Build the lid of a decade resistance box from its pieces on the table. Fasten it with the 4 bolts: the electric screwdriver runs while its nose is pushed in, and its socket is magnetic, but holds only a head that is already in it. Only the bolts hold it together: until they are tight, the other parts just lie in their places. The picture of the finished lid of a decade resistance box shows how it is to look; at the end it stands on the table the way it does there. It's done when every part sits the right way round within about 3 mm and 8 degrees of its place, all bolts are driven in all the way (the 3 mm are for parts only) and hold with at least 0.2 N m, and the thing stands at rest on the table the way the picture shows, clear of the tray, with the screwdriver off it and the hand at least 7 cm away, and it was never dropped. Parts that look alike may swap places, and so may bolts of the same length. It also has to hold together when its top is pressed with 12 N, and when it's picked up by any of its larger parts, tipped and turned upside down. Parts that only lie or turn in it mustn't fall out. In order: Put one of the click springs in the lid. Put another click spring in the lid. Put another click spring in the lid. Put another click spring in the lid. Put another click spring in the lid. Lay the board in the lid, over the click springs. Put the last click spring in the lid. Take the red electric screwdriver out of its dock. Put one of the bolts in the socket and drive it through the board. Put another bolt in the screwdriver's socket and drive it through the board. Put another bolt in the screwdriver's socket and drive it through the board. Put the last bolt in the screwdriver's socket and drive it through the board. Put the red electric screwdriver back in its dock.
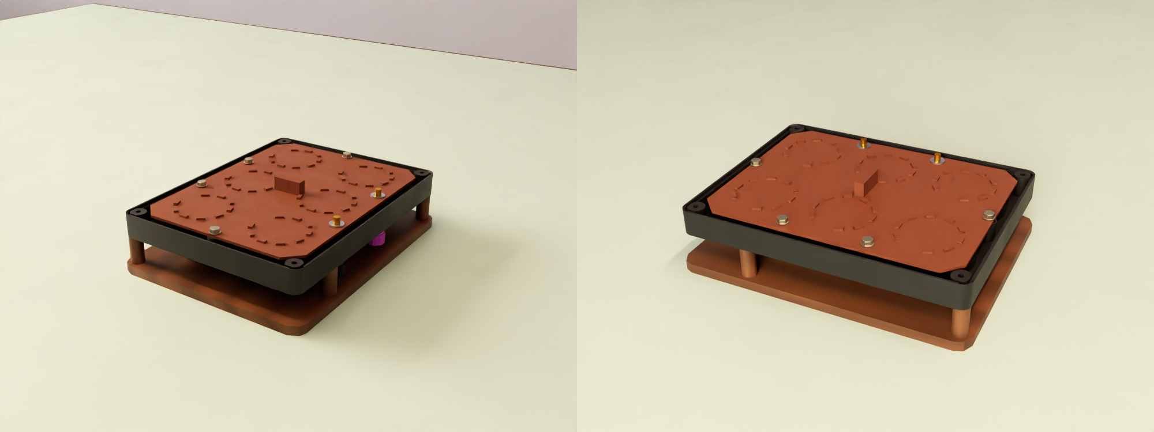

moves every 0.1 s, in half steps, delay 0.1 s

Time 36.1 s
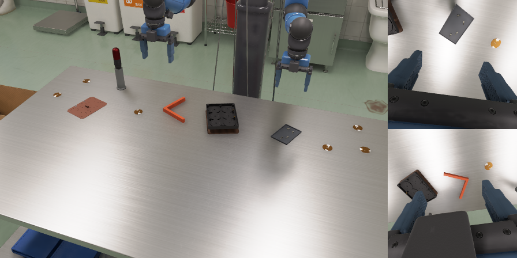C537 R462663570498600500406498535094e485629641 L587689557500600500594500466094e600647634

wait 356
B498495500
B495485500
B491474500
L492494507 B488466500
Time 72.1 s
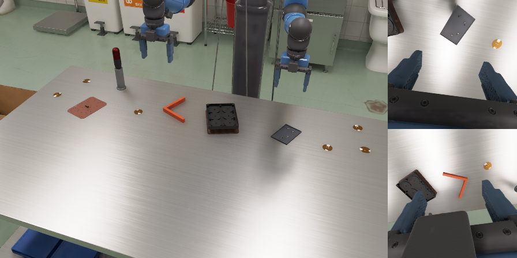C537 R459663572498600501406498535094e480629645 L583689560499600500594501466094e595647638

B486461500
B486460500
R499498503 B487463500
B490471500
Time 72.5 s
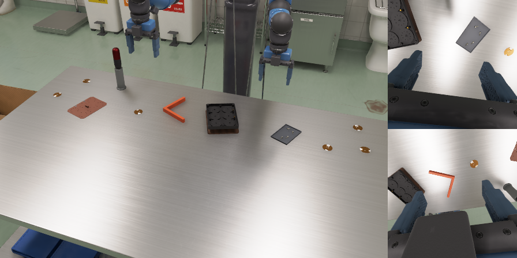C537 R444663585499600500406499535094e466629657 L568688572500600500594500466094e581647650

B494481500
hold
hold
hold
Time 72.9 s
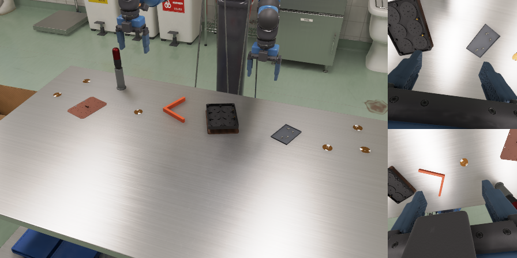C537 R438663589499600500406499535094e462629660 L563688576500600500594500466094e577647653

hold
hold
hold
hold
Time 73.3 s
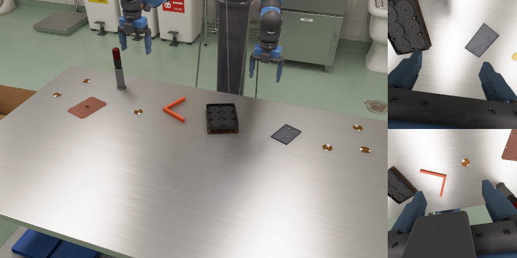C537 R439663588498600500406498535094e462629660 L564689576500600500594500466094e577647652

hold
hold
hold
hold
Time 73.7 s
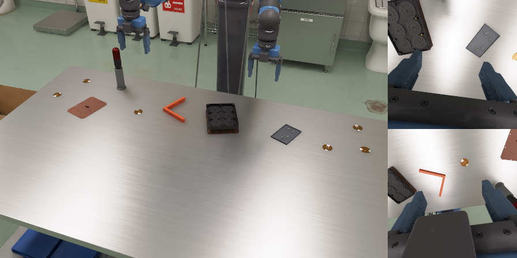C537 R439663588498600500406498535094e462629660 L564689576500600500594500466094e577647653

hold
hold
hold
hold
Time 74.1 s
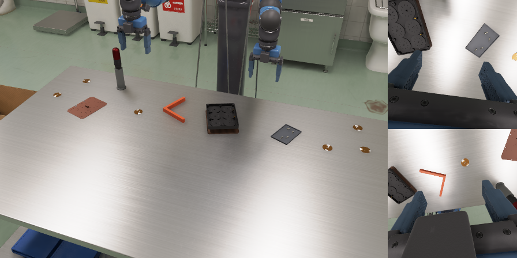C537 R439663588498600500406498535094e462629660 L563689576500600500594500466094e577647653

hold
hold
hold
hold
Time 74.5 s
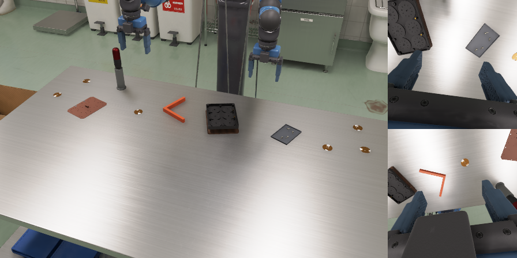C537 R439663588498600500406498535094e462629660 L564689576500600500594500466094e577647653

hold
hold
hold
hold
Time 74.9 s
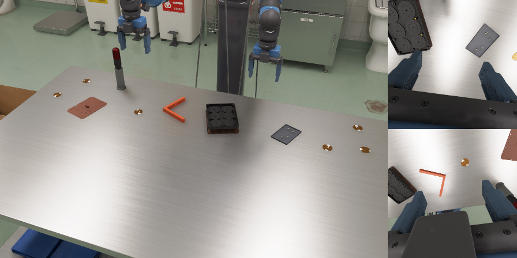C537 R439663588498600500406498535094e462629660 L564689576500600500594500466094e577647653

hold
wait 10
R500500500 L500500500
R500510500e500510500 L500510500e500510500
R500524500e500526500 L500524500e500526500
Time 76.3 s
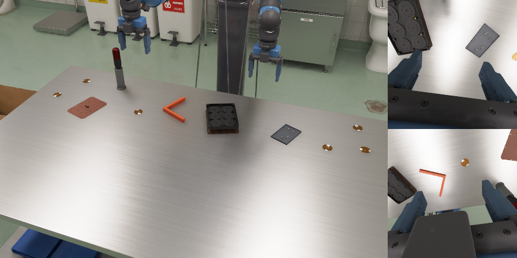C537 R439663588498600500406498535094e462630660 L563689576500600500594500466094e577648652

R501538502e500540500 L501538502e500540500
R500546500e500550500 L500546500e500550500
R500556500e500558500 L500554500e500558500
R500560500e499564498 L500560500e499566498
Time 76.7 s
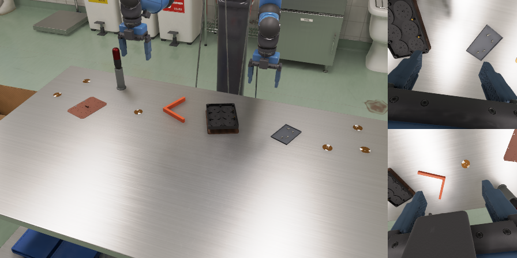C537 R439674588498600500406498535094e462640660 L564700576500600500594500466094e577657653

R500560500e498570496 L500562500e499574498
R500558500e499574494 L500560500e500578496
R500552500e498574492 L501552502e500580496
R500542500e497570490 L500542500e499576494
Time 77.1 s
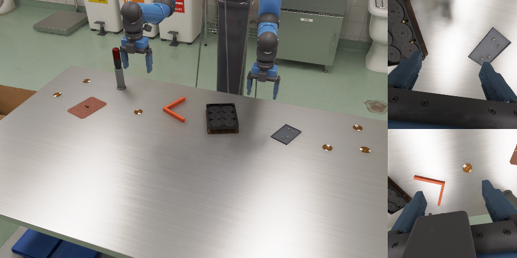C537 R439686588498600500406498535094e463650661 L564712576500600500594500466094e577668653

R500530500e497560490 L500530500e498566492
R499516498e497544490 L500516500e498550492
hold
hold
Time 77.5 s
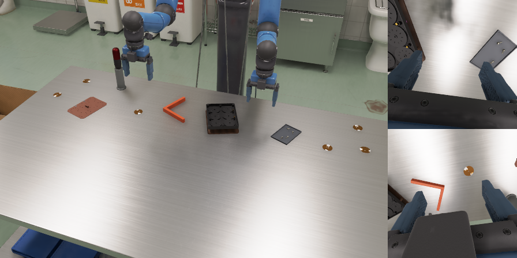C537 R439692588498600500406498535094e462658660 L564718576500600500594500466094e577676653

hold
hold
hold
hold
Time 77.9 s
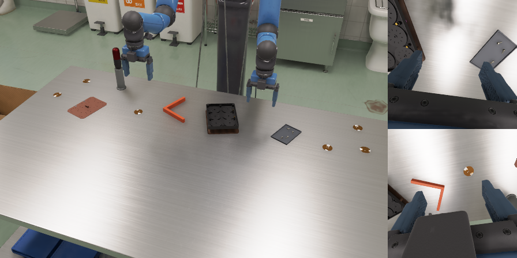C537 R439692588498600500406498535094e462657660 L564718576500600500594500466094e577675653

hold
hold
hold
hold
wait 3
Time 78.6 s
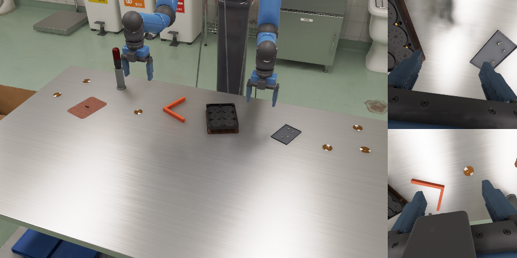C537 R439692588498600500406498535094e462657660 L564718576500600500594500466094e577675653

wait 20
R496500505500500500460
R481508515
R463516529
R443524542
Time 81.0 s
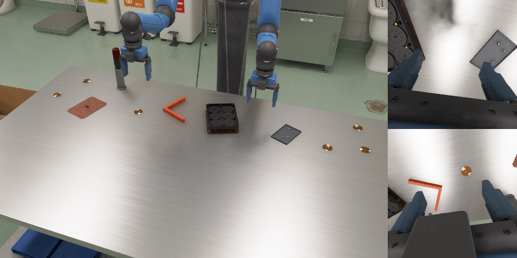C537 R433695593498600500406499535077e461659663 L564718576500600500594500466094e577675653

R428532552
R422534558
R423536560
R423536560
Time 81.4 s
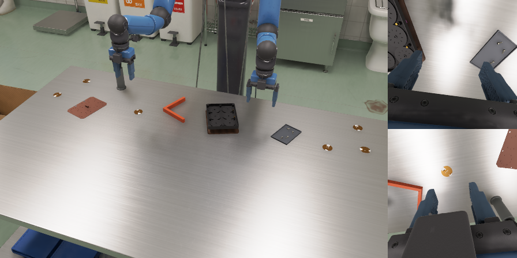C537 R416703606499600500406499535054e455663671 L563718576500600500594500466094e577675653

R424536562
R426534561
R425532559
R423532560
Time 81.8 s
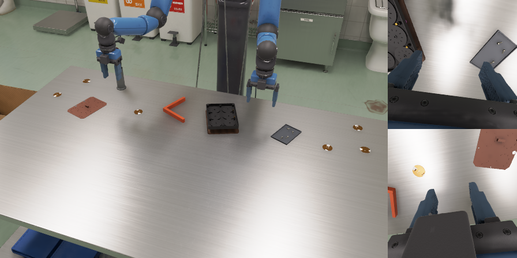C537 R399710619499600500406499535054e450666679 L564718576500600500594500466094e577675653

R423534560
R423534560
R423534560
R428534560
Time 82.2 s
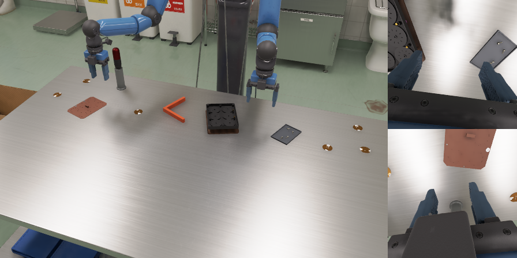C537 R384717631499600500406499534054e443665684 L564718576500600500594500466094e577675653

R432532564
R440532574
R447534583
R455536588
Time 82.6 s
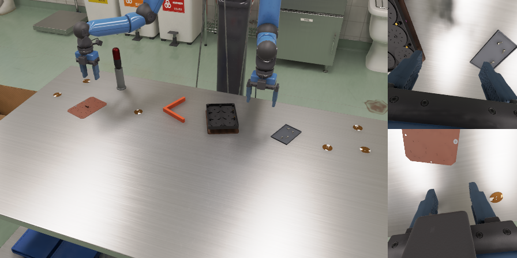C537 R371725647499600500406499534054e438665690 L564718576500600500594500466094e577675653

R457534589
R459532588
R462534584
R463532579
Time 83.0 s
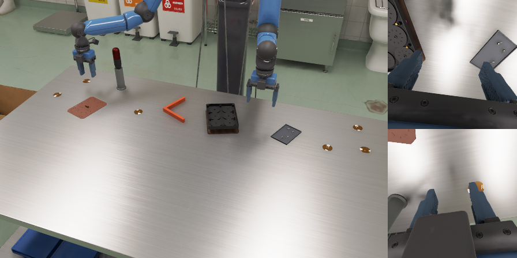C537 R360734669499600500406499534054e434665698 L564718576500600500594500466094e577675653

R468530567
R479528541
R491524516
R498514505
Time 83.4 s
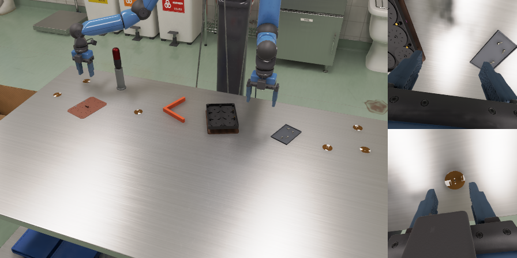C537 R357740677498600500406498534054e431664701 L564718576500600500594500466094e577675653

hold
hold
hold
hold
hold
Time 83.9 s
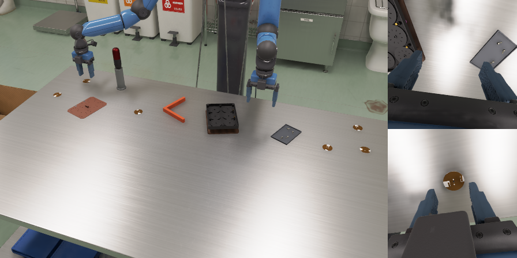C537 R357740677498600501406498534054e431664701 L564718576500600500594500466094e577675653

hold
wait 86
R500500500500506500500
R499500498500526500500
R499500498500546500500
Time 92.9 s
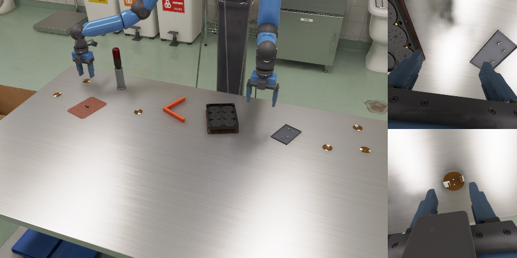C537 R357740677498600501410498543054e431664701 L564718576500600500594500466094e577675653

R499500498500556500500
R499498498500558500500
R497498499500558500500
R498500501500558500500
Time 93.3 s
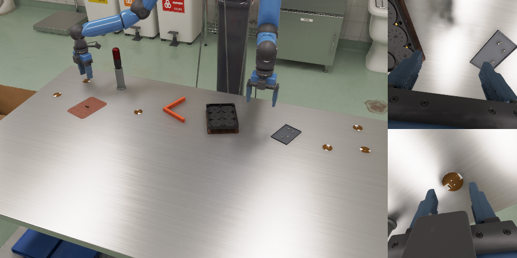C537 R357740677499600501437498577054e430664701 L564718576500600500594500466094e577675653

R500500500500558500500
R500498500500558500500
R500498500500558500500
R500500500500558500500
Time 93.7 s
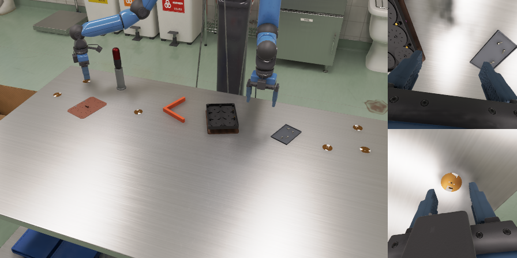C537 R357740676500600502482498598054e430663701 L564718576500600500594500466094e577675653

R499500498500558500500
R497498499500558500500
R498498501500558500500
R500500500500560500500
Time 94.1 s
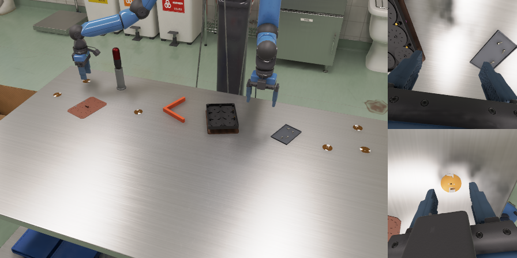C537 R357740676500600501522499598054e430663701 L564718576500600500594500466094e577675653

R500500500500560500500
R500500500500558500500
R500500500500558500500
R499500498500558500500
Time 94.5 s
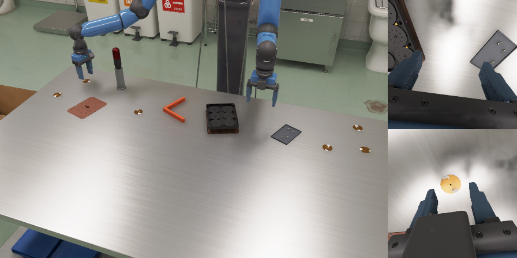C537 R357740676501600501563499578054e430663700 L564718576500600500594500466094e577675653

R499498498500558500500
R500498500500558500500
R500500500500558500500
R500500500500558500500
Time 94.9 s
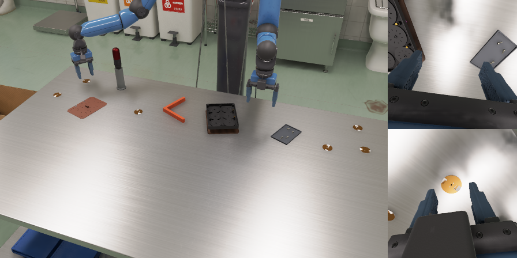C537 R356740675501600500593499537054e429663700 L564718576500600500594500466094e577675653

R497500499500558500500
R497500499501560502500
R500498500501560502500
R502500499500556500500
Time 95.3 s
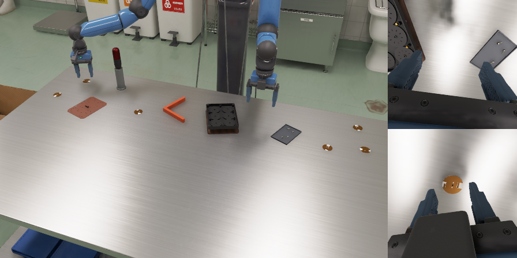C537 R356740675501600500600499493054e429663700 L564718576500600500594500466094e577675653

R500500500498552501500
R498498501498544501500
R500500500500526500500
hold
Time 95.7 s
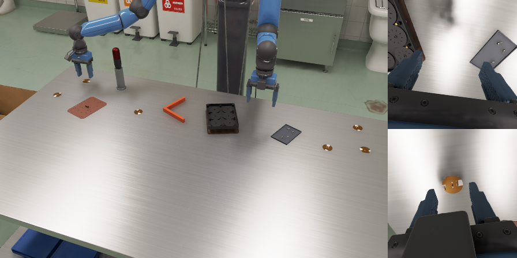C537 R355740674500600499594499466054e429663700 L564718576500600500594500466094e577675653

hold
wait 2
R501498502
hold
hold
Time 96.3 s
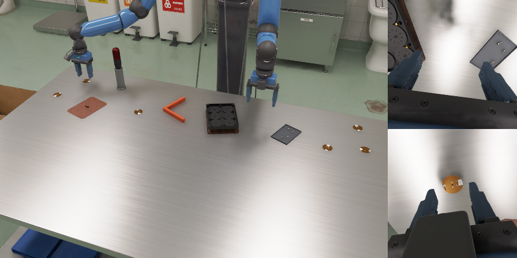C537 R355740674500600499594500467054e429663700 L564718576500600500594500466094e577675653

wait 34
R500500500500494500500
R500500500500474500500
R500500500500454500500
R500500500500446500500
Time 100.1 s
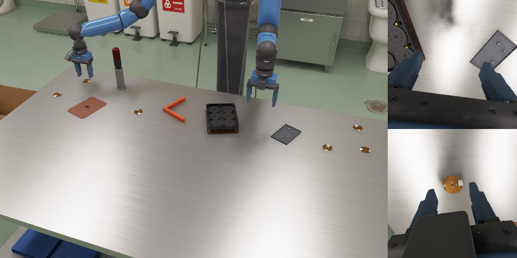C537 R356740674500600499598500480054e429663700 L564718576500600500594500466094e577675653

R500498500500442500500
R500498500500440500500
R501500502500442500500
R501500502500442500500
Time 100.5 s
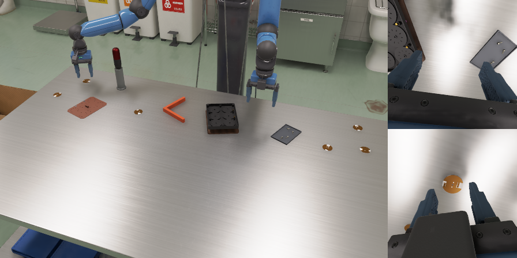C537 R356740675500600500597500525054e429663700 L564718576500600500594500466094e577675653

R500500500500442500500
R500500500500442500500
R500498500500440500500
R500498500500440500500
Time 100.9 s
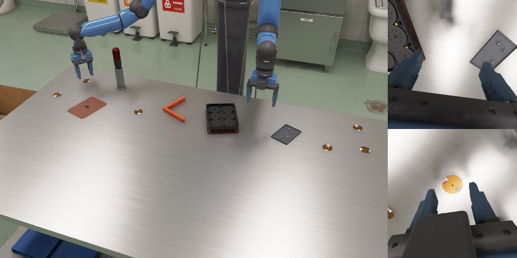C537 R356740675500600500576499565054e429663700 L564718576500600500594500466094e577675653

R500500500500442500500
R500500500500442500500
R500498500500442500500
R500498500500442500500
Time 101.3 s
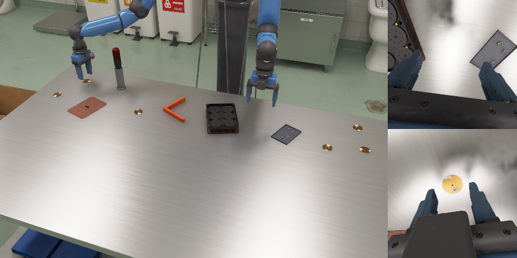C537 R356740675500600501540499592054e429663700 L564718576500600500594500466094e577675653

R500500500500440500500
R500500500500440500500
R500500500500442500500
R501500502502442499500
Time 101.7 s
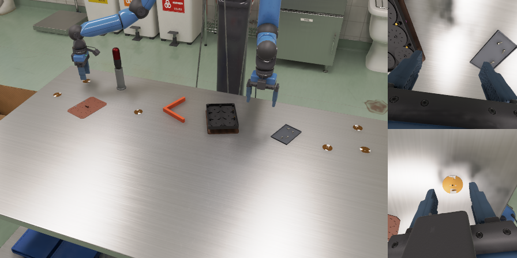C537 R356740676499600501495499600054e429662700 L564718576500600500594500466094e577675653

R501500502500442500500
R500498500500442500500
R500498500500440500500
R500498500500440500500
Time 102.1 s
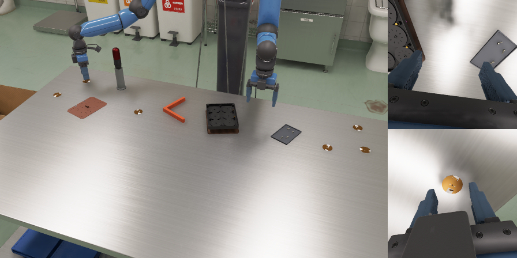C537 R356740676499600501446498584054e429662700 L564718576500600500594500466094e577675653

R501500502500442500500
R500500500500442500500
R500500500500442500500
R500500500500446500500
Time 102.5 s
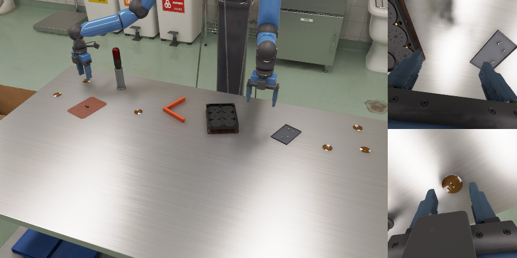C537 R355740676499600501418498557054e429662700 L564718576500600500594500466094e577675653

R503500501500456500500
R500498500500476500500
hold
hold
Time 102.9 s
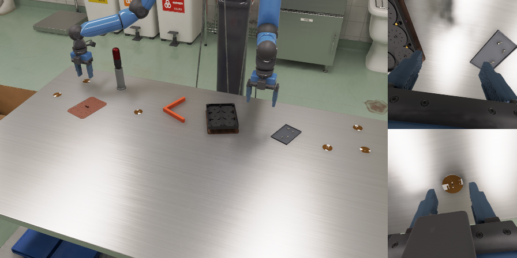C537 R355740676499600501406498533054e429662700 L564718576500600500594500466094e577675653

hold
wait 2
R503504501
R503518501
R500532500
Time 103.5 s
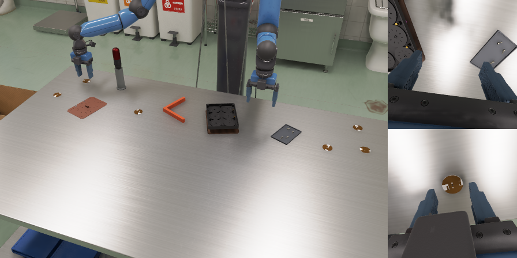C537 R356743676499600501406498534054e429662700 L564718576500600500594500466094e577675653

R499530498
R500522500
R500514500
R500506500
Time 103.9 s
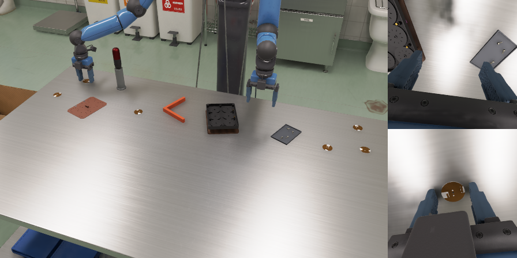C537 R355747676499600501406499534054e426660699 L563718576500600500594500466094e577675653

R500502500
hold
hold
R500500500500500500477
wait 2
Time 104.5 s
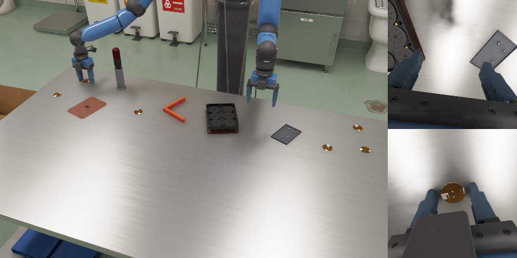C537 R355748676499600501406499534054e426660699 L564718576500600500594500466094e577675653

hold
hold
hold
hold
R498500501500500500492
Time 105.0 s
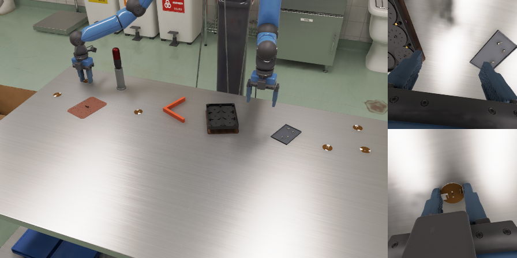C537 R356748676499600501406499534037e426660699 L564718576500600500594500466094e577675653

hold
hold
hold
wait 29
R500486500
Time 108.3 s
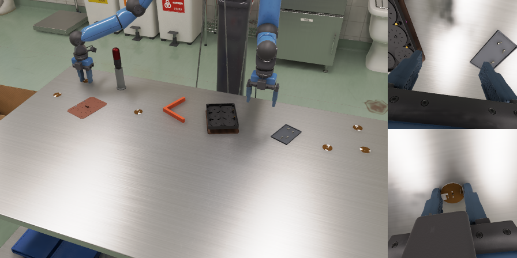C537 R355748676499600501406499534037e426660699 L564718576500600500594500466094e577675653

R500464500
R505440488
R513424470
R522428445
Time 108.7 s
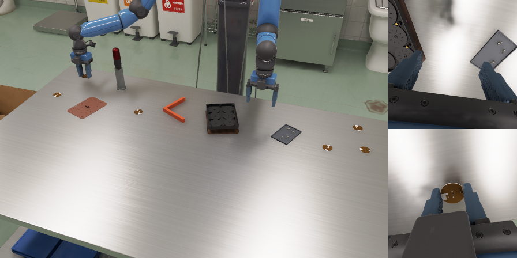C537 R356735673498600501406498534037e431663699 L563718576500600500594500466094e577675653

R531448419
R535462406
R535466401
R533468405
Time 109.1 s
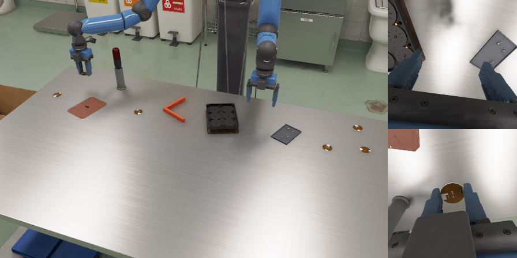C537 R364726653498600501406498534037e433663691 L564718576500600500594500466094e577675653

R532470412
R527476428
R519482451
R511490474
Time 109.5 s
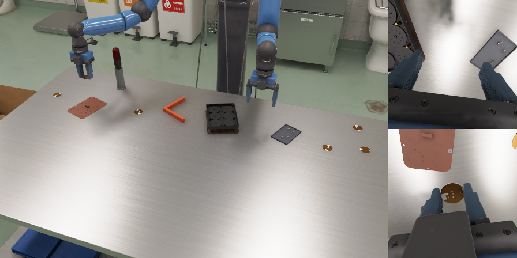C537 R369720638499600501406498534037e434660684 L564718576500600500594500466094e577675653

R503496489
hold
hold
hold
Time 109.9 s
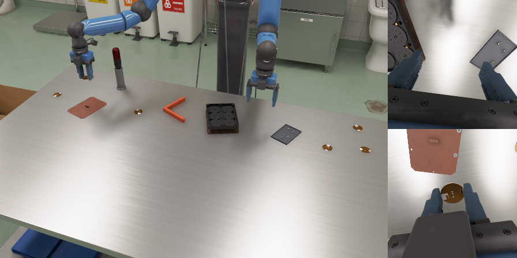C537 R370720636499600500406499534037e434659683 L564718576500600500594500466094e577675653

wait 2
B500502500
B502511500
B505525500
L505502497 B508538499
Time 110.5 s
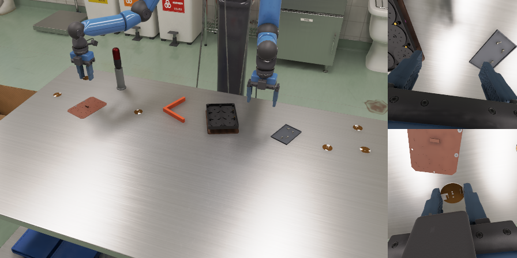C537 R372721635499600500406499534037e438659680 L565717575500600500594499466094e581675650

B510548500
B511555500
B511556500
B511552499
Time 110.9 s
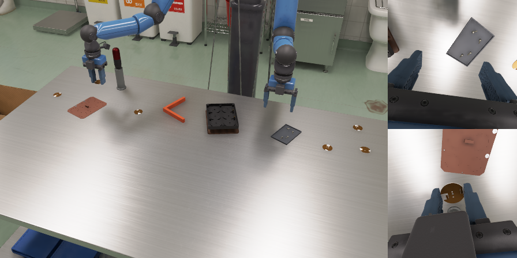C537 R395720621498600501406498534037e459659668 L589718560500600500594500466094e602675638

B509543500
B507532500
R493502504 B504519500
hold
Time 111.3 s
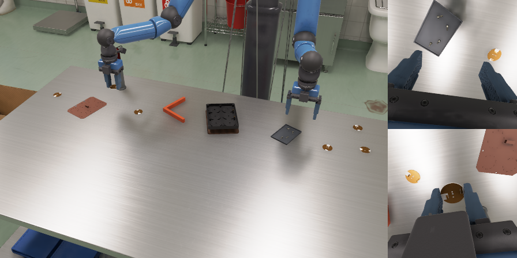C537 R408720613498600501406498534037e472659660 L601718553499600500594501466094e615675630

hold
hold
hold
hold
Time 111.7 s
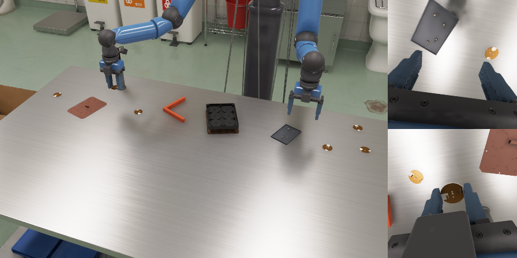C537 R407720614499600500406499534037e471659660 L601717553500600500594500466094e614675630

hold
hold
hold
hold
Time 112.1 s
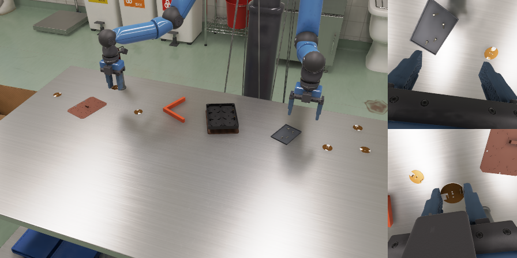C537 R408720613499600501406498534037e472659660 L602718553500600500594500466094e615675630

hold
hold
hold
hold
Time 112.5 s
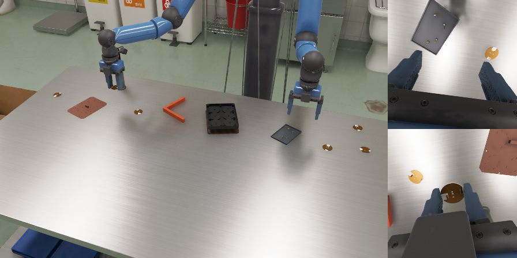C537 R407720614499600500406499534037e471659660 L601718553500600500594500466094e615675630

hold
hold
hold
hold
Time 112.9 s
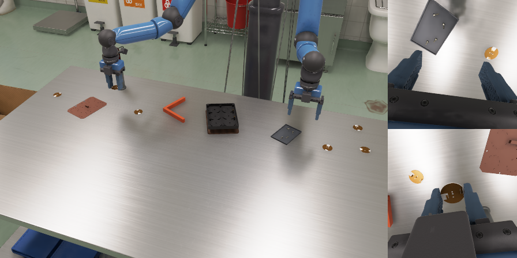C537 R407720613499600501406499534037e472659660 L601718553500600500594500466094e615675630

hold
hold
hold
hold
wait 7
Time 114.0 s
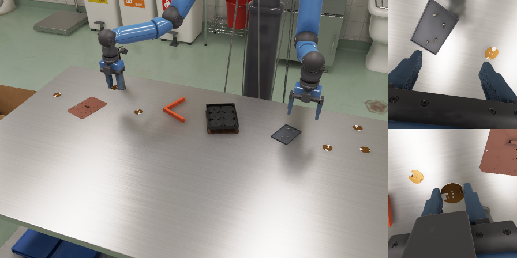C537 R407720613499600501406499534037e472659660 L601718553500600500594500466094e615675630

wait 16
R511500499
R532502492500496500500
R560506485500494500500
R586510478500492500500
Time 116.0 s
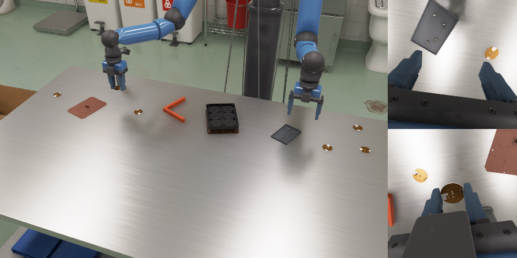C537 R414721612499600500405499532037e477663661 L601718553500600500594500466094e615675630

R600510475500492500500
R606510477500490500500
R604512478500490500500
R601514477499490498500
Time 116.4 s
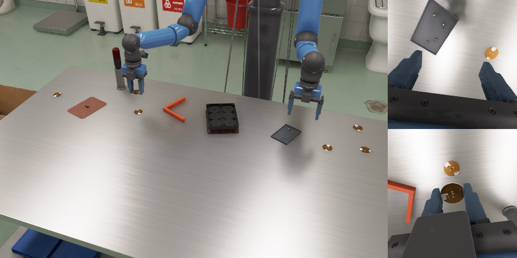C537 R437723606498600500403498525037e491671664 L601718553500600500594500466094e615675630

R599512476499490498500
R600512475502492499500
R602512474502492499500
R604512473499490498500
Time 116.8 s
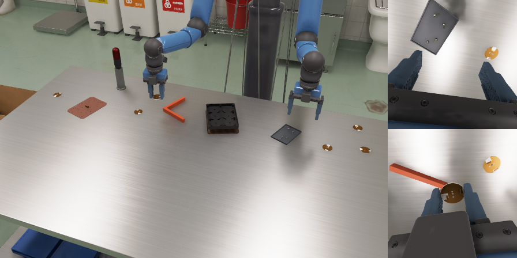C537 R460726600498600501402498518037e501674667 L601718553500600500594500466094e615675630

R605512475499490498500
R604512478499490498500
R601512477499490498500
R601514477500490500500
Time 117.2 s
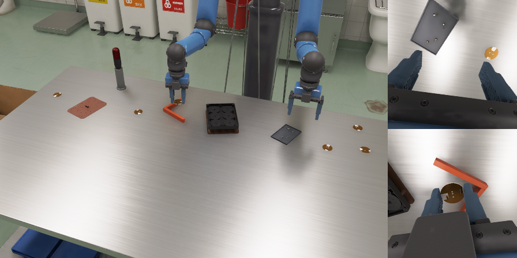C537 R483729595498600500401498510037e509676669 L601718553500600500594500466094e615675630

R603514476500490500500
R605512475499490498500
R600510475499492498500
R594510476499492498500
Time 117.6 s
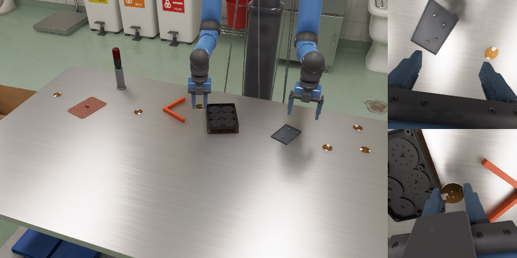C537 R508732588498600500400498502037e515676667 L601718553500600500594500466094e615675630

R575512480499492498500
R544518490
R520518496
hold
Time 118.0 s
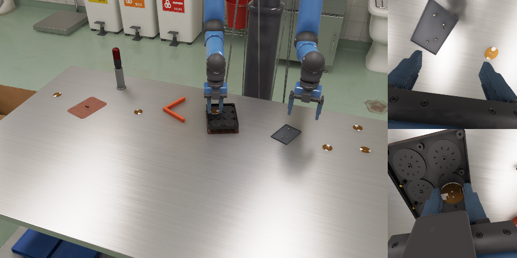C537 R517735586498600500400498499037e518675665 L601718553500600500594500466094e615675630

hold
hold
R500500500
hold
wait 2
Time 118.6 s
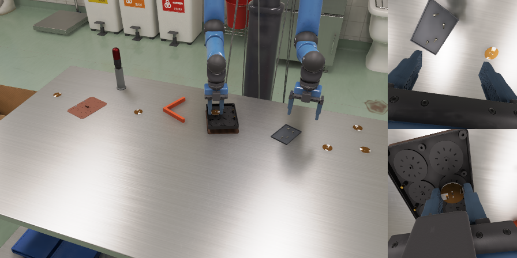C537 R517735586499600500400499499037e518675665 L601718553500600500594500466094e615675630

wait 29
R500502500
R498510501
R498514501
R500512500
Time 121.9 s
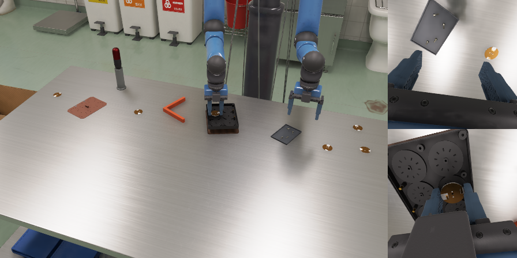C537 R517737586499600500400499499037e518675665 L601718553500600500594500466094e615675630

R500510500
R500506500
R499504503
R498502501
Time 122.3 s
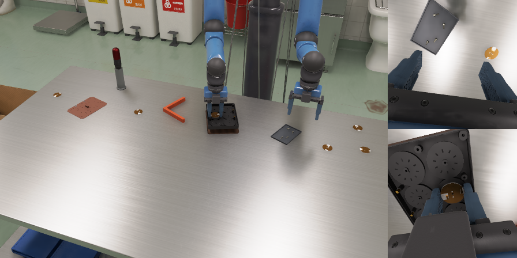C537 R517739586499600500400499499037e518675665 L601718553500600500594500466094e615675630

hold
R499500498
hold
R502500499
hold
R501502502
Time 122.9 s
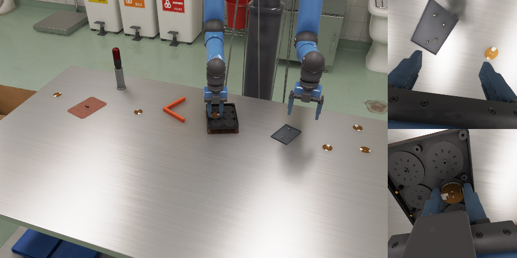C537 R517739586499600500400499499037e518675665 L601718553500600500594500466094e615675630

hold
R498502501
hold
R500500500
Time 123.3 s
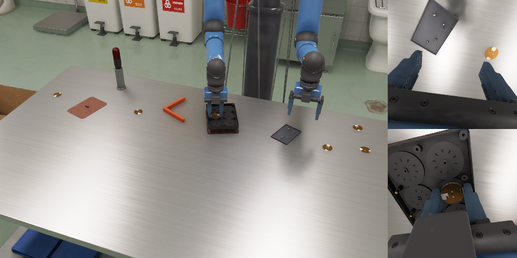C537 R517740586499600500400499499037e518675665 L601718553500600500594500466094e615675630

hold
hold
R500500500
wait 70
R500498500500500500514
R500498500500500500506
hold
hold
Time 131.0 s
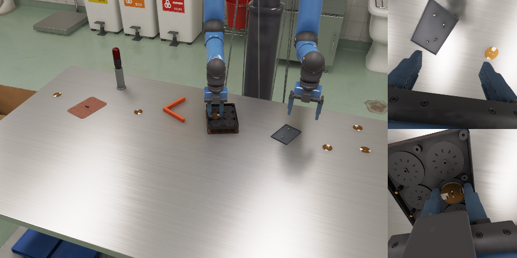C537 R517739586499600500400499499051e518675665 L601718553500600500594500466094e615675630

hold
hold
hold
hold
R498496501
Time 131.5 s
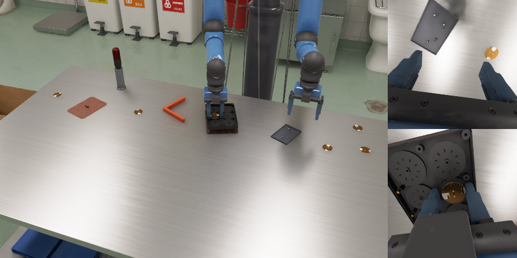C537 R517739586499600500400499499043e518675665 L601718553500600500594500466094e615675630

R498480501
R496462502500502500510
R472458506500512500500
R439464513500526500500
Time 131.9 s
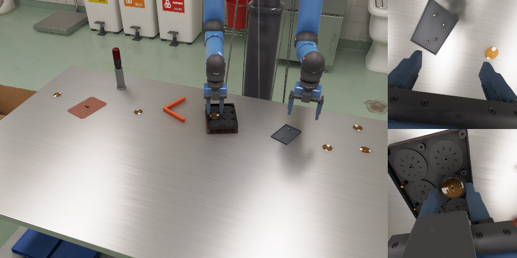C537 R514733586499600499400499503043e517676666 L601718553500600500594500466094e615675630

R415482519500538500500
R405500522502544499500
R400508522502544499500
R400508522501544502500
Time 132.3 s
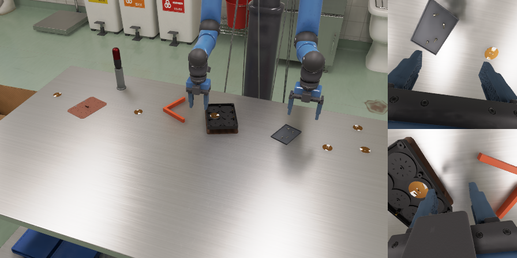C537 R494731591500600500406500534053e512676668 L601718553500600500594500466094e615675630

R400508522501546502500
R400508522501546502500
R400508522501544502500
R400508522499544503500
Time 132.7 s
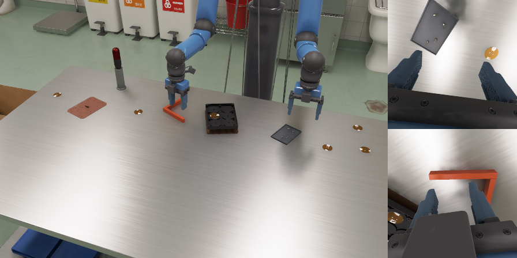C537 R472733596499600501424499565053e505675668 L601718553500600500594500466094e615675630

R403508523499544503500
R404508525500544500500
R401508524500544500500
R400508522501544502500
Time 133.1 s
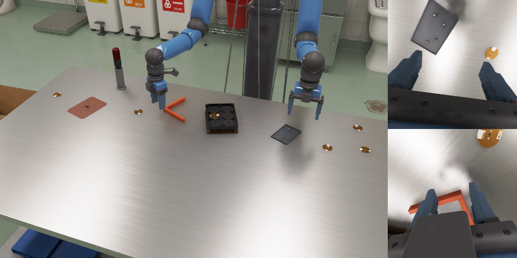C537 R450735602500600501450499587053e497673665 L601718553500600500594500466094e615675630

R406508519501542502500
R416506518500538500500
R443512513500526500500
R473520505499512503500
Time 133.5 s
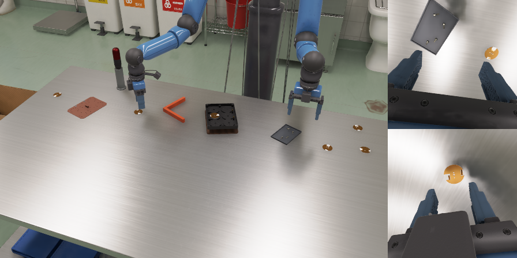C537 R433738605501600501476499597053e486668662 L601718553500600500594500466094e615675630

R492516502499504503500
hold
hold
hold
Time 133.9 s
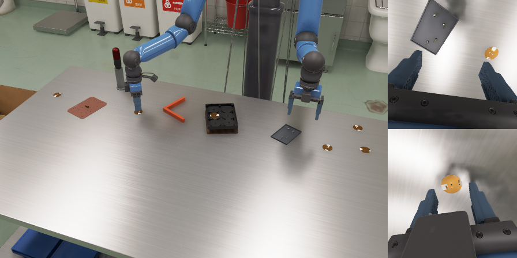C537 R432740606500600501478499597053e486668662 L601718553500600500594500466094e615675630

hold
hold
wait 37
R500500500
R500512500
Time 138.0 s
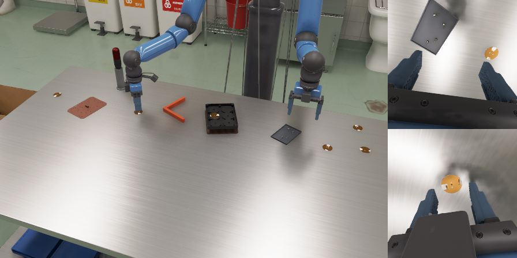C537 R432740606499600501478499597053e486668662 L601718553500600500594500466094e615675630

R501530497
R501534497
R500526500
R500516500
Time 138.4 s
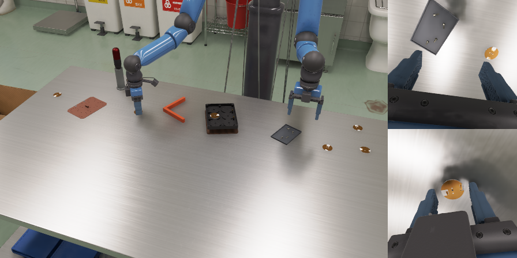C537 R432746605500600501478499597053e485666660 L601718553500600500594500466094e615675630

R500508500
R500504500
hold
hold
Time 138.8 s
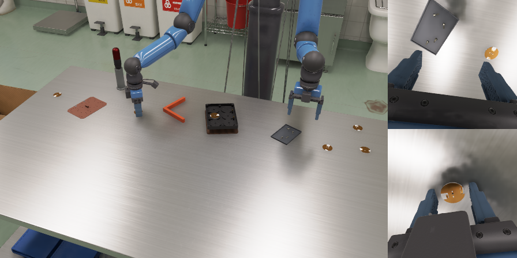C537 R432748605499600501478499597053e484666660 L601718553500600500594500466094e615675630

R500500500500500500477
hold
hold
hold
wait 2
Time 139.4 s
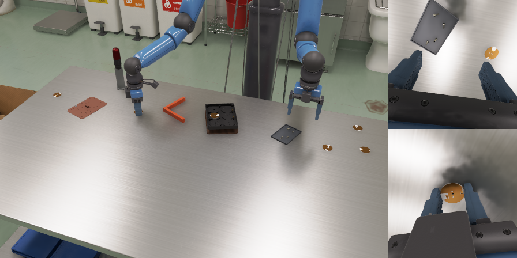C537 R432748605499600501478499597038e484666660 L601718553500600500594500466094e615675630

R500500500
R500500500500500500492
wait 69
R500482500
R503458501
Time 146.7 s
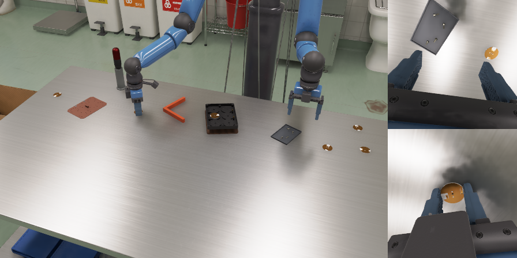C537 R432746605499600501478499597037e485666660 L601718553500600500594500466094e615675630

R520440496500492500500
R547434490500482500500
R575454487500470500500
R596482484502462499500
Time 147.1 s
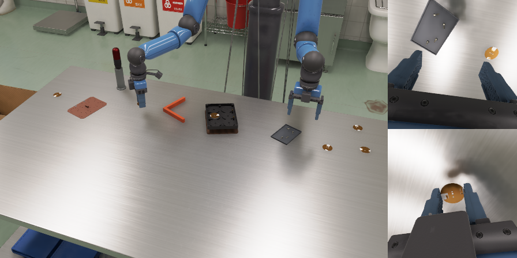C537 R444734603499600501461499592037e492671664 L601718553500600500594500466094e615675630

R604498482502460499500
R605500480499460498500
R606500481499458498500
R604500482500458500500
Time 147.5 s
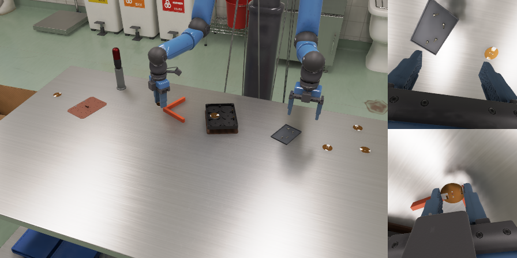C537 R467734599498600501434498576037e503675668 L601718553500600500594500466094e615675630

R604500482502458499500
R606498481501458497500
R606498481499460498500
R605500484500460500500
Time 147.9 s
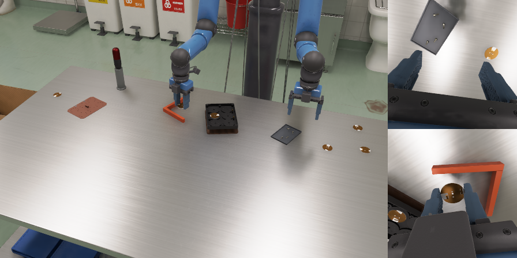C537 R487733595498600500416498555037e511677671 L601718553500600500594500466094e615675630

R605500484500460500500
R606498481499460498500
R605496480501460497500
R605496480501458497500
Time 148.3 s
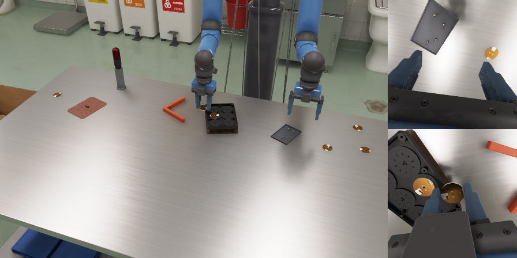C537 R514733590498600500402498522037e516677669 L601718553500600500594500466094e615675630

R600498482499460498500
R592502484500464500500
R566508487500476500500
R535516493499488498500
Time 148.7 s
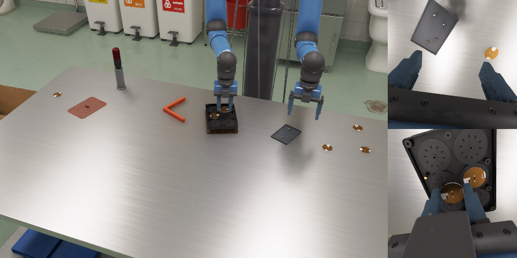C537 R530734587498600500400498500037e522675665 L601718553500600500594500466094e615675630

R512512496499494498500
R502504499
hold
hold
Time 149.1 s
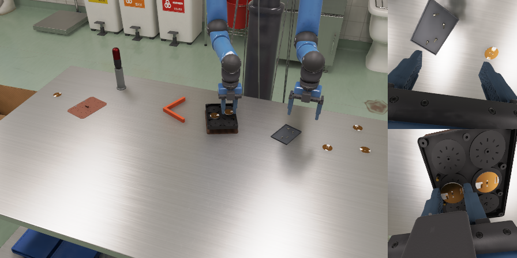C537 R532735587498600500400498497037e522675665 L601718553500600500594500466094e615675630

hold
hold
hold
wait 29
R497506499
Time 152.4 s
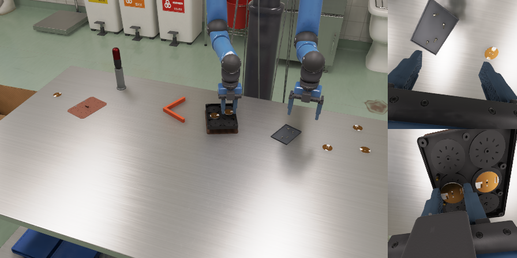C537 R532735587498600500400498497037e522675665 L601718553500600500594500466094e615675630

R495514498
R496514500
R498510501
R498508501
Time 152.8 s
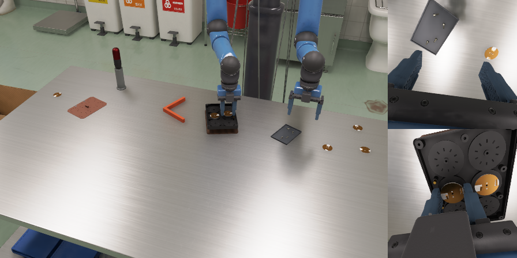C537 R531738586498600500400498497037e522675665 L601718553500600500594500466094e615675630

R500506500
hold
R500502500
hold
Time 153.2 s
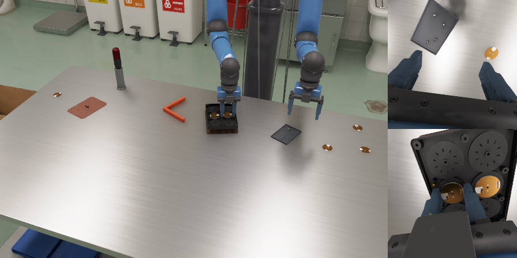C537 R531739586498600500400498497037e522675665 L601718553500600500594500466094e615675630

R499502498
R502502499
hold
R501502502
hold
R499502503
hold
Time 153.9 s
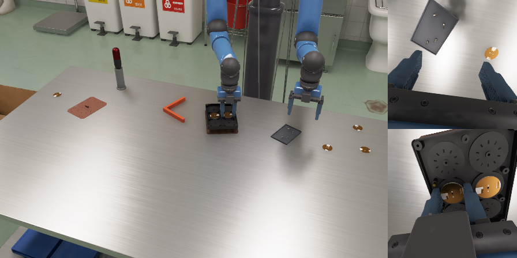C537 R531739586498600499400498497037e522675665 L601718553500600500594500466094e615675630

R498504501
R500502500
R500502500
hold
hold
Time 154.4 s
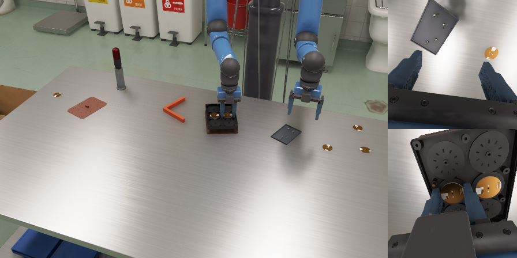C537 R531740586498600500400498497037e522675665 L601718553500600500594500466094e615675630

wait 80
R500500500
R500498500500500500514
R500498500500500500506
hold
hold
hold
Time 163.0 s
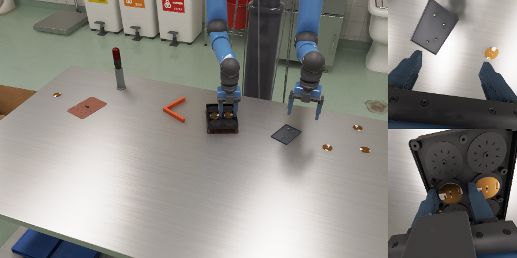C537 R531739586498600500400498497051e522675665 L601718553500600500594500466094e615675630

hold
L503500501500502500460
L519506506500512500500
R502494499 L542512514500524500500
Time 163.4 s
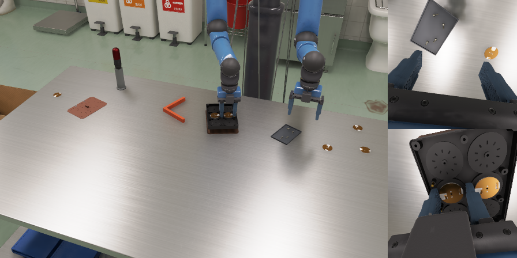C537 R531739586498600500400498497043e522675665 L604719554500600500592500460087e615676630

R503474501 L568520520500538500500
R501456502 L586524524500550500500
R499454503 L592528527500554500500
R500462500 L593528529499556498500
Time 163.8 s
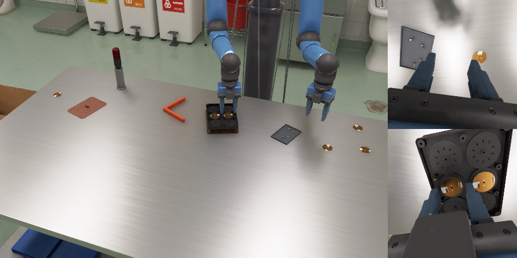C537 R531732586498600499400498497043e522675665 L621724558499600500574501433054e620678637

R500480500 L592530527499556498500
L592530527500556500500
L594528526499556498500
R500498500 L595528528501556497500
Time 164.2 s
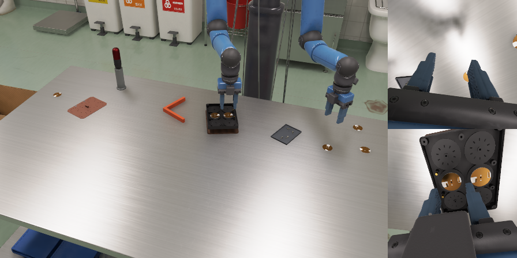C537 R531729586498600500400498497043e522675665 L644731565499600500534500406054e624679642

R500498500 L592526527501556497500
L591524526499556498500
L586524524499552498500
L575524521499544498500
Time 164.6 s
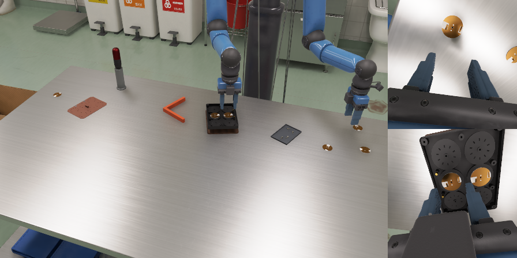C537 R531729586498600500400498497043e522675665 L662736570500600500498500400054e627678642

L548526513502528499500
L522524506502514499500
L505514502
hold
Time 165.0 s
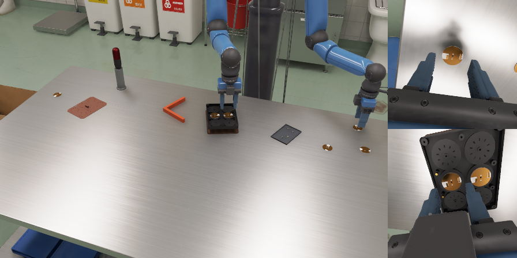C537 R531729586498600500400498497043e522675665 L669741572500600501484501401054e629678641

hold
hold
hold
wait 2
L500500500
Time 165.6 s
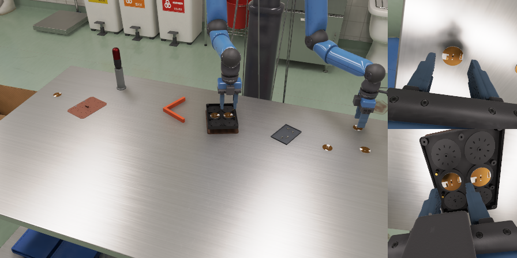C537 R531729586498600500400498497043e522675665 L668741572500600501484501401054e629678641

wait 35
L500512500
L500528500
L500530500
L500524500
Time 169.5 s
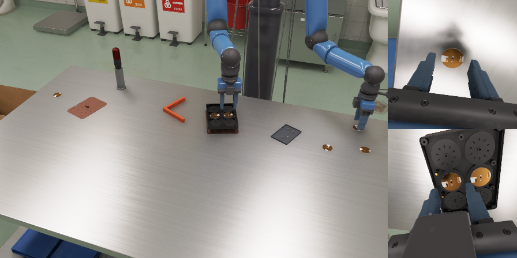C537 R531729586498600500400498497043e522675665 L668745572500600501484501401054e630678641

L500518500
L500512500
hold
hold
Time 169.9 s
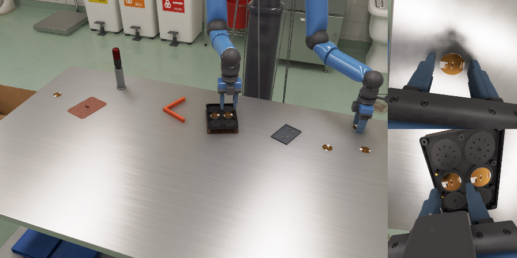C537 R531729586498600500400498497043e522675665 L668748572500600501484501401054e630678640

L498500501500500500477
hold
hold
L500500500
hold
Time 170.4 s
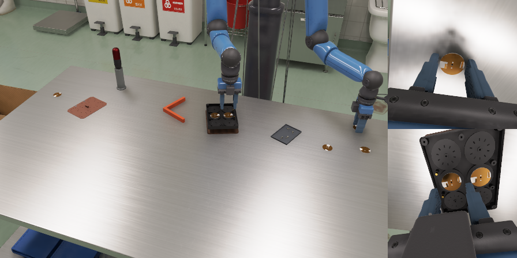C537 R531729586498600500400498497043e522675665 L668749572500600500484500401038e630678641

hold
L500500500500500500492
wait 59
R499500503 L501498502
R496500518 L501480502
R491500539 L497456499
R484502568 L475438500500506500500
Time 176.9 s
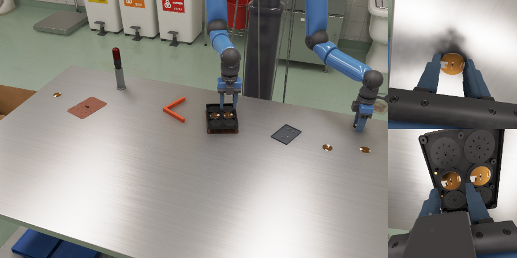C537 R530729589498600500400498497043e521677669 L668745572500600500484500401037e629678641

R480502588 L447432504500514500500
R475500597 L420456503500520500500
R475500600 L401486501501526502500
R476500599 L394500501501528502500
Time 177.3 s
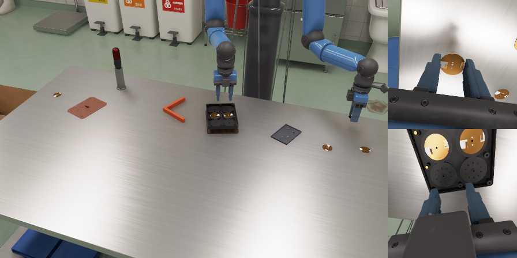C537 R525729611498600499400498497043e519680690 L652734572501600500470500405037e624679647

R479500596 L393500499501528502500
R480500588 L393500499501528502500
R480500581 L391502500500528500500
R485500560 L392502502498530501500
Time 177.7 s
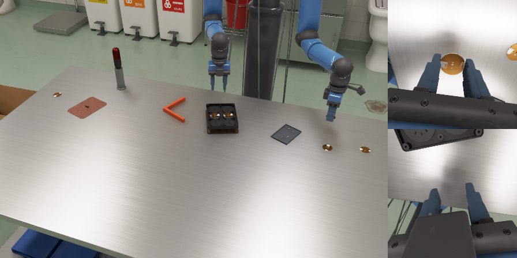C537 R521729629498600499400498497043e517679710 L631734572501600501453501412037e620680651

R490500540 L392500502499530503500
R494500519 L391500500501528502500
L390500498501528502500
L390500498501528502500
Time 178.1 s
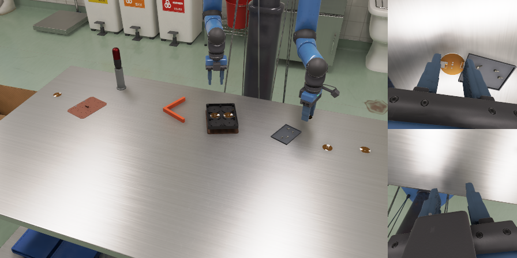C537 R519729637498600499400498497043e518678716 L607734573501600500434501425037e618680651

L390500498501528502500
L391500500501528502500
L391498500499528503500
L391498500499528503500
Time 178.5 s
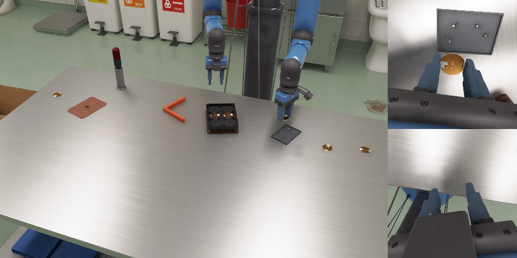C537 R519729637498600500400498497043e518678716 L583734572501600500420501440037e613679645

L393498499501528502500
R500500500 L393498499500528500500
L393500499498528501500
L393500499499530503500
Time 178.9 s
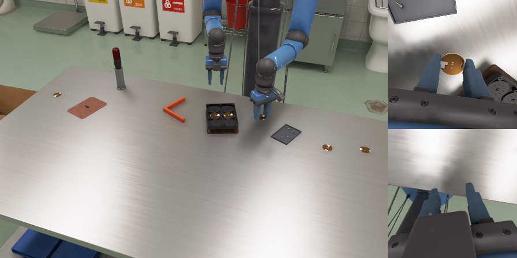C537 R519729637498600500400498497043e518678716 L559734573501600500409501459037e603676637

L393500499501530502500
L393498499501528502500
L394498501501526502500
L398498501500526500500
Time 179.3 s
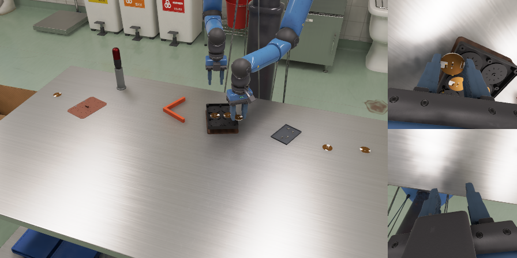C537 R519729637498600500400498497043e518678716 L535734573501600500402501480037e589669628

L407498500498524501500
L436506499499516503500
L468516499499508503500
L488512499
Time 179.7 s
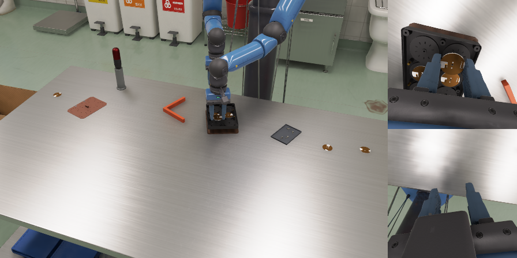C537 R519729637498600500400498497043e518678716 L517736573500600500400500495037e578662623

L498504501500502500500
hold
hold
hold
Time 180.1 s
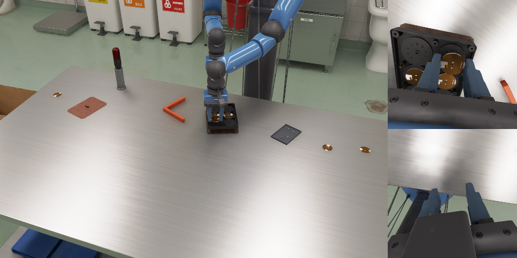C537 R519729637498600500400498497043e518678716 L517737573500600500400500496037e577661623

hold
L502498499
hold
hold
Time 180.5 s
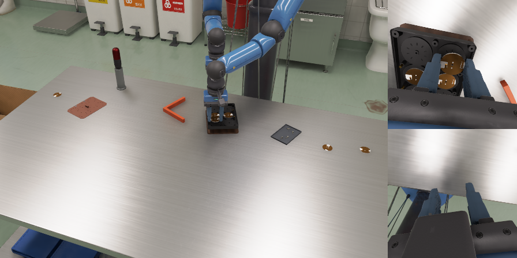C537 R519729637498600500400498497043e518678716 L517736573500600500400500496037e577662623

hold
hold
hold
hold
L500500500
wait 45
L503504501
L504510500
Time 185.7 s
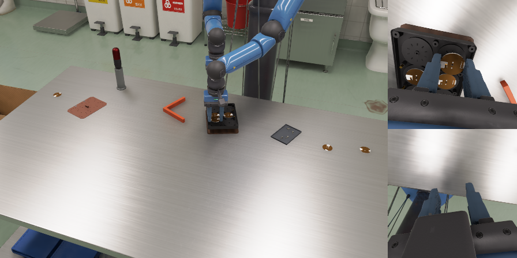C537 R519729637498600500400498497043e518678716 L517737573500600500400500496037e577662623

L504512500
L500510500
L501508502
L501506502
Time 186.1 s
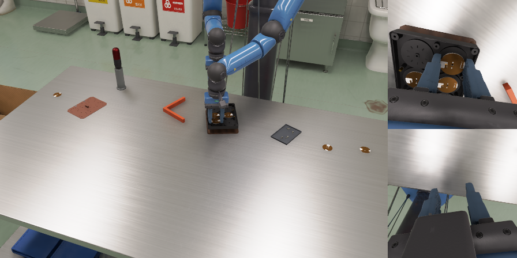C537 R519729637498600500400498497043e518678716 L518739573500600500400500496037e577661623

L498504501
L497502499
hold
L502502499
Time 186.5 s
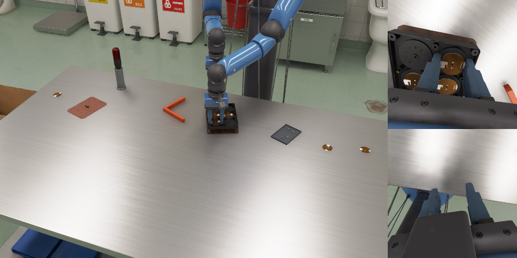C537 R519729637498600500400498497043e518678716 L518740573500600500400500496037e577661623

hold
L504502500
hold
L502502504
L499500503
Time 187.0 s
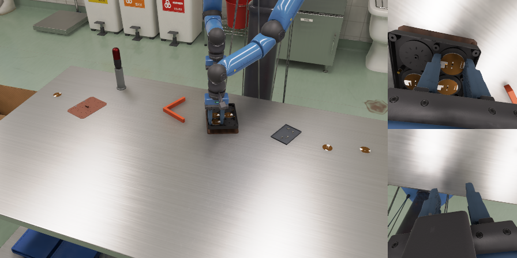C537 R519729637498600500400498497043e518678716 L518740573500600500400500496037e577661623

L498500501
hold
L500500500
hold
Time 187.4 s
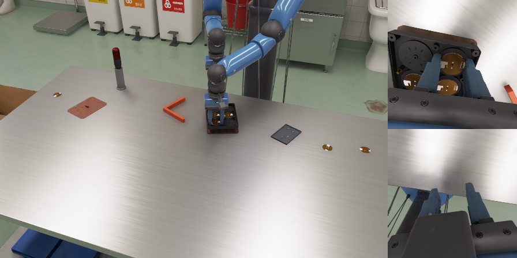C537 R519729637498600500400498497043e518678716 L518741573500600500400500496037e577661623

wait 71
L501498502500500500515
L501498502500500500506
hold
hold
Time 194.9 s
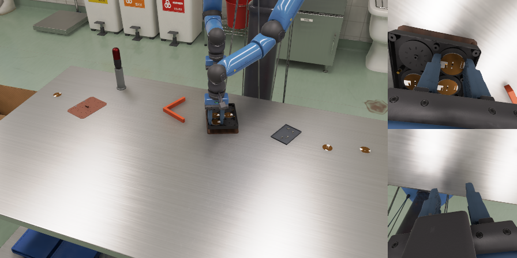C537 R519729637498600500400498497043e518678716 L518740573500600500400500496037e577661623

hold
hold
hold
hold
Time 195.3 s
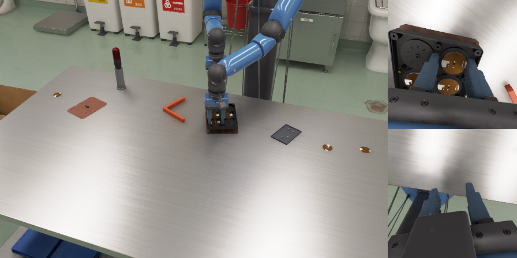C537 R519729637498600500400498497043e518678716 L518740573500600500400500496043e577661623

L499496498
L499476498
L504456498500498500510
L534456491500492500500
L567468482500484500500
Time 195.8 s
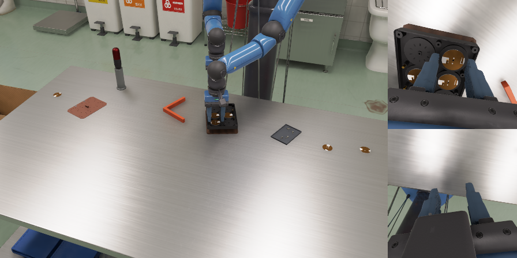C537 R519729637498600500400498497043e518678716 L519734572500600500400500495043e580664624

L589486475500478500500
L598502472500476500500
L603508472502476499500
L603510472502476499500
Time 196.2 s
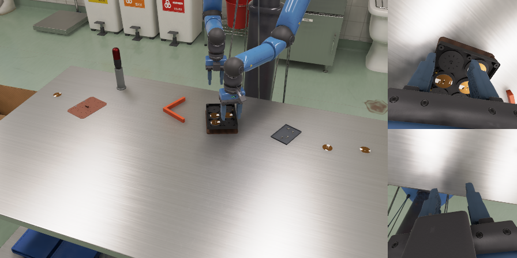C537 R519729637498600500400498497043e518678716 L542732566500600500403500476053e593670627

L601510473499476498500
L600508471499476498500
L600506471500476500500
L602506470500476500500
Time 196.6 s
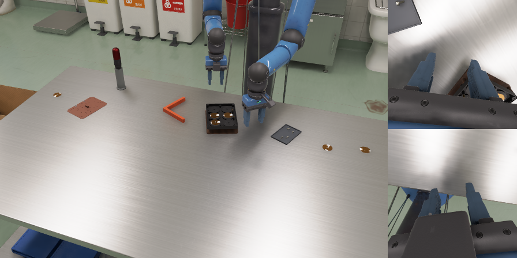C537 R519729637498600500400498497043e518678716 L564734559500600500409500459053e603674629

L602506470499476498500
L600506471499476498500
L600506471499476498500
L602506470499476498500
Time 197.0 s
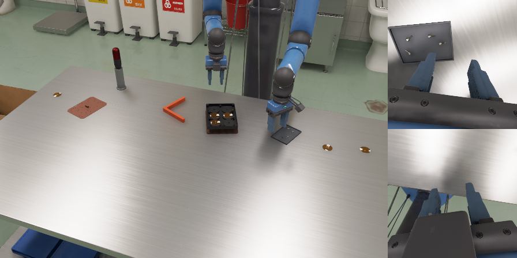C537 R519729637498600500400498497043e518678716 L584735553500600500417500444053e610675629

L602506470500476500500
L599506469500476500500
L600506471501476497500
L598504472501476497500
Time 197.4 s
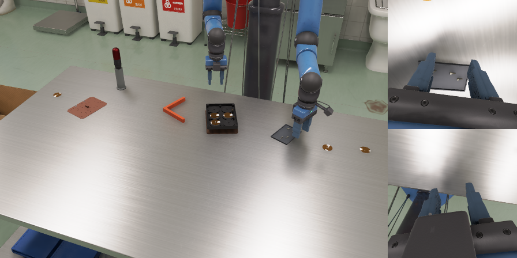C537 R519729637498600500400498497043e518678716 L606737546500600500429500430053e617674625

L594504472500478500500
L584508475500480500500
L558514485499486498500
L527520492499494498500
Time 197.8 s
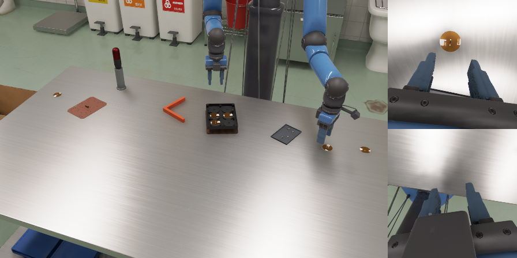C537 R519729637498600500400498497043e518678716 L626738540500600501441500419053e622671619

L508516498499498498500
hold
hold
hold
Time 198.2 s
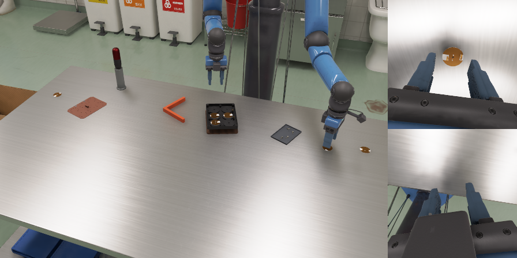C537 R519729637498600500400498497043e518678716 L628741540500600500443500418053e622671619

hold
hold
hold
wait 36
L500508500
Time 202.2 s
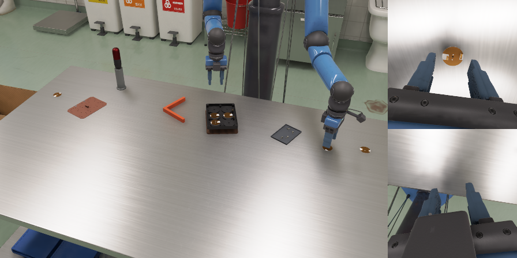C537 R519729637498600500400498497043e518678716 L628741540500600500443500418053e622671619

L500524500
L499532498
L497528499
L498520501
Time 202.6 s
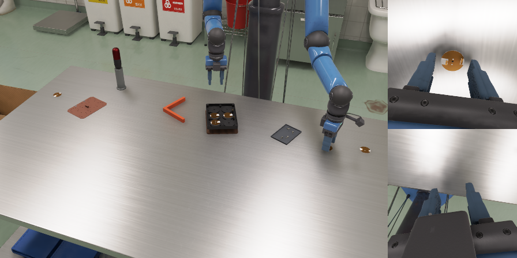C537 R519729637498600500400498497043e518678716 L628747540500600500443500418053e622670617

L500512500
hold
L502502499
L500502500500500500477
hold
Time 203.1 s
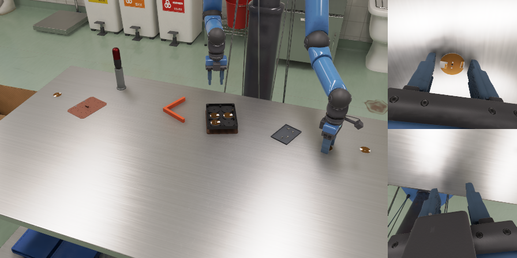C537 R519729637498600500400498497043e518678716 L628749540500600500443500418053e622670617

hold
hold
hold
hold
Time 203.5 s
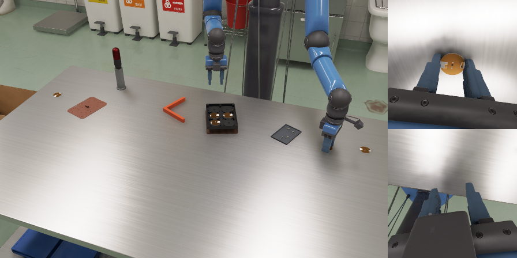C537 R519729637498600500400498497043e518678716 L628749540500600500443500418037e622670617

hold
L500502500500500500492
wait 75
L500500500
L500484500
L498460501
L483442507500504500500
L460434515500512500500
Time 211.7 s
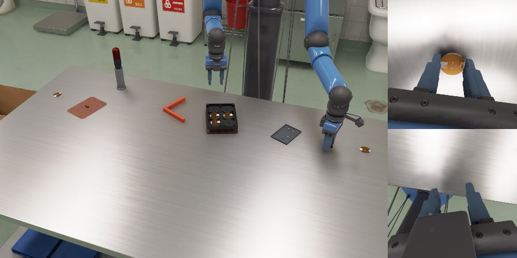C537 R519729637498600500400498497043e518678716 L627743540500600500442500418037e622671620

L434452525500520500500
L410478531502526499500
L400496534503528501500
L400500534501528502500
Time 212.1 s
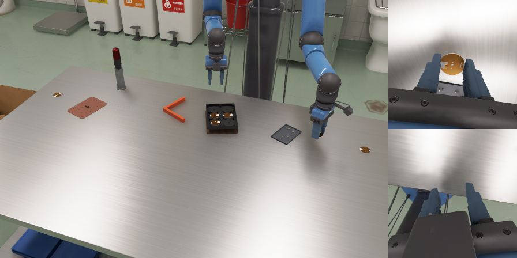C537 R519729637498600500400498497043e518678716 L608734546501600500428501431037e616674626

L400500534501528502500
L398500535500528500500
L399500536500528500500
L399498536501528502500
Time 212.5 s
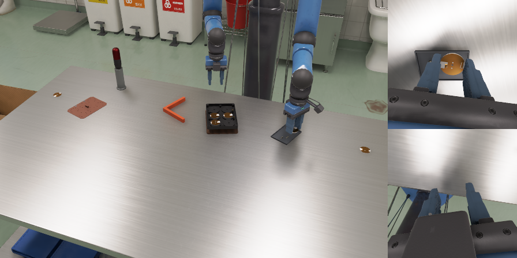C537 R519729637498600500400498497043e518678716 L589734553501600500416501446037e610675630

L399500536501528502500
L400500534501528502500
L402500533501528502500
L402498533501528502500
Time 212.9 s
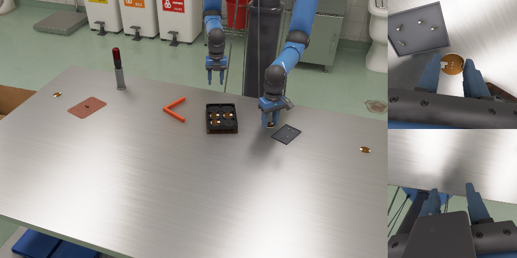C537 R519729637498600500400498497043e518678716 L566734561501600500406501465037e603675631

L400498534500528500500
L400498534500528500500
L404498534501528502500
L411498530501526502500
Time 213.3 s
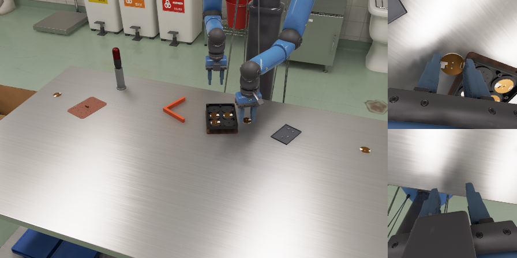C537 R519729637498600500400498497043e518678716 L542734570501600500401501489037e594672630

L436504521501518502500
L465514512499510503500
L488514507
hold
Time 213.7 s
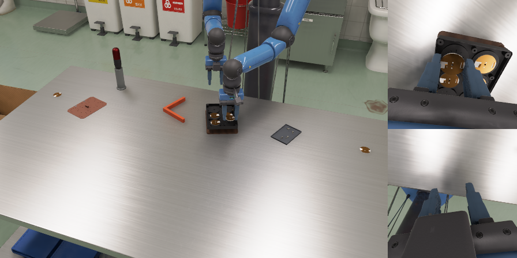C537 R519729637498600500400498497043e518678716 L532736573500600500400500499037e589670629

hold
hold
hold
hold
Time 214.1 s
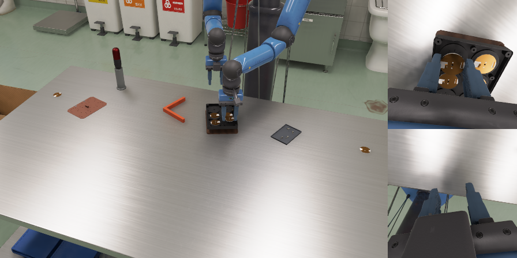C537 R519729637498600500400498497043e518678716 L532736573500600500400500498037e589670629

hold
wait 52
L499502498
L499510498
L496514497
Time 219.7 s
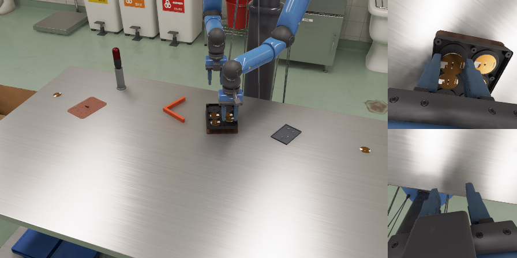C537 R519729637498600500400498497043e518678716 L532737573500600500400500498037e589670629

L497512499
L500508500
L503506501
L500504500
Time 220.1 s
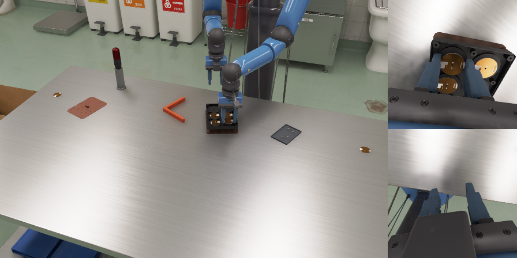C537 R519729637498600500400498497043e518678716 L532740573500600500400500498037e589669628

L498504501
hold
L499500498
L501500497
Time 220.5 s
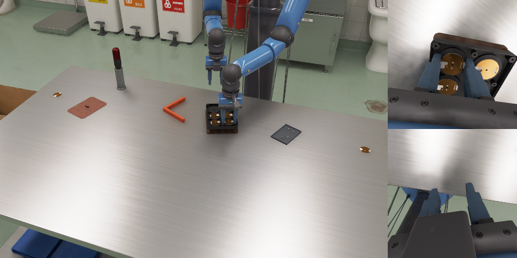C537 R519729637498600500400498497043e518678716 L532740573500600500400500498037e588669628

L502500499
hold
L501500502
hold
L498500501
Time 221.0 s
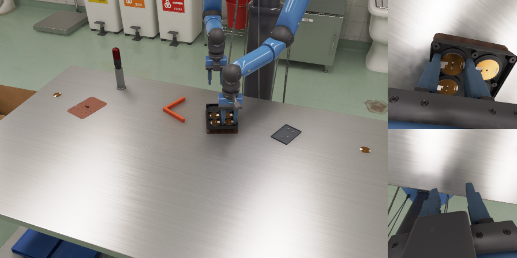C537 R519729637498600500400498497043e518678716 L532740573500600500400500498037e589669628

hold
L500500500
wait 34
L500498500500500500514
L500498500500500500506
hold
hold
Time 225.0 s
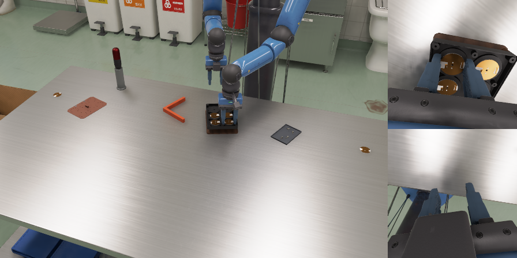C537 R519729637498600500400498497043e518678716 L532740573500600500400500498037e588669628

hold
hold
L503498501
L503484501
L503464501500500500510
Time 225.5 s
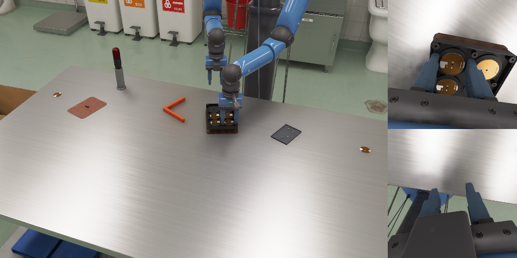C537 R519729637498600500400498497043e518678716 L532740573500600500400500498043e589669629

L522456495500486500500
L556460486500466500500
L584476479500452500500
L598494474502446499500
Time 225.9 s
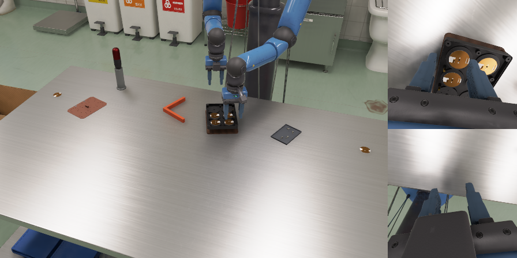C537 R519729637498600500400498497043e518678716 L540731571499600499402499481053e596673631

L601506473502442499500
L598508472500440500500
L599508473500442500500
L599506473501442497500
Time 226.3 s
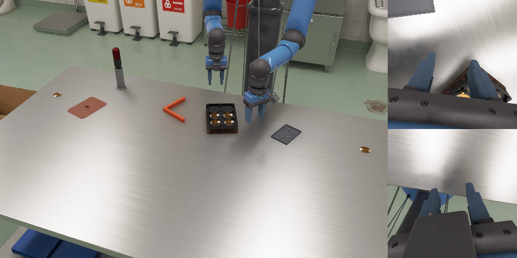C537 R519729637498600500400498497043e518678716 L562732564499600500420499440053e605675633

L599506473501442497500
L601506473500442500500
L601506473500442500500
L599508473499442498500
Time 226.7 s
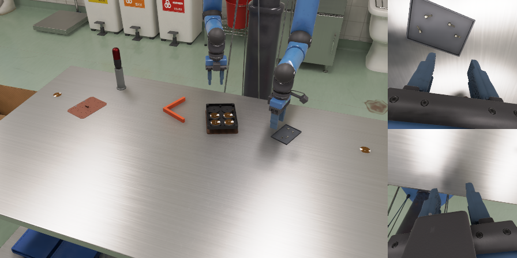C537 R519729637498600500400498497043e518678716 L585733558499600500454500411053e612676634

L598508472501442497500
L598504472501442497500
L598502472499442498500
L598504472500442500500
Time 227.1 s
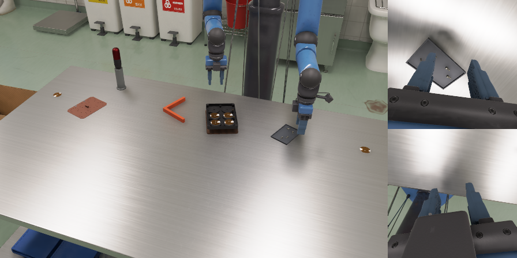C537 R519729637498600500400498497043e518678716 L610735551500600500504500400053e617676631

L600504471500442500500
L599504473499442498500
L601502473499442498500
L601504473499442498500
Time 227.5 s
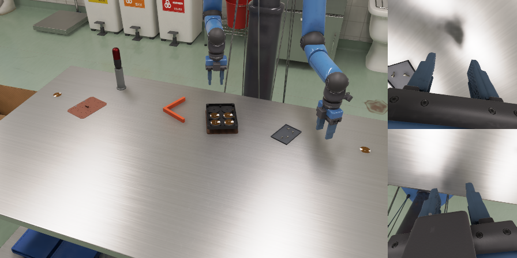C537 R519729637498600500400498497043e518678716 L629736546499600500542500409053e624673624

L598504472501442497500
L599506473502442499500
L596506475500444500500
L590504476499448498500
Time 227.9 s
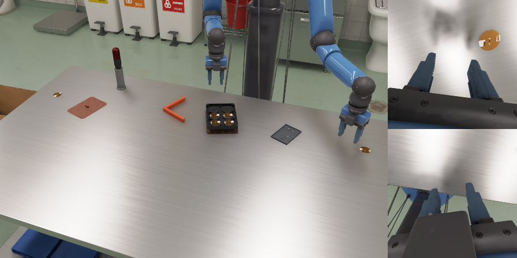C537 R519729637498600500400498497043e518678716 L652737539499600501578501437053e632668614

L566510483499462498500
L534518491499480498500
L512518496499492498500
hold
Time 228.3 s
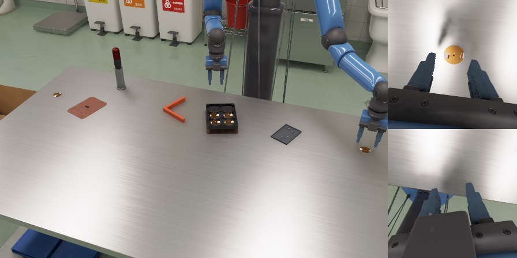C537 R519729637498600500400498497043e518678716 L663740536500600500591500458053e637663609

hold
hold
hold
hold
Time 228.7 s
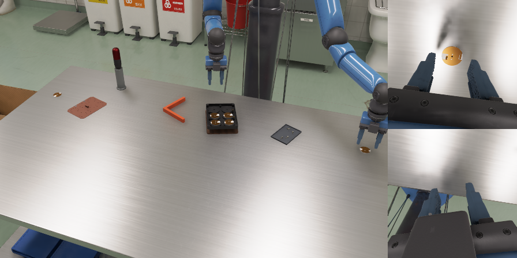C537 R519729637498600500400498497043e518678716 L664741536500600500591500458053e637664609

hold
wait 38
L500512500
L500530500
L500532500
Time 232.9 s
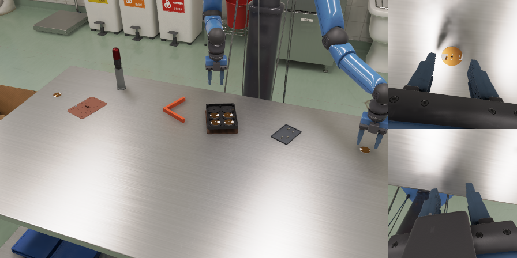C537 R519729637498600500400498497043e518678716 L664743536500600500591500458053e638663608

L500526500
L500518500
L500510500
hold
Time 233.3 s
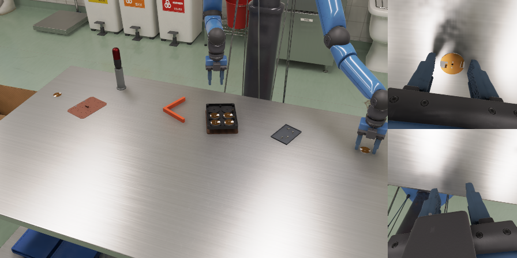C537 R519729637498600500400498497043e518678716 L664748536500600500591500458053e638661606

hold
L500502500500500500477
hold
hold
hold
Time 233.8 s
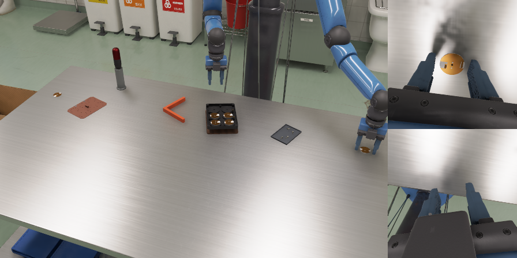C537 R519729637498600500400498497043e518678716 L663749536500600500591500458051e638661606

hold
hold
hold
L500502500500500500492
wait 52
R503500505 L500494500
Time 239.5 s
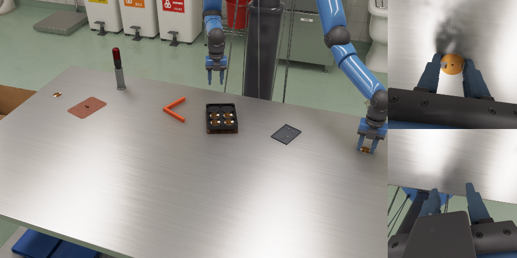C537 R519729637498600500400498497043e518678716 L663749536500600500591500458037e638661606

R510500522 L500474500
R516500542 L495450503500504500500
R520500562 L473436513500514500500
R523498567 L449438523500526500500
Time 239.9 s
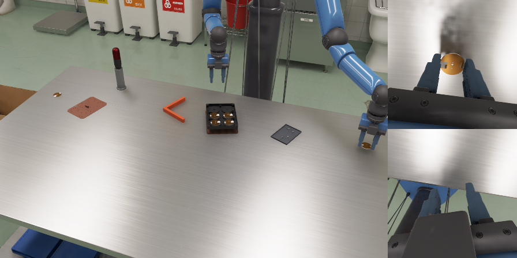C537 R523729647498600500400498497043e515675724 L660737537500600500587500451037e636665611

R517500552 L422464533500540500500
R510500531 L406490537502550499500
R505500513 L403500539502552499500
L403500539501552502500
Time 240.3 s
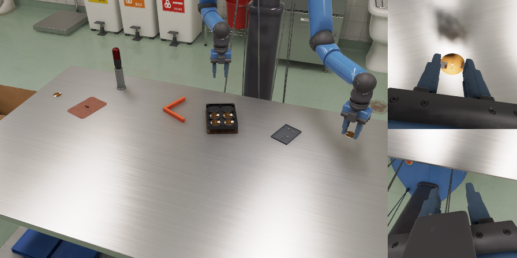C537 R525729653498600499400498497043e511672731 L642734545501600500568499426037e627673623

L402502542501552502500
L402500542501552502500
L402500542501552502500
L402500542500550500500
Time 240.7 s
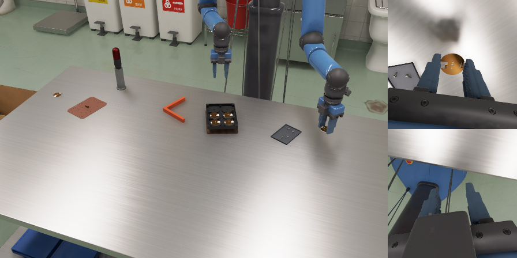C537 R525729653498600500400498497043e512673731 L621734554500600500533500406037e620677634

L402498542500550500500
L402498542501552502500
L404500541501552502500
L403500539501550502500
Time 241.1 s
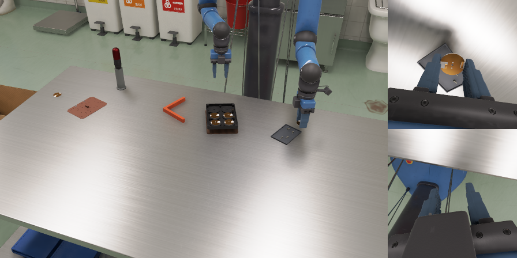C537 R525729653498600500400498497043e512673731 L599734563501600500494500400037e616679642

L403500539501550502500
L403500539501550502500
L403498539501552502500
L403498539500552500500
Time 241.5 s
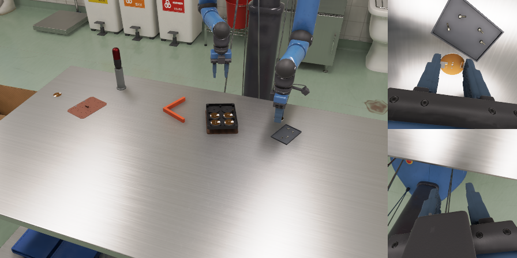C537 R525729653498600500400498497043e512673731 L577734572500600500456500410037e612679644

L401500540500550500500
L403500539501550502500
L403498539501552502500
L404500541501552502500
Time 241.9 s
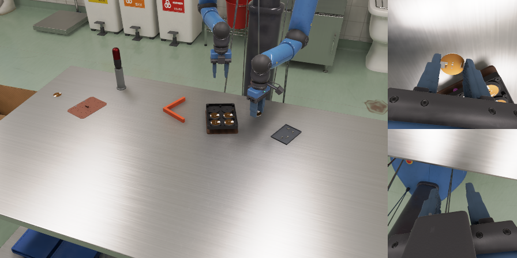C537 R525729653498600500400498497043e512673731 L553734583501600500421500438037e607678643

L403500539501550502500
L403500539501550502500
L404498541501550502500
L404498541500550500500
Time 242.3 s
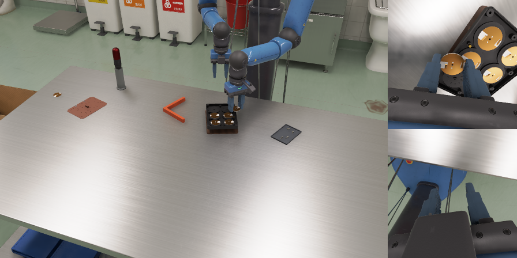C537 R525729653498600500400498497043e512673731 L532734592501600500404501473037e597675640

L409498538500548500500
L424502532501540502500
L453510519501524502500
L479516507501512502500
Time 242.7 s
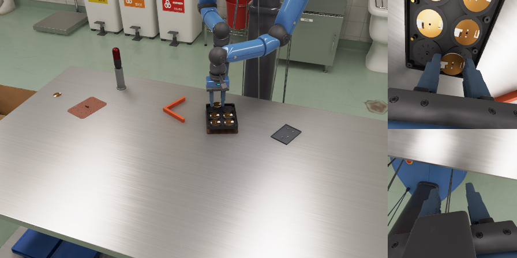C537 R525729653498600500400498497043e512673731 L518735598501600500400501498037e586672639

L492510502
hold
hold
hold
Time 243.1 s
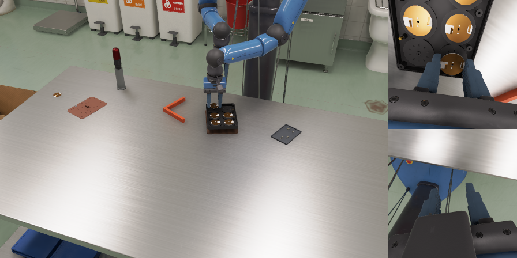C537 R525729653498600500400498497043e512673731 L517736598500600500400500500037e586671638

hold
hold
hold
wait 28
L500502500
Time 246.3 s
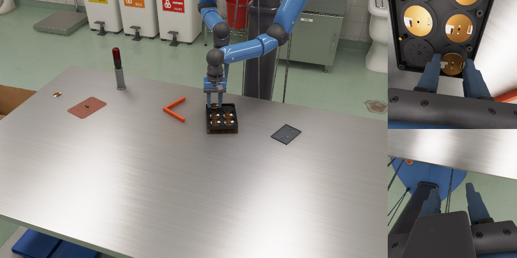C537 R525729653498600500400498497043e512673731 L517736598500600500400500500037e586671638

L500508500
L498514501
L500514500
L500510500
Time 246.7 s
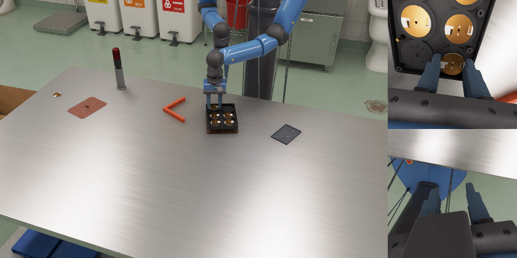C537 R525729653498600500400498497043e512673731 L517739598500600500400500500037e585671638

L500506500
L500504500
L500504500
hold
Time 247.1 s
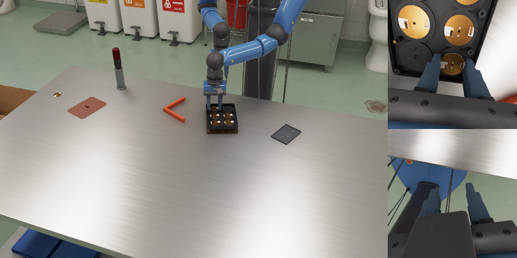C537 R525729653498600500400498497043e512673731 L517740598500600500400500500037e585671638

hold
L499500498
L502500499
L503498501
L501500502
hold
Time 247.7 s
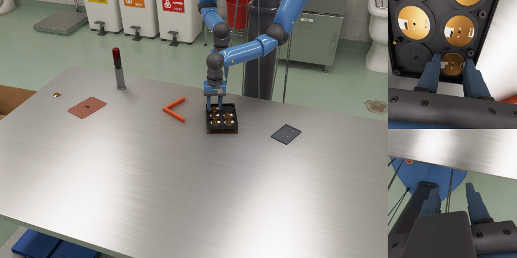C537 R525729653498600500400498497043e512673731 L517740598500600500400500500037e585671638

hold
L498500501
L500502500
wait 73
L500500500
L500498500500500500514
L500498500500500500506
hold
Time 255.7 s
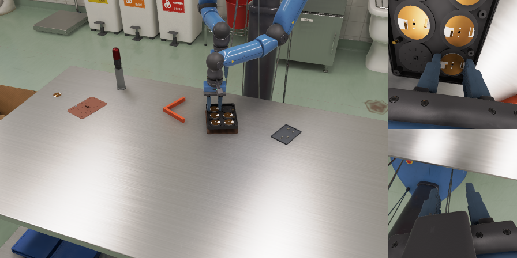C537 R525729653498600500400498497043e512673731 L517740598500600500400500500037e585671638

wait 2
L500500500
hold
L498498501
L498488501
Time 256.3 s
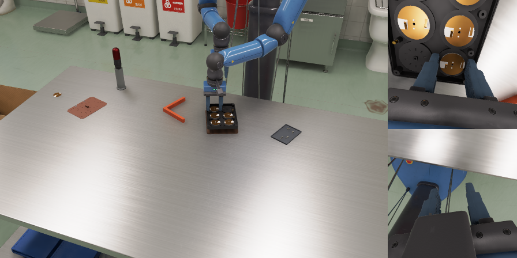C537 R525729653498600500400498497043e512673731 L517740598500600500400500500043e585671638

L500466500
L512454489
L538456466
L562470446
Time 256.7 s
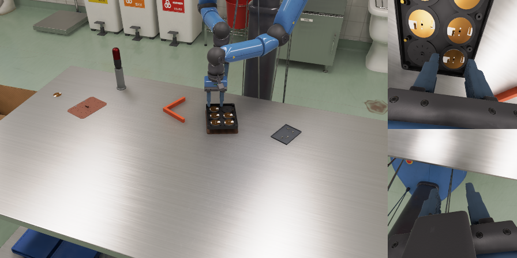C537 R525729653498600500400498497043e512673731 L521732594500600500400500500043e588672638

L575486432
L580496429
L580500429
L577500429
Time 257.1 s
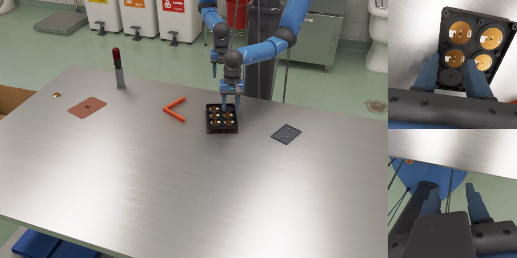C537 R525729653498600500400498497043e512673731 L538730579500600500400500500043e595674635

L577500429
L577498429
L574498435
L560500447
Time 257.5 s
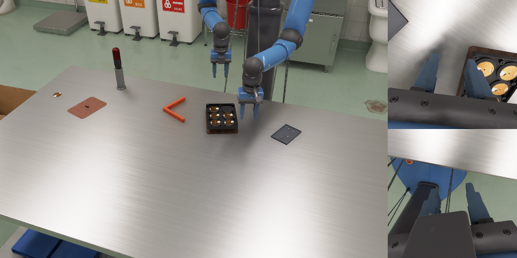C537 R525729653498600500400498497043e512673731 L555730563500600501400500500043e600673629

L541500462
L524500478
hold
hold
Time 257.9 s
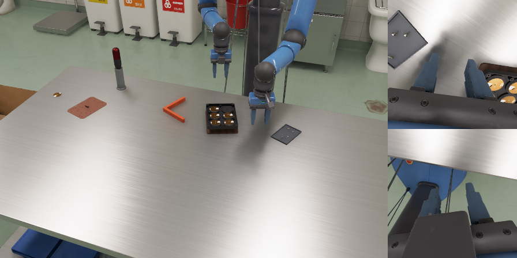C537 R525729653498600500400498497043e512673731 L561730558500600500400500500043e601672627

hold
L500500500
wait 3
B500497500
B500492500
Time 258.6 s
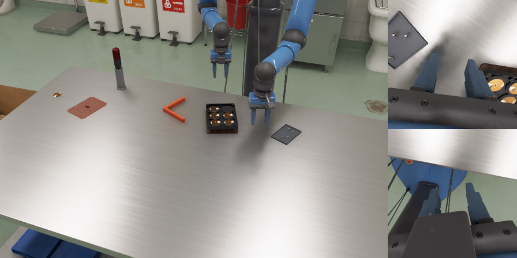C537 R525729653498600500400498497043e511673731 L561730558500600500400500500043e601672627

B499488500
B499484500
B499480500
L498498501 B499476500
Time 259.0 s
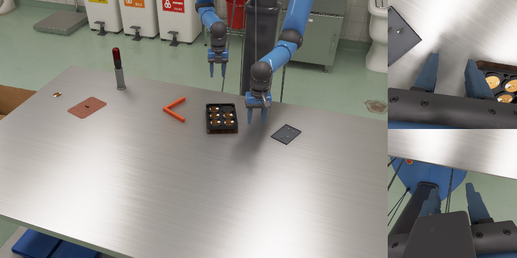C537 R520729655498600500400498497043e505673734 L555730560500600500400500500043e594672629

B499472500
B499468500
B499465500
B498462500
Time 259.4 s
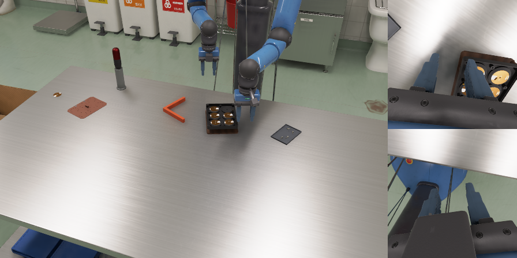C537 R506729661498600500400498497043e492673739 L541730565500600500400500500043e581672635

B498458500
B498455500
B498453500
B498451500
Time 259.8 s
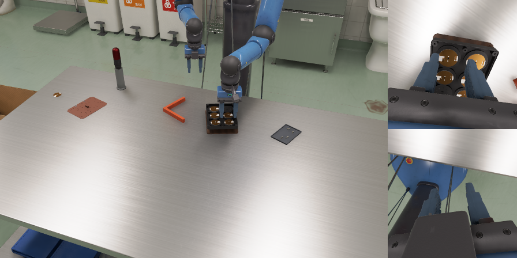C537 R490729668498600500400498497043e474673747 L525730572500600500400500500043e563672642

B498448500
B498446500
B498444500
B498443500
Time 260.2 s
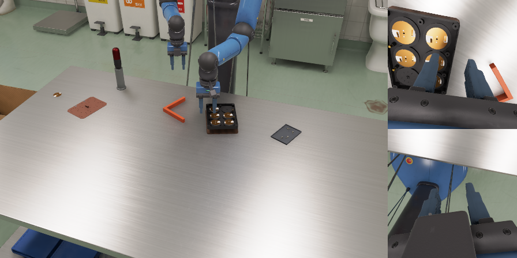C537 R468729676498600500400498497043e451673755 L504730581500600500400500500043e541672651

B497442500
B497441499
B498440499
B498440500
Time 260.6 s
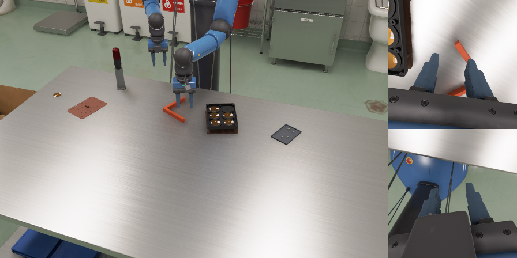C537 R441729688498600500400498498043e427673766 L476730592500600500400500500043e516672661

B497440500
B497440500
B498441500
B498442500
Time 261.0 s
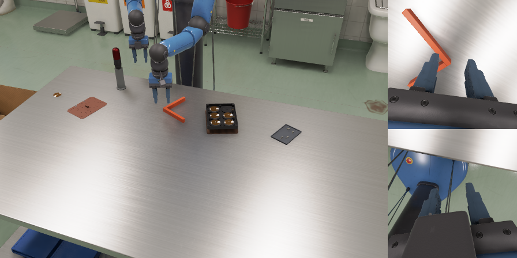C537 R419729696498600500400498498043e402673776 L454730601500600500400500500043e491672671

B498443500
B497444500
B497446500
B498448500
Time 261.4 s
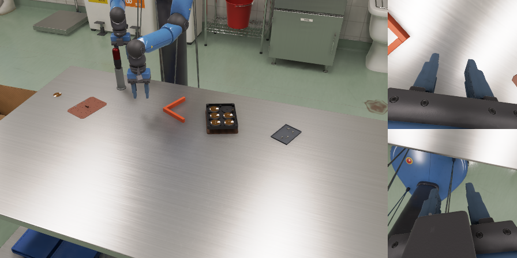C537 R395729706498600500400498498043e379673785 L430730610500600500400500500043e468672681

B498451500
B498453500
B498456500
B499459500
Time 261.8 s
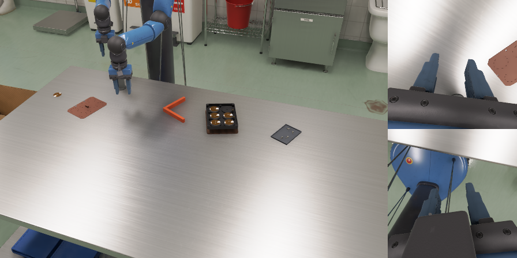C537 R375729714498600500400498498043e359673793 L410730619500600500400500500043e448672689

B498462500
B498465500
B499469499
B499472499
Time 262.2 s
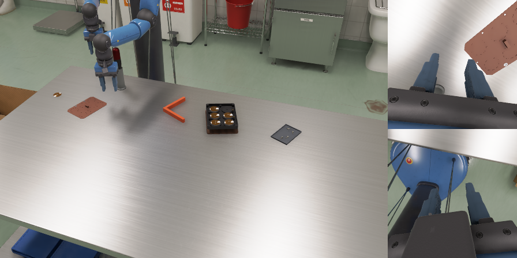C537 R359729721499600500400499498043e345673799 L395730625500600500400500500043e434672694

B499476500
B499480501
B500485500
B500488500
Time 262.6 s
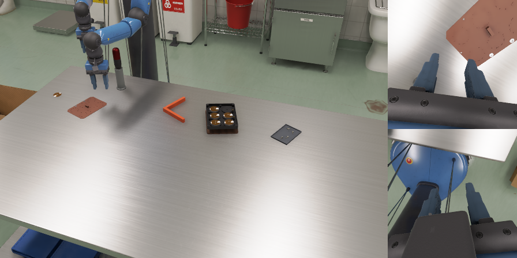C537 R349729725499600499400499498043e336673803 L385730629500600500400500500043e425672698

B500492500
hold
hold
hold
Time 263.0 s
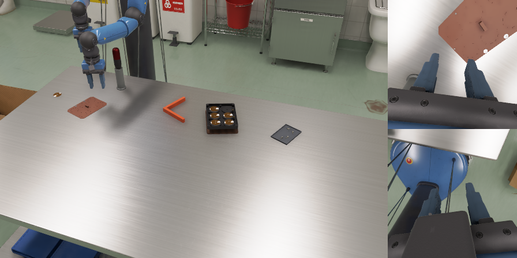C537 R347729725499600500400499498043e334673803 L383730630500600500400500500043e423672699

hold
hold
hold
hold
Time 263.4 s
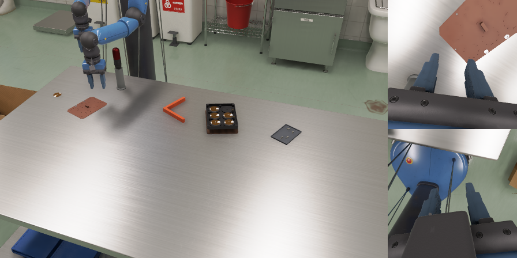C537 R348729725498600500400498498043e334673803 L383730630500600500400500500043e423672699

hold
hold
hold
hold
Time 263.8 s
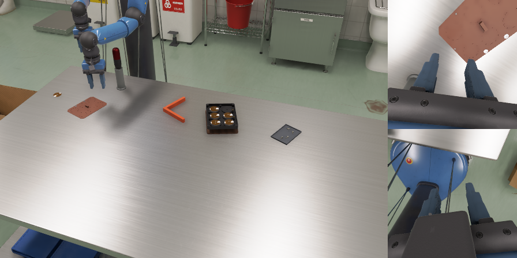C537 R348729725498600500400498498043e334673803 L383730630500600500400500500043e423672699

hold
hold
hold
hold
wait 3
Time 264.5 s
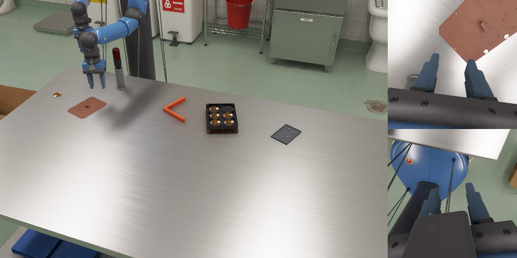C537 R348729725498600500400498498043e334673803 L383730630500600500400500500043e423672699

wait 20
L500500500500500500480
L499500498500484500500
L495502496500462500500
L494502494500446500500
L493502492500440500500
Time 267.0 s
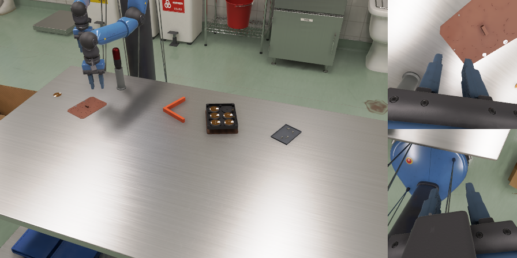C537 R348729725498600500400498498043e334673803 L382731629500600500403500475023e423672698

L493502492500440500500
L493504492500440500500
L494504494500440500500
L493502492500438500500
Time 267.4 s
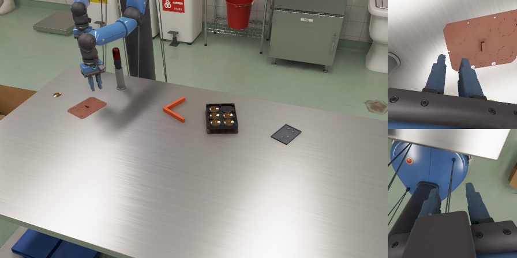C537 R348729725498600500400498498043e334673803 L381731627500600500421500438023e421671696

L493502492500438500500
L493502492500440500500
L493502492500440500500
L493502492500438500500
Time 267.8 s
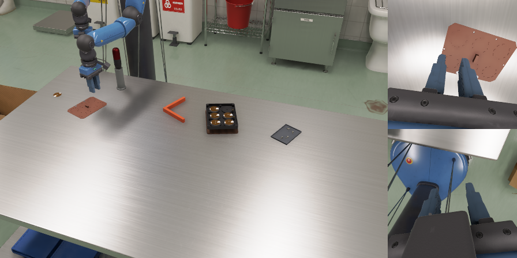C537 R348729725498600500400498498043e334673803 L379732626500600500458500409023e420670694

L493502492500438500500
L494502494500440500500
L494502494500440500500
L493504492500440500500
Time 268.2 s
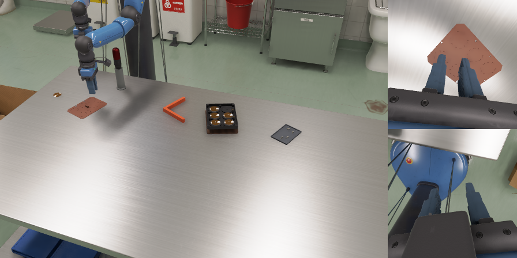C537 R348729725498600500400498498043e334673803 L378732624500600500505500400023e419668692

L493504492500440500500
L493502492500438500500
L493502492500438500500
L494502494500440500500
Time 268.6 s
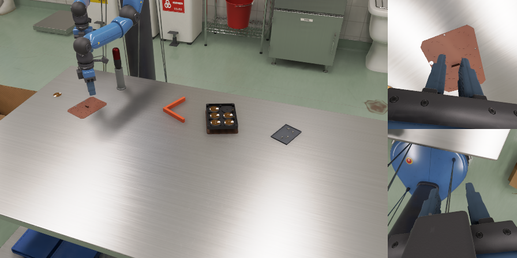C537 R348729725498600500400498498043e334673803 L376733622500600500550500413023e417667690

L494504494500440500500
L493502492500440500500
L493502492500440500500
L493502492500438500500
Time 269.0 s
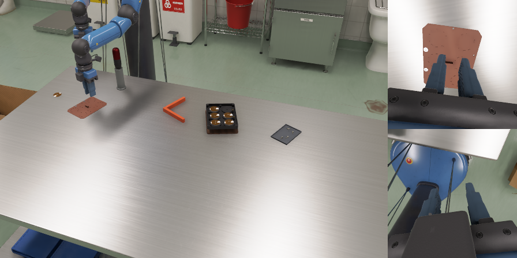C537 R348729725498600500400498498043e334673803 L375734621500600500584500445023e416665688

L494504494500438500500
L493502492500440500500
L493502492500440500500
L493502492500438500500
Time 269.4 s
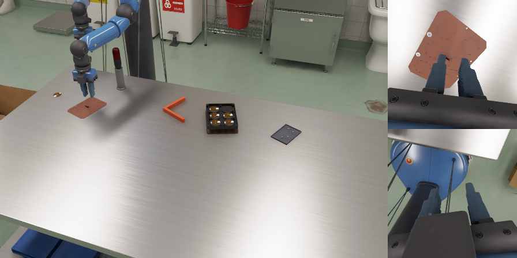C537 R348729725498600500400498498043e334673803 L373735619500600500599500489023e415664686

L493504492500438500500
L493502492498440501500
L494502494500440500500
L494502494500440500500
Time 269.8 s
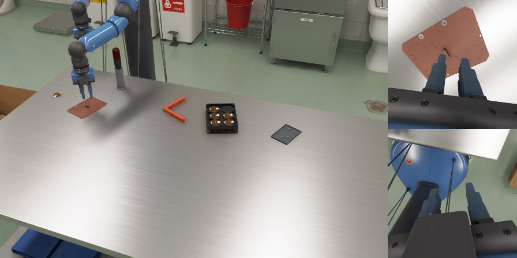C537 R348729725498600500400498498043e334673803 L372736617500600500593500536023e413662684

L493502492500440500500
L493502492500440500500
L494510494500450500500
L496520497500470500500
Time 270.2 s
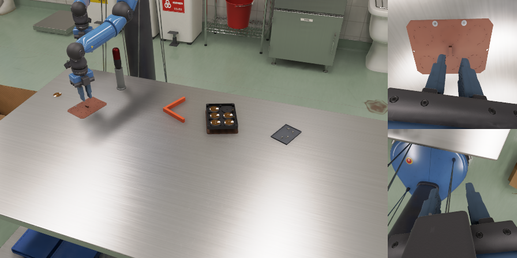C537 R348729725498600500400498498043e334673803 L371737615500600500568500574023e412660681

L497516499500486500500
L500508500
hold
hold
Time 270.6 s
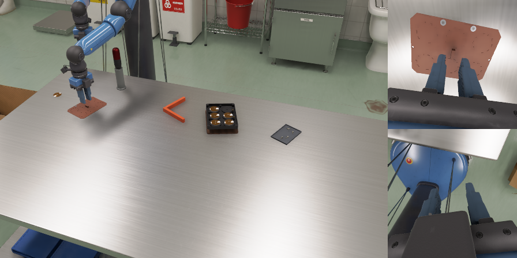C537 R348729725498600500400498498043e334673803 L370740615500600500560500580023e411659680

hold
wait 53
L500502500
L498514501
L496524502
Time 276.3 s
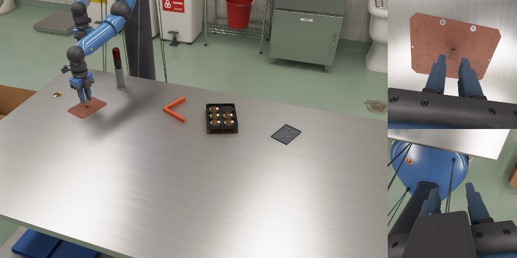C537 R348729725498600500400498498043e334673803 L370741615500600500560500580023e411658680

L498526501
L500524500
L501518502
L500510500
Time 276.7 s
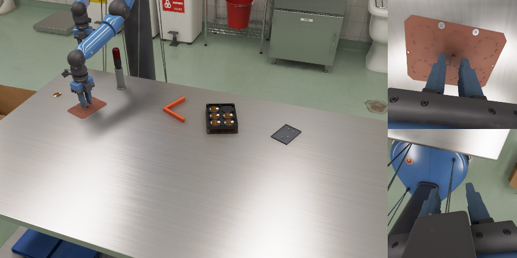C537 R348729725498600500400498498043e334673803 L370746615500600500560500580023e409656678

L499506498
L500504500
hold
hold
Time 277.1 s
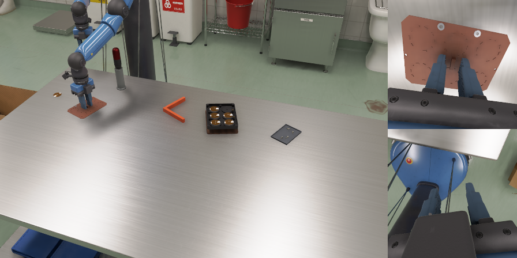C537 R348729725498600500400498498043e334673803 L370747615500600500560500580023e408655677

L500500500500500500476
hold
hold
hold
hold
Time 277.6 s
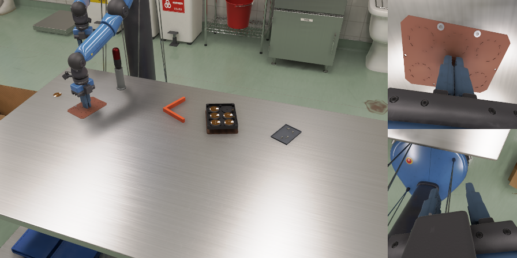C537 R348729725498600500400498498043e334673803 L370747615500600500560500580005e408654677

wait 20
R500500500500500500510
R496500484500512500500 L500486500
R492502464500530500500 L500466500
R487506446500546500500 L511444503
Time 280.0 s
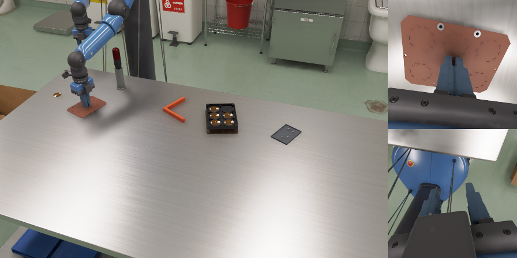C537 R347730721499600500400499509043e336674800 L370744615500600500560500580004e410657679

R483506432500556500500 L525430505
R482506425500560500500 L550444509
R482506425500560500500 L577474513
R482506425500560500500 L593492516
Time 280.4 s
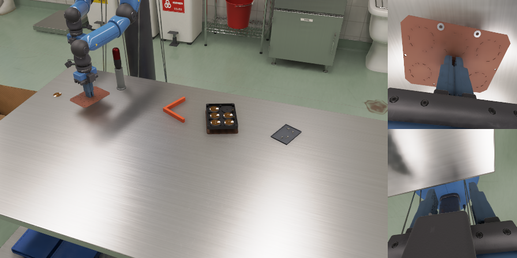C537 R343731706499600501414499551053e340679784 L380733617500600500560500580004e419666687

R482504425498560501500 L597496516
R482504425498560501500 L592496514
R482506425500560500500 L582498513
R482508425500560500500 L562498510
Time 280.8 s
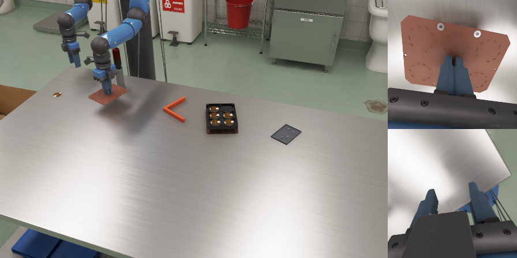C537 R339733686500600501452499588053e341680768 L402732620500600500560500580004e429672695

R481508426500560500500 L542500507
R481506426498560501500 L522500504
R482506425498560501500
R482506425500560500500
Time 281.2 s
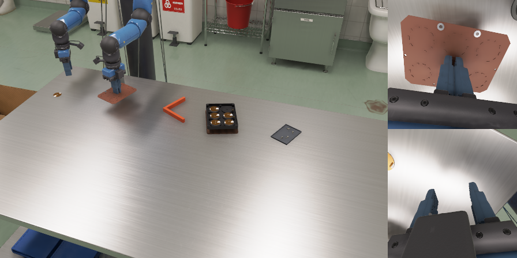C537 R335735672500600501491499600053e340679751 L406732621500600500560500580004e431673697

R481504426500560500500
R481504426498560501500
R481506426498560501500
R482506425500560500500
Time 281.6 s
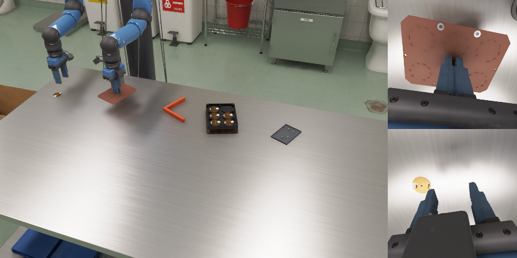C537 R331736655501600501537499593053e338674734 L406732621500600500560500580004e431673697

R484504429500558500500
R488510448498544501500
R492520473498524501500
R497518490498510501500
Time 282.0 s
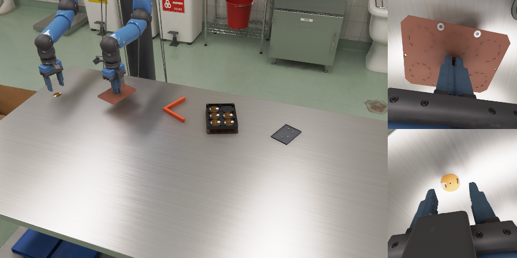C537 R328739643501600501565499576053e336668721 L406732621500600500560500580004e431673697

hold
hold
hold
hold
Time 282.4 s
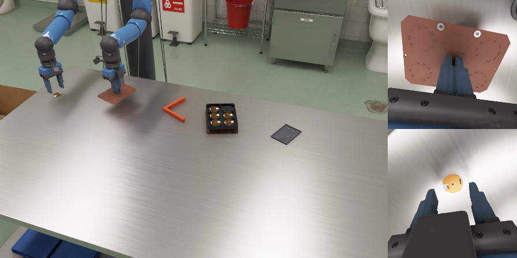C537 R328740642500600500566500575053e336668721 L406732621500600500560500580004e431673697

hold
hold
hold
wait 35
R501508502
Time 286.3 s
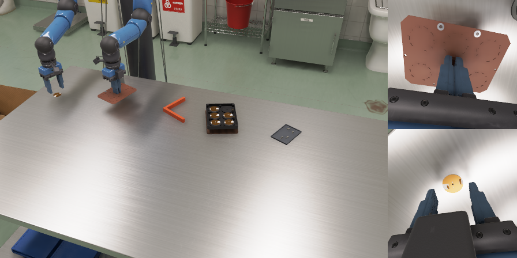C537 R328740642500600500566500575053e336668721 L406732621500600500560500580004e431673697

R499524503
R499532503
R498528501
R500520500
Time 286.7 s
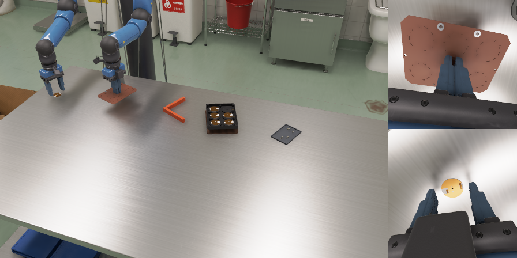C537 R328745643500600500566499575053e336667720 L406732621500600500560500580004e431673697

R500512500
hold
R500500500
hold
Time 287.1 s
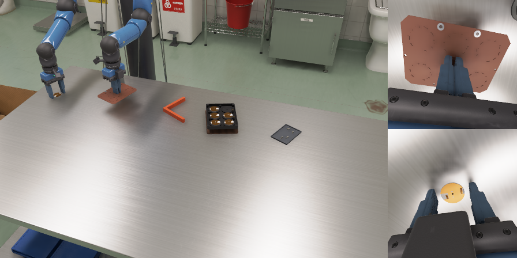C537 R328748643501600500566499575053e335667719 L406732621500600500560500580004e431673697

R500502500500500500477
hold
hold
hold
hold
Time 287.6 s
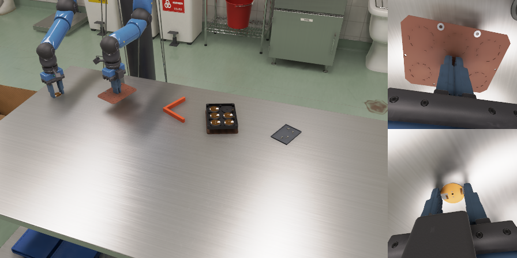C537 R328748643501600501566499575037e335666719 L406732621500600500560500580004e431673697

hold
R499500498498500501492
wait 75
R500498500
R500484500
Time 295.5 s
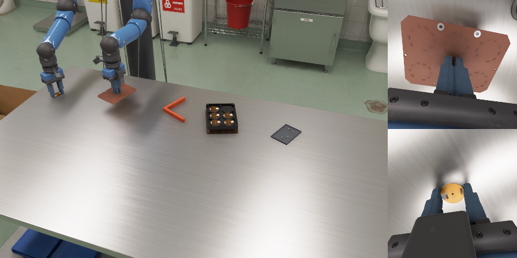C537 R328748643500600500566500575037e336667719 L406732621500600500560500580004e431673697

R501466502
R501450502
R500446500
R500456500
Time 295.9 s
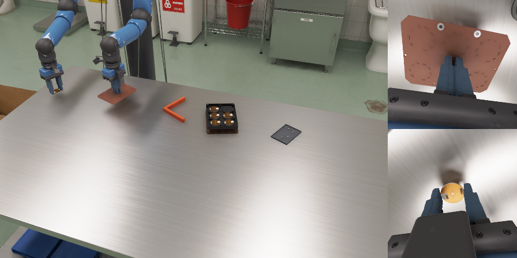C537 R328738642500600499566500575037e336668722 L406732621500600500560500580004e431673697

R498472501
R498486501
R500496500
hold
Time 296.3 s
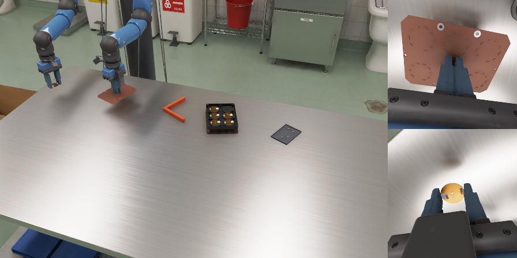C537 R328734643500600500566500575037e336668722 L406732621500600500560500580004e431673697

hold
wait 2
R500498500 L501498502
R500490500e499490498 L501490502e501492502
R500476500e499476498 L500476500e500476500
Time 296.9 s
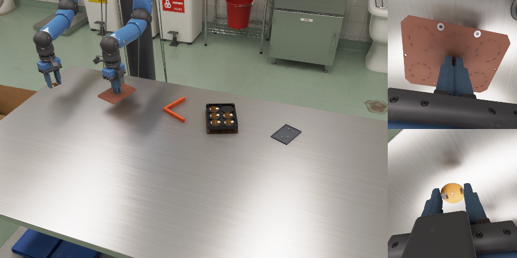C537 R328733643500600500566500575037e336668722 L406731621500600500560500580004e431672697

R500462500e500462500 L500462500e500462500
R501452502e500450500 L501452502e500450500
R501444502e500442500 L501444502e500442500
R500440500e500434500 L500438500e500434500
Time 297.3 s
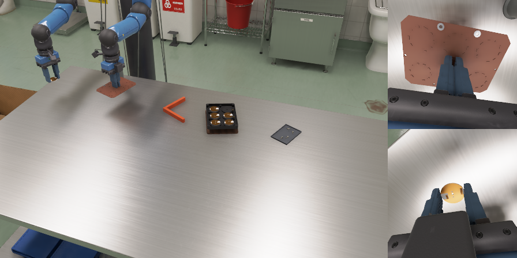C537 R328721643500600500566500575037e336659722 L406719621500600500560500580004e431663697

R500438500e500426500 L500438500e501428502
R499440503e500422500 L500442500e501422502
R499448503e500420500 L499448503e502422504
R501458502e500426500 L499456503e500426504
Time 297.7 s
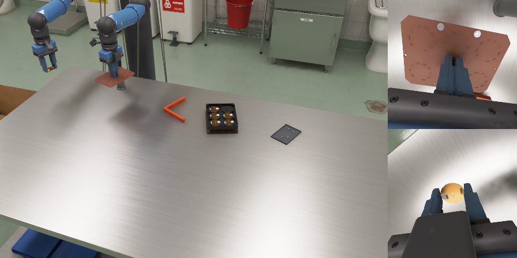C537 R328710642501600501566499575037e336648722 L406707621500600501560499580004e431653696

R501470502e501436502 L501470502e502436504
R501484502e501454502 L500486500e502454504
hold
hold
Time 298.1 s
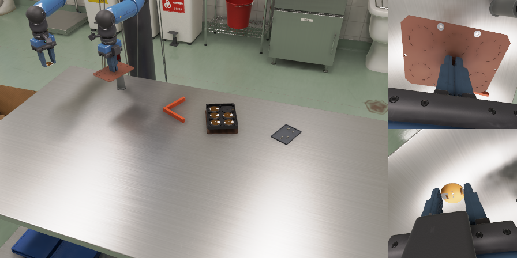C537 R328706643500600500566500575037e336640722 L406703621500600500560500580004e431645697

hold
hold
hold
hold
hold
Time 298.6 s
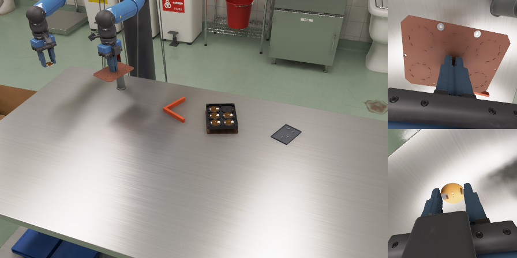C537 R328706643500600500566500575037e336640722 L406703621500600500560500580004e431645697

hold
hold
hold
hold
hold
hold
hold
hold
R500500500
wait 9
B500502500
B500506500
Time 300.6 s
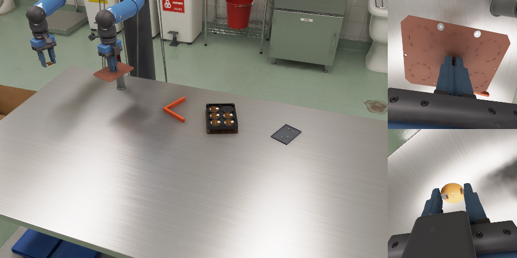C537 R328706642500600500566500575037e336640722 L406703621500600500560500580004e431645697

B501511500
L504500500 B501516500
B501521500
B501526500
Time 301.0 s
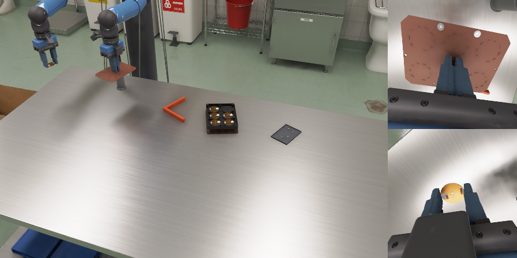C537 R333706640501600500566500575037e342640720 L411703619500600500560500580004e438645694

B501531500
B501535500
B502538500
B502542500
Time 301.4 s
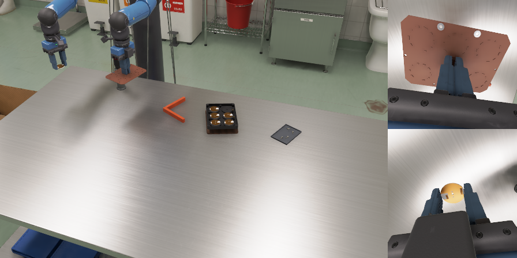C537 R348706634501600500566500575037e356640714 L427703613500600500560500580004e452645688

B502546500
B502550500
B502553500
B502555500
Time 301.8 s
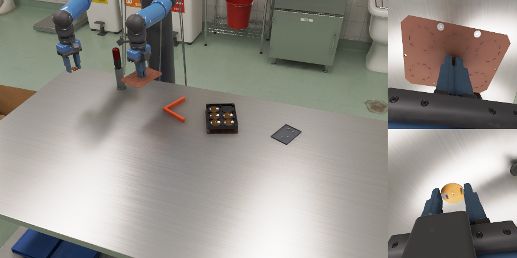C537 R366706627501600500566500575037e377640706 L444703605500600500560500580004e472645680

B502557500
B503560500
B503562500
B503562500
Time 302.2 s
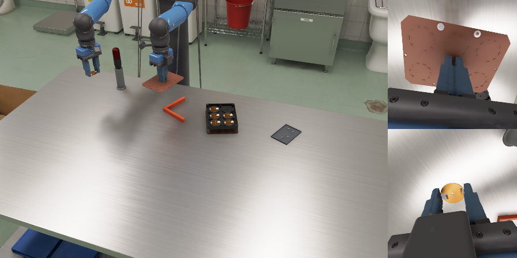C537 R390706617500600500566500575037e402640695 L469703595500600500560500580004e497645670

B502563500
B503564500
B503564500
B503563500
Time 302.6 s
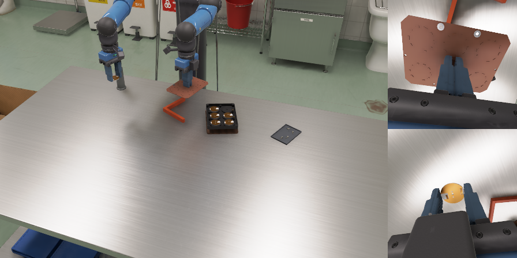C537 R417706606500600500566500575037e428640685 L495703585500600500560500580004e523645659

B502563499
B502562499
B502560500
B503557501
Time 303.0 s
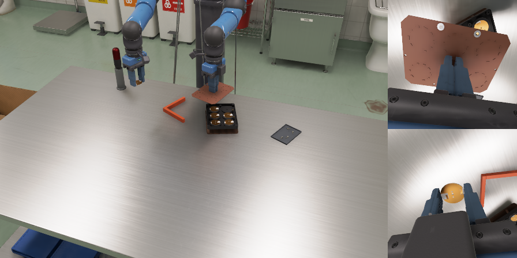C537 R445706594500600500566500575037e453640674 L524703573500600500560500580004e549645649

B503556500
B502553500
B502550500
B502546500
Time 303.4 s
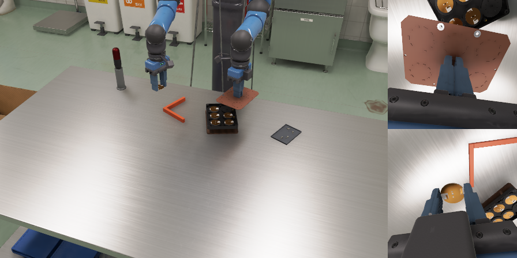C537 R468706585500600500566500575037e476640665 L546704564500600500560500580004e571645640

B502543500
B501539500
B501536500
B501531500
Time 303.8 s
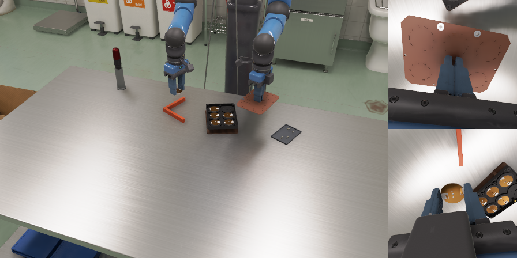C537 R483706579500600500566500575037e492640659 L561704558500600500560500580004e587645633

B502526500
B501522500
B501517500
B500512500
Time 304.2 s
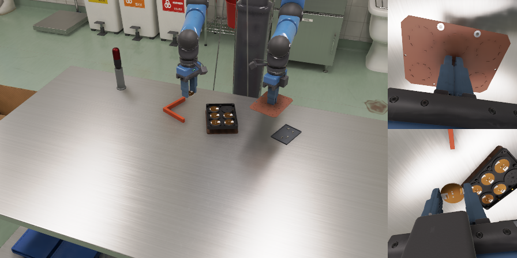C537 R493706575500600500566500575037e501640655 L571704553500600500560500580004e597645629

B500507500
hold
hold
hold
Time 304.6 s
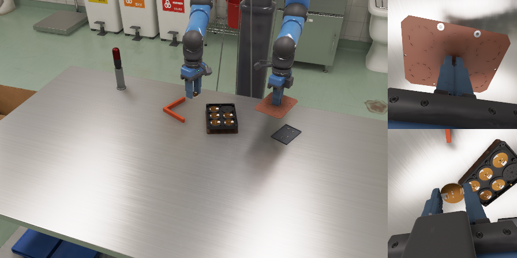C537 R495706574500600500566500575037e503640654 L574703552500600500560500580004e598645628

hold
hold
hold
hold
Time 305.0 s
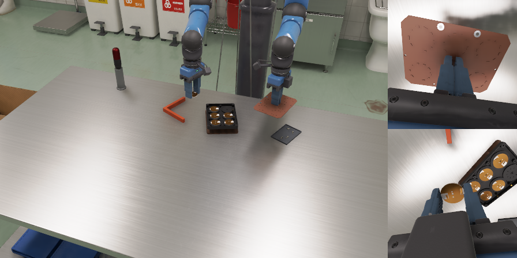C537 R495706574500600500566500575037e503640654 L573703553500600500560500580004e598645629

hold
hold
hold
hold
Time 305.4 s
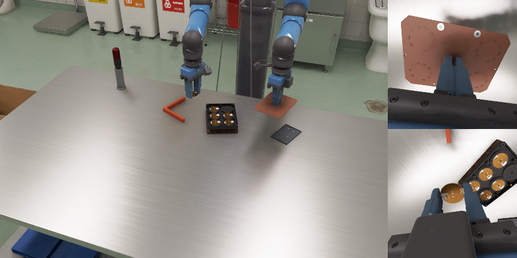C537 R495706574500600500566500575037e503640654 L574703553500600500560500580004e598645628

hold
hold
hold
hold
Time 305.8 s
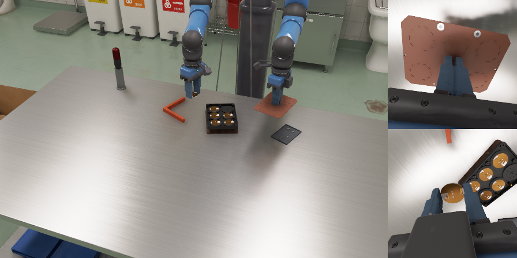C537 R495706574500600500566500575037e503640654 L574703553500600500560500580004e598645628

hold
hold
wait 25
R505502504500492500500
R515510510500474500500
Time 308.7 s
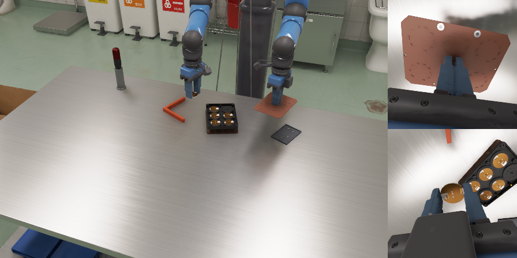C537 R495706574500600500565500576037e503641654 L574703553500600500560500580004e598645628

R525518516500456500500
R531522520500446500500
R532522521500442500500
R533524523500442500500
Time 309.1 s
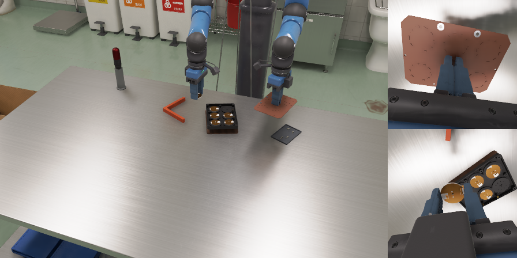C537 R501710578500600500535500594037e506643658 L574703553500600500560500580004e598645628

R534524520500442500500
R532524521500442500500
R532524521500444500500
R532524521502442499500
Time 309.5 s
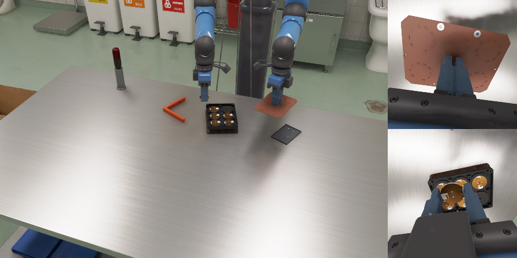C537 R508715583499600500491500600037e508645663 L574703553500600500560500580004e598645628

R533524523502442499500
R533522523500442500500
R532522521500442500500
R532522521499442498500
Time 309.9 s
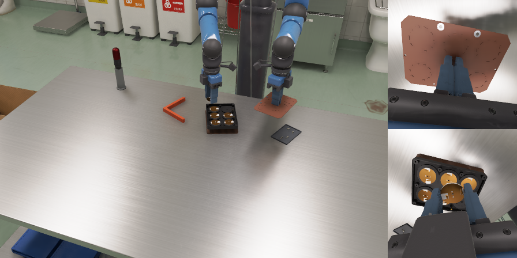C537 R516722589499600501443499582037e510646666 L574703553500600500560500580004e598645628

R532524521499442498500
R532524521500442500500
R532524521500442500500
R532522521500442500500
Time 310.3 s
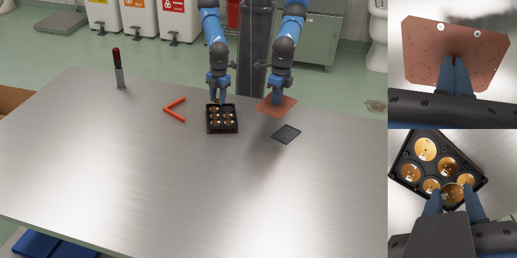C537 R523727594499600500413499549037e512647669 L573703553500600500560500580004e598645628

R532522521500442500500
R532524521500442500500
R528526519500450500500
R518526513500468500500
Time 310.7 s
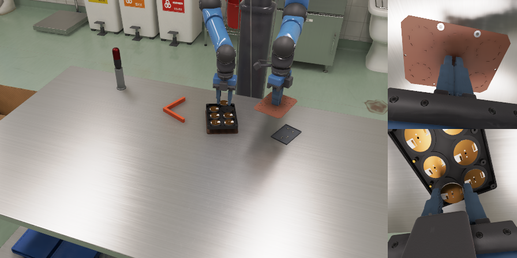C537 R529732597498600500401498513037e514648671 L574703553500600500560500580004e598645628

R510522506500484500500
hold
R500502500
hold
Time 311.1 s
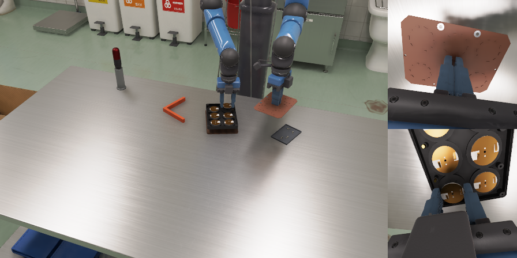C537 R531735599498600500400498501037e514648670 L574703553500600500560500580004e598645628

R500498500500500500500
R500498500
hold
hold
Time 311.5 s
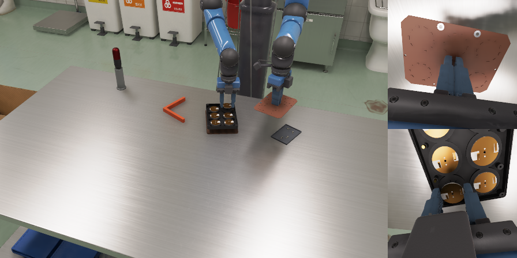C537 R531735599498600500400498501037e514648670 L574703553500600500560500580004e598645628

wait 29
R500502500
R501508502
R501512502
R500512500
R500510500
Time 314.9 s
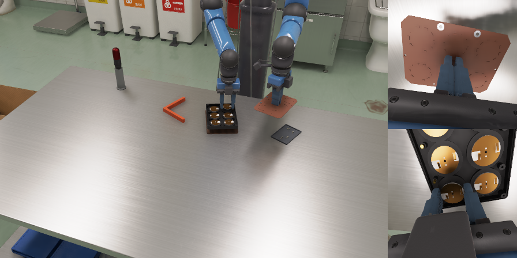C537 R531738599498600500400498501037e515647669 L574703553500600500560500580004e598645628

R500506500
R501504502
R498502501
R498502501
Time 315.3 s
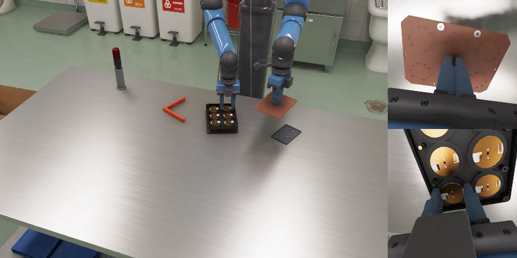C537 R531739599498600500400498501037e515647669 L574703553500600500560500580004e598645628

R499500498
R501500497
R502502499
R504502503
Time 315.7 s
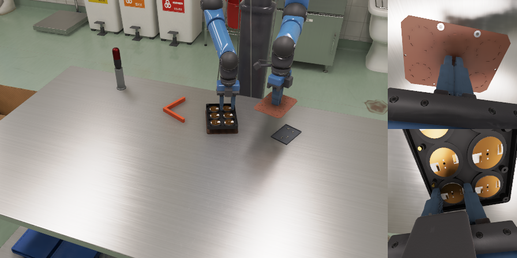C537 R531739598498600499400498501037e515647668 L574703553500600500560500580004e598645628

hold
R500502504
hold
hold
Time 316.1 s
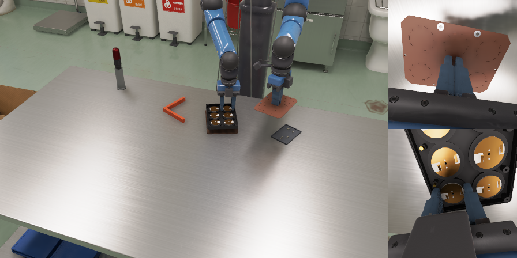C537 R531739599498600499400498501037e515647669 L574703553500600500560500580004e598645628

R498504501
hold
hold
hold
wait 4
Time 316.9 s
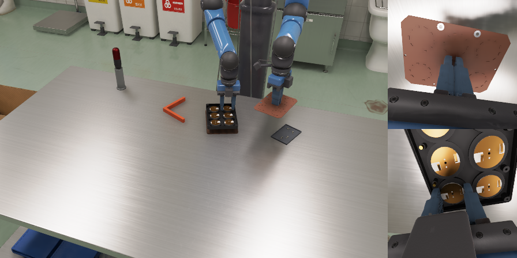C537 R531739599498600499400498501037e515647669 L574703553500600500560500580004e598645629

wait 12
R498500501
R498492501
R500488500
R500490500
hold
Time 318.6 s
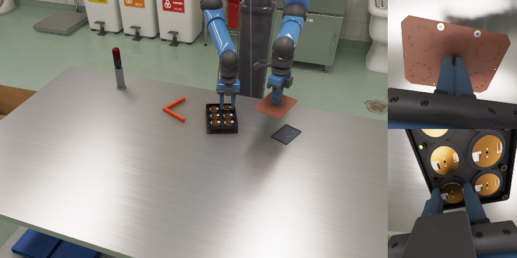C537 R531738599498600500400498501037e515647670 L573703552500600500560500580004e598645628

hold
hold
hold
hold
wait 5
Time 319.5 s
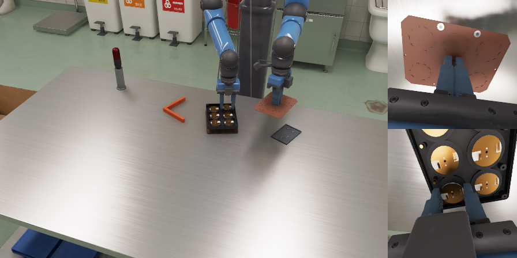C537 R531738599498600500400498501037e515647670 L574703553500600500560500580004e598645628

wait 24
R500502500
R500504500
R500506500
R502506499
R502506499
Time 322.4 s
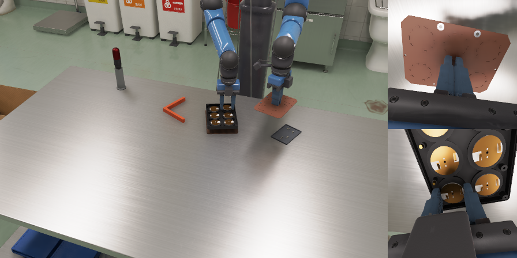C537 R531739599498600500400498501037e515647669 L574703553500600500560500580004e598645628

hold
R499502503
R496502502
hold
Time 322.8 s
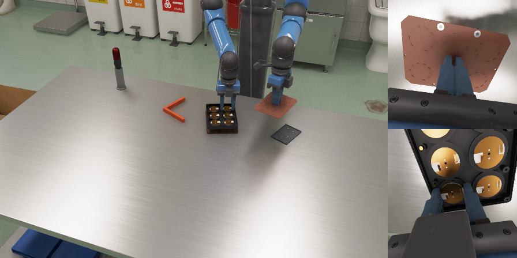C537 R531739599499600499400499501037e515647669 L574703553500600500560500580004e598645628

hold
R499502498
R502500499
hold
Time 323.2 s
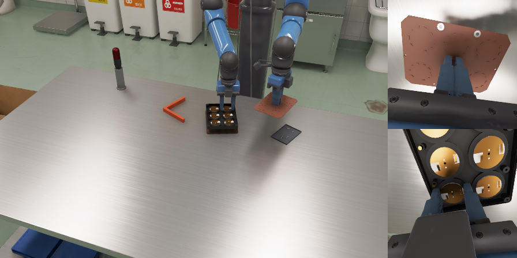C537 R531740599498600500400498501037e515647668 L574703553500600500560500580004e598645629

R501500502
hold
hold
R500502500
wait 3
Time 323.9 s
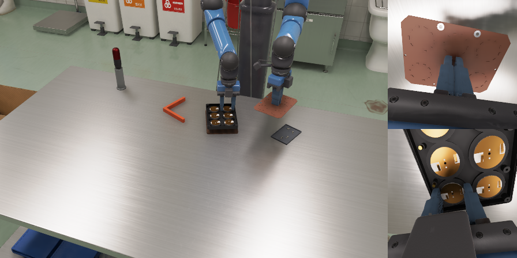C537 R531740599498600500400498501037e515647668 L574703553500600500560500580004e598645628

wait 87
R500500500
R500498500500500500514
R500498500500500500506
hold
hold
hold
hold
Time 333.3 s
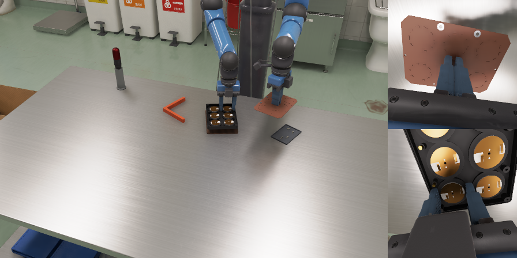C537 R531740599498600500400498501043e515647668 L574703553500600500560500580004e598645628

hold
R503498501
hold
R503484501
R503464501
R500444500
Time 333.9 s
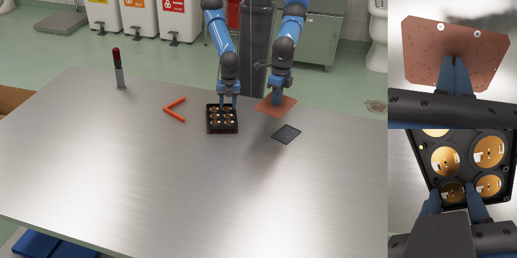C537 R531737599498600500400498501043e515648670 L573703552500600500560500580004e598645628

R498432501
R498442501
R498462501
R498482501
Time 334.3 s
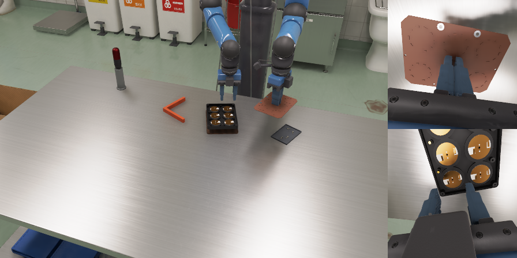C537 R531724599498600499400498501043e514649675 L574703553500600500560500580004e598645628

hold
R500498500
hold
hold
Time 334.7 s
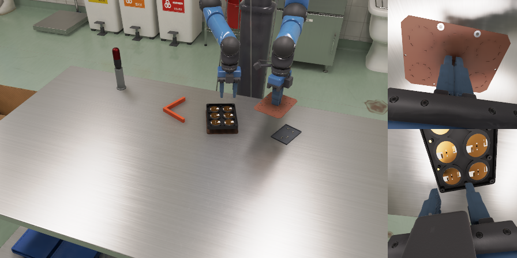C537 R531723599498600500400498501043e514649675 L574703553500600500560500580004e598645628

hold
hold
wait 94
R497500504 L496500502500504500500
R489500517 L485508510500522500500
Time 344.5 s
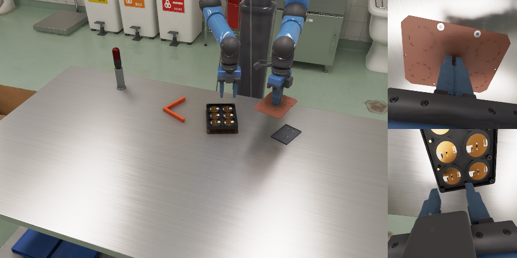C537 R531723599498600500400498501043e513649675 L573703553500600500561500579004e598645629

R479498536 L471516518500540500500
R469500560 L461520525500552500500
R459500575 L456520528500558500500
R455500581 L454522529498558501500
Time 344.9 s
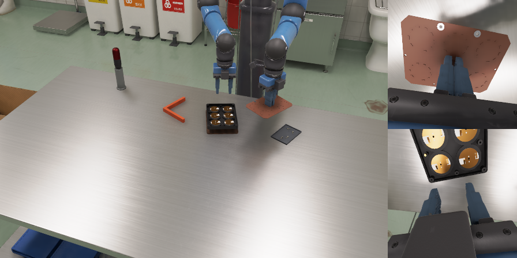C537 R524723611498600499400498501043e510652688 L565708558500600500586499551004e596646631

R455500581 L456522528498558501500
R455502581 L458524527500560500500
R459502579 L457524526501560502500
R462500573 L456522528501558502500
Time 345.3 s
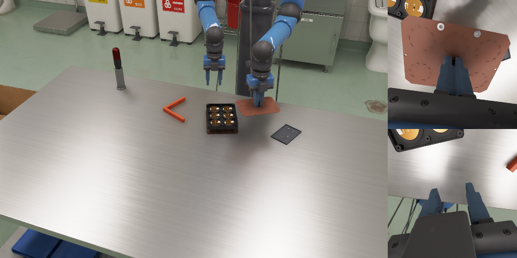C537 R515723629499600499400499501043e507652707 L555713564500600500600500507004e594646634

R468500563 L456522528500558500500
R477500546 L456524528500560500500
R486500528 L458524527500560500500
R493500513 L457524526500558500500
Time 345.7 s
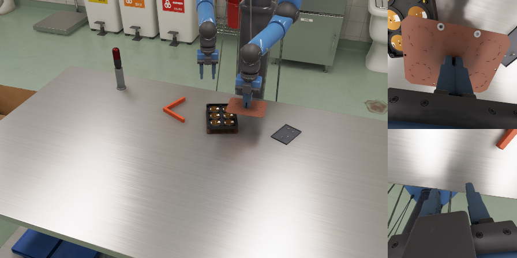C537 R509723640498600499400498501043e507650718 L546719570500600500592500462004e591646635

L457522526500558500500
L457522526500560500500
L456524528500560500500
L456522528501558502500
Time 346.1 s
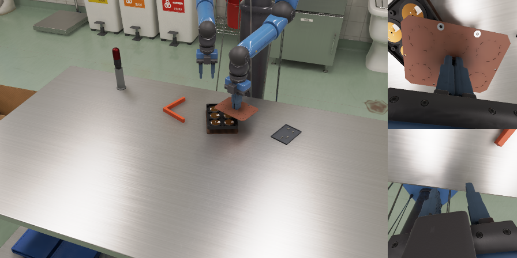C537 R509723640498600500400498501043e507650718 L535725577501600500561499421004e586645635

L455522527501558502500
L455522527500560500500
L458522527500558500500
L461522524498554501500
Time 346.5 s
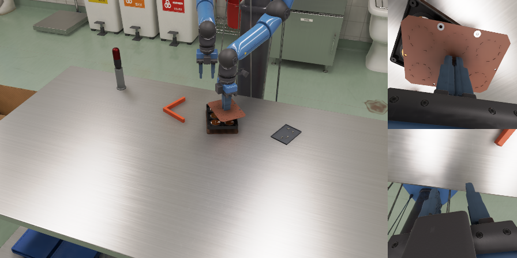C537 R509723640498600500400498501043e507650718 L526729583500600500526500403004e580643635

L466522521498546501500
L477522512500528500500
L491522505500512500500
L498512501
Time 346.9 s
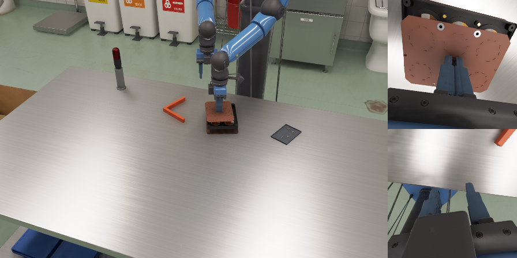C537 R509723640498600500400498501043e507650718 L521735586500600499502499400004e575641633

hold
hold
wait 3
L500500500
hold
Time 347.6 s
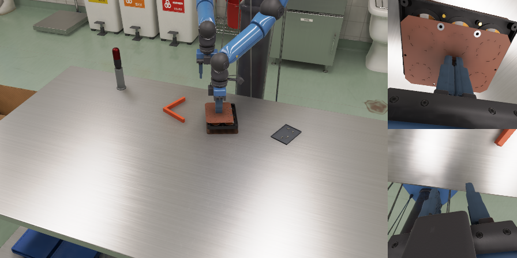C537 R509723640498600500400498501043e507650718 L521735586500600499502499400004e575641633

hold
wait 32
L509500500502502499500
L518502499
L516502500
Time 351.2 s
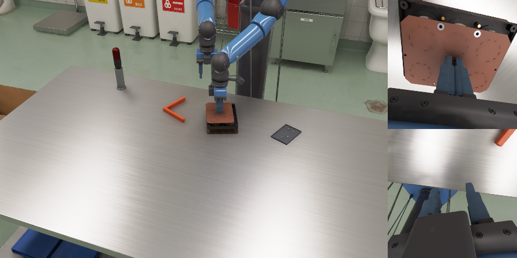C537 R509723640498600500400498501043e507650718 L523735586501600500501500400004e577641633

L509502500500502500500
L504502498
L499504498
L498502501
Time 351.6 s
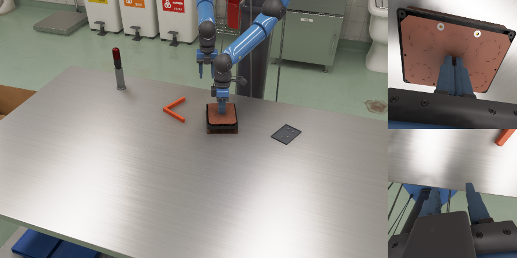C537 R509723640498600500400498501043e507650718 L524736585501600500500500400004e577641633

L501500502
L501500502
hold
hold
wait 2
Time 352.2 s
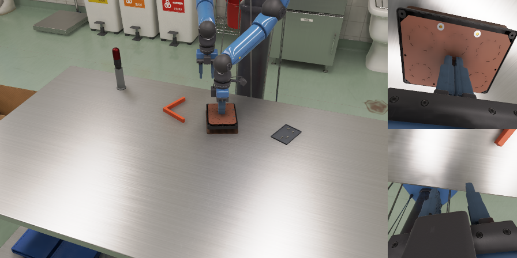C537 R509723640498600500400498501043e507650718 L524736586501600500500500400004e577641633

hold
L500500500
L499500498
L500500500
L501500502
hold
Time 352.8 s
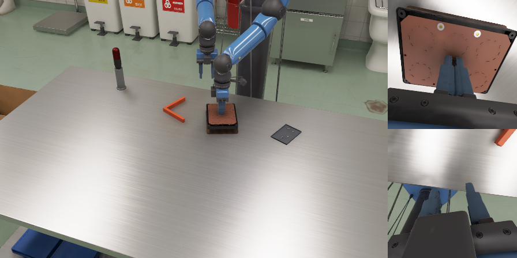C537 R509723640498600500400498501043e507650718 L524737586501600500500500400004e577641633

L498500501
L500502500
hold
hold
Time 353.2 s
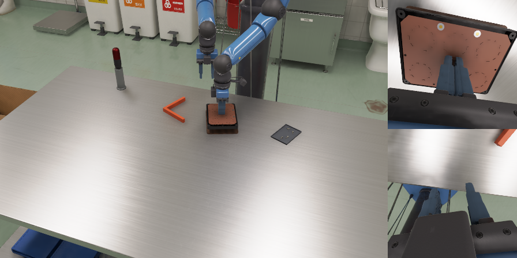C537 R509723640498600500400498501043e507650718 L524737585501600500500500400004e577641633

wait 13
L500500500
L500502500
L500504500
L500506500
L500504500
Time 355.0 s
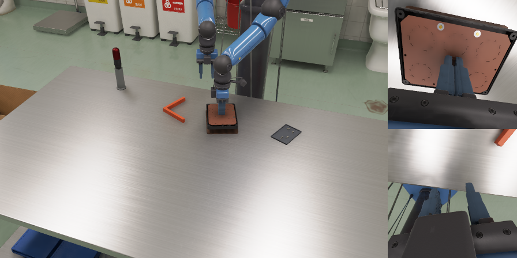C537 R509723640498600500400498501043e507650718 L524738585501600500500500400004e576641632

L500502500
hold
hold
L500502500500500500500
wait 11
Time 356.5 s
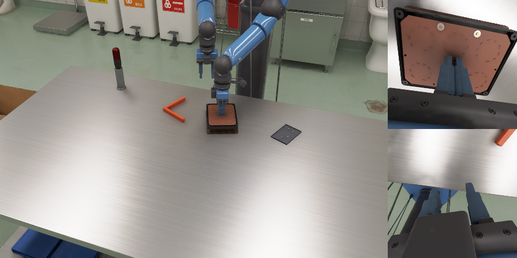C537 R509723640498600500400498501043e507650718 L524738585500600500501500400004e576641632

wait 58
L500500500
L500500500500500500514
L500500500500500500511
hold
hold
hold
hold
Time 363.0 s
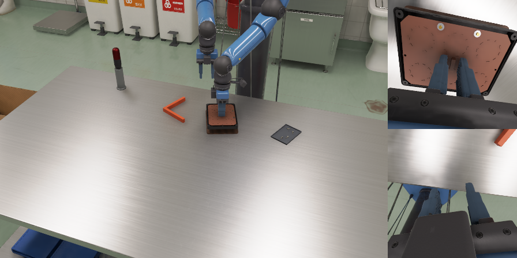C537 R509723640498600500400498501043e507650718 L524738585500600500501500400016e576641632

R488498502500506500528 L500490500
R467496506500518500500 L501472502
R442494511500532500500 L501464502
R418490517500546500500 L498468501
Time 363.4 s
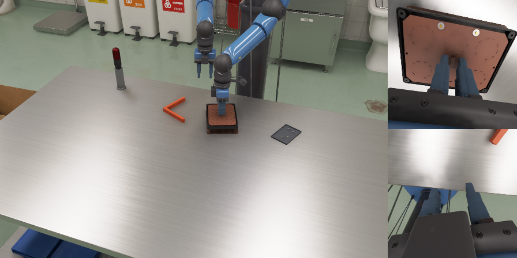C537 R504722641498600500401498511043e510650719 L524734585500600500501500400015e579643635

R404488520500554500500 L498478501
R401488519500556500500
R400488518501556502500
R400488518501556502500
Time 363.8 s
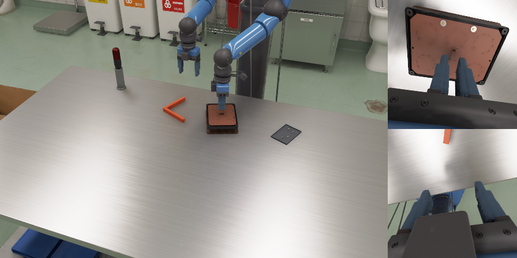C537 R484720646500600500413500549071e517650716 L524730586500600500501500400015e580643636

R401490519501556502500
R400490520501556502500
R400490520501556502500
R400488522501556502500
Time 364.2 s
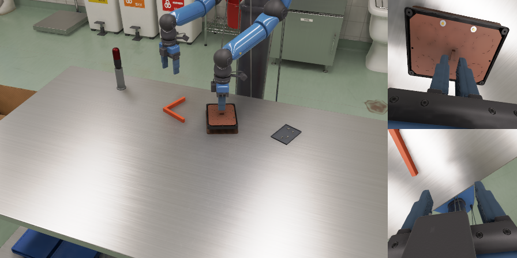C537 R459717651500600500446500584071e515652706 L524730586500600500501500400015e580643635

R400486520503556501500
R397486519503558501500
R402488517501554502500
R410490515501550502500
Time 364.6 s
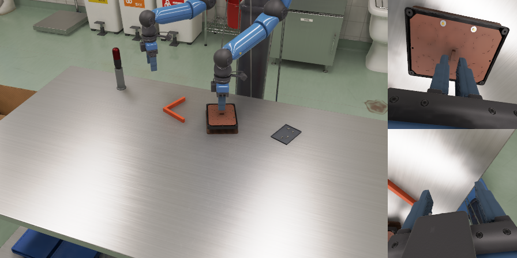C537 R440715655500600501481499598071e505652697 L524730586500600500501500400015e580643636

R427490512501542502500
R450492509501528502500
R472494506501514502500
R490496503501506502500
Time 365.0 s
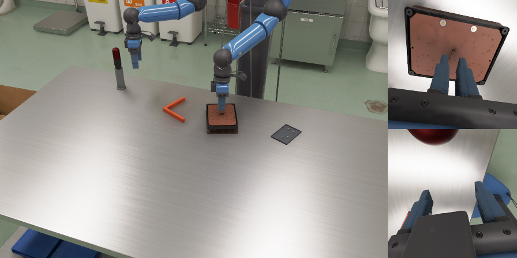C537 R426713657500600501508499600071e496651693 L524730586500600500501500400015e580643635

hold
hold
R500500500
hold
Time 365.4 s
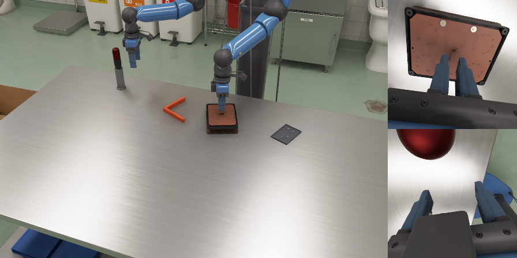C537 R425713657499600501510499600071e496651693 L524730586500600500501500400015e580643635

hold
hold
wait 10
R483500502
R461498503
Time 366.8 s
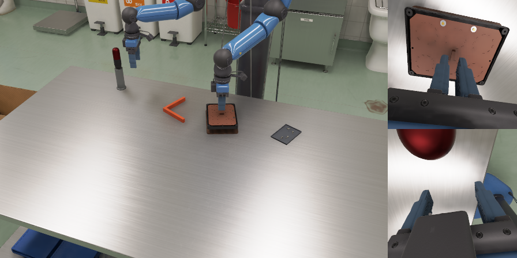C537 R425713657500600501510499600071e495651692 L524730586500600500501500400015e580643635

R444498505
R433500507
R438500507
R450498504
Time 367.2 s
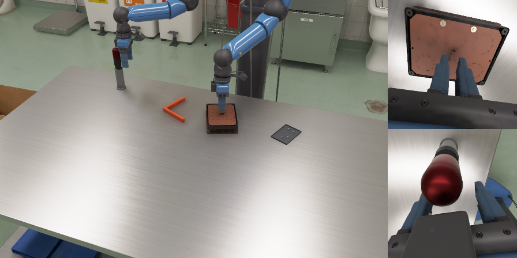C537 R411713659500600501510499600071e484649689 L524730586500600500501500400015e580643635

R465498503
R479498502
R488498502
R491498500
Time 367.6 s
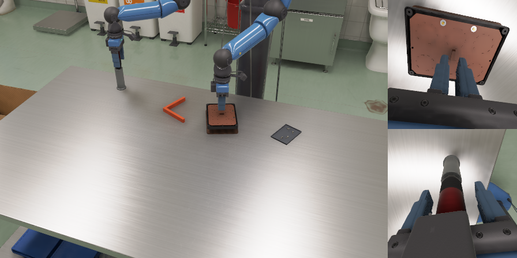C537 R405713659500600501510499600071e479647687 L524730586500600500501500400015e580643635

R496500500
hold
R500500500500500500460
R500500500500500500460
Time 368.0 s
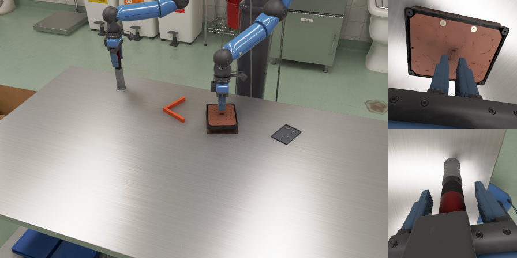C537 R404713659500600501510499600071e478647687 L524730586500600500501500400015e580643635

R500498500500500500460
hold
R500500500500500500460
R500500500500500500460
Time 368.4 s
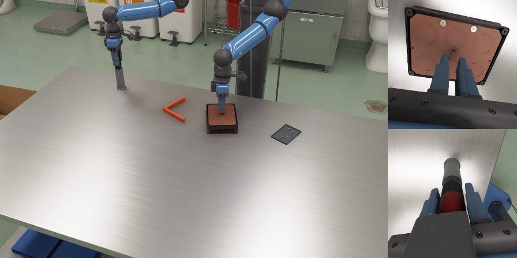C537 R404713659500600501510499600034e478646687 L524730586500600500501500400015e580643635

R500500500500500500490
R500500500500500500490
R500500500500500500490
hold
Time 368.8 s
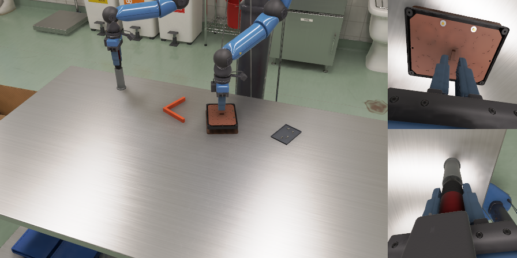C537 R404713659500600501510499600034e478646687 L524730586500600500501500400015e580643635

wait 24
R500496500 L508500498500496500492
R500480500 L528502489498486501500
R500458500 L551506481494472501500
R502438499 L579508473490458503500
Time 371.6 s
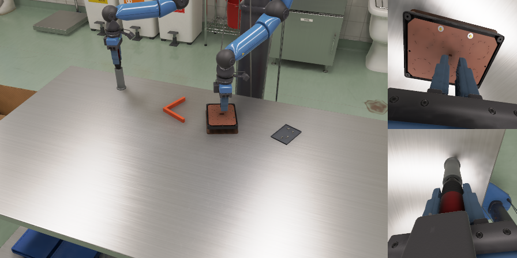C537 R404709659500600501510499600034e478647687 L530731583500600498512498401010e584645637

R503428501 L597510468489450506500
R503424501 L603510467489446506500
R502428499 L600510466489446506500
R499434498 L598512467490446507500
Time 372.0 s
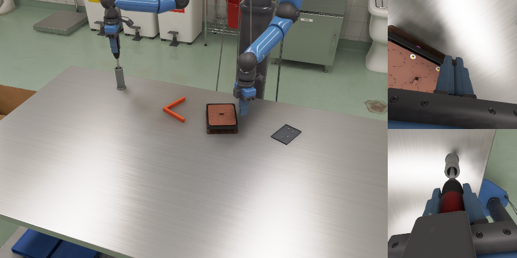C537 R404693659499600501510499600034e478646687 L552733576498599490550493414005e596650644

R497442499 L600512466490446507500
R497456499 L599510465489446508500
R500472500 L599510465490446510500
R503486501 L601510464491446512500
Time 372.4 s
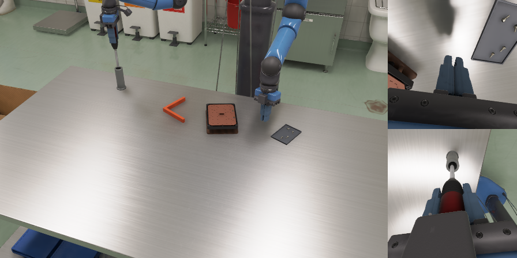C537 R404683659500600501510499600034e476646686 L574736568496598482582493443005e604651649

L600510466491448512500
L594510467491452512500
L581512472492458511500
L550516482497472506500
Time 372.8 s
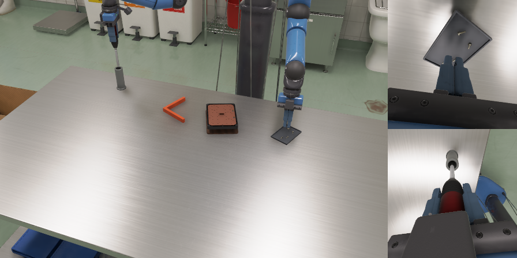C537 R404683659500600501510499600034e476646686 L595739560495596474598500479005e608651649

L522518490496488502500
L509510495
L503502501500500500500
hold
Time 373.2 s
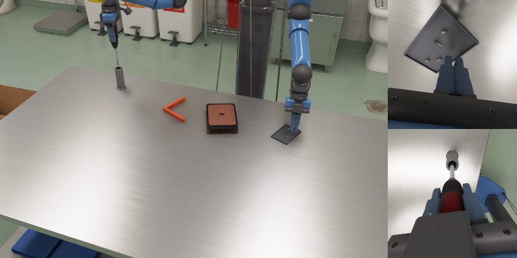C537 R404683659500600501510499600034e476646686 L597741559495596473598500482005e608651648

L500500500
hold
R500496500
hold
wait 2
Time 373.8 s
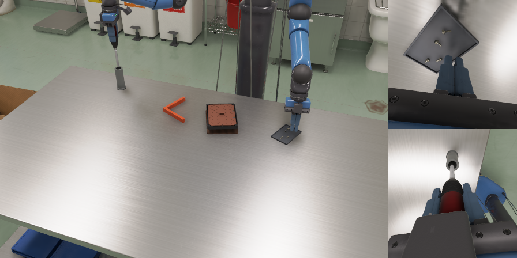C537 R404683659500600501510499600034e476646686 L597741559495596473598500482005e608651648

hold
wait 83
L501498502503490501504
L497496504506470503500
L494496506509454504500
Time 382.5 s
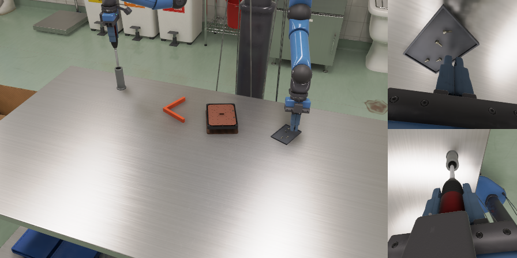C537 R404683659500600501510499600034e476645686 L597741560497597475600502493008e608651647

L491496505511446503500
L491494505511444503500
L493494504509442504500
L494496506508442502500
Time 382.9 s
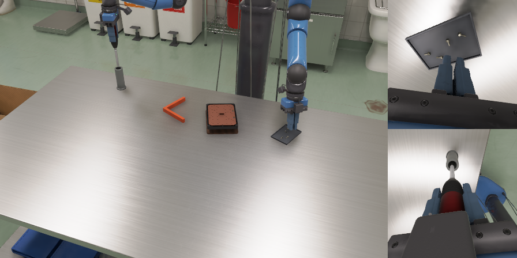C537 R404683659500600501510499600034e476646686 L595740561504598483591503540008e606650644

L493496508509442500500
L494498506506450499500
L497508504504466498500
L497514504502480499500
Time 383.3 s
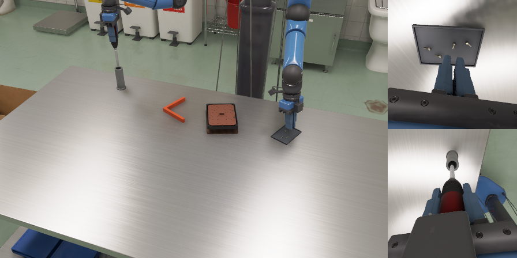C537 R404683659500600501510499600034e476646686 L594740562510599489574500568008e604649640

L498508501
hold
hold
hold
hold
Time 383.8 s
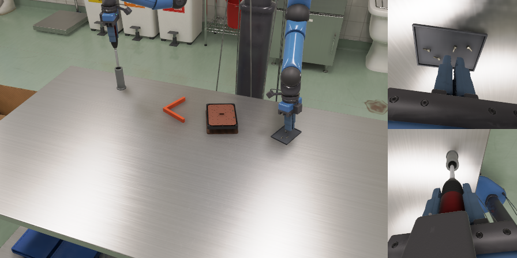C537 R404683659500600501510499600034e476645686 L593741562510599490573500569008e604649639

hold
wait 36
L500504500500502500500
L500516500500512500500
L500522500500518500500
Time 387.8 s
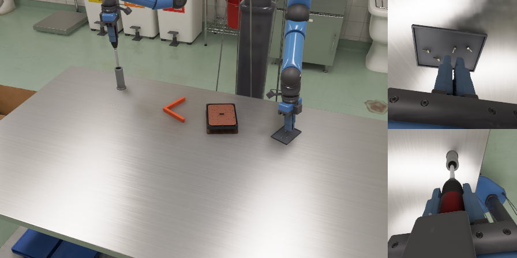C537 R404683659500600501510499600034e476645686 L593743562509599489575500566008e604649638

L499518498500516500500
L499514498500510500500
L500510500
L500508500
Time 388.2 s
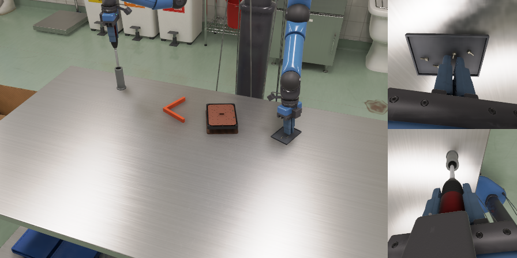C537 R404683659500600501510499600034e476645686 L593746562509599489580500560008e603648636

L500506500
L501504502
hold
L500502500500500500492
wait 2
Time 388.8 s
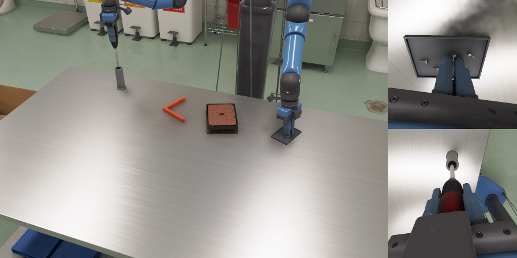C537 R404683659500600501510499600034e476645686 L593747562509599489580500560008e603648635

hold
hold
hold
hold
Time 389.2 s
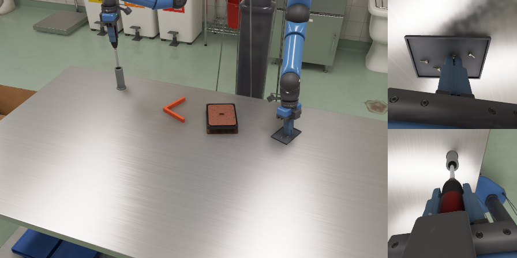C537 R404683659500600501510499600034e475645686 L593747562508599489580500560001e603648635

L503502501
hold
hold
hold
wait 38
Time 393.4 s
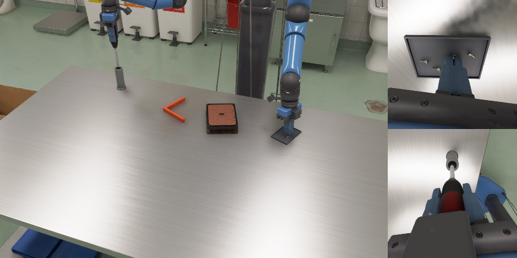C537 R404683659500600501510499600034e475645686 L593747562508599489580500560001e603648635

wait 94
R504498498 L501500502
R513500482500496500500 L499482503500498504500
R522504461500490500500 L495462507500494509500
R535510435500486500500 L486462521502484524500
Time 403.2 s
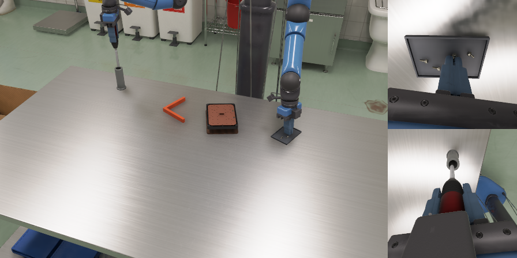C537 R406683656500600501507499600034e477646685 L593744562506599489579502561001e604649639

R546514416498482501500 L474472532505474543500
R551516409498478501500 L468482538507470551500
R552516408500478500500 L466488539511468553500
R558512414500480500500 L466488539513468554500
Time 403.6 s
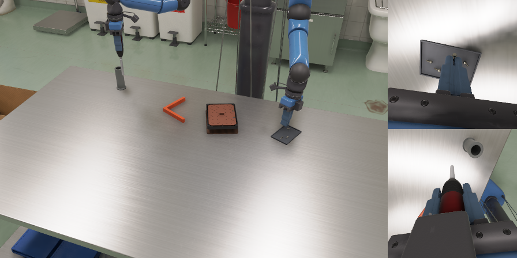C537 R415687637499600501493499600034e480646679 L587739569477597492562521575001e608651649

R568510424500478500500 L468486538517470552500
R586506444499478498500 L468486538519472551500
R599498465497478499500 L468486538521474552500
R607496476498478501500 L469484539526476552500
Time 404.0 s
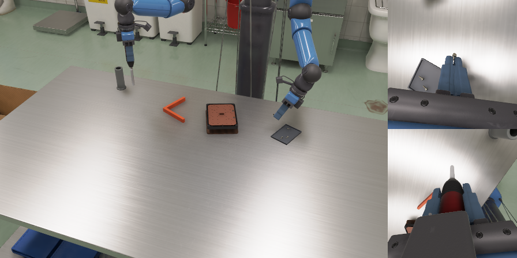C537 R435690621499600501474499597034e488648678 L578736579439579495529528591001e610652652

R608496478500478500500 L472484540528478551500
R606496477499480498500 L471482539529480550500
R605494475499480498500 L472482536531482549500
R605496475501478497500 L475482534530486543500
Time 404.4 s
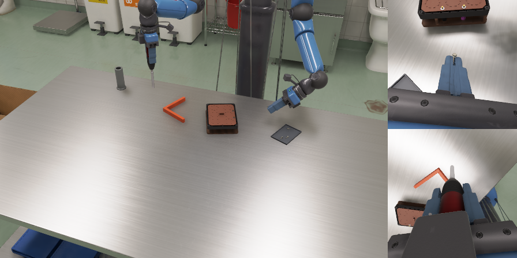C537 R456689617498600500461499592034e498650682 L573732586416554498508515599001e612651649

R604498478502478499500 L479484529524490537500
R604496478500478500500 L489490517514496522500
R606496477499478498500
R606494477499480498500 L500498500501500502500
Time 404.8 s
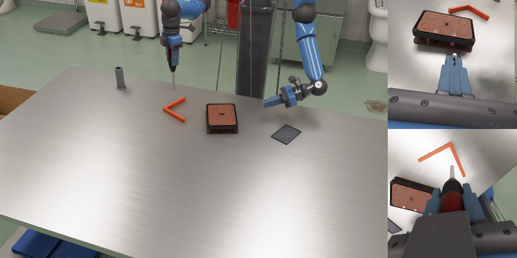C537 R479689611498600501446498584034e504651684 L569729591406535499500501600001e613651645

R604494478499480498500
R604494478499478498500
R605494475500478500500
R605496475500478500500 L501500502
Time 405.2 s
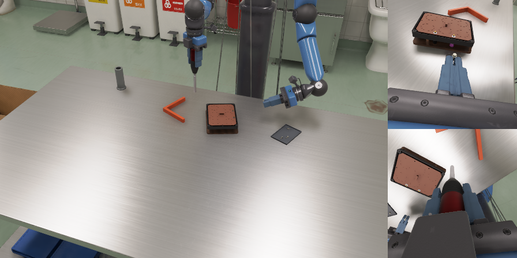C537 R502688606498600500433499574034e507651682 L569729591406534499500500600001e613651645

R603496476501478497500
R603496476501478497500
R605494475499480498500
R606494477499480498500
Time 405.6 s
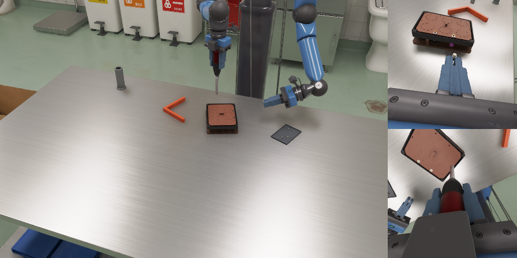C537 R528688599499600500420499560034e513649675 L569729591406534499500500600001e613651645

R604494478500478500500
R605494475500478500500
R604494473499478498500
R600494475499480498500
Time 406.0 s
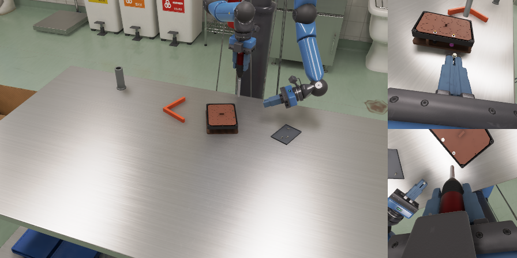C537 R549688595498600500412498548034e522645666 L569729591406534499500500600001e613651645

R591494478499482498500
R568494483500486500500
R544496490500490500500
R521496493
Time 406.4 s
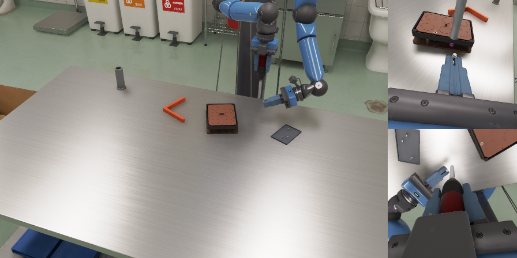C537 R566687591498600500407498536034e530640659 L569729591406534499500500600001e613651645

hold
R500496500499500498500
hold
hold
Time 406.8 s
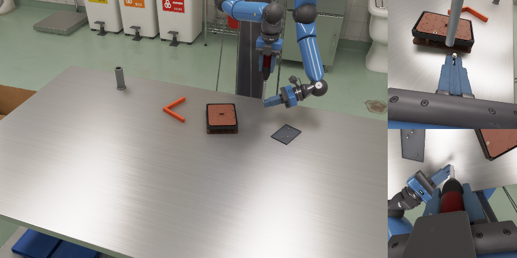C537 R568687590499600500406499535034e530640659 L569729591406534499500500600001e613651645

hold
hold
hold
hold
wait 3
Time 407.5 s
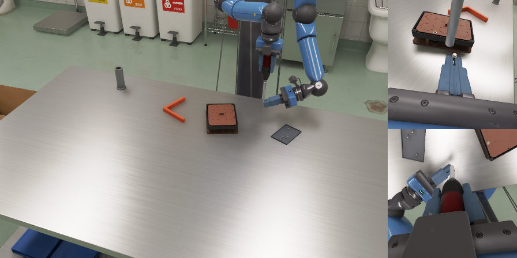C537 R568687590499600500406499535034e530640659 L569729591406534499500500600001e613651645

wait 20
R501502506
R502510512
R503512514
R503508510
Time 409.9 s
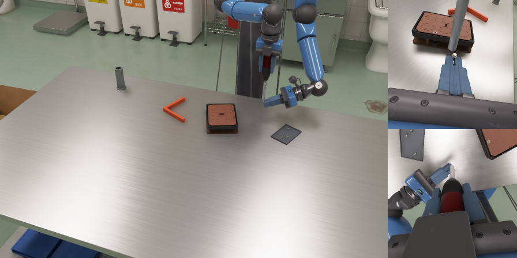C537 R569689592499600500406499535034e529641661 L569729591406534499500500600001e613651645

R503506505
R501504502
R500502500
R498500501
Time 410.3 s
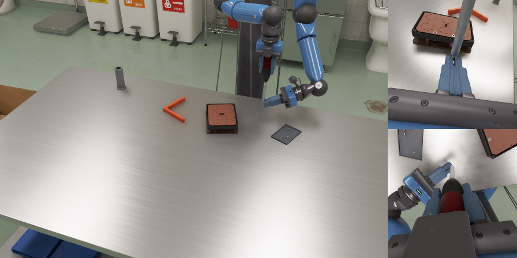C537 R569691593499600500406499535034e529641661 L569729591406534499500500600001e613651645

hold
R502498504
R503498501
R503500496
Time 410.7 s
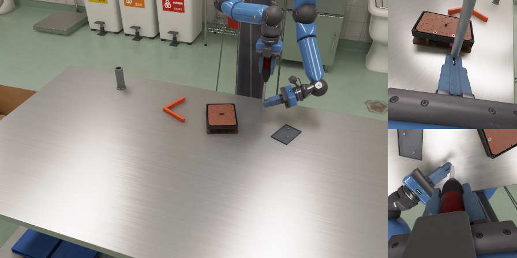C537 R569691593499600500406499535034e530641661 L569729591406534499500500600001e613651645

R500500496 L500498500
R497500499
R496500502497492499500
R497500504497478499500
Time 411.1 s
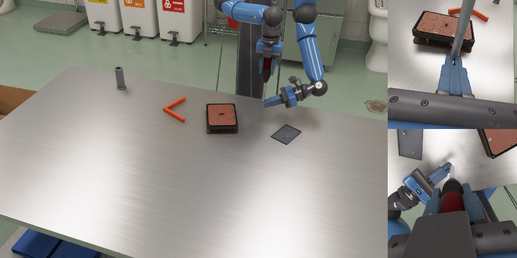C537 R569691592499600500405499533034e529641661 L569730591406534499499500600001e613651645

R500500504498470501500
R503500501498468501500
R504500498500466500500
R503500496500466500500
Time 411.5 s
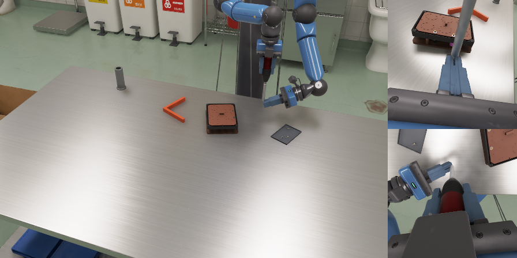C537 R569691592499600500400499505034e530641661 L569730591406534499499500600001e613651645

R499500498499468498500
R496500500499468498500
R497498504497468499500
R502498504498468501500
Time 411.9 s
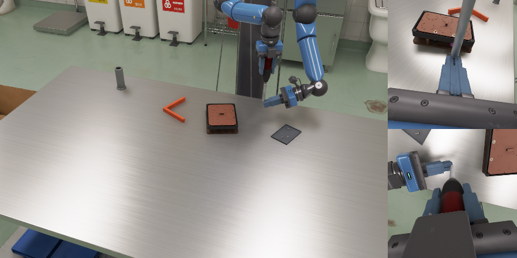C537 R568691592499600499401499483034e529642661 L569729591406534499499500600001e613651645

R503500501500468500500
R504500498500468500500
R501500497500468500500
R499500498499468498500
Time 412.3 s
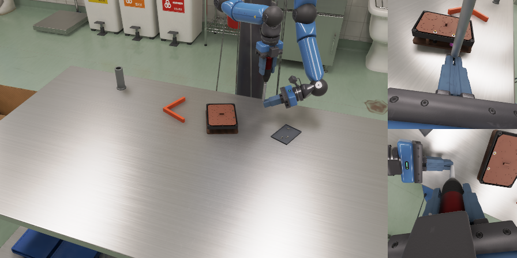C537 R569691592499600499409498459034e530641661 L569729591406534499499500600001e613651645

R497500499499468498500
R499498503500468500500
R499498503498468501500
R504500503497468499500
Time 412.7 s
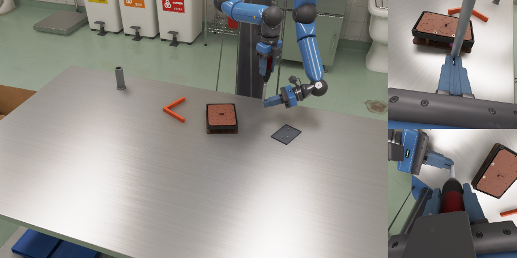C537 R568691592499600499422499438034e529641661 L569729591406534499500500600001e613651645

R503500501500468500500
R503498496500468500500
R498498496499478498500
R497498499499490498500
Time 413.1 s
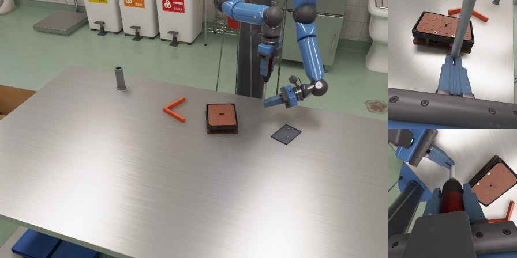C537 R568691592500600499438499422034e529641661 L569729591406534499499500600001e613651645

hold
hold
hold
hold
R500496500
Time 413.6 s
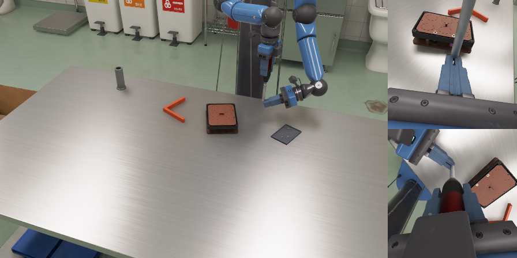C537 R568691592500600499438499422034e529641661 L569729591406534499499500600001e613651645

hold
R500496500
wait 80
L500500500500500500514
L500500500500500500507
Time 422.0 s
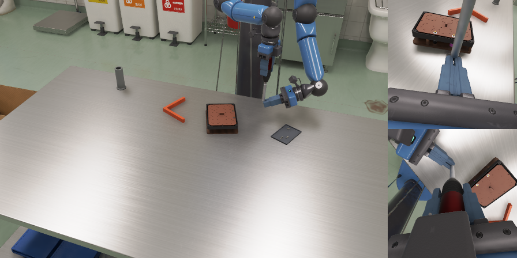C537 R568691592500600499438499422034e529641661 L569729591406534499499500600001e613651645

hold
hold
R495494503 L504496503501500497500
R483484507 L511492503500500496500
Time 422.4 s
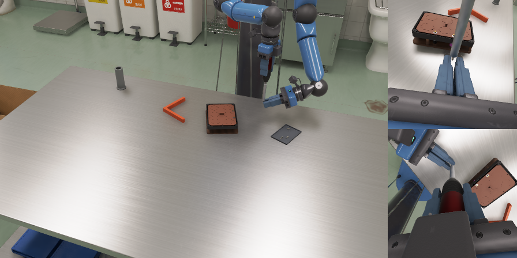C537 R567690592500600498438498422034e529642661 L570729591406535500499500600007e613651646

R459486513 L488494502499500494500
R430502522 L442500502501500488500
R411516525 L406506503500500484500
R402518526 L397508503499500482500
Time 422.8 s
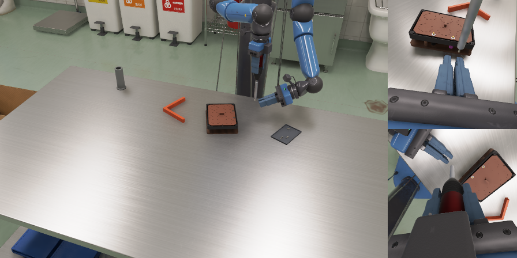C537 R554691596500600498438498422034e522646668 L559729592410543500500500600007e610652653

R402518526 L397508503499500482500
R407518525 L399508502500500484500
R412518523 L408508502500500487500
R420516521 L422508499498498488500
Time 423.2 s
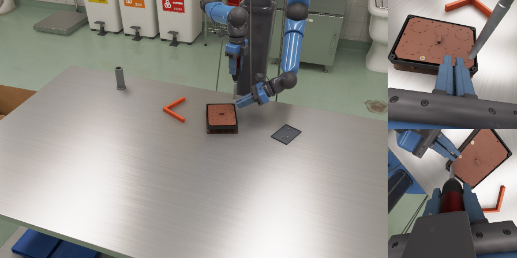C537 R533695601500600498438499422034e513650678 L537732593416554500500500600007e606652653

R439516517 L445512500500498491500
R465518510 L475516500
R486516503 L495514498
L500510500
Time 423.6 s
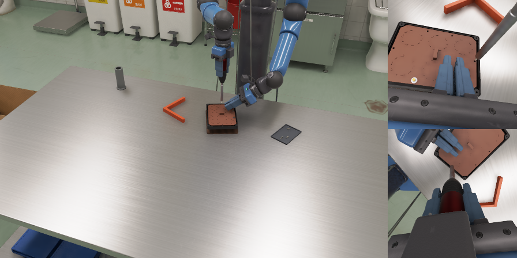C537 R523700604500600498438498422034e511651682 L529735593418557500500500600007e604651650

L500508500
L501506502
L501508502
hold
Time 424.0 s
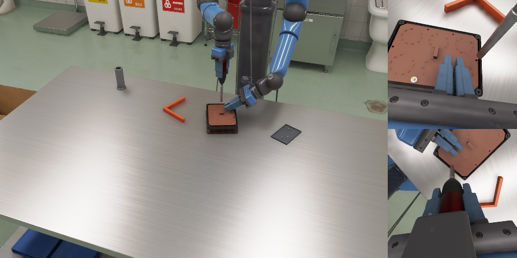C537 R524699604499600498438498422034e511651682 L529735592417556499499500600007e603651649

hold
hold
hold
hold
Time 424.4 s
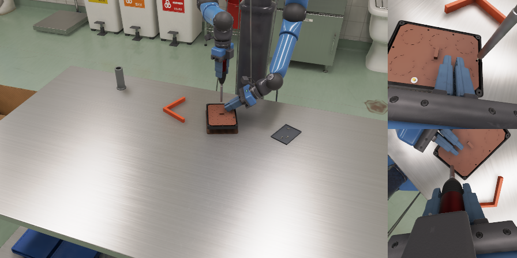C537 R524700604499600498438498422034e511651682 L529735592417556499499500600007e603651649

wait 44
R500500500
R496506502
R496508502
R498504501
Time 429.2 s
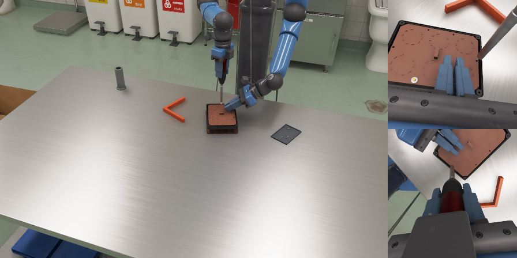C537 R523701604499600498438498422034e511651683 L529735592417556499499500600007e603651649

R500502500
hold
R500500500
R502500499
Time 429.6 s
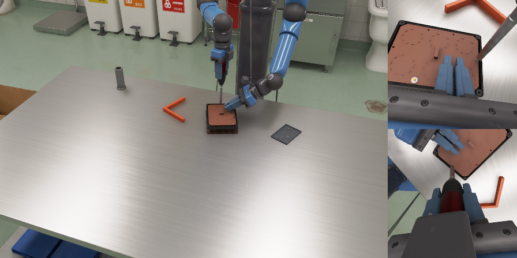C537 R523701604499600498438498422034e511651683 L529735592417556499499500600007e603651649

R500500500
R497498499
R499498498
hold
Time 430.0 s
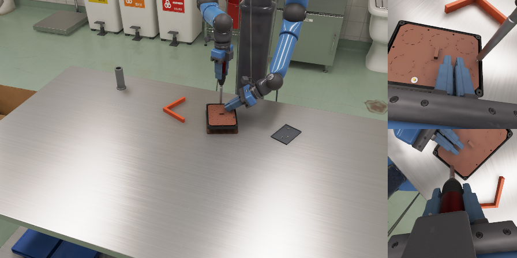C537 R523702604500600498438498422034e511651683 L529735592417556499499500600007e603651649

R502498499
R500498500
R498500501
hold
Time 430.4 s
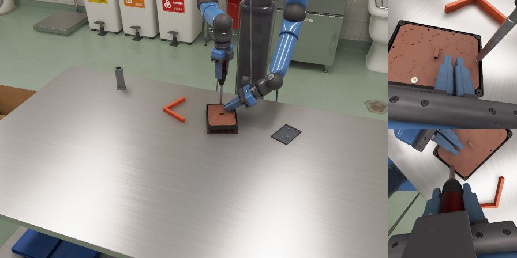C537 R523702604499600498438498422034e511651683 L529735592417556499499500600007e603651649

R500500500
hold
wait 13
R500504500
R500510500
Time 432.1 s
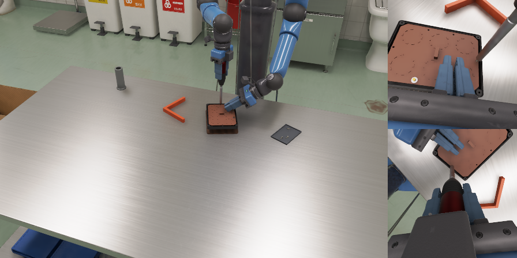C537 R523702604499600498438498422034e511651683 L529735592417556499499500600007e603651649

R500512500
R500514500
hold
hold
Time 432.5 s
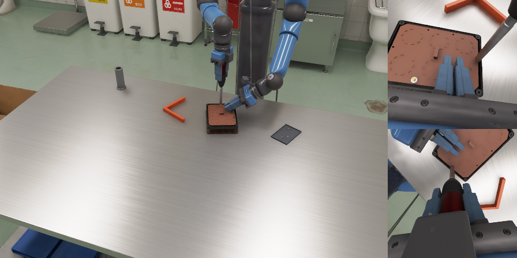C537 R523704604499600498438498422034e511651683 L529735592417556499499500600007e603651649

R500508500
R500510500
hold
R500512500
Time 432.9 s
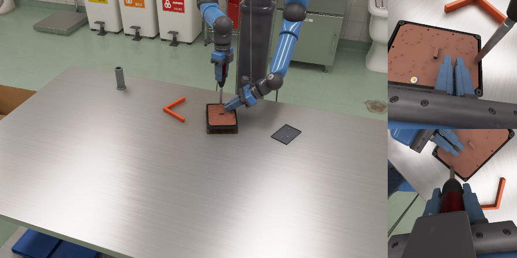C537 R523704604499600498438498422034e511651683 L529735592417556499499500600007e603651649

hold
hold
hold
R500510500
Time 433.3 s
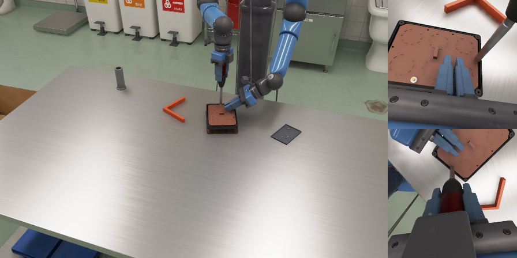C537 R523704604499600498438498422034e511651683 L529735592417556499499500600007e603651649

hold
hold
hold
hold
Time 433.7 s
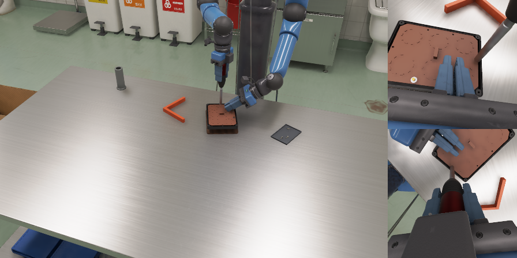C537 R523704604499600498438498422034e511651683 L529735592417556499499500600007e603651649

R500510500
hold
hold
hold
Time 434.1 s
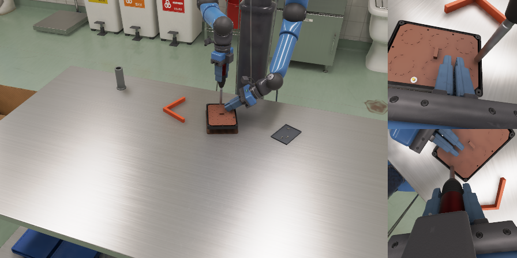C537 R523705604499600498438498422034e511651683 L529735592417556499499500600007e603651649

hold
hold
hold
R500510500
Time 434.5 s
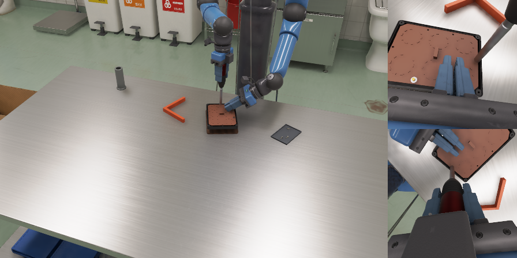C537 R523705604499600498438498422034e511651683 L529735592417556499499500600007e603651649

hold
hold
hold
R500510500
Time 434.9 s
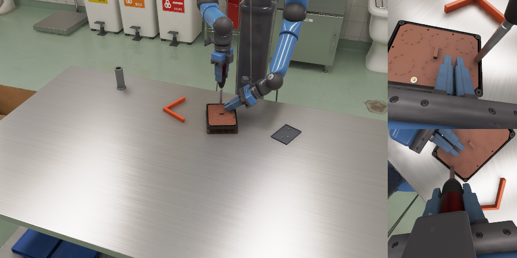C537 R523705604499600498438498422034e511651683 L529735592417556499499500600007e603651649

hold
R500510500
hold
R500510500
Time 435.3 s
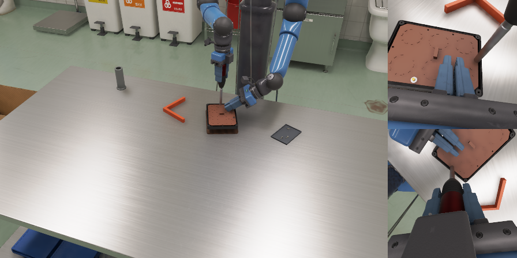C537 R523705604499600498438498422034e511651683 L529735592417556499499500600007e603651649

hold
R500512500
hold
R500510500
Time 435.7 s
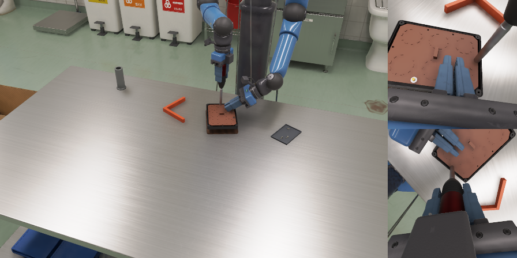C537 R523705604499600498438498422034e511651683 L529735592417556499499500600007e603651649

hold
hold
hold
hold
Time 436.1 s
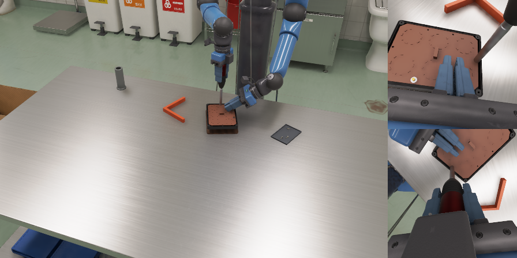C537 R524705604499600498438498422034e511651683 L529735592417556499499500600007e603651649

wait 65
R500504500
R498492501
R500482500
R500474500
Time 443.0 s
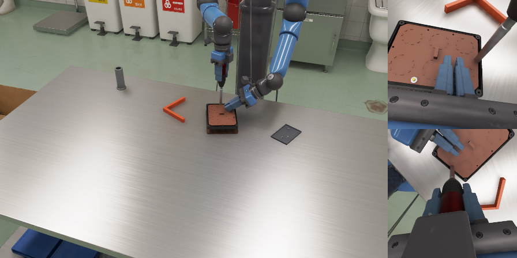C537 R523703604499600498438498422034e511651683 L529735592417556499499500600007e603651649

R500470500
R500474500 L502506504
R500484500 L504492503498502496500
R499492498 L504472500495504496500
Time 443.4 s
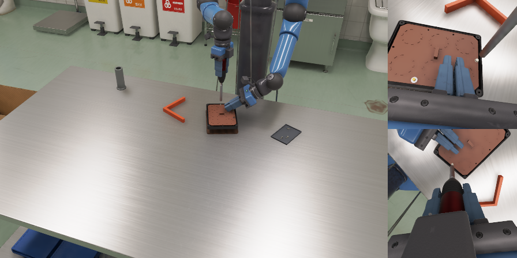C537 R523698604500600498438498422034e511651683 L530735593418557500500501600007e604651650

L514468488482510492500
L532484478466522487500
L539496472457528484500
L540504469455532484500
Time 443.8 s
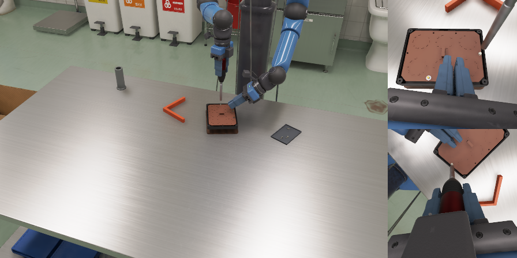C537 R523698604500600498438498422034e511651682 L535730588423564497515523596007e606652654

L540506469456534481500
L541508466457534480500
L540508469458534482500
L540508469460534481500
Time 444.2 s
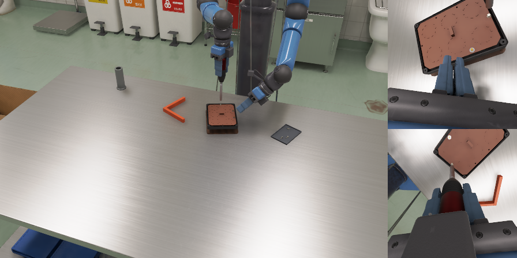C537 R523698604500600498438498422034e511651682 L545732580432573493547550573007e606652652

R501498502 L542506468461536478500
L542506468461538478500
L541506471463540477500
L543508470464540476500
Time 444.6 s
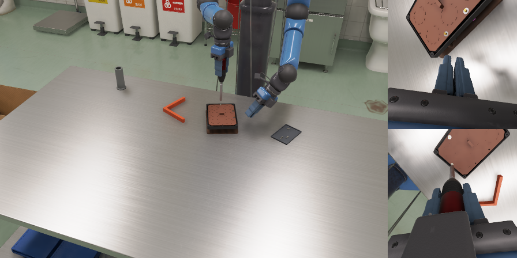C537 R523698604499600498438498422034e511651683 L554733574441580489570557543007e606652650

L542508468465540478500
L540508469467542477500
L542506468469542476500
L542506468471542475500
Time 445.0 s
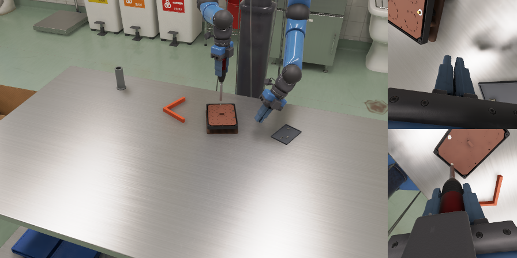C537 R523698604500600498438498422034e511651683 L563735567452586485587549503007e606651647

L541506471472544474500
L542506468472544474500
L542506468474544473500
L540504469476544472500
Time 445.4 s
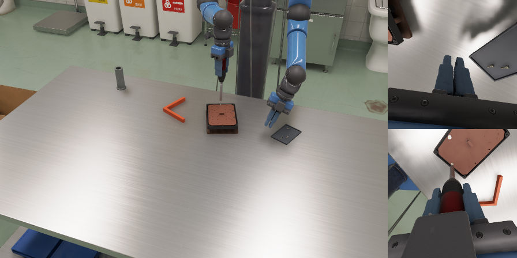C537 R523698604500600498438498422034e511651683 L572737560463591481589528464007e606650643

L542504468476546472500
L543506470479546473500
L533510477486536478500
L521516484491522484500
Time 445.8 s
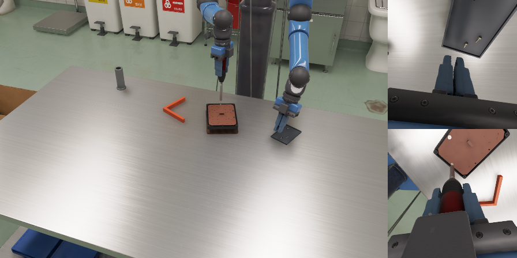C537 R523698604499600498438498422034e511651683 L581738553474594477575504434007e606649639

L511514494495510491500
L502506499
hold
L500498500
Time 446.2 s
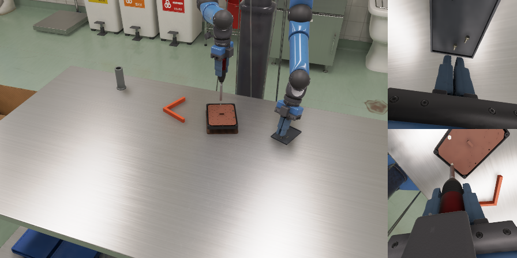C537 R523698604500600498438498422034e511651683 L582741552477594476572500430007e606649637

hold
hold
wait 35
L500504500
L499516498
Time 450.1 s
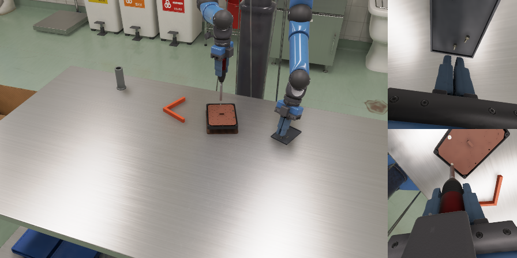C537 R523698604499600498438498422034e511651683 L582741552477594476572500430007e606649637

L499524498
L500520500
L499514498
L500510500
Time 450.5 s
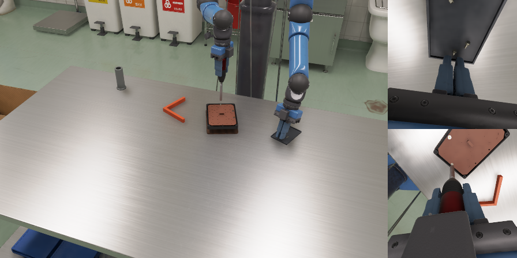C537 R523698604499600498438498422034e511651683 L582745552476594476572500430007e605648633

L499508503
L501506502
L500504500
hold
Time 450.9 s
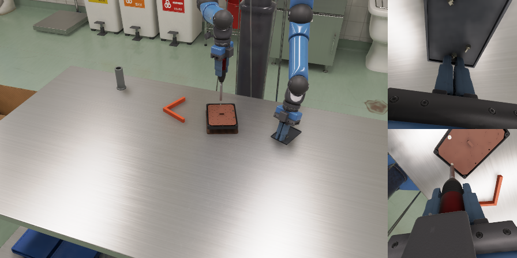C537 R523698604499600498438498422034e511651683 L582747552476594476572500430007e605647632

hold
L500504500500500500493
hold
hold
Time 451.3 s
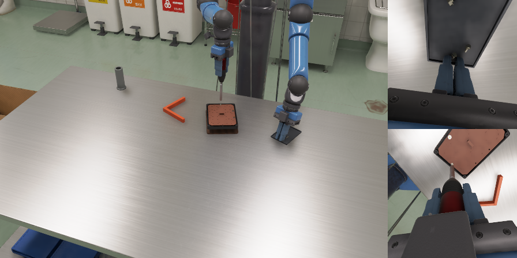C537 R523698604500600498438498422034e511651683 L582747552476594476572500431007e605647632

hold
hold
hold
hold
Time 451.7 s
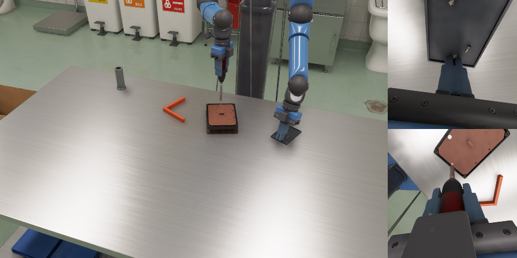C537 R523698605500600498438498422034e511651683 L582747552476594476572500430001e605647632

hold
hold
hold
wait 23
R504498498500502500500 L501500502
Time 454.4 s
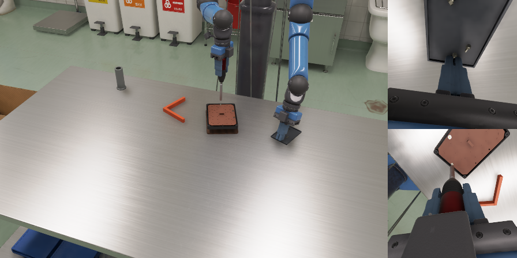C537 R523698605500600498438498422034e511651683 L582747552476594475572500431001e605647632

R517496493500514500500 L501482502501498502500
R535494488500530500500 L498464505503492505500
R552492483500542500500 L496466518510476515500
R565492481500550500500 L493478529518460524500
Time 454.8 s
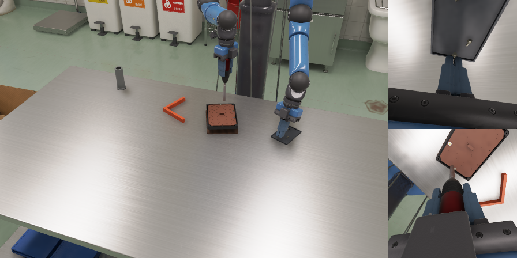C537 R530698602499600498423498436034e513650679 L581741553474594477578506437001e606649638

R568490479500554500500 L490490533521454530500
R566490480500554500500 L489498533523452531500
R565492481499554498500 L489498531525452530500
R566492480499554498500 L490498533527454529500
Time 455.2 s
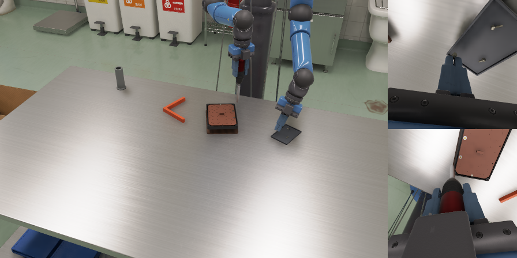C537 R546696597498600499404498473034e518648672 L579740561461590481590534473001e608650643

R566490478500554500500 L489498533530456529500
R566490478500554500500 L490498535531456529500
R565490481499554498500 L491498534532456526500
R561490483499550498500 L490496533534456525500
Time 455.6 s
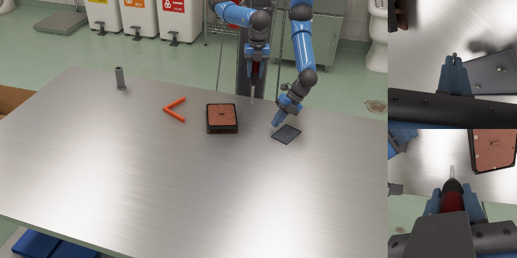C537 R562694592498600499402499519034e525643664 L577739569446583486581555520001e609651646

R547492486500538500500 L490496533537458526500
R531494490500526500500 L491498534537460526500
R513496495499514498500 L490496533537460523500
L489496533540462524500
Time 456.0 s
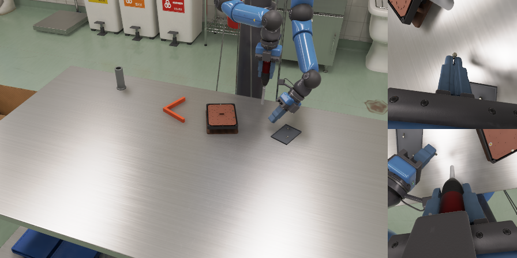C537 R569694590499600500406499535034e530641660 L575739575436577490561557555001e610651649

L489496533540464524500
L489496533542464523500
L490496533545464521500
L491496534545466521500
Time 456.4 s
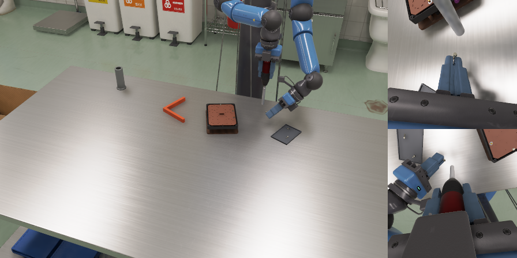C537 R568694590499600500406499535034e529641660 L572738582426567495532542585001e610652650

L491496534545468521500
L490496533547470520500
L491496530546474518500
L491496525540478515500
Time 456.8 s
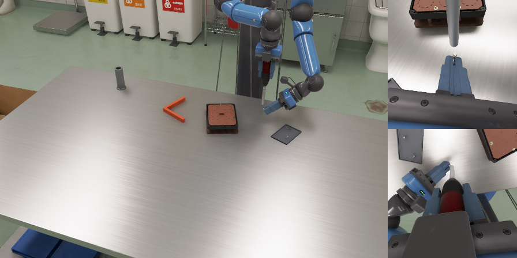C537 R568694590499600500406499535034e529641660 L571737590417556499506511599001e611652651

L495498516523488508500
hold
L500498500501500502500
L500498500500500500500
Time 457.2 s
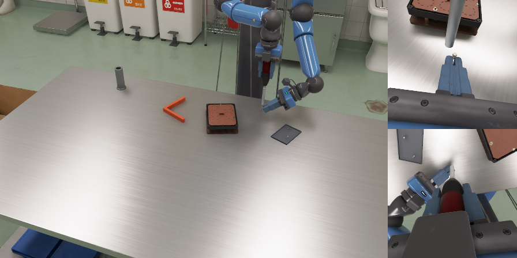C537 R568694590499600500406499535034e529641660 L570737592415553500500500600001e611652650

hold
hold
L500500500
hold
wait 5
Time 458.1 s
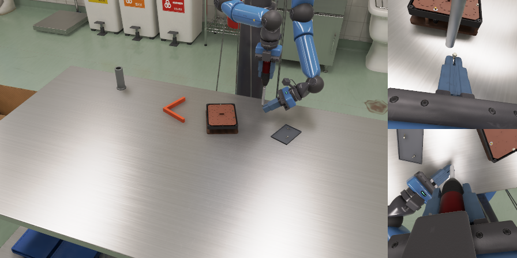C537 R568694590499600500406499535034e529641660 L570737591415553500500500600001e611652650

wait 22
R502502504
R504510512
R504514516
R503510510
R502506504 L501498502
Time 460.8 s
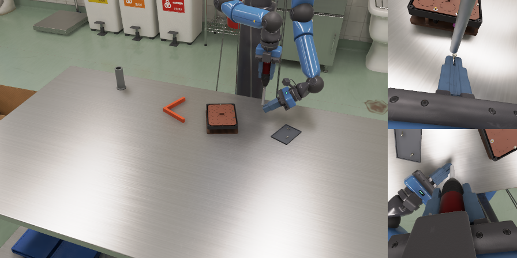C537 R569697593499600500406499535034e529642662 L570737591415553500500500600001e611652650

R501504502
R500502500
R498500501
R499500503
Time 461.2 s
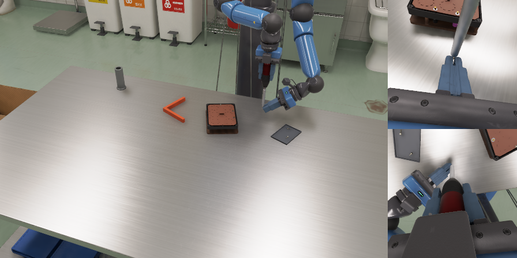C537 R569698593499600500406499535034e529642662 L570737592416554500500500600001e611652651

hold
R504500503
R502500499
R501500497
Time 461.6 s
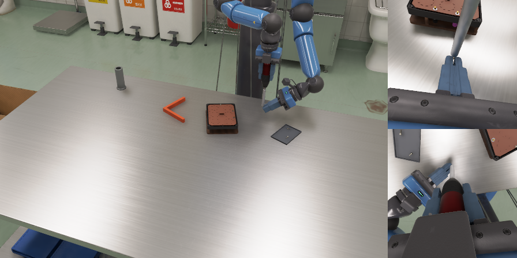C537 R569698593499600499406499535034e529642662 L570737592416554500500500600001e611652651

R496502497
R496502500500494500500
R497500504498482501500 L500496500
R500500504498472501500
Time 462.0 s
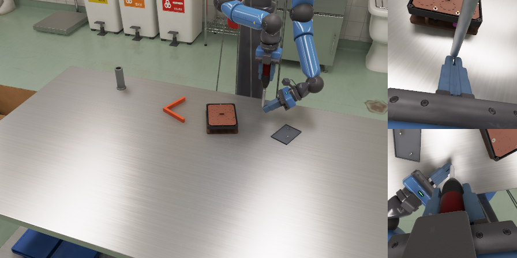C537 R569698592499600500405499532034e529642662 L570737592416554500500500600001e611652651

R502500504500468500500
R503502501500468500500
R501502497500468500500
R499502498500468500500
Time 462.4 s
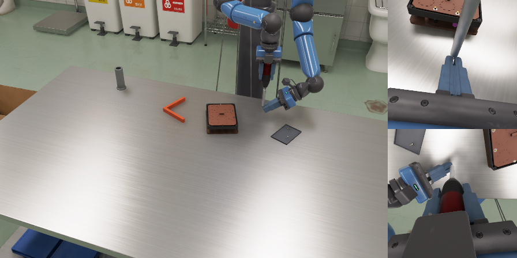C537 R569698593499600499400499508034e529642662 L570737592416554500500500600001e611652651

R496500500500468500500
R495500503500466500500
R498502505500468500500
R502502504501468502500
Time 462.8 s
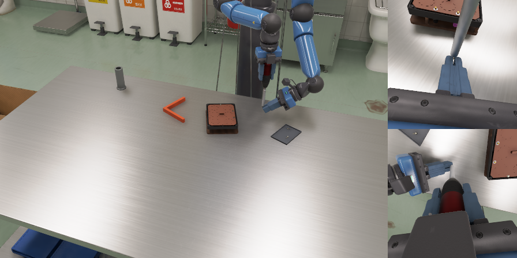C537 R568698593500600499402500482034e529642662 L570737591416554500500500600001e611652651

R503502501501468502500
R502502499500468500500
R499502498500468500500
R496500500500468500500
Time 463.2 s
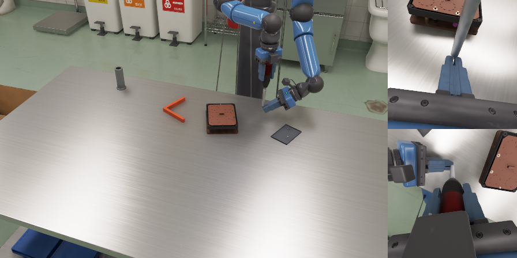C537 R569698592499600499409499459034e529642662 L570737591416554500500500600001e611652651

R496500502500468500500
R497502504500468500500
R502502504500468500500
R503500501500468500500
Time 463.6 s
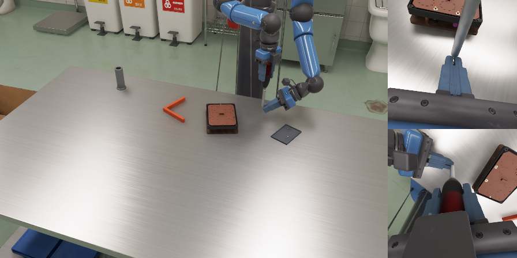C537 R568698592500600499422499437034e529642662 L570737592416554500500500600001e611652651

R502500499500468500500
R501500497500474500500
R499498498502486499500
hold
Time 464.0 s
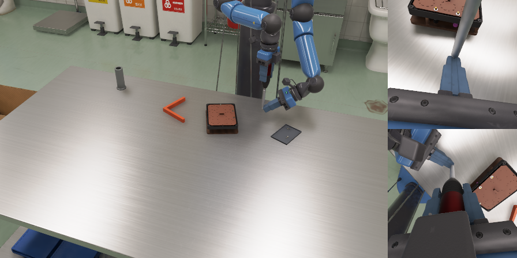C537 R568698592499600498437498422034e529642661 L570737591416554500500500600000e611652651

hold
hold
hold
R501496502
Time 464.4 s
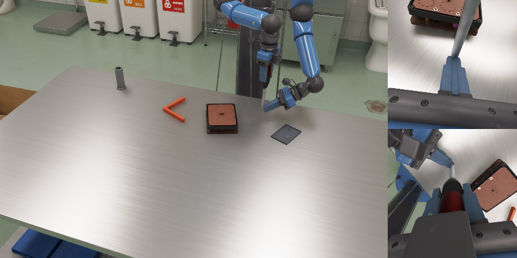C537 R568698592500600499438499422034e529642661 L570737591415553500500500600000e611652651

hold
hold
hold
hold
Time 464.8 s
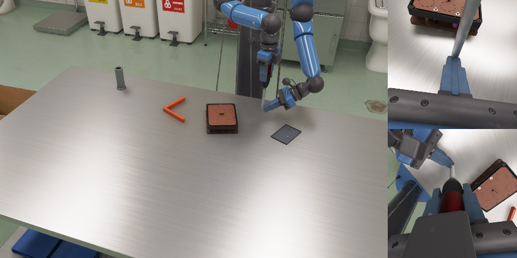C537 R568698592500600499438499422034e529642661 L570737591415553500500500600000e611652651

hold
hold
hold
hold
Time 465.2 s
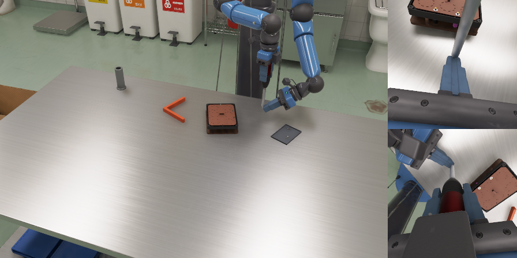C537 R568698592500600499438499422034e529642661 L570737591415553500500500600000e611652651

hold
hold
hold
hold
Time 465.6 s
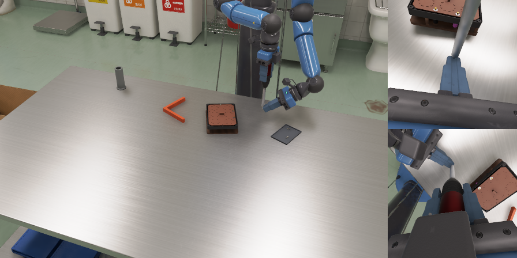C537 R568698592500600499438499422034e529642661 L570737591415553500500500600000e611652651

hold
R500498500
hold
hold
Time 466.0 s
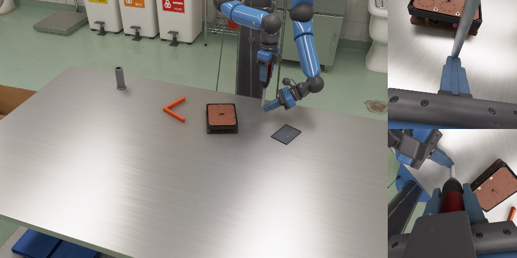C537 R568698592500600499438499422034e529642661 L570737591415553500500500600000e611652651

hold
R500498500500510500500
R501496502500526500500
R501496502499534498500
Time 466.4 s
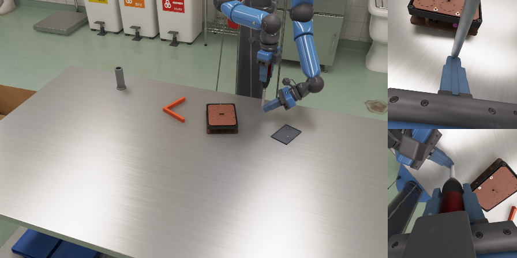C537 R568698592499600499433499426034e529642661 L570737591415553500500500600000e611652651

R500498500500536500500
R500498500500524500500
hold
R500498500500502500500 L500500500
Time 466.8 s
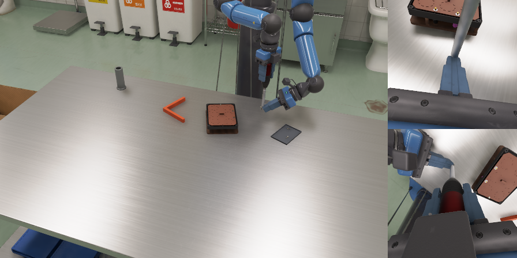C537 R568698592500600499419499442034e529642661 L570737591415553500500500600000e611652651

hold
hold
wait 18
R501496502
R501490502
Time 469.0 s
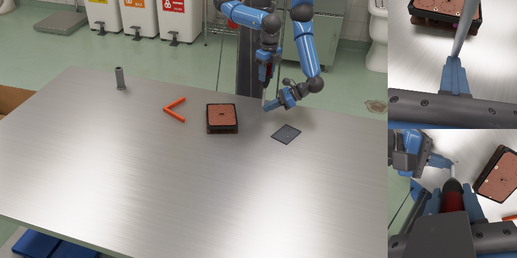C537 R568698592500600499419499442034e529642661 L570737591415553500500500600000e611652650

R501484502
R498482501
R500486500
R500492500
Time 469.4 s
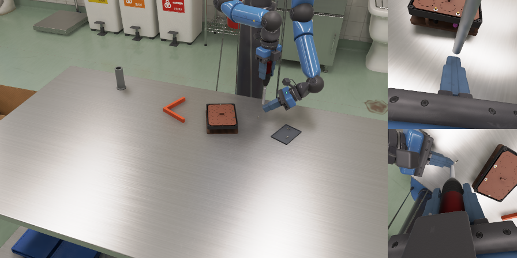C537 R568695592500600499419499442034e529642661 L570737591415553500500500600000e611652650

hold
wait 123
L500498500500500500514
R486496508 L498498501486508491509
R467496515 L494500501469520480500
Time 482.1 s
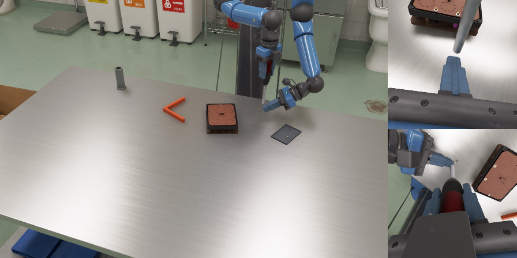C537 R567694593500600499419499442034e528642662 L570737591417555500503504600000e611652652

R444498526 L490500499459528474500
R423498535 L492498498456532474500
R410498540 L492498498456534474500
R408498541 L492498498460534472500
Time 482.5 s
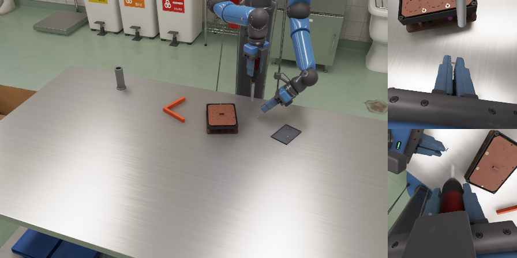C537 R551694600500600499419499442034e520648672 L568737591429571497530533590008e609652660

R410498540 L494498497461536471500
R412498539 L495498496464540472500
R412500539 L495498496467542472500
R410500540 L494498497469542471500
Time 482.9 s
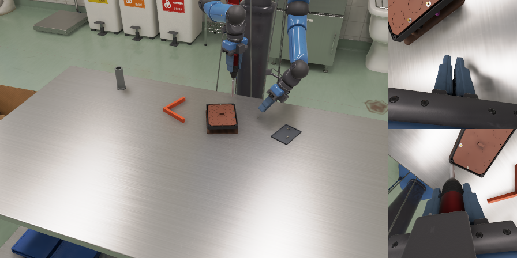C537 R529694610500600499419499442034e512651684 L567736590447585494566545560008e610652664

R410500540 L494498497470544471500
R409498538 L494496497472546470500
R414498535 L495496498475546470500
R422498533 L496496497478546468500
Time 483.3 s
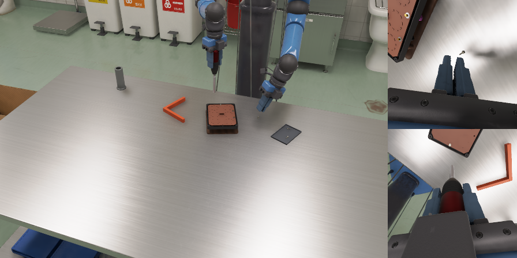C537 R512694617500600499419499442034e508652695 L565736589463593491588538528008e610652665

R441498525 L495496496480548468500
R461498516 L495496496483548468500
R480498509 L495496496487548468500
L495494496489550467500
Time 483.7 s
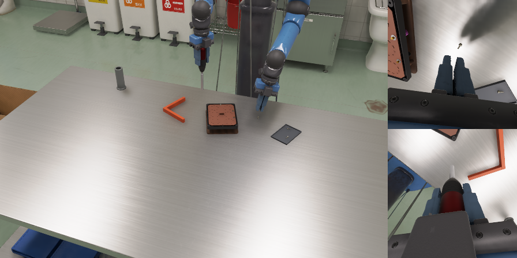C537 R502694622499600499419499442034e508652699 L564735588486598488598512483008e609652663

L496502497493540474500
L497512499496526484500
R500498500 L500512500498514492500
L500504500
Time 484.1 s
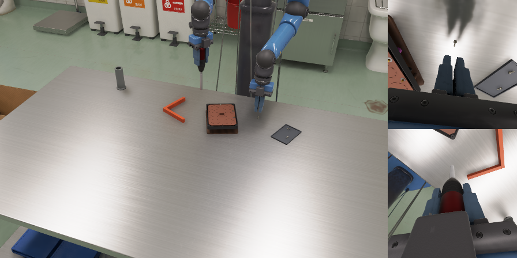C537 R502694621499600499419499442034e508652699 L564737588495599487594500466008e608652660

hold
hold
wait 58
L500508500
L501522497
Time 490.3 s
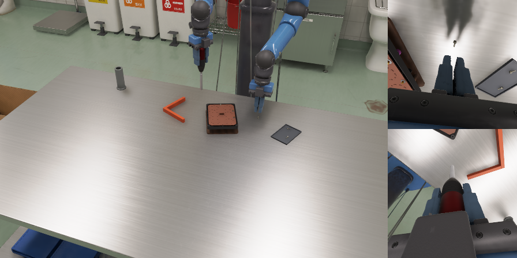C537 R502694621499600499419499442034e508652699 L564737588495599487594500466008e607652659

L501526497
L502520499
L500514500
L500512500
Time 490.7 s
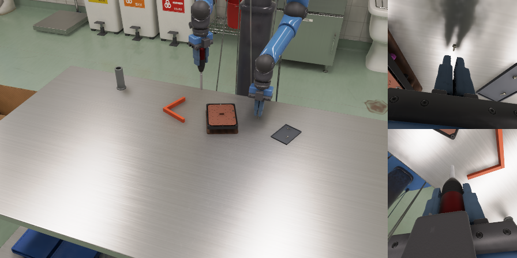C537 R502694621499600499419499442034e508652699 L564742588495599487594500466008e606652657

L500512500
L501512502
L501512502
L501514502
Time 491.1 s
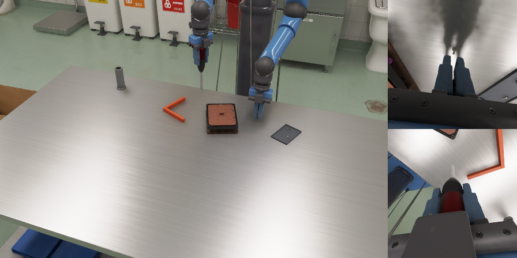C537 R502694621499600499419499442034e508652699 L564745588495599487594500466008e606652656

L500512500
L500508500
L500506500
L500506500
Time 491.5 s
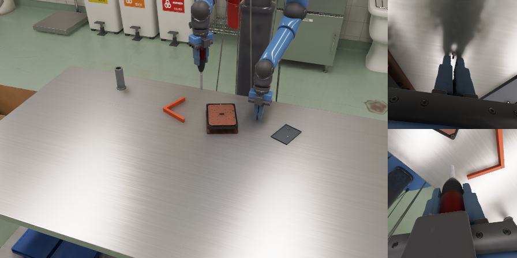C537 R502694621499600499419499442034e508652699 L564748588495599487594500466008e605652655

hold
L500502500
L500502500500500500492
hold
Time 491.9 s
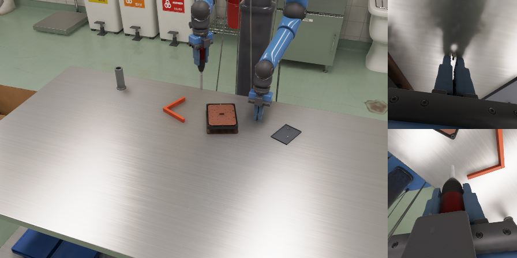C537 R502694622499600499419499442034e508652699 L564748588495599487594500466008e605652655

hold
hold
hold
hold
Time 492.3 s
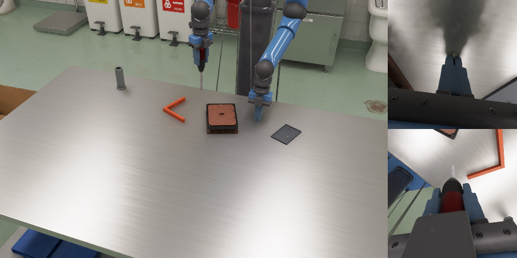C537 R502694622499600499419499442034e508652699 L564748588495599487594500466001e605652655

hold
hold
hold
hold
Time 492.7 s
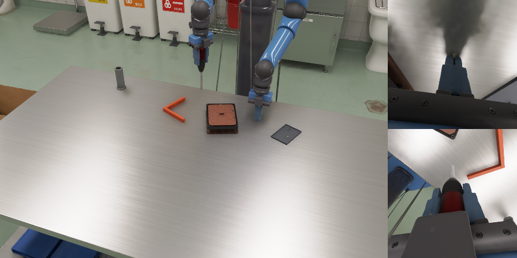C537 R502694622499600499419499442034e508652699 L564748588495599487594500466001e605652655

hold
hold
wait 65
L500490500
L501470502
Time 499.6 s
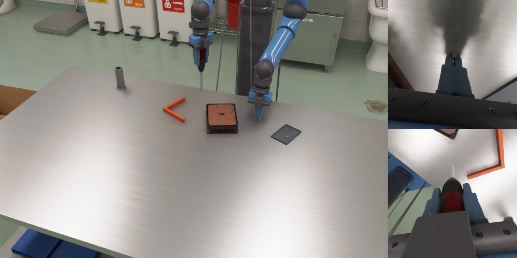C537 R502694622499600499419499442034e508652699 L564748588495599487594500466001e605652655

R511496494500504500500 L501454502499496503500
R527494487500510500500 L499446503500488509500
R551492477500520500500 L501456502505476518500
R575490466500532500500 L504478503508464527500
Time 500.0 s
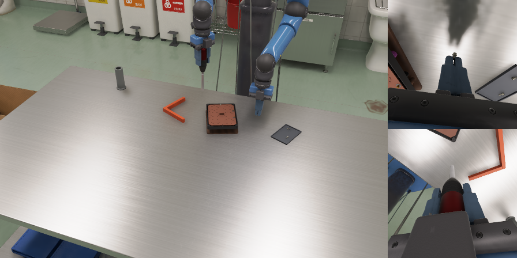C537 R506694619499600499415499447034e508652696 L564738588491599487596505472001e608652661

R587488460500536500500 L504492503512458535500
R590488460499538498500 L505496504515456535500
R590488460499538498500 L505496502516456534500
R587486460500538500500 L505496504518456533500
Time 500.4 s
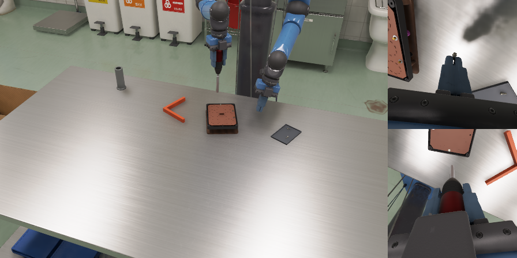C537 R525692611499600499404499473034e511651685 L565736588470595490595531506001e610652665

R587486460500538500500 L503496505521458534500
R589488459499538498500 L504496503523460533500
R588488457499538498500 L504494503524460532500
R590486456499538498500 L505494504529462532500
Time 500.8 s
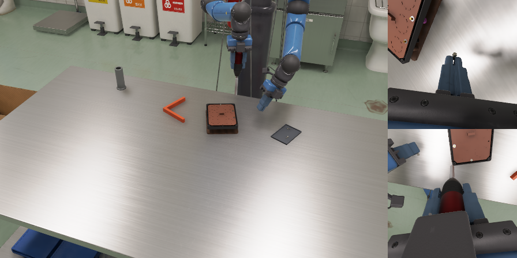C537 R545690602498600500400498502034e519648672 L565735589449586492577549541001e610652666

R587486460499536498500 L505494504532464533500
R580488463500534500500 L505492502533464532500
R563490470500528500500 L505492504535466531500
R541492480497518499500 L506492506538470532500
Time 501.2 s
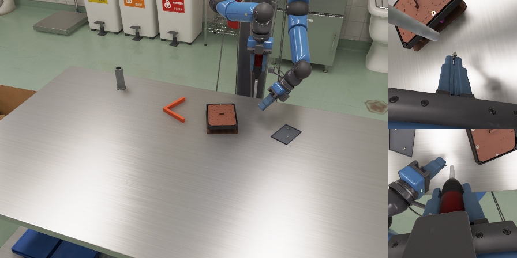C537 R565688592498600500405498530034e528642661 L567733590429570495544549575001e609652663

R522494490497510499500 L505492504539472531500
L505492504539472531500
L505492504541474530500
L506492506543478529500
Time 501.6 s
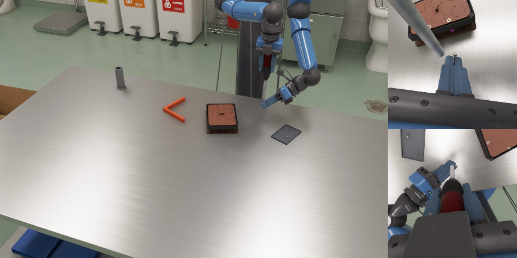C537 R568687591498600499406499535034e530641660 L568731591416554497518533593001e610652655

L506492503542482527500
L508492502541484526500
L505494502531490520500
L501496502514496509500
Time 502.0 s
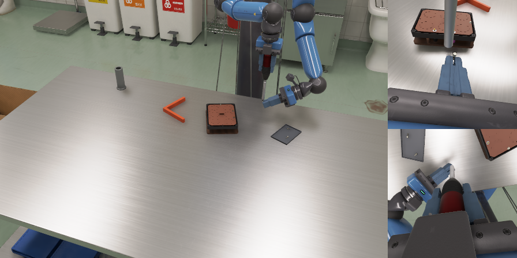C537 R568687591499600499406499535034e530641660 L569730591406535500500501600001e613651645

hold
hold
hold
hold
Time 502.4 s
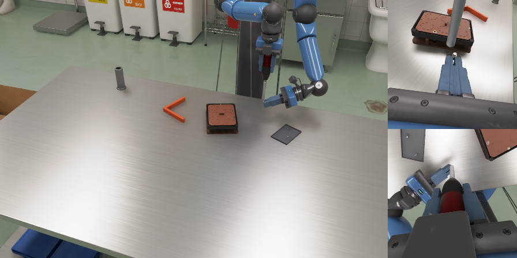C537 R568687591499600499406499535034e530641660 L569729591406535500500500600001e613651645

hold
hold
hold
hold
hold
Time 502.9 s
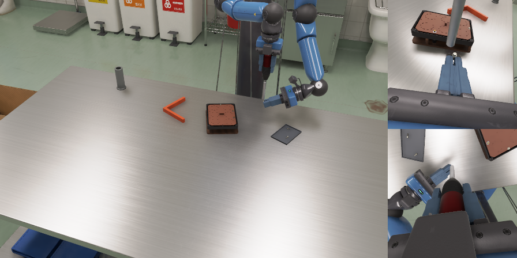C537 R568687591499600499406499535034e530641660 L569729591406535500500500600001e613651645

hold
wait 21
R502500504
R503506510
R505510513
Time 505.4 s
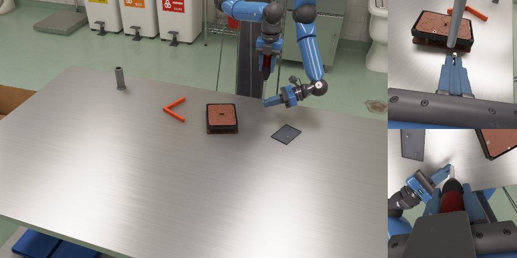C537 R569688592499600499406499535034e530641660 L569729591406535500500500600001e613651645

R503508510
R501506506 L501498502
R501504502
hold
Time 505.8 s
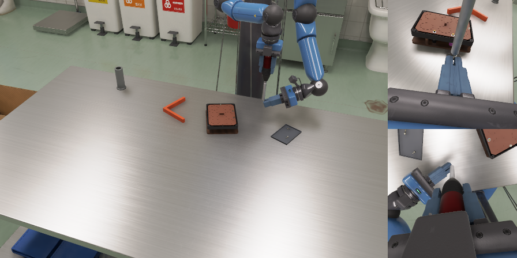C537 R569690593498600499406499534034e529641661 L569729592406535500500500600001e613651646

R498498501
R499500503
R502500504
R504500503 L500498500
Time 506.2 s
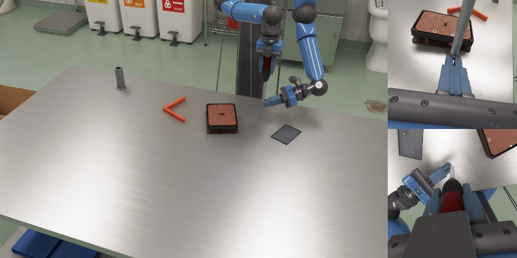C537 R569690593498600499406499535034e529642662 L569729592406535500500500600001e613651646

R502500499
R498500496
R496500497
R496500500498492501500
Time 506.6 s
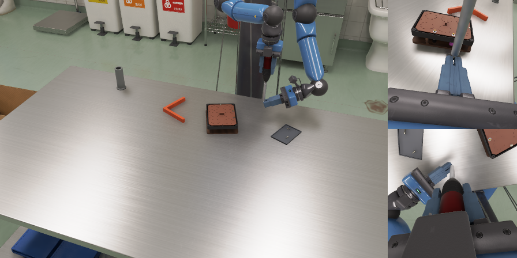C537 R569690593499600500406499534034e529641661 L569730591406535500500500600001e613651645

R497500504498480501500
R500498504498472501500
R502498504498468501500
R502500499501468502500
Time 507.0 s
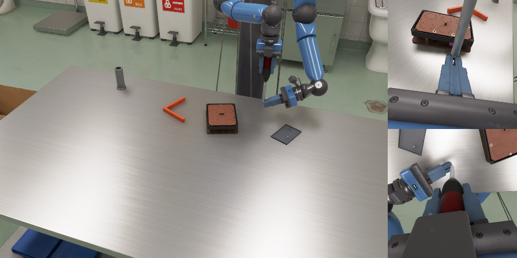C537 R569690593499600498401499512034e529642662 L569729592406535500500500600001e613651645

R500500496500468500500
R498500496500468500500 L500498500499500503500
R496500502498468501500
R497500504498468501500
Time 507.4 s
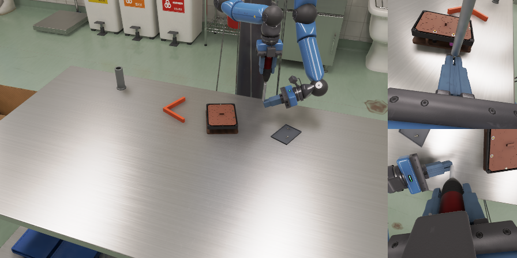C537 R569690593499600499400499490034e529642662 L569730591406534500500501600001e613651645

R499500503498468501500 L501498502500500500500
R501498502498468501500
R502500499500468500500
R501500497500468500500
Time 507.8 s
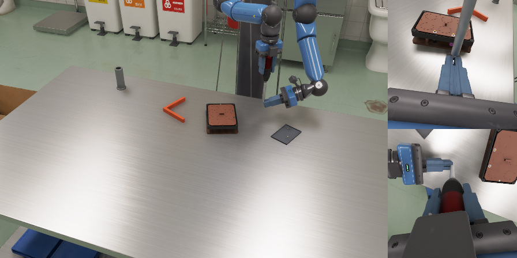C537 R568690593500600498406499466034e529642662 L569730591406535500500501600001e613651645

R499498498500468500500
R497498499498468501500
R496498502498468501500
R499496503498468501500
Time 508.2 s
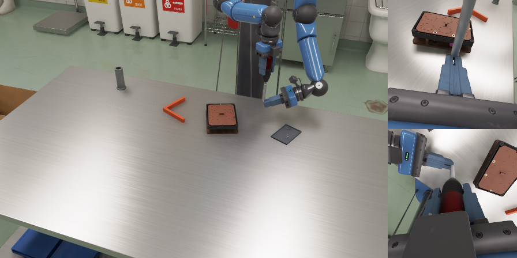C537 R568691592500600498417499444034e529642662 L569729591406534500500501600001e613651645

R501496502500468500500
R502498499501468502500
R501498497500468500500
R499498498500474500500
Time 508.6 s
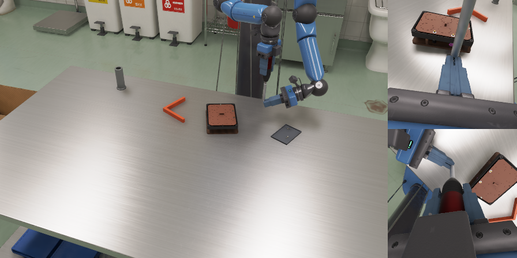C537 R568691592500600498436499423034e529642661 L570729591406534500500500600001e613651645

R497498499498488501500
hold
hold
R499496503
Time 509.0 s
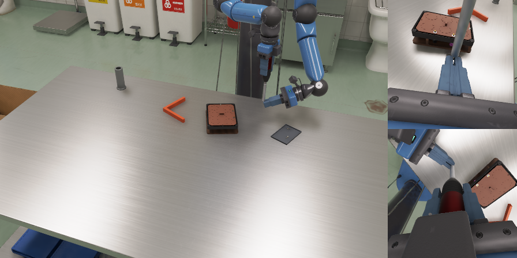C537 R568691592501600498438499421034e529642662 L569729591406534500500501600001e613651645

hold
R500496500
hold
hold
hold
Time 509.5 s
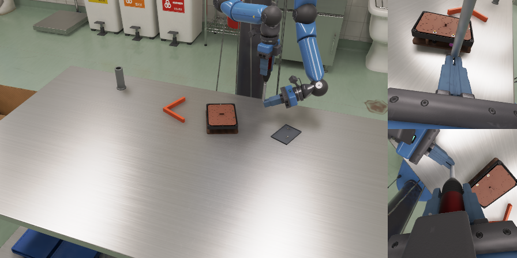C537 R568691592500600498438499421034e529642662 L569729591406534500500500600001e613651645

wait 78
L500500500500500500515
L500500500500500500507
hold
hold
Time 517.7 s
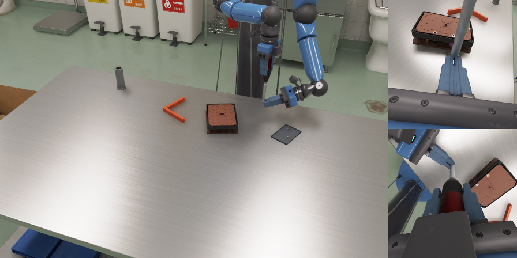C537 R568691592500600498438498421034e529642662 L569729591406534500500500600001e613651645

hold
R501496502
R494492497 L504496500499500498500
R481484490 L513490500500500496500
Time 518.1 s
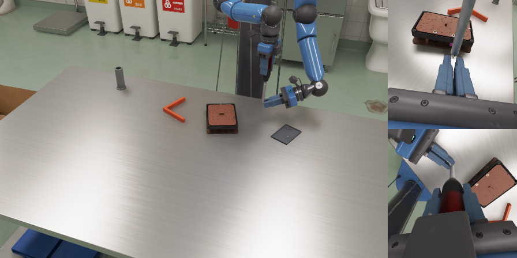C537 R567690592500600497438498421034e529642662 L570729591406535500500501600007e613651645

R460488476 L491492496501500493500
R432504462 L442502490500500487500
R412514450 L411508487500500484500
R406516448 L403508484500500484500
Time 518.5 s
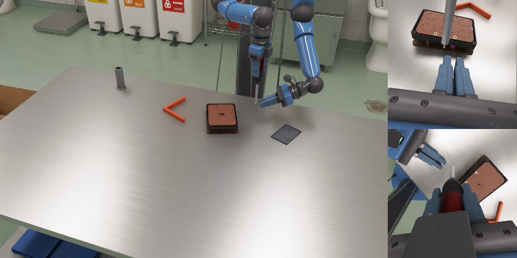C537 R554691584500600498438498421034e524641658 L560729589410543500500500600007e610652650

R408516448 L401510485499500482500
R411516448501500502500 L403510484499498482500
R414514451 L414508485499498485500
R420514457 L430510488501500488500
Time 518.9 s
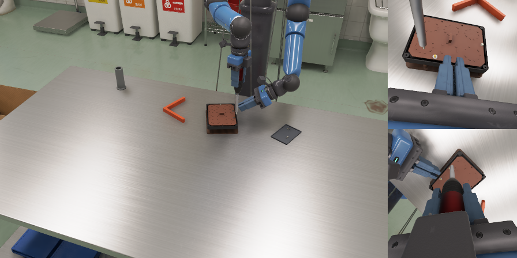C537 R533695573500600499438499421034e518638651 L539732586416555500500501600007e605651648

R438516465 L452512492501500493500
R464520481 L480514497
R486516491 L498514501
L503508501
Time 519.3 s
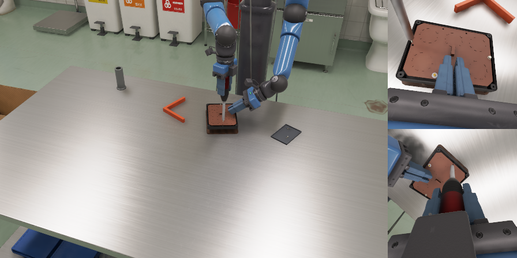C537 R524699567499600498438498421034e514636647 L533735585418557500500500600007e602650643

L501504502
L502504504
L501504502
hold
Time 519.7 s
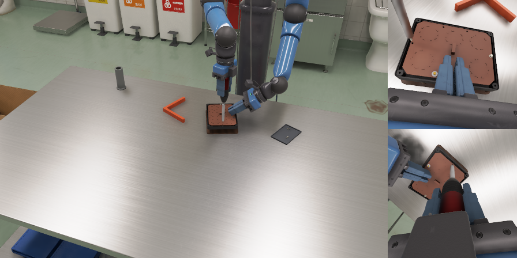C537 R524699568499600498438498421034e515636647 L533735585418557500500500600007e602650642

hold
hold
hold
hold
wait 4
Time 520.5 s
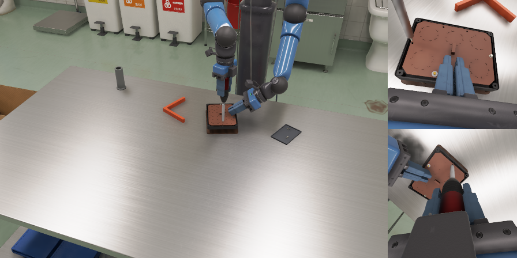C537 R524699568499600498438498421034e515636647 L533735585418557500500500600007e602650642

hold
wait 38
R500500500
R499504498
R499506498
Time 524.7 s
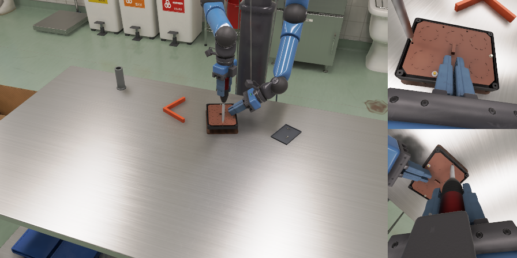C537 R524700568499600498438498421034e514636647 L533735585418557500500500600007e602650642

R499504498
R499504498
R499502498
R500500500
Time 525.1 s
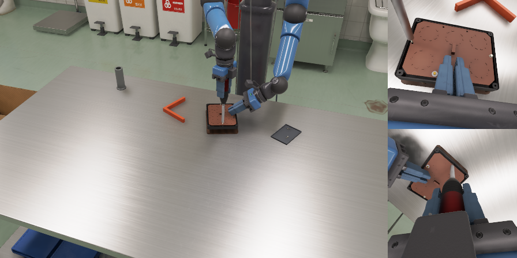C537 R524701567499600498438498421034e514635646 L533735585418557500500500600007e602650642

R501500502
hold
R500498500
R499498498
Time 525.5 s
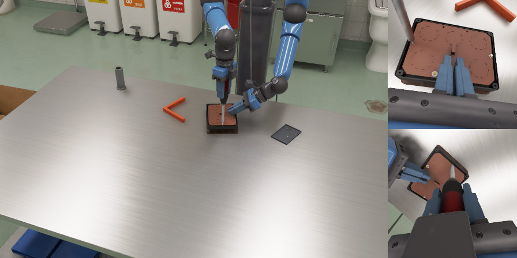C537 R524702567499600498438498421034e514635646 L533735585418557500500500600007e602650642

hold
R502498499
R501498502
hold
R500500500
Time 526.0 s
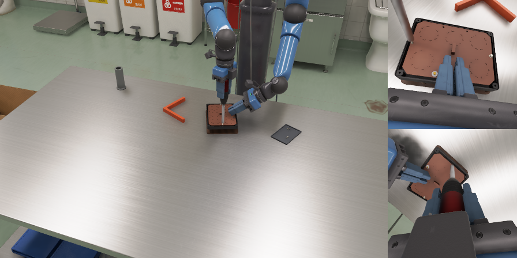C537 R524702567499600498438498421034e514636646 L533735585418557500500500600007e602650642

hold
hold
R500498500
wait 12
R500500500
R500506500
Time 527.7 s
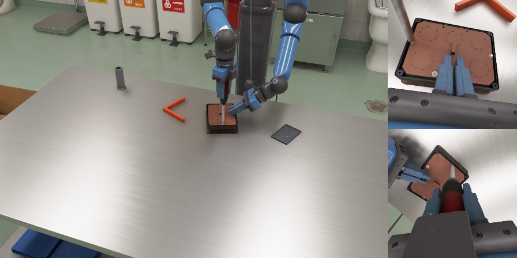C537 R524702567499600498438498421034e514635646 L533735585418557500500500600007e602650642

R500508500
R500506500
R500506500
R500508500
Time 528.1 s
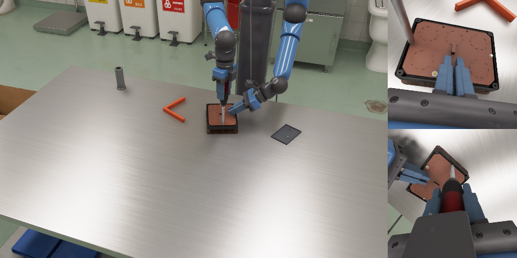C537 R524703567499600498438498421034e514635646 L533735585418557500500501600007e602650642

R500508500
R498510501
R498510501
R498510501 L501504502501500497500
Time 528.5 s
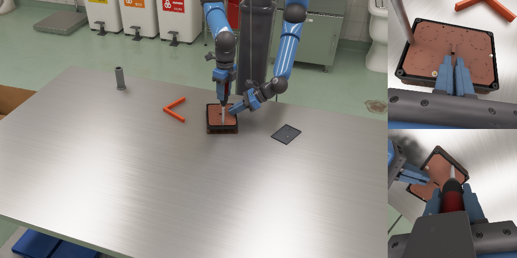C537 R524704567499600498438498421034e514635646 L533735585418557499500501600007e602650642

R500512500
hold
R501512502
hold
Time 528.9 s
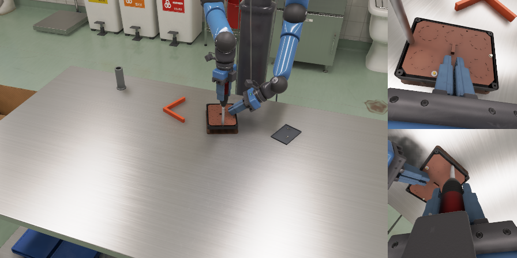C537 R524704567499600498438498421034e515635645 L533736585418557499500501600007e602650643

R498512501
R498512501
R498514501
hold
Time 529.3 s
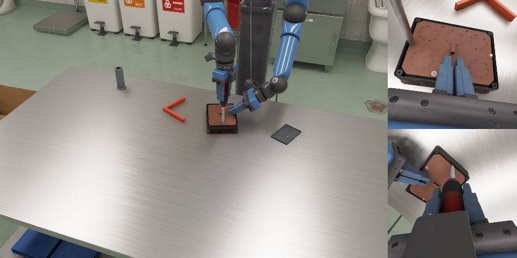C537 R524704567499600499438498421034e515635645 L533736585418557499500501600007e602650643

hold
hold
hold
hold
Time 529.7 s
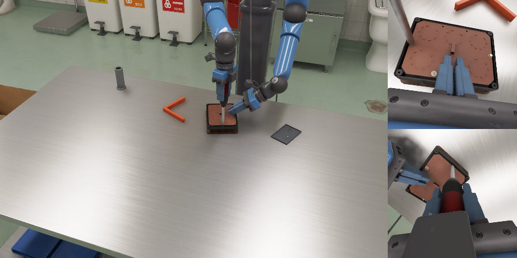C537 R524704567499600499438498421034e515635645 L533736585418557500500501600007e602650643

R499514503
hold
hold
L500504500
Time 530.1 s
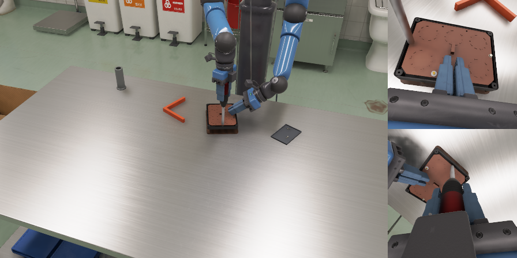C537 R524705567499600498438498421034e515635645 L533736585418557500500501600007e602650643

R500512500
hold
hold
R499512503
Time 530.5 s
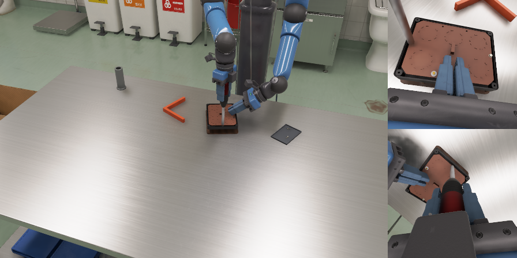C537 R524705567499600499438498421034e515634645 L533736585418557500500500600007e602650643

hold
hold
R500514500
hold
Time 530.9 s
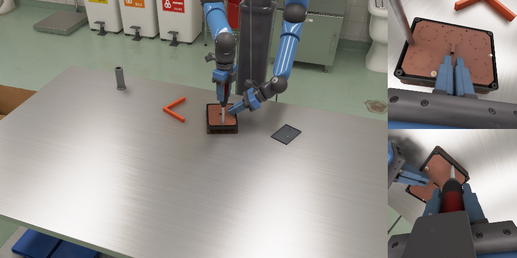C537 R524705567499600498438498421034e515634645 L533736585418557500500501600007e602650643

hold
R499512503
hold
R498512501
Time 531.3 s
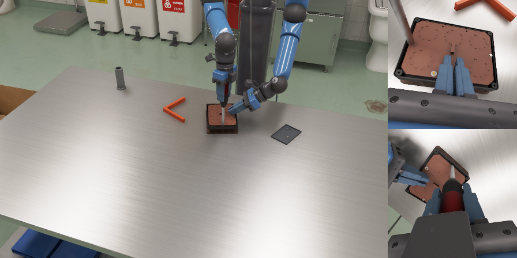C537 R524705567499600498438498421034e515635645 L533736585418557500500500600007e602650643

R498514501
hold
hold
hold
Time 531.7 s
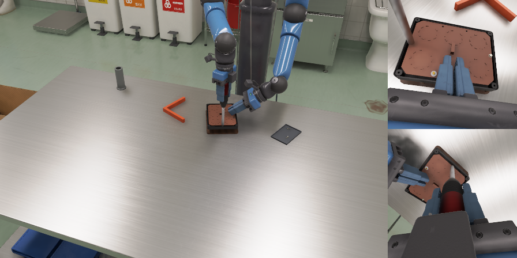C537 R524705567499600498438498421034e515634645 L533736585418557500500501600007e602650643

hold
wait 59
R499510503
R499500503
R499488503
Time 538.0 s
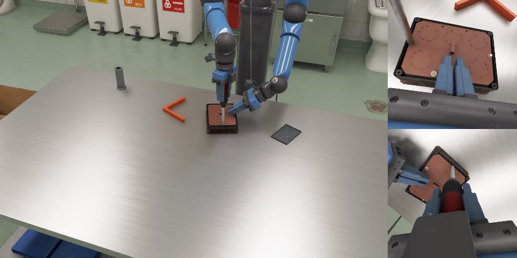C537 R524704567499600498438498421034e514635646 L533736585418557500500500600007e602650643

R498480501
R500470500
R500468500
R501478502 L502498499
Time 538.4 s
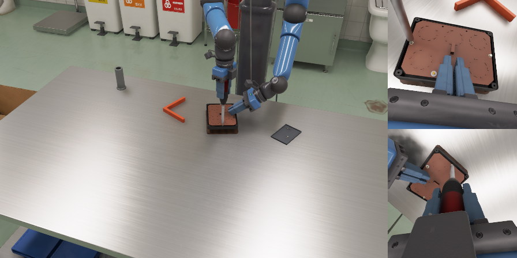C537 R524700567499600498438498421034e514636647 L533736585418557500500500600007e602650643

R502490499 L504480498496502497500
R502496499 L510464497489506497500
L523472488474518489500
L537490480461528482500
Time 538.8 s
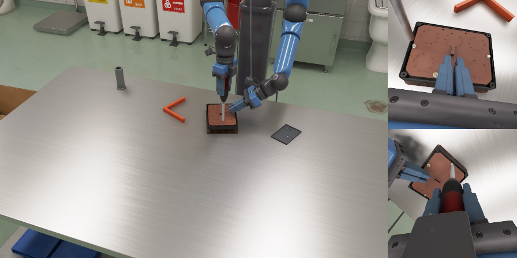C537 R524698567499600498438498421034e514636647 L535730584421561499507510599007e604651648

L542502477457534480500
L541508475457536480500
L542508473459538479500
L543508474461538478500
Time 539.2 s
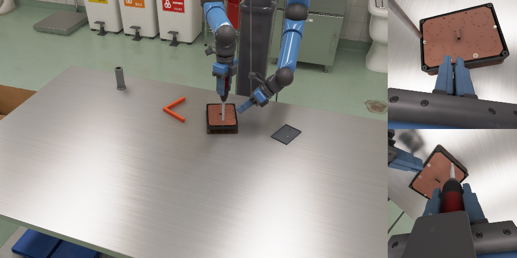C537 R524698567499600498438498421034e514636647 L544731579429570498532535588007e605651647

L541508475462540480500
L543508474464542479500
L544508476465542478500
L541506475466544480500
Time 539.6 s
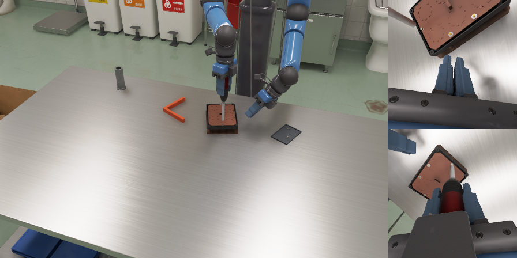C537 R524698567499600498438498421034e514636647 L553733573440580497563550560007e605651645

L543506474468546479500
L543508474471546477500
L543508474471546477500
L543506474472548479500
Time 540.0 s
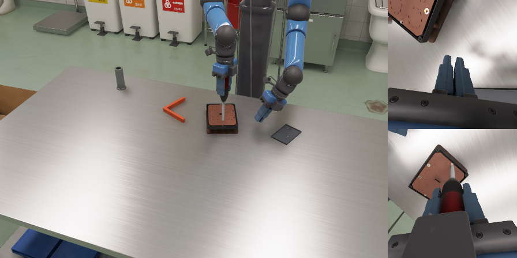C537 R524698567499600498438498421034e514636647 L563735567453588495586547521007e605650641

L542506477476548477500
L541506475478548476500
L543506474479550477500
L544506476480552476500
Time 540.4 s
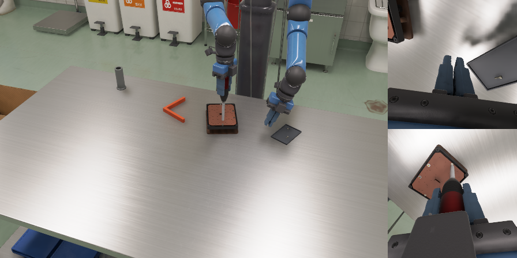C537 R524698567499600498438498421034e514636647 L572737562466594493592532479007e605649637

L544504476482552476500
L544504476485552476500
L544506476488552477500
L540508478490548478500
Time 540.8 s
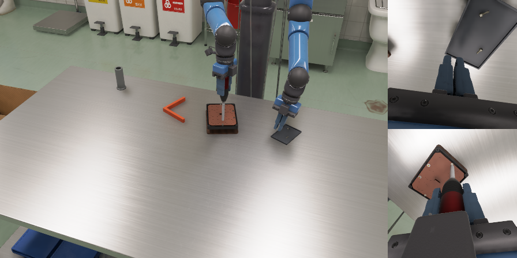C537 R524698567499600498438498421034e514636647 L584738556482598492576509436007e605647633

L528514485493534483500
L516516491497518490500
L505510497
L502502499499502498500
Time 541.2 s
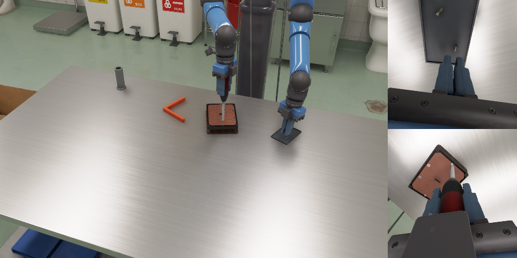C537 R524698567499600498438498421034e514636647 L588741553489599491565501424007e604646628

L499500503
hold
hold
hold
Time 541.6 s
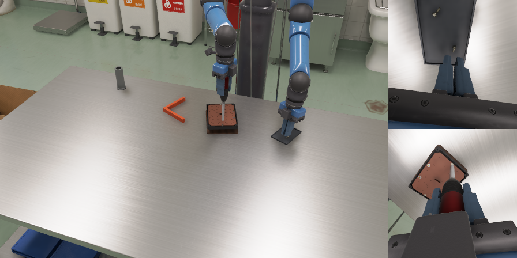C537 R524698567499600498438498421034e514636647 L588741553489599491564500423007e604646629

hold
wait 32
L500510500
L500522500
L500522500
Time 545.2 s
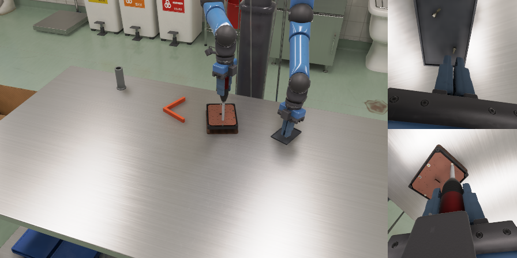C537 R524698567499600498438498421034e514636647 L588744553489599491564500423007e604645627

L500514500
L500510500
L501510502
L500508500
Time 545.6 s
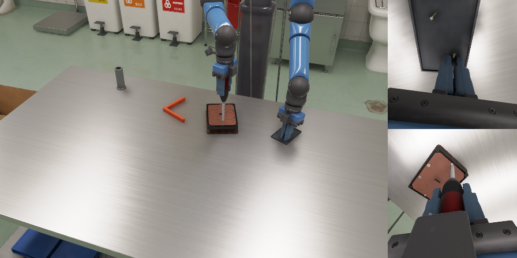C537 R524698567499600498438498421034e514636647 L588747553489599491564500423007e604644624

L500504500
hold
L501502502500500500493
hold
hold
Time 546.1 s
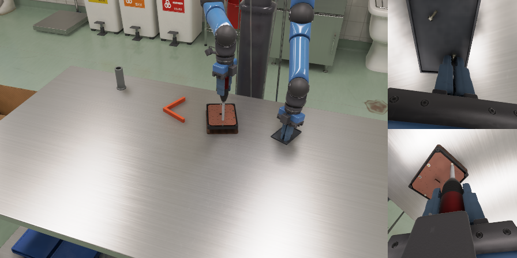C537 R524698567499600498438498421034e514636647 L588747553489599491564500423002e604643623

hold
hold
hold
hold
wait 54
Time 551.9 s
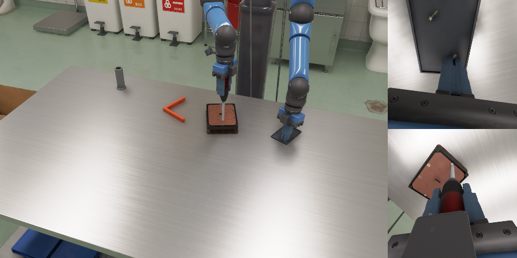C537 R524698567499600498438498421034e514636647 L588747553489599491564500423001e604644623

hold
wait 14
R513494507500510500500 L499486503501498502500
R532490517500524500500 L498468505500494504500
R548486526500540500500 L493462513502480512500
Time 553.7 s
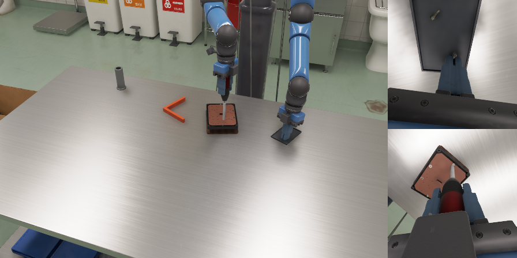C537 R527697569499600498431498427034e516637648 L587744553488599491566501425001e604645627

R559482534500550500500 L488470525507462521500
R565480535500554500500 L487482530512452526500
R567480536500556500500 L487490530515450528500
R566480535500556500500 L486494528516452530500
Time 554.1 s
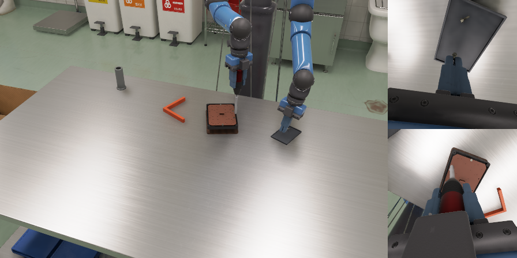C537 R541694577498600498408498461034e521639653 L585739559473596493585520451001e607648635

R564482534502554499500 L485494526518452529500
R564482534502554499500 L486492528521452527500
R566480535500556500500 L484490529524454528500
R565480535500554500500 L485492531524454528500
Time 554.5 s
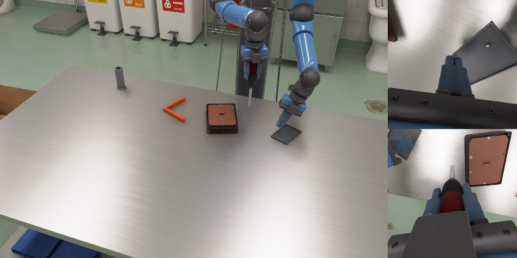C537 R558689585498600499400498507034e526640657 L581738566453588494588547495001e609650640

R561482533499550498500 L485492531526454527500
R548486526499540498500 L485492531530456527500
R533490519502528499500 L486492528533460528500
R516492509502516499500 L487492530533460528500
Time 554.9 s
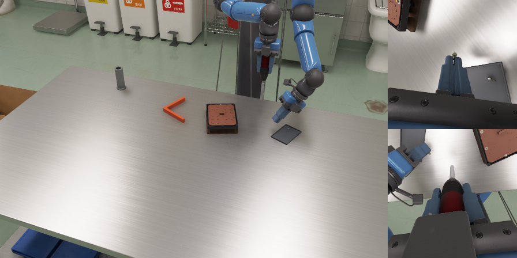C537 R568687590499600500405499532034e530640659 L578736572439579496575559530001e610651644

R505496502 L487492530535460527500
L484490529537464526500
L486490528538466525500
L487490530541466526500
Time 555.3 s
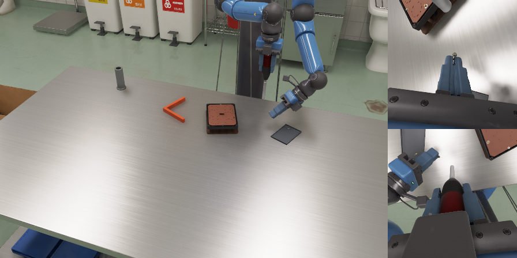C537 R568687590499600500406499535034e530640659 L575734578426567497549557566001e611651647

L488490532542468527500
L488490532544470526500
L488490529546472525500
L487490527546476525500
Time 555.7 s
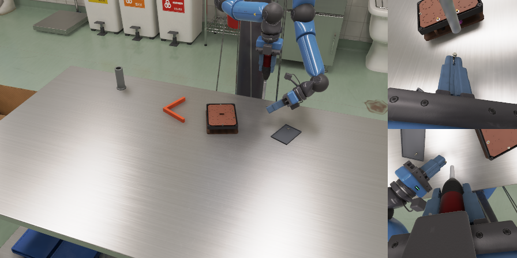C537 R568687590499600500406499535034e530640659 L572732585414552498520536591001e612651647

L486490528547478524500
L487490527546480523500
L491490525540484519500
L495492516525490513500
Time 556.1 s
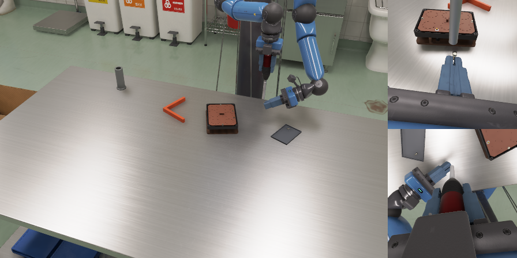C537 R568687590499600500406499535034e530640659 L570730591407537500502505600001e613651645

hold
hold
hold
hold
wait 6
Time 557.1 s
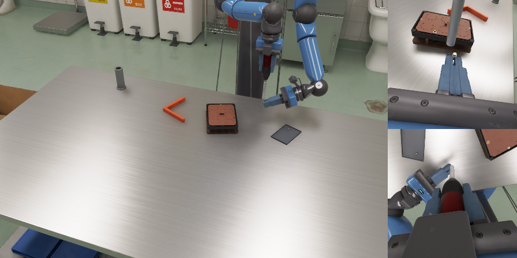C537 R568687590499600500406499535034e530640659 L569730591406534500500501600001e613651645

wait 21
R502500504
R503508510
R505512513
R503510510
R501506506
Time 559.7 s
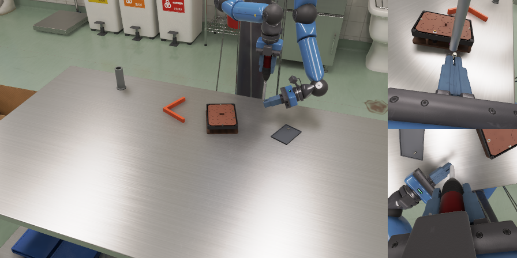C537 R569689592499600500406499535034e530641660 L569730591406534500500501600001e613651645

R499504503
R498502501
R498500501
R499500503
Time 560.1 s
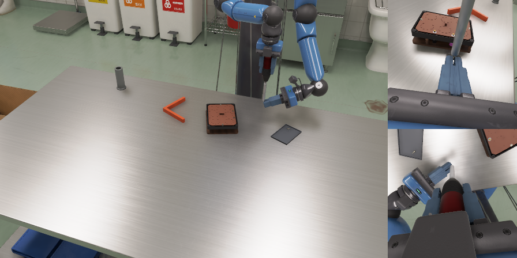C537 R569690593499600500406499535034e529641661 L569730591406534500500501600001e613651645

hold
R503498501
R504498498
R501500497
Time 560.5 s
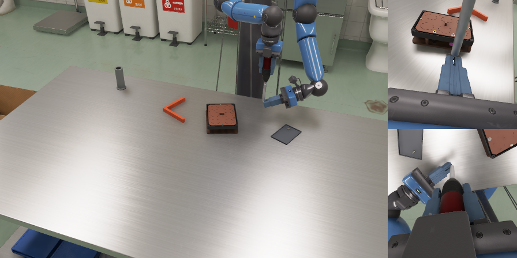C537 R569690593499600500406499535034e530641661 L569730591406535500500501600001e613651645

R497500499
R496500500497492499500
R497500504498480501500
R499498503498472501500
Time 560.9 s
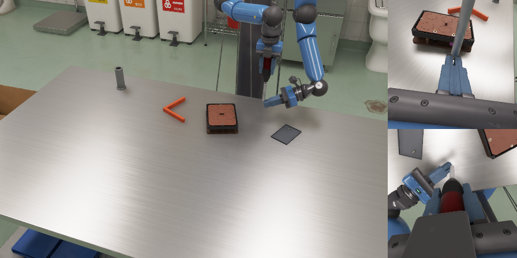C537 R569691592499600500405499530034e529641661 L569730591406535500500501600001e613651645

R503498501500468500500
R504500498500468500500
R501500497500468500500
R499500498500468500500
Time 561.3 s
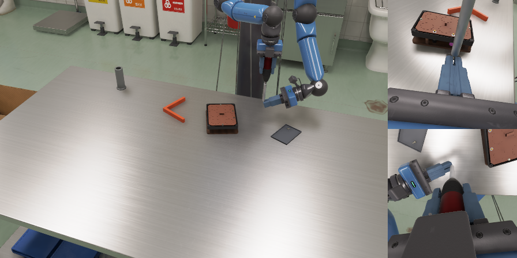C537 R569691592499600500400499503034e530641661 L569730591406535500500501600001e613651645

R496498502498468501500
R497498504498468501500
R499500503500468500500
R501498502500468500500
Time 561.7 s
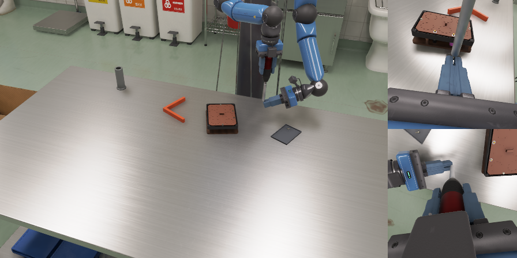C537 R568691592499600499402499481034e529641661 L569730591406535500500501600001e613651645

R502498499500468500500
R504498498500468500500
R499496498500468500500
R497496499500468500500
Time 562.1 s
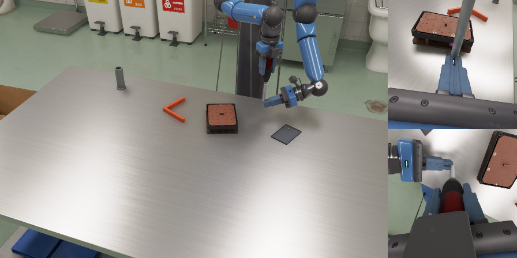C537 R569691592499600499410499457034e530641661 L569729591406534500500501600001e613651645

R496496502500468500500
R500496504498468501500
R502498504498468501500
R503498501500468500500
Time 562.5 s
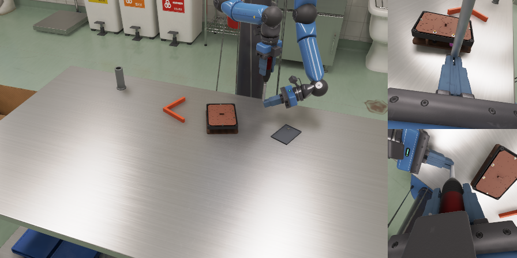C537 R568691592499600498425498434034e529642661 L569729591406534500500501600001e613651645

R503496496500468500500
R501496497500474500500
R497498499500486500500
hold
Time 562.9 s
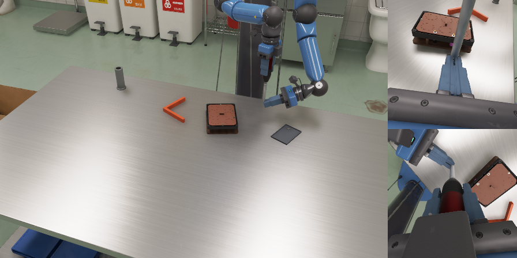C537 R568691592499600499438499421034e530641661 L569729591406534500500501600001e613651645

R499498503
hold
R501496502
hold
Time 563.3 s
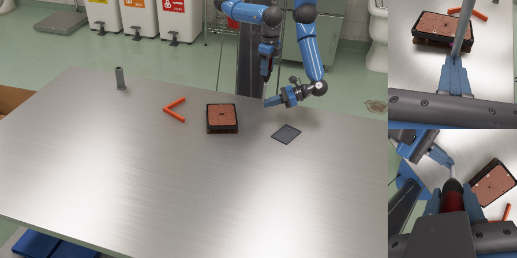C537 R568691592499600499439498421034e529641661 L569730591406534500500501600001e613651645

hold
hold
hold
hold
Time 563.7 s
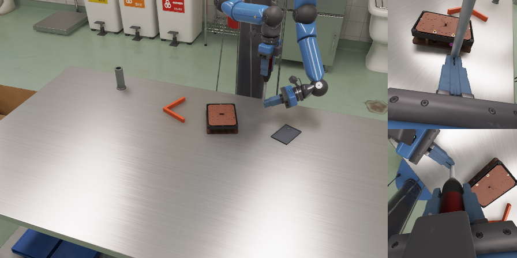C537 R568691592499600498439498421034e529641661 L569729591406534500500501600001e613651645

hold
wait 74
L498500501502500499514
L498500501502500499507
hold
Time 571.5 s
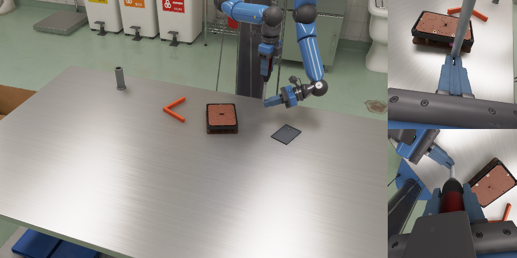C537 R568691592499600498439498421034e530641661 L569730591406535500500500600001e613651645

hold
R498496501
R489488501 L509494500
R478480501 L514490501499500498500
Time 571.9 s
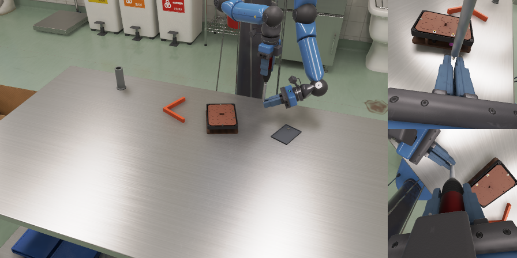C537 R568690592499600499439498421034e529642661 L569729591406535500500500600007e613651645

R448488501 L481494503498500492500
R418506499 L432500505500500487500
R402514501 L404506504500500487500
R400512500 L399508502500500487500
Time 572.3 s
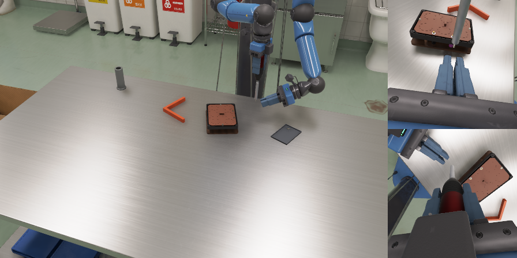C537 R552690592499600498439498421034e522645665 L558729592409542500500501600007e610652652

R400512500 L401508501501498486500
R402514499 L403506502500498487500
R404514500 L405506501500500487500
R404512500 L405506501501500488500
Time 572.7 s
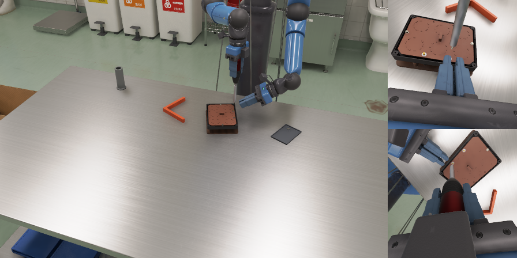C537 R532693592500600499439499421034e514647669 L539731593414551500500500600007e606652653

R409512499 L417508502499500489500
R416512500 L435510501500500491500
R443516499 L462512500
R473520501 L487514500499498498500
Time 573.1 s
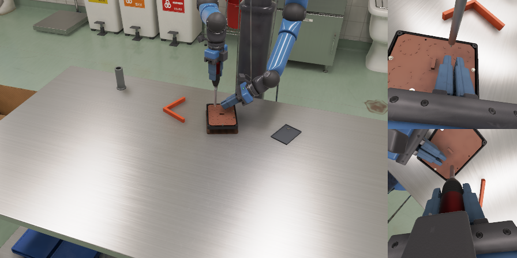C537 R512697592499600499439498421034e509648671 L523733593418557500500500600007e602651648

R494512501 L501512502
R503502501 L503506501500500500500
L503504501
L500504500
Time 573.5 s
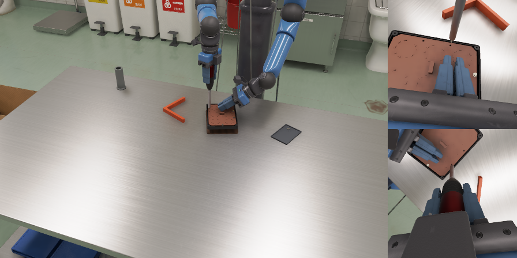C537 R511699592499600499439498421034e509648671 L522736593418558500500500600007e601651647

hold
hold
L501504502
hold
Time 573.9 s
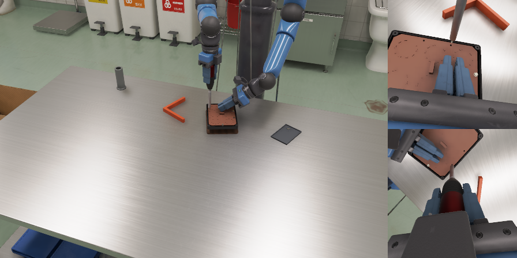C537 R511699592499600499439498421034e509648671 L522736593418557500500501600007e601651647

hold
hold
hold
hold
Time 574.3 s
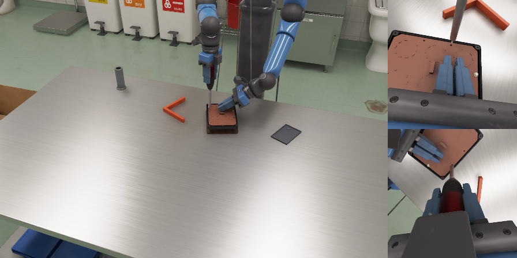C537 R511699592499600499439498421034e509648671 L522736593418557499500501600007e601651647

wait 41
R500500500
R499504498
R499506498
R500506500
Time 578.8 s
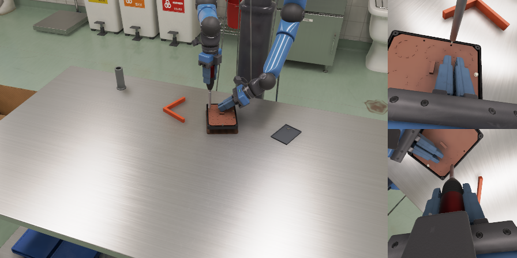C537 R511700592499600499439498421034e509648671 L522736593418557499500501600007e601651647

R500504500
R500502500
hold
hold
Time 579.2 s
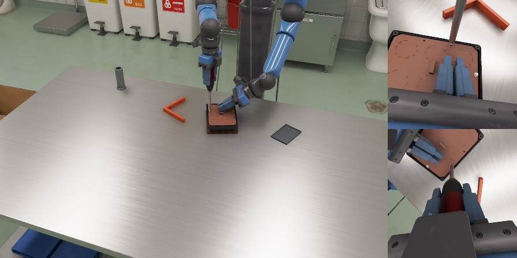C537 R511701592499600499439498421034e509648671 L522736593418557499500501600007e601651647

R501498502
R498500501
hold
R500498500
R502498499
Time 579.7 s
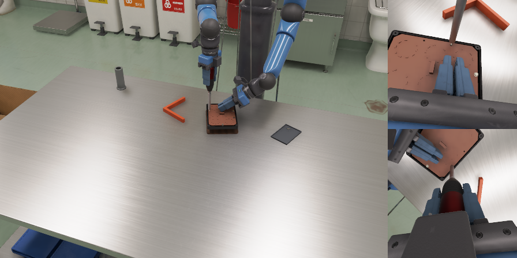C537 R510702592499600499439498421034e509648671 L522736593418557499500501600007e601651647

hold
R501500502
hold
R500500500
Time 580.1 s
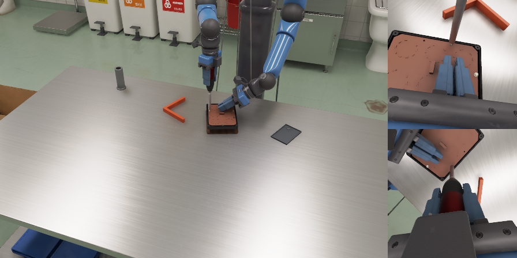C537 R511702592499600498439498421034e509648672 L522736593418557500500501600007e601651647

hold
hold
hold
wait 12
R500504500
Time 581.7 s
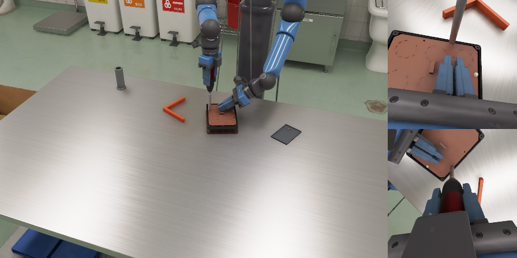C537 R511702592499600498439498421034e509648672 L522736593418557499500501600007e601651647

R500508500
R500510500
R498512501
R498512501
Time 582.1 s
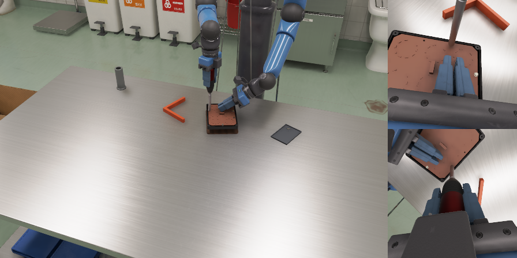C537 R511704592499600498439498421034e509648671 L522736593418557499500501600007e601651647

R500510500
hold
R498510501
R498510501
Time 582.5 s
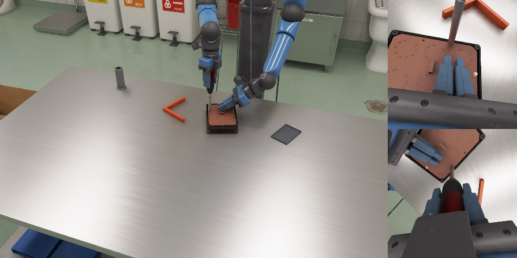C537 R511704592499600499439498421034e509648671 L522736593418557499500501600007e601651647

R498510501
hold
R500512500
hold
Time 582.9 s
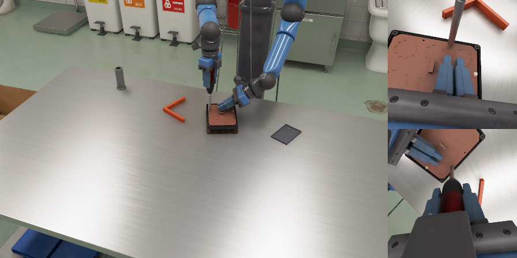C537 R511704592499600499439498421034e509648671 L522736593418557499500501600007e601651647

R498510501
hold
R498510501
R500512500
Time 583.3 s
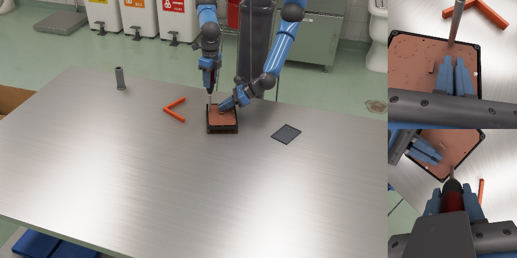C537 R511704592499600499439498421034e509648671 L522736593418557499500501600007e601651647

hold
hold
hold
hold
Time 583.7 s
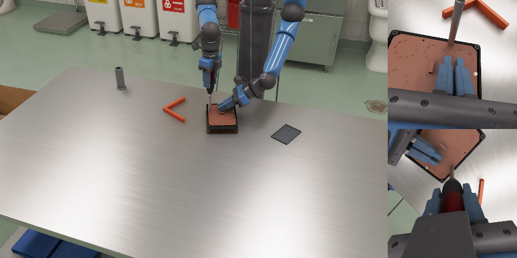C537 R511705592499600499439498421034e509648671 L522736593418557499500501600007e601651647

hold
R498512501
hold
hold
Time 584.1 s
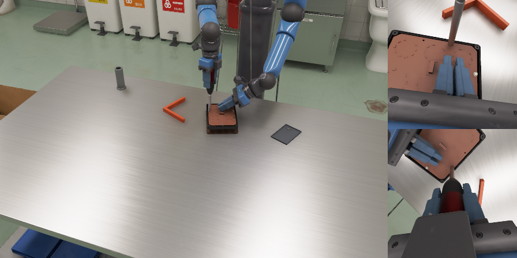C537 R511705592499600499439498421034e509648671 L522736593418557499500501600007e601651647

hold
hold
hold
hold
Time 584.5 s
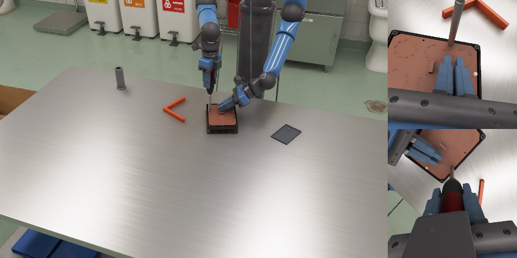C537 R511705592499600499439498421034e509648671 L522736593418557499500501600007e601651647

R498512501
hold
hold
hold
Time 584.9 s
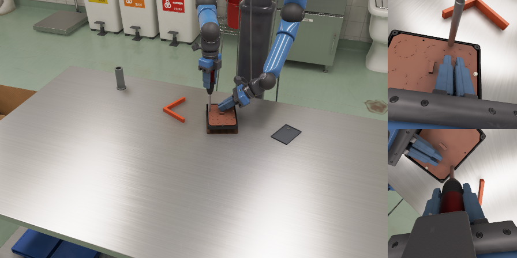C537 R511705592499600499439498421034e509648671 L522736593418557499500501600007e601651647

hold
hold
R500512500
hold
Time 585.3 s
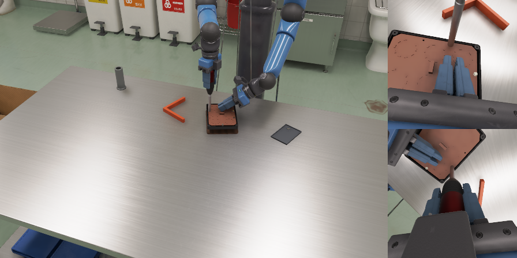C537 R511705592499600499440498420034e509648671 L522736593418557499500501600007e601651647

hold
hold
hold
hold
hold
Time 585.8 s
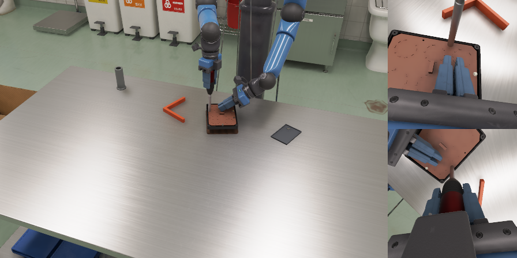C537 R511705592499600499439498421034e509648671 L522736593418557499500501600007e601651647

hold
R498514501
R498514501
hold
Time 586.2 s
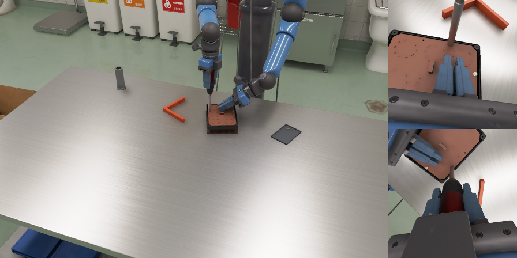C537 R511705592499600499439498421034e509648671 L522736593418557499500501600007e601651647

hold
hold
hold
hold
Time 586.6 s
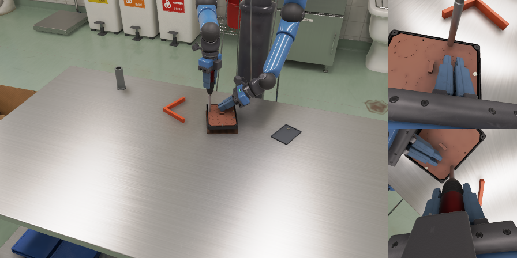C537 R511705592499600499439498421034e509648671 L522736593418557499500501600007e601651647

hold
hold
hold
hold
hold
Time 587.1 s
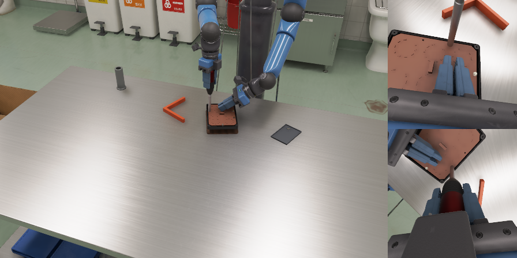C537 R511705592499600498439498421034e509648671 L522736593418557499500501600007e601651647

hold
hold
hold
hold
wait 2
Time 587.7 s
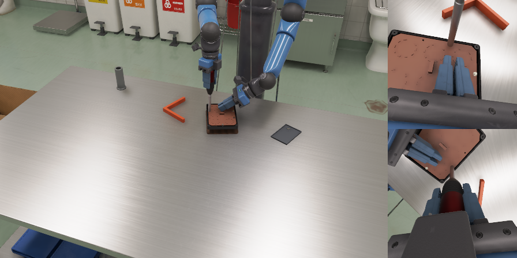C537 R511705592499600499439498421034e509648671 L522736593418557499500501600007e601651647

hold
hold
hold
hold
hold
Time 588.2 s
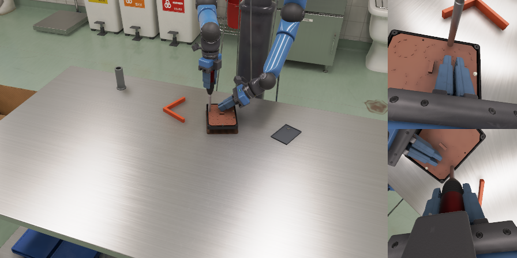C537 R511705592499600499439498421034e509648671 L522736593418557500500501600007e601651647

hold
hold
hold
hold
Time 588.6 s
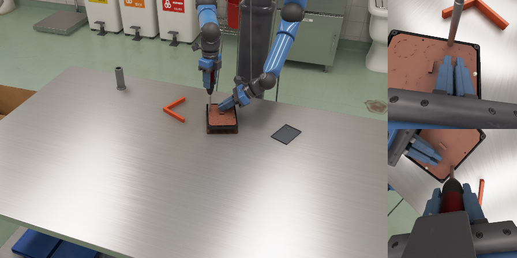C537 R511705592499600499439498421034e509648671 L522736593418557500500501600007e601651647

hold
hold
hold
hold
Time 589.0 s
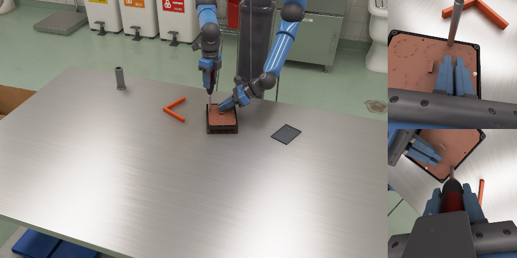C537 R511705592499600499439498421034e509648671 L522736593418557499500501600007e601651647

hold
hold
hold
hold
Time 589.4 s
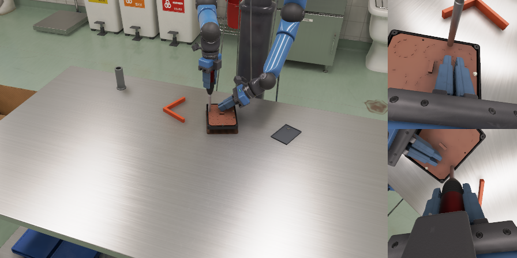C537 R511705592499600499439498421034e509648671 L522736593418557499500501600007e601651647

hold
hold
R499514503500500500490
R498512501500500500490
R500514500500500500490
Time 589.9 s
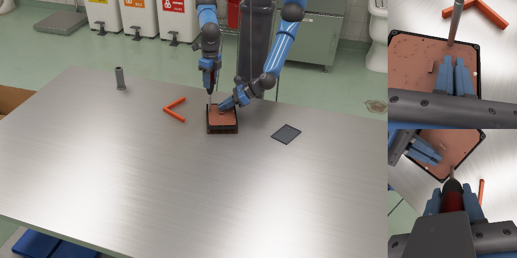C537 R511705592499600498439498421034e509648671 L522736593418557500500501600007e601651647

hold
hold
hold
hold
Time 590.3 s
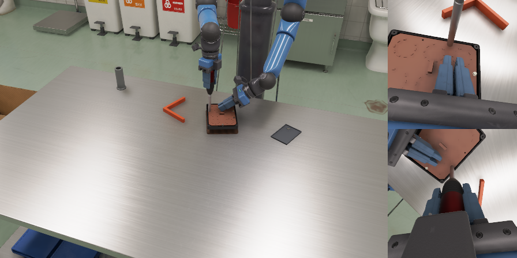C537 R511705592499600499439498421034e509648671 L522736593418557500500501600007e601651647

hold
hold
hold
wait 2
R499514503
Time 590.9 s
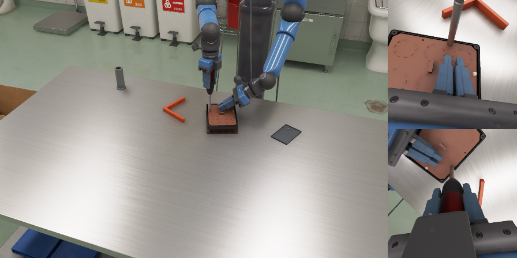C537 R511705592499600499439498421034e509648671 L522736593418557500500501600007e601651647

hold
hold
hold
hold
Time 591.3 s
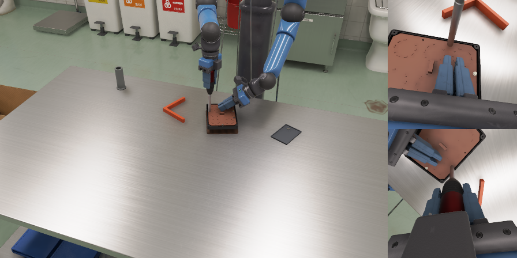C537 R511705592499600498439498421034e509648671 L522736593418557500500501600007e601651647

hold
hold
hold
hold
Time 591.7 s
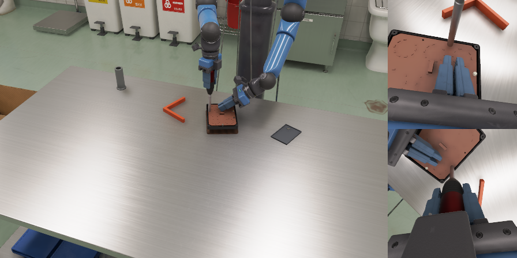C537 R511705592499600498439498421034e509648671 L522736593418557500500501600007e601651647

hold
R498508501
R498496501
R500484500
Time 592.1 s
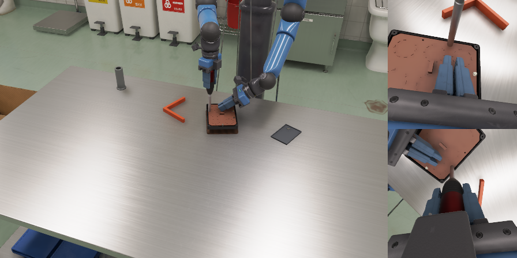C537 R511704592499600498439498421034e509648671 L522736593418557500500500600007e601651647

R500478500
R500470500
R501472502
R501480502 L503492501
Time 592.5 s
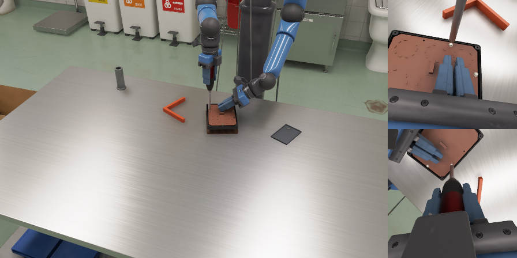C537 R511699592499600498439498421034e509648671 L522736593418557500500500600007e601651647

L506472499500500496500
L530466488500500484500
L571488480502500467500
R500498500 L600506471502498453500
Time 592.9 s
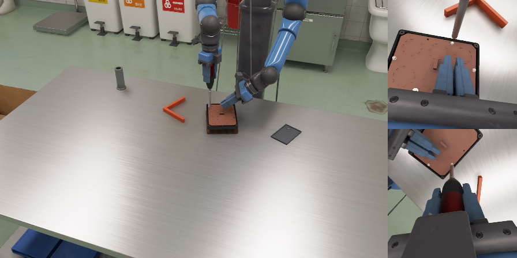C537 R511698592499600499439498421034e509648671 L530731590427568500500500600007e605652653

L609512466502498449500
L612516467503498446500
L613516466503498446500
L613514466503498446500
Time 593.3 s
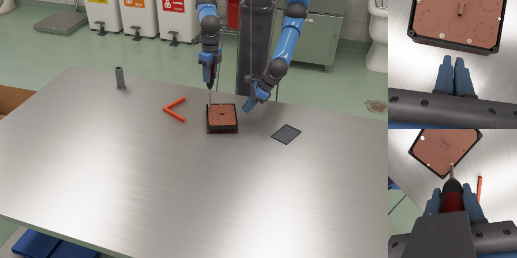C537 R511698592499600498439498421034e509648671 L555734583458591500498499600007e606652653

L614512468503498446500
L613512466501498447500
L613512466501498447500
L610510468501498447500
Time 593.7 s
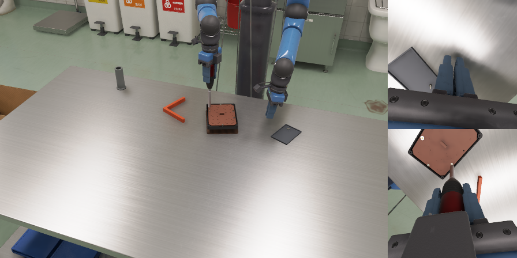C537 R511698592499600498439498421034e509648671 L583737574501600501495499600007e605651647

L602508470502500449500
L580508475501500461500
L547514486499500478500
L520516496499500489500
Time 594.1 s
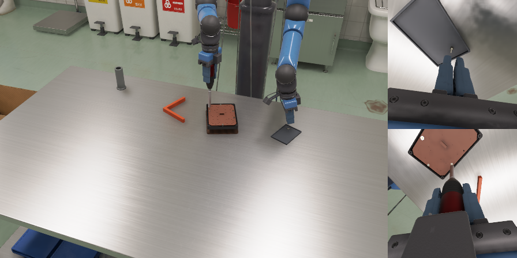C537 R511698592499600499439498421034e509648671 L598740570524597501494500600007e603649640

L506508499500500496500
hold
hold
hold
hold
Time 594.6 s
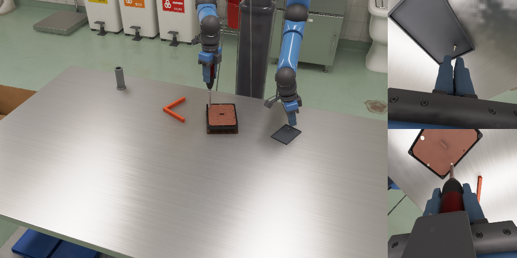C537 R511698592499600499439498421034e509648671 L598741570526597501494500600007e603649639

hold
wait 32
L501508502
L503520501
L503522501
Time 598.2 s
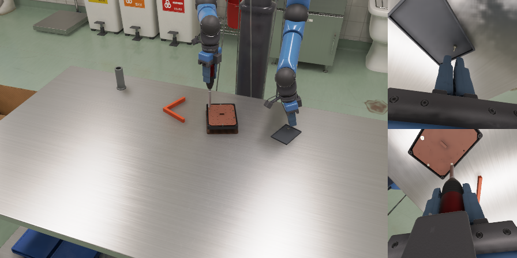C537 R511698592499600499439498421034e509648671 L599743570526597501494500600007e602649637

L500518500
L498514501
L500508500
L500506500
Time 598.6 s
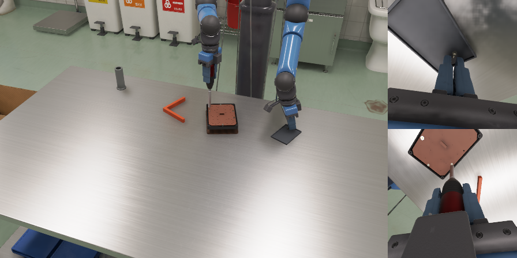C537 R511698592499600499439498421034e509648671 L598746570526597501494500600007e602648635

L501506502
hold
hold
L500504500500500500493
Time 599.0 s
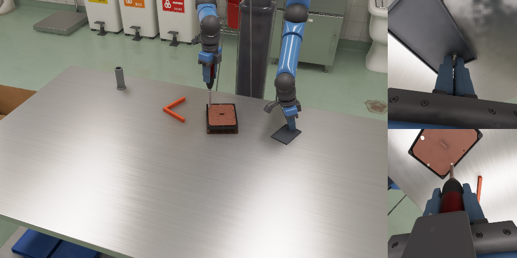C537 R511698592499600498439498421034e509648671 L599747570526596501494500600007e602648635

hold
hold
hold
L500504500
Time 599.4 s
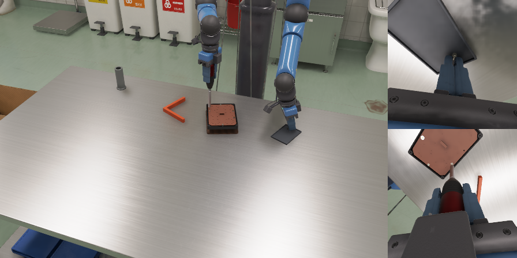C537 R511698592499600498439498421034e509648671 L598747570526596501494500600002e601648634

hold
hold
hold
hold
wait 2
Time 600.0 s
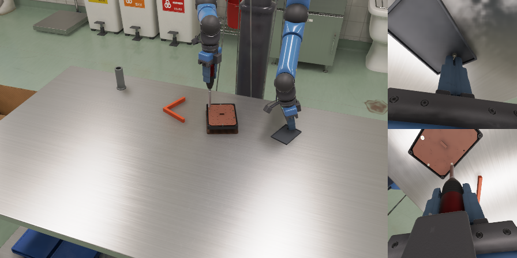C537 R511698592499600498439498421034e509648671 L598747570526596501494500600001e601648635

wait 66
R504498500500502500500 L501500502
R522496499500512500500 L497482504500500504500
R542494498500526500500 L492466507499500512500
R565492499500542500500 L478470519500500530500
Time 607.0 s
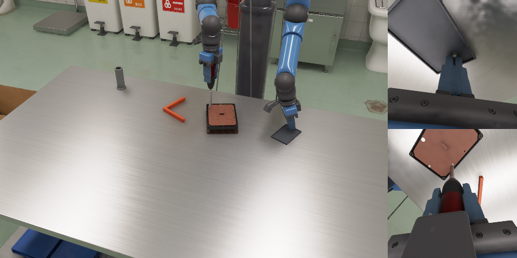C537 R514698592499600499433498425034e510648671 L598744570524597501494500600001e603649639

R583490498500552500500 L464482531500502550500
R589488500500554500500 L457492535498502560500
R589490500499556498500 L455496534499502562500
R588492498499558498500 L452496533499502562500
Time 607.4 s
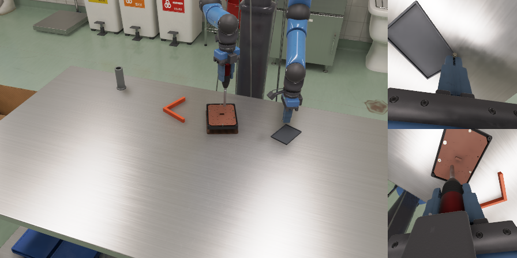C537 R535696591498600499408498462034e516647668 L588741578481598501496498600001e608652650

R587492496500558500500 L452496533497502561500
R587492496500556500500 L454494532497502561500
R585490497499556498500 L457492535499502562500
R583490498499554498500 L459488534497502561500
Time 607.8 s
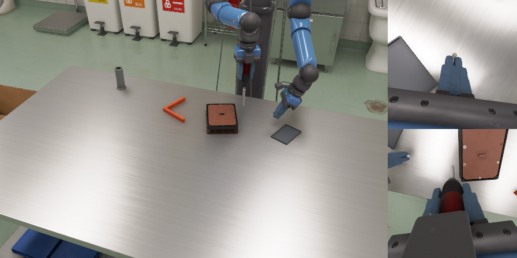C537 R552695591498600499400498499034e523644663 L579740584443582500498498600001e610652653

R577490499499550498500 L460486531496502559500
R557492501500538500500 L463488529497502554500
R536494499500524500500 L471490522498500542500
R515496499 L484494513499500523500
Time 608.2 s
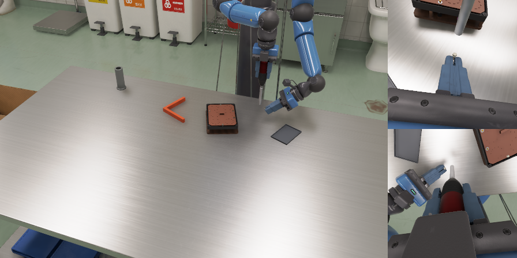C537 R567694591498600500405498532034e529641660 L571737591414552500500500600001e612651647

R503498501
hold
hold
R499498503500502500500 L501500502500500500500
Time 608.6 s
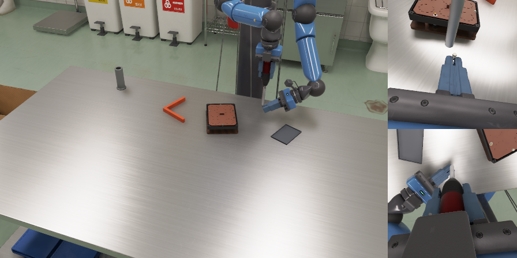C537 R568694590499600500406499534034e530641660 L570736591411546500500500600001e612651645

hold
R500498500
hold
hold
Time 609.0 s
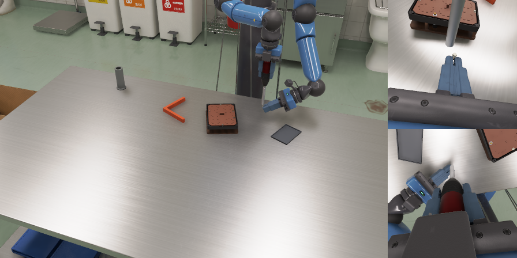C537 R568694590498600500406499535034e530641660 L570737592411546500500500600001e612651645

hold
hold
hold
hold
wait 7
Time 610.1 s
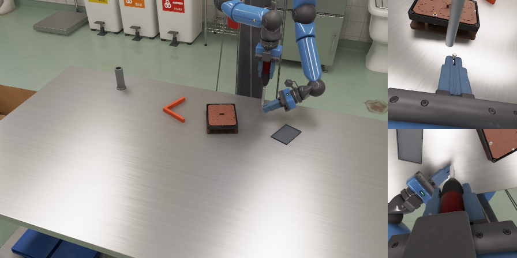C537 R568694590499600500406499535034e530641660 L570737592411546500500500600001e612651645

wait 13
R503502505
R505510513
R504514516
R501510511
R502504504 L500498500
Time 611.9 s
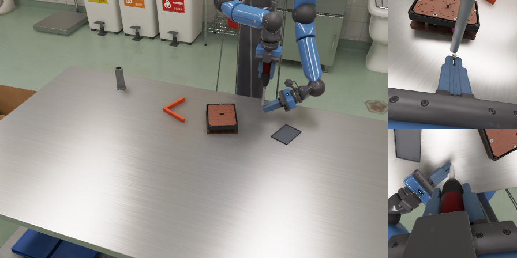C537 R569697593498600500406499535034e529642662 L570737592411546500500500600001e612651645

R500502500
R499502498
R498500501
R499500503
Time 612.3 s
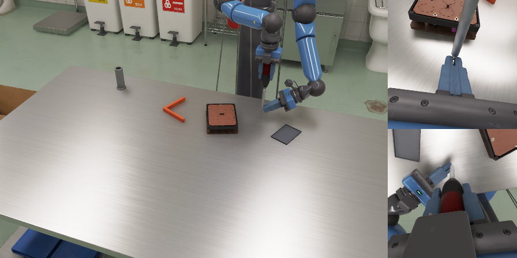C537 R569698593499600500406499535034e529642662 L570737591411546500500500600001e612651645

R500500504
R501500502
R502500499
R500500496
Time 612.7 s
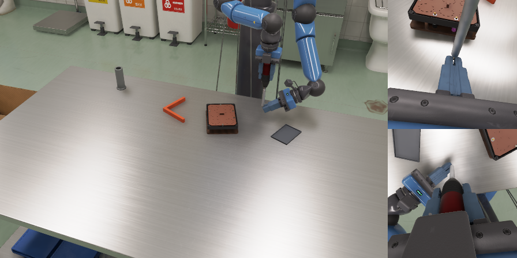C537 R569698593499600500406499535034e529642662 L570737592411546500500500600001e612651645

R496500497
R496500502498492501500
R498500505498478501500
R500500504498470501500
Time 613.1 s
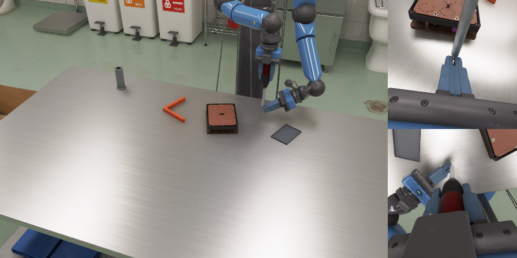C537 R569698593499600500405499530034e529642662 L570737591411546500500500600001e612651645

R504500503500468500500
R502500499501468502500
R501500497500468500500
R497500499500468500500
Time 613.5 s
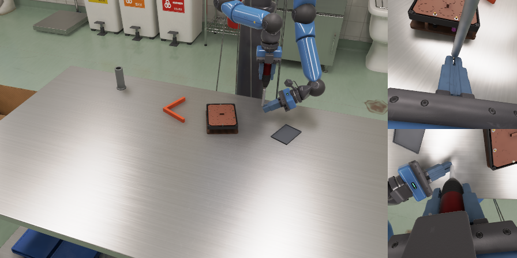C537 R569698593498600499400498506034e529642662 L570737592411546500500500600001e612651645

R496500502500468500500
R497500504500468500500
R500500504498468501500
R502500504500468500500
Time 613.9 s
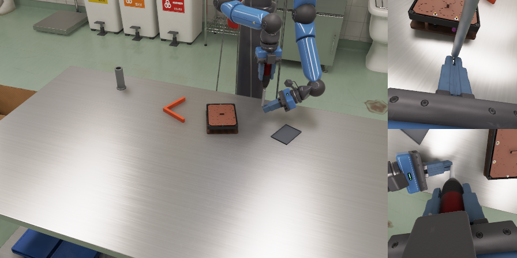C537 R568698593499600499402499481034e529642662 L570737591411546500500500600001e612651645

R502500499500468500500
R501498497500468500500
R499498498500468500500
R497498499500468500500
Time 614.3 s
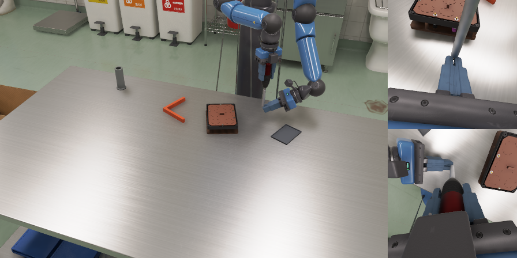C537 R568698593499600498410498457034e529642662 L570737591411546500500500600001e612651645

R498498501500468500500
R499498503500468500500
R502498504500468500500
R503498501500468500500
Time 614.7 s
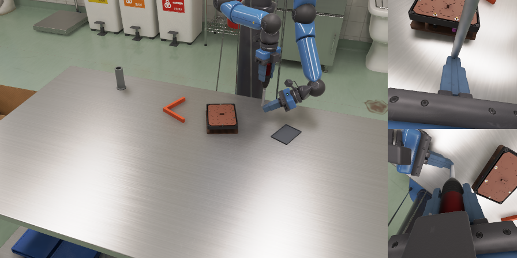C537 R568698593500600498423498436034e529642662 L570737591411546500500500600000e612651645

R502498499500468500500
R499498498500476500500
R497498499500488500500
hold
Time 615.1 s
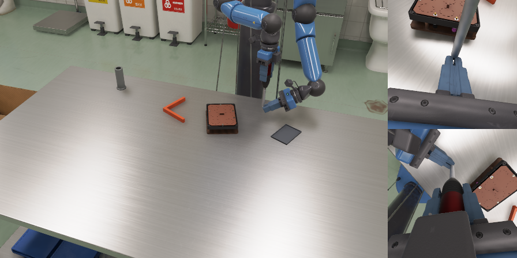C537 R568698592500600498438498422034e529642662 L570737591411546500500500600001e612651645

R499500503
R501500502
R500498500
R501496502
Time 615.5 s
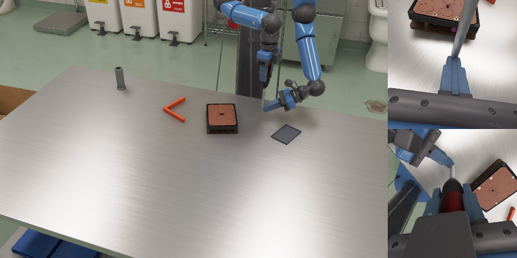C537 R568698592499600498438498421034e529642662 L570737592411546500500500600000e612651645

hold
hold
R500498500
hold
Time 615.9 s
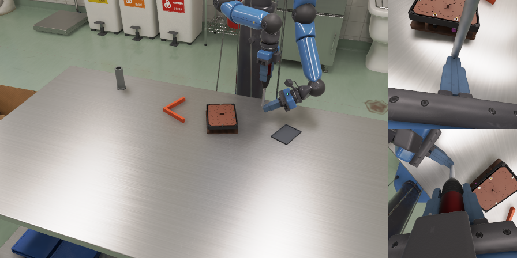C537 R568698592499600498438498421034e529642662 L570737591411546500500500600000e612651645

hold
hold
hold
hold
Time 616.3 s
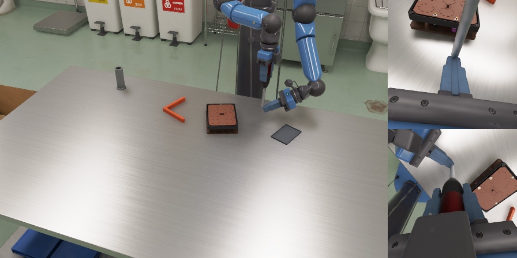C537 R568698592499600498438498421034e529642662 L570737591411546500500500600000e612651645

hold
hold
hold
hold
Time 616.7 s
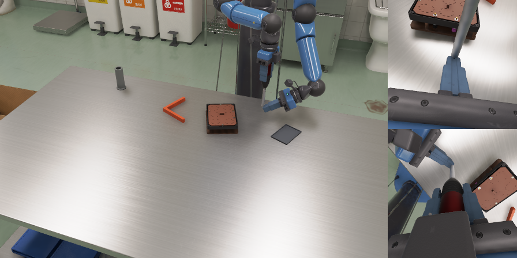C537 R568698592499600498438498421034e529642662 L570737591411546500500500600000e612651645

hold
hold
hold
hold
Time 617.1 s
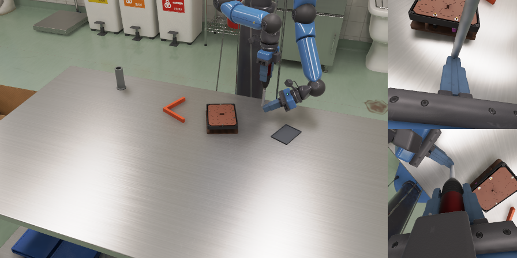C537 R568698592499600498438498421034e529642662 L570736591411546500500500600000e612651645

hold
hold
hold
R500496500500512500500
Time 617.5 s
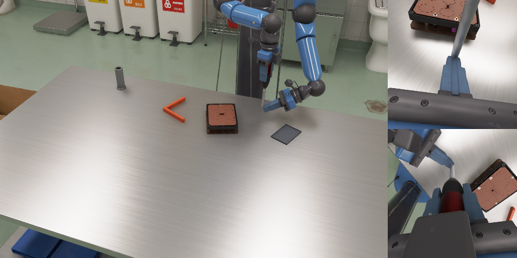C537 R568698592499600498438498421034e529642662 L570737591411546500500500600000e612651645

R501496502499526498500
R501496502499534498500
R501496502500536500500
R500496500500524500500
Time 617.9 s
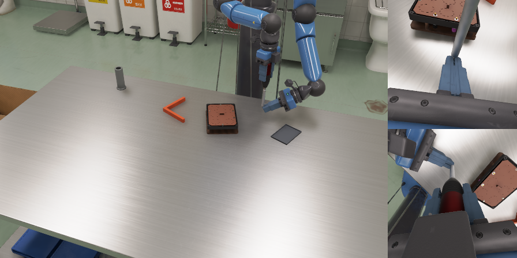C537 R568698593499600498423498436034e529642662 L570736591411546500500500600001e612651645

R500496500500510500500
hold
hold
hold
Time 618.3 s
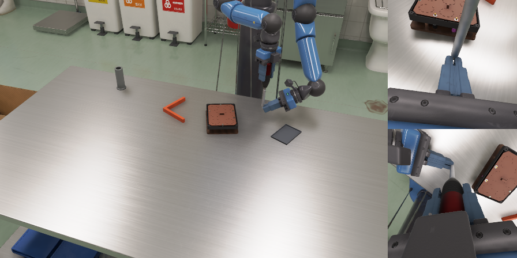C537 R568698593499600498419498442034e529642662 L570736591411546500500500600001e612651645

hold
hold
hold
hold
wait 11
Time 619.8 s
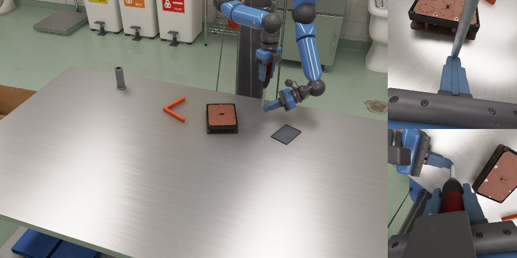C537 R568698593499600498419498442034e529642662 L570736591411546500500500600000e612651645

hold
hold
hold
hold
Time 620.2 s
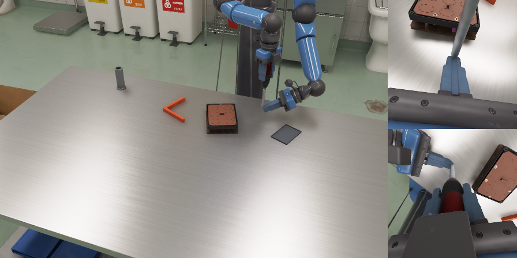C537 R568698593499600498419498442034e529642662 L570737592411546500500500600000e612651645

hold
hold
hold
hold
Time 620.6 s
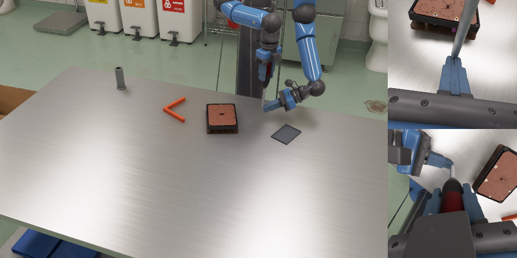C537 R568698593499600498419498442034e529642662 L570737591411546500500500600000e612651645

hold
hold
hold
hold
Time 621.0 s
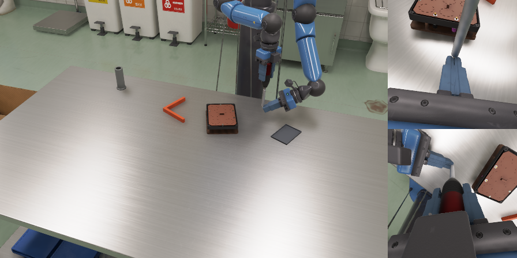C537 R568698593499600498419498442034e529642662 L570737592411546500500500600000e612651645

hold
hold
hold
hold
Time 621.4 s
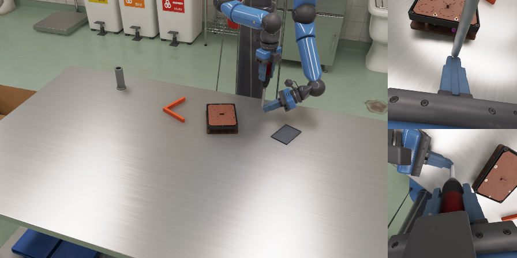C537 R568698593499600498419498442034e529642662 L570737592411546500500500600000e612651645

L500498500
hold
hold
hold
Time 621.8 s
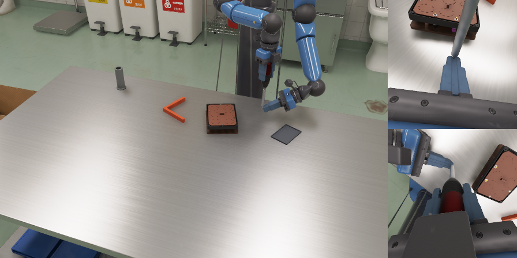C537 R568698593499600498419498442033e529642662 L570736592411546500500500600000e612651645

R500500500500500500490
R500500500502500499490
R500498500500500500490
R501498502500500500490
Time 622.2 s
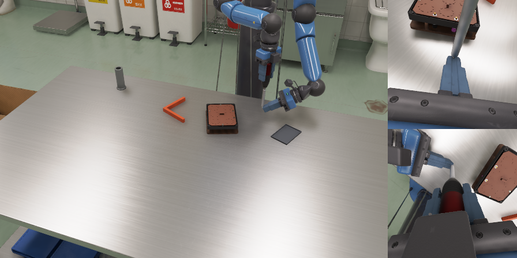C537 R568698593499600498419498442034e529642662 L570737592411546500500500600000e612651646

hold
hold
hold
hold
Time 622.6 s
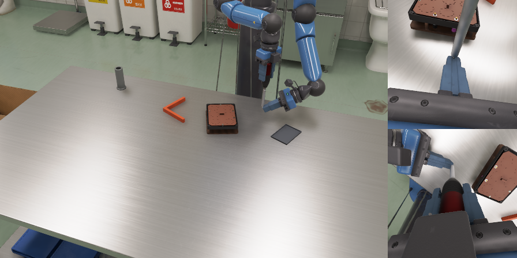C537 R568698593499600498419498442034e529642662 L570736592411546500500500600000e612651646

hold
hold
R501500502
R501498502
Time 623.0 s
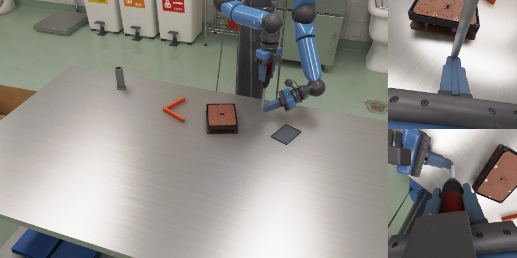C537 R568698593499600498419498442034e529642662 L570737592411546500500500600000e612651646

hold
hold
hold
hold
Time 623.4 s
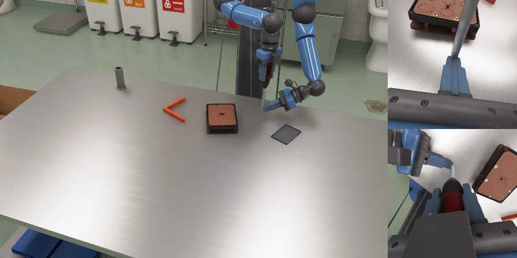C537 R568698593499600498419498442034e529642662 L570736592411546500500500600000e612651646

hold
hold
hold
hold
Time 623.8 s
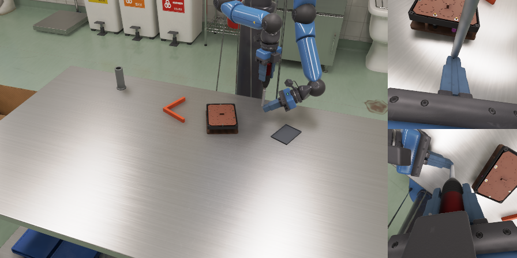C537 R568698593499600498419498442034e529642662 L570736591411546500500500600000e612651645

hold
hold
hold
hold
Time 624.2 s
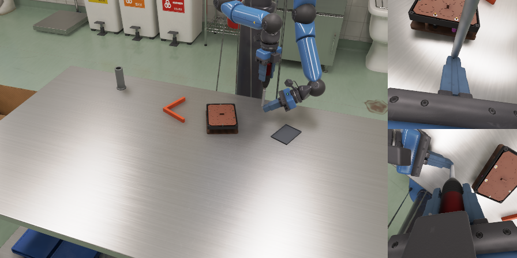C537 R568698593499600498419498442034e529642662 L570736592411546500500500600000e612651646

hold
hold
hold
hold
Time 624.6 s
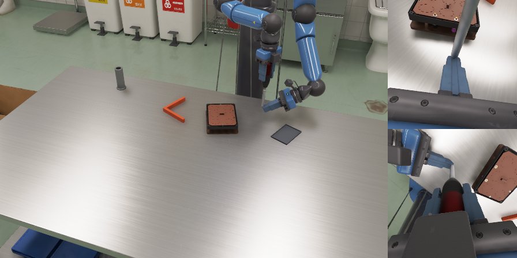C537 R568698593499600498419498442034e529642662 L570736592411546500500500600000e612651646

hold
hold
hold
hold
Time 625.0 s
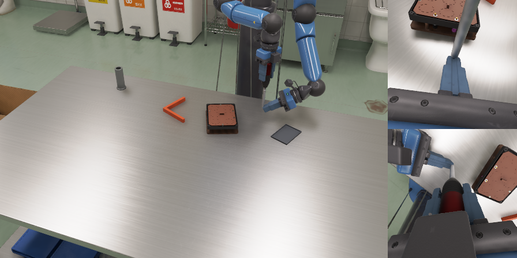C537 R568698593499600498419498442034e529642662 L570736592411546500500500600000e612651645

hold
hold
hold
R500498500499500498500
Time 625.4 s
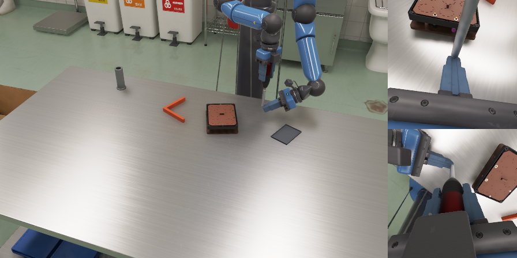C537 R568698593499600498419498442034e529642662 L570737591411546500500500600000e612651646

hold
hold
hold
hold
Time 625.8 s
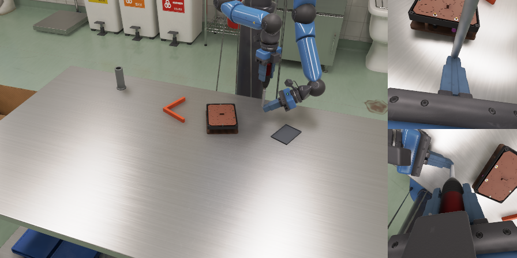C537 R568698593499600499419498442034e529642662 L570736591411546500500500600000e612651646

hold
hold
hold
hold
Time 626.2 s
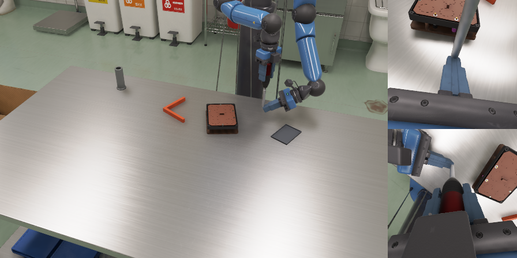C537 R568698593499600498419498442034e529642662 L570736591411546500500500600000e612651645

hold
hold
hold
R500498500497500499500
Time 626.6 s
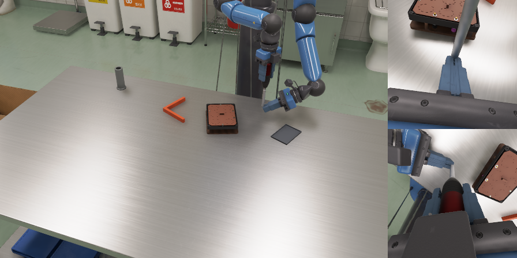C537 R568698593499600499419499442034e529642662 L570736591411546500500500600000e612651646

hold
hold
hold
hold
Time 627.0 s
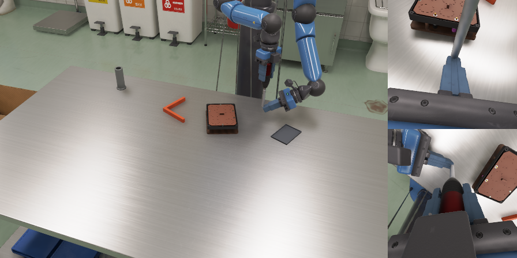C537 R568698593499600498419498442034e529642662 L570736591411546500500500600000e612651645

hold
hold
hold
hold
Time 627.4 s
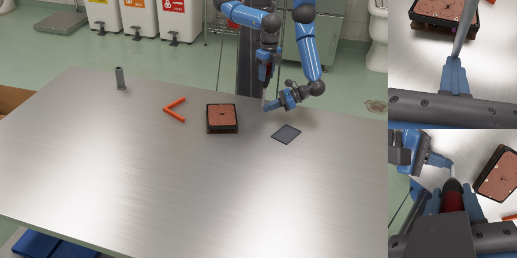C537 R568698593499600498419498442034e529642662 L570737591411546500500500600000e612651646

hold
hold
hold
hold
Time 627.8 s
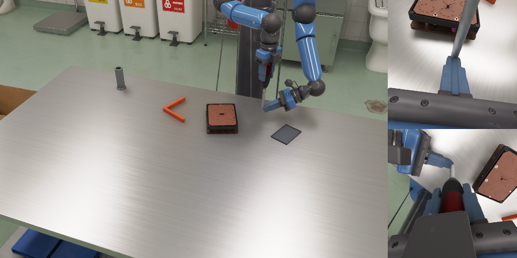C537 R568698593499600498419498442034e529642662 L570736591411546500500500600000e612651645

hold
hold
R501500502
R501498502
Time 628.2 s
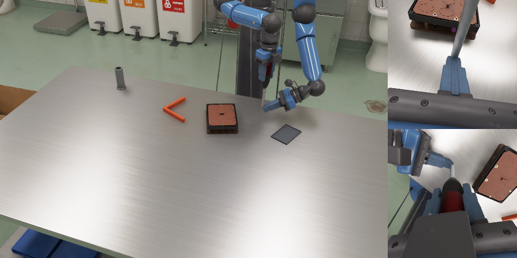C537 R568698593499600499419499442034e529642662 L570737592411546500500500600000e612651646

hold
R500498500
hold
hold
hold
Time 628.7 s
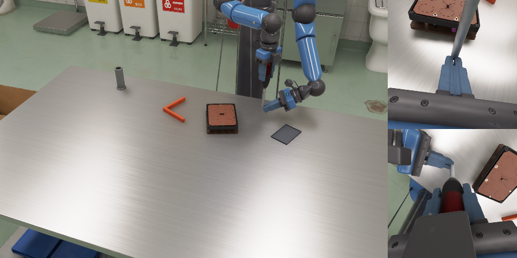C537 R568698593499600498419498442034e529642662 L570736591411546500500500600001e612651646

hold
hold
hold
hold
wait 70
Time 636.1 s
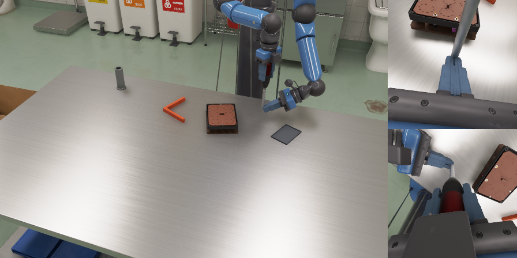C537 R568698593499600498419498442034e529642662 L570736591411546500500500600001e612651645

hold
hold
hold
hold
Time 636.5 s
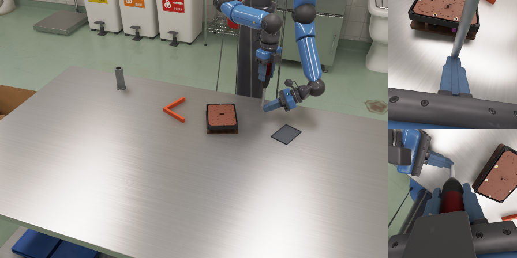C537 R568698593499600499419498442034e529642662 L570737592411546500500500600000e612651646

hold
hold
hold
hold
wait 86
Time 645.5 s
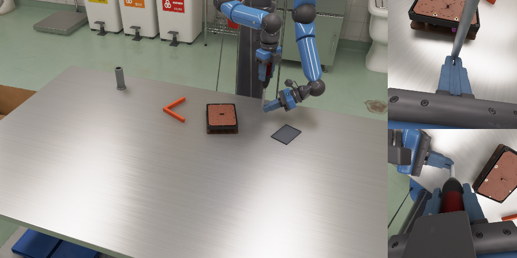C537 R568698593499600498419498442034e529642662 L570737591411546500500500600001e612651646

hold
hold
hold
hold
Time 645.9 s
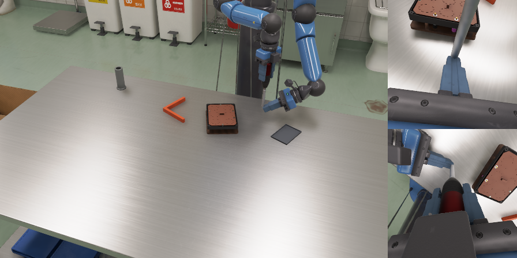C537 R568698593499600498419498442034e529642662 L570736591411546500500500600000e612651646

hold
hold
hold
hold
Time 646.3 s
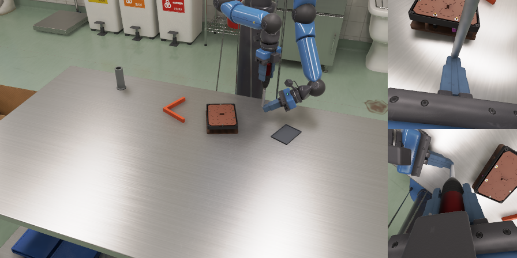C537 R568698593499600498419498442034e529642662 L570736591411546500500500600000e612651645

hold
hold
hold
hold
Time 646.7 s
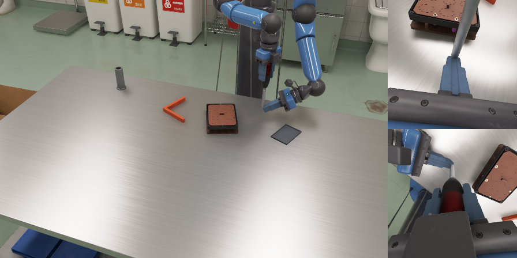C537 R568698593499600498419498442034e529642662 L570736591411546500500500600000e612651646

hold
hold
hold
hold
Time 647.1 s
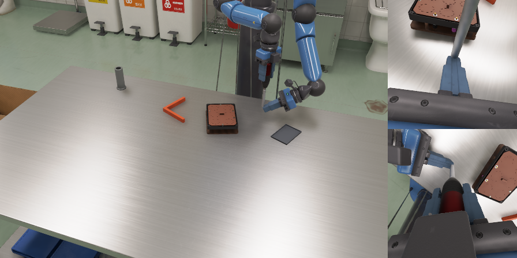C537 R568698593499600499419498442034e529642662 L570736591411546500500500600000e612651646

hold
hold
hold
hold
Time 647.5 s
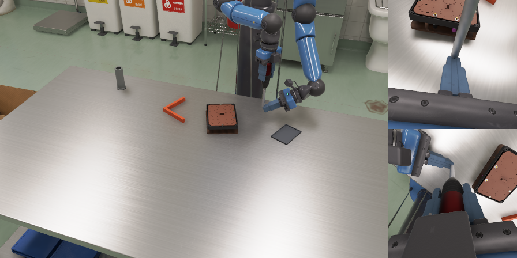C537 R568698593499600498419498442034e529642662 L570736591411546500500500600000e612651646

hold
hold
hold
hold
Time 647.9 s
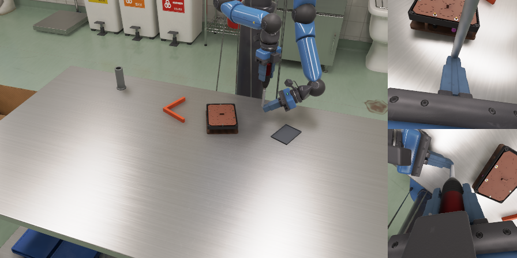C537 R568698593499600498419498442034e529642662 L570736592411546500500500600000e612651646

hold
hold
hold
hold
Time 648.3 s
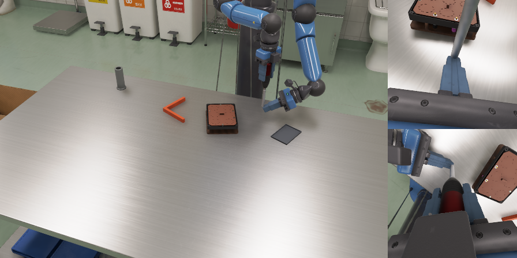C537 R568698593499600498419498442034e529642662 L570736591411546500500500600000e612651645

hold
hold
hold
hold
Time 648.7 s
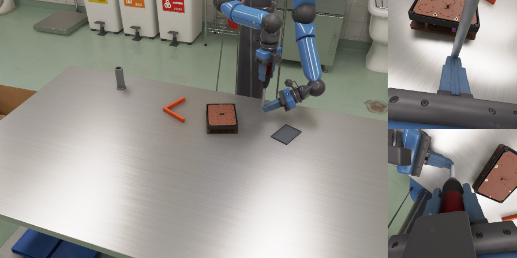C537 R568698593499600498419498442034e529642662 L570736591411546500500500600000e612651646

hold
hold
hold
hold
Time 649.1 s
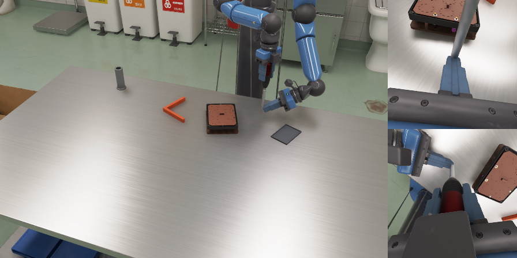C537 R568698593500600498419499442034e529642662 L570737592411546500500500600000e612651646

hold
hold
hold
hold
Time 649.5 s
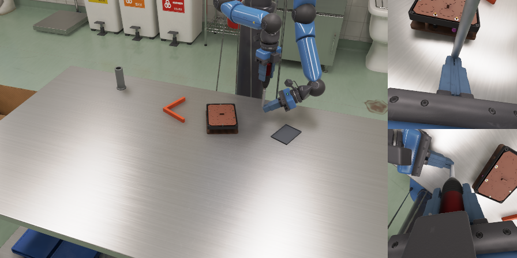C537 R568698593499600498419498442034e529642662 L570737591411546500500500600000e612651646

hold
hold
R500500500
R500498500
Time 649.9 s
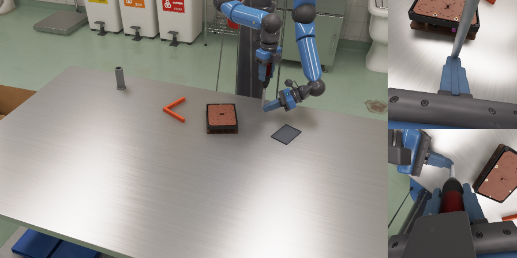C537 R568698593499600499419498442034e529642662 L570737591411546500500500600000e612651646

hold
hold
hold
hold
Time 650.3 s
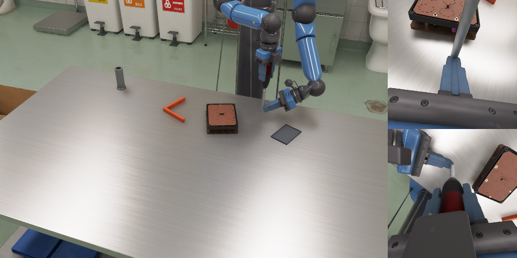C537 R568698593499600498419498442034e529642662 L570736591411546500500500600000e612651645

hold
hold
L500500500500500500514
L498500501500500500509
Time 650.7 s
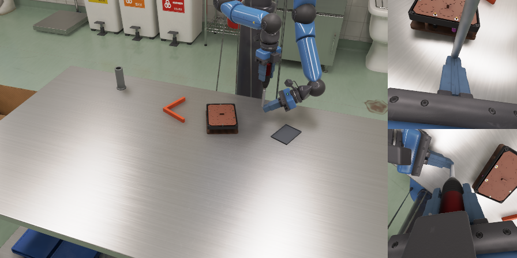C537 R568698593499600498419498442034e529642662 L570737591411546500500500600000e612651645

hold
hold
hold
hold
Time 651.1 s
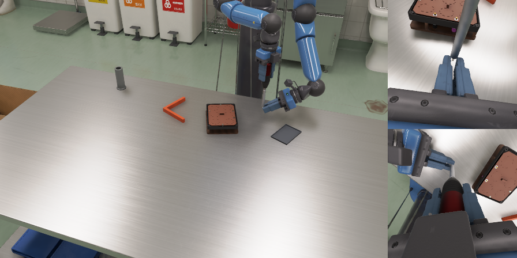C537 R568698593499600498419498442034e529642662 L570737592411546500500500600008e612651645

R496492500 L505494502
R485482497 L516482500
R461480491 L498474496499500498500
R430488484 L451472493500500496500
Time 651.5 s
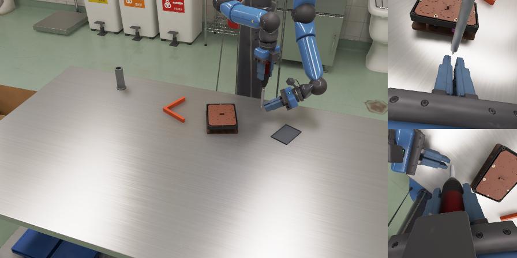C537 R564695591499600498419498442034e527643662 L571733591412547499500501600008e612651649

R407496480 L414472492501500493500
R399500477 L403474493500500491500
R401502476 L402482496501500493500
R404500477 L402494503499500494500
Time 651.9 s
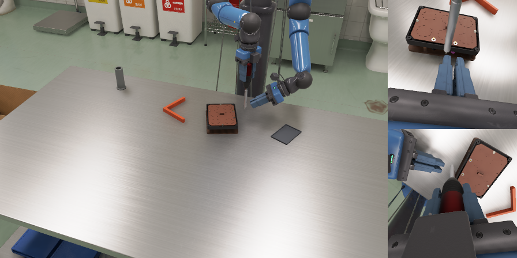C537 R542696587500600498419499442034e519644663 L550728590415552500500500600008e608652655

R405500476 L403506509499498494500
R405500476501500502500 L404512511500498496500
R406500478 L411514512500500496500
R412500480 L424518511500500496500
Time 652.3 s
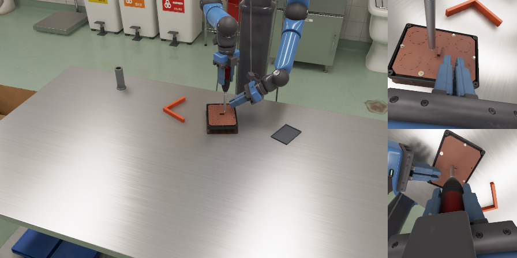C537 R521696582499600499419499442034e512644661 L529731592417556500500500600008e605652652

R430504484 L447518508500500496500
R461514491 L477518503
R487516498 L496514500
R500506500 L503510501
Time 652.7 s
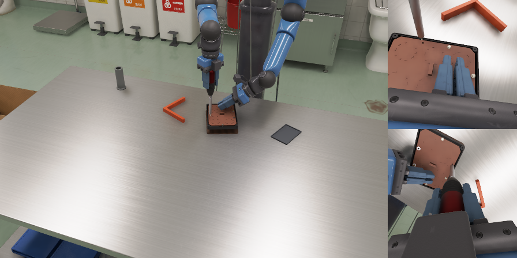C537 R511699579499600499419499442034e509643659 L522735593418558500500500600008e601651648

L502506499
L502506499
L500504500
R498498501
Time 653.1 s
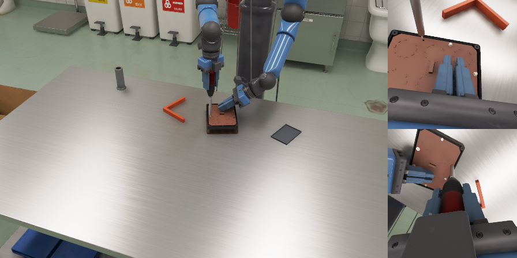C537 R511699579499600499419498442034e509643659 L522736593418557500500501600008e601651647

L501504502
hold
hold
hold
hold
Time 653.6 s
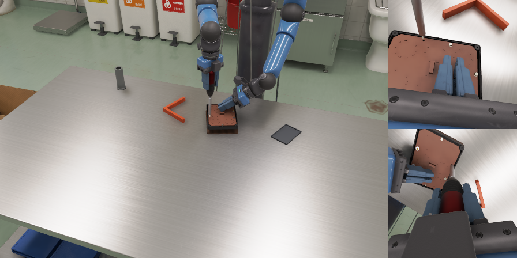C537 R511699579499600499419498442034e509643659 L522736593418557500500501600008e601651647

hold
hold
hold
hold
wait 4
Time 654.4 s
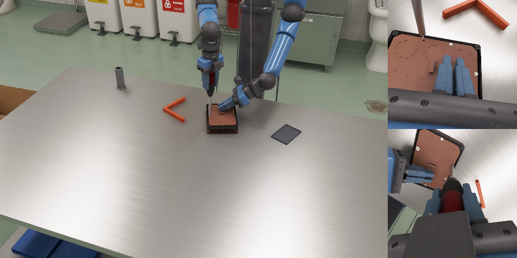C537 R511699579499600499419498442034e509643659 L522736593418557500500501600008e601651647

hold
hold
hold
hold
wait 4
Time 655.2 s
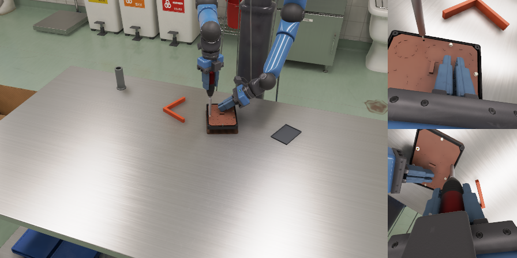C537 R511699579499600499419498442034e509643659 L522736593418557500500501600008e601651647

hold
hold
hold
hold
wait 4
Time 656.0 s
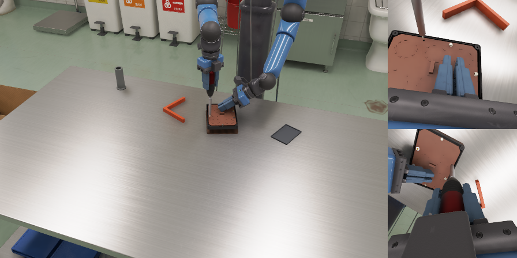C537 R511699579499600499419498442034e509643659 L522736593418557500500501600008e601651647

hold
hold
hold
hold
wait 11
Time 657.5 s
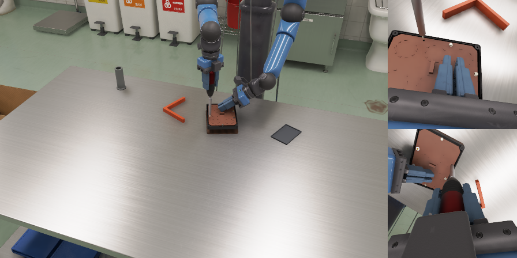C537 R511699579499600499419498442034e509643659 L522736593418557500500501600008e601651647

hold
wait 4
R500502500
R500504500
R500504500
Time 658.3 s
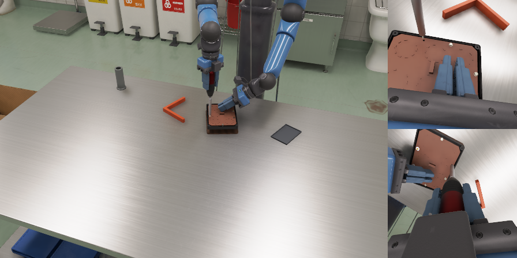C537 R511700580499600499419498442034e509643659 L522736593418557500500501600008e601651647

R500502500
R500502500
R500502500
hold
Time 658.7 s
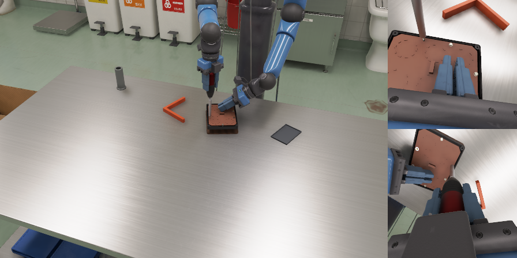C537 R511701579499600499419498442034e509643659 L522736593418557500500501600008e601651647

R501498502
R498498501
hold
R500498500
R502498499
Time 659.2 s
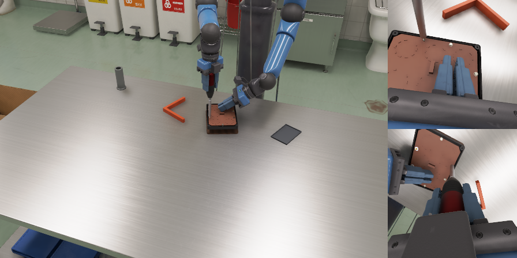C537 R511701580499600499419498442034e509643659 L522736593418557500500501600008e601651647

hold
R500500500
hold
R500500500
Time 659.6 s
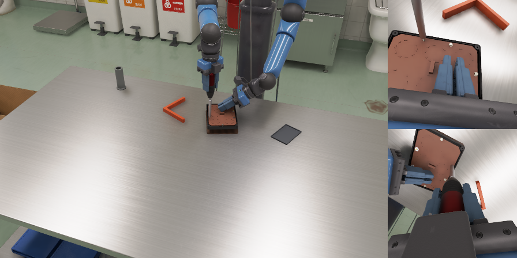C537 R511701580499600499419498442034e509643659 L522736593418557500500501600008e601651647

hold
R500498500
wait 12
R500502500
R500506500
R500506500
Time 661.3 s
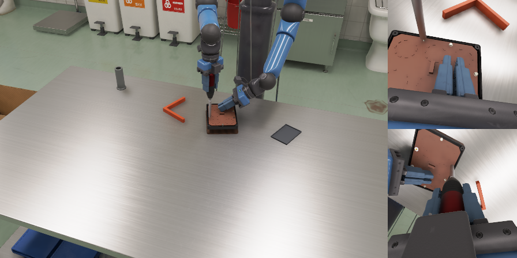C537 R511702580499600499419498442034e509643659 L522736593418557500500501600008e601651647

R500508500
R500512500
R500510500
R500508500
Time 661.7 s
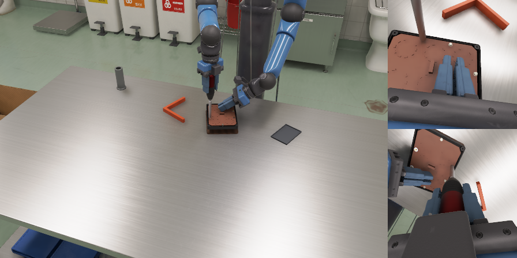C537 R511703579499600499419498442034e509643659 L522736593418557500500501600008e601651647

R500510500
hold
R498510501
hold
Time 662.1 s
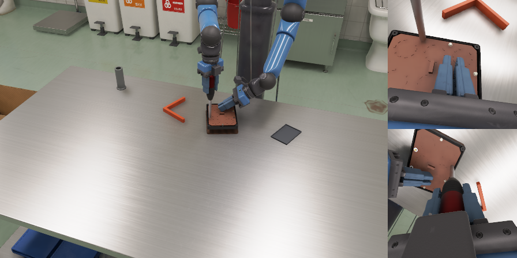C537 R511704579499600499419498442034e509643659 L522736593418557500500501600008e601651647

R498510501
R500512500
hold
hold
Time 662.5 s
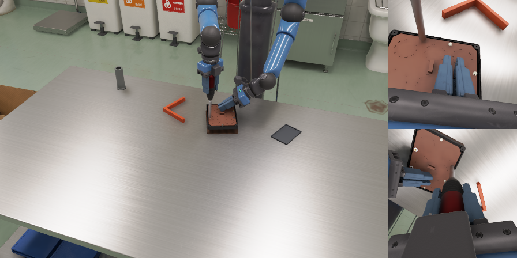C537 R511704579499600499419498442034e509643659 L522736593418557500500501600008e601651647

hold
R498512501
hold
R498512501
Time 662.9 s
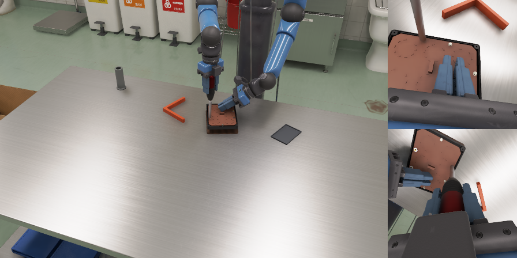C537 R511704579499600499419498442034e509643659 L522736593418557500500501600008e601651647

hold
hold
R500514500
hold
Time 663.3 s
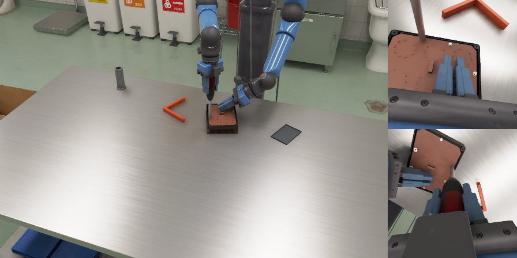C537 R511704579499600499419498442034e509643658 L522736593418557500500501600008e601651647

hold
R498512501
hold
hold
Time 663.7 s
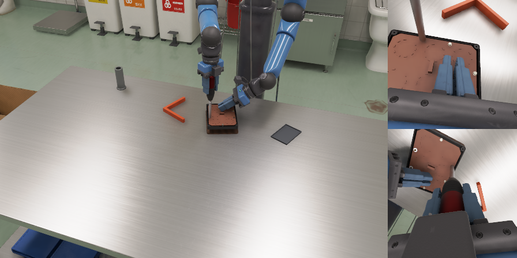C537 R511704579499600499419498442034e509643659 L522736593418557500500501600008e601651647

hold
R500512500
hold
hold
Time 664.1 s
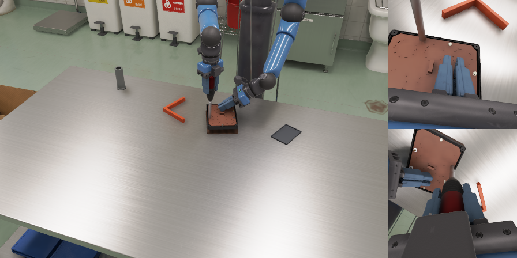C537 R511704579499600499419498442034e509643658 L522736593418557500500501600008e601651647

R498512501
hold
hold
hold
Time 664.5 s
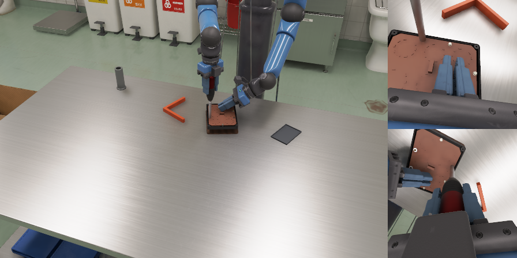C537 R511704579499600499419498442034e509643659 L522736593418557500500501600008e601651647

R500512500
hold
hold
hold
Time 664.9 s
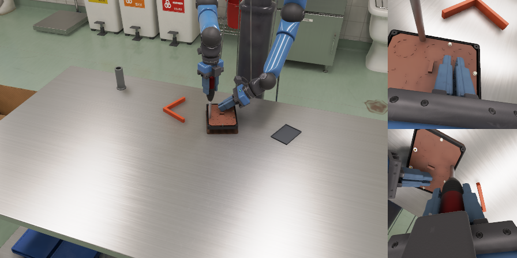C537 R511705579499600499419498441034e509643658 L522736593418557500500501600008e601651647

hold
hold
hold
hold
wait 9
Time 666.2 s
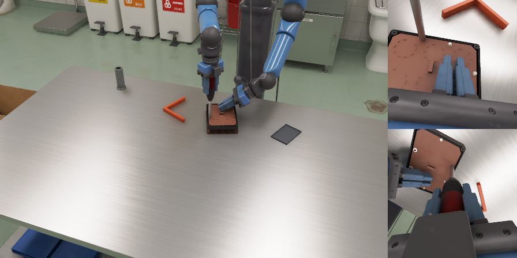C537 R511705579499600499419498442034e509643658 L522736593418557500500501600008e601651647

hold
hold
hold
hold
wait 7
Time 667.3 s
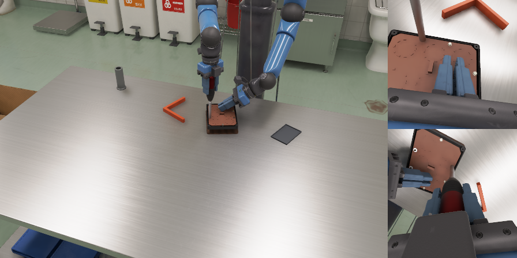C537 R511705579499600499419498442034e509643658 L522736593418557500500501600008e601651647

hold
R498512501
hold
hold
hold
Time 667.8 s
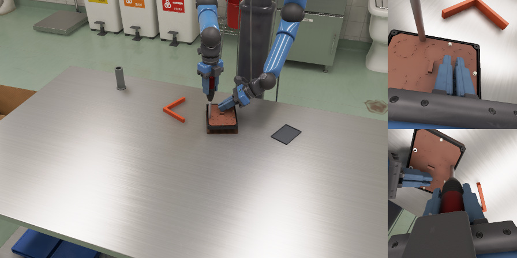C537 R511705579499600499419498442034e509643659 L522736593418557500500501600008e601651647

hold
hold
hold
hold
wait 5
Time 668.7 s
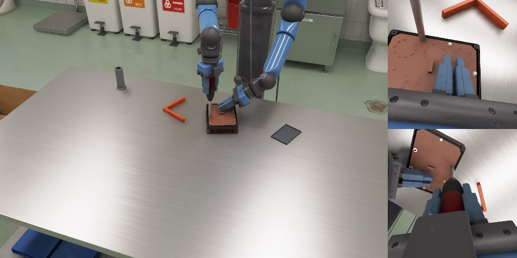C537 R511705579499600499419498442034e509643659 L522736593418557500500501600008e601651647

hold
hold
hold
hold
hold
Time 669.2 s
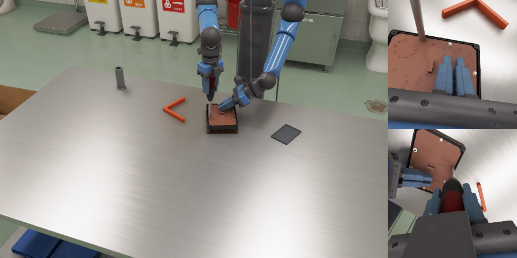C537 R511705579499600499419498442034e509643659 L522736593418557500500501600008e601651647

hold
hold
hold
hold
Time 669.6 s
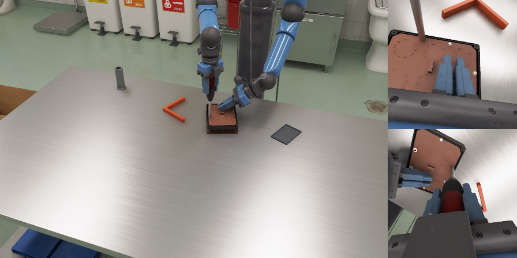C537 R511705579499600499419498442034e509643659 L522736593418557500500501600008e601651647

hold
hold
hold
hold
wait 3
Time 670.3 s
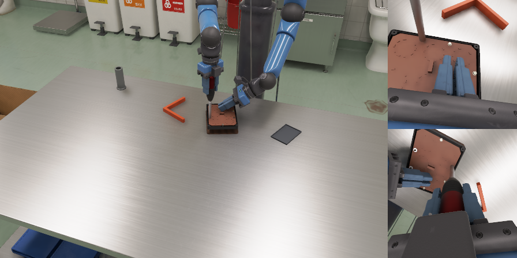C537 R511705579499600499419498442034e509643659 L522736593418557500500501600008e601651647

hold
hold
hold
hold
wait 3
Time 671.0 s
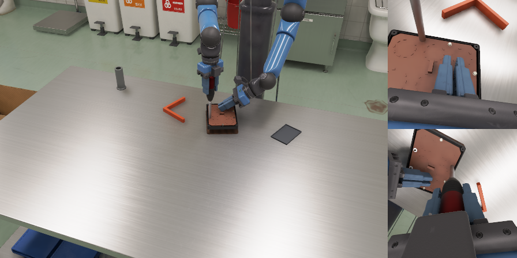C537 R511705579499600499419498442034e509643659 L522736593418557500500501600008e601651647

hold
hold
R500508500
R500494500
R498478501
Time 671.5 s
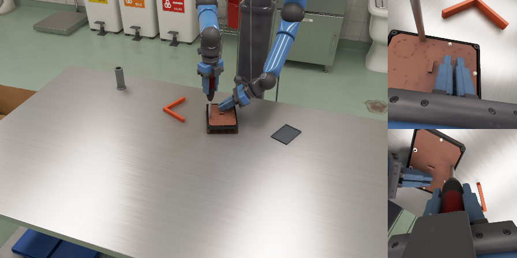C537 R511703579499600499419498442034e509643659 L522736593418557500500501600008e601651647

R496470502
R492466507
R477474517
R457482530 L499496503
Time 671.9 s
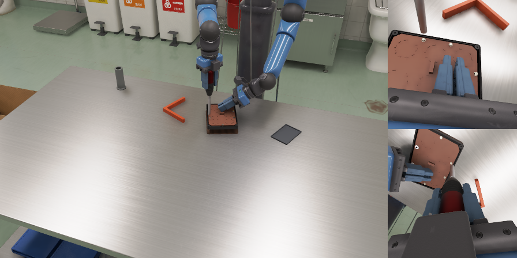C537 R508698581499600499419498442034e508644661 L522736593418557500500501600008e601651647

R438486545 L499474503
R423488555 L498444501
R415486562 L500416500
R416486564 L501400502
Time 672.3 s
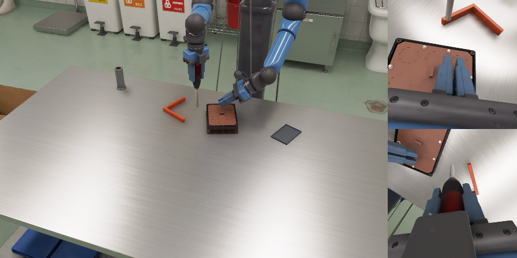C537 R492695593499600499419499442034e504648671 L522724593418558500500500600008e605652655

R418486563 L501400502
R418486563 L500414500
R418486558 L499440498
R416488559 L499464498
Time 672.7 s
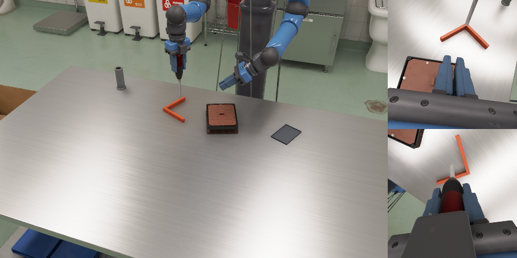C537 R474692607499600498419498442034e501650680 L523706593419558500500501600008e609652661

R414488560 L500484500
R414488560
R417486561
R417486561
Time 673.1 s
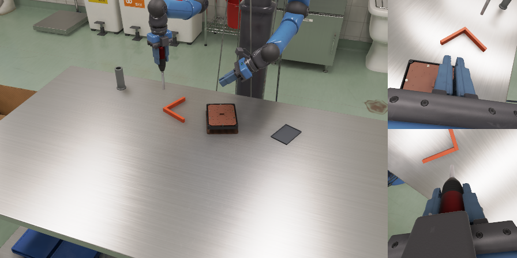C537 R455690620499600499419498442034e499651685 L522704593418558500500500600008e609652661

R415486562 L500500500
R414486560
R416486559
R418486558
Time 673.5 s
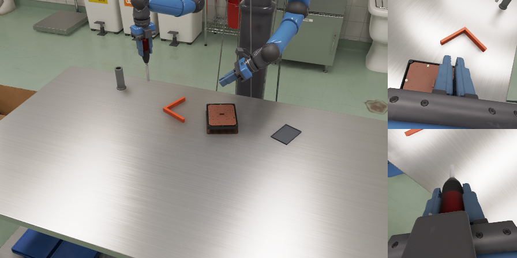C537 R434687636499600499419499442034e494650686 L522704593418558500500500600008e609652661

R417486561
R415486562
R414484560
R416484559
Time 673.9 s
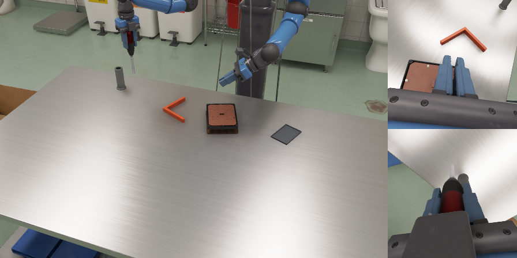C537 R418684648499600499419499442034e485649686 L522704593418558500500500600008e609652661

R422484554
R433486545
R454490532
R472494520
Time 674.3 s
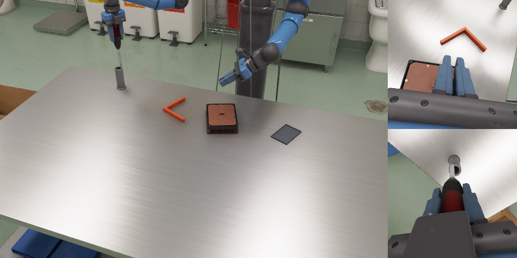C537 R404682658499600499419499442034e476646686 L522704593418558500500500600008e609652661

hold
hold
R502496499
hold
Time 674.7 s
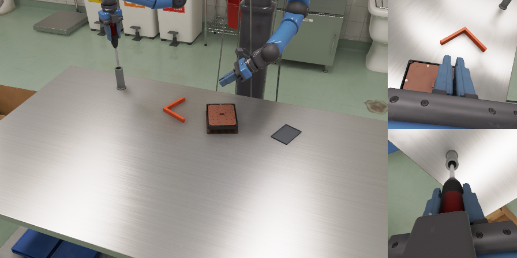C537 R402682659499600499419498442034e475645686 L522704593418558500500500600008e609652661

hold
hold
hold
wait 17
R500508500
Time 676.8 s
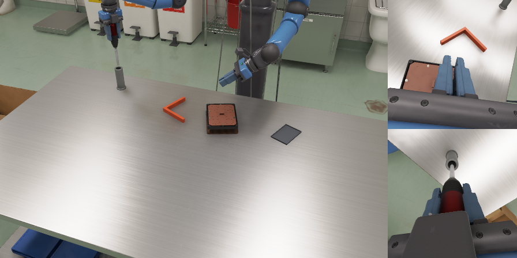C537 R402682659498600499419498442034e475645686 L522704593418558500500500600008e609652661

R501526502
R501546502
R500558500
R500564500
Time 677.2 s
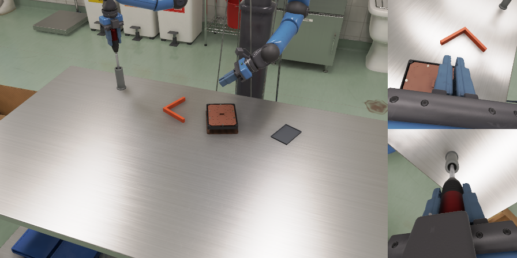C537 R402692659499600499419499442034e477646687 L522704593418558500500500600008e609652661

R502566499
R502554499
R500534500
R501518502
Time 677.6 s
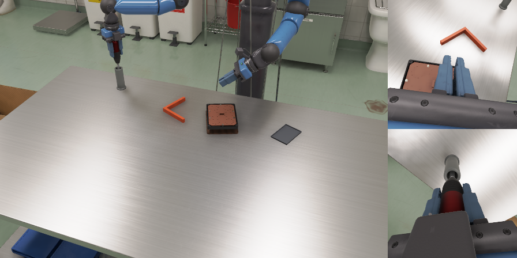C537 R402705659499600499419499442034e478646687 L522704593418558500500500600008e609652661

R501512502
R503510501
R500508500
R500510500
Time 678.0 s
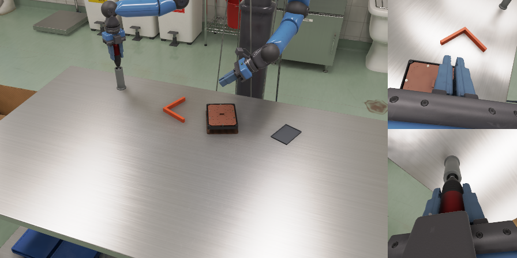C537 R402707659499600499419498442034e478647687 L522704593418558500500500600008e609652661

R500510500
R502510499
R500510500
R500512500
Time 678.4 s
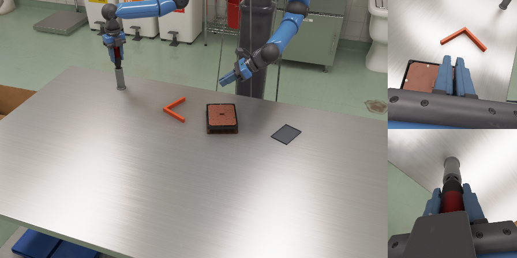C537 R402710659499600499419498442034e478646687 L522704593418558500500500600008e609652661

R501514502
R503510501
R502502499
hold
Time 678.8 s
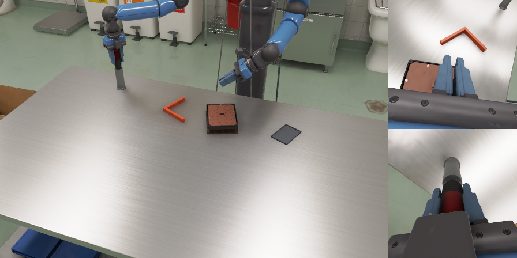C537 R402712659498600499419498442034e477646687 L522704593418558500500500600008e609652661

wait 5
R502504499499500498526
hold
hold
hold
hold
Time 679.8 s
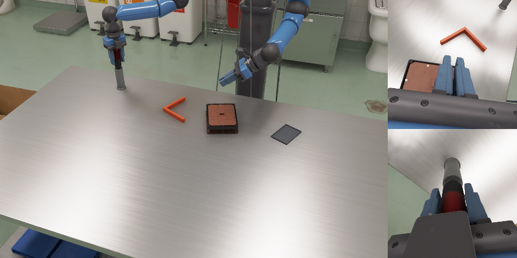C537 R403713659499600499419499442054e477646687 L523704593418558500500500600008e609652661

hold
R501492502
R501476502
R498454501
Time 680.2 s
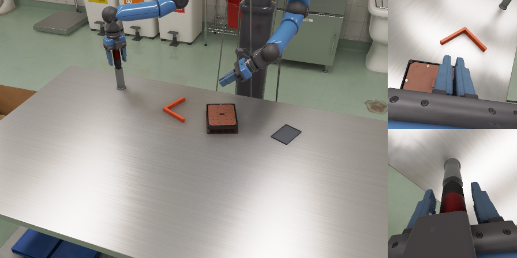C537 R403712659499600499419499442060e478646687 L522704593418558500500500600008e609652661

R498430501
R501416502
R501416502
R501424502
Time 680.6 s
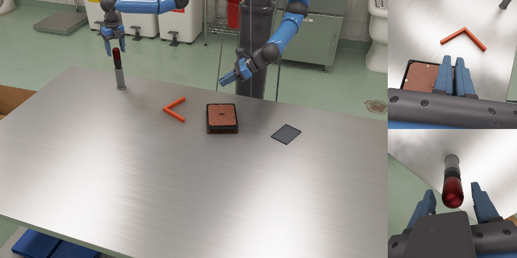C537 R402696659499600499419498442060e477646687 L522704593418558500500500600008e609652661

R500444500
R500466500
R500484500
hold
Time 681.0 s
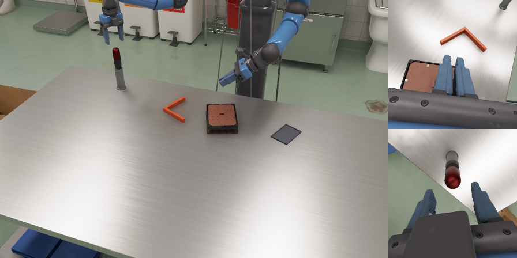C537 R403685660499600499419498442060e476646687 L522704593418558500500500600008e609652661

hold
hold
hold
hold
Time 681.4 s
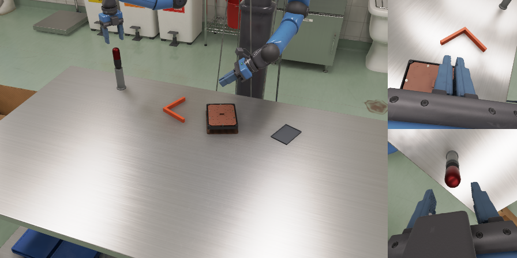C537 R402685659499600499419499442060e476646687 L522704593418558500500500600008e609652661

hold
hold
hold
hold
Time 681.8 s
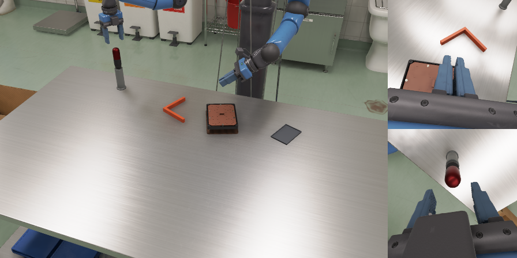C537 R402685659499600499419499442060e476646687 L522704593418558500500500600008e609652661

done
